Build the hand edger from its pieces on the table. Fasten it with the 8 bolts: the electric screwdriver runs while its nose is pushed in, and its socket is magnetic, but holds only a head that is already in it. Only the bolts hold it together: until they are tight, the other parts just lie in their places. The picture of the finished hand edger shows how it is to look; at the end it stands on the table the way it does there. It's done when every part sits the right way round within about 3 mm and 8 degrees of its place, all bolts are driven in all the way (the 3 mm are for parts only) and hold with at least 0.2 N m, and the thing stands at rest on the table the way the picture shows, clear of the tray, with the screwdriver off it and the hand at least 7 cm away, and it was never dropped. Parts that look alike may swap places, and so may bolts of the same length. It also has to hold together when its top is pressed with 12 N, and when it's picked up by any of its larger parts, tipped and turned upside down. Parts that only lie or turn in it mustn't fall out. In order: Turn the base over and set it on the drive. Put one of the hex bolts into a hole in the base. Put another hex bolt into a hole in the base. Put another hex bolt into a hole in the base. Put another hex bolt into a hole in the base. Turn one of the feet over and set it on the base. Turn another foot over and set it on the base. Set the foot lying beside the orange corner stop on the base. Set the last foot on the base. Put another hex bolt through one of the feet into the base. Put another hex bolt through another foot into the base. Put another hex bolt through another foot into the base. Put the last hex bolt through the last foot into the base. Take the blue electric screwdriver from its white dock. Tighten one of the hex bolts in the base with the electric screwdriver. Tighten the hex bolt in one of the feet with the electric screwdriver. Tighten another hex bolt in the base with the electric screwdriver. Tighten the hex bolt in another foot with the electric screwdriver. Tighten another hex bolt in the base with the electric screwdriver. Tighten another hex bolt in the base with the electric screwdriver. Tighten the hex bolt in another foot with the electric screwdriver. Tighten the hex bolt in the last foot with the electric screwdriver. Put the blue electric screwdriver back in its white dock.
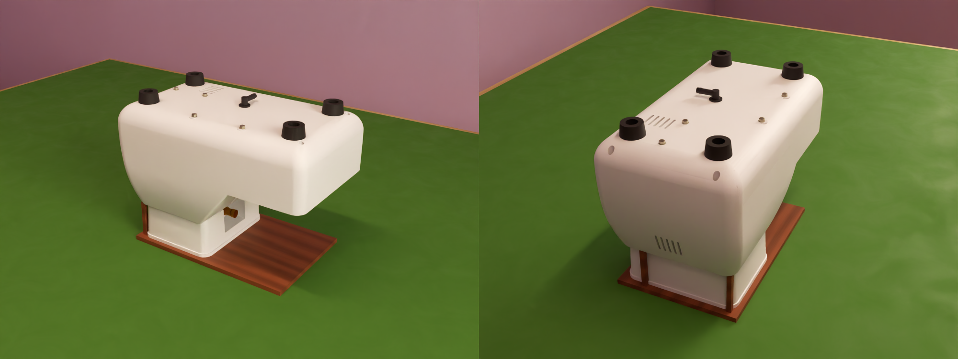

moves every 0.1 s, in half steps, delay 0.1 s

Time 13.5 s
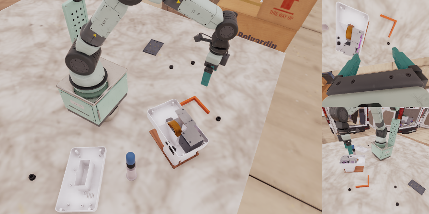C552 R559664422500600500546500589094e481581430

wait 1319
R498498498
R488496492500502500500
R476494482502504500497
R457504469504506501507
R439518457504508501505
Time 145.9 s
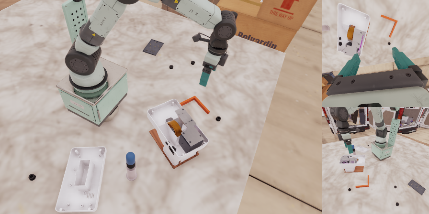C552 R557664421500600500547500588094e479580429

R427530449505510503500
R420534444505512503505
R420538444505514503500
R422538446504516501500
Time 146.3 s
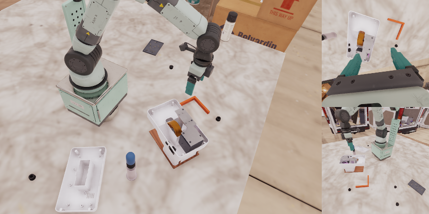C552 R541669410499600504554497584086e471575426

R420538446504518501500
R418536446504518501495
R422540452505520503500
R420542452503520504500
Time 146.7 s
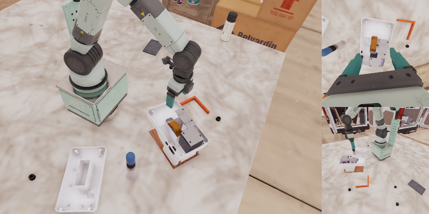C552 R525677399499600508564495577081e464573422

R419544448502522502500
R423544448502522500495
R422544446500524500500
R420542446500524500500
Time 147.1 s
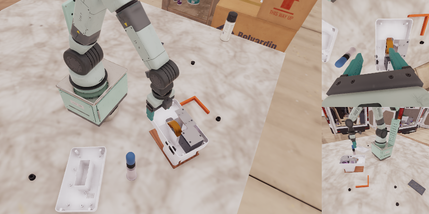C552 R508687388500599510576493565076e460572418

R419542448500526500500
R419542450500526500496
R419542450500526498500
R417540449497526496500
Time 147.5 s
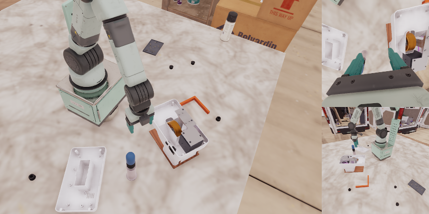C552 R490696377502599511586493550072e459574412

R418540446497526496500
R421540448497526496500
R422542452497526496500
R424538455497524496500
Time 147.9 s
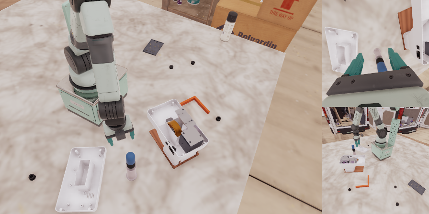C552 R473705366507599509594491532072e456576401

R422538452497524496500
R421538448497524494500
R421544448497522494500
R419548450497520494500
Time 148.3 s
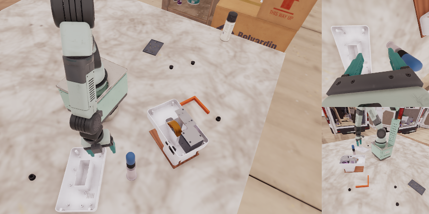C552 R456713356512599505598488515072e448581387

R420552452495518495500
R431550460497516496500
R445548470498510498500
R464540482
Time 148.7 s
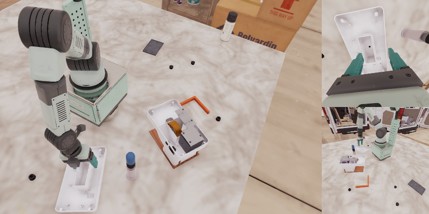C552 R441723347516599501599484503072e434590373

R480534490
R495522495
R500510500500500500500
R500504500
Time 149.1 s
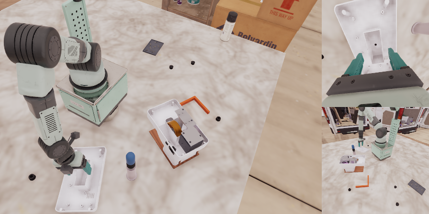C552 R434731343516599500599484500072e428595367

hold
hold
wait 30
R504506499
R508516498
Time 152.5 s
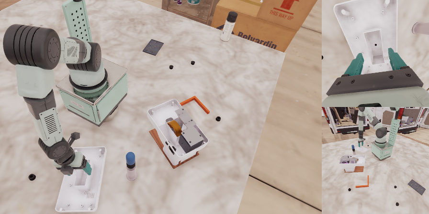C552 R434732343516599501599484500072e428596367

R508524498
R506530499
R504530499
R502528500
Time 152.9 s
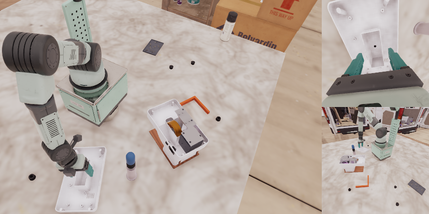C552 R436735343516599501599484500072e427599364

R500522500
R500514500
R502508500
R502508500
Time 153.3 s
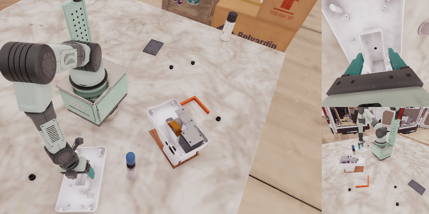C552 R436741343516599501599484500072e424604361

hold
hold
R500500500500500500460
R500500500500500500460
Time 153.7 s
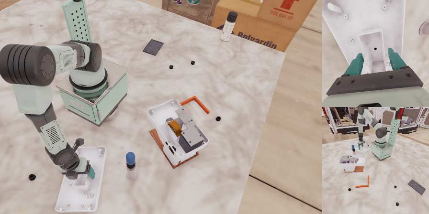C552 R436742343516599501599484500072e424605360

R500500500500500500460
R500500500500500500460
R500500500500500500460
R500500500500500500490
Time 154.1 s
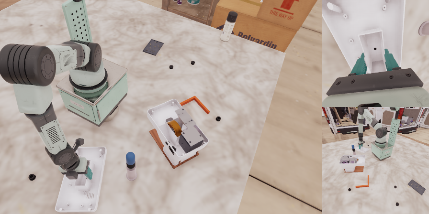C552 R437742343516599501599484500048e424604360

R500500500500500500490
R500500500500500500490
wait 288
R500498500500504500500
R500492498500512500500
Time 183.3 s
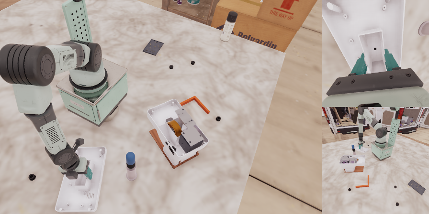C552 R437742343517599501599483500048e424604360

R500486498502520500500
R500488498502530500500
R500490498502536500500
R498492498502538500500
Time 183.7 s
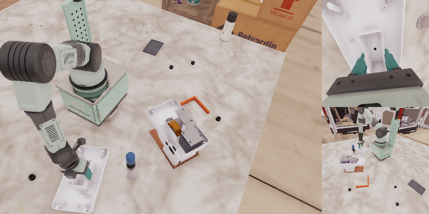C552 R437740342517599499598483486048e424603361

R497494496504538499500
R499496496504540499500
R501496496502538500500
R501496496502538500500
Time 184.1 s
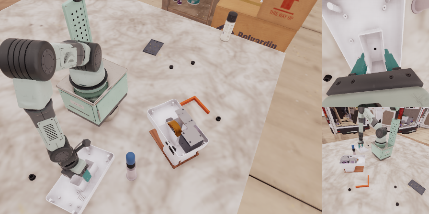C552 R436739342516599497589484458048e425602362

R499496496504538499500
R499496496504538499500
R499496496504538499500
R497496496504538499500
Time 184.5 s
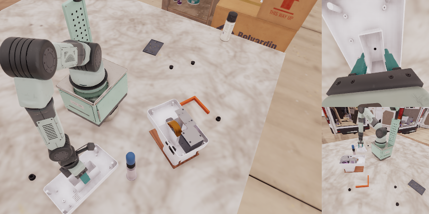C552 R436739341515599494574485434048e425601363

R499496496504540499500e516498501
R499498496504540499500
R499498496504538499500
R499498496504538499500
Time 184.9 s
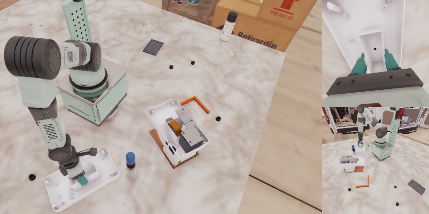C552 R436738340514599493551487415048e428601363

R499498496504538499500
R499498496504538499500
R499498496504538499500
R499498496504538501500
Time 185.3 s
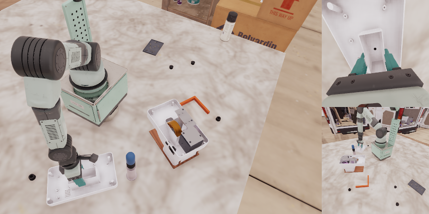C552 R436738339513599492525489404048e432601363

R497498496504538501500
R497498496504538501500
R497498496504538501500
R497498496502536502500
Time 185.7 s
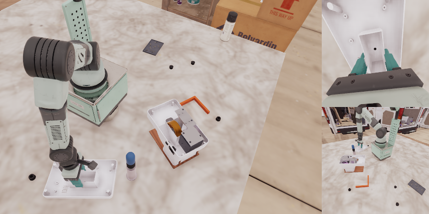C552 R435738338510599492496493400048e439601363

R497498496502538502500
R497498496504540501500
R497498496504538501500
R497498496502538502500
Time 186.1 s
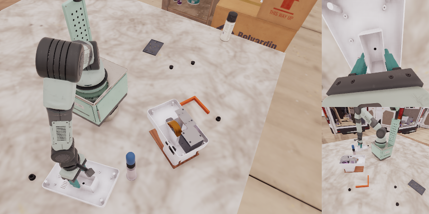C552 R435738337507599492468495405048e445602363

R499498496503538504500
R499498496503538504500
R499500496503538504500
R497500496503538504500
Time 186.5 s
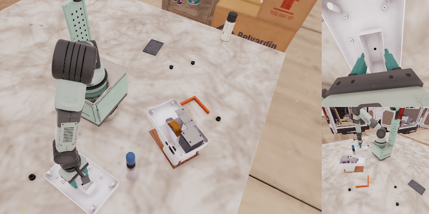C552 R434737337503600493442496418048e453603364

R495500497503538506500
R497500496501540506500
R500500498501538506500
R498500498501538506500
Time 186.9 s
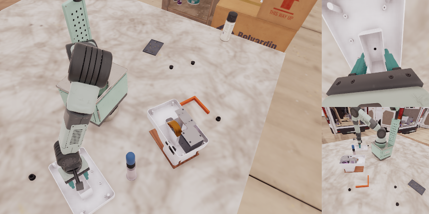C552 R434738336498600495421495439048e461606364

R497502496501538506500
R497502494499538506500
R497502494500538508500
R495502495498538509500
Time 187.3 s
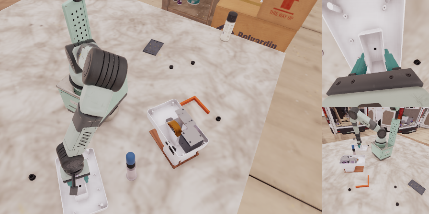C552 R433738335493600497409492460048e470610366

R497502494498536511500
R497502496498534511500
R498506498498530509500
R498510498497520505500
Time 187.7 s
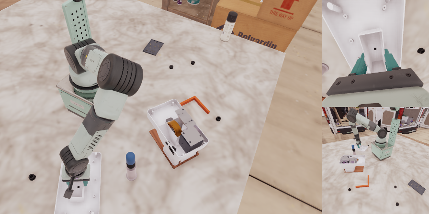C552 R432739334484599499402484490048e480617368

R502510500
hold
R500500500500500500500
hold
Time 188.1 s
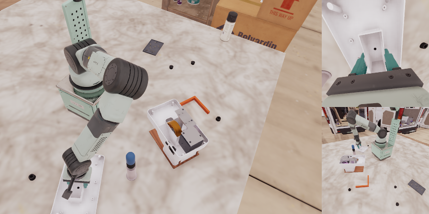C552 R432741334482598499402482499048e482619368

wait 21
R500500500
R500504500
R500506500
R500504500
hold
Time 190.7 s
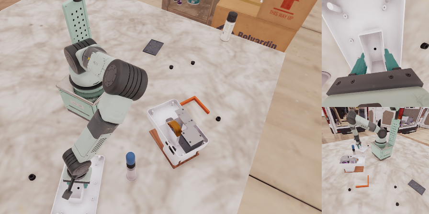C552 R432742334482598499402482499048e482620367

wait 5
R500500498500500500523
hold
hold
hold
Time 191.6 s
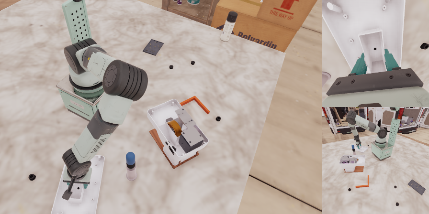C552 R432742334482598499402482499055e482620367

hold
hold
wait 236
R500494500
R504476499
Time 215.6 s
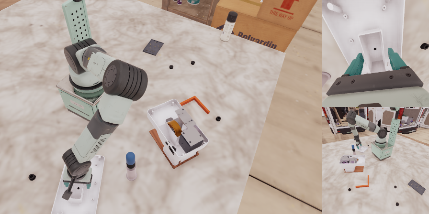C552 R432742334482598499402482499071e482620367

R508460500500498500503
R508452500502492498500
R508454500504484497495
R507466503505474495500
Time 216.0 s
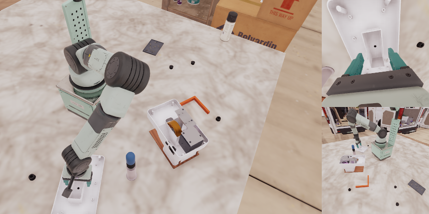C552 R434735334483599499402483496072e483615371

R505480507505466493489
R503486507504462491500
R503488507504462491500
R504488509502462491500
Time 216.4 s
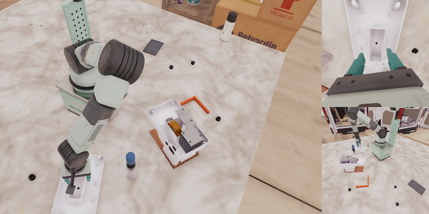C552 R435729335488599499404488473063e478608373

R504490511502462491495
R504492511502462491500
R502494512501462494500
R502494512501462494500
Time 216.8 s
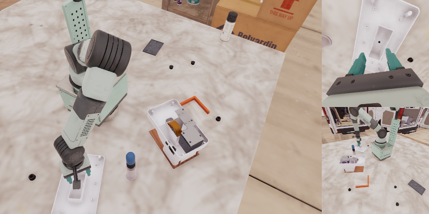C552 R436727337494600498414494450058e470601373

R502494510500462492495
R502494510500462492500
R502496512498462492500
R502496512498462492500
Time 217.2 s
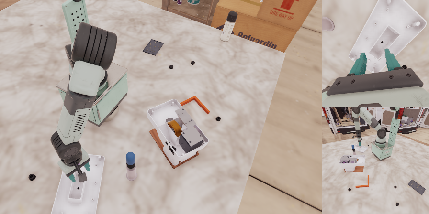C552 R436726339500600498433498426053e462597373

R500496512498464492496
R500496510496464491500
R500498510496462491500
R500498510497462493500
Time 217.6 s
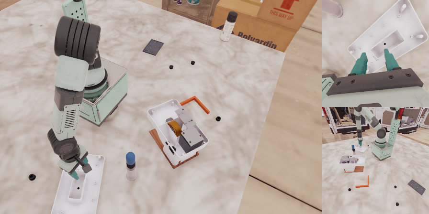C552 R436725342507600497456500410049e452593373

R500498510497462493495
R498498511494462491500
R498500511494462491500
R500500512495464493500
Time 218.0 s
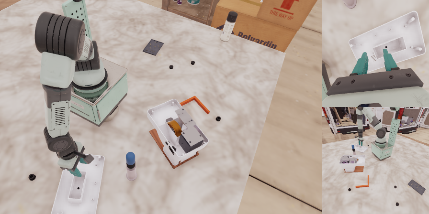C552 R436725344514599496484498401044e443591373

R502500512493464493496
R500500510492462491500
R500500508492462491500
R502498510490464492500
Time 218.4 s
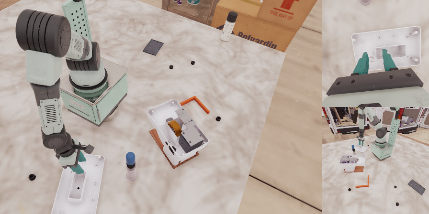C552 R436725346521598496511493401040e433590373

R502498510490464492496
R500500510490464492500
R500502510488462492500
R500502510488464492500
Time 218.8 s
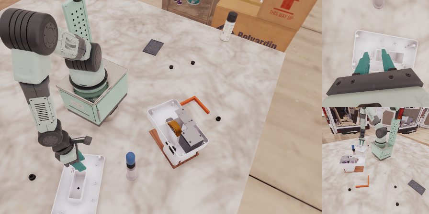C552 R437725348528596495536485408036e425590374

R500500508488464492497
R500500508488464492500
R500500510486464490500
R500500510486466490500
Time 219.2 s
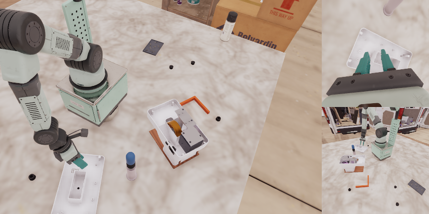C552 R437725350534594495559475423033e416591374

R500500508486466492496
R500500508486464492500
R500502508484466491500
R500502510484466491500e464512503
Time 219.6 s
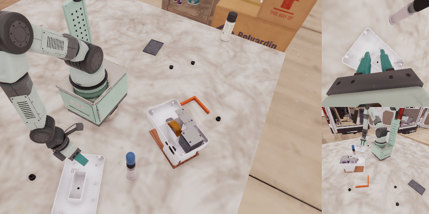C552 R437725352541591495574464444029e407592375

R500502510484466491496
R500500510482466491500
R500500508482468491500
R498500511482468491500
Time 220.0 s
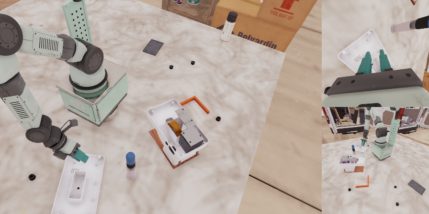C552 R437725355548587495583453469025e399595377

R500500510482468491500
R500502510480468492500
R500504510480468492503
R500504510480468492500
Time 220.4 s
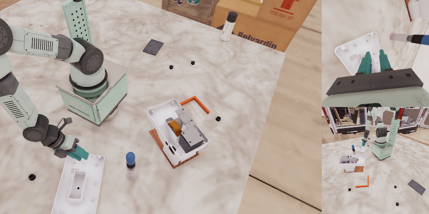C552 R437725357555584496584445497025e391598379

R500502508480470490500
R500502508478470490495
R500502510478470490500
R498502513478472490500
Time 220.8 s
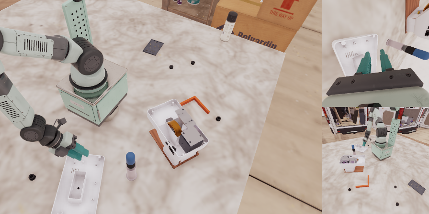C552 R437726359561579496577441525028e382603381

R498504513476472490500
R498504511476472490500
R500502508476472490500
R498502509476472490500
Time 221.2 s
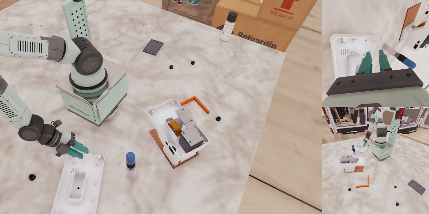C552 R436727361567574496565443551023e374608384

R498504509476472490500
R500504510473474489500
R500504510473474489500
R498506511474474491500
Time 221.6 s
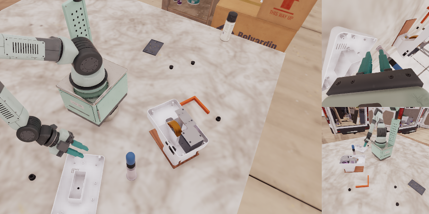C552 R436727363573568498548451573023e367614388

R498506511473476489500
R500506508473476489500
R499508506471476489500
R498508509471476489500
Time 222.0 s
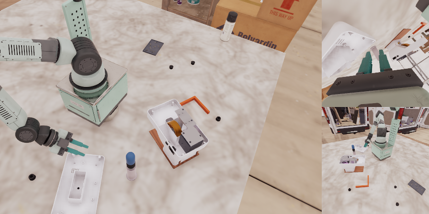C552 R436729365579562499530464588023e360620391

R498508509471478489500
R498510509471478487500
R500512508469478488500
R499512506469480488500e478542514
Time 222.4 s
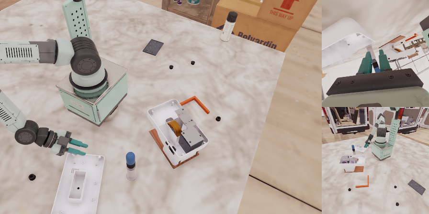C552 R435730367584554500511483598023e354629395

R501514504476484490500
R501522504487492494500
R500522502
hold
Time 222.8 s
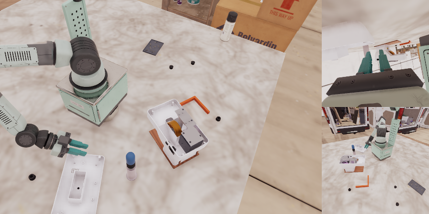C552 R435734368587549501499500600023e350637398

hold
R500500500
hold
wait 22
R500506500
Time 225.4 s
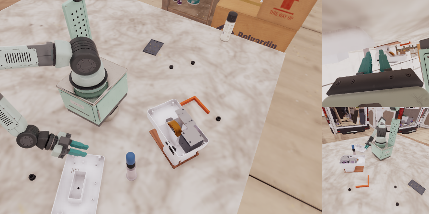C552 R435735368587549501499500600023e350639398

R500514502
R500522502
R498526500498500502500
R498524500
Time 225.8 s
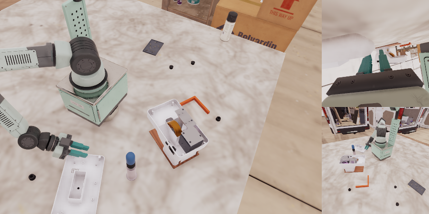C552 R435739369587549501499500600023e350641397

R500520500
R500512498
R500506500
R500504500
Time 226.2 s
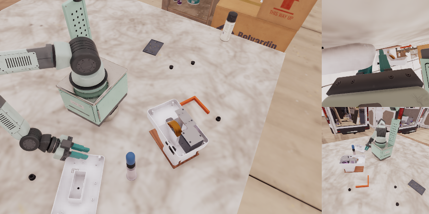C552 R435742368587549501499501600023e350645396

R500504500
hold
hold
R500500500500500500476
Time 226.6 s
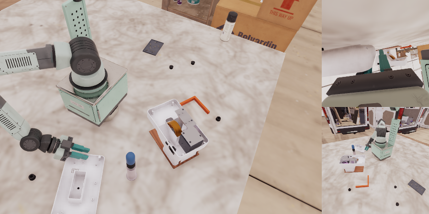C552 R435743369587549501499501600023e349646396

hold
hold
hold
hold
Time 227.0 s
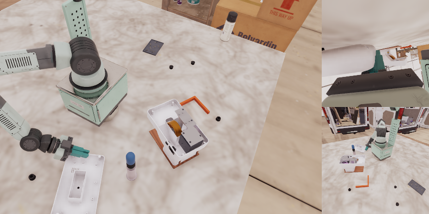C552 R435743369587549500499501600006e349646396

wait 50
R502498500502500500500
R510486500504502499500
R519472502508504498500
R527454503512506498500
R533438500516508499500
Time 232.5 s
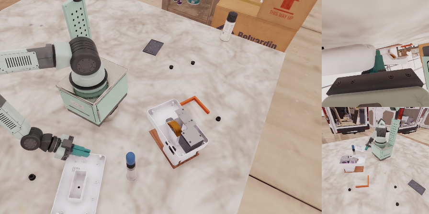C552 R437741368587549500501499600006e350644396

R540422494518508499500
R544414487520510496500
R546410477520510496500
R543410469520510496500
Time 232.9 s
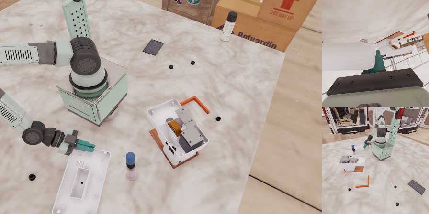C552 R445725367588548500508484598006e354631395

R539408460522510496500e546422485
R534408455526512495500
R529414452527516495500
R522428455527516495500
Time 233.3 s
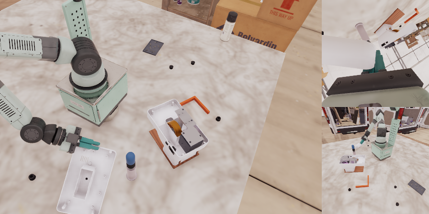C552 R454705359589546501516467593007e364614392

R519432460529518494500
R516436464531518494500
R512438467531518494500
R512438469532518496500
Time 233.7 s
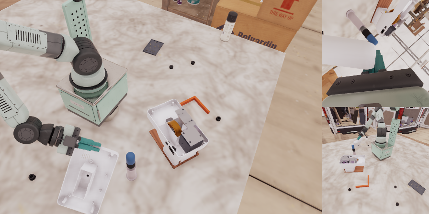C552 R458690350590543500526446580007e373602392

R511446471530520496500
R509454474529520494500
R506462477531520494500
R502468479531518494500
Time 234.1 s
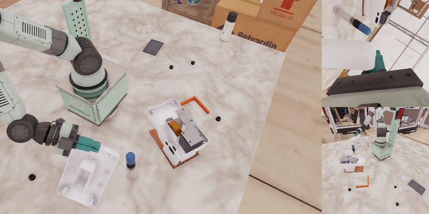C552 R460679344592540497533428561006e381594393

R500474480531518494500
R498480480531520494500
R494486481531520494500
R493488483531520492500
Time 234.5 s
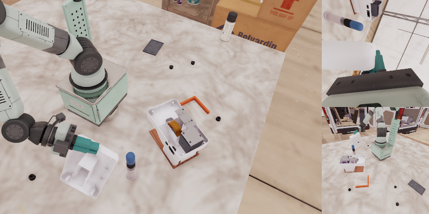C552 R460673340593537493537414536006e385591394

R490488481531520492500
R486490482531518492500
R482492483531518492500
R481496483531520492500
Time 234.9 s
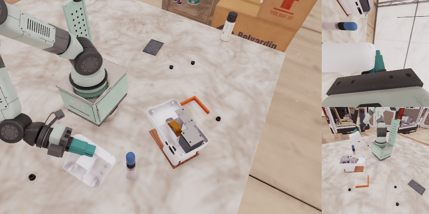C552 R458670336593533488535407510006e386590394

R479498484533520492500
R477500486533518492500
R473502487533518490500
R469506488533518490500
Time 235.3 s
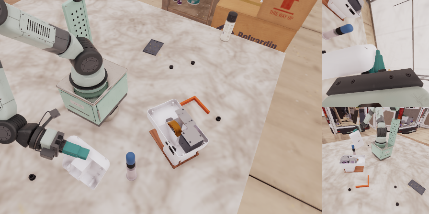C552 R454670333593531482528406483006e386590394

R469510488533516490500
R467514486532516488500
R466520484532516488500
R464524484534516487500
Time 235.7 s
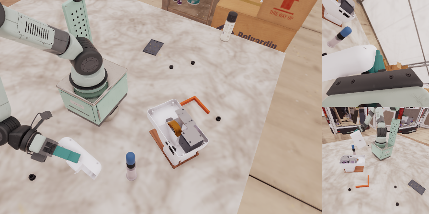C552 R447672330593528478517411459006e383592393

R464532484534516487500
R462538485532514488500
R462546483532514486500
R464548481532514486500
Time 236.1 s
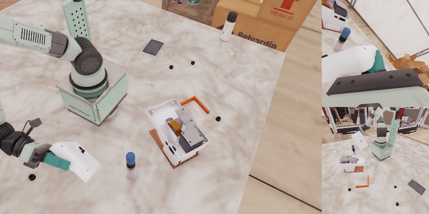C552 R439679326593525474503423437006e379598390

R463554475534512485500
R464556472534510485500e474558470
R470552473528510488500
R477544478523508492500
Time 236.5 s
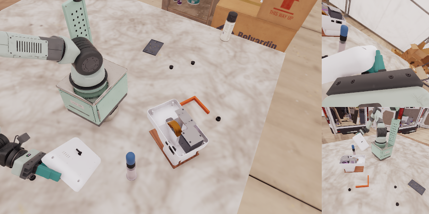C552 R431690321593521471489440420006e373610383

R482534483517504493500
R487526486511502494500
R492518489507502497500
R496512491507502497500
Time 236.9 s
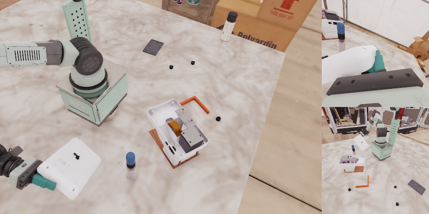C552 R427698317593520470483451414006e371618379

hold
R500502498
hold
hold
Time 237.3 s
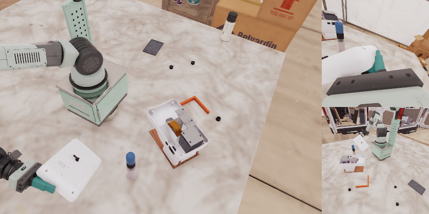C552 R427700316593519470482454413006e370620378

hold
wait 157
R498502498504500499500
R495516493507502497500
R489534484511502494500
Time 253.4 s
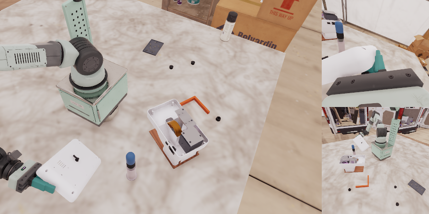C552 R426700316593519470482454413006e370620378

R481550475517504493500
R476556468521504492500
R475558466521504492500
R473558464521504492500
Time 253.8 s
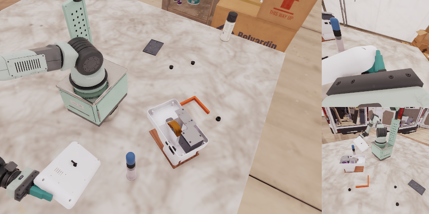C552 R423710311594518470478464409006e370630373

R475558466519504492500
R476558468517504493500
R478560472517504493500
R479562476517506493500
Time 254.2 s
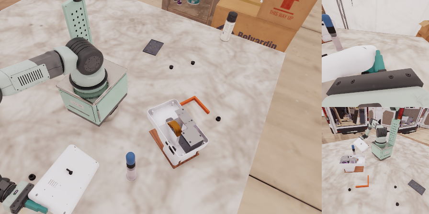C552 R417722304594517471475479406006e371646367

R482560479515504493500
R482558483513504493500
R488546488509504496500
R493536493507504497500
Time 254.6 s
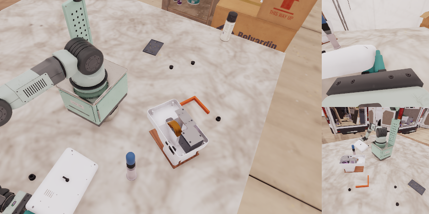C552 R413735300595515471472491404006e372662364

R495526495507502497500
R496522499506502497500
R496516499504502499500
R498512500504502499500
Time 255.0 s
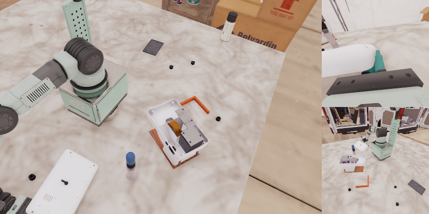C552 R411741298594514470470497405006e374670364

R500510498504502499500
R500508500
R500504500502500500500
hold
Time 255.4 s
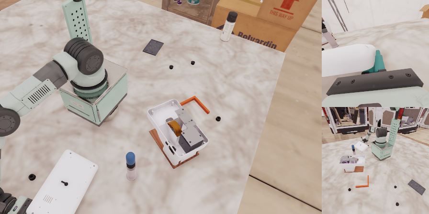C552 R411743298594514470470500405006e374672364

hold
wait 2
R500500500498502500540
R500500500498502500540
R500500500500500500540
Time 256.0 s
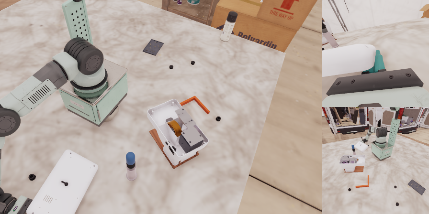C552 R411744298594514470470500405006e374672364

R500500500500500500527
hold
hold
hold
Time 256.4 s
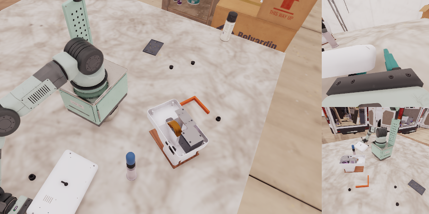C552 R411744298594514469469500405048e374672364

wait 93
R486500503
R467498508
R442494517
R421488525
R417486526
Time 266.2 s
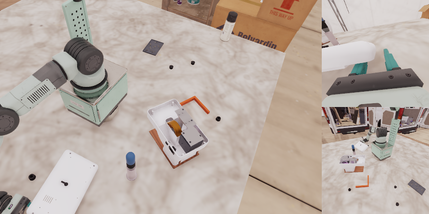C552 R404743300594514470469500405048e372673366

R425486523500500500503
R443484521503500506500
R467478517506500511495
R487466515510500520500
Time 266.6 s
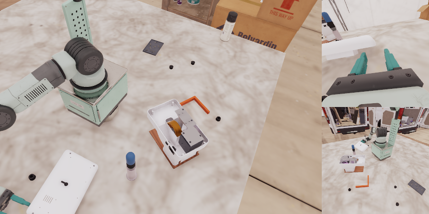C552 R389740306594515470469500405051e367673371

R507454513514500528489
R517450513517500533500
R517454513517500535497
R517458513515498536500
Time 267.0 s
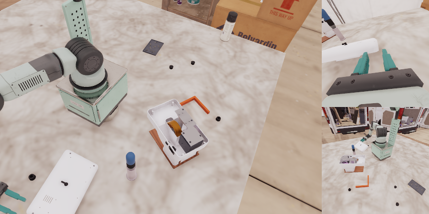C552 R388732308590532471468503405040e367649370

R520464510515496536500
R522468510515498536500
R527470513515498536495
R528474517515496536500
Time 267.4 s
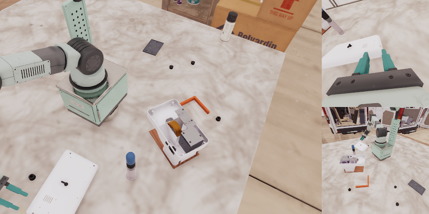C552 R393723311577560478468505405037e378625368

R527476515515496536500
R528480517513496536500
R532484518513496538496
R532486518513498536500e578446505
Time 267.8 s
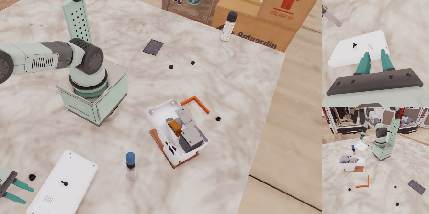C552 R399718315558580487468507405032e394609367

R532486518511496537500
R532490518511496537500
R536492518511496537500
R536496518511496537500
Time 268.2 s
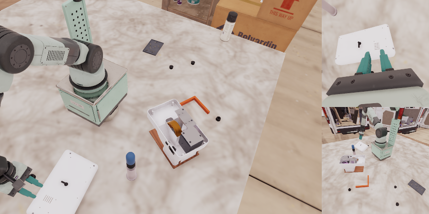C552 R406715318535594495469507405028e411598368

R536498519511496539503
R536502519510496539500
R536506519510496539500
R539512523510498539495
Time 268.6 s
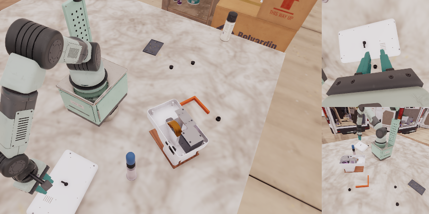C552 R414715322508600503469506405031e432594368

R535514524509498537500
R531522525507496537500
R531532523508496539505
R522542520507498537514
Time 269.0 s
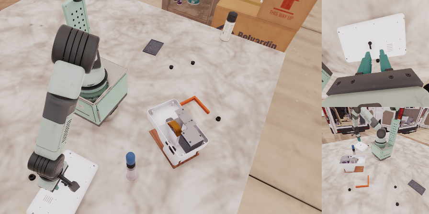C552 R420717327484598509470504405026e456598369

R509546517504500532500
R498542513502500522500
R493532507502498512486
R493518503501498506500
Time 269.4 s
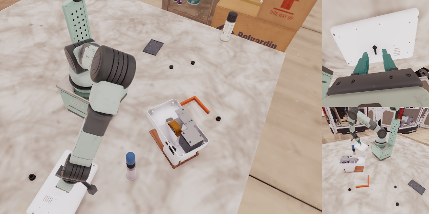C552 R424727331459590513471500404040e475611368

R496506501
hold
hold
hold
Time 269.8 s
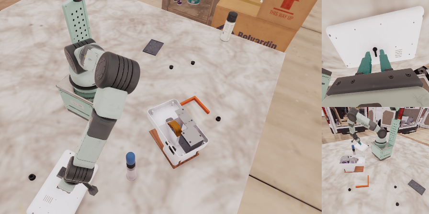C552 R423730331456589513471500404026e477614367

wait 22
R498502500
R490510502
R487516505
R491514504
R498510500
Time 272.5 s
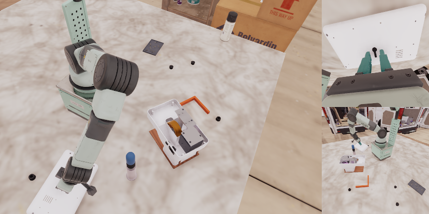C552 R421731332456589513471500404026e476615366

R500508500
R500506500
R500504500
hold
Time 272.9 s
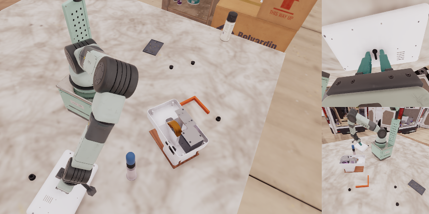C552 R421733332456589513471500404026e476616365

hold
R500500500500502500474
hold
R500500500
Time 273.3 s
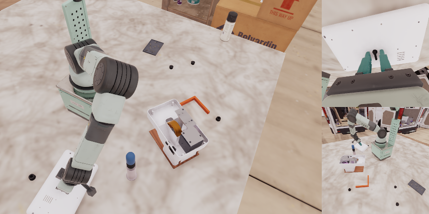C552 R421733332456589513471500404026e476617365

hold
hold
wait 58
R500494500502498498500
R502478502
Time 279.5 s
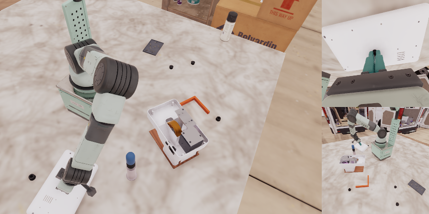C552 R421733332456589513470500404007e476617365

R506456501501498496500
R515430503502496491500
R522414508502494487500
R537408511503490485500e468414557
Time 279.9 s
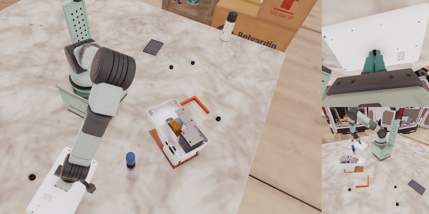C552 R423725332460590514473502404007e473609369

R548412519503488485500
R556416528503486483500
R560424535502486481500
R564428535502484481500
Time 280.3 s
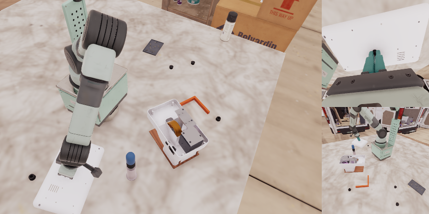C552 R432706336469594512482506402007e467591383

R566432534503484483500
R571434539503482483500
R576438546501480484500
R581442550499478484500
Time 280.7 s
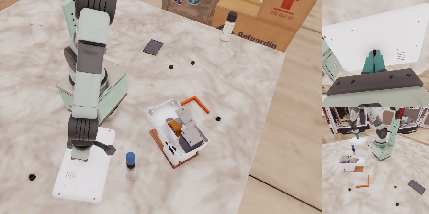C552 R444693343479597511493509401007e461579398

R583448549499478486500
R582456545499478486500
R584464545498476488500
R588472546498476488500
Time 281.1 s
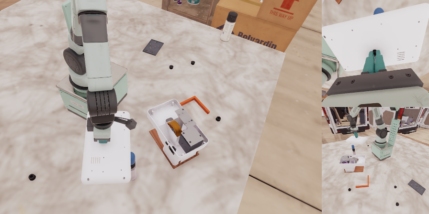C552 R464680355490599507513508401007e453572413

R591478550498476490500
R590484554498476492500
R591490558497476493500
R589496558497478493500
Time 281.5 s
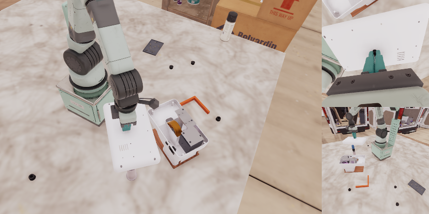C552 R483676365495600504531505405007e451570420

R587502559497478494500
R588506556497478496500
R587508552497482496500
R590514554500486498500
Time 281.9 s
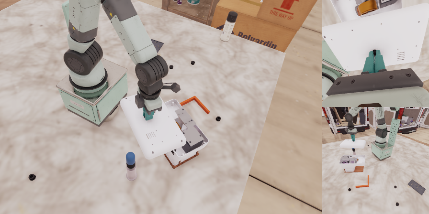C552 R499676376498600501544501410007e454570423

R587520552500492498500
R577526550
R566530546
R547530534
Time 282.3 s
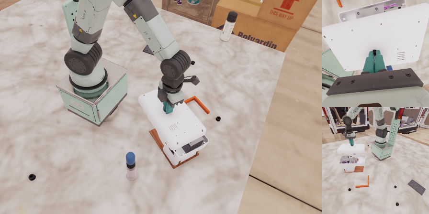C552 R520680389500600499552500415007e465573424

R530528521
R516524511
R507518505
R500510500
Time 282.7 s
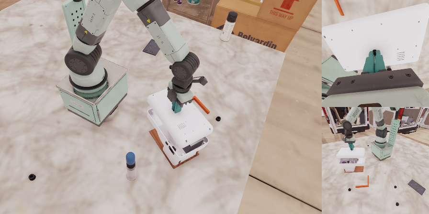C552 R528686394500600499552500415007e472576425

hold
hold
hold
hold
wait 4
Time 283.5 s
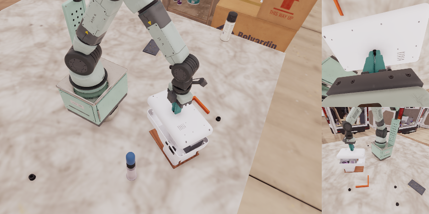C552 R528688394500600500552500415007e473577425

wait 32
R502502500
R502508498
R502514500
R502520502
R504526501
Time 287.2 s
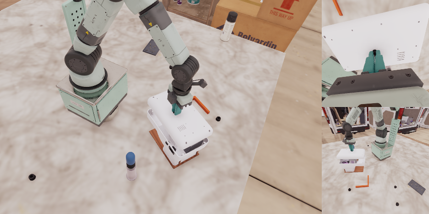C552 R528689393500600499552500415007e474577424

R504530499
R502530498
R500530498
R500524500
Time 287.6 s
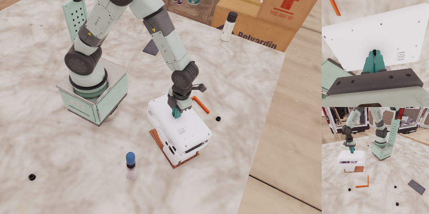C552 R529696393500600500552500415007e479580423

R500520500
R500516500
R500512500
R500510500
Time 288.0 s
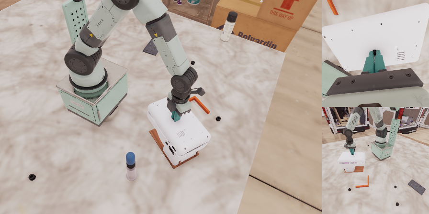C552 R529701393500600499552500415007e481582422

R500508498
R500506498
hold
R500502500
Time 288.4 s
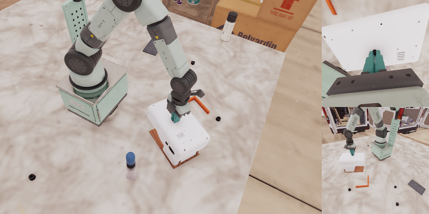C552 R529703393500600500552500415007e483583422

R500502500
R500504500
R500504500
R500504502
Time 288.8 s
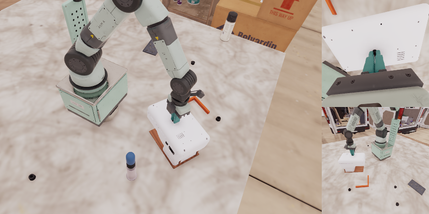C552 R529704393500600500552500415007e483583421

R500504500
R500504502
hold
R500502500
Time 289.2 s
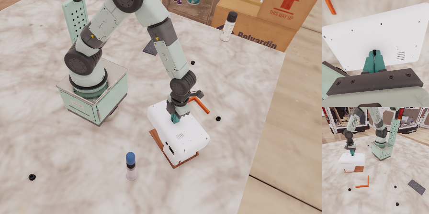C552 R528704393500600500552500415007e483583421

R500502498
R500500498
R498500498
hold
R498500500
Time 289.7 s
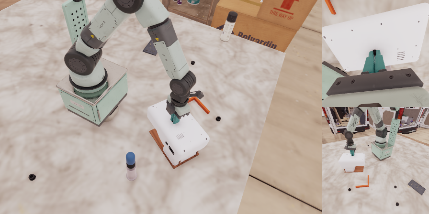C552 R528705393500600500552500415007e484583421

R498500500500500500500
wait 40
R498502500500500500516
hold
hold
R500500500
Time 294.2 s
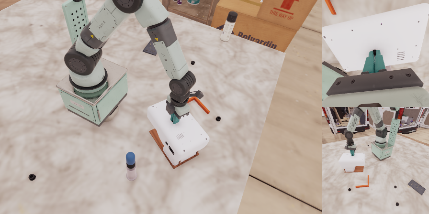C552 R528705393500600500552500415012e483583421

hold
hold
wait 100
R500496500
R500484502
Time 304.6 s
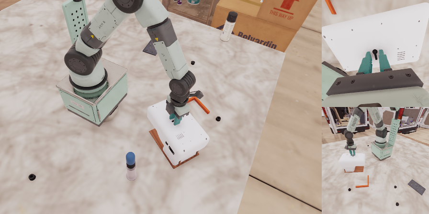C552 R528705393500600500552500415023e483583421

R498474511500498500500
R494472532500496502500
R490478555502492502503
R486484584502486502500
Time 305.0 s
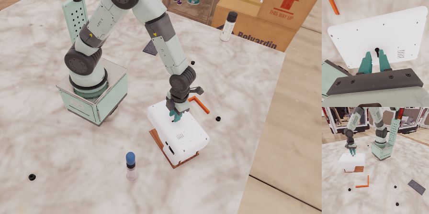C552 R528700396500600500553500415023e480581424

R483492601502480502497
R484500609504476501500
R486506607504476501493
R484508609504474501500
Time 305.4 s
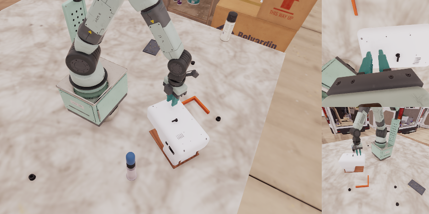C552 R525698416499600502564502423020e475577431

R486510609504472501500
R486514607506470501500
R482516605506470501500e504504522
R479516612506468501500
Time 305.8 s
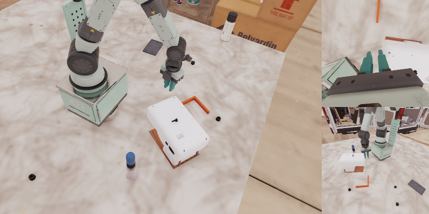C552 R522701439498600504578504438019e474577439

R479514612508468500497
R478516608508466500507
R480518608508466500505
R481520603508466500500
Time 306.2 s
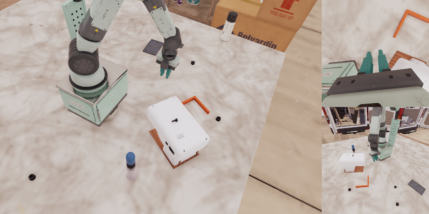C552 R517704463496600508591507460019e476578445

R479522604508466500500
R480520606510464500500
R480520606510466500506
R480524606510466498500
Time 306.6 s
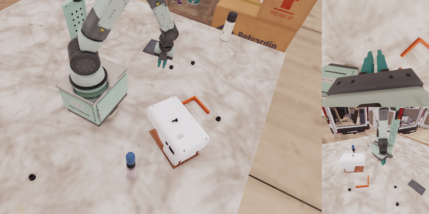C552 R513708485493599513598509484014e480582453

R479528604510466498500
R482528605512466498500
R482528609512468498500
R480526608510470498500
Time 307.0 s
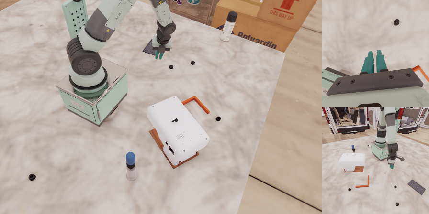C552 R509714508490598517599508510012e485589463

R478528606510470498500
R478532600510472498500
R478536596510474498500
R478540600512474498500e518558552
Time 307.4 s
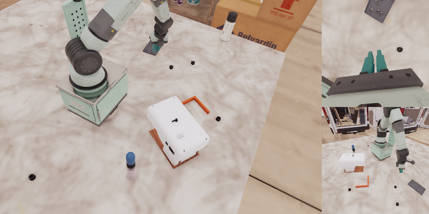C552 R505720531487597521594506532012e489598475

R481540601509476496500
R480540599507480497500
R478542598508484498500
R479546594506490499500
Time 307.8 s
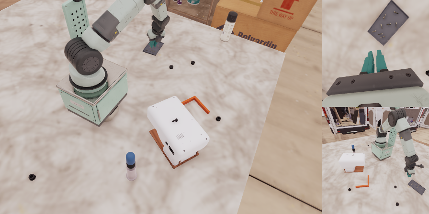C552 R501728550484596524588502548012e490611488

R480550587
R480554577
R485552560e488568543
R494544544
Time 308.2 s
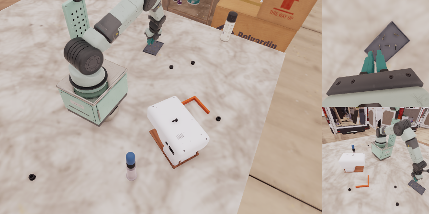C552 R496740571483595526585500553012e487626500

R499536529
R501526514
R501518504
R502508502
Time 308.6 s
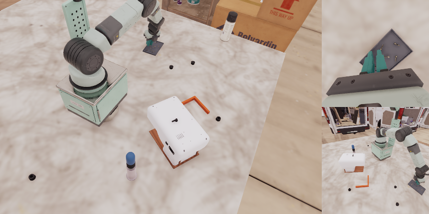C552 R495748578483595526585500553012e486636505

R500504500
hold
R500500500
hold
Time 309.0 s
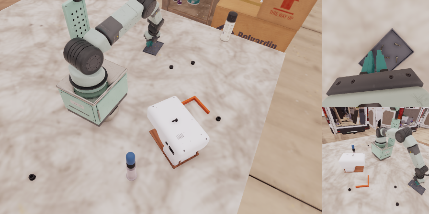C552 R495749578484595527585500553012e486637506

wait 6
R500502500
R500506500500498500500
R500510500500496500500
R500510500
R500506500
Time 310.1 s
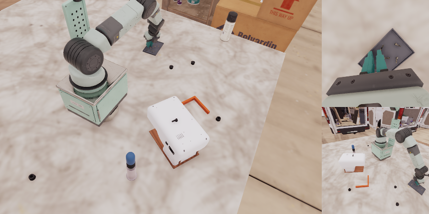C552 R495750578483595526584500554012e486639506

R502504500
hold
R500504502
hold
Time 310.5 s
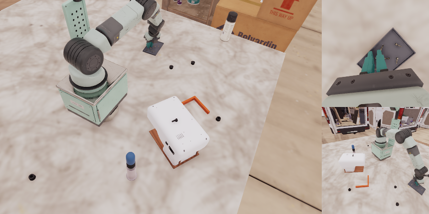C552 R495751578483595526584500554012e487640506

hold
hold
R500500500
hold
hold
R500500500500500500497
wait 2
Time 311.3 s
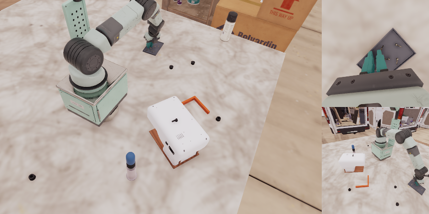C552 R495751579483595526584500554012e487640506

R500500500500500500497
hold
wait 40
R500498500
R501482496
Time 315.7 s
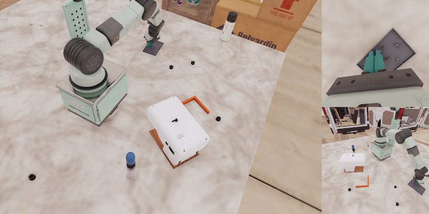C552 R495751579483595526584500554006e487640506

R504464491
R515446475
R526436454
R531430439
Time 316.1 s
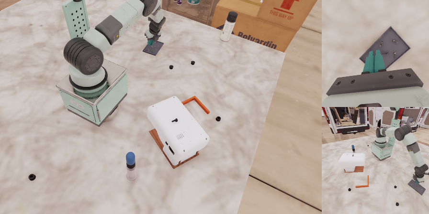C552 R497743575483595526584500554006e487633503

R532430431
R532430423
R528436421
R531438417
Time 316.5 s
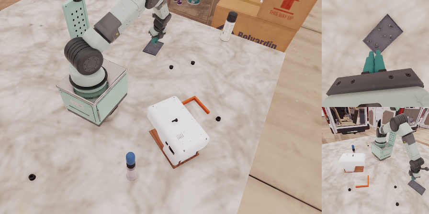C552 R503728559484595527584499554007e491617491

R530444415
R532446410e514448422
R529450409
R531450406
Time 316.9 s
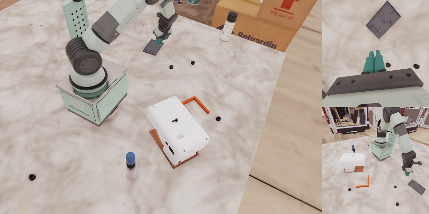C552 R510716541483595527584500554006e494604475

R527454409
R531456405503502504500
R531460406506504509500
R531462406510506512500
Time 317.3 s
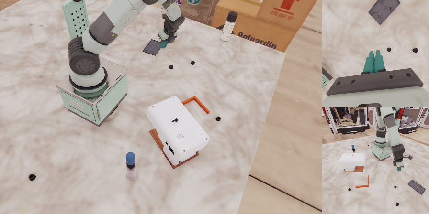C552 R516706521482594528585500553006e493594458

R527462405515510513500
R525464406515512515500
R527466405517514515500
R525470410517516515500
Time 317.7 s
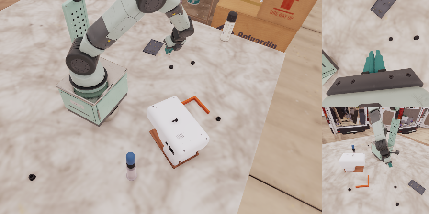C552 R522698501476589539588503547006e494590437

R522472404518518517500e492502404
R519474407519520515500
R518476405521522514500
R518478403521524512500
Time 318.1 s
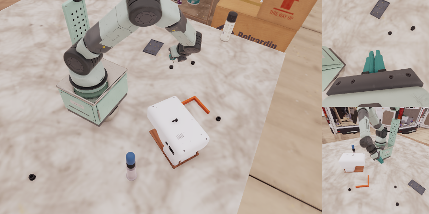C552 R526692481474579555594507535006e492590418

R520480401521526512500
R519484399520528510500
R521486398522528508500
R523488398524530508500
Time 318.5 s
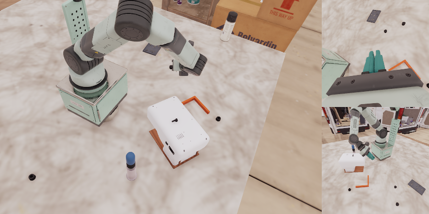C552 R530688459480568571598510517006e486592400

R524488400523530506500e468528421
R524488400523530502500
R524488400524530499500
R520492402526528497500
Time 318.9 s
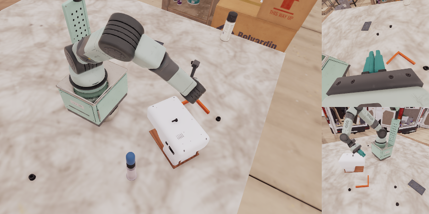C552 R535685438496553584599512497006e479597384

R516496405526528497500
R516498405526528495500
R516500401527526493500
R516506401526524489500
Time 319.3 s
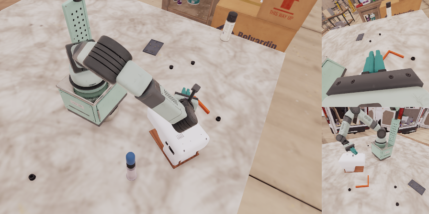C552 R539684417516536592597511479006e471605370

R516510401528524488500
R517512397528524486500e466584437
R515514397528522485500
R515514399527518483500
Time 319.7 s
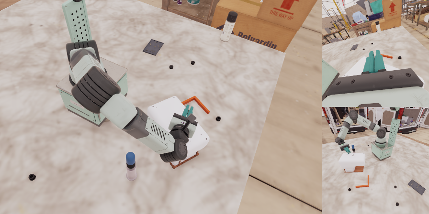C552 R542686395535515593593508464006e464620357

R514518404527516483500
R511522418522514486500
R508524433518510488500
R505522454513506491500
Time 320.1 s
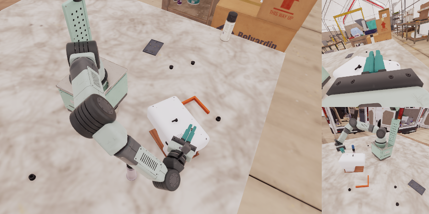C552 R544690375545494589589504455006e460640349

R503522471509506494500
R499520486
R499516496502502498500
R500510502
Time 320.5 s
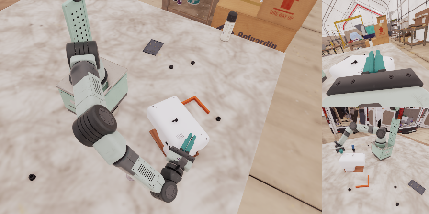C552 R544695370548487587588503452006e460650347

hold
R500500500
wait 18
R498502500
R498506500
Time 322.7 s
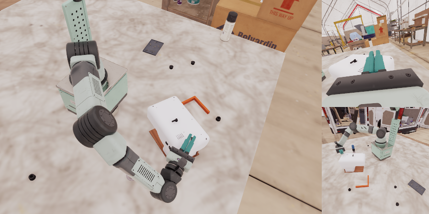C552 R544696370548487587588503452006e461651347

R498508500
R500508502
hold
R500504500
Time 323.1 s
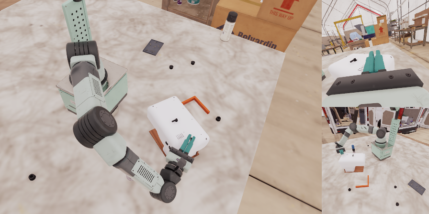C552 R544697370548487587588503452006e461652347

R500502500
R500504502
hold
R500504500
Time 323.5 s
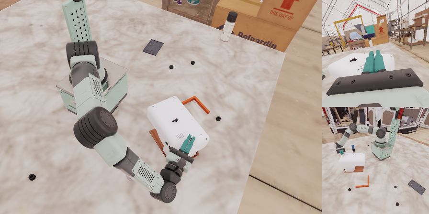C552 R544698370548487587588503452006e461652347

hold
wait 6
R500502500
R502502500
R502504500
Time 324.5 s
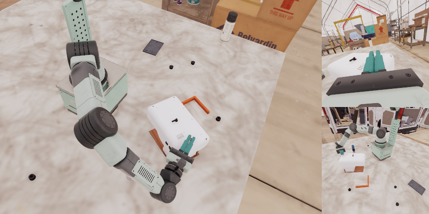C552 R544698370548487587588503452006e461653347

hold
hold
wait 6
R502502500
hold
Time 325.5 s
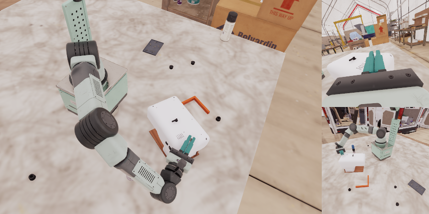C552 R544699370548487587588503452006e461653347

R500504500
hold
hold
hold
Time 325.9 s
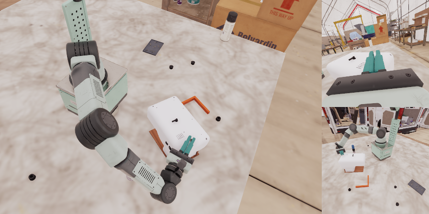C552 R545699370548487587588503452006e461654347

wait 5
R500500500500498500500
R498500500500496500500
R498500500500494500500
hold
hold
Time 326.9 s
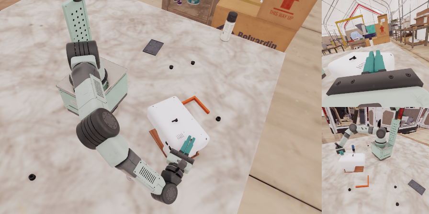C552 R544699370546487588589503454006e462654348

hold
hold
hold
R500500500500500500505
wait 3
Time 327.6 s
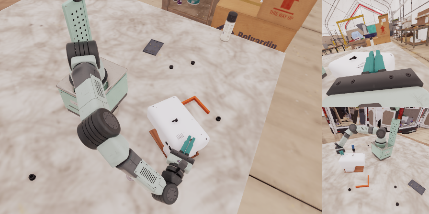C552 R544699370545487588589503455011e463654348

hold
hold
hold
hold
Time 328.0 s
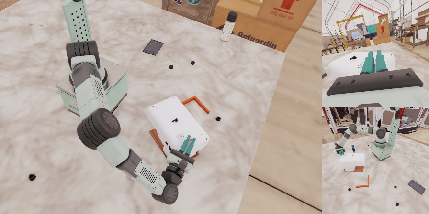C552 R544699370545487588589503455011e463654348

hold
hold
hold
hold
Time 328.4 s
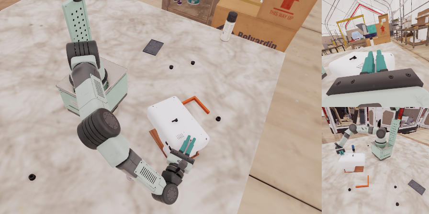C552 R544699370545487588589503455011e463654348

hold
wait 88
R498488500
R496468503496500501500
R497450515490496500500
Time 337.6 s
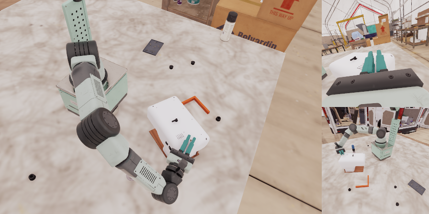C552 R544698370545487588589503455011e462654348

R496440533484492499500
R493448560477490498500
R488464586475488497500
R484480605472484493500
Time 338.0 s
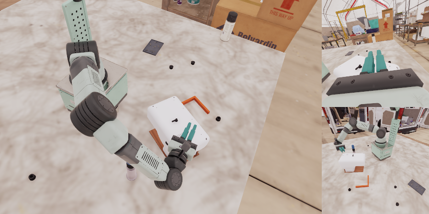C552 R543687380540499592592496460011e461638349

R485492611470480492500e509432527
R486502609472478491500
R486510607471476489500
R482514599473474487500
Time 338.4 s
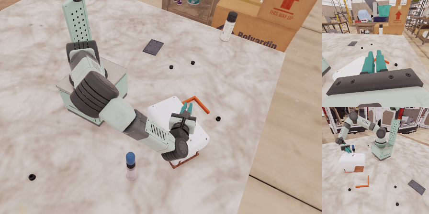C552 R540686403527516595596484476011e463623355

R480516596475474485500
R481518591477474484500
R482518587479472484500
R485518582482470483500
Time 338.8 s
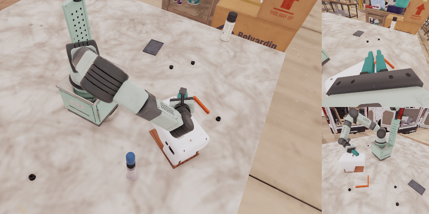C552 R536689424511532594595470498011e469615362

R488518578484470481500
R486518576484470481500
R481520571486470480500
R479520569488470480500
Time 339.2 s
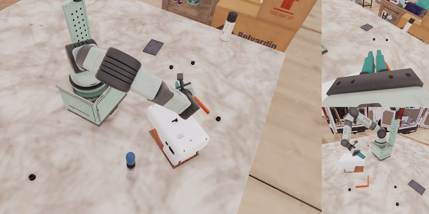C552 R533693440496542591588459523011e478612369

R483520569488470480500
R484518566490470478500
R484518564492468477500e534504530
R484518564492468479500
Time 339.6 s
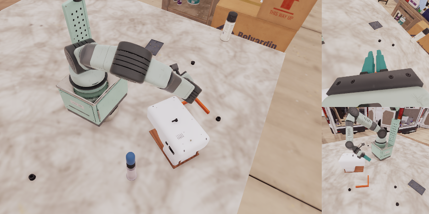C552 R529697455483551584573448545011e486612376

R484518564494470479500
R483520562494470479500
R483520562496470478500
R484520566495468476500
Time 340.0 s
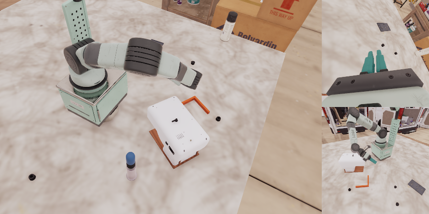C552 R526702469473558577551441563011e494613383

R484520564495468476500
R484520564497468476500
R484522564498468478500
R484522564498468478500
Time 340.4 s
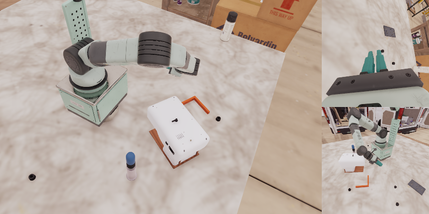C552 R523705481467565569528437572011e501613394

R484520564497468476500
R483520562497470476500
R485520562499470476500
R487520560500470478500
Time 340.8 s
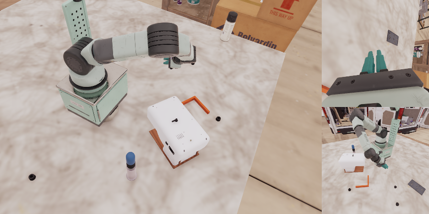C552 R519711496464572558496436577011e508614407

R483518562498468478500
R483518560498468478500
R483520560497468476500
R484522564497468476500
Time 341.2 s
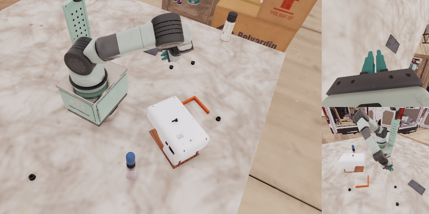C552 R516715509463579549467440573011e512615422

R486522566498470478500
R485524568498470478500
R483524569495470476500
R481524571495468476500
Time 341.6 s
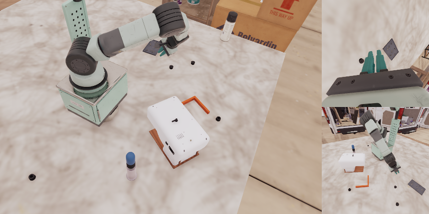C552 R512720523467586539442449563011e513615439

R481522573495468476500
R484522574494470477500
R485522578492470477500
R481526581492470477500
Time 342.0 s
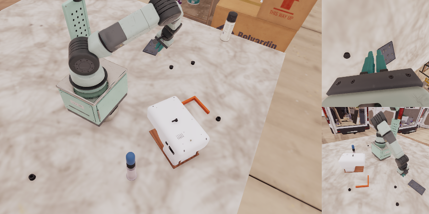C552 R509725539474592528421463549011e510616460

R475530584492470477500
R474534586490470478500
R476538588488472478500
R476540588486474480500e449562597
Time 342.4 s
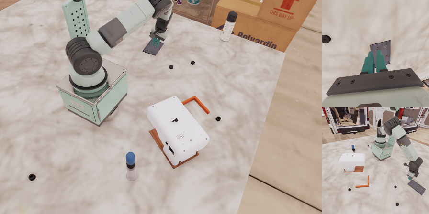C552 R504731557484597516407480532011e501622483

R470546589486474480500
R471550581488478482500
R476552566489482486500
R486548545492488489500
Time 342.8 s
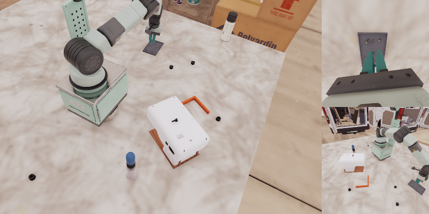C552 R498741575495600504401495516011e490637503

R492542524495492493500
R500530508497494494500
R500520502
R500512500
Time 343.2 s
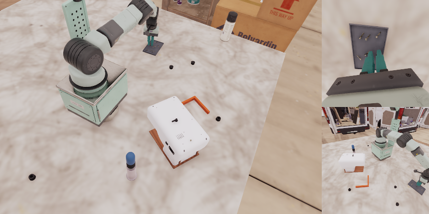C552 R497749580500600500401500510011e483649510

hold
hold
R500500500
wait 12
R500504500
R500508500
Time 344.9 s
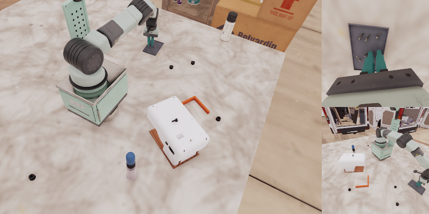C552 R497750580500600500401500510011e483650511

R498508498
R498508498
R498506500
R498506502
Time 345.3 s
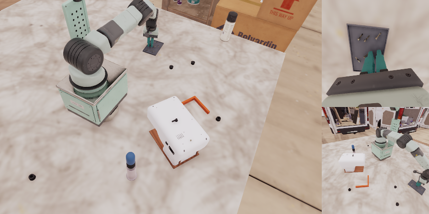C552 R497752579500600500401500510011e482651511

R500504502
R502504500
hold
hold
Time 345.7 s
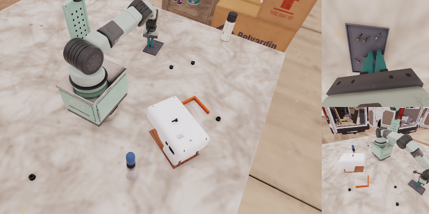C552 R496753580500600500401500510011e482652511

hold
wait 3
R500500500500498500497
hold
hold
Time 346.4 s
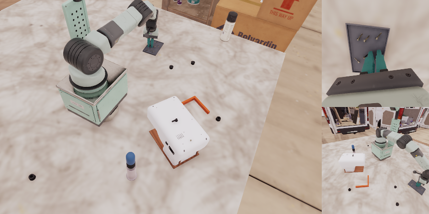C552 R497753580500600500400500509011e482652511

R500500500500500500497
hold
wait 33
R501490496
R502476491498500500500
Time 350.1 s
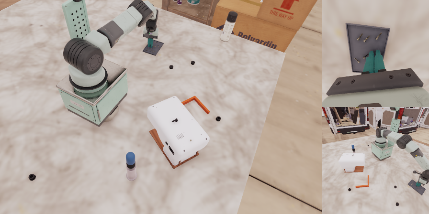C552 R497753580500600500400500509006e482652511

R510462478494500499500
R516458456490500500500
R524454434486500501500
R525456418482500499500
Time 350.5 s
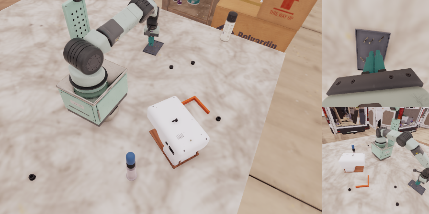C552 R499746574500600496400501509006e484644509

R528456411480500500500
R533456406478500500500
R536456399476502501500
R532458400476502501500
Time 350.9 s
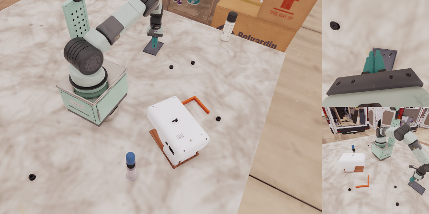C552 R505736556500598482400502509006e489631501

R531458398474502501500
R529460399474502501500
R529462395472504501500
R527464395472504501500e516474466
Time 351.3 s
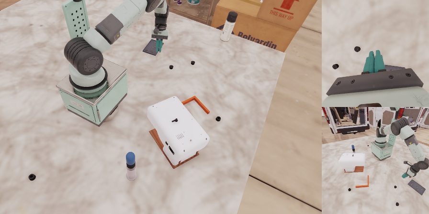C552 R511727534499594465401503510006e492622494

R525464397472506501500
R525460397470506502500
R525460399470506504500
R527460405470506504500
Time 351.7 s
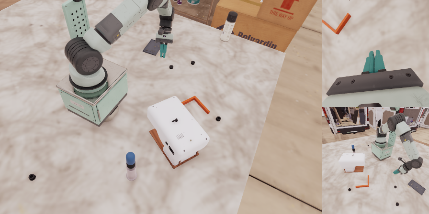C552 R516719512497585447401505514006e495616487

R528462401470508504500
R525464399470508504500
R525466397470508504500
R523466398470508504500
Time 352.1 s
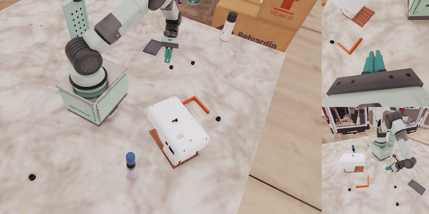C552 R522711491491572431402505518006e497613481

R522468400471508506500
R522470402471508508500
R523472398473508507500
R523474398473506507500
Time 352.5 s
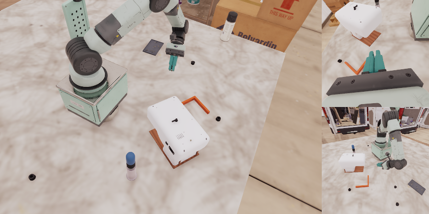C552 R527704469484555418403505523006e500612476

R523474396473506507500
R525472395475508507500
R524472393477508506500
R522474392477506508500
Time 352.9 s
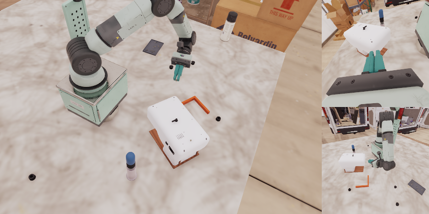C552 R531699447476538410404505527006e504613470

R518478395479504508500
R517480397479504508500
R516486411483504507500
R514494424487504507500
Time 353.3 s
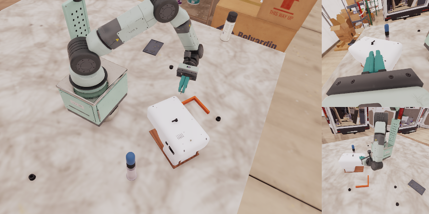C552 R535694424471522407405503530006e508615462

R509502443491502504500
R506512458
R503516475498500500500
R500516492
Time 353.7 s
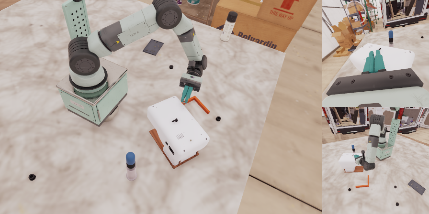C552 R537694411468514406405502532006e511618457

R500512500
R500506502
hold
hold
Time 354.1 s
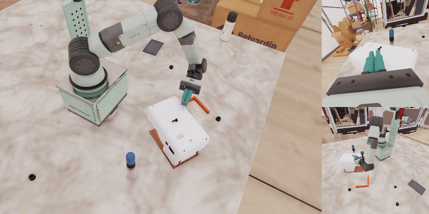C552 R538696410468514406405502532006e512620457

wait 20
R500504500
R502506500
R502508500
R500506500
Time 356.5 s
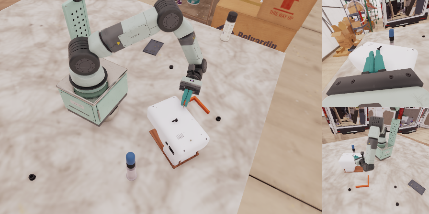C552 R538697410468514406405502532006e513621457

R500504500
R500504502
R500504502
R498504502
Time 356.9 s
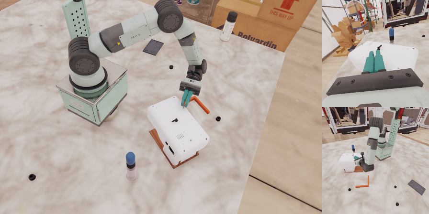C552 R538698410468514406405502532006e513622457

R500504500
R500504500
hold
hold
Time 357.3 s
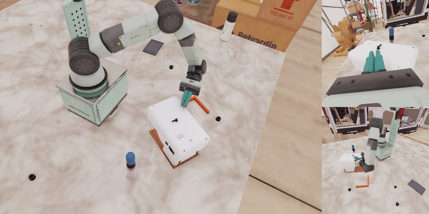C552 R538699410468514406405502532006e513622458

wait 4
R500502500
R500504502
R500506502
R500506500
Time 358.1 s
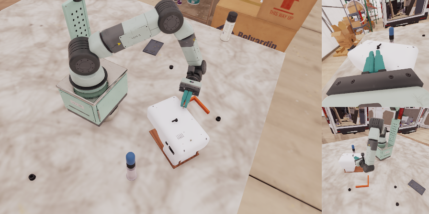C552 R538700411468514406405502532006e513623458

R500506500
hold
R502502502
R502502502
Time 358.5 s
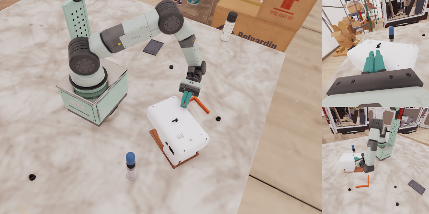C552 R538700411468514406405502532006e514623458

hold
R500502500
hold
hold
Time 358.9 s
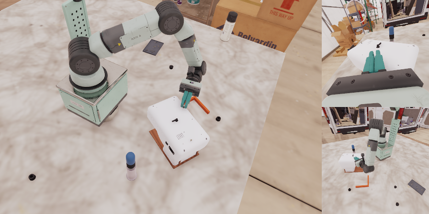C552 R538701411468513406405502532006e514624458

hold
R500504500
hold
hold
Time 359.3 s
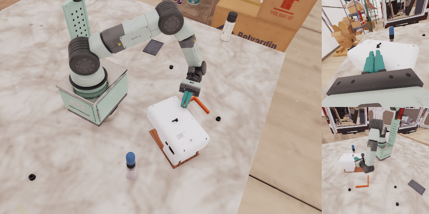C552 R538701411468513406405502532006e514624458

hold
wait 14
R498502498
hold
hold
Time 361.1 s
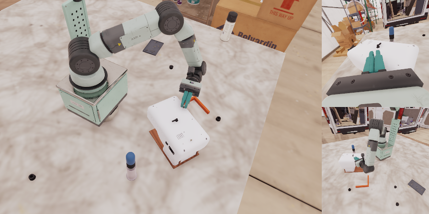C552 R538701411468513406405502532006e514624458

hold
R500500502
R498500502
hold
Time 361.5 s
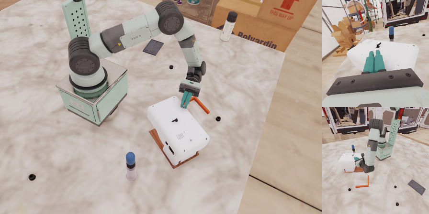C552 R538701411468513406405502532006e514624458

R500502502
hold
hold
hold
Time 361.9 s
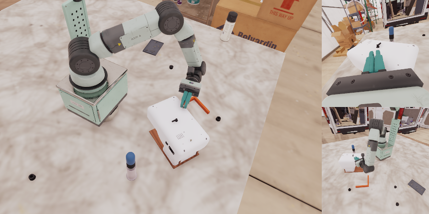C552 R538701411468513406405502532006e514624458

hold
hold
R500502502502500500505
hold
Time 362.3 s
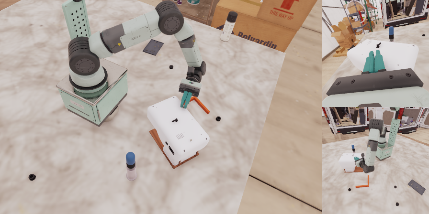C552 R538701411468513406405502532006e514624458

hold
hold
hold
hold
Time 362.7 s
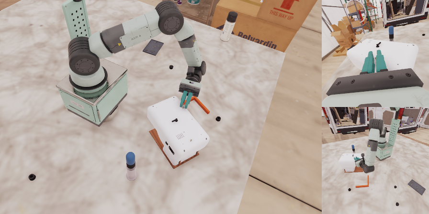C552 R538701411468514406405502532011e514624458

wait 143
R500498500
R498486502
R497472505
R495472527506500497500
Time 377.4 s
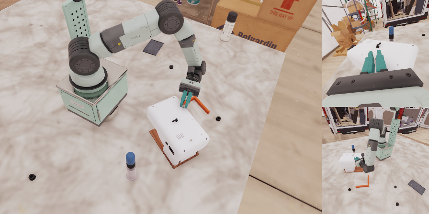C552 R537700411468514406405502532011e514623458

R492482554509500492500
R485492580514500489500
R479504594518502486500
R477516604521502484500
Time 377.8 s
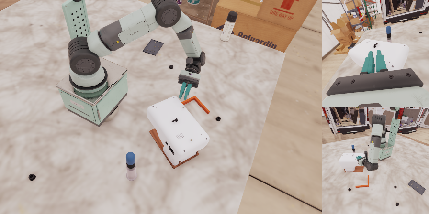C552 R536696421469521407406505532011e510617461

R478524606521502482500
R478528606525504481500
R475532605527506481500
R473534605528506478500
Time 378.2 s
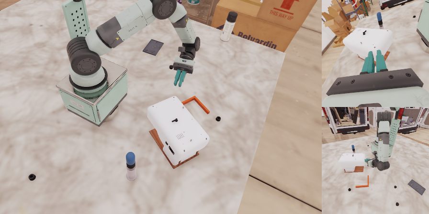C552 R531700444472540413407512535011e505613468

R473532605528508478500
R477532604528508478500
R479534604528510478500
R482536607530510478500
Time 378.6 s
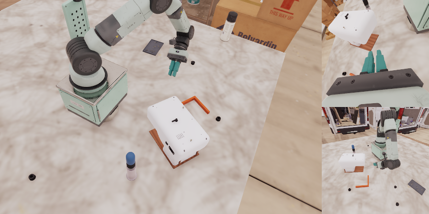C552 R526707466476561424412519543011e500611473

R485536611530510478500
R483536611532510477500
R481538603532512477500
R479538604532512477500
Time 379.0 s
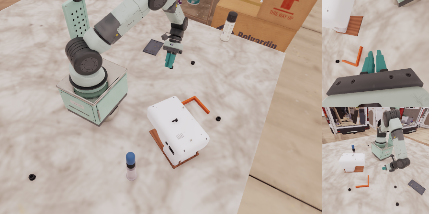C552 R522715490483579441419522554011e497611479

R480538606530512478500e486504521
R478538606531512480500
R478540606533512479500
R478540606533512479500
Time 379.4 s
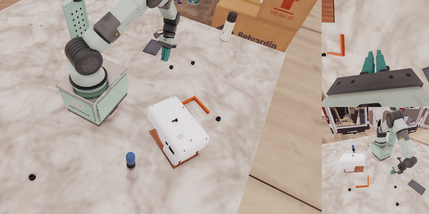C552 R518723512492592462428521566011e494612484

R477540602531512482500
R479540604532512484500
R483538603530510484500
R483536603530508484500
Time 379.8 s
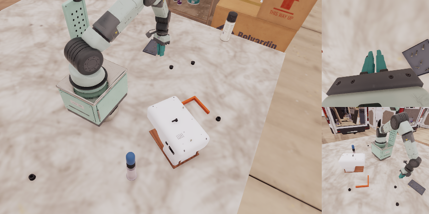C552 R513732535503599484437514576011e489615492

R481538603528508485500
R482542595524508487500
R480544585520506490500
R484540566515504493500
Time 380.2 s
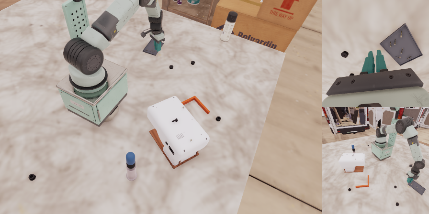C552 R509740557513599502443505582011e482622503

R491532540511502494500
R498526521507502497500
R498520509
R500514502
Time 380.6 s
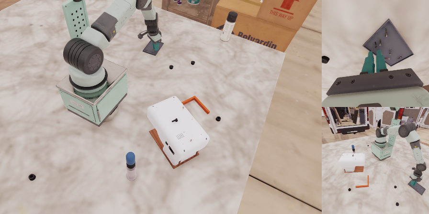C552 R506747567517598511445500584011e478630509

hold
hold
hold
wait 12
R500504500
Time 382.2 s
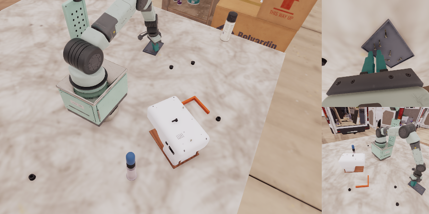C552 R506749567517598511445500584011e478631509

R498508500502500498500
R498508500
R498508500
R500508500
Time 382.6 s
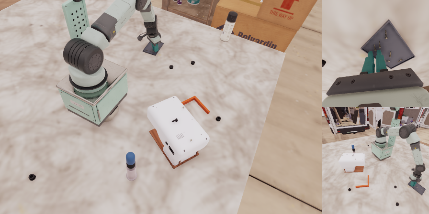C552 R506750567518598512445500584011e477632510

R498506500
R498504500
R500504502
hold
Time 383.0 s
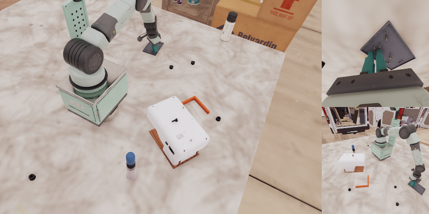C552 R506752567518598512445500584011e477633510

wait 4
R500500500500500500497
hold
hold
R500502500500500500497
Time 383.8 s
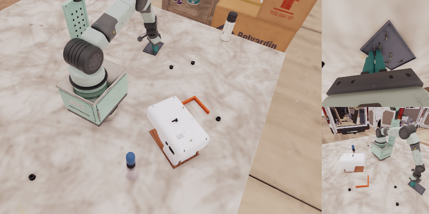C552 R506752568518598511445500584007e477633510

hold
hold
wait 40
R500490498498502500500
R503472495496504503500
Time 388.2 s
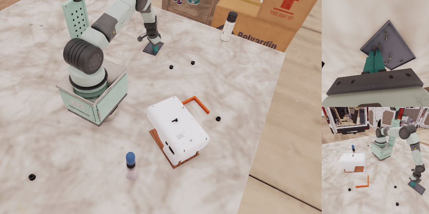C552 R506752568518598511445500584006e477633510

R511452486493508503500
R520440468487512505500
R529432450481518506500
R534434434476522505500
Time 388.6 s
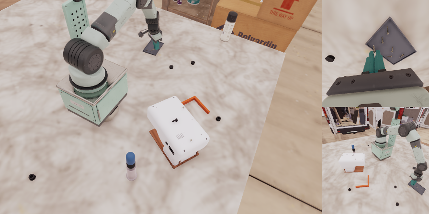C552 R508743564516599505450504587006e478627507

R539436425474526503500
R540438421474528501500
R538442421474528501500
R532450425473528499500
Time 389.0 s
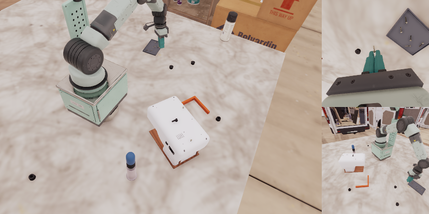C552 R516729549513598485466518592006e480619502

R530456425473528497500
R528460425475528495500
R526464426474528493500
R523466426476528490500
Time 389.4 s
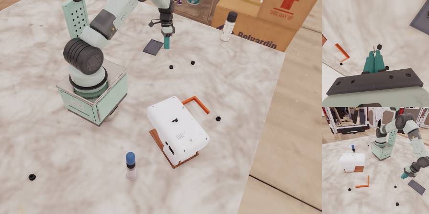C552 R523719533509593465486536592006e481615499

R523468426475528488500
R523470428475528488500
R521472431475528488500
R521472431477528486500
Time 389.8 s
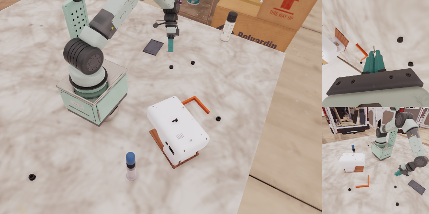C552 R527712517507585448508552585006e481614498

R519472431477528484500
R516474434477526484500
R515476432477526484500
R513480430479526484500
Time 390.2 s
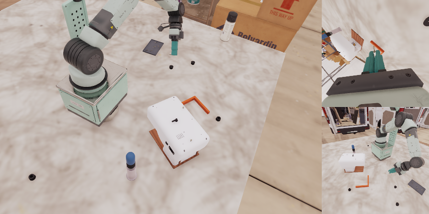C552 R531706502503574433530563571006e481614498

R513480430478526482500
R513480432476524482500
R516480434478524482500
R517482431478524480500
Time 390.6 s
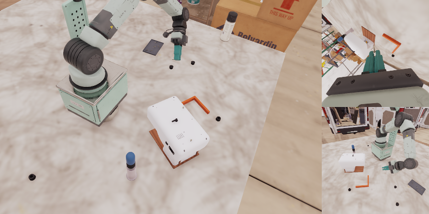C552 R534703489498564423549568555006e483615497

R517484430478524480500
R513486428476524480500
R511486429478524480500
R511488431478522480500e521516492
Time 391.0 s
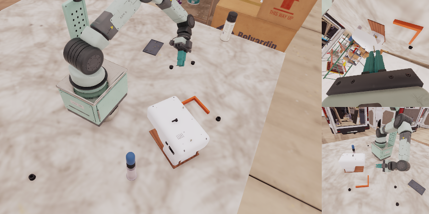C552 R537698473491549413568566531006e485618497

R511488431478520480500
R513486428475520478500
R513484428475520478500
R510484427476522480500
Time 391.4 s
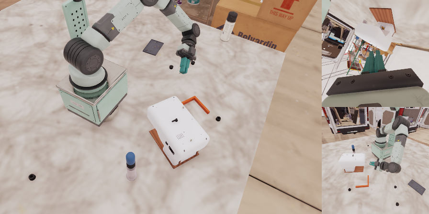C552 R540696457483536408581558508006e489621496

R512486424476520480500
R514488426476518480500
R515490422473518479500
R514492416473518479500
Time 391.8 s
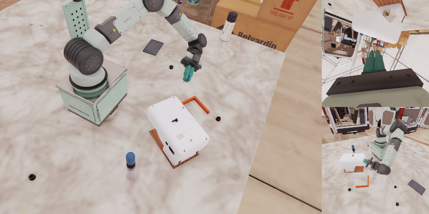C552 R542693441473522406588544486006e495627494

R515494410472518481500
R515496408472518483500
R512500404472516483500
R509502400474514483500
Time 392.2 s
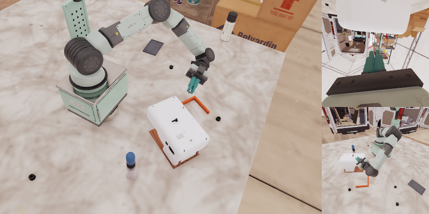C552 R545691422463508408590527466006e503637488

R509504407477512486500
R507508421482510489500
R505512440486506492500
R502516457489504496500
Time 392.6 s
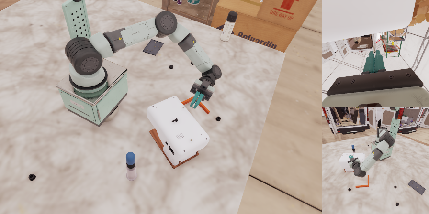C552 R547692403454497411588510454006e512647479

R501518475493502497500
R500516490
R499512496
hold
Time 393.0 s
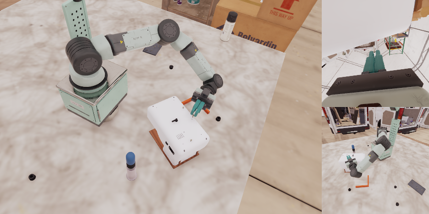C552 R547695397452493413587505451006e514653475

hold
hold
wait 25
R500502500
R500506500
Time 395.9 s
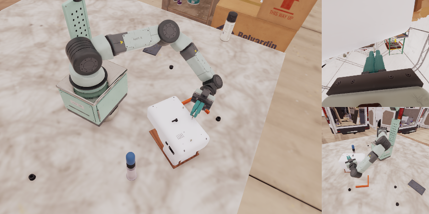C552 R547696397452493413587505452006e514653475

R500508500
R500506500
R502504500
R502504500
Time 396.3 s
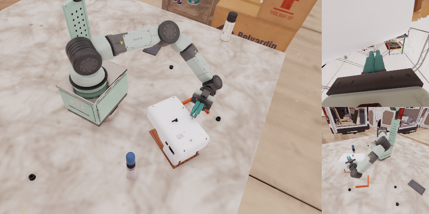C552 R547697397452493413587505452006e514654475

hold
R500502502
R500504502
R500504500
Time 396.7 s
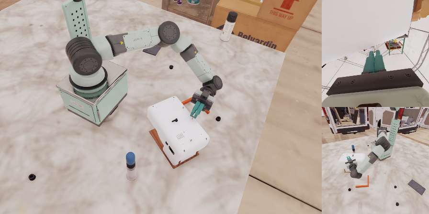C552 R548698397452493413587505452006e515655475

hold
hold
R498504498500500500500
hold
hold
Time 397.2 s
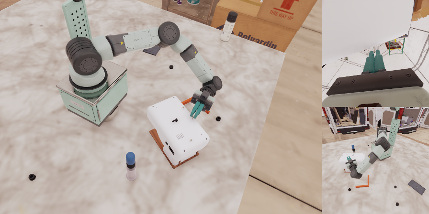C552 R547699397452493413587505452006e515655475

hold
hold
R502504500
R500506500
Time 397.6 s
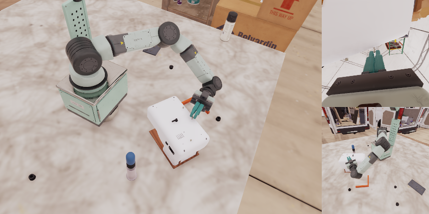C552 R547699397452493413587505452006e515655475

R500508500
R500506500
R500504500
R500504502
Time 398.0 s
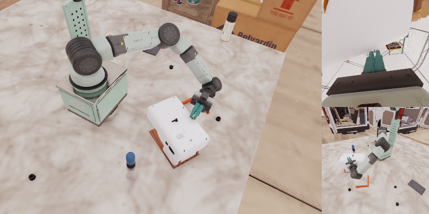C552 R547700397452493413587505452006e515656474

hold
R500502502
hold
R498504500
R500504500
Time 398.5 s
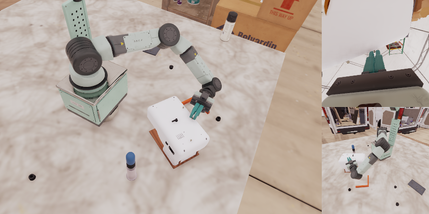C552 R547701397452493413587505452006e515657474

hold
hold
hold
hold
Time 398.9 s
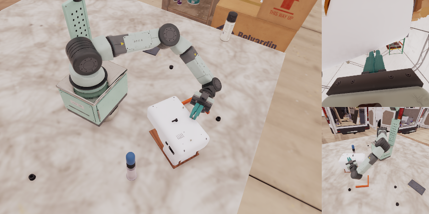C552 R547701397452492413587505452006e515657474

hold
hold
hold
hold
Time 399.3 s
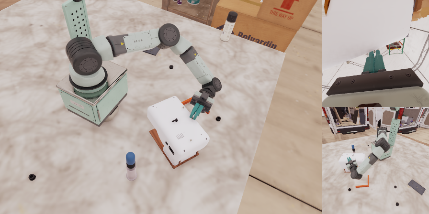C552 R547701397452492413587505452006e515657474

R502504500500500500505
hold
R500502500
hold
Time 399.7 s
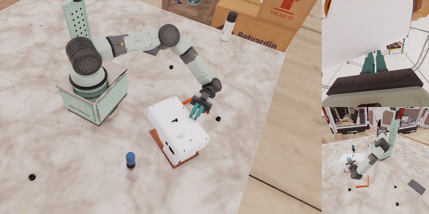C552 R548701397452492413587505452011e515658474

hold
hold
hold
hold
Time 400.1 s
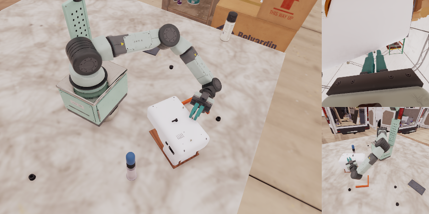C552 R547701397452492413587505451011e515657474

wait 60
R500494502502500500500
R501480504
R499474516504498501500
R495480540508496500500
R490492565515494501500
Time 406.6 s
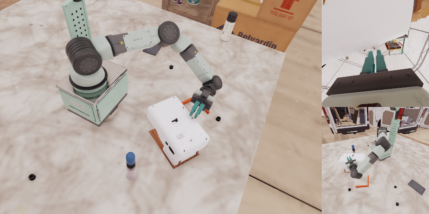C552 R547698398452494412588506452011e514654476

R488500588519490504500
R487508600523488506500
R484514605526488507500
R484516607526486509500
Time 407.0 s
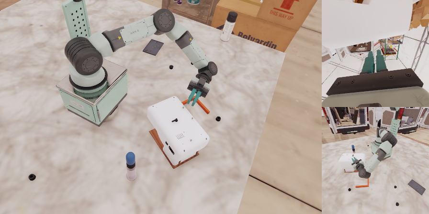C552 R545697415459505409590514460011e507645486

R485518605527484511500
R485520605529484513500
R485522603531482512500
R485524605531480512500
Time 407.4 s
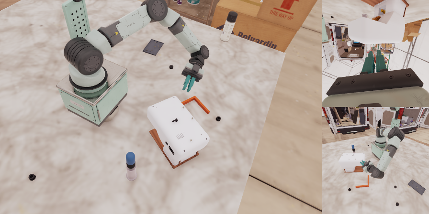C552 R542701438468520407592529475011e498636494

R484522599527480515500e472470514
R484522599528480517500
R486522596528480517500
R483524593528478517500
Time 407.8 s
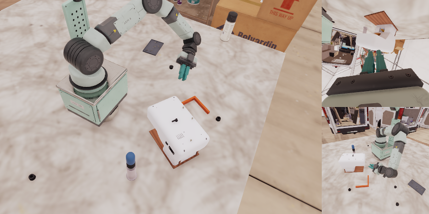C552 R539706460479538410591542497011e492630498

R484524587527478515500
R484526585527478515504
R483528583528478517500
R483524581526476517500
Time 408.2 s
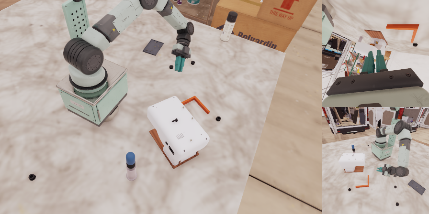C552 R536711477487551415585550518011e487626501

R482522585526476517497
R480520585528476517500
R480520585528476517500
R480520587527476515500
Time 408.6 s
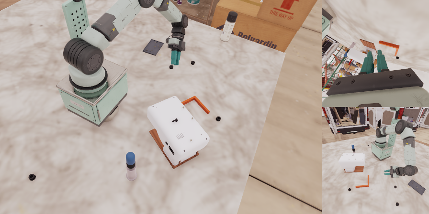C552 R532716497495568426571554545014e484625502

R480524587525476515500
R478524588527476515500
R477524590527474515500
R479524590527476513500
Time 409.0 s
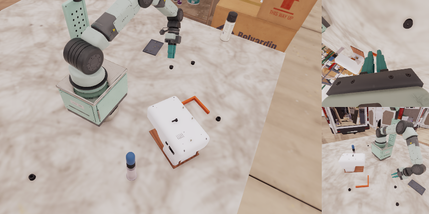C552 R527721516498580441555551567012e483625503

R481530591529476513500
R479532594529476511500
R474530599529476511500
R469530602531476510500
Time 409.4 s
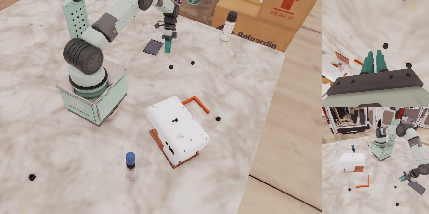C552 R523727536500591458537539584012e483629505

R469532606532476508500
R466532608532478506500
R462530607529480505500
R455532606529482503500
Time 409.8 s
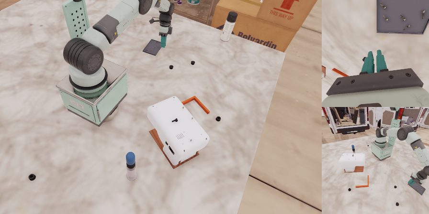C552 R516733558499598479519521596012e482636508

R451534603527484501500
R455536594524486499500
R464536580522488500500
R471536563518492499500
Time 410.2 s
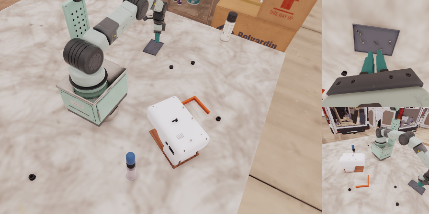C552 R507740580500600497507503600012e477647514

R480536545512494498500
R489532527508496498500
R498524513
R501514506
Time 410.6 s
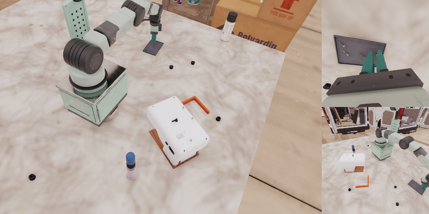C552 R502747590500600506502494600012e474657516

R500508502502500500500
hold
hold
hold
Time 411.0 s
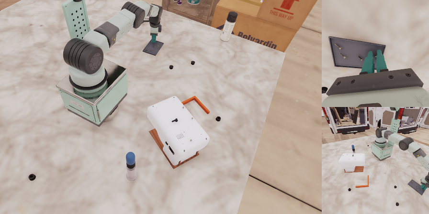C552 R502749591501600508501492600012e474659516

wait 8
R500502500
R500506498
R500508498
R500508500500498500500
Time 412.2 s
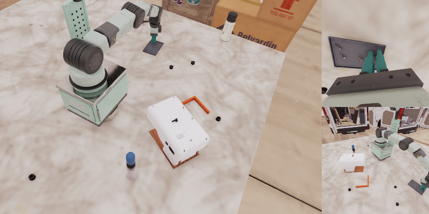C552 R502750591501600508501492600012e474659516

R498508500
R498508500
R500506500
hold
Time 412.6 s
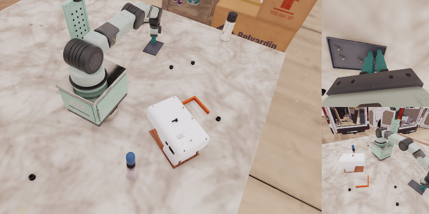C552 R502752591501600508501492600012e474660516

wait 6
R500502498
R500504498
R500504500
hold
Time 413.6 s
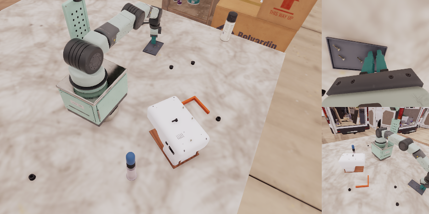C552 R502752590500600508501492600012e474661516

hold
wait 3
R498500500500500500497
hold
hold
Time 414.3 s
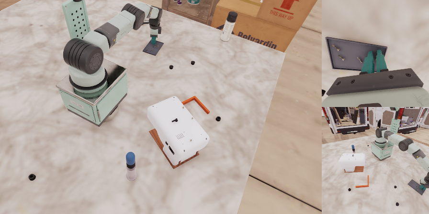C552 R502752591501600508501492600012e474661516

R502502500500500500497
hold
hold
R500500500
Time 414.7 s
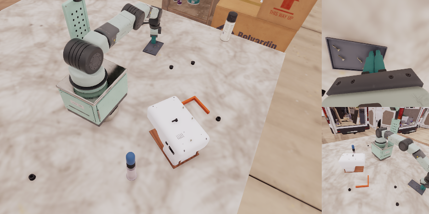C552 R502752591501600508501492600006e473661516

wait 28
R500486498500502502500
R503470493503502504500
R512452475506504509500
R517444452507508515500
R526440432507512517500
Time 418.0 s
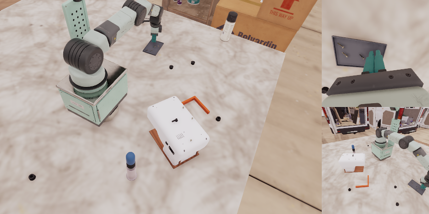C552 R503747588497599510503490599006e477652514

R529442419508514519500
R527448415508514521500
R522450414508516523500
R522454414508518523500
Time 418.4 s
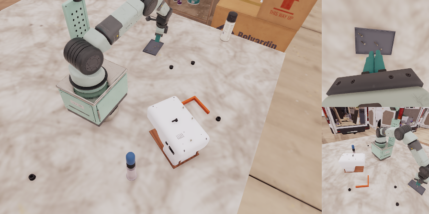C552 R508735572486597517514485598006e489631501

R522458414508520523500
R521458410506522523500
R519458409506522523500e546462400
R520462404506524523500
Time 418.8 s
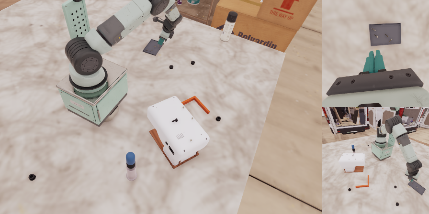C552 R513725554474593526531482594006e500619482

R520466404505526524500
R520466402503530524500
R520464402504530522500
R520466404504530520500
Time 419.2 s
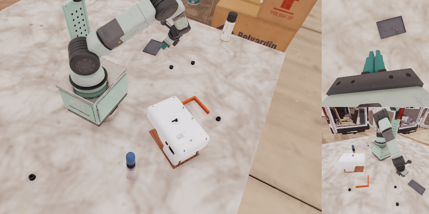C552 R517717533465586536551485585006e507611460

R523464406504532520500
R519470409502532520500
R517474407501534518500
R516478411503534516500
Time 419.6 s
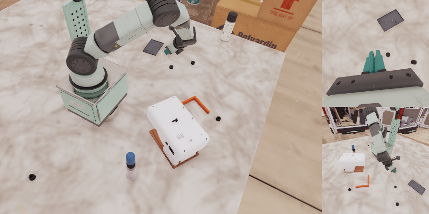C552 R521710513463580547571492570006e507605440

R517478409503534514500
R517480407502536512500
R517480407504536511500
R517480409506534509500
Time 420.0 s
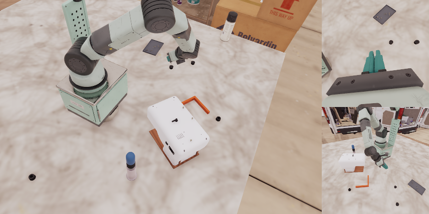C552 R524705493469575558588499548006e502600423

R516480411505534507500
R516482413505536507500
R518482413507536507500
R517482407509536504500
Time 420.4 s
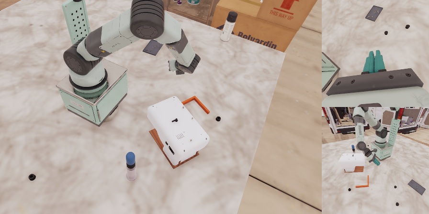C552 R528701474482571568597502523006e494596408

R517482407511536502500e452494428
R517484407512534500500
R518486405514534499500
R516486405516534497500
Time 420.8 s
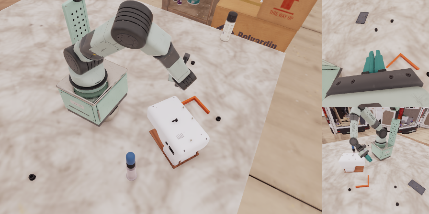C552 R531697454500565576600503497006e484594393

R515488408517534495500
R514488406519532494500
R517486399519532494500
R516488395521530492500
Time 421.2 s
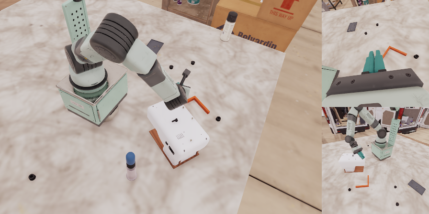C552 R535694433521555581596502473006e473597380

R513490396522528490500
R511494396522526488500
R508496395522526486500
R507498397522522486500
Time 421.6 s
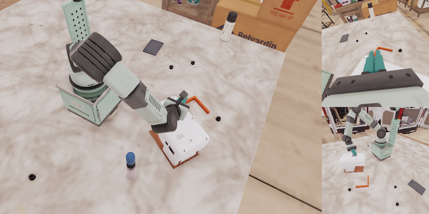C552 R537692411542539582588502453006e463604367

R506502393522520486500
R505506409518516486500
R502510426516512489500
R503512451513508491500
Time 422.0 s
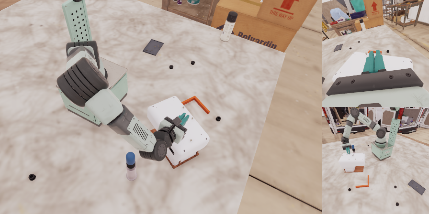C552 R538692391556524579582501442006e456615356

R500516467507506495500
R501516482504504497500
R501514494502502498500
R502510500
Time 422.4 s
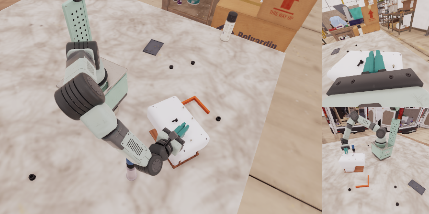C552 R538695381562514577578501438006e454623352

hold
hold
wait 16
R500502502
R498506502
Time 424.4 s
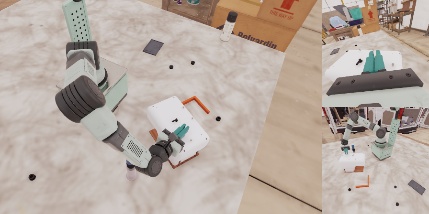C552 R539696381562514577578500437006e454624352

R498510500e495512495
R498508498
R498504498
R500502500
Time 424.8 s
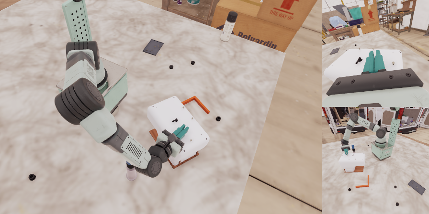C552 R538698381562514577578501437006e453626351

R500504500
hold
hold
hold
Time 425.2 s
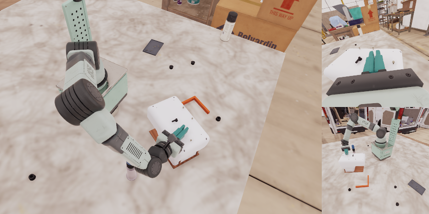C552 R538699381562514577578500437006e454627351

hold
hold
hold
hold
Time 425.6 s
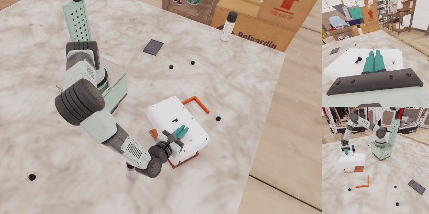C552 R538699381562514577578500437006e454627351

hold
R500504500
R500506500
R500508500
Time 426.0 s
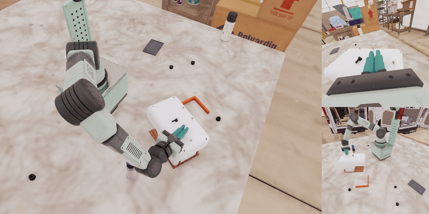C552 R538699381562514577578500437006e454627351

R500506502
R500504500
R500504500
hold
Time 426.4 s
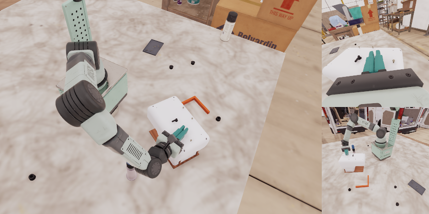C552 R538700381562514577578500437006e454628350

R500502500
R500502498
hold
hold
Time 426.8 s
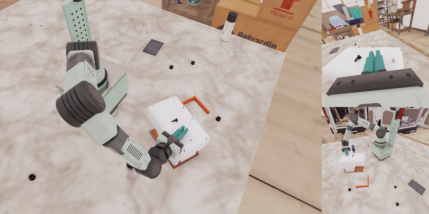C552 R538701381562514577578500437006e454628350

R500502500
hold
hold
hold
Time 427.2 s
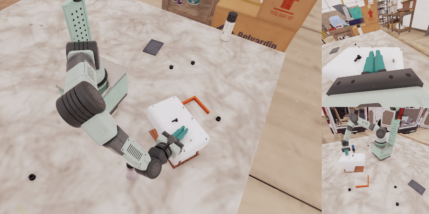C552 R538701381562513577578500437006e454628350

hold
hold
hold
hold
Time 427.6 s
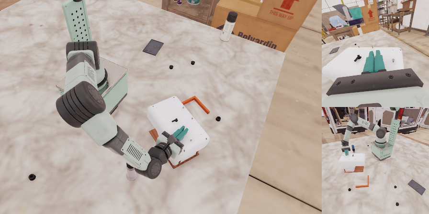C552 R538701381562513577578500437006e454628350

hold
R500502498500500502505
hold
R500502500500500500500
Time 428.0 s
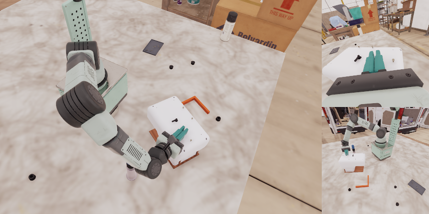C552 R538701381562514577578501437011e454628350

hold
hold
hold
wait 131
R500494500
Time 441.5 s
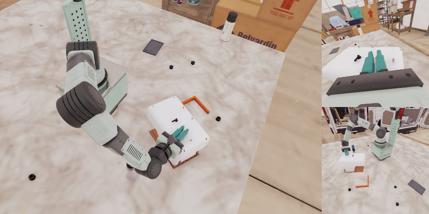C552 R538701381562513577578501437011e454628350

R498478502498498500500
R497468517496496503505
R498464543491494504500
R497470572487490507506
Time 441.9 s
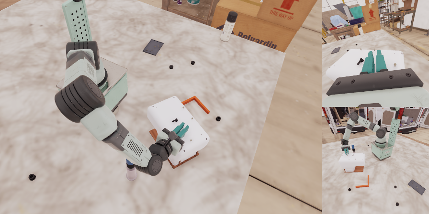C552 R538696383560516578579501439014e454624352

R495480591483484509500
R495492599481480510503
R496500607480478510500
R497508611480476510503
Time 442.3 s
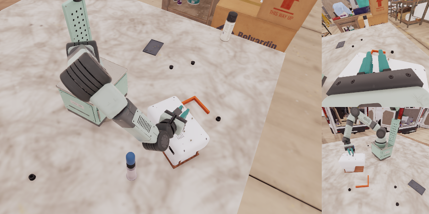C552 R537693403549529582586499449020e458612360

R494514609479474508500
R491518610479472508504
R489518604479472508500
R491520603479470506503
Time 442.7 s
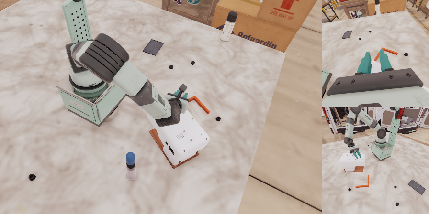C552 R536696427531545584594498467027e469604370

R494522605481468506500
R492524607483466505504
R491528603482468503500
R493532599484468501503
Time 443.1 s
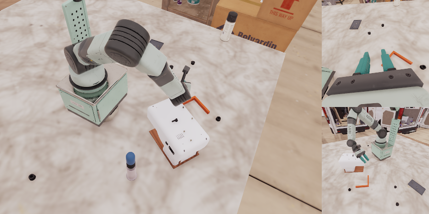C552 R535701449509557582600499490034e483601383

R492536597486466501500
R493540591486466501503
R493542589488468500500
R493544593489468498500
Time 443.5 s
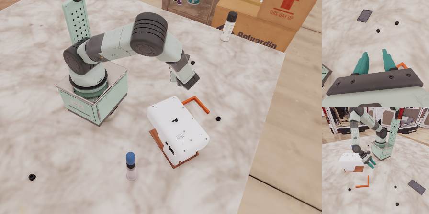C552 R533708467491565576599500512040e497604399

R494544597489470498500
R494544597491472498500
R494546597491472498500
R495548593491474496500
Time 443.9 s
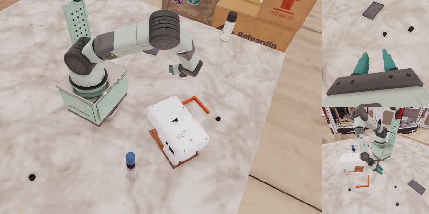C552 R532719490474571566593500537040e509611417

R495550591493476495500
R499554588495480497500
R500558586497488496500
R500560586498494498500
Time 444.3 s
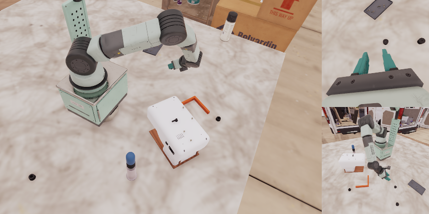C552 R531730510465574557585501552040e516621437

R501562579
R503558569
R504546550
R501536536
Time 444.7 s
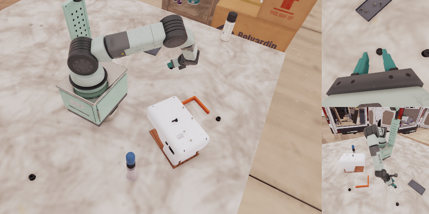C552 R532742526464575555584501554040e519634451

R500526520
R500516508
hold
hold
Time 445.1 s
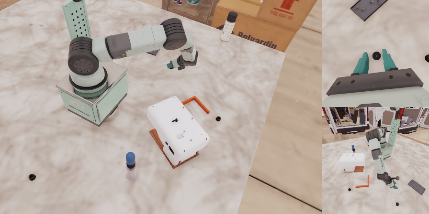C552 R532747529464575556584501553040e520641455

hold
R500500500
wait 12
R500502500
R500510500
R500514502
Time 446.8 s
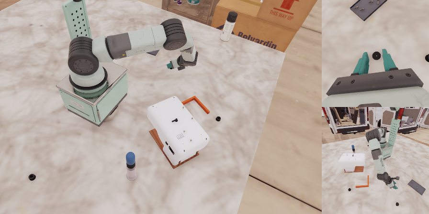C552 R532748529464575556585501553040e520641455

R500514502
R500512500
R500508500
R502504500
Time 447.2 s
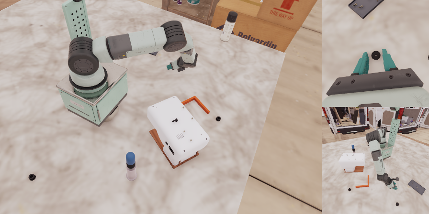C552 R532750530464575556585501553040e520643456

R502502500
R502502500
R502502500502500500460
R500500500
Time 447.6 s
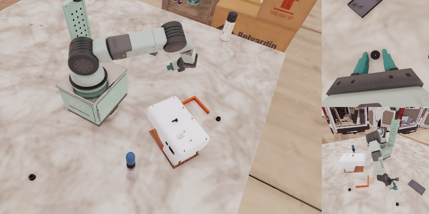C552 R532751530464575556585500553040e520644456

R500500500500500500500
hold
R500500500
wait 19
R502494498498500498500
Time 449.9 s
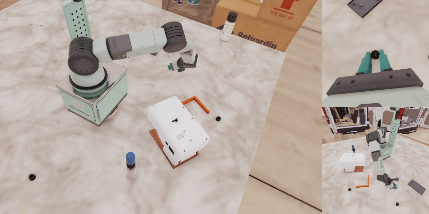C552 R532751530464575556585500553025e520644456

R501484494494500499500
R503480483483502497500
R505484473473504497500
R508486468467506496500
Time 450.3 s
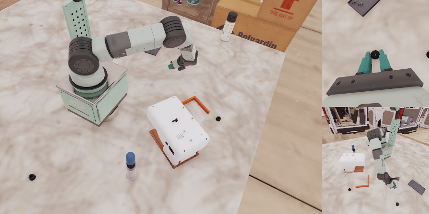C552 R532748527466580550585503552025e519640457

R508492466464506495500
R508494466464506493500
R508496468464508493500
R508496470464508493500
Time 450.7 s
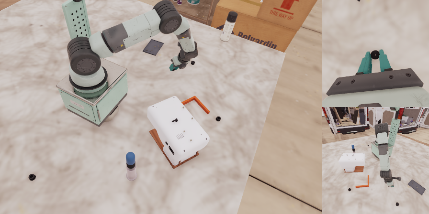C552 R534746520471591530588513546025e513630468

R509498472464508491500
R511498471466510490500
R508500470466510490500
R506502470465510488500
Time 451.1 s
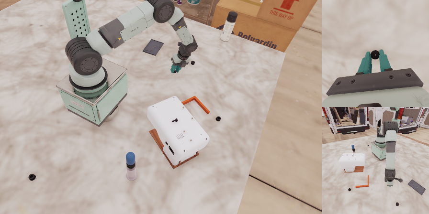C552 R536746513479597507592518535025e505626480

R507502472465508488500
R507502472465508488500
R505502473467510488500
R505502471467510488500
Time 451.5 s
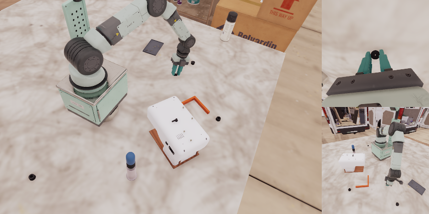C552 R538746507486598484595518525025e497628492

R506502470467510486500
R505502471467508486500
R503502471467508486500
R505504473467508486500
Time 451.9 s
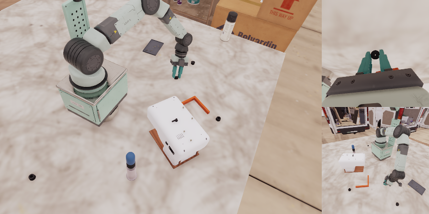C552 R539746501493592461598513514025e490633501

R505506471466508484500
R504508469468506484500
R503510471471506485500
R502512477477504488500
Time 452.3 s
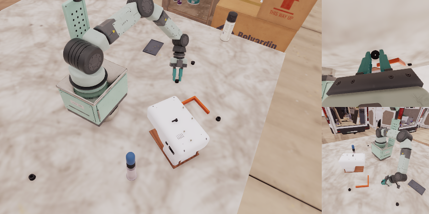C552 R540748495501580441600504506025e483643509

R500512488486502492500
R499508496
R500502500498500500500
hold
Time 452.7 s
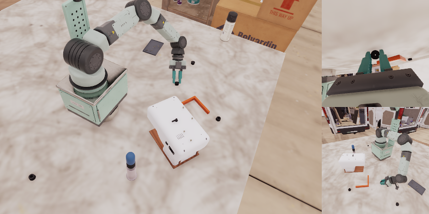C552 R540750492503575434600500505025e481650512

hold
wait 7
R500502500
R500506502
hold
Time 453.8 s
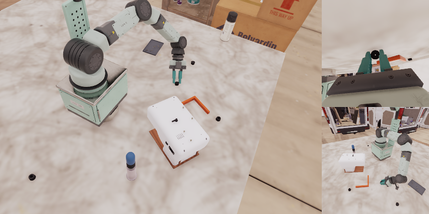C552 R540750492503575434600500505025e481650512

R500504500
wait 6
R500500500500500500515
hold
hold
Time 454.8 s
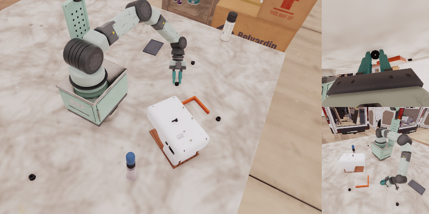C552 R540751493503575434600500505025e481651512

hold
hold
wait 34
R500498498504500499500
R499494496512500500500
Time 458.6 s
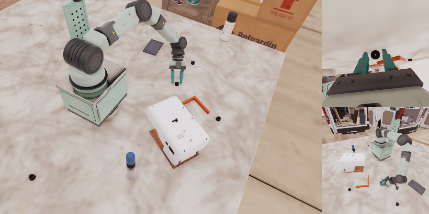C552 R540751493503575434600500505040e481651511

R499494494523500502500
R499496494531502504500
R499498494535502503500
R501498494539502501500
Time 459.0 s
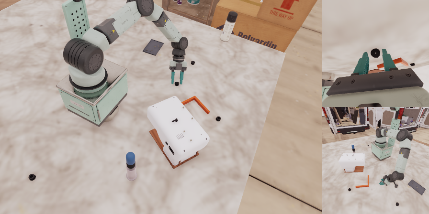C552 R540750491501586448600501504040e483642509

R499500496537500501500
R501500496537500503500
R502500498537500503500
R500500498537500501500
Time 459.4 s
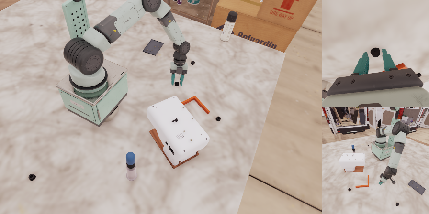C552 R540750490500596473600501504040e491628498

R500502498539500501500
R500502500537502501500
R500500498537502503500
R500502498537500503500
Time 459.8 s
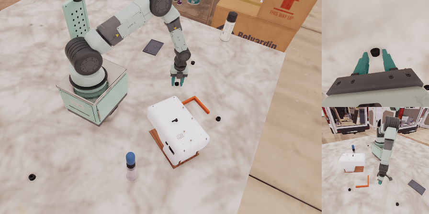C552 R539750490500600500600500503040e501620481

R504502497533500502500
R502506500522500500500
R502506500514500499500
hold
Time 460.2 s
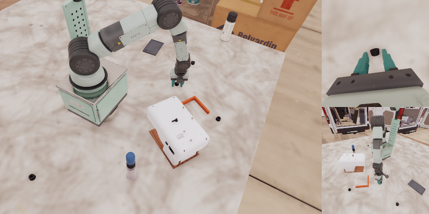C552 R540751490500598520600500504040e511619459

R500500498502500502500
hold
hold
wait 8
R500504500
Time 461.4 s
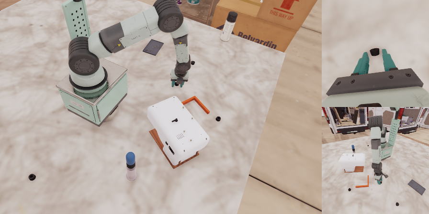C552 R540751490499597522600500504040e513620456

R500506502500498500500
R500506502
hold
R500502500
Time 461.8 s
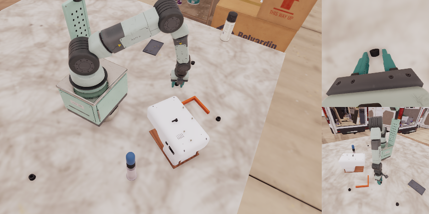C552 R540752490499597522600500505040e513621456

R500502500500500500460
hold
hold
hold
hold
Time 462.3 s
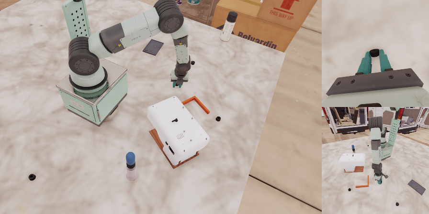C552 R540752490499597522600500505026e513621456

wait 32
R500498500
R499486496498500500500
R497470493494502503500
R497450482489504508500e473458517
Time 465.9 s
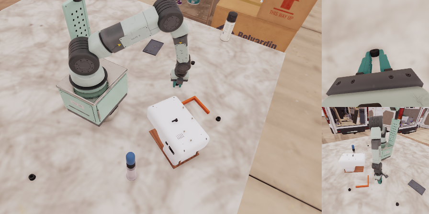C552 R540750489498598522600501505024e513620456

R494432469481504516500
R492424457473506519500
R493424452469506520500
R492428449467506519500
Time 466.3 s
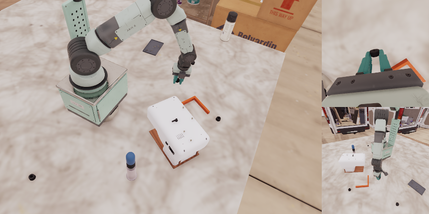C552 R538736482488599508599512500024e505610462

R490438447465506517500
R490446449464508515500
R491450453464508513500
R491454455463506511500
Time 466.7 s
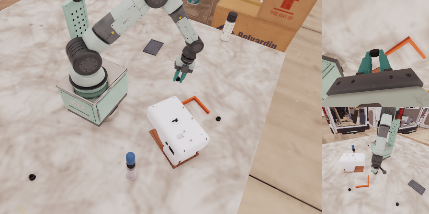C552 R536723472476596484597522490024e498605470

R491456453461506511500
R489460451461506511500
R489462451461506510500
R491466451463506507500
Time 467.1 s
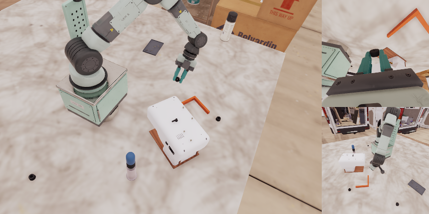C552 R534714462468586461594526479024e495606476

R493466454463506507500e499516518
R493466451463504507500
R492466449460504506500
R494470450462504505500
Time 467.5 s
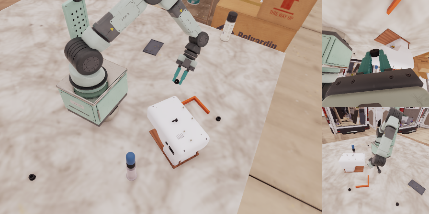C552 R532707451462571440592523469024e494609481

R495472452462504505500
R494472450460504504500
R493472451460504504500
R492476449462504503500
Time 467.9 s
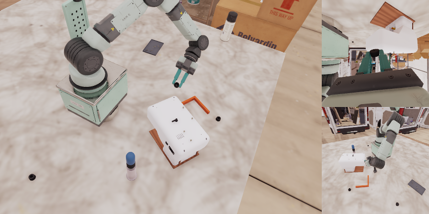C552 R531701442458553426590517461024e495615486

R494482446462504503500
R495488442462502505500
R493496442462502505500
R493504451468500502500
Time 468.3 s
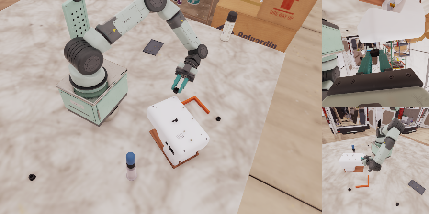C552 R529697429454526415589507455024e497624489

R492510461476500503500
R495514474484500501500
R498516488
R499512496498500500500
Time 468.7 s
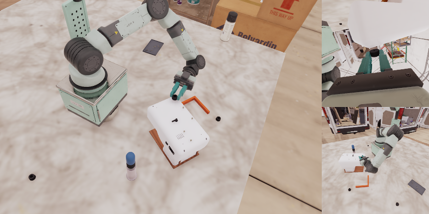C552 R528699421454511412589500454024e500634491

hold
R500502500
hold
hold
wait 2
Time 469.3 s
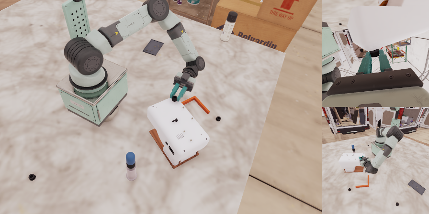C552 R528700421454511412589500453024e501636491

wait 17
R500502500
R500504500
R498506500
R498506502
R498504502
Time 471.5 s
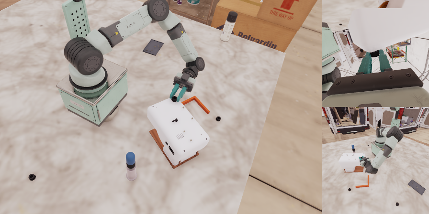C552 R528701421454511412589500453024e501636491

R498502500
R498502498
hold
R500502500
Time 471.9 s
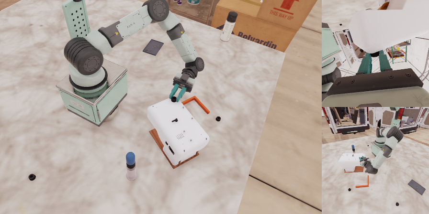C552 R527702421454511412589500453024e501637491

hold
hold
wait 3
R500502500500500500515
R500502500500500500510
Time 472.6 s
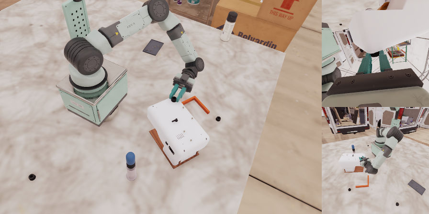C552 R527702421454511412588500453024e501637492

hold
hold
hold
hold
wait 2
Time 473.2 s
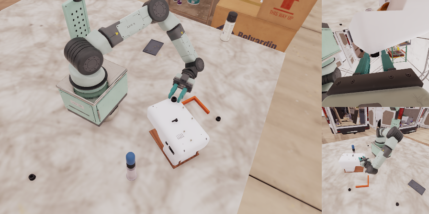C552 R527702421454511412589500453034e501637492

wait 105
R500496500
R500482500
R501472506
R506474521504496499500
R514484540506490501500
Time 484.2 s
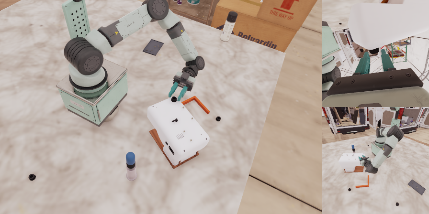C552 R528699422454511412588500453034e500635492

R522498563510486500500
R530512582515480501505
R536520593517476503500
R539524598519472502500
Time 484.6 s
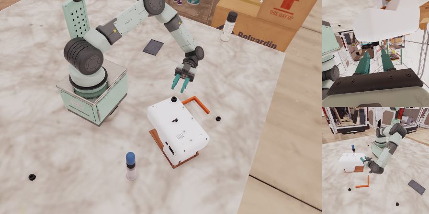C552 R532698434463518409593504463035e495631495

R539526598521470504500
R535528597522468506500
R532532592520468506500
R529532588519468504500
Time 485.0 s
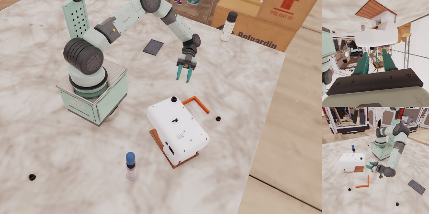C552 R540703455482530406598511485039e490631500

R527532578519468504503
R527532578520466506500
R527530576518466507500
R526532583518466507497
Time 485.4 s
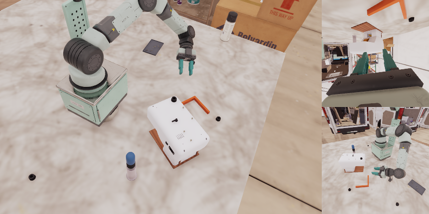C552 R546710473503543410598515510042e486632504

R528532580518468507500
R526534583518466507500
R526532583515466505500
R524534585517466505500
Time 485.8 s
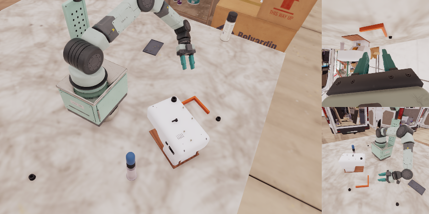C552 R552717490522554419592517536039e483634507

R528534580517466505500
R530538580517464505500
R528540582517464503500
R528542590517464503500
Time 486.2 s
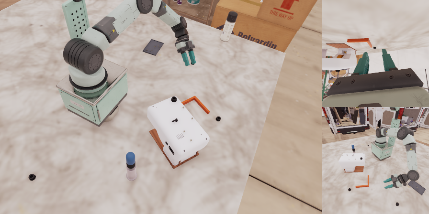C552 R558724508538564434579515560039e482638508

R528544592517466503500
R531550596516466501500
R528552590514470499500
R523552579512474500500
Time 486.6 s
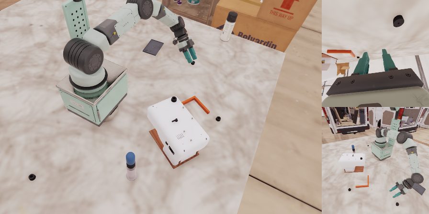C552 R564734528552572454561508579039e483646510

R518548562510480500500
R514540540508486498500
R508532523506492499500
R506524511
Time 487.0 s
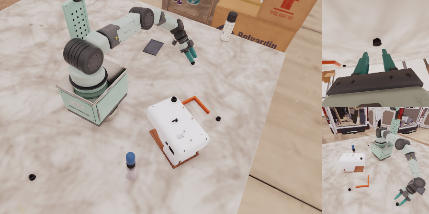C552 R568744541558575467548502588039e485659510

R503514504502498500500
hold
hold
hold
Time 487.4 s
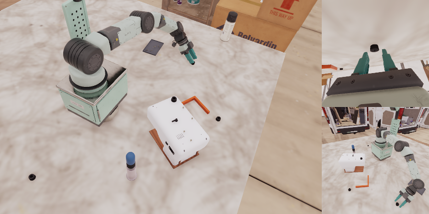C552 R569747543559575469546500589039e485663509

hold
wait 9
R500504500
R498512502
R498516500
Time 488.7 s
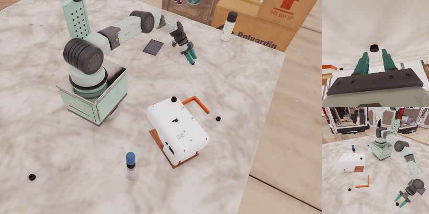C552 R569747543559575469546500589039e485663509

R500516500
R502510500
R500508500
R500504500
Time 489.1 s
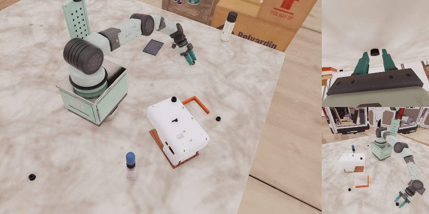C552 R569750543559575469546500589039e485666509

R500504500
hold
hold
R500500500500500500461
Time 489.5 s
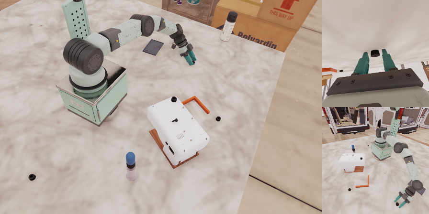C552 R569751543559575469546500589039e485667509

hold
hold
hold
hold
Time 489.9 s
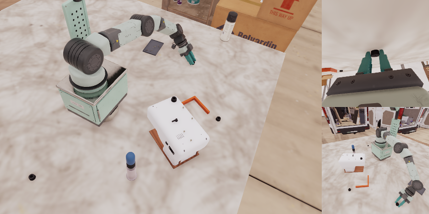C552 R569751543559575469546500589024e485667509

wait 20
R498496500
R494484501501500504500
R484476501500498512500
R465478497503496524500
R450484493504496534500
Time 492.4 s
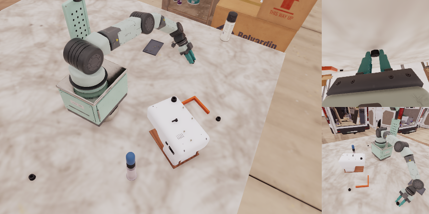C552 R567748543556577470546501589024e485662509

R446488494505494538500e528434476
R446492494506492540500
R450494493506492540500
R451496491506492540500
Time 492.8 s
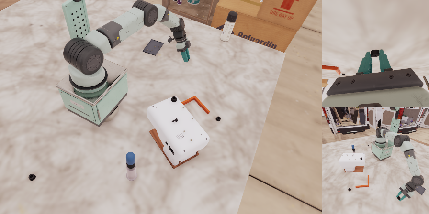C552 R556746542536590475540509591024e490648505

R451496491507490537500
R451498491507490537500
R450500493507490537500
R450500495508490539500
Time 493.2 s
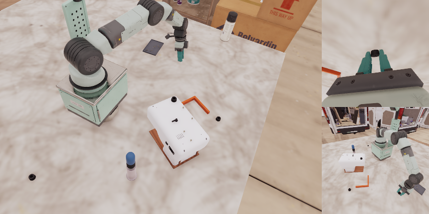C552 R545745540511598482530514594024e496642498

R450500493507490537500
R449502491509488537500
R448502492509488537500
R443502491510488539500
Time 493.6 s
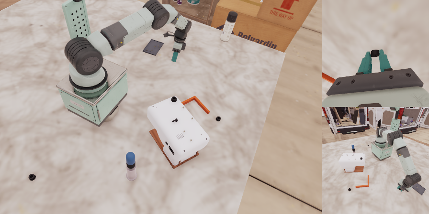C552 R536745539489598487520515597024e502642492

R443502491509490537500
R443504489509490537500
R440506487511490537500
R440508485511490535500
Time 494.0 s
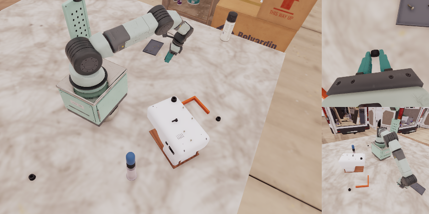C552 R522745537460591492506511599024e507646486

R436510486511490535500
R436514486510492531500
R451514489508496523500
R468514490505498515500
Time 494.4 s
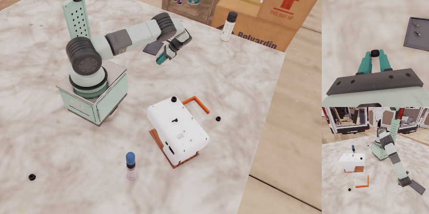C552 R509747534440580496497503600024e511651481

R484514493502498510500
R493514497
hold
hold
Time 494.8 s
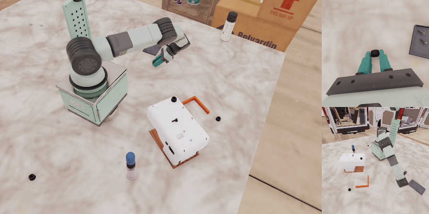C552 R504750533433575497496500600025e512655480

hold
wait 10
R500502500
hold
R500502500
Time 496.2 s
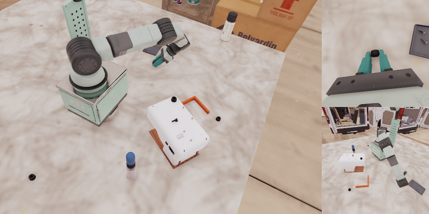C552 R504751533434575497496501600025e512655480

R498502500
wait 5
R498502500502500500515
hold
hold
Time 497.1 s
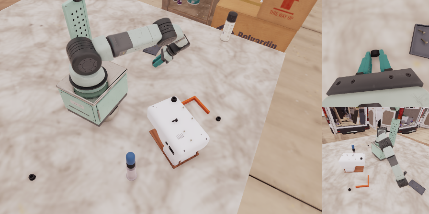C552 R504751533434575497496500600025e512655480

R500500498
hold
hold
hold
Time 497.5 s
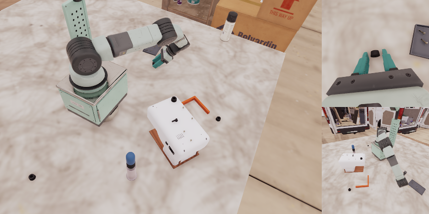C552 R504751533434575497496500600039e512655479

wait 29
R498496500500500490500
R496492501500500480500
R494492501501500471500
R496498499499500465500
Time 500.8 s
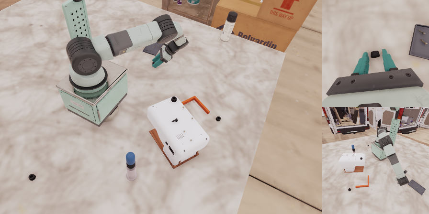C552 R504750533439579497496500600040e512650480

R496500499499500464500
R496500499501500463500
R496500501501500465500
R496500501501500463500
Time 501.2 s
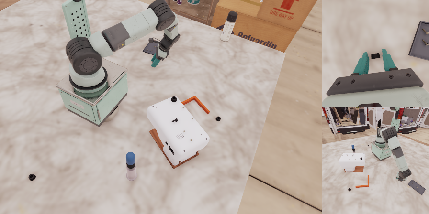C552 R503750533462592497496501600040e506635483

R498498500503500463500
R500498500503500463500
R498500500501500463500
R496500499501498463500
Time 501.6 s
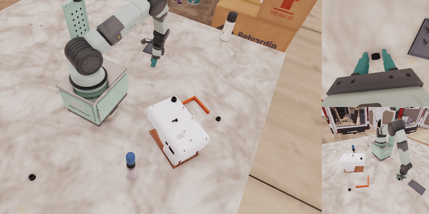C552 R502750533488599499496501600040e495623491

R495500497501498463500
R496500499503500465500
R496504501503500473500
R498506502501500484500
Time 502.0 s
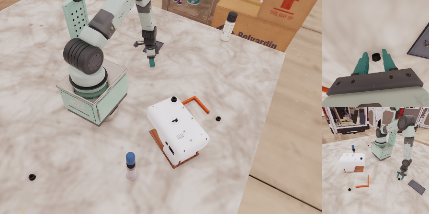C552 R501750532514599500496500600040e474617505

R498506502500500492500
R500502500499500496500
hold
hold
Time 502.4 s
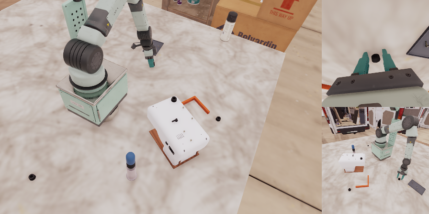C552 R501751533522598501496500600040e466618510

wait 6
R500502500
R500504500
R500504500
R500504500
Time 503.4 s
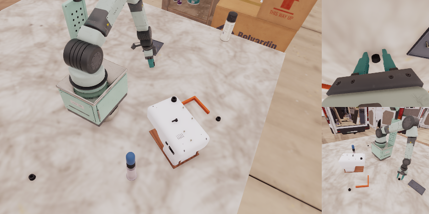C552 R501752533522598501496500600040e465619510

hold
R502502500500500500460
hold
R500500500
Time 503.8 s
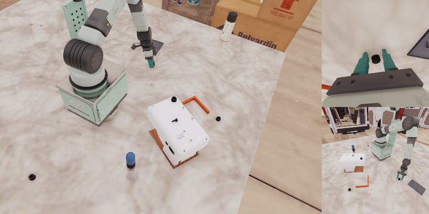C552 R501752533522598501496500600036e466619510

hold
hold
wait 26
R500488498498500500500
R498472492496500503500
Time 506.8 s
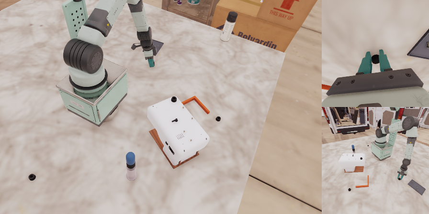C552 R501752533522598501496500600024e466619510

R499456476489496506500
R499444451481492510500e534450453
R501440433476490513500
R501442420472486515500
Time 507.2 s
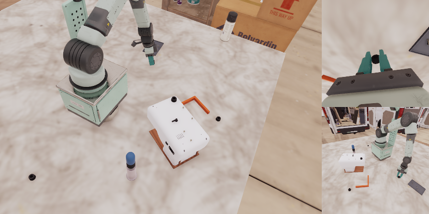C552 R501744527518598494493507599024e469612504

R503448418471484518500
R503454422471484518500
R503460428471484520500
R501462429471482520500
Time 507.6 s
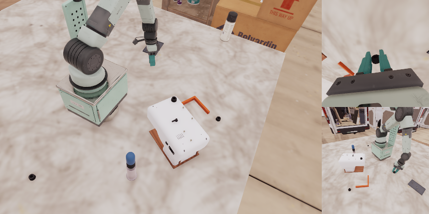C552 R501732511509597476480525595024e476603493

R499464431474480521500
R499464433476480521500
R502466435476480521500
R502468436476480521500
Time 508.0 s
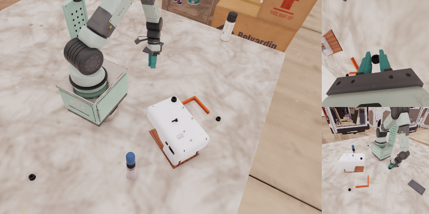C552 R501724496499591459463538585024e480600486

R502472438478480523500
R502472438478480523500
R502472436478480523500
R502474438478480523500
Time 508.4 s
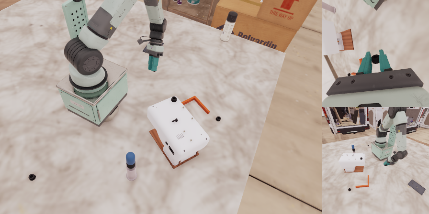C552 R502718482492582444444543571024e484599481

R502476438478480523500
R502476438478480523500
R504476438480480522500
R508476437480480522500
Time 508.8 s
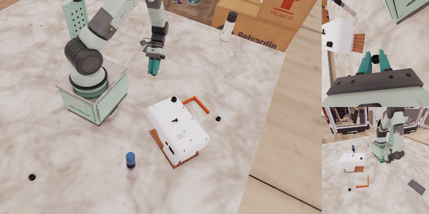C552 R502712469488571430427542554024e486599479

R508476435478480523500
R506478436478480525500
R504480434478480525500
R505480432478480523500
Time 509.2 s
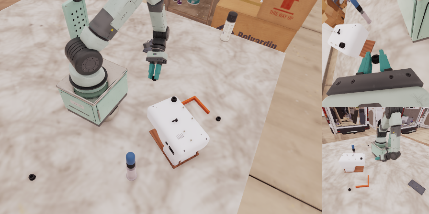C552 R503707455489557419414535537024e488600477

R507480429476480523500
R509480429476482523500
R509480429477482521500
R510478425476482521500
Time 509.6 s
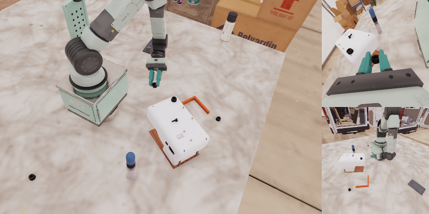C552 R505703440492541409405523519024e491602476

R512478416474484521500
R513478410473484519500
R512484414477486517500
R508494427480488514500
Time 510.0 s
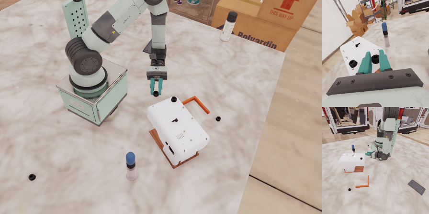C552 R507698423499523403401510504024e495605474

R506502444485492509500
R504506458489494506500
R502510477
R500512490496498503500
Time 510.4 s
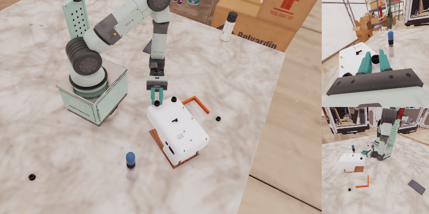C552 R508698411503512401400503497024e500610473

R500510500
hold
hold
hold
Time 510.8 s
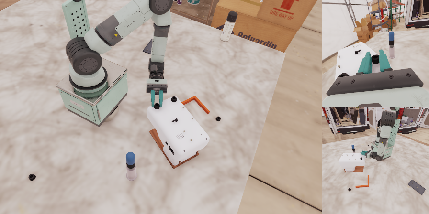C552 R508700409504510401400501496024e502613473

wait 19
R500502498
R500506498
hold
hold
R500502502
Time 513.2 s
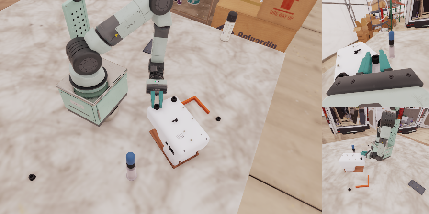C552 R508701408504510401400501496024e502614473

R498504502
R500504500
hold
hold
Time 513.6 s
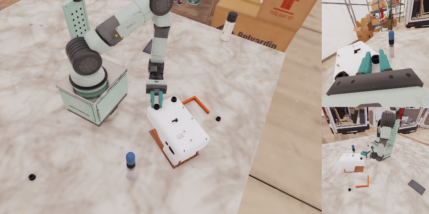C552 R508701409504510401400501496024e502614474

hold
hold
hold
hold
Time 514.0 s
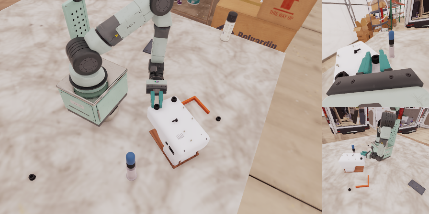C552 R508701409504510401400501496024e503614474

R502500500500500500515
R502500500500500500510
hold
hold
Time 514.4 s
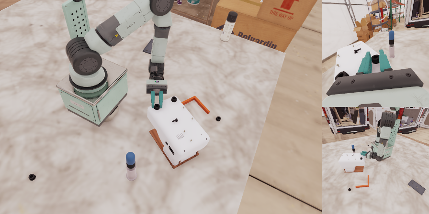C552 R509701409504510401400501496024e503614473

hold
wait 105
R500496500
R498482500
R502470502502500500500
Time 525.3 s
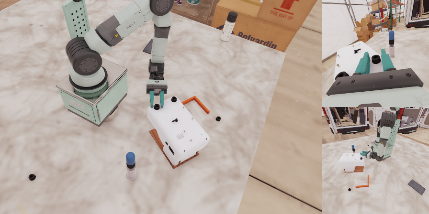C552 R509701409504510401400501496034e502614473

R521468504508502500500
R542470508515502501504
R569478517521502504500
R586488522527504505500
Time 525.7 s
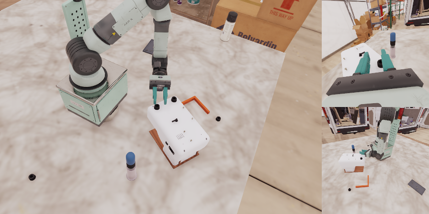C552 R513695410503516401400501497034e498605469

R596498520533504504500
R598508520537504503500
R594514521537504503500
R592520521539502503500
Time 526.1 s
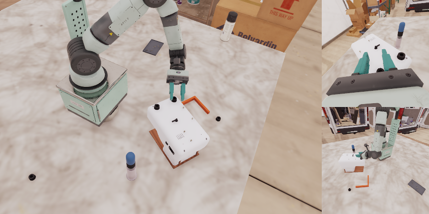C552 R532694414499538408400498500038e497599459

R585528520539502501500
R581534521539502501500
R579540521539502501500
R573542521538500499505
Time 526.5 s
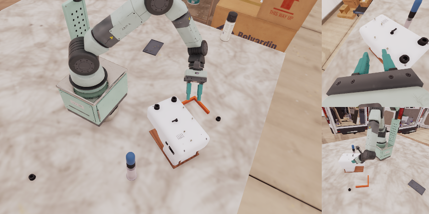C552 R551699418496563422400496502038e502601450

R569544521538500499500
R569546521538500499500
R569552521538500499496
R572560523538500499500
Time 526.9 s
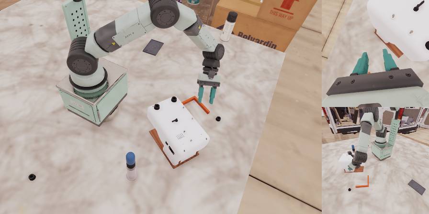C552 R567708423496582443400496501043e508608441

R570568525540498498500
R564572526540498498500
R562582525540498496500
R558588526536498497500
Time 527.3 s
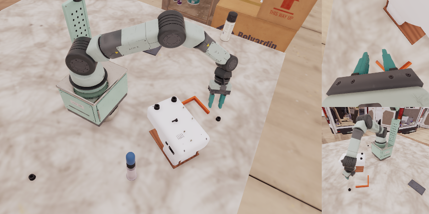C552 R582722428497595468400497500039e516622431

R551590523532496498500
R542586518530496498500
R524570510522498498500
R512554508516498497500
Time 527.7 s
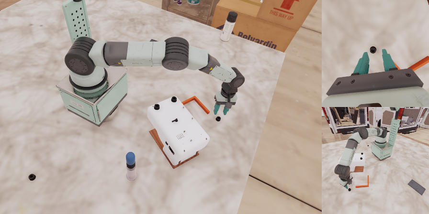C552 R593739432499600492400499497039e522643424

R505536505
R500526502504500499500
hold
hold
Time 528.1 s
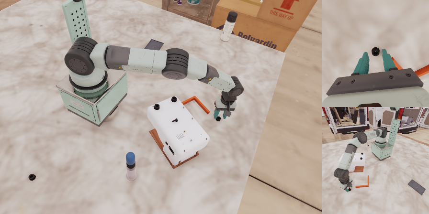C552 R594748433500600499400500496039e523651422

R500500502
hold
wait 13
R500504500
R500510498
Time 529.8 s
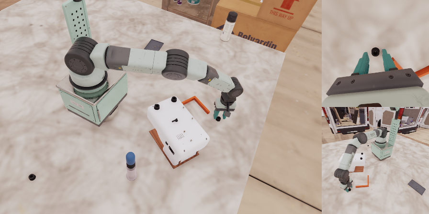C552 R594749433500600500400500496039e523652422

R502514498
R502514500
R498512502
R498508500
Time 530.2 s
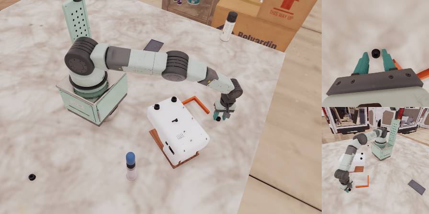C552 R595751433500600500400500496039e523654423

R500504498
R502504498
hold
hold
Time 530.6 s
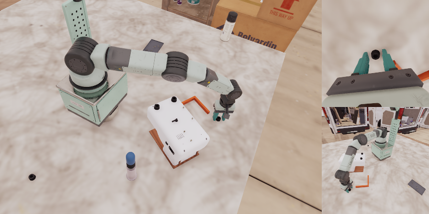C552 R595752433500600500400500496039e523655423

R500500500500500500461
hold
hold
hold
hold
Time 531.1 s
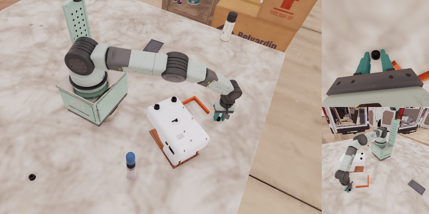C552 R595752433500600500400500496025e523655423

hold
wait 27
R498500500
R497486496
R495468493
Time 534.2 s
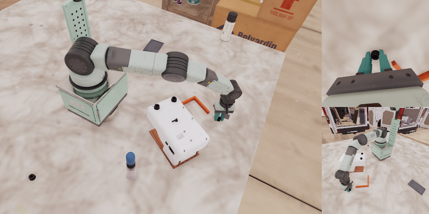C552 R594752433500600500400500496024e523655423

R488446482
R480432471
R474418458
R467412453
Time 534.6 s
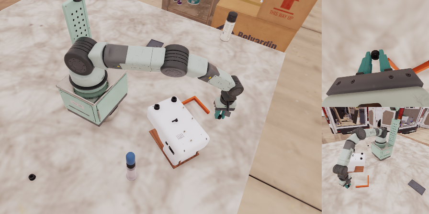C552 R591740428501600500400501496024e521644418

R463418446
R464424442
R464428438
R462430438500500500500
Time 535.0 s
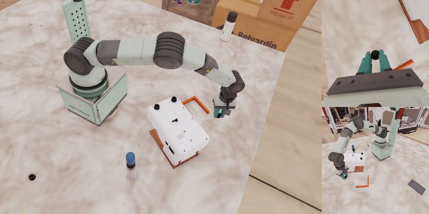C552 R585725418501600500400501496024e514625409

R457432435
R454438440
R451444436500500500500
R450446428e443452456
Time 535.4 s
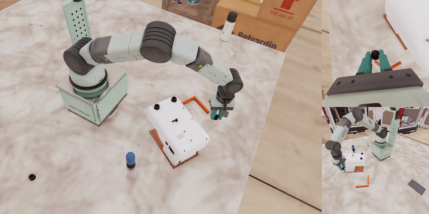C552 R574709403501600500400501496024e504612401

R446456423
R444468423500500500500
R447478427
R453488436
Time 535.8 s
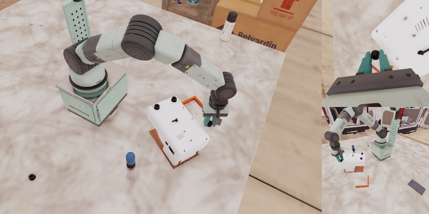C552 R562700387502600499400502496024e492602393

R465502454
R476514472
R487518486
R495516495
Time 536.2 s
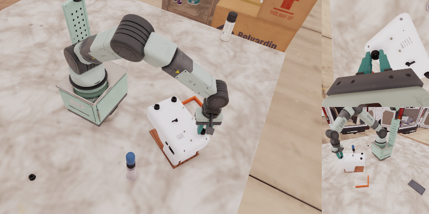C552 R556701379502600500400502496024e486600388

R498510498
hold
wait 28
R500502500
R500506500
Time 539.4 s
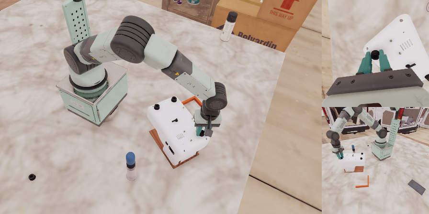C552 R555703378502600499400502496024e486601387

R500506500
R500504502
R502504502500498498500
hold
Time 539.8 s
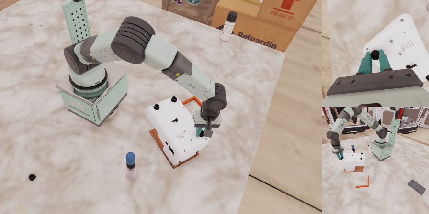C552 R555704378502600499400502496024e486601387

R500502500500500500500
hold
R500502500
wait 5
R500502500500500500514
R500502500500500500510
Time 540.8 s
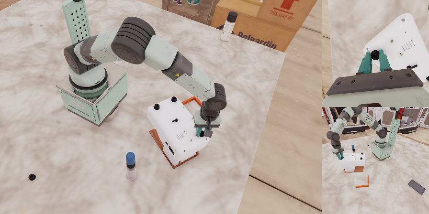C552 R556705378502600499400502496024e487601387

hold
hold
hold
hold
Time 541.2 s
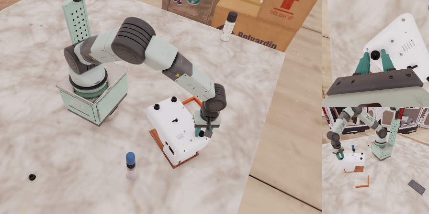C552 R556705378502600499400502496034e487601387

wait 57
R500492500
R498478500
R488466500
R467462498500502502500
R442466493500506502500
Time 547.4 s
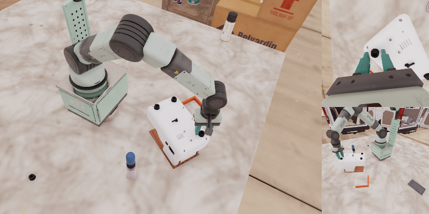C552 R554701378502600499400502496034e485599388

R418478487502508502500
R403488484503508504504
R395496485503508506500
R394502488503510506500
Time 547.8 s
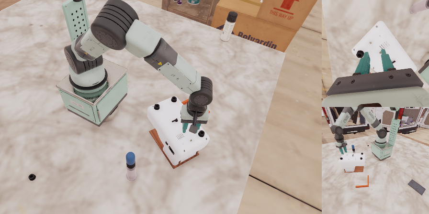C552 R539696376501600500400501501034e473590389

R398506489503512504500
R394510490501512504500
R396514487501512506500
R399516485503512506500
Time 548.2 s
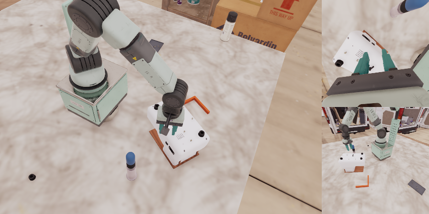C552 R516697374498600502400498509038e460582391

R395518484503514504500
R393518484501514504500
R395518482501514504500
R399520481501514504500
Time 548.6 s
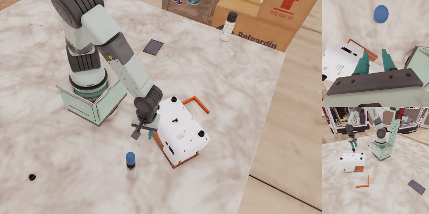C552 R494700371496600504402495519038e451579393

R399522481499516504500
R403524482498514502500
R399528481500514502500
R398530479500516502504
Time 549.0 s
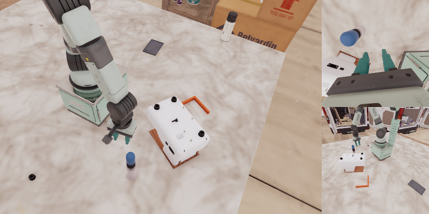C552 R472705367494600504405493529038e443577393

R400530478498516502500
R400532478498516500500
R402534476498514500500
R401534474498514500500
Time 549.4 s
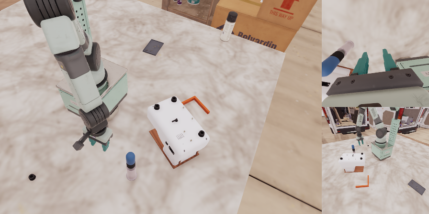C552 R451712363494600504409493540042e435579388

R399532475498516500500
R402530478496516501500
R400532478496514499500
R404534476498514498503
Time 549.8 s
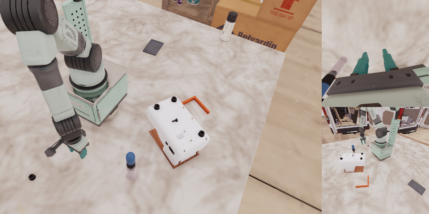C552 R429719358495600504414494550042e424583382

R407536473498514498500
R407540473498514498495
R407542473498512498500
R411544472498512498500
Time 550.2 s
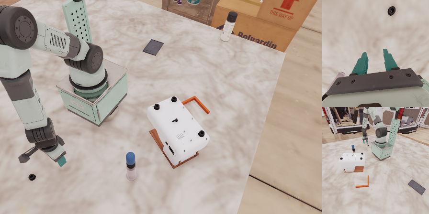C552 R409727352497600502419496559043e409591376

R409548471498512498500
R415548473497510496500
R420550477497508496500
R437546481498506498500
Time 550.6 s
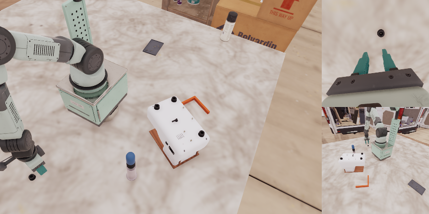C552 R390737347500600501425499566040e392602374

R455544488498504500500
R476536492
R487528498
R496516499
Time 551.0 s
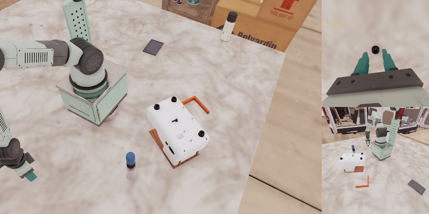C552 R380746344501600500427500568040e383611372

R498506498
hold
hold
hold
hold
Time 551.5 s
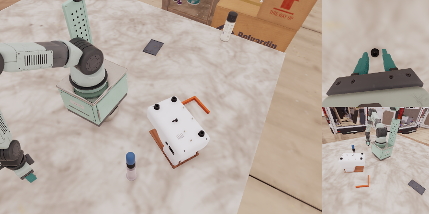C552 R379749344500600500427500568040e383613371

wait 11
R500504500
R502510500
R502514500
R502514500
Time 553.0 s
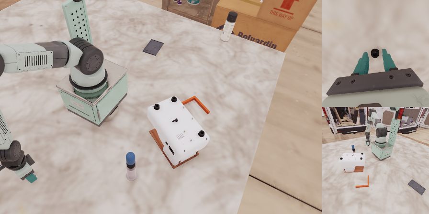C552 R379750344500600500427500568040e383614371

R500510498
R500508498
R500506500
hold
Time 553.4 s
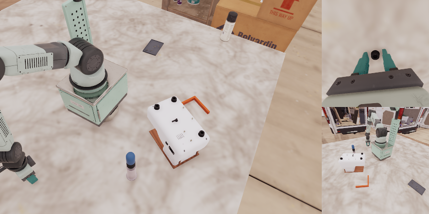C552 R379752344500600500427500568040e383616369

R500502500
R500502500500500500460
hold
hold
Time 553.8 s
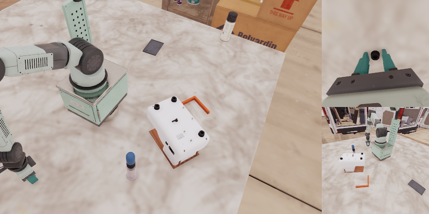C552 R379753344500600500427500568030e383616369

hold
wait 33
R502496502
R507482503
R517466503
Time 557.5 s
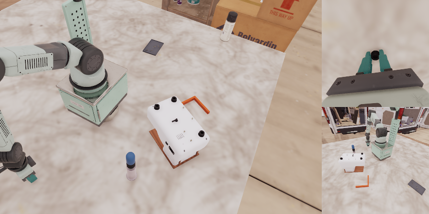C552 R379752344500600500427500568024e383616369

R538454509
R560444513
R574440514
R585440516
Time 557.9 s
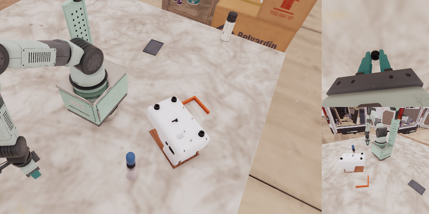C552 R387743345500600500427500568025e390607371

R592440521
R594440525
R594444523
R593448519
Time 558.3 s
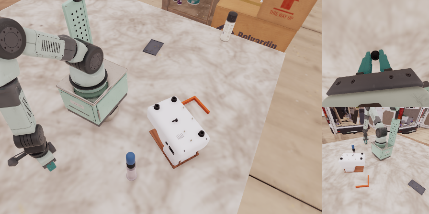C552 R406730349500600500427500568024e405594375

R593454517
R590458515
R591460517
R593462517500500498500
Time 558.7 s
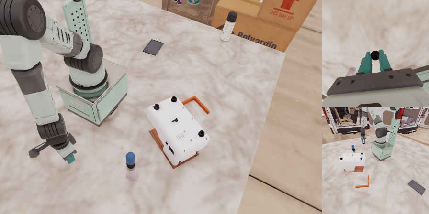C552 R426720353500600500427500568024e419584381

R597462518
R597464518
R598464520
R599464518
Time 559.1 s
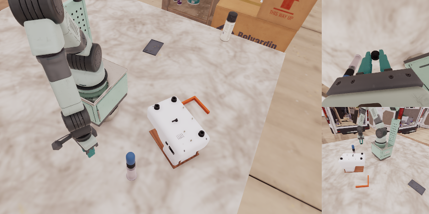C552 R446711357500600499427501568024e430579388

R601462515
R601464515
R600470513
R600478511500500498500
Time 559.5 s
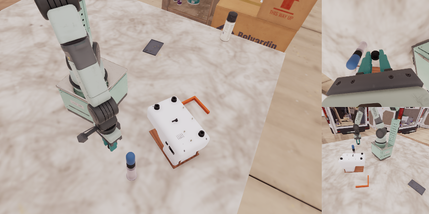C552 R465704360500600499427501568024e439576395

R600480511
R602480513e548506507
R609478514
R610480511
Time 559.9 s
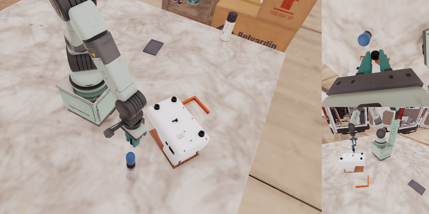C552 R489699363501600499427501568024e449577396

R614488509
R616494508
R609500507498500498500
R602506509
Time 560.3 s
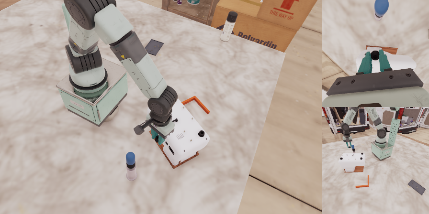C552 R513696365501600499427501568024e461581394

R587516508
R571522507
R547524503
R531522500
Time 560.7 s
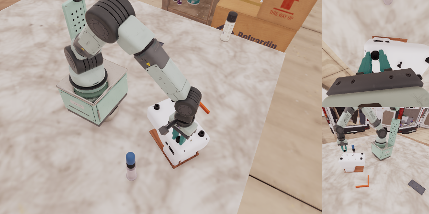C552 R532698366501600498427502568024e473588391

R514518497
R506514499
R502508500
hold
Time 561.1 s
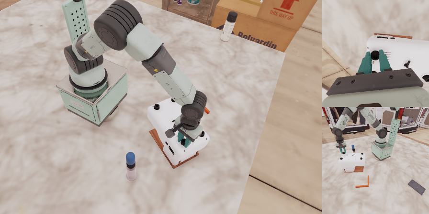C552 R536702366501600498427502568024e477592390

hold
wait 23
R498502500
R498506498
R498508498
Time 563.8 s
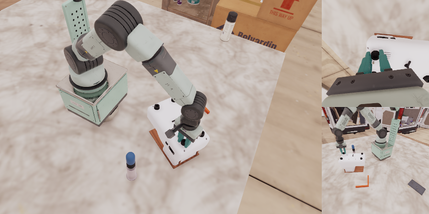C552 R536703366501600498427502568024e477592390

R498506500
hold
R500502500
R500504500
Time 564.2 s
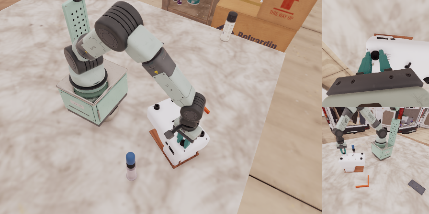C552 R536704366501600498427502568024e477592389

R500504500
hold
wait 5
R500500500500500500514
R500502500500500500510
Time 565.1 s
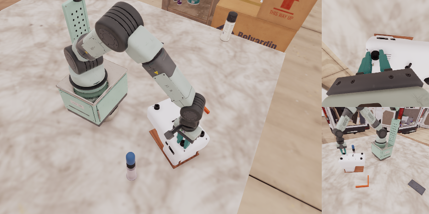C552 R536705366501600498427502568024e477592389

hold
hold
R500500500
hold
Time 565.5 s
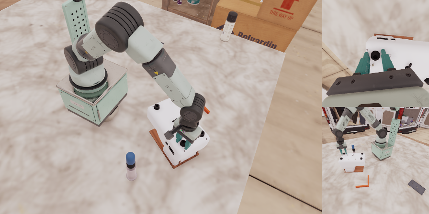C552 R536705366501600498427502568034e477592389

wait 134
R500492500
R500478498
R500468508500500500503
R498464531
R497468558500500500496
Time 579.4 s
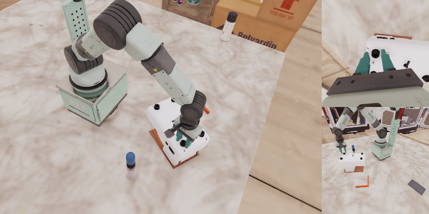C552 R536701367502600498427502568034e476591390

R496476584
R493484601500502500494
R491490602502504502500
R492492605502504502500
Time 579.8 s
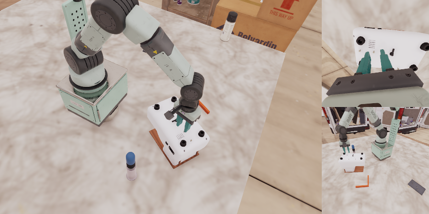C552 R535696380502600498427503568029e474584400

R490498606502504500500
R489502612502504500496
R491506610502506500500
R489508614502506500500
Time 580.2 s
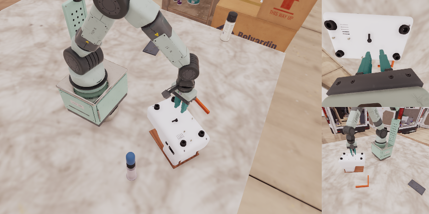C552 R533695406502600499429502571025e473580410

R487510611502506500500
R486514609502506500496
R484518607502506500500
R485518605502506498500
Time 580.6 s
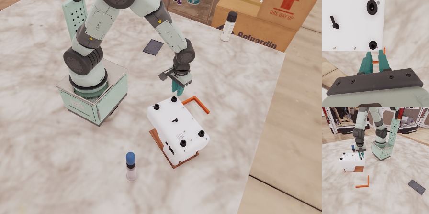C552 R530697430502600500433502574021e475578421

R488516608504506497500
R491514610504506499497
R490514608504506499507
R488516606504506497500
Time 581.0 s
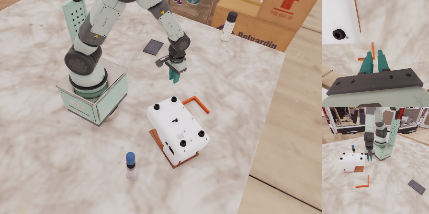C552 R528701453503600501436501577018e478579431

R483518603502506498500
R481522603502506498496
R481524603504506497500
R481526603504508497495
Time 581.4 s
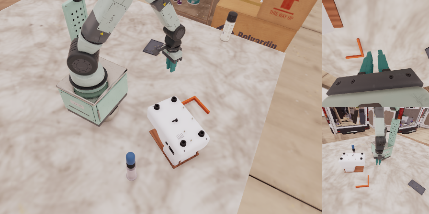C552 R525704472505600502439501579018e482582444

R481528601504508497500
R479530604504506497500
R479530604504506497500
R480534608502506498500
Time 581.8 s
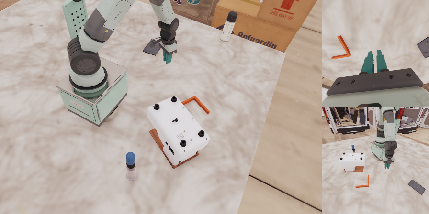C552 R521711497507600504444501583013e484586459

R479538602502506498500
R477540602504504497500
R479540602504504497500
R481540601502504498500
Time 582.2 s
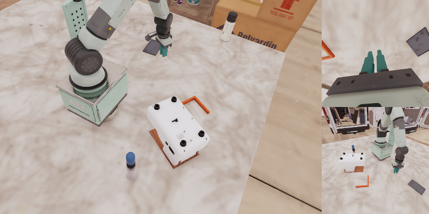C552 R516719520509599505448500585013e483595476

R479542602502504498500
R477542602
R478542596
R477546590
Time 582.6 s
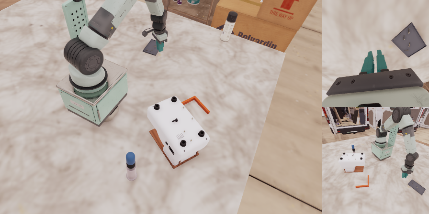C552 R512728542510599505450500587013e481607492

R471550593
R470552587
R475550572
R482548554
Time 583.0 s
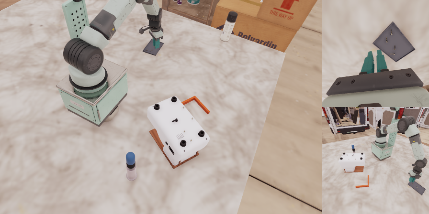C552 R506738561510599505450500587013e478622505

R485542540
R492532522
R497524507
R500518500
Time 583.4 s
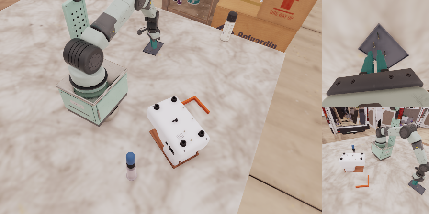C552 R503747570510599506450500587013e476633511

hold
hold
hold
hold
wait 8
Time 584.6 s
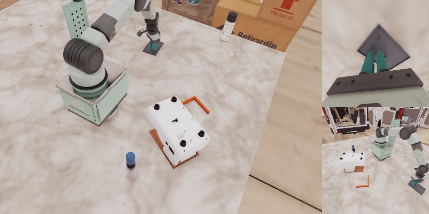C552 R503749570510599506450500587013e476634511

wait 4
R500502500
R500508500
R500510500
R500510500
R500508500
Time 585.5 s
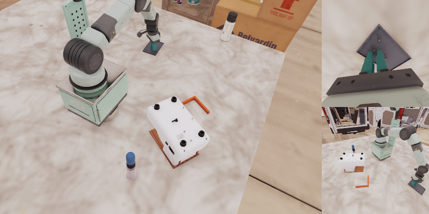C552 R503750570510599506450500587013e476635512

R500508500
R500506500
hold
hold
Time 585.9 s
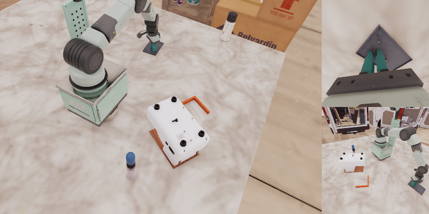C552 R503752570510599506450500587013e476636512

R500500500
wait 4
R500500500500500500497
hold
hold
R500500500500500500497
hold
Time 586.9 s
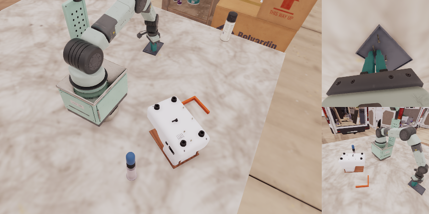C552 R503752570510599506450500587010e476637512

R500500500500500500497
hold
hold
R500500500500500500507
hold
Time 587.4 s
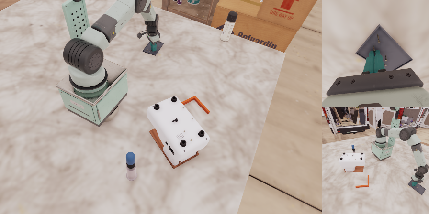C552 R503752570510599506450500587005e476637512

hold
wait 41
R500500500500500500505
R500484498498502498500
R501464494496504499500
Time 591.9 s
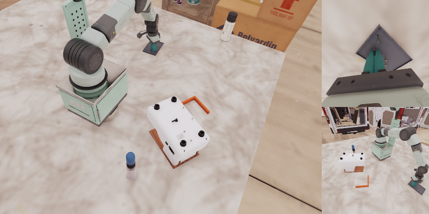C552 R503752570510599506450500587005e476637512

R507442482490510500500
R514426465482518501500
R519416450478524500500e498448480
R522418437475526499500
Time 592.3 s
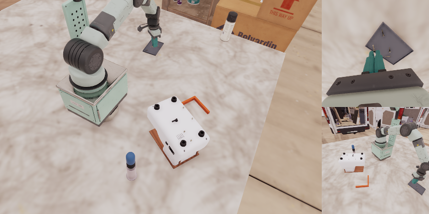C552 R505738565511599496459508591006e474629510

R523426430473528495500
R521436429472530493500
R517448430474530493500
R515450430476530490500
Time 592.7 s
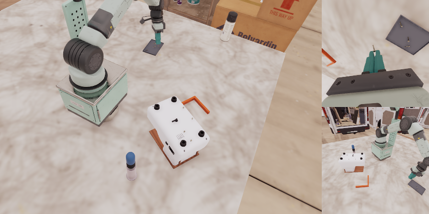C552 R509723550511596475479526594005e473619507

R515454430477530488500
R515456430477530488500
R515462430477528488500
R517468428477528486500
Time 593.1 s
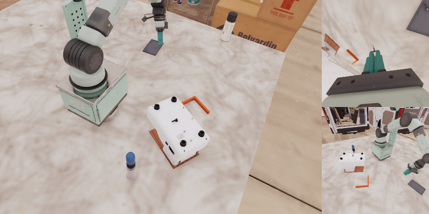C552 R513714535511590458502542591005e470613505

R517470431479528484500
R516470434479530484500
R512470437478530482500
R512470435480528481500
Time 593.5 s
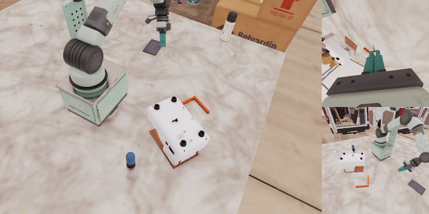C552 R516707520510581442526554580005e469611504

R512470435480526479500
R514472436480526479500
R512476437480528479500
R510478435480528479500
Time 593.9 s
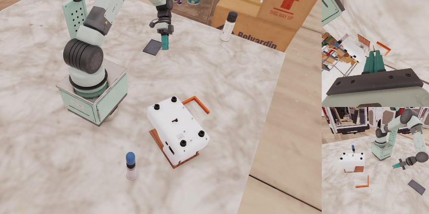C552 R518701507508570429550559564005e467610504

R508480433480526479500
R506482436481524477500
R506482434479524477500
R508482435479524477500
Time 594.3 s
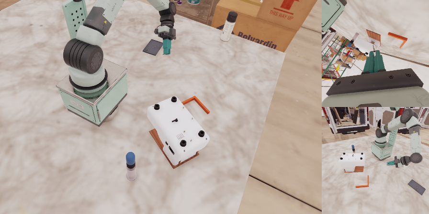C552 R520697492504558418570557543005e467610504

R510484433479524477500
R511484431479524476500
R509486431481524475500
R509490429479522477500
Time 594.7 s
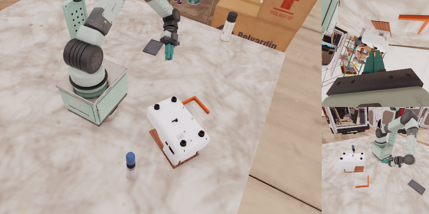C552 R522694479498546411583550524005e468612505

R508492427479522477500
R510490425479522476500
R512490422477520476500
R511490420475520478500
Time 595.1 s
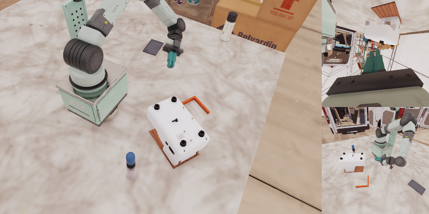C552 R524691462488531406594534499005e471616506

R509490419475520478500
R507490419477518476500
R508496413475516478500
R511504406473516479500
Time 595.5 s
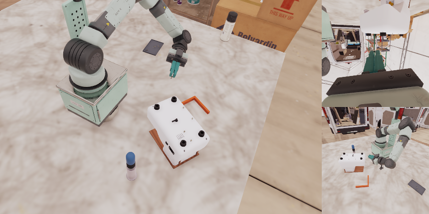C552 R525689446479519404597519483005e477623506

R510506413476514482500
R506508426483512485500
R505510442488508490500
R504514458491504494500
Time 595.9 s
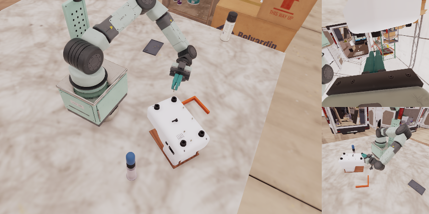C552 R527690428470506405596502470005e486634504

R504516479493502497500
R500514492498502498500
R500510500
hold
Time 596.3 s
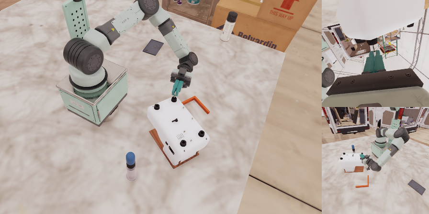C552 R528693422468502405595497468005e490639503

hold
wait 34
R502506500
R502514500
R500514500
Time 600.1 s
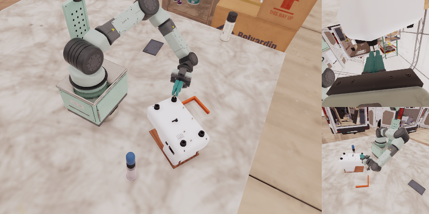C552 R528694422468502405595497468005e490640503

R500508500
hold
R500502500
R500502500
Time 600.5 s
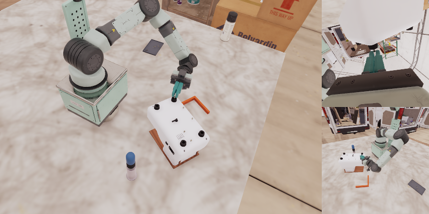C552 R528696422468502405595497468005e491641503

R500504500
hold
R500504498
hold
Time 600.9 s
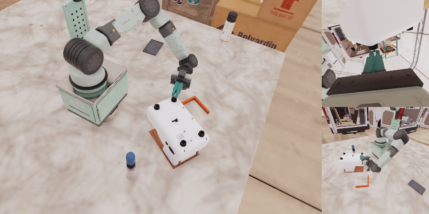C552 R528697422468502405595497468005e491642503

hold
hold
hold
hold
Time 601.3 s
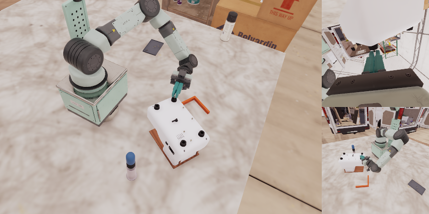C552 R528697422468502405595497468005e491642503

hold
hold
hold
hold
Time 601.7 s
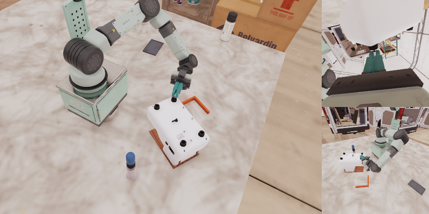C552 R528697422468502405595497468005e491642503

hold
hold
hold
hold
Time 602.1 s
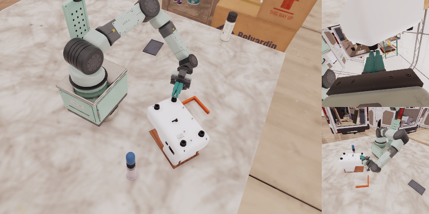C552 R528697422468502405595497468005e491642503

hold
hold
hold
hold
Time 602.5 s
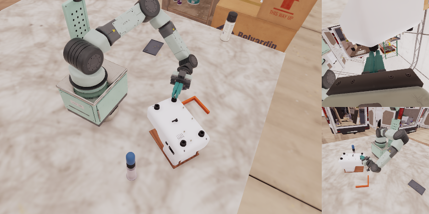C552 R528697422468502405595497468005e491642503

hold
hold
hold
hold
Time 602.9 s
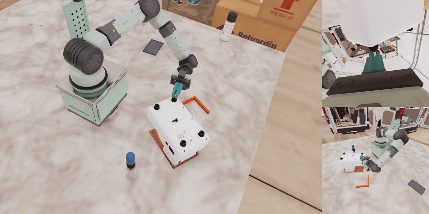C552 R528697422468502405595497468005e491642503

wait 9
R500496500
R500494500
hold
hold
hold
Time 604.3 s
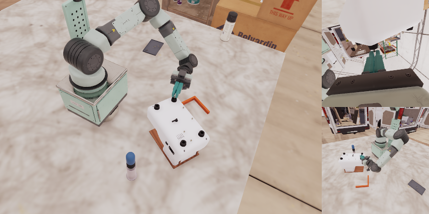C552 R528696422468502405595497468005e491641503

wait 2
R500502500
hold
R500504500
R500504500
hold
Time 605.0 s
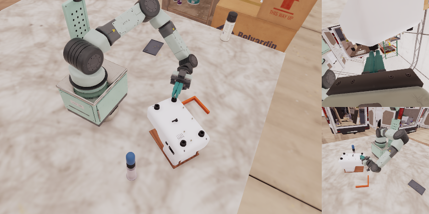C552 R528697422468502405595497468005e491642503

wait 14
R500502500
hold
R500504500
R500504498
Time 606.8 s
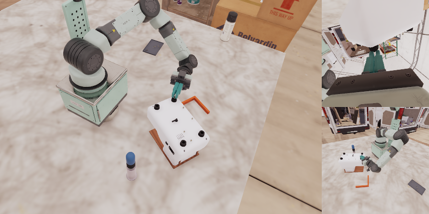C552 R528697422468502405595497468005e491642503

hold
hold
hold
hold
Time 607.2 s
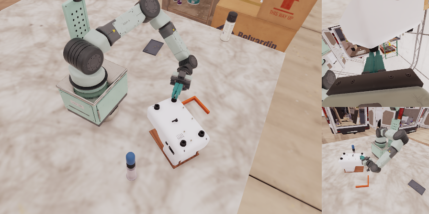C552 R528698422468502405595497468005e491643503

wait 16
R500502502
hold
R500502502500502498500
hold
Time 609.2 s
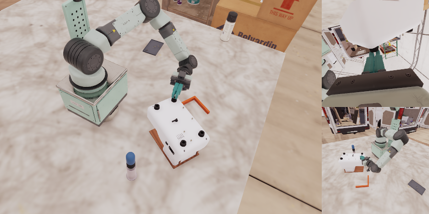C552 R528698422468502405595497468005e491643503

hold
hold
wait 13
R500500500500500500515
R500500500500500500504
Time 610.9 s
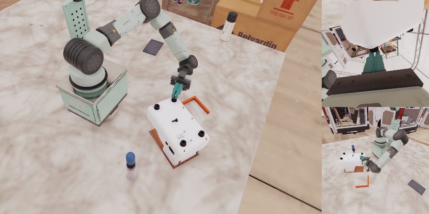C552 R528698422467502406594496467005e491643503

hold
R500500500500500500495
hold
hold
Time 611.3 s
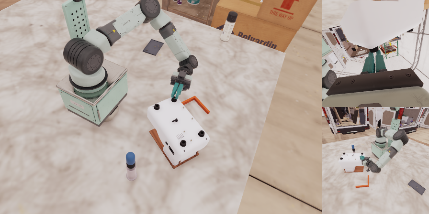C552 R528698422467502406594496467009e491643503

hold
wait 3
R500500500500500500503
R500500500500500500503
R500500500500500500503
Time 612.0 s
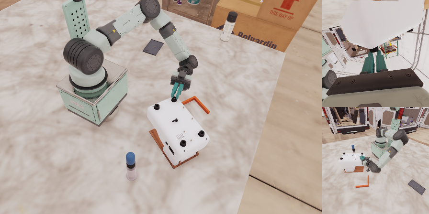C552 R528698422467502406594496467014e491643503

R500500500500500500495
hold
hold
hold
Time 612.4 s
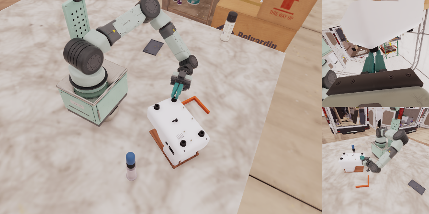C552 R528698422467502406594496467008e491643503

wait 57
R500492500
R500482500500500502500
R497480515505496503500
R495488538509494504500
R492500565514490508500
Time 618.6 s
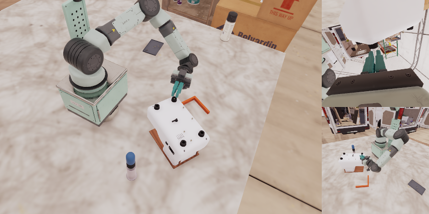C552 R528696423468503405595498468008e490640503

R488510586520484510500
R486518594523480514500
R487520592523478516505
R488520584523478516500
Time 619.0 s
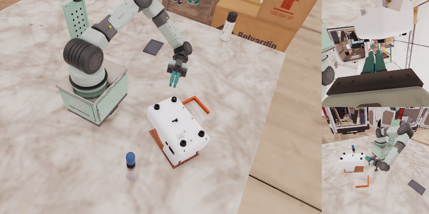C552 R526697440478514404597508479008e481632508

R488522576524478518500
R489524571522476520500
R491526569520476521500
R490522567518474521500
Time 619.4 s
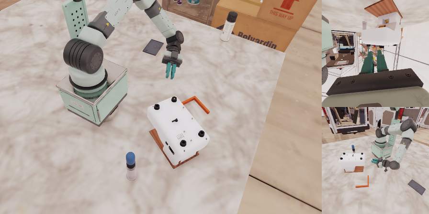C552 R523702456492528404597523498013e472625510

R490518565518474521500
R488518565518474521500
R487522561516474521503
R489522559516476521500
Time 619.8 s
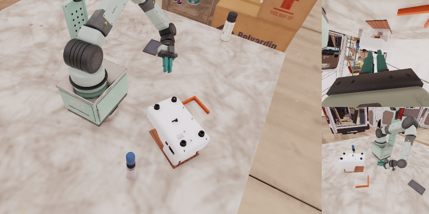C552 R521706471504541409591537521013e467620510

R490522563516474521500
R491520561514474522495
R492522554514474522500
R492522552515472524500
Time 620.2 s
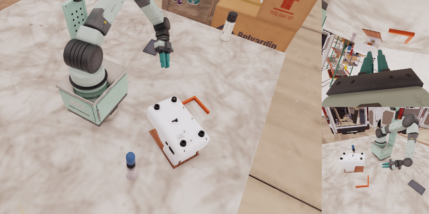C552 R519710482513551415580546539016e464617510

R492520552514472522500
R489520557512474522500
R485522560512474522500
R485522560514472522500
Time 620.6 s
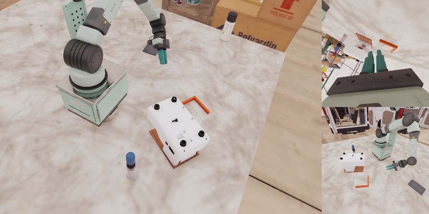C552 R517715496520563425559553561012e463615509

R487520558514472522504
R489518557514472522500
R487520560514472522500
R487522560514472520500
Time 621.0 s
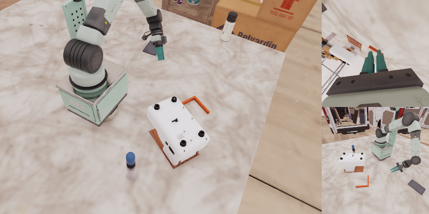C552 R514720508524574437536554576013e464613508

R487522560514472520497
R487524558516472519500
R487526561516472519500
R484526564518470519500
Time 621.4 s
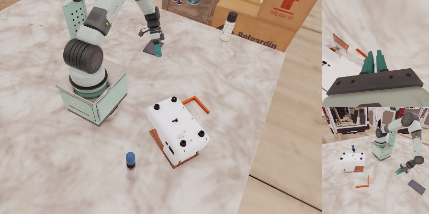C552 R511724521524583450511549587013e466614507

R480522563518472517500
R478522565518472517500
R479524569519472517500
R477528574521472516500
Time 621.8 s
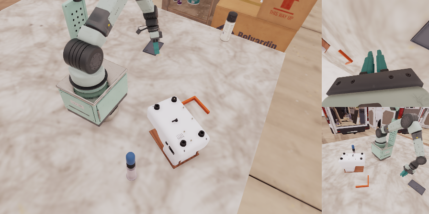C552 R507730535521591466486538592013e469615507

R476530578521472514500
R473534583523472512500
R473534585523474512500
R475536580522476510500
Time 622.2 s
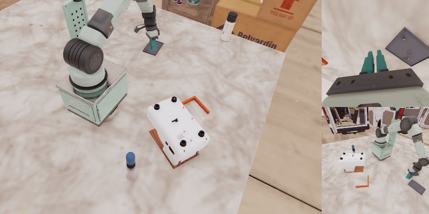C552 R502736552517597485463520591013e472620508

R476540576522478508500
R477542561520482506500
R483538540515490503500
R492530520509494502500
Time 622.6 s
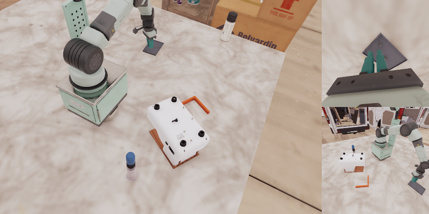C552 R497744568511599502448504585013e474629510

R496522509504496501500
R498514502
hold
hold
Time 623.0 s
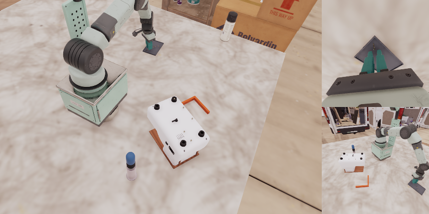C552 R496749571510599506446500584013e475633511

hold
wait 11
R500502500
R500506500
R500510502500498500500
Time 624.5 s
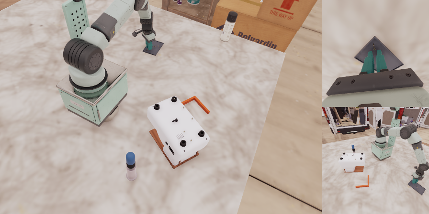C552 R495750570510599506446500584013e475633511

R500510502
R500508500
R500506500
hold
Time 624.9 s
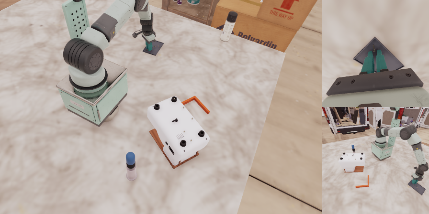C552 R496752571510599506445500584013e475634512

R500502500
R500502500
hold
hold
hold
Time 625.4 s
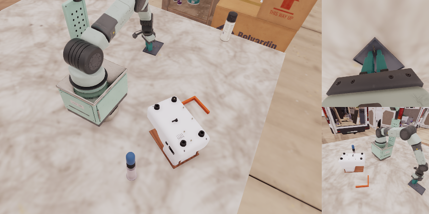C552 R496752571510599506445500584013e475635512

hold
hold
R500500500500500500497
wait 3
R500500500500500500497
hold
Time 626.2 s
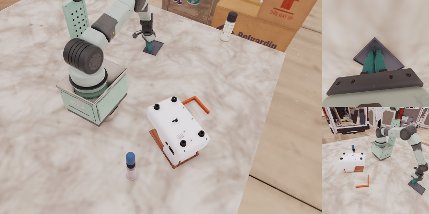C552 R496752571510599506445500584006e475635512

hold
hold
R500500500500500500497
hold
hold
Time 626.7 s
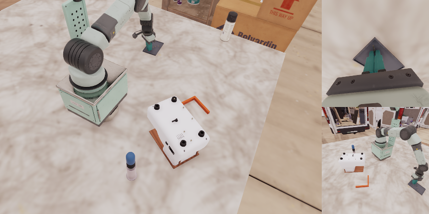C552 R496752571510599506445500584005e475635512

R500500500500500500507
hold
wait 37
R500498500500500500505
R500482500
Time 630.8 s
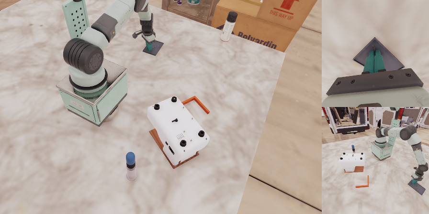C552 R496752571510599506445500584005e475635512

R501462496
R505438485
R507422472
R511416459e512420455
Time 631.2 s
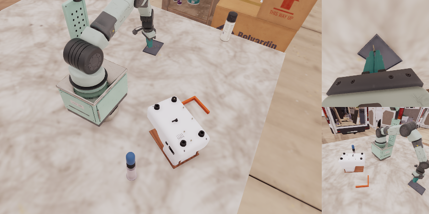C552 R496742568510599507445500584005e475628510

R514414446
R520418437
R521424431
R520430425
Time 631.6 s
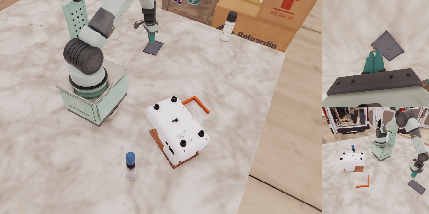C552 R499727559511599507445500584005e477611499

R517430421
R519434419
R521440417
R520446415
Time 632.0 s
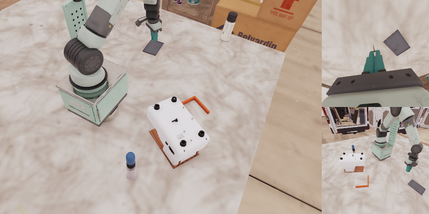C552 R503712542511599507445500584005e477595484

R520450413
R519452411
R519452409
R521458408503498504500
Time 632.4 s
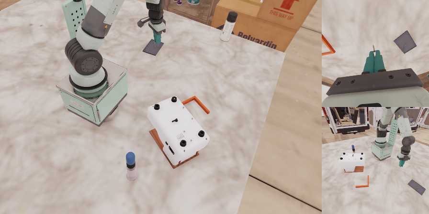C552 R507699521510599507445500584005e474584468

R525460406505496505500
R522460404505496505500
R520458404505496505500
R518460405509494506500
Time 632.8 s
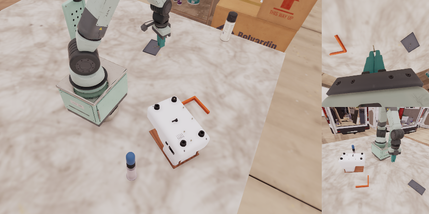C552 R512690500507599511443495582005e470577451

R517464407511494506500
R515466408511494502500
R515468410512494500500
R516470405514496499500
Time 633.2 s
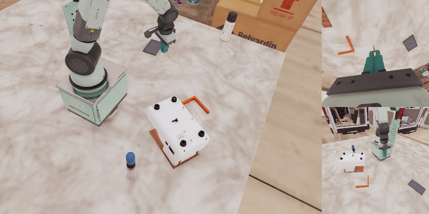C552 R515682480504598519440487579005e462572437

R520474402516496497500
R522478402517494495500
R524482402519494492500
R526484401520494490500
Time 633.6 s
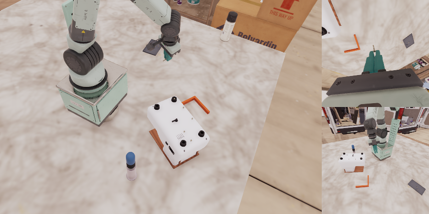C552 R520677459506595532437479575005e455569429

R525488406520494486500
R524488402521494484500
R522490404523494481500
R520490402524496479500
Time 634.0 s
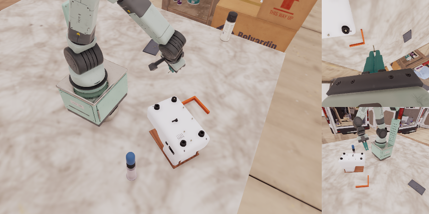C552 R525674439514587547431475568005e454570420

R518490405526496477500
R521494406526496475500
R525500408527496472500
R522502412525496471500
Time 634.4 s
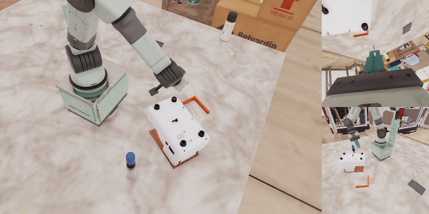C552 R529672418527573563425475561005e455574405

R516504415525496471500
R514506416525496471500
R514510414525496471500
R514514414523498471500
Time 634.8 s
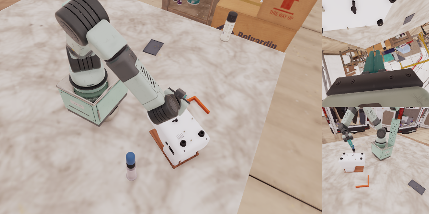C552 R532673402537556574419480555005e456585384

R516518413523498471500
R513522418523498471500
R510528423523498471500
R508538425523498471500
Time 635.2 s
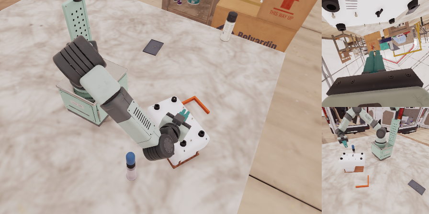C552 R535677382546530584414491551005e455603365

R510544433521498473500
R508550446518498476500
R506546466515498481500
R501538484510500488500
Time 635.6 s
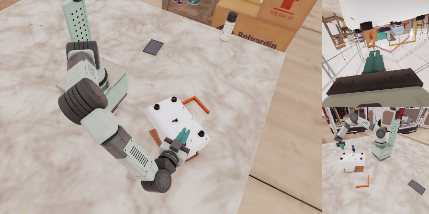C552 R537687369548509587412500548005e456626351

R498528492507500493500
R500522498503500495500
R500516502
R500508502
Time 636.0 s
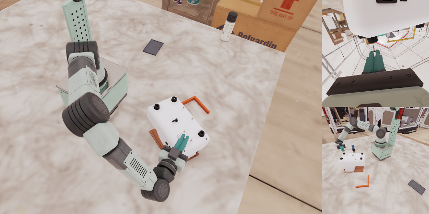C552 R536693367548503588412503548005e456637348

hold
hold
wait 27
R500504500
R500508502
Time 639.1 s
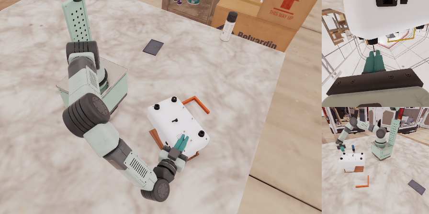C552 R536693367548503588412503548005e456638348

R500510502
R500512500
R500510498
R498508498
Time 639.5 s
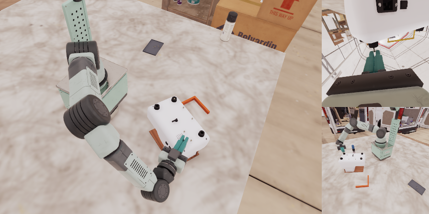C552 R536696367548503588412503548005e457639348

R498504498
R498504498
R500504500
hold
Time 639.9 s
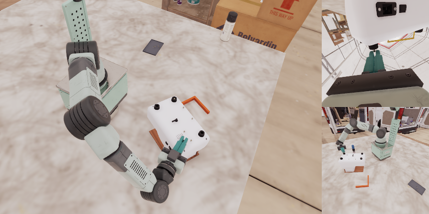C552 R536696367548503588412503548005e457640348

R502502500
R502502500
R500502500
hold
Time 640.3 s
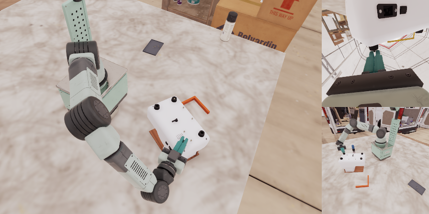C552 R536697367548503588412503548005e457641348

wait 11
R500502500
R498502500
R498504500
R498504500
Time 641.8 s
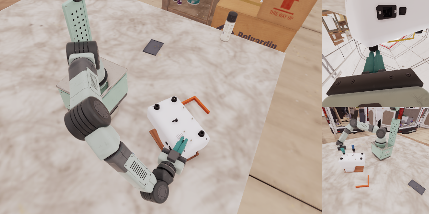C552 R536697367548503588412503548005e457641347

R500504500
hold
R500502500
hold
hold
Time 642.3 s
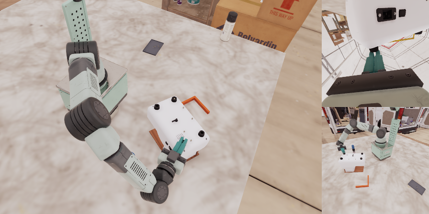C552 R536698367548503588412503548005e457641347

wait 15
R502502500500502500500
R502502500500504500500
hold
hold
hold
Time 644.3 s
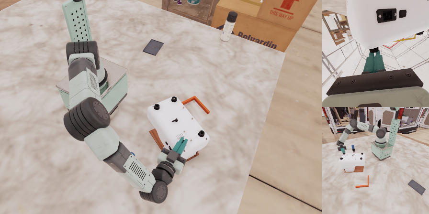C552 R536699367550503587413503550005e456641347

hold
hold
hold
hold
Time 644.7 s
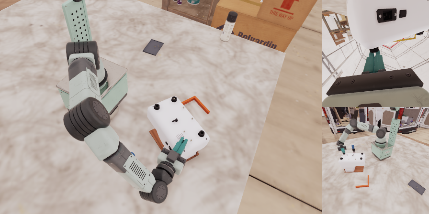C552 R536699367550503587413503550005e456641347

hold
hold
hold
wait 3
R500500500500500500515
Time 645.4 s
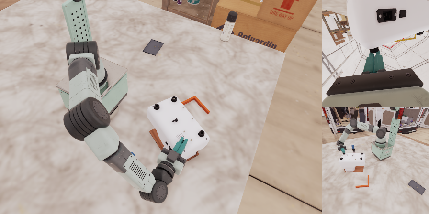C552 R536699367550503587413503550005e456641347

R500500500500500500504
hold
R500500500500500500495
R500500500500500500496
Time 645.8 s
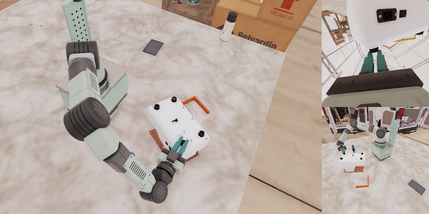C552 R536699367550503587413503550009e456641347

hold
hold
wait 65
R500494502
R501478504500498502500
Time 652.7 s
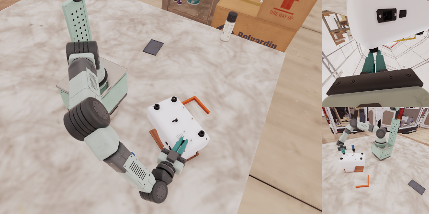C552 R536699367550503587413503550010e456641347

R501464514500498508500
R501458538497496515500
R504460564494494523500
R509468588492492530500
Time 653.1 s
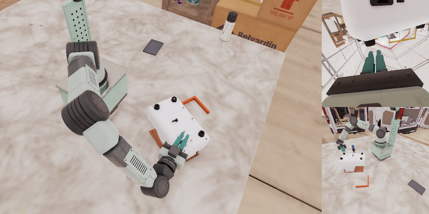C552 R536692371548506588412498548010e456633349

R509478600492492534500
R504486607490494534500
R500494608488496535500
R502500606489496537500
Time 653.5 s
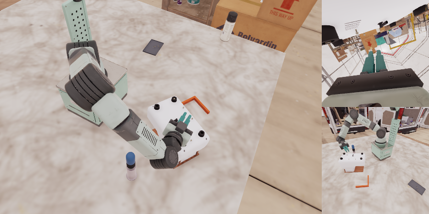C552 R538687391540522589413480544010e461616358

R501506602489496537500
R497510598489498537500
R495510599487500537500
R496510596487502537500
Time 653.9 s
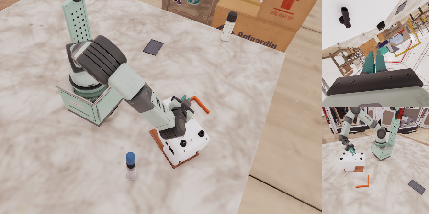C552 R538688414530539587420461545010e468603370

R497510592486504535504
R497510592484504534500
R498512594484506534500
R498512594484508534497
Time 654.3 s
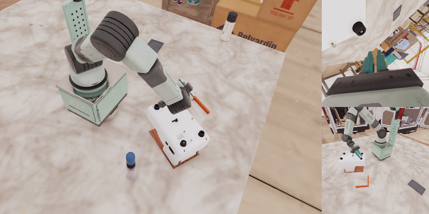C552 R538690434520554582434446552014e476595385

R496514594482510534500
R495516591482512532500
R493518593482514532500
R492516585483516530500
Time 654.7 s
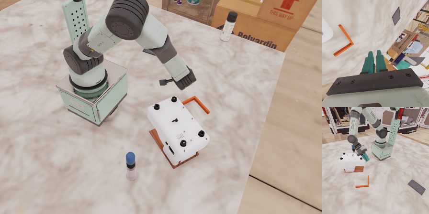C552 R537693454510568573452439563011e483589401

R488516588481516530500
R489520592481518528500
R489524594481520526504
R487528590480522524500
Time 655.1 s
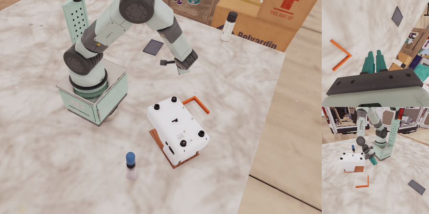C552 R535697471502577564472439574011e488587419

R486528594480524524500
R487528590482524522500
R487526590482526522500
R484524589481528520500
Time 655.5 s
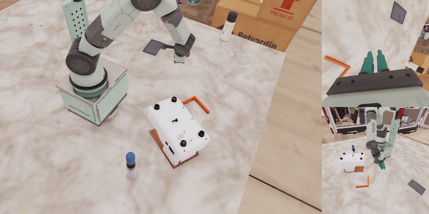C552 R533703493497586551498449586015e491588438

R483524591481528518500
R483528593481530516503
R483532593481532516500
R481532591482532514495
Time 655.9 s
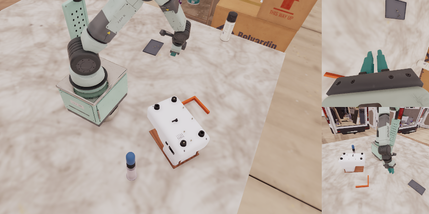C552 R529709513494592539523463590018e490592461

R479534594484532511500
R481536593484534511500
R480538596484534511500
R478538600485534509500
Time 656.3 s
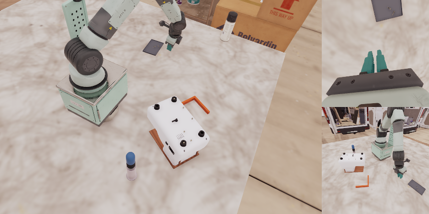C552 R526716533492595529547478585013e485601482

R476538600487534507500e455566592
R474542597487534505500
R469544594489534504500
R467548592489534504500
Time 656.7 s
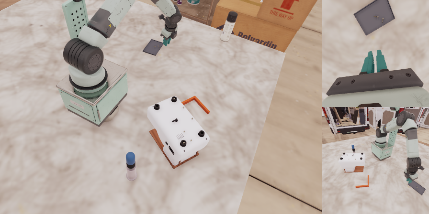C552 R521725553493598520568490573013e476615502

R468550588491532504500
R469554583492530502500
R470556577492530502500
R476554564494526501500
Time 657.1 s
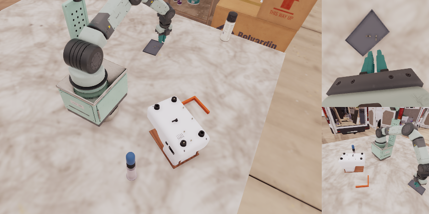C552 R514735573494599514583497555013e469634515

R483548548496520501500
R488542533498514500500
R494532520500510500500
R496522509
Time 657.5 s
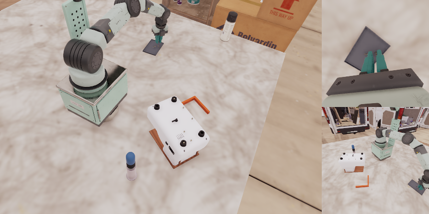C552 R510746583495599511591500542013e468652519

R499514504
hold
hold
hold
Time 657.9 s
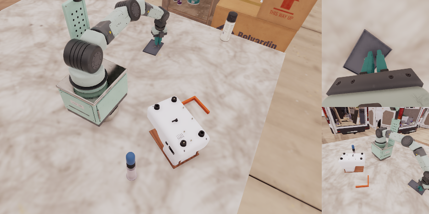C552 R509749585495599511592500540013e468656519

hold
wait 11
R500502502
R500506502
R498510500
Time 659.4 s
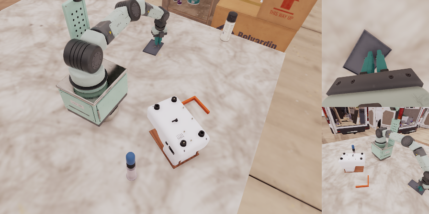C552 R509749585495599511592500540013e468656519

R498512500
R498510500
R500508500
hold
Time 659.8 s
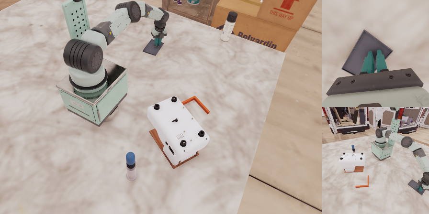C552 R509751585495599511592500540013e468658519

R500502500
R500502500
hold
hold
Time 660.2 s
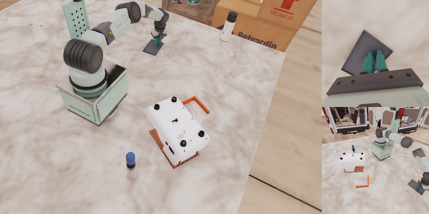C552 R509752585495599511592500540013e468658519

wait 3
R500500500500500500497
hold
hold
R500500500500500500497
hold
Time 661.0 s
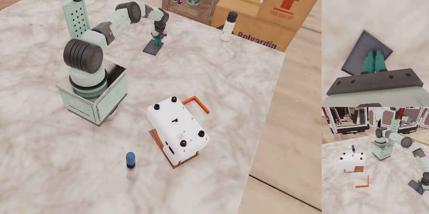C552 R509752585495599511592500540005e468659519

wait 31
R500494500498500500505
R499480494498498502500
R498466480495494505500
R499456453489490508500
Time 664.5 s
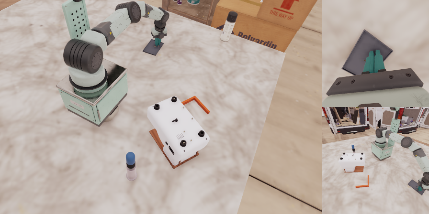C552 R509751584495599510591501541005e468657519

R500454425486484511500
R499452409482478514500
R497454401481474518500
R499462398481474520500
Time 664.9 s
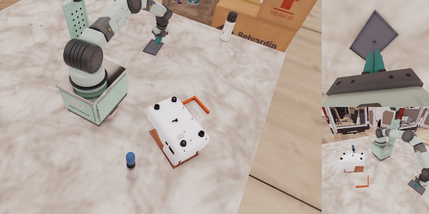C552 R508741571487599500586511550005e469642517

R497470401482472522500
R494474407484472521500e513472485
R494474414486470521500
R495474420488470523500
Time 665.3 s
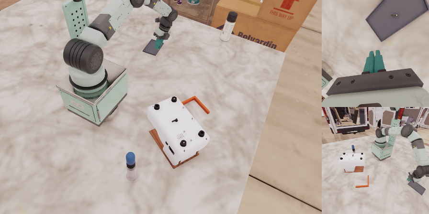C552 R507734550474595485571530564005e472633513

R496476425488470523500
R496476427490470522500
R497476429492470524500
R497476429492470524500
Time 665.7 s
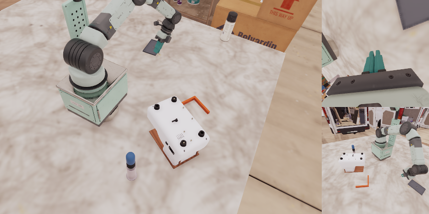C552 R506728534464589471550545575005e476628509

R499476431492470524500
R499478431494470523500
R501480431494472523500
R501478433494472523500
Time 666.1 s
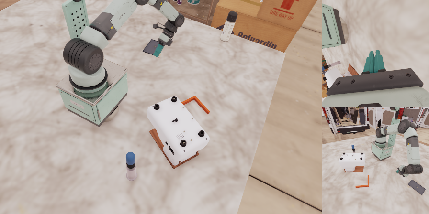C552 R506723519457580458523554581005e479625506

R501476433494470523500
R498478439497470525500
R498480439497470525500e505492493
R498480437497470525500
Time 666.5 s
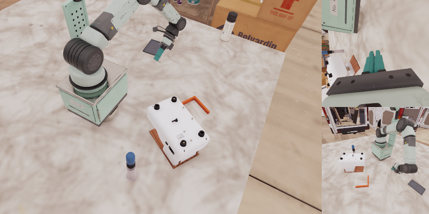C552 R505719505454571446496559581005e482622502

R498478437495472525500
R500478435495472525500
R502478436497472525500
R502478436497472525500
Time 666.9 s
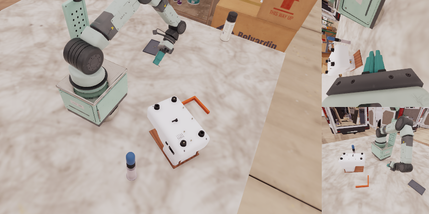C552 R505714491454560435468557575005e483620500

R504478434495472525500
R506478434495472525500
R506478434495472525500
R503476432495472525500
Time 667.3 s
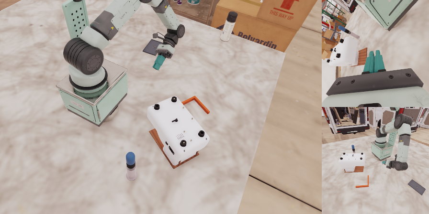C552 R506710477458550424443550565005e484617497

R499476433493472526500
R499478433492472524500
R501480431490472524500e495488495
R503480430491474526500
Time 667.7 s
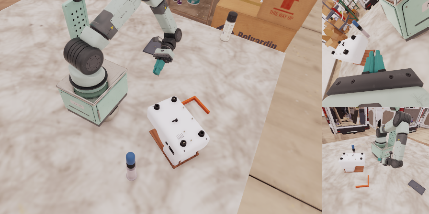C552 R506705464465541416424541551005e485613494

R505478430488474525500
R506476424488474525500
R503476420486476523500
R504472414484476523500
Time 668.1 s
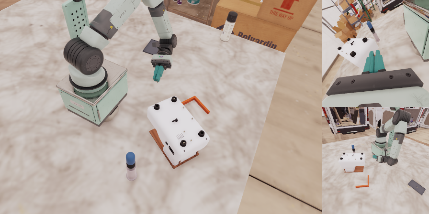C552 R506700446478527406408527529005e485611492

R503470410482474524500
R504470406482476522500e503498495
R504474406481478520500
R506482415485484517500
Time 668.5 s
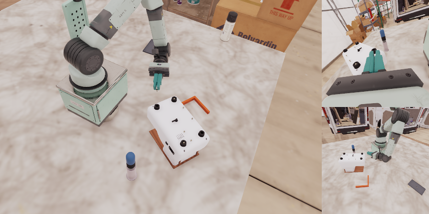C552 R507694427492513401401512510005e486609491

R508492433488488512500
R505500450491490508500
R502506469494494503500
R501512485
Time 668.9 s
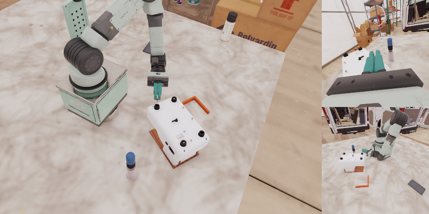C552 R508692413500504400400503500005e489613490

R501512496498500500500
hold
hold
hold
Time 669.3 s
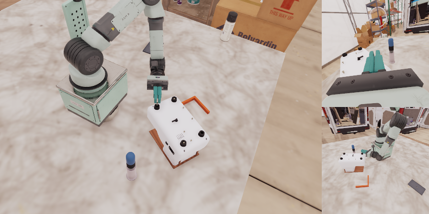C552 R508694410502501400400502498005e491616490

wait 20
R500502500
R500504500
R500508500
R500510500
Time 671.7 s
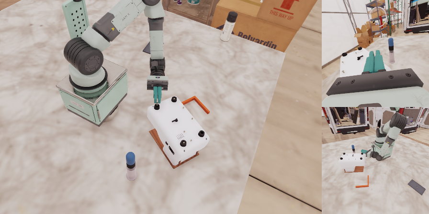C552 R508694410502501400400502498005e491616490

R500510498
R500508498
R500506500
hold
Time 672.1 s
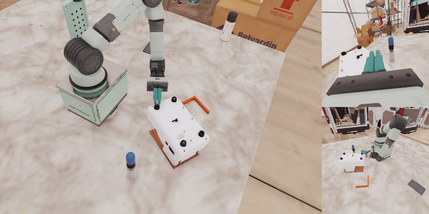C552 R508696410502501400400502498005e492618491

R500502500
R498504500
hold
R500504500
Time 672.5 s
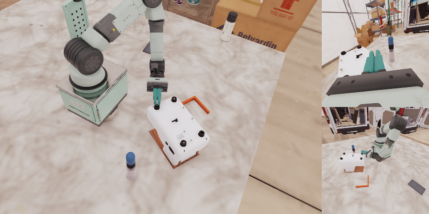C552 R508697410502501400400502498005e493619491

hold
hold
hold
hold
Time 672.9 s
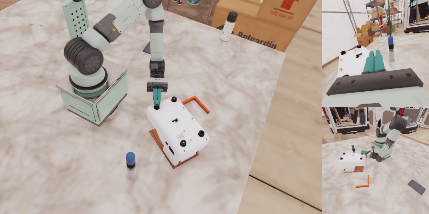C552 R508697410502501400400502498005e493619491

hold
hold
hold
hold
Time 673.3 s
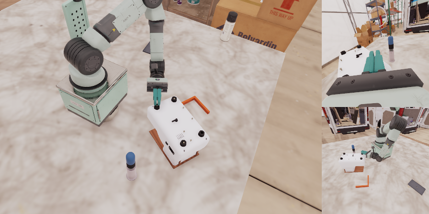C552 R508697410502501400400502498005e493619491

hold
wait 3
R500502500
R498504500
hold
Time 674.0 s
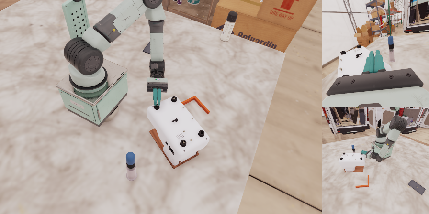C552 R508697410502501400400502498005e493619491

R498502500
R500502500
R500502500
R502502500
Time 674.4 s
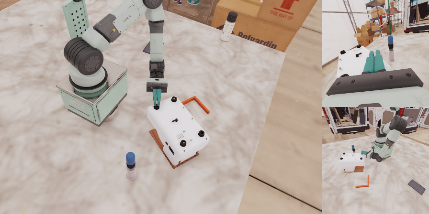C552 R508698410502501400400502498005e493620491

hold
hold
hold
hold
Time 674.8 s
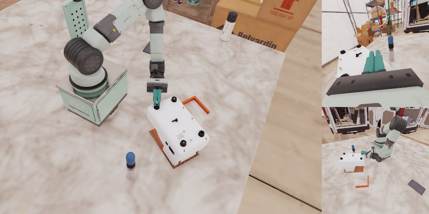C552 R508698410502501400400502498005e493620491

hold
hold
hold
hold
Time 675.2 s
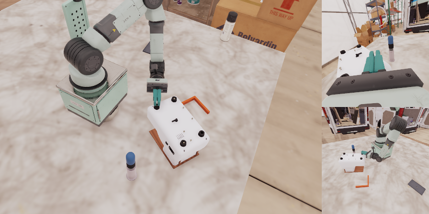C552 R508698410502501400400502498005e493620491

hold
hold
hold
hold
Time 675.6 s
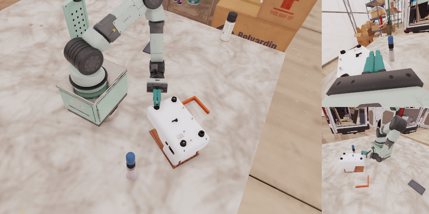C552 R508698410502501400400502498005e493620491

hold
R500502498
hold
R498502500
hold
R500500500
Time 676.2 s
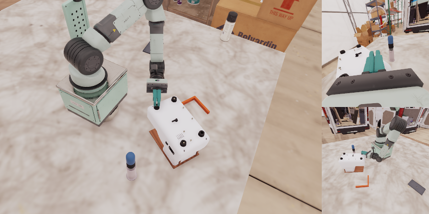C552 R508698410502501400400502498005e493621491

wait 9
R500500500500502500500
hold
R500500500500502500500
hold
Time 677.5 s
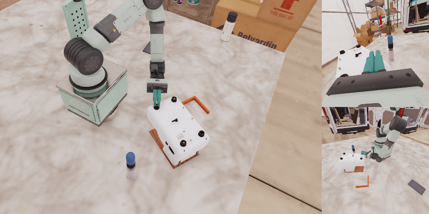C552 R508698410501501400400502499005e493621491

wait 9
R500500500500500500514
R500500500500500500504
hold
hold
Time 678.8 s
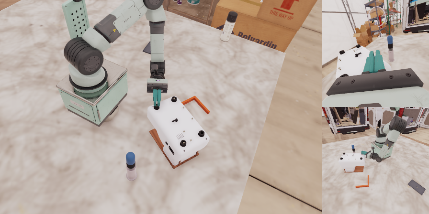C552 R508698410501501400400502500008e494620491

hold
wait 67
R500494502
R501482504
R501478516502498502500
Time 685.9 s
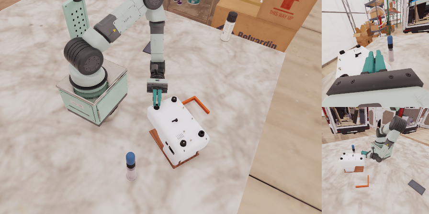C552 R508698410501501400400502500009e493620491

R501482536507496505500
R500492563510492510500
R500500586515490513500
R501506600518486517500e454464513
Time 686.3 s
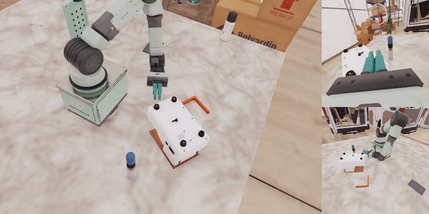C552 R508694417504506400400498496009e488613491

R502510606518484521500
R502514607519482523505
R507520609519480523500
R507522600519480523500
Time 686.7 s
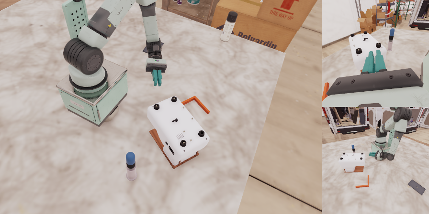C552 R509696440513521403403485483009e479606493

R506522593517478525497
R501520589517478525500
R498520584517478523500
R500520584517476525500
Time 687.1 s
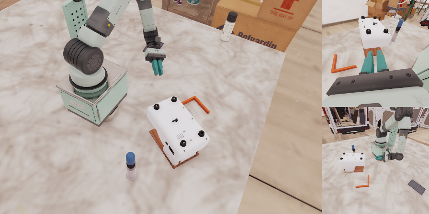C552 R510701460523536410410471466010e476603493

R502520583515476526500
R504522585515476526500
R502524583513474526500
R503524581513474524504
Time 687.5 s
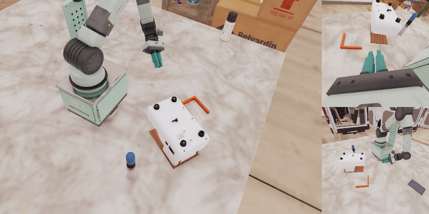C552 R510705478530551419425461447010e474602494

R503522581515474524500
R505524580515474526500e501506506
R503526579513474524500
R501526579513474524500
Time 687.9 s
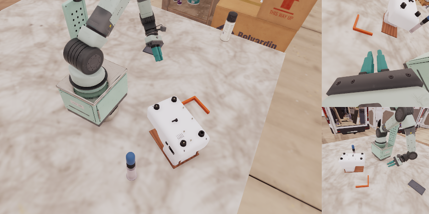C552 R511710496533565431444455430014e475604495

R501524577515474524500
R499524578514472522503
R497526582514472522500
R498524584514472522500
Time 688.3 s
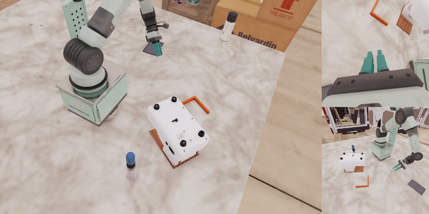C552 R511716513534577445468455417014e477607496

R498522584514472522495
R496524584516472521500
R496528584518472521500
R495532591518472521500
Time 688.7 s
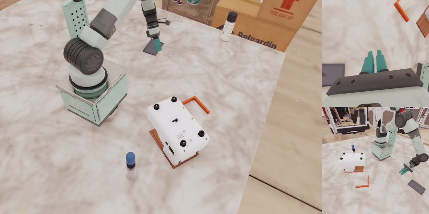C552 R511721531530587460492460408013e481613497

R492534595518472519500
R491538600520474519500
R493542601521474516500
R495546603521474516500
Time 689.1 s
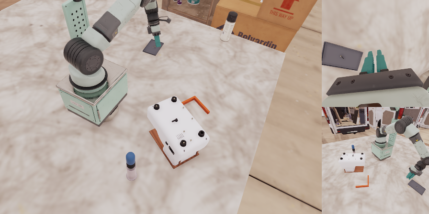C552 R509728551523595478516474405013e485622500

R495550601521476514500
R495554591521480512500
R492556577518482509500
R493552558513486506500
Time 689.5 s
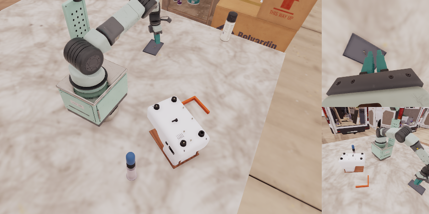C552 R509738572515599495535490407013e487639506

R495546538511490504500
R498534519509494502500
R500524508
R500516502
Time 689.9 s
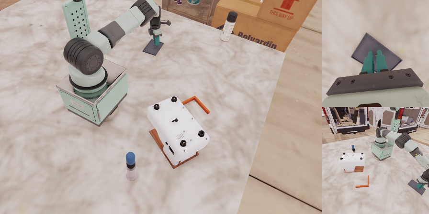C552 R508748581511599504543499410013e486650508

hold
hold
hold
R500500500500500502500
hold
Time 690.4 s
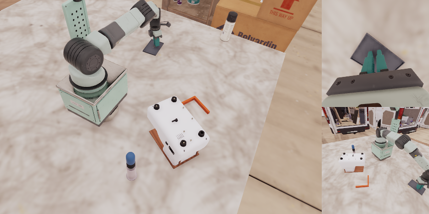C552 R508750581511599505543500410013e486652508

R500500500500500500500
hold
hold
hold
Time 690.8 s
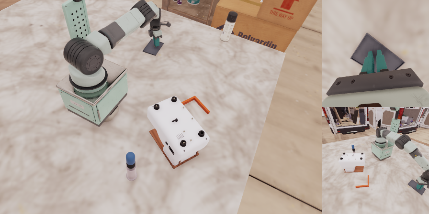C552 R508750581511599505543500410013e486652508

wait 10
R500502500
R502506500500498500500
R502508500
R502508500
R502508500
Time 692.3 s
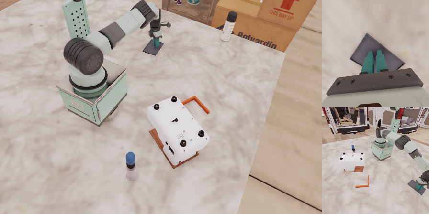C552 R508751581511599505544500410013e486653508

R502508498
hold
R500502500
hold
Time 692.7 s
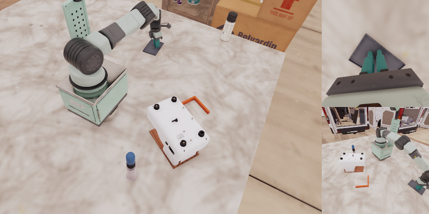C552 R508752581511599505544500410013e486654508

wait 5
R502500500
hold
R502502498
hold
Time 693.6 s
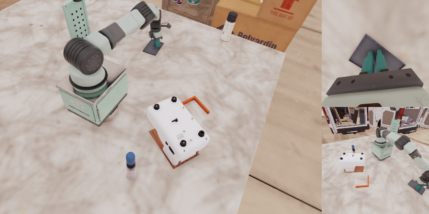C552 R508752581511599505544500410013e486654508

hold
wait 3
R500500500500500500497
hold
hold
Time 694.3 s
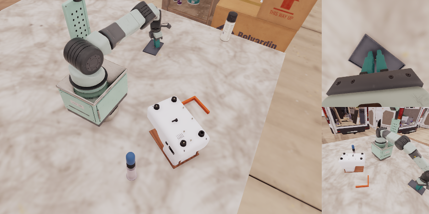C552 R508752581511599505544500410010e486654508

R500500500500500500497
hold
R500500500500500500497
hold
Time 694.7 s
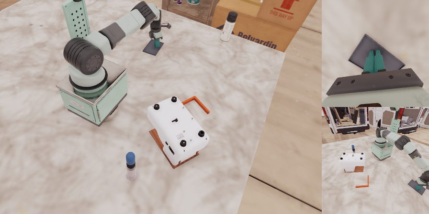C552 R508752581511599505544500410005e486654508

hold
R500500500500500500507
hold
hold
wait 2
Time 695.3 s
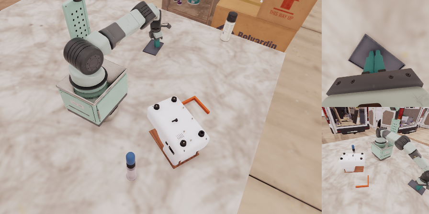C552 R508752581511599505544500410005e486654508

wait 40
R502494498500500500505
R501480496498502500500
R507466482494504499500
R518458454489506498500
R531458429485510499500
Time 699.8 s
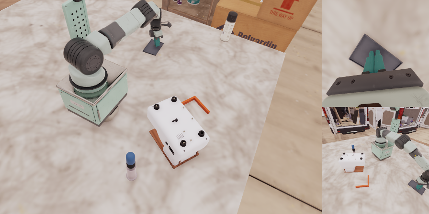C552 R509748579511599503542498409005e487650508

R534462414482516499500
R535464406477518496500
R536464401475520495500
R533464398475522495500
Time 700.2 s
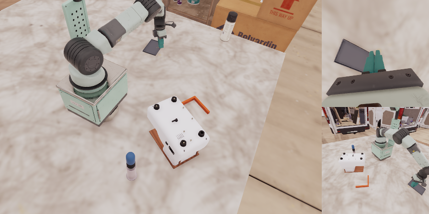C552 R516740562513599490533486407005e492638501

R533466396476524492500
R531468396476526490500
R531470394475528488500
R529472399475528486500
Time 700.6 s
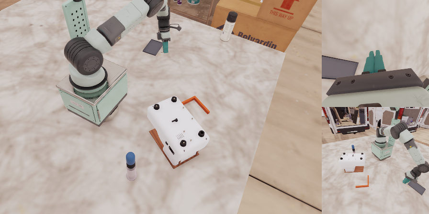C552 R523733540514595471515469406005e494628495

R528472403477528484500
R523474408479528484500
R522476412479526484500
R521476417481526483500
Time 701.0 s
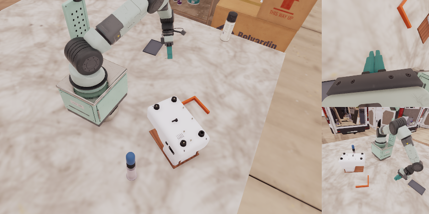C552 R528727519516587453492453412005e494622491

R521474419481528483500
R521472417480528481500
R521474419482528481500
R523474416482528481500
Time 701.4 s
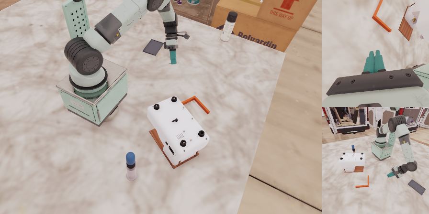C552 R532721501515577438469444423005e494618489

R525476418484528481500
R521478421484528481500
R517476421484528479500
R515474422482528479500
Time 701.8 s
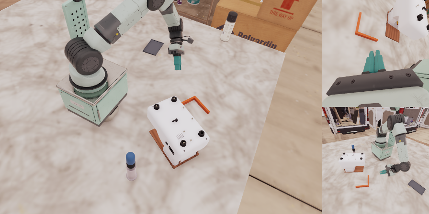C552 R537716484511567426446442439005e495616486

R518474425484526479500
R519476421484526479500
R517476421484526481500
R515478420482528481500
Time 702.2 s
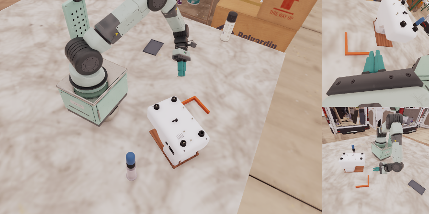C552 R541711467505556417427446459005e497615483

R515478420482526479500
R517478419482526479500
R517478419482526481500
R517478417482526481500
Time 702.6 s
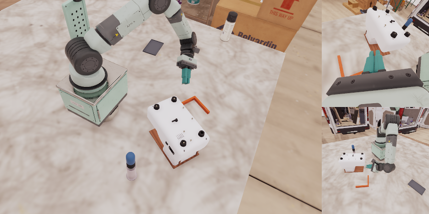C552 R544706449495544410413454482005e500617479

R516478413482526481500
R517476407480526481500
R514474406478526482500
R514470404478526482500
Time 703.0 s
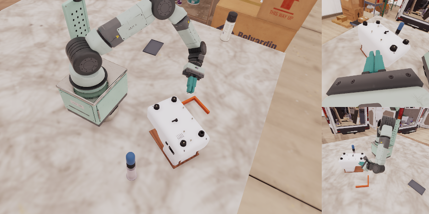C552 R547702433484535408407464502005e506620474

R514470402479524484500
R515470397479524486500
R517474397479522488500
R519476397480520490500
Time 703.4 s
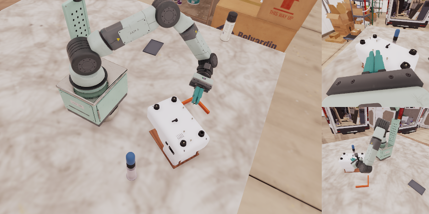C552 R550695410468522408406480527005e511624466

R519478397480518492500
R516484403482516493500
R512492416485512495500
R510500433487508496500
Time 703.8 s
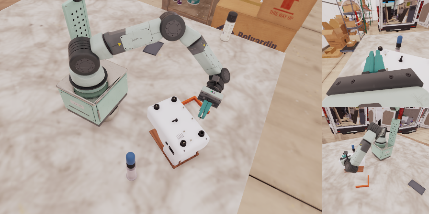C552 R554690388456511411410491543005e518632455

R506508456492504500500
R503512473496502499500
R502514487
R502512498
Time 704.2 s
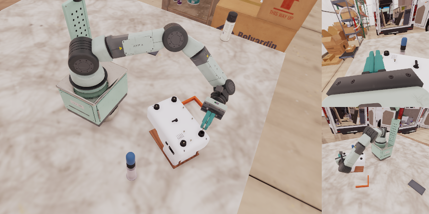C552 R555691378452506412412495547005e521639448

R500508502500500500500
hold
R500500500
hold
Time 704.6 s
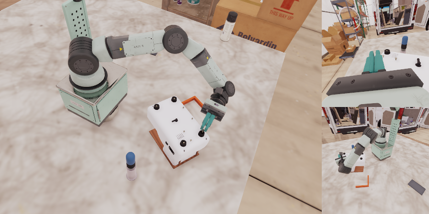C552 R555693377452506412412496547005e521640448

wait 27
R500502500
R500506500
R500508500
R500510500
R500510500
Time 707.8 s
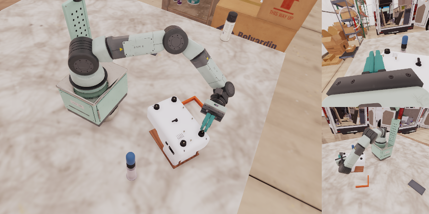C552 R555694377452506412412496547005e521641448

R500508500
R500506500
R500506500
hold
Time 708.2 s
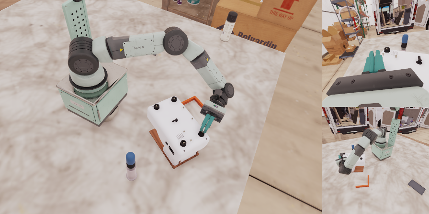C552 R555696377452506412412496547005e522642448

R500502500
R502502500
hold
R500502500
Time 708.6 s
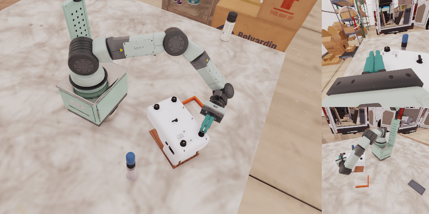C552 R555697377452506412412496547005e522643448

hold
hold
hold
hold
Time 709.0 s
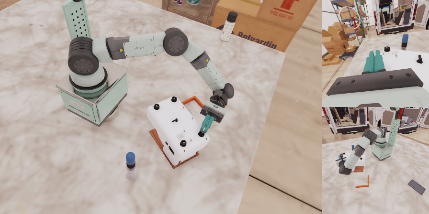C552 R555697377453506412412496547005e522643448

hold
hold
hold
hold
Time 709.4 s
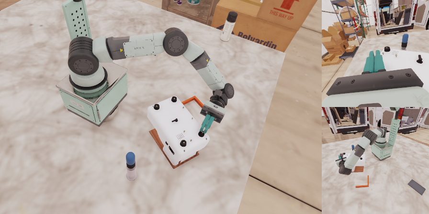C552 R555697377453506412412496547005e522643448

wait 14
R498500500
R498498500
R498496500
R500498502
R502500502
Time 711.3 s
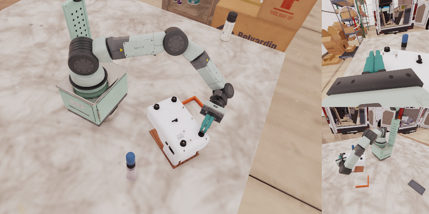C552 R555696377452506412412496547005e522643448

hold
hold
hold
R500504498
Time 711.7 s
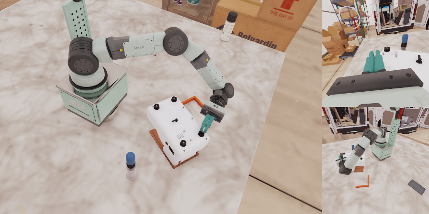C552 R555696378452506412412496547005e522643448

hold
R500504500
hold
R498506500
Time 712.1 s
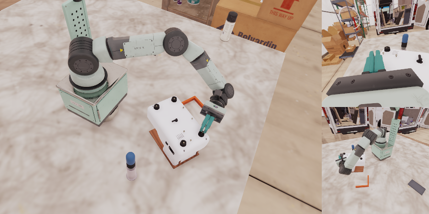C552 R555697377452506412412496547005e522643448

hold
hold
hold
R500504500
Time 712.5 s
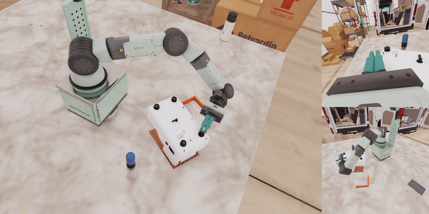C552 R555697377453505412412496547005e522643448

hold
hold
hold
hold
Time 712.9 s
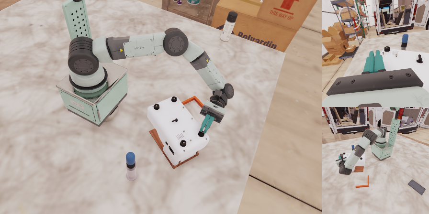C552 R555697377452505412412496547005e522643448

hold
hold
hold
hold
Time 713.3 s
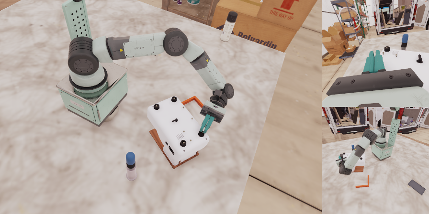C552 R555697377452505412412496547005e522643448

hold
hold
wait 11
R500500500
R498498500
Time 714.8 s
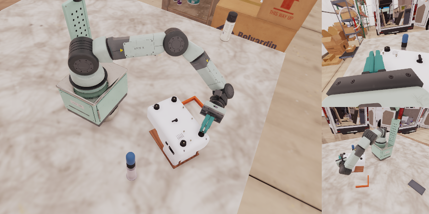C552 R555697377452505412412496547005e522643448

hold
hold
R500502500
hold
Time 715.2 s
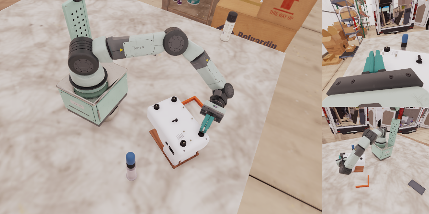C552 R555696377452506412412496547005e522643448

R500500500
hold
hold
R500502500
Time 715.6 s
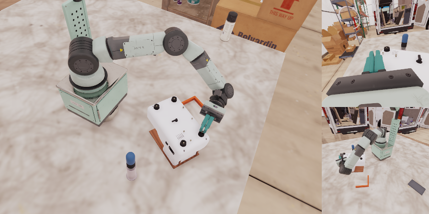C552 R555697377452506412412496547005e522643448

R500504500
hold
hold
hold
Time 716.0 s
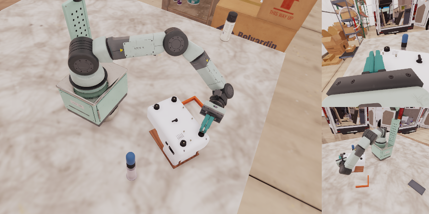C552 R555697377452505412412496547005e522643448

hold
hold
hold
hold
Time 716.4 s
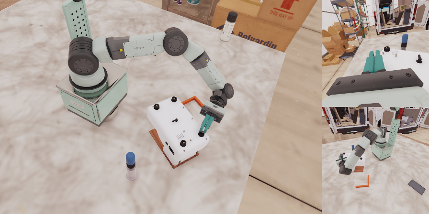C552 R555697377452505412412496547005e522643448

hold
hold
hold
hold
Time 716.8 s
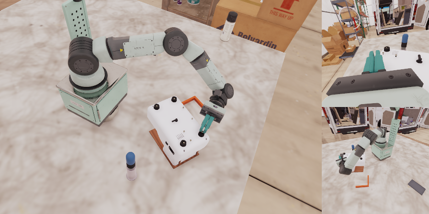C552 R555697377452505412412496547005e522643448

hold
hold
hold
hold
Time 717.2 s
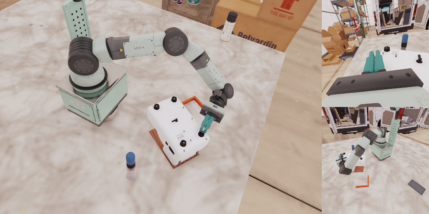C552 R555697377452506412412496547005e522643448

hold
hold
hold
hold
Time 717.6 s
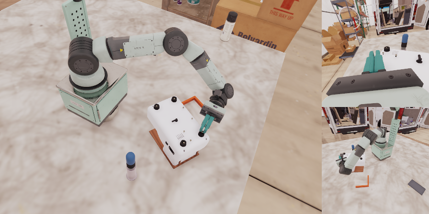C552 R555697377452506412412496547005e522643448

hold
hold
hold
hold
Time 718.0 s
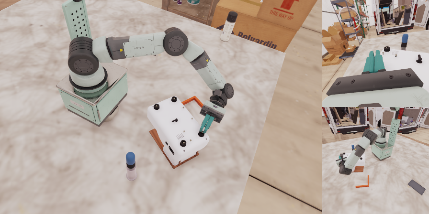C552 R555697377452506412412496547005e522643448

hold
hold
hold
hold
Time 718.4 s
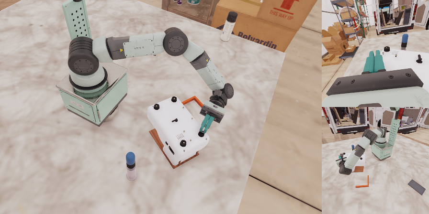C552 R555697377452506412412496547005e522643448

R500500500
R500496498
hold
R502498498
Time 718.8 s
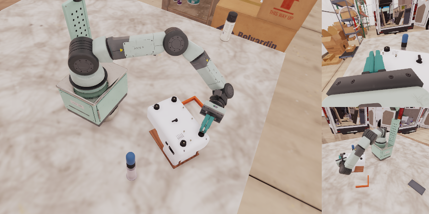C552 R555696377452506412412496547005e522643448

R502502500
R500502500
R498502500
R500502498
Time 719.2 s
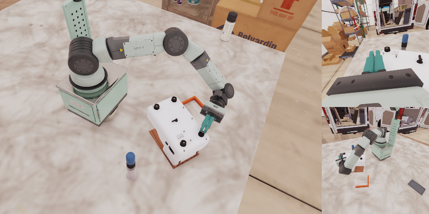C552 R555696377452506412412496547005e522643447

R502502500
R502504500
hold
R500504500
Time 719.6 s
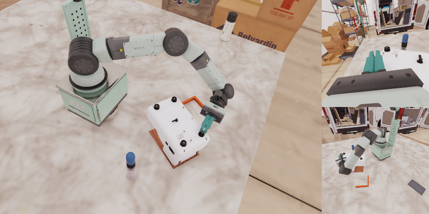C552 R555697377452506412412496547005e522643447

hold
hold
hold
R500504500
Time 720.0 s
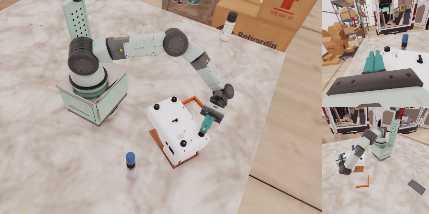C552 R555697377452506412412496547005e522644447

hold
hold
hold
hold
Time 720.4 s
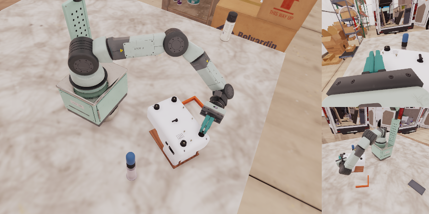C552 R555697377452506412412496547005e522644447

hold
hold
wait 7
R500502498
hold
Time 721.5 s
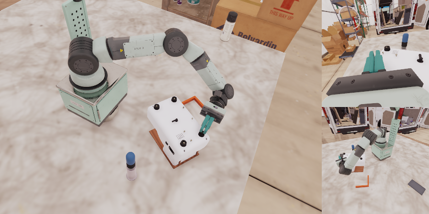C552 R555697377452506412412496547005e522644447

R500504500
hold
R500504500
R500502500
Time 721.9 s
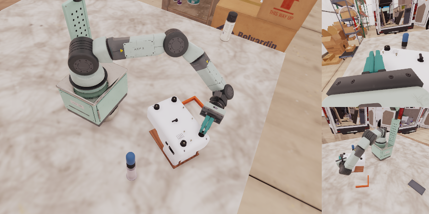C552 R555698377452506412412496547005e522644447

hold
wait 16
R500500500500502500500
R498500500500504500500
R498500500500506500500
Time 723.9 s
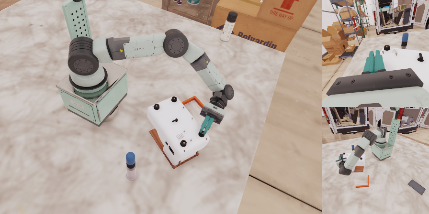C552 R555698377452506413412496548005e522645447

R498500502500506500500
hold
hold
hold
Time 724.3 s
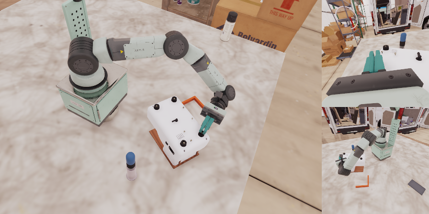C552 R555698377449506414414496551005e522646446

hold
hold
hold
hold
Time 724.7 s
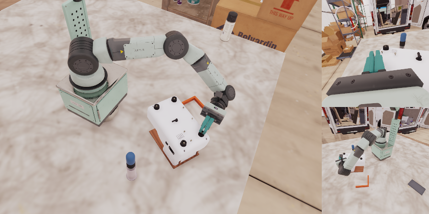C552 R555698377449506414414496551005e522646446

hold
hold
hold
hold
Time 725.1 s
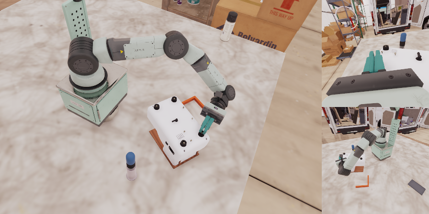C552 R555698377449506414414496551005e522646446

hold
hold
hold
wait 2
R502500498500496500500
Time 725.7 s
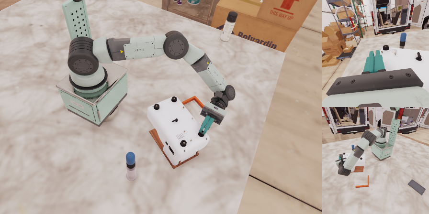C552 R555698377449506414414496551005e522646446

R502502498500494500500
hold
hold
hold
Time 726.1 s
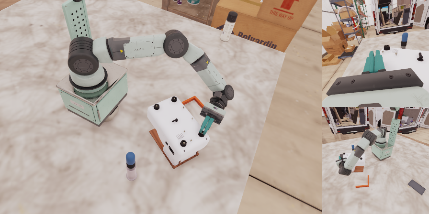C552 R555698377451506413413496548005e522645447

hold
hold
hold
hold
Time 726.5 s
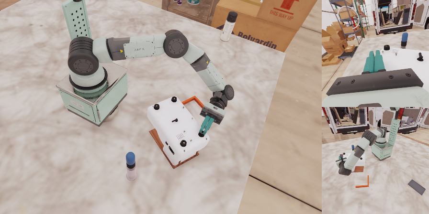C552 R555698377451506413413496548005e522645447

hold
hold
hold
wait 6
R500498500
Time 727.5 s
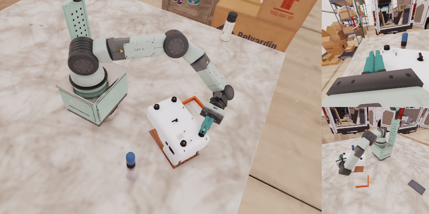C552 R555698377451506413413496549005e522645447

R502498500
R502498500
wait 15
R500498500
R498498500500502500500
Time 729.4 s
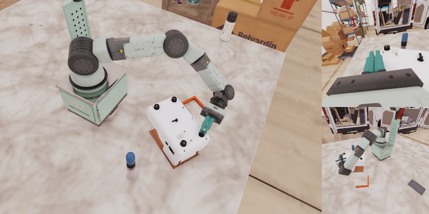C552 R555698377451506413413496549005e522645447

hold
R500500500
hold
hold
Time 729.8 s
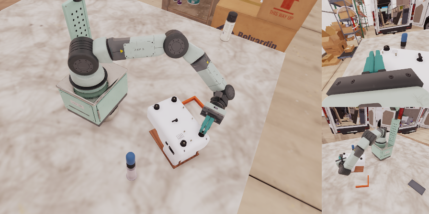C552 R555698377451506413413496549005e522645446

hold
hold
hold
hold
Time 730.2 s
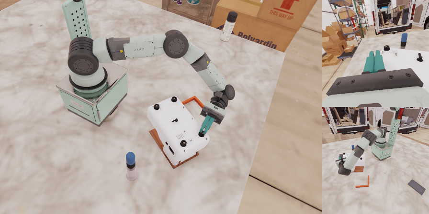C552 R555698377451506413413496549005e522645446

hold
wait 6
R500502500500502500500
R500502500500506500500
hold
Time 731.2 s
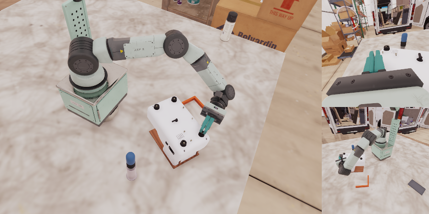C552 R555698377450506414413496550005e522645446

hold
R500500500
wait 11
R500500500500502500500
R500500500500504500500
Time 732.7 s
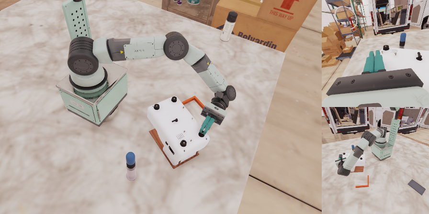C552 R555698377448506415414496552005e523647445

R500500498500504500500
hold
hold
hold
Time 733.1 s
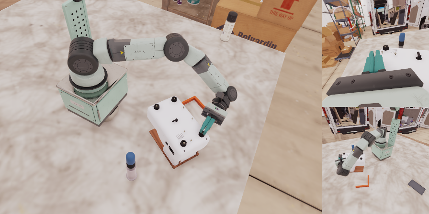C552 R555698377446506416416496553005e523648444

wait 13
R498500502
hold
hold
hold
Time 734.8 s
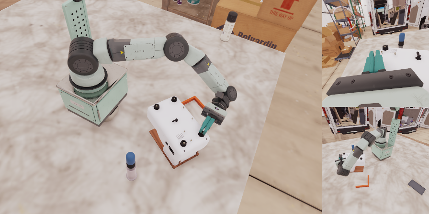C552 R555698377446506416416496553005e523647445

hold
hold
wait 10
R500500500500500500515
R500500500500500500504
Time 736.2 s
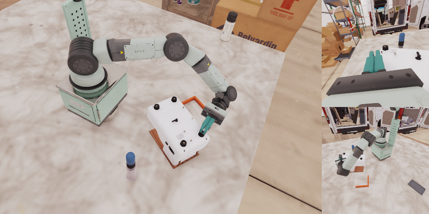C552 R555698377446506416416496553005e523647445

hold
hold
hold
hold
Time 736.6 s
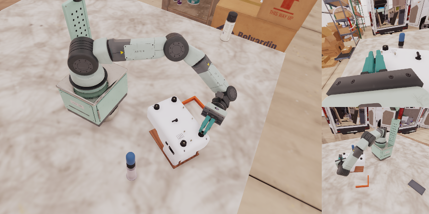C552 R555698377446506416416496553009e523647445

hold
hold
hold
hold
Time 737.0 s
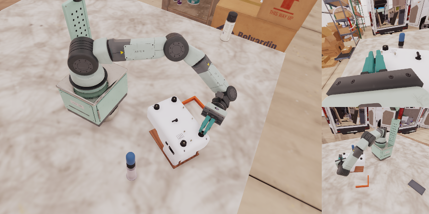C552 R555698377446506416416496553009e523647445

hold
hold
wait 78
R500490500
R498476498502500500507
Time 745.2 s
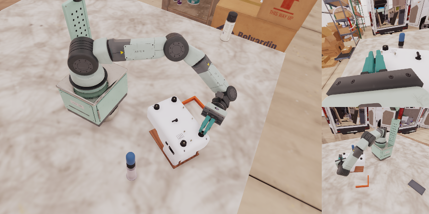C552 R555698377446506416416496553009e523647445

R482470491507500495500
R464474482515502491515
R449480477524502485500
R442486472529502482507
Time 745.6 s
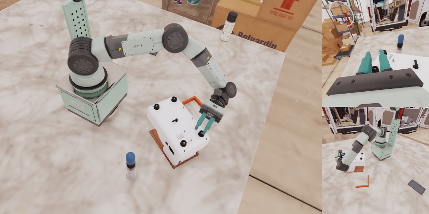C552 R551693375446512417416495554024e521637445

R437490471531502480500
R437494471530504478506
R442498472530504478500
R444500474531504480506
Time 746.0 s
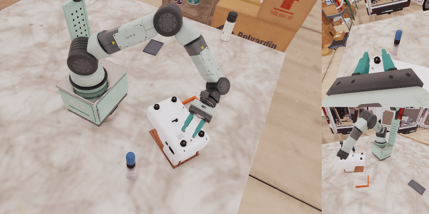C552 R537691368449540424416497554037e513615440

R447500478531506480500
R447500480532506477507
R450500481530506478500
R448500482530506478506
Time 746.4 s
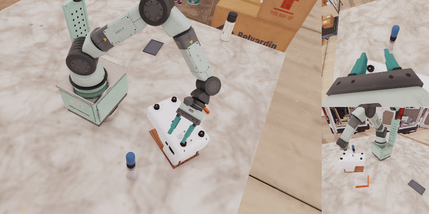C552 R525691364455564438417497556050e502599431

R450500483528506478500
R450502481530508476500
R450504481530508476500
R445506480528506476500
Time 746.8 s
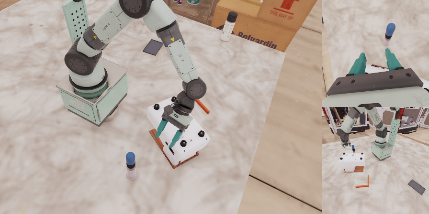C552 R514691360465582455420499560056e489587421

R441506481528506476500
R444508484528506478505
R444510482528508478500
R439512479528508476500
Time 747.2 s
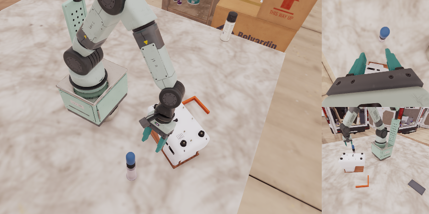C552 R502693356479594475423499563056e475580412

R437516480526506477500
R433518480526506477497
R440520483523504479500
R455524486515502485500
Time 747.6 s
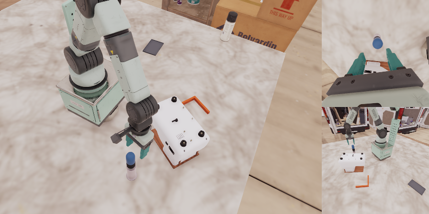C552 R488697352495600494426500567059e462578402

R476534490509502492500
R493542495
R500556500502500500500
R502562502
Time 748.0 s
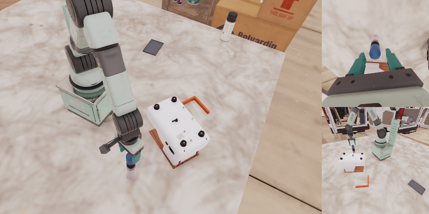C552 R484704350500600500427500568058e458580393

R500556500
R500540498
R500522498e515512491
hold
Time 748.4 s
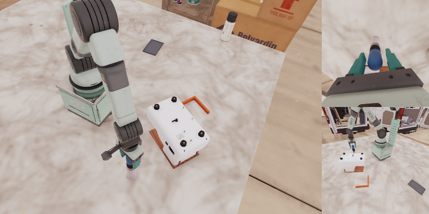C552 R484715350500600500427500568058e462586386

hold
hold
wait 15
R500502500
R502508500
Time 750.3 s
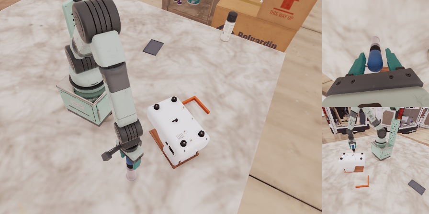C552 R484715350500600500427500568058e463587386

R502514500
R502520502
R502520500
R502516500
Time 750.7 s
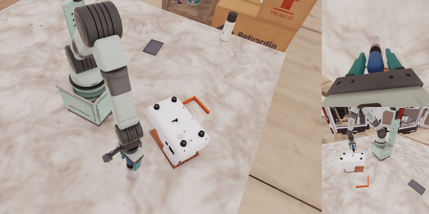C552 R485719350500600500427500568058e465588385

R500512500
R500508500
R500504500
R500502500
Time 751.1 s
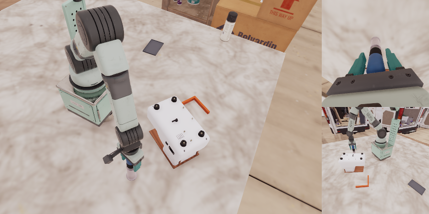C552 R485721350500600500427500568058e466590383

R500502500500500500460
R500500500500500500460
R500500500500500500460
R500500500500500500460
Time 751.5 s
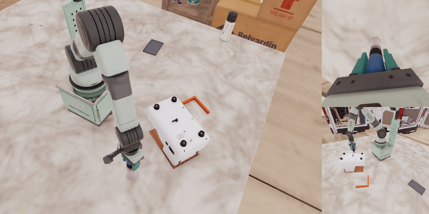C552 R485721350500600500427500568039e466590383

R500500500500500500490
R500500500500500500490
R500500500500500500490
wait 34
R502486500
R502470500
R502442500
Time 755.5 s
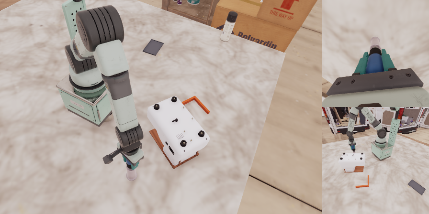C552 R485720350500600501427499568036e466590383

R498424502
R498416500
R500418498
R504430499
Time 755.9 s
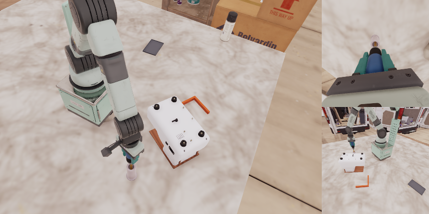C552 R485706351500600500426500568036e460582392

R511444504
R527446515
R544438526
R561432531
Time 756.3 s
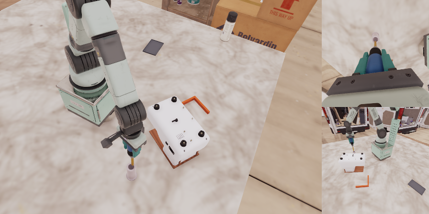C552 R487693352500600500427499568036e456577400

R570434533
R577438540
R576448545
R580452548
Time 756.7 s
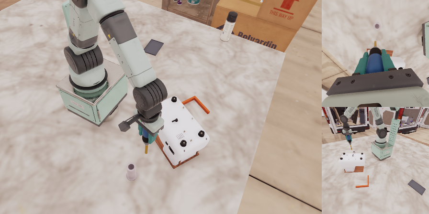C552 R501679359500600500427500568036e456574408

R585456549
R584466547
R587474549
R578484546
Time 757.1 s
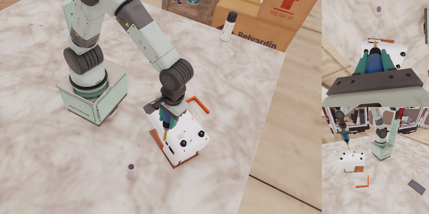C552 R519670369500600500427499568036e461574411

R567492542
R553500533
R541506523
R525510514
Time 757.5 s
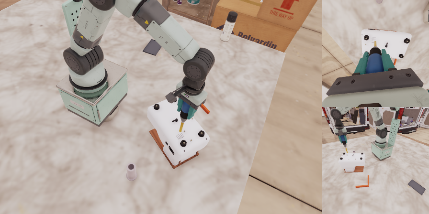C552 R534669378499600500427499568036e468577412

R512510508
R503506504
hold
R500498500
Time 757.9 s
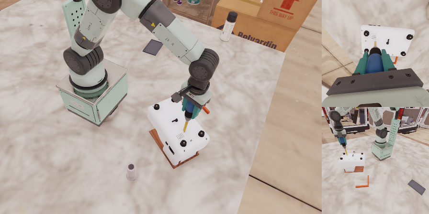C552 R537671380500600500427500568036e471578412

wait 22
R500504500
R502508500
R502510500
R502510500
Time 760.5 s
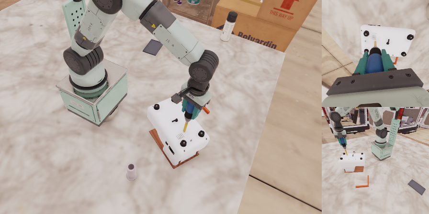C552 R538672380500600500427499568036e471578411

R500512500
hold
hold
R500508500
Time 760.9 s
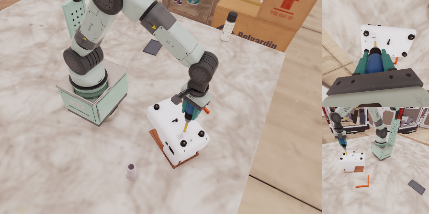C552 R538673380500600500427500568036e472579411

R498508500
R498508500
R498508500
R498510500
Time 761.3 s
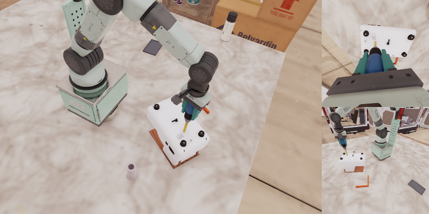C552 R538674380500600501427499568036e472579411

hold
R498508500
hold
R498510500
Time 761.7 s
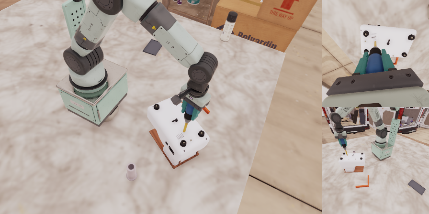C552 R537674380500600501427500568036e472579411

hold
R498510500
hold
R498510498
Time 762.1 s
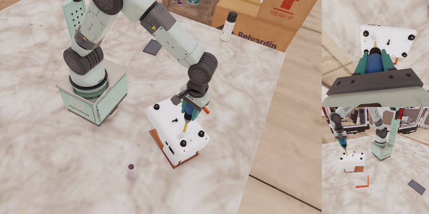C552 R537674380500600500427500568036e472579411

hold
R498510500
R498510500
hold
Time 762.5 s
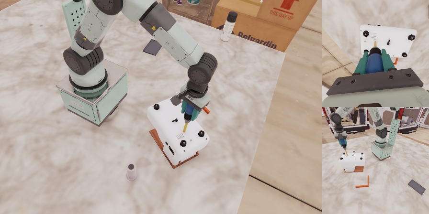C552 R537674380500600501427500568036e472579411

hold
R498512500
hold
hold
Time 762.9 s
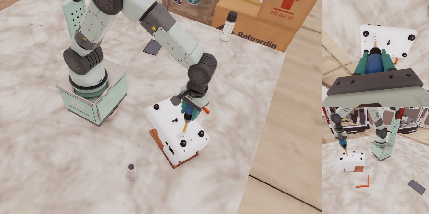C552 R537675380500600501427500568036e472579411

R498510500
hold
hold
hold
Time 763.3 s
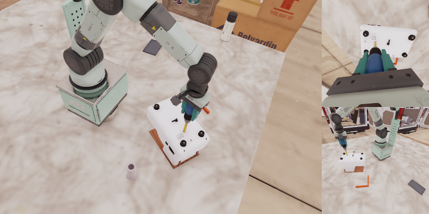C552 R537675380500600500427500568036e472579411

R498510500
R498512500
hold
hold
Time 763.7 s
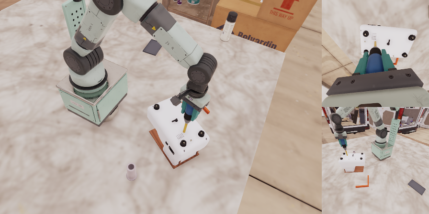C552 R537675380500600500427500568036e472579411

hold
hold
hold
hold
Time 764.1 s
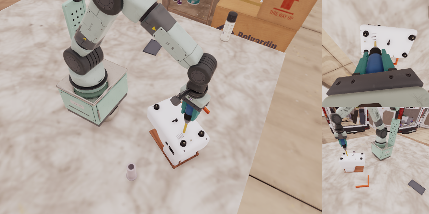C552 R537675380500600500427500568036e472579411

hold
hold
R498510498
hold
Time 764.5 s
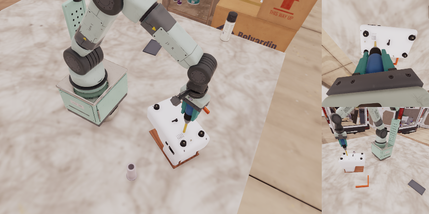C552 R537675380500600500427500568036e472579411

R498512500
R498510500
hold
hold
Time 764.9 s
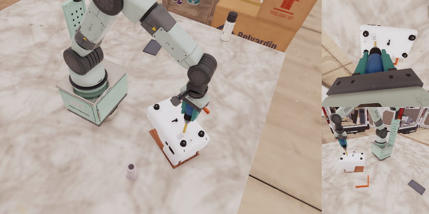C552 R537675380500600501427500568036e472579411

R498510500
hold
R498512500
hold
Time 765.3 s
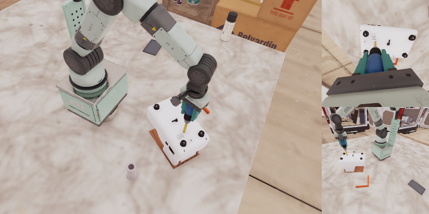C552 R537675380500600500427500568036e472579411

hold
R498510498
hold
hold
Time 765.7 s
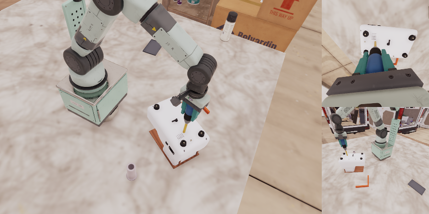C552 R537675380500600501426500568036e472579411

hold
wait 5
Re494504477
hold
hold
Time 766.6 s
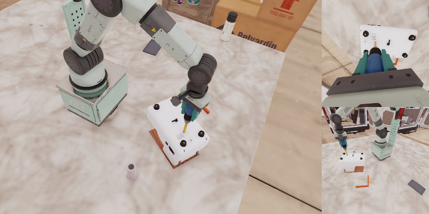C552 R537675380500600500427500568036e471579409

hold
hold
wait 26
R498506500
R500492500
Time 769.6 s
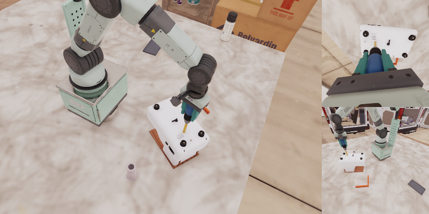C552 R537675380500600501427500568036e471579408

R499482494
R498482480
R497478464
R498478449
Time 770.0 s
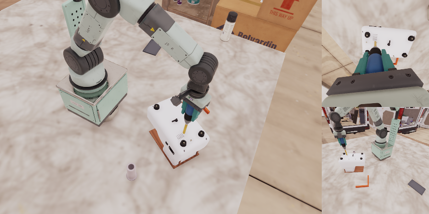C552 R537672377500600500427500568036e470579408

R497478443
R497482454
R496488468
R497498482
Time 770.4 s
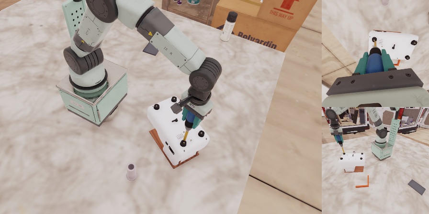C552 R537668367500600500427500568036e470580404

R498504492
hold
hold
hold
R500498500
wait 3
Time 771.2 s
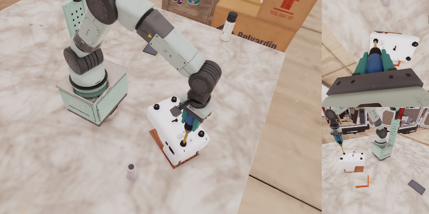C552 R536669365500600500427500568036e470581403

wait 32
R500500500
R500504502
R498506502
R498506502
hold
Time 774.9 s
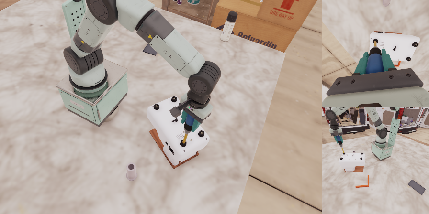C552 R536670366500600500427500568036e471581403

R500500500
R502500500
hold
R500500500
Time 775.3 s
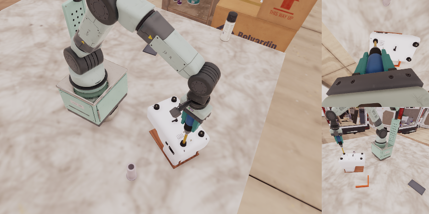C552 R536671366500600500427500568036e471581403

hold
hold
hold
hold
hold
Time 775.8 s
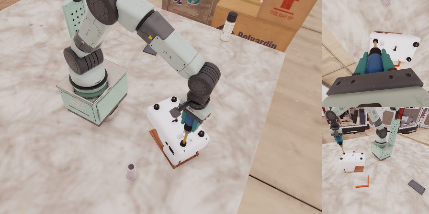C552 R536671366500600500427500568036e471581403

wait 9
R500498500
hold
R500496500
hold
hold
hold
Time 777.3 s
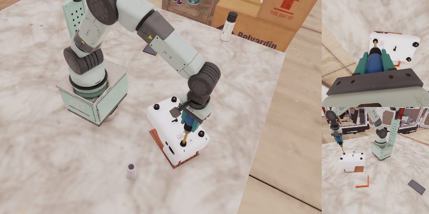C552 R536671366500600500427499568036e471581403

hold
R500500500
R500502500
R500502500
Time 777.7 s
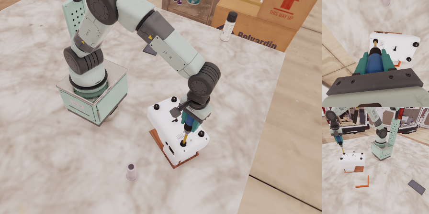C552 R536671366500600500427500568036e471581403

R500502500
hold
hold
hold
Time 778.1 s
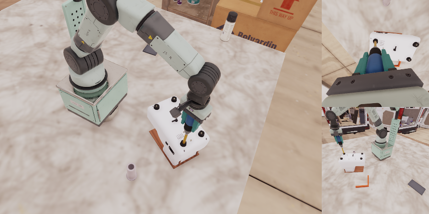C552 R536671366500600500427500568036e471581403

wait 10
R500498500
hold
hold
hold
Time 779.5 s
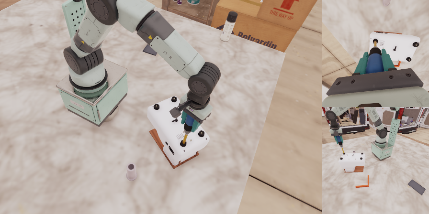C552 R536671366500600500427499568036e471581403

hold
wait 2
R500500500
R500502502
hold
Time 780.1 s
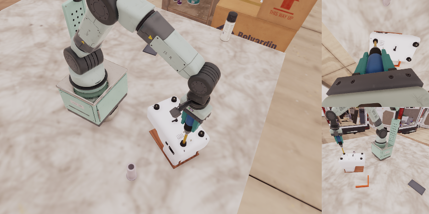C552 R536671366500600500427499568036e471581403

hold
hold
hold
hold
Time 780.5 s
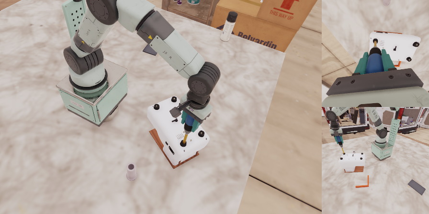C552 R536671366500600500427500568036e471581403

hold
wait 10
R498500498
hold
hold
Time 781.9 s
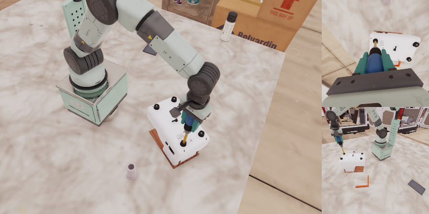C552 R536671366500600500427500568036e471581403

R498500500
hold
hold
hold
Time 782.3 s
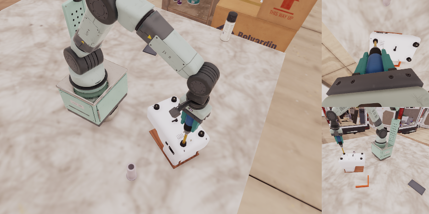C552 R536671366500600500427500568036e470581403

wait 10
R500502500
R500506500
R500508500
R498508502
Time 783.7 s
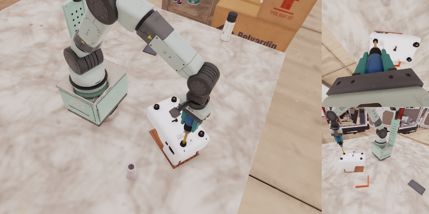C552 R536671366500600500427500568036e471581403

hold
R498510502
R500506500
R500506500500500500500
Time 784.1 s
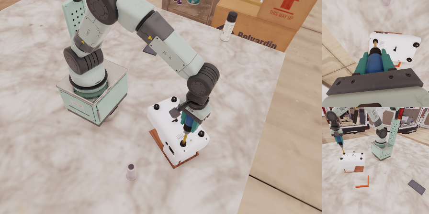C552 R536672366500600500427500568036e471581403

R500508500
hold
hold
R500508498
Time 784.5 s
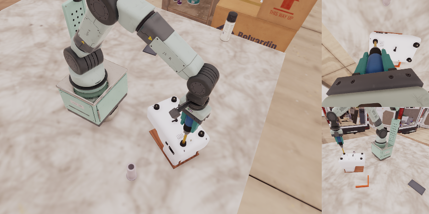C552 R536673366500600500427500568036e471581403

hold
R500508500
R500508500
hold
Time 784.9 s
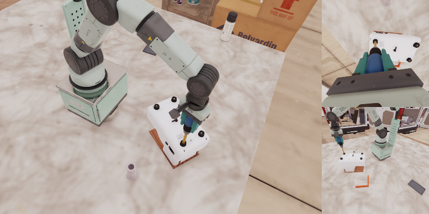C552 R536673366500600500427500568036e471581402

hold
hold
hold
hold
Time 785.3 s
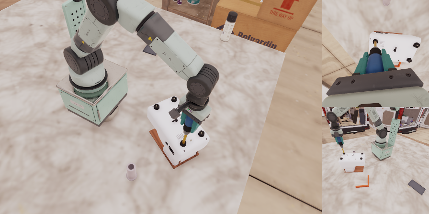C552 R536673366500600500427500568036e471581402

hold
R500508500
R500510500
hold
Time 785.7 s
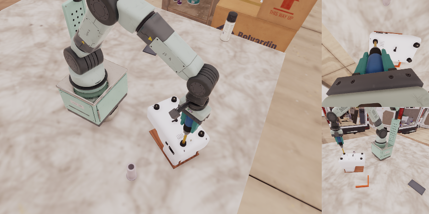C552 R536673366500600500427500568036e471581402

hold
hold
R500510498
hold
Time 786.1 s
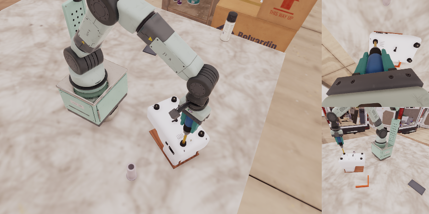C552 R536673366500600500427500568036e471581402

hold
hold
hold
R500510500
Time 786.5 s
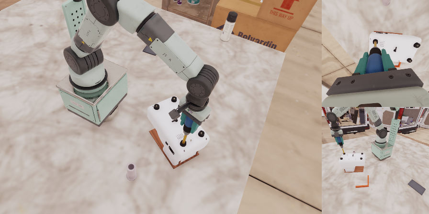C552 R536674366500600501427500568036e471582402

hold
hold
hold
hold
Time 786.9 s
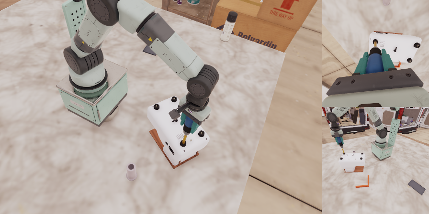C552 R536674366500600500427500568036e471582402

hold
R500510500
hold
hold
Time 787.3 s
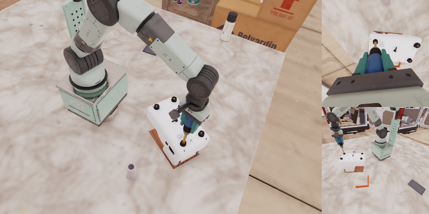C552 R536674366500600500427500568036e471582402

hold
R500510498
hold
hold
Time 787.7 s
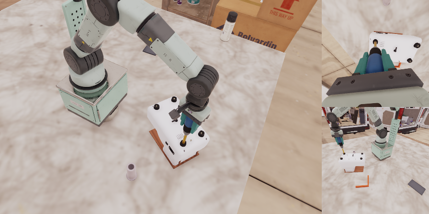C552 R536674366500600500427500568036e471582402

R500510500
hold
hold
hold
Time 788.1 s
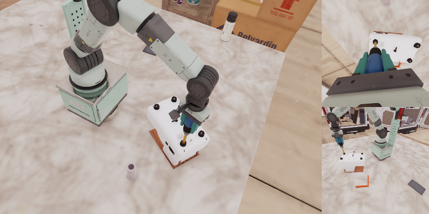C552 R536674366500600500427500568036e471582402

hold
R500510500
hold
hold
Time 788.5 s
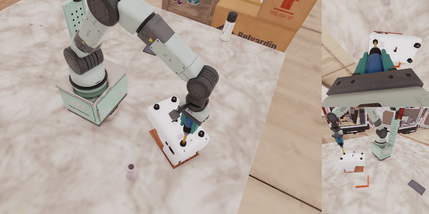C552 R536674366500600500427500568036e471582402

hold
hold
hold
hold
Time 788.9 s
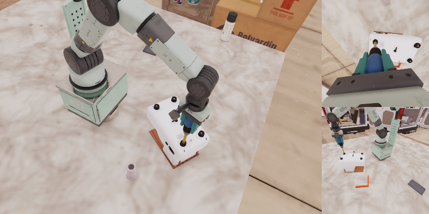C552 R536674366500600500427500568036e471582402

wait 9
Re497504486
hold
R500510498
hold
hold
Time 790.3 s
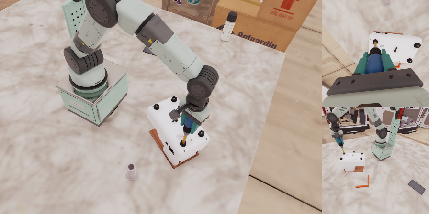C552 R536674366500600500427500568036e471582401

hold
hold
hold
hold
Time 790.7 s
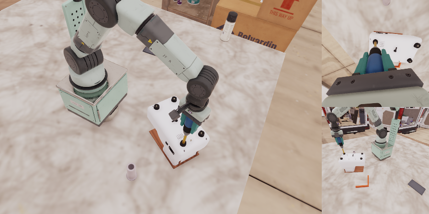C552 R536674366500600501427499568036e471582401

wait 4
R500508500
R500494500
R502480500
R511478504
R524478510
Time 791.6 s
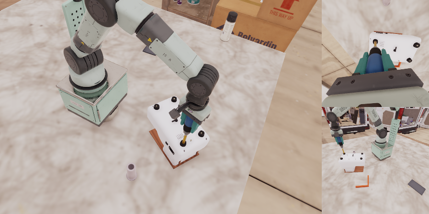C552 R536673366500600500427500568036e470582401

R536486518
R536494516
R527502513
R516506507
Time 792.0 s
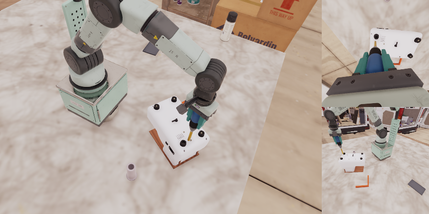C552 R542670369500600500427500568036e473583402

hold
hold
hold
hold
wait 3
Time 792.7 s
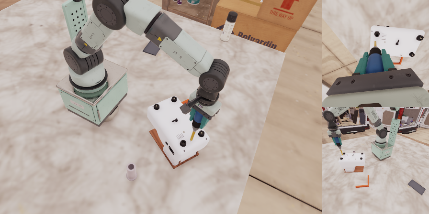C552 R544671370500600500427500568036e475584402

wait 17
R500500500
R500506502
R500510502
R500512502
R500512500
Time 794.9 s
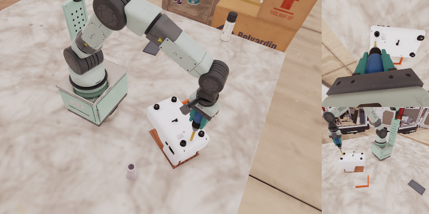C552 R544673370500600500427500568036e475584401

hold
R498508500
R498508500
R500508500
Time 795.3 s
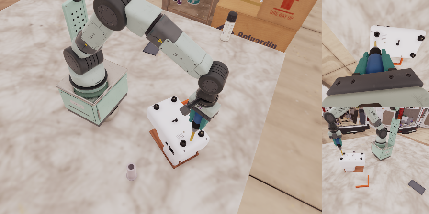C552 R544674370500600500427500568036e475584401

hold
R500508500
R498508500
R498510500
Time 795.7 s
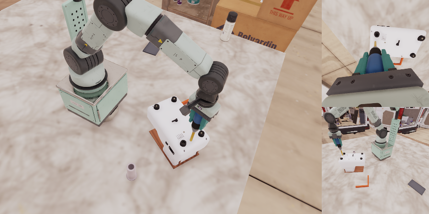C552 R544674370500600500427500568036e475584401

hold
hold
hold
R498510500
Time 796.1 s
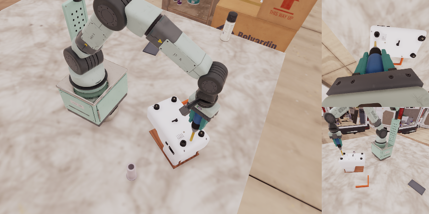C552 R544674370500600500427500568036e475584401

hold
hold
hold
R500510500
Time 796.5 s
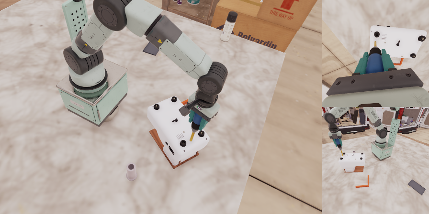C552 R544674370500600500427500568036e475584401

hold
hold
hold
hold
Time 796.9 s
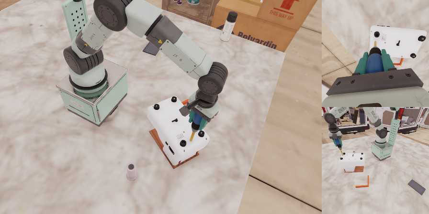C552 R544675370500600500427500568036e475584401

R498510500
hold
hold
hold
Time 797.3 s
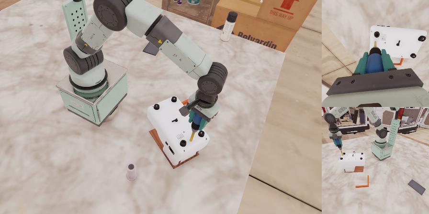C552 R544675370500600500427500568036e475584401

hold
R500510500
hold
hold
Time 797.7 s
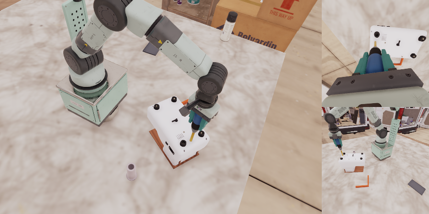C552 R544675370500600500427500568036e475584401

R498510500
hold
hold
hold
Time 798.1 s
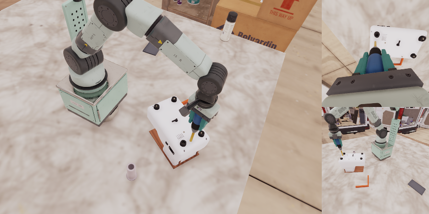C552 R544675370500600500427500568036e475584401

R498510500
hold
hold
R500510500
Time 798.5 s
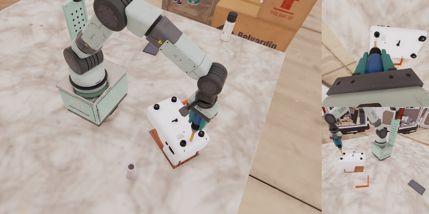C552 R544675370500600500427500568036e475584401

hold
hold
R498510500
hold
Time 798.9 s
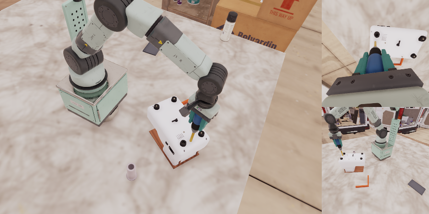C552 R544675370500600500427500568036e476585401

hold
hold
R500510500
hold
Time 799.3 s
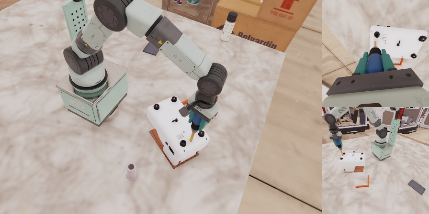C552 R544675370500600500427500568036e475584401

R498510500
hold
hold
R500510500
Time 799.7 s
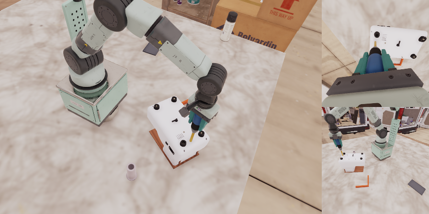C552 R544675370500600500426500567036e475584401

hold
hold
hold
hold
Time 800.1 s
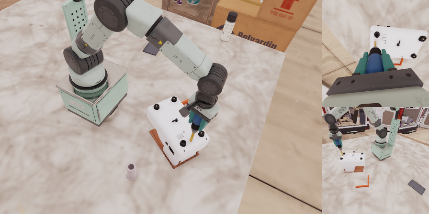C552 R544675370500600500426500568036e476585401

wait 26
R498508500
R498496500
R500484502
R514482510
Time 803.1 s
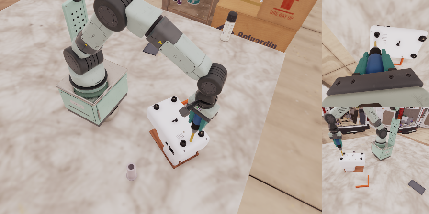C552 R544675370500600500427500568036e475584401

R528476521
R538478529
R541478533
R536482530
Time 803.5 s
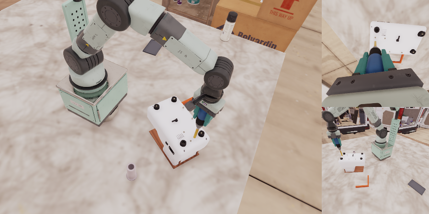C552 R549671374500600500427500568036e478585402

R525486522
R514494511
R507500505
hold
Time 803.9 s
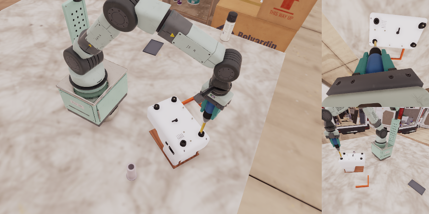C552 R554669378500600500427500568036e481586404

hold
hold
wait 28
R502502500
R504508499
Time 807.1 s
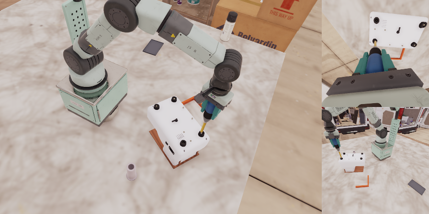C552 R555669379500600500427500568036e481587404

R504510499
R502508500
hold
R500500498
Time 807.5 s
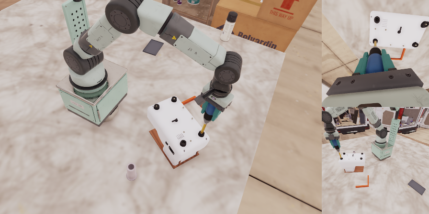C552 R555671379500600500427500568036e482588403

R500500498
hold
R500502500
hold
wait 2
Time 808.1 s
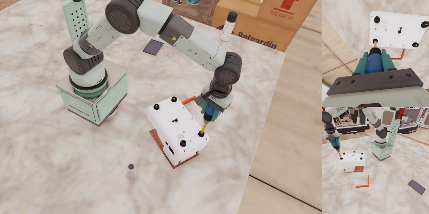C552 R555671378500600500427500568036e482588403

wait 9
R502502498
hold
hold
R502500500
hold
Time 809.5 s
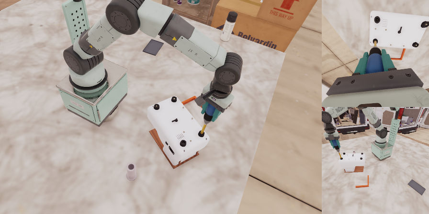C552 R555671378500600501427499568036e482588403

hold
hold
hold
hold
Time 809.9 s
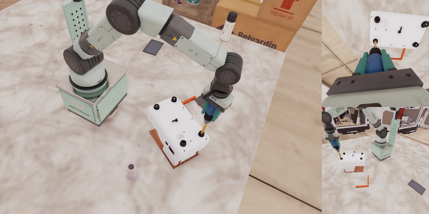C552 R556671378500600500427499568036e482588403

hold
hold
hold
hold
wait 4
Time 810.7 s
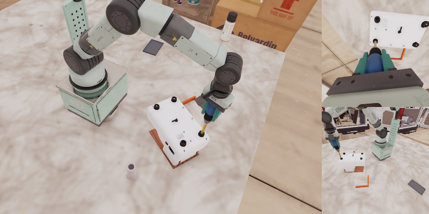C552 R556671378500600500427500568036e482588403

hold
hold
R502504500
R502506500
R500508500
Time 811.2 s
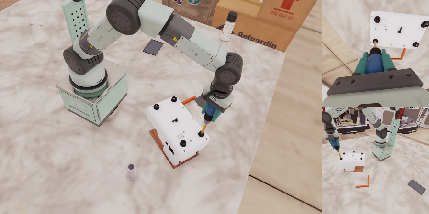C552 R556672378500600500427499568036e482588403

R500508500
hold
R500508500
hold
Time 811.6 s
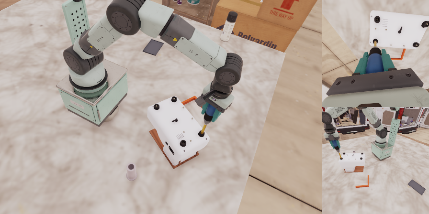C552 R556672378500600501427499568036e483588403

R500508500
hold
R500508500
R502508498
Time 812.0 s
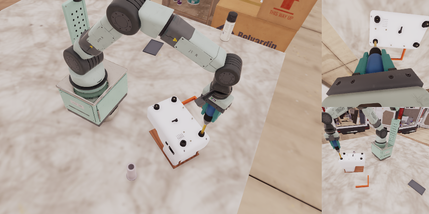C552 R556672378500600500427500568036e483588403

R502510498
hold
R500508500
hold
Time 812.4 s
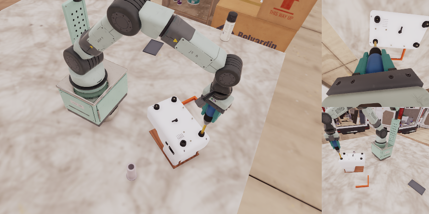C552 R556673378499600501427499568036e483589403

hold
hold
hold
hold
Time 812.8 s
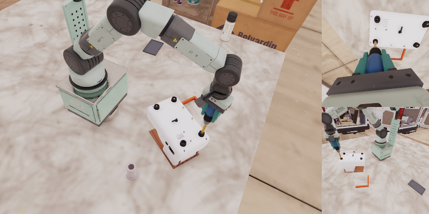C552 R556673378500600501427499568036e483588403

hold
hold
R500510500
hold
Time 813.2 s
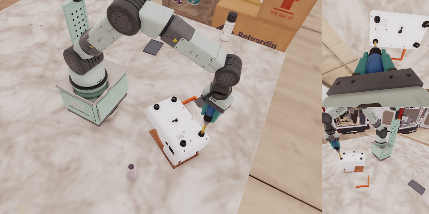C552 R556673378500600501427499568036e483588403

hold
hold
R500510498
hold
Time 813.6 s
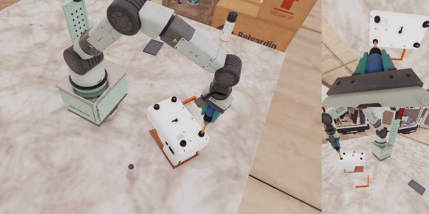C552 R556673378500600500427500568036e483588403

hold
hold
R502510500
hold
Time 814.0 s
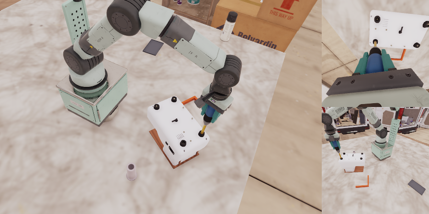C552 R556674378500600501427499568036e483589403

R500510500
hold
hold
hold
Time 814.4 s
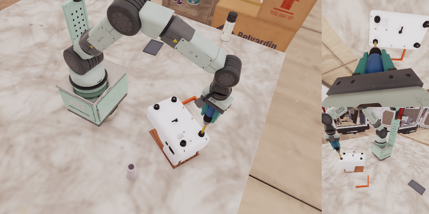C552 R556674378500600500427499568036e483589403

hold
R500510498
hold
R500510500
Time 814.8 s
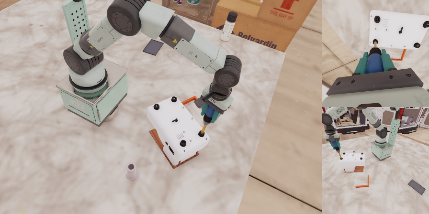C552 R556674378500600501427499568036e483589403

hold
R500510500
hold
hold
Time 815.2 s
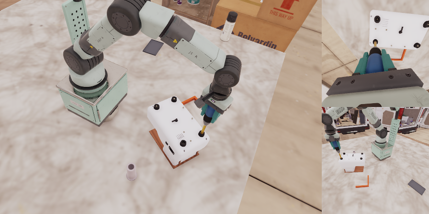C552 R556674378500600500427500568036e483589403

hold
R502510498
hold
R500510500
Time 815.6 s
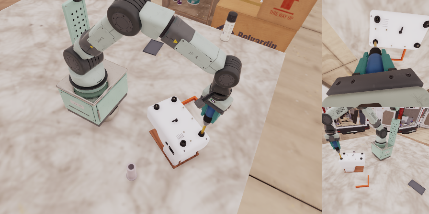C552 R556674378499600501427499568036e483589403

R500510500
hold
hold
hold
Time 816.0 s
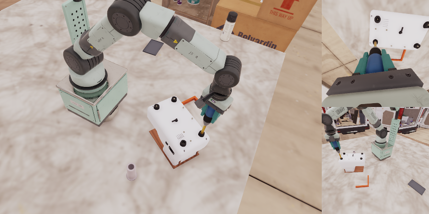C552 R556674378500600500426499567036e483589403

hold
hold
hold
R500512500
hold
R500510500
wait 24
R502506500
R500492502
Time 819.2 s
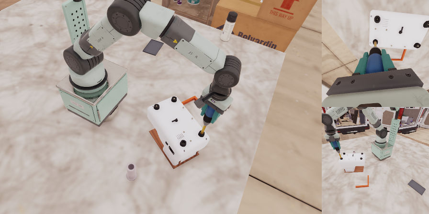C552 R556674378500600500427500568036e483589403

R499482504
R498480511
R492476522
R482484542
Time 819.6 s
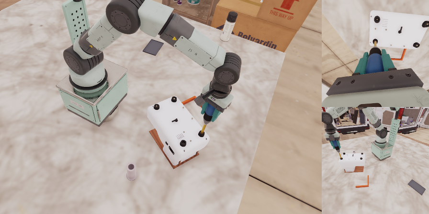C552 R555672379500600499427501568036e482587404

R472492554
R471496561
R474496554
R480498545
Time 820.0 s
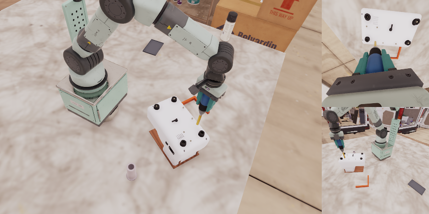C552 R551670390500600500427500568036e477582409

R488502531
R491506518
R495504507
hold
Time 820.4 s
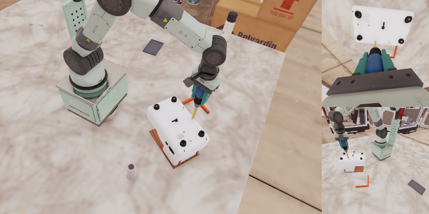C552 R547671397500600500427500568036e474580413

hold
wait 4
R500500500
hold
R500498500
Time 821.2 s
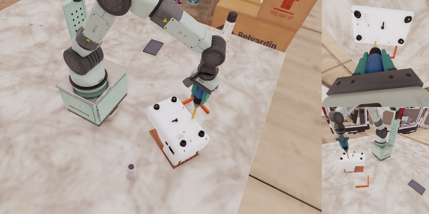C552 R547671397500600500427500568036e474580413

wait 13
R500500500
R500506500
R500510500
R500512500
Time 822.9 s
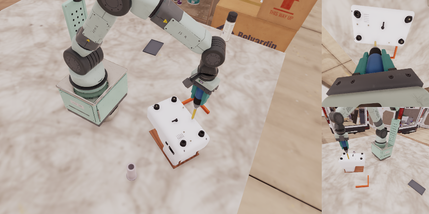C552 R547672397500600500427500568036e475580413

R500512500
hold
hold
R500508500
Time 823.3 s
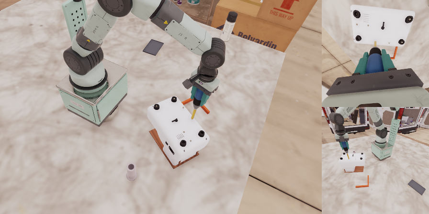C552 R547673397500600500427500568036e475580412

hold
R500508500
R500508500
R500510500
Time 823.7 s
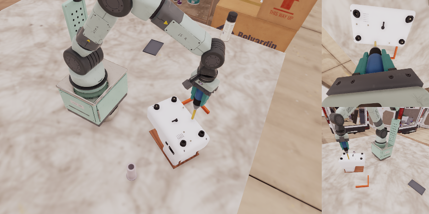C552 R547674397500600500427500568036e475580412

hold
hold
R498508500
R498510500
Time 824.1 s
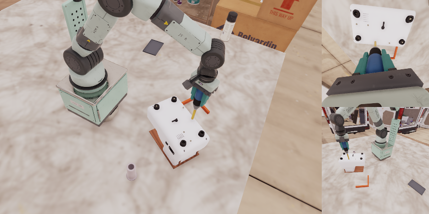C552 R547674397500600500427500568036e475580412

hold
hold
R500510498
hold
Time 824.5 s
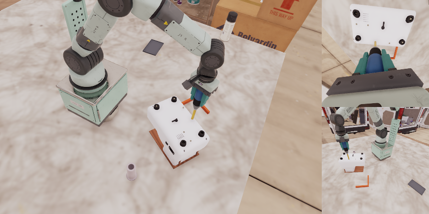C552 R547674397500600500427500568036e475580412

hold
R498510500
hold
hold
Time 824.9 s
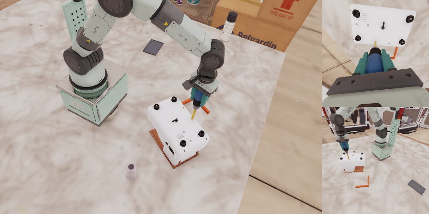C552 R547675397500600500427500568036e475580412

hold
R500510500
hold
hold
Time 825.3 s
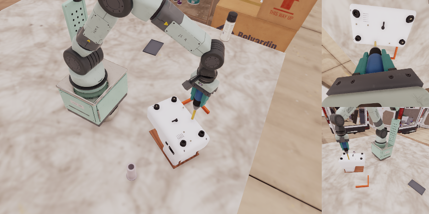C552 R547675397500600500427500568036e475580412

hold
R498510498
hold
R500510500
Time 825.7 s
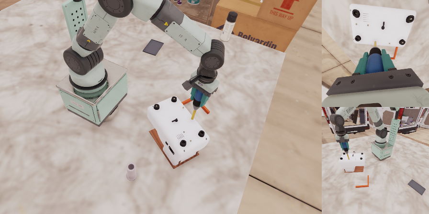C552 R547675397500600500427500568036e476581412

R500510500
hold
hold
hold
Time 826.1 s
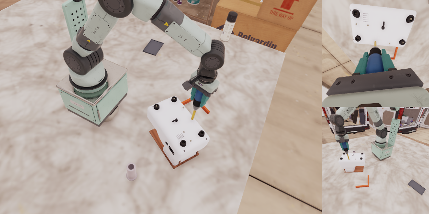C552 R547675397500600500427500568036e476581412

R498510500
hold
hold
R500510500
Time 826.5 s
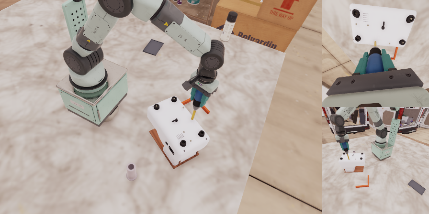C552 R547675397500600500427500568036e476581412

hold
hold
R498510498
hold
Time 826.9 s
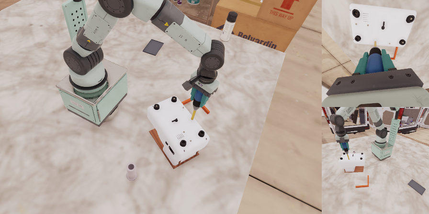C552 R547675397500600500427500568036e476581412

hold
R500510500
hold
hold
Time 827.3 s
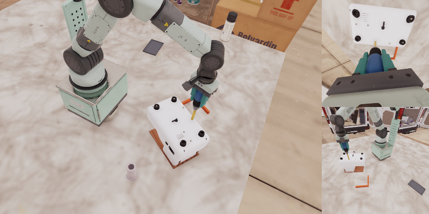C552 R547675397500600500427500568036e476581412

hold
R498510500
hold
hold
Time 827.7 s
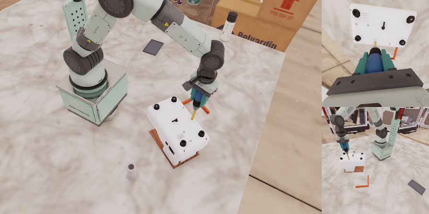C552 R547676397500600500426500567036e476581412

hold
hold
hold
hold
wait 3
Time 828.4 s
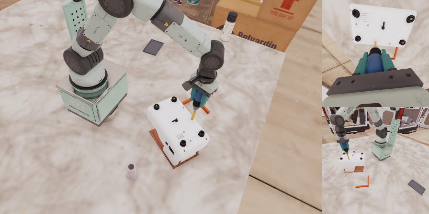C552 R547676397500600500427500568036e476581412

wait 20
R500504500
R500492502
R496482509
R486484523
R475484539
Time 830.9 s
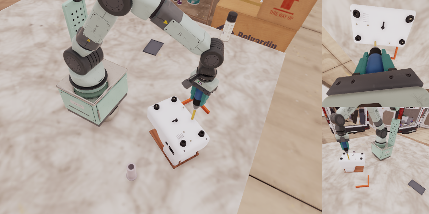C552 R547673398500600499427501568036e475580413

R467486551
R467486553
R474488544
R483494530
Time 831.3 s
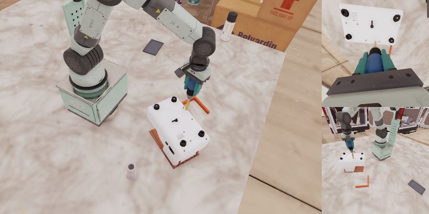C552 R540671409500600500427500568036e469576418

R489502516
R495504507
R498502502
hold
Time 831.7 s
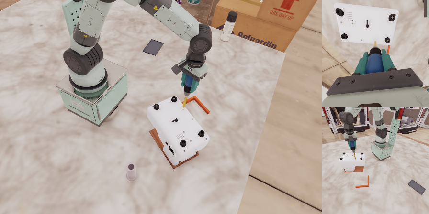C552 R538671412500600500427500568036e467574420

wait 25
R500500500
R500506500
R500510500
R500510500
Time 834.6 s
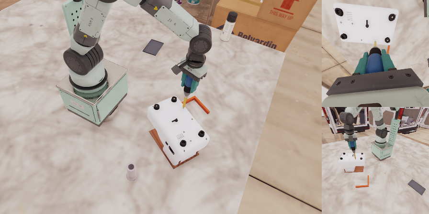C552 R538672412500600500427500568036e467575420

R500510500
R500510500
hold
hold
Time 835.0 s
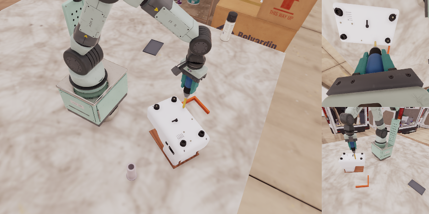C552 R538673412500600500427500568036e468575420

R500506500
R500508500
hold
R500508500
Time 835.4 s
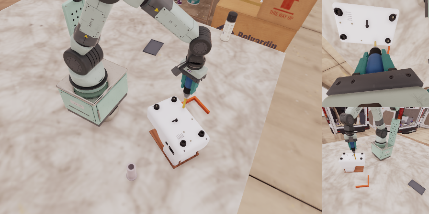C552 R538674412500600500427500568036e468575419

hold
R498508500
hold
R500508500
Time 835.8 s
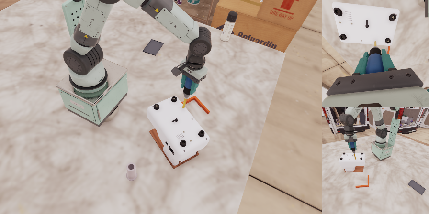C552 R538674412500600500427500568036e468575419

hold
R500508500
hold
R498508500
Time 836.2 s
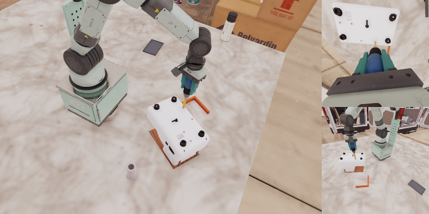C552 R538674412500600500427500568036e468575419

hold
R500508500
hold
R500508500
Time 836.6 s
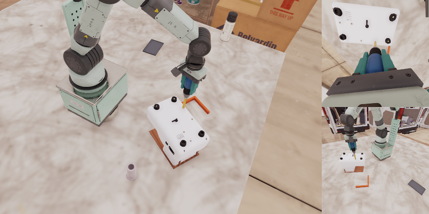C552 R538675412500600500427500568036e468575419

hold
R498510500
hold
hold
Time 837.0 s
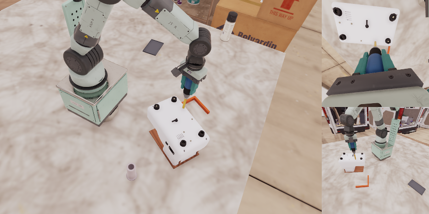C552 R538675412500600500427500568036e468575419

R500508500
hold
hold
hold
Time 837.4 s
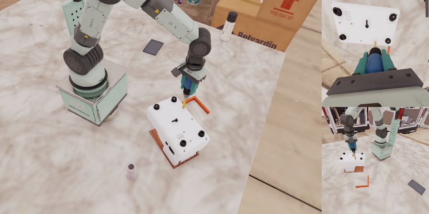C552 R538675412500600500427500568036e468575419

R498510500
hold
R500508500
hold
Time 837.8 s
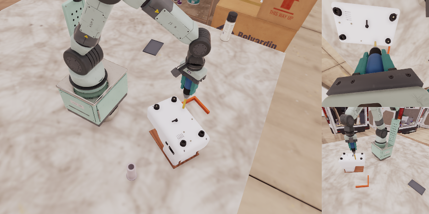C552 R538675412500600500427500568036e468575419

hold
R498508500
hold
R500508500
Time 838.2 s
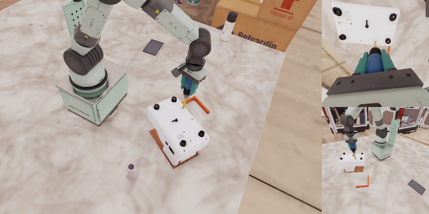C552 R538675412500600500427500568036e468575419

R500508500
hold
R498510500
hold
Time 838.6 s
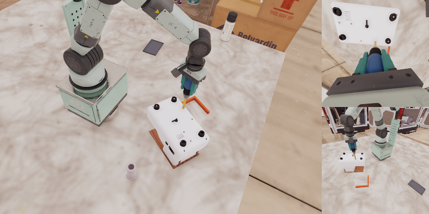C552 R538675412500600500427500568036e469575419

R500508500
hold
hold
R498508500
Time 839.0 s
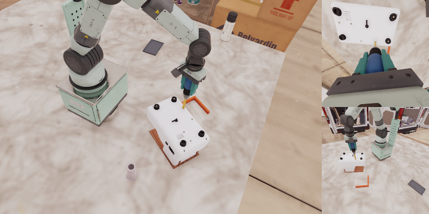C552 R538675412500600500427500568036e469575419

hold
R500510500
hold
R500508500
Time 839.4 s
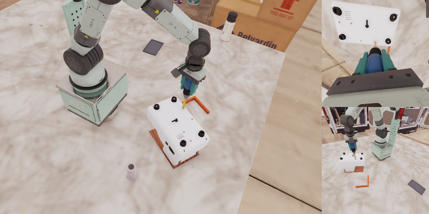C552 R538676412500600500426500567036e469575419

hold
hold
hold
R498510500
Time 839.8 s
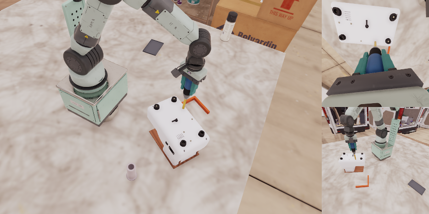C552 R538676412500600500427500568036e469575419

hold
hold
R500508500
hold
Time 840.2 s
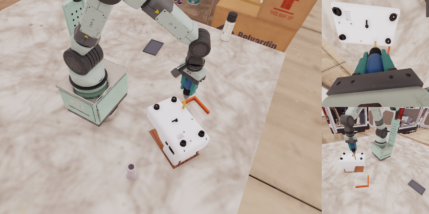C552 R538676412500600500427500568036e469575419

hold
hold
hold
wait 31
R500502500
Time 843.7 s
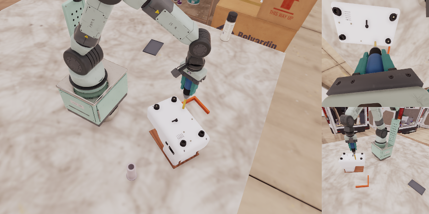C552 R538676412500600500427500568036e469575419

R500490500
R493480507
R485480515
R473478530
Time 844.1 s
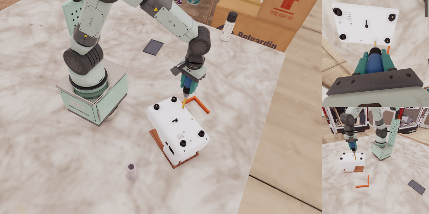C552 R537673413500600500427500568036e467575420

R467478541
R466478543
R470482534
R478490523
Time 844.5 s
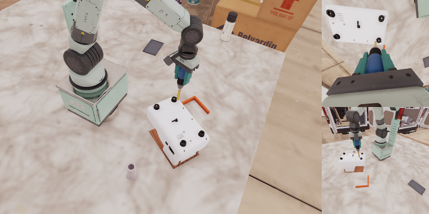C552 R531669421500600500427500568036e460571424

R488500512
R495504505
hold
hold
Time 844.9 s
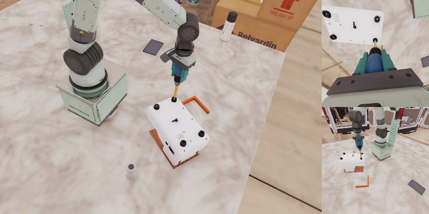C552 R528669423500600500427500568036e457570426

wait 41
R500504500
R498508500
R498508500
R500504500
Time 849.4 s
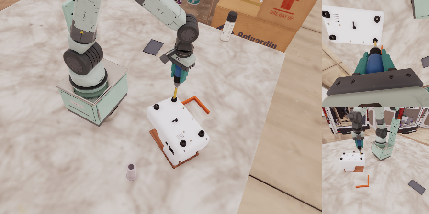C552 R528670423500600500427500568036e458571426

R502502498
hold
R500500498
R500500500
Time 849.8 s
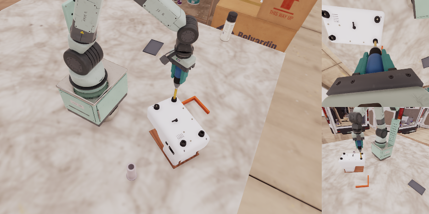C552 R528671423500600500427500568036e458571426

hold
hold
hold
hold
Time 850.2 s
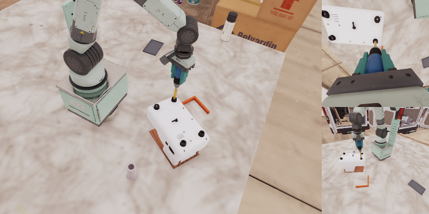C552 R528672423500600500427500568036e458571426

hold
hold
hold
R500500500
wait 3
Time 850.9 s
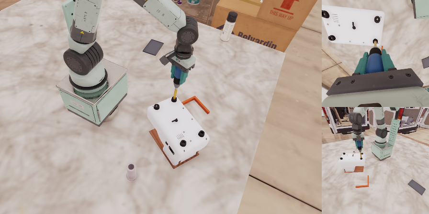C552 R528672423500600500427500568036e459571426

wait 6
R498500500
hold
R498498500
hold
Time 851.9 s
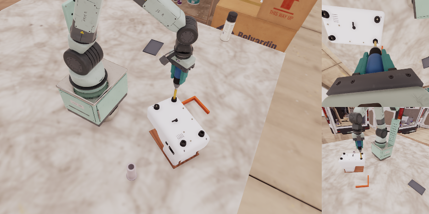C552 R528672423500600500427500568036e458571426

R500498498
hold
R502498498
R502498500
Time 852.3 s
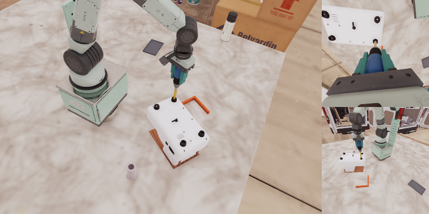C552 R528672423500600500427500568036e458571426

R500498502
hold
R498498502
hold
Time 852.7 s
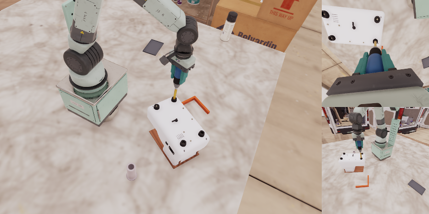C552 R528672423500600500427500568036e458571426

R498498500
R500498498
hold
hold
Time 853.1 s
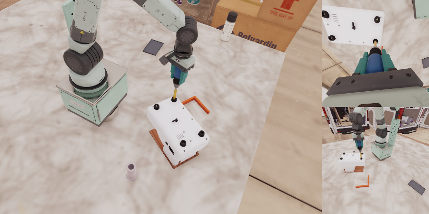C552 R528672423500600500427500568036e458571426

hold
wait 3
R500502500
R500506500
R500510500
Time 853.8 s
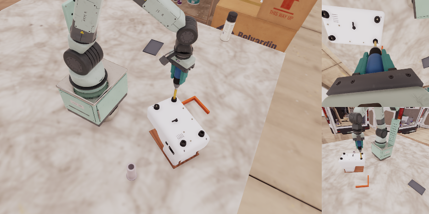C552 R528672423500600500427500568036e458571426

hold
hold
R500506500
R498508500
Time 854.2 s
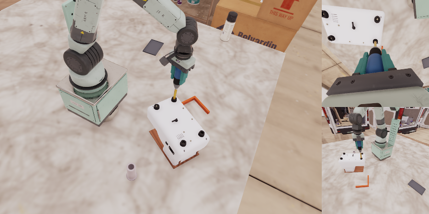C552 R528673423500600500427500568036e459571425

hold
R498508500
hold
R500508500
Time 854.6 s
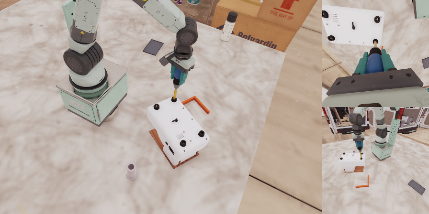C552 R528673423500600500427500568036e459571425

hold
R500508500
hold
R498508500
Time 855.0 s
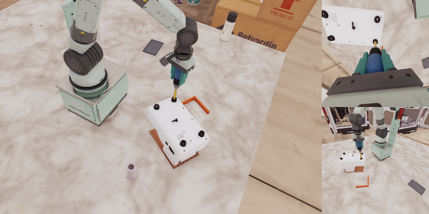C552 R528673423500600500427500568036e459571425

hold
hold
R500508500
hold
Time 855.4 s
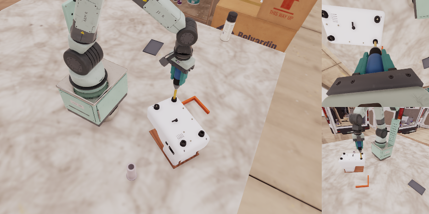C552 R528673423500600500427500568036e459571425

hold
R498508500
hold
hold
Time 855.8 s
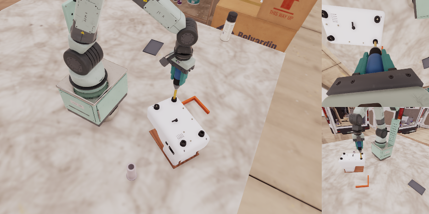C552 R528673423500600500427500568036e459571425

R500508500
hold
hold
R498510500
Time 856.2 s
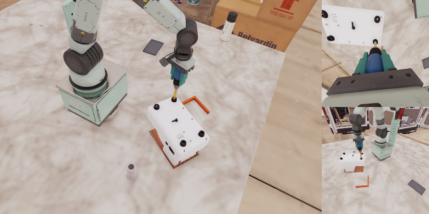C552 R528674423500600500427500568036e459571425

hold
R498508500
hold
hold
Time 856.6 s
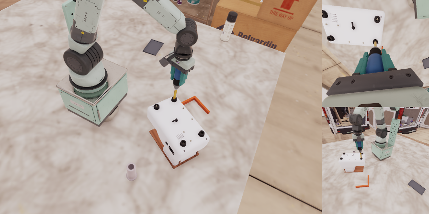C552 R528674423500600500427500568036e459571425

R500508500
hold
hold
R498508500
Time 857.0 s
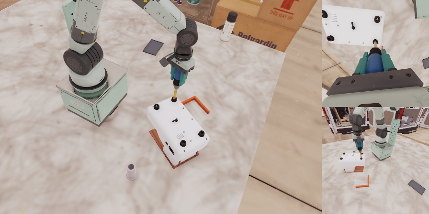C552 R528674423500600500427500568036e460571425

hold
hold
R500508500
hold
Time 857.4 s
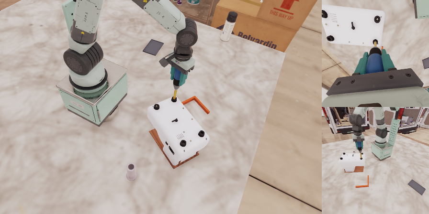C552 R528674423500600500427500568036e459571425

hold
R498510500
hold
R498508500
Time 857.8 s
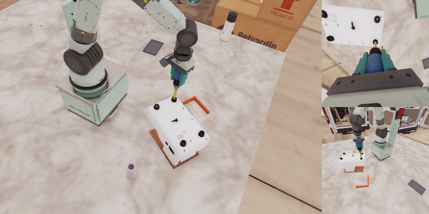C552 R528674423500600500427500568036e460571425

hold
hold
R500508500
hold
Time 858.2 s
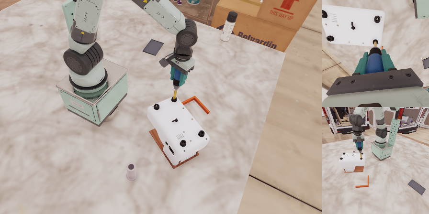C552 R528674423500600500427500568036e460571425

hold
hold
R498510500
hold
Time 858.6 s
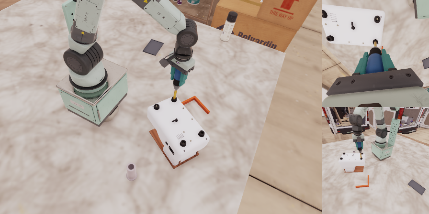C552 R528674423500600500427500568036e460571425

hold
hold
hold
hold
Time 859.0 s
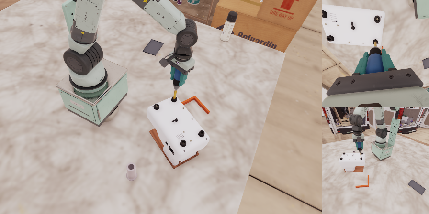C552 R528674423500600500427500568036e460571425

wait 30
R500506500
R500492500
R498478498
R491474494
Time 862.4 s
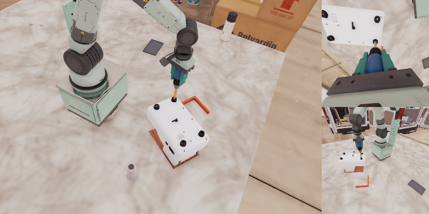C552 R528673423500600500427500568036e459571425

R481474487
R460484473
R444490464
R436490461
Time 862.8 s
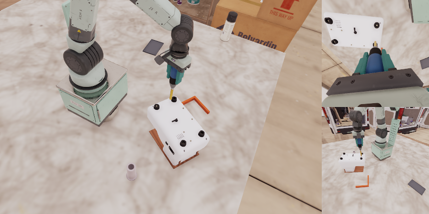C552 R522669419500600500427500568036e454569427

R438490465
R450492471
R465494478
R481500487
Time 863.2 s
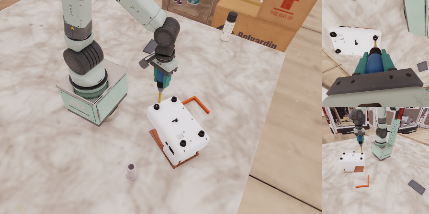C552 R510668412500600500427500568036e443567431

R491504494
hold
R500500500
hold
hold
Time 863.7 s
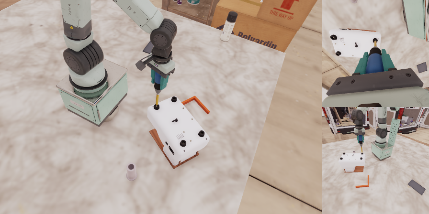C552 R508669411500600500427500568036e442567431

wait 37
R500500500
R500504498
R500508498
R500508498
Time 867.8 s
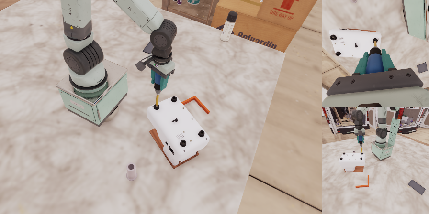C552 R508669411500600500427500568036e442567431

R500506500
R498504502
R498502502
R500500500
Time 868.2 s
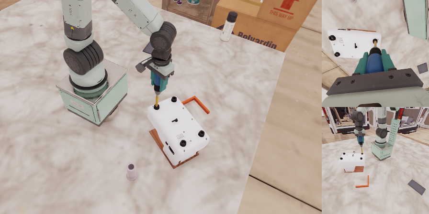C552 R508671411500600500427500568036e443567430

R502500498
R502500498
hold
R500500500
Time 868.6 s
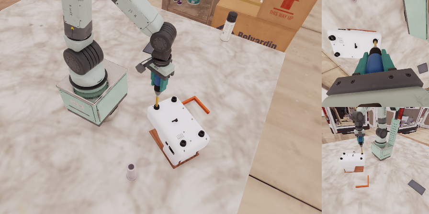C552 R508671411500600500427500568036e443567430

hold
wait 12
R500498500
R500496500
hold
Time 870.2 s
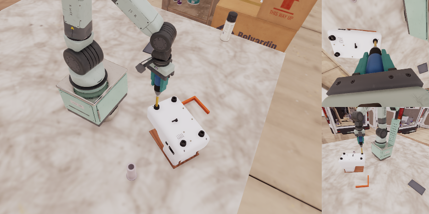C552 R508671411500600500427500568036e443567430

R500494500
hold
R500498500
hold
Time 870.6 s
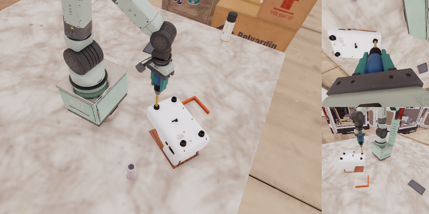C552 R508671411500600500427500568036e443567430

R500502500
R500502500
R500502500
hold
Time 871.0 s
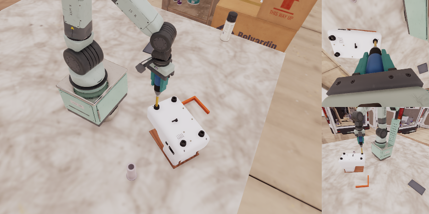C552 R508671411500600500427500568036e443567430

hold
hold
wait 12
R500500498
R500496498
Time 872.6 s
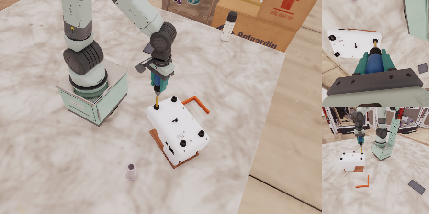C552 R508671411500600500427500568036e443567430

hold
R500496500
hold
hold
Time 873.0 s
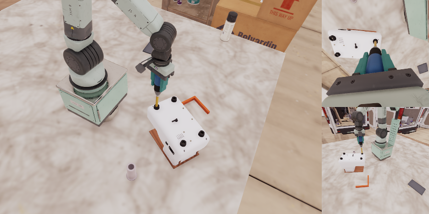C552 R508671410500600500427500568036e443567430

R500500500
hold
R500502500
hold
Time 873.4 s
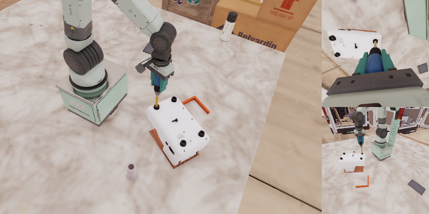C552 R508671410500600500427500568036e443567430

R500502500
hold
hold
hold
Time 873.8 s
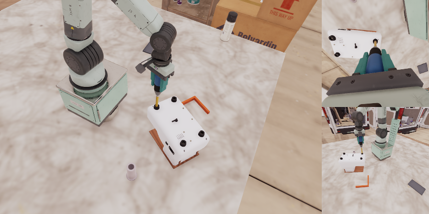C552 R508671410500600500427500568036e443567430

hold
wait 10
R498500500
R498498498
hold
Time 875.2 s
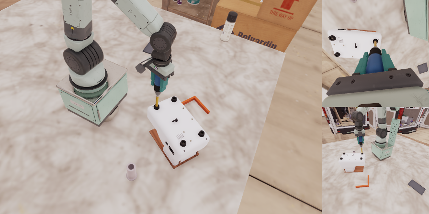C552 R508671410500600500427500568036e443567430

R502496500
hold
hold
hold
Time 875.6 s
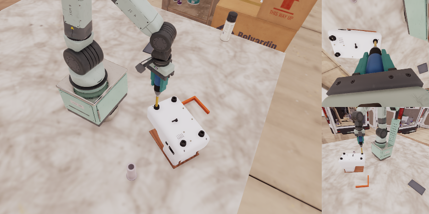C552 R508671410500600500427500568036e443567430

R500500500
hold
R500500502
hold
R500500500
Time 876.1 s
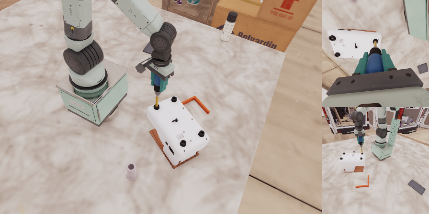C552 R508671410500600500427500568036e443567430

hold
hold
hold
hold
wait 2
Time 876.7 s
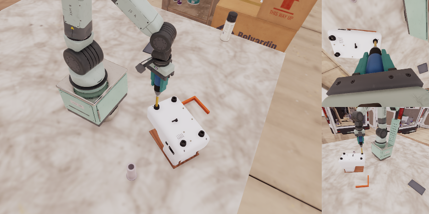C552 R508671410500600500427500568036e443567430

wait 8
R500496500
R500494500
R502492500
R500492500
R500492500
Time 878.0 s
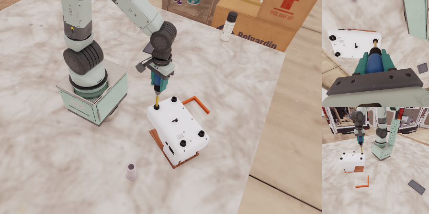C552 R508670410500600500427500568036e443567430

R500494500
R502496500
hold
hold
hold
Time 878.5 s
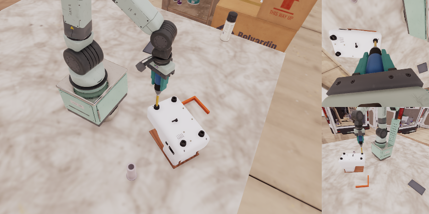C552 R508670410500600500427500568036e443567430

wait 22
R498498502
hold
hold
R502500500
R502502500
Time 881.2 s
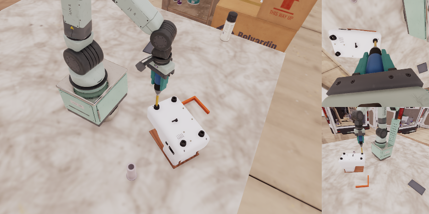C552 R508670411500600500427500568036e442567431

R500502500
R498502500
hold
hold
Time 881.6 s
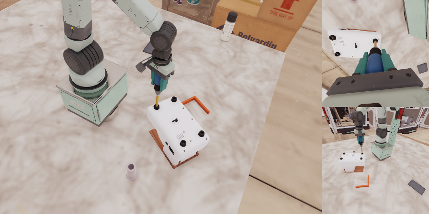C552 R508671411500600500427500568036e443567430

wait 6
R502500500
R502502502
R500504502
R498504500
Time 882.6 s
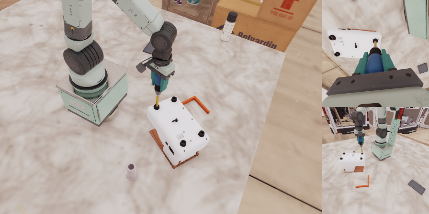C552 R508671411500600500427500568036e443567430

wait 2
R500504500
hold
R502504498
hold
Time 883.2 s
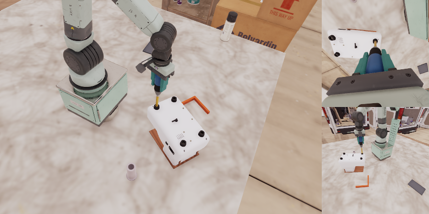C552 R508671411500600500427500568036e443567430

R500504500
hold
R498504502
hold
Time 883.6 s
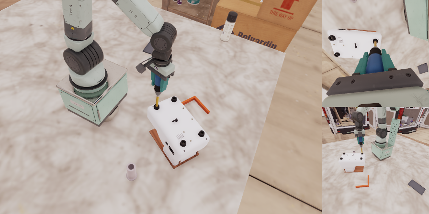C552 R508672411500600500427500568036e444567430

R500504500
R500504498
R501502496
hold
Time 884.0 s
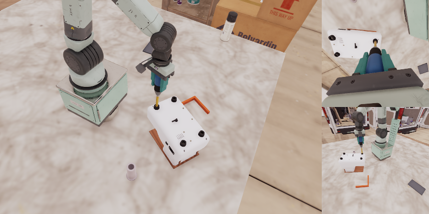C552 R508672411500600500427500568036e444567430

R502502500
hold
R500504502
hold
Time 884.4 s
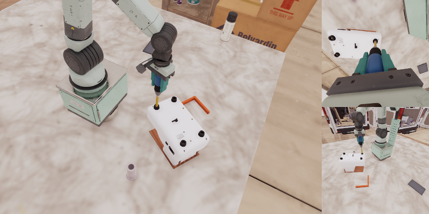C552 R508672410500600500427499568036e444567430

hold
R500502500
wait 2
R500502500
R500500500
R500498500
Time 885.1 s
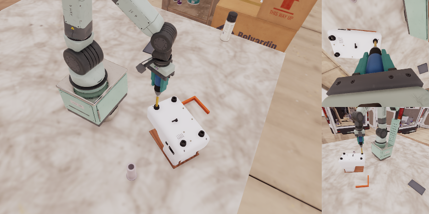C552 R508671411500600500427500568036e444567430

R500496500
hold
R498496500
hold
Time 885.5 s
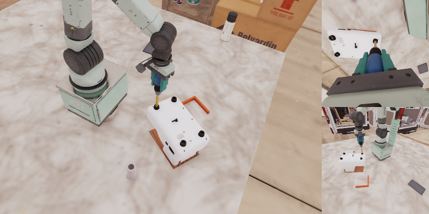C552 R508671411500600500427500568036e443567430

R500496500
hold
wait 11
R500500498
R500502498
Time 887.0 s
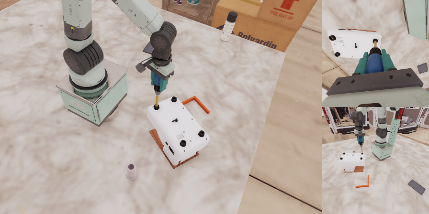C552 R508671411500600500427500568036e443567430

R500504500
hold
hold
R500500500
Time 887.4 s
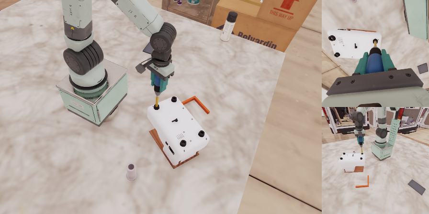C552 R508672410500600500427500568036e443567430

R502500500
hold
R502500502
hold
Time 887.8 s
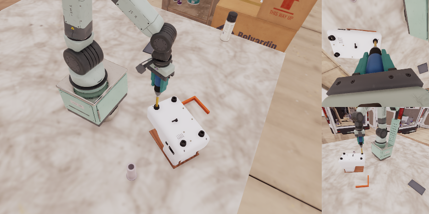C552 R508672410500600500427500568036e444567430

R500500502
R498500500
R498500498
R497498494
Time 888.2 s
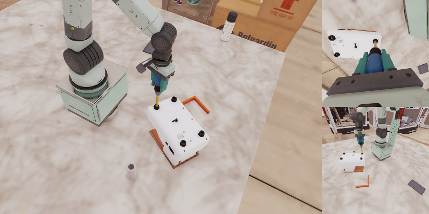C552 R508672411500600500427500568036e444567430

R499498496
hold
R502500502
R500500502
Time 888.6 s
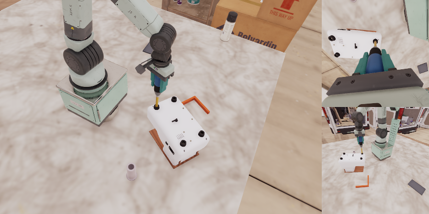C552 R508672410500600501427500568036e444567430

hold
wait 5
R500502500
R500504500
R500506500
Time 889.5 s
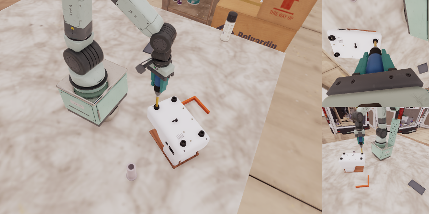C552 R508672411500600500427500568036e444567430

R500506500
R498506500
R498506500
R500506500
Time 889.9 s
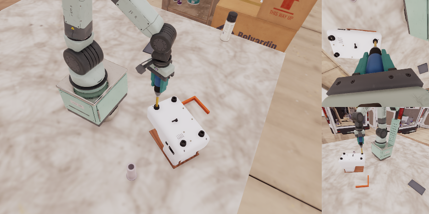C552 R508672411500600500427500568036e444567430

R500508500
hold
hold
hold
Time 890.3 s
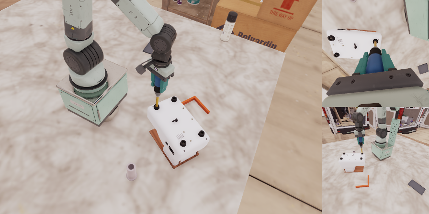C552 R508673411500600500427500568036e444567430

R498508500
hold
hold
hold
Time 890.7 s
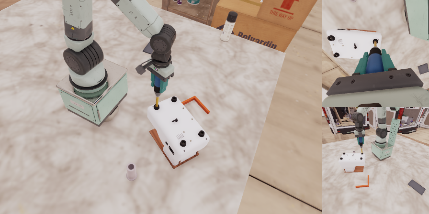C552 R508673411500600500427500568036e444567429

R500508500
hold
hold
hold
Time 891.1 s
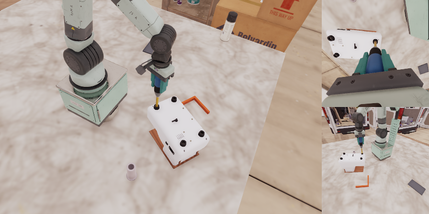C552 R508673411500600500427500568036e444567429

R498508500
hold
hold
hold
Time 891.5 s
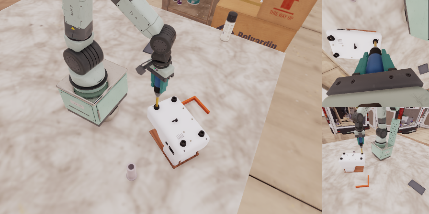C552 R508673411500600500427500568036e444567429

R500508500
hold
hold
R498508500
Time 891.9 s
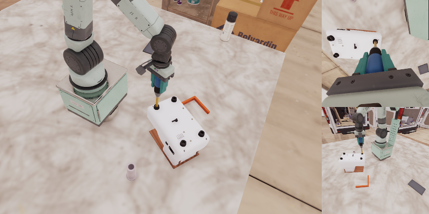C552 R508674411500600500427500568036e445568429

hold
hold
hold
R500508500
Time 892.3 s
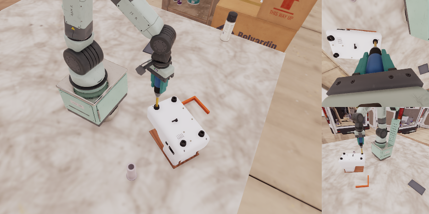C552 R508674411500600500427500568036e445567429

hold
R498508500
R498508500
hold
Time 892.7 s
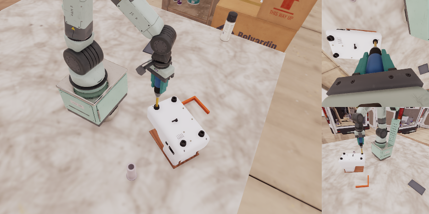C552 R508674411500600500426500568036e445568429

hold
hold
R500508500
hold
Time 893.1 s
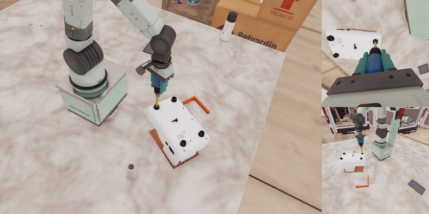C552 R508674411500600500427500568036e445568429

R498508500
R498508500
hold
hold
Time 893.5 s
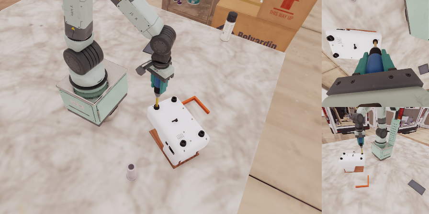C552 R508674411500600500427500568036e445568429

R500508500
hold
R498508500
R498508500
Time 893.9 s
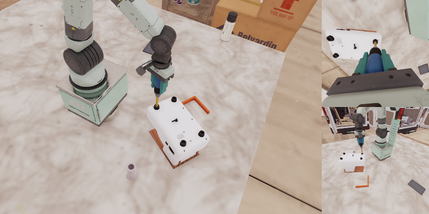C552 R508674411500600500427500568036e445568429

hold
hold
hold
hold
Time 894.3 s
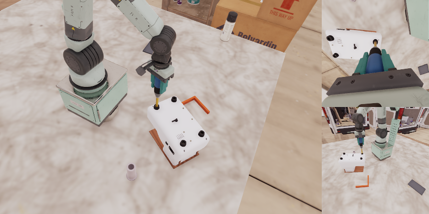C552 R508674411500600500426500568036e445568429

R500510500
hold
hold
R498510500
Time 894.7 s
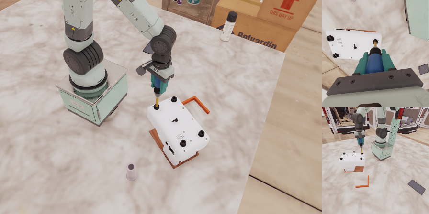C552 R508674411500600500426500568036e445568429

hold
hold
hold
hold
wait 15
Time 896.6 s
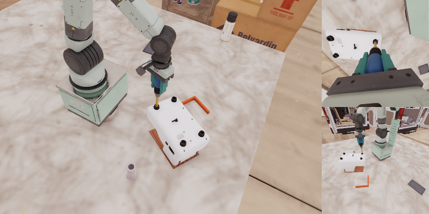C552 R508674411500600500427500568036e445568429

hold
hold
hold
hold
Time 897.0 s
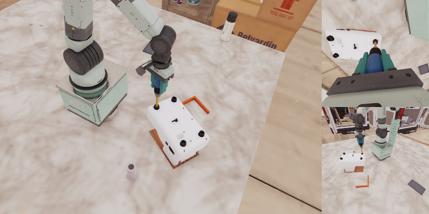C552 R508674411500600500427500568036e445568429

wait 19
R498504500
R498490500
R498478498
R495474493
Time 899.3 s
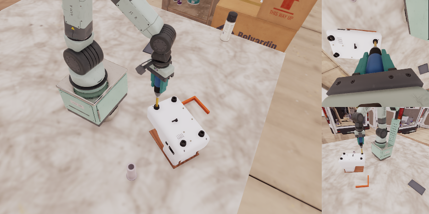C552 R508673411500600500427500568036e444567429

R492476479
R484486458
R476498437
R466506419
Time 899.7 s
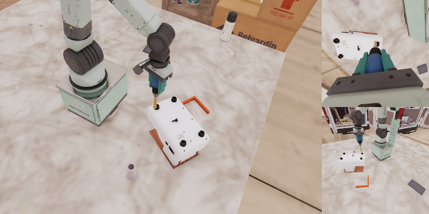C552 R505669404500600500427500568036e442567430

R465512411
R465516405
R467520404
R466530407
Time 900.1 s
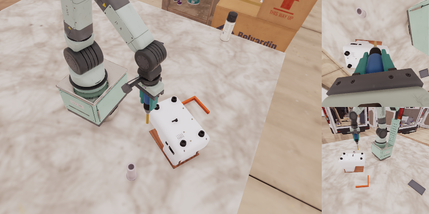C552 R498673385500600501427500568036e443568426

R466534409
R467536411e532514453
R467536413
R471540422
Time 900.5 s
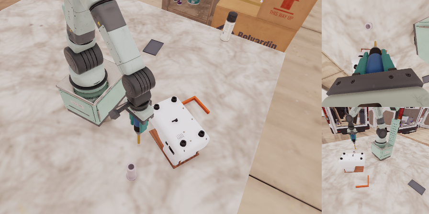C552 R491679368500600501427500568036e449570416

R472542428
R479542445
R489538461
R494532479
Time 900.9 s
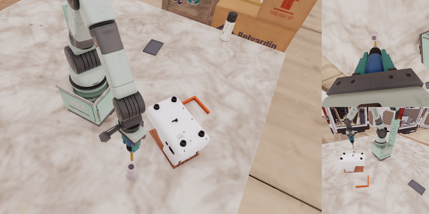C552 R485690352500600500427500568036e454575404

R500522492
hold
hold
hold
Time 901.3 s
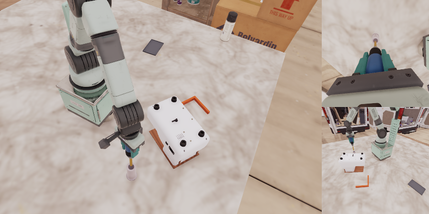C552 R485694350500600500427500568036e457577400

R500498502
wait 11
R500500500
R498510500
R496524501
R496536501
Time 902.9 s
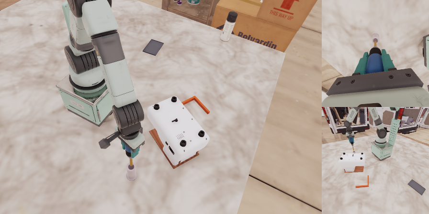C552 R485695350500600500427500568036e457577399

R500542502
R502546502
R502548502
R500546500
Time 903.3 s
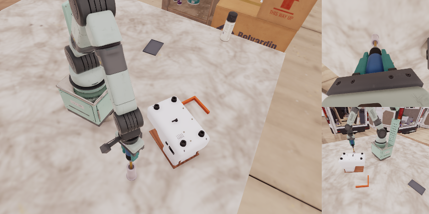C552 R485704351500600500427500568036e460581394

R500540498
R500536498
R500532500
R500526500
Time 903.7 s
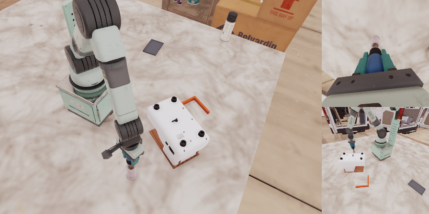C552 R485713350500600500427500568036e464585388

R500520500
R500514500
R500512500
R500508498
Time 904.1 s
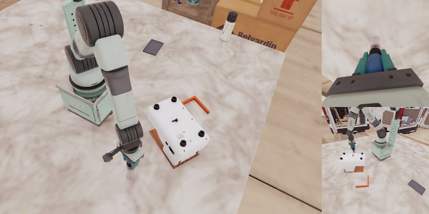C552 R485718350500600500427500568036e466588385

R500506498
R500504498
R500502500
R500500500
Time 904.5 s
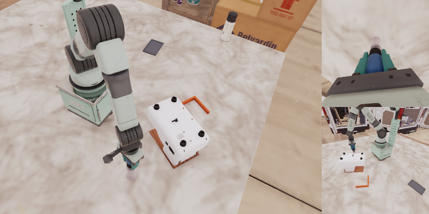C552 R485720350500600500427500568036e466590384

R500500500
R500500500
hold
hold
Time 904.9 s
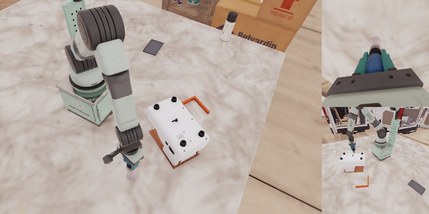C552 R485721350500600500427500568036e466590383

hold
hold
R500500500500500500522
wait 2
R500500500
hold
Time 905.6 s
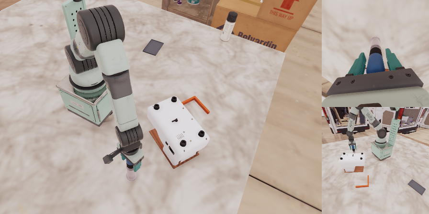C552 R485721350500600500427500568058e466590383

R498494502
R496486503
R498474502
R500466502
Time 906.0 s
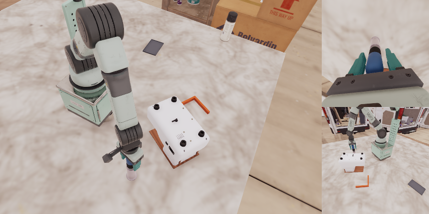C552 R484719350500600500427500568058e466589384

R500452500
R500440498
R502434498
R502434500e482470544
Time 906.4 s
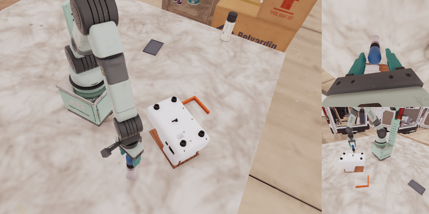C552 R484708350500600500427500568058e462583390

R500444500
R498460500
R498476498
R500486500
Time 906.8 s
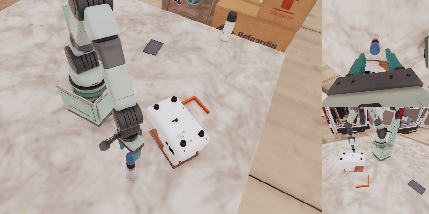C552 R484698350500600500427500568058e458578398

R502492500
hold
hold
hold
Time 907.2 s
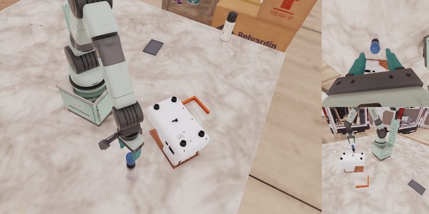C552 R485696350500600500427500568058e457577399

hold
hold
hold
hold
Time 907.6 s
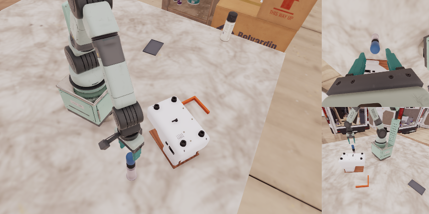C552 R485696350500600500427500568058e457577399

hold
hold
hold
hold
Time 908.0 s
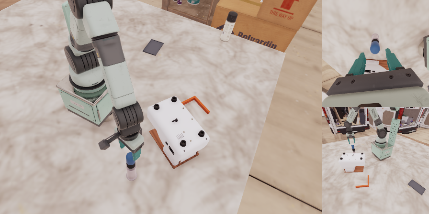C552 R485696350500600500427500568058e457577399

done
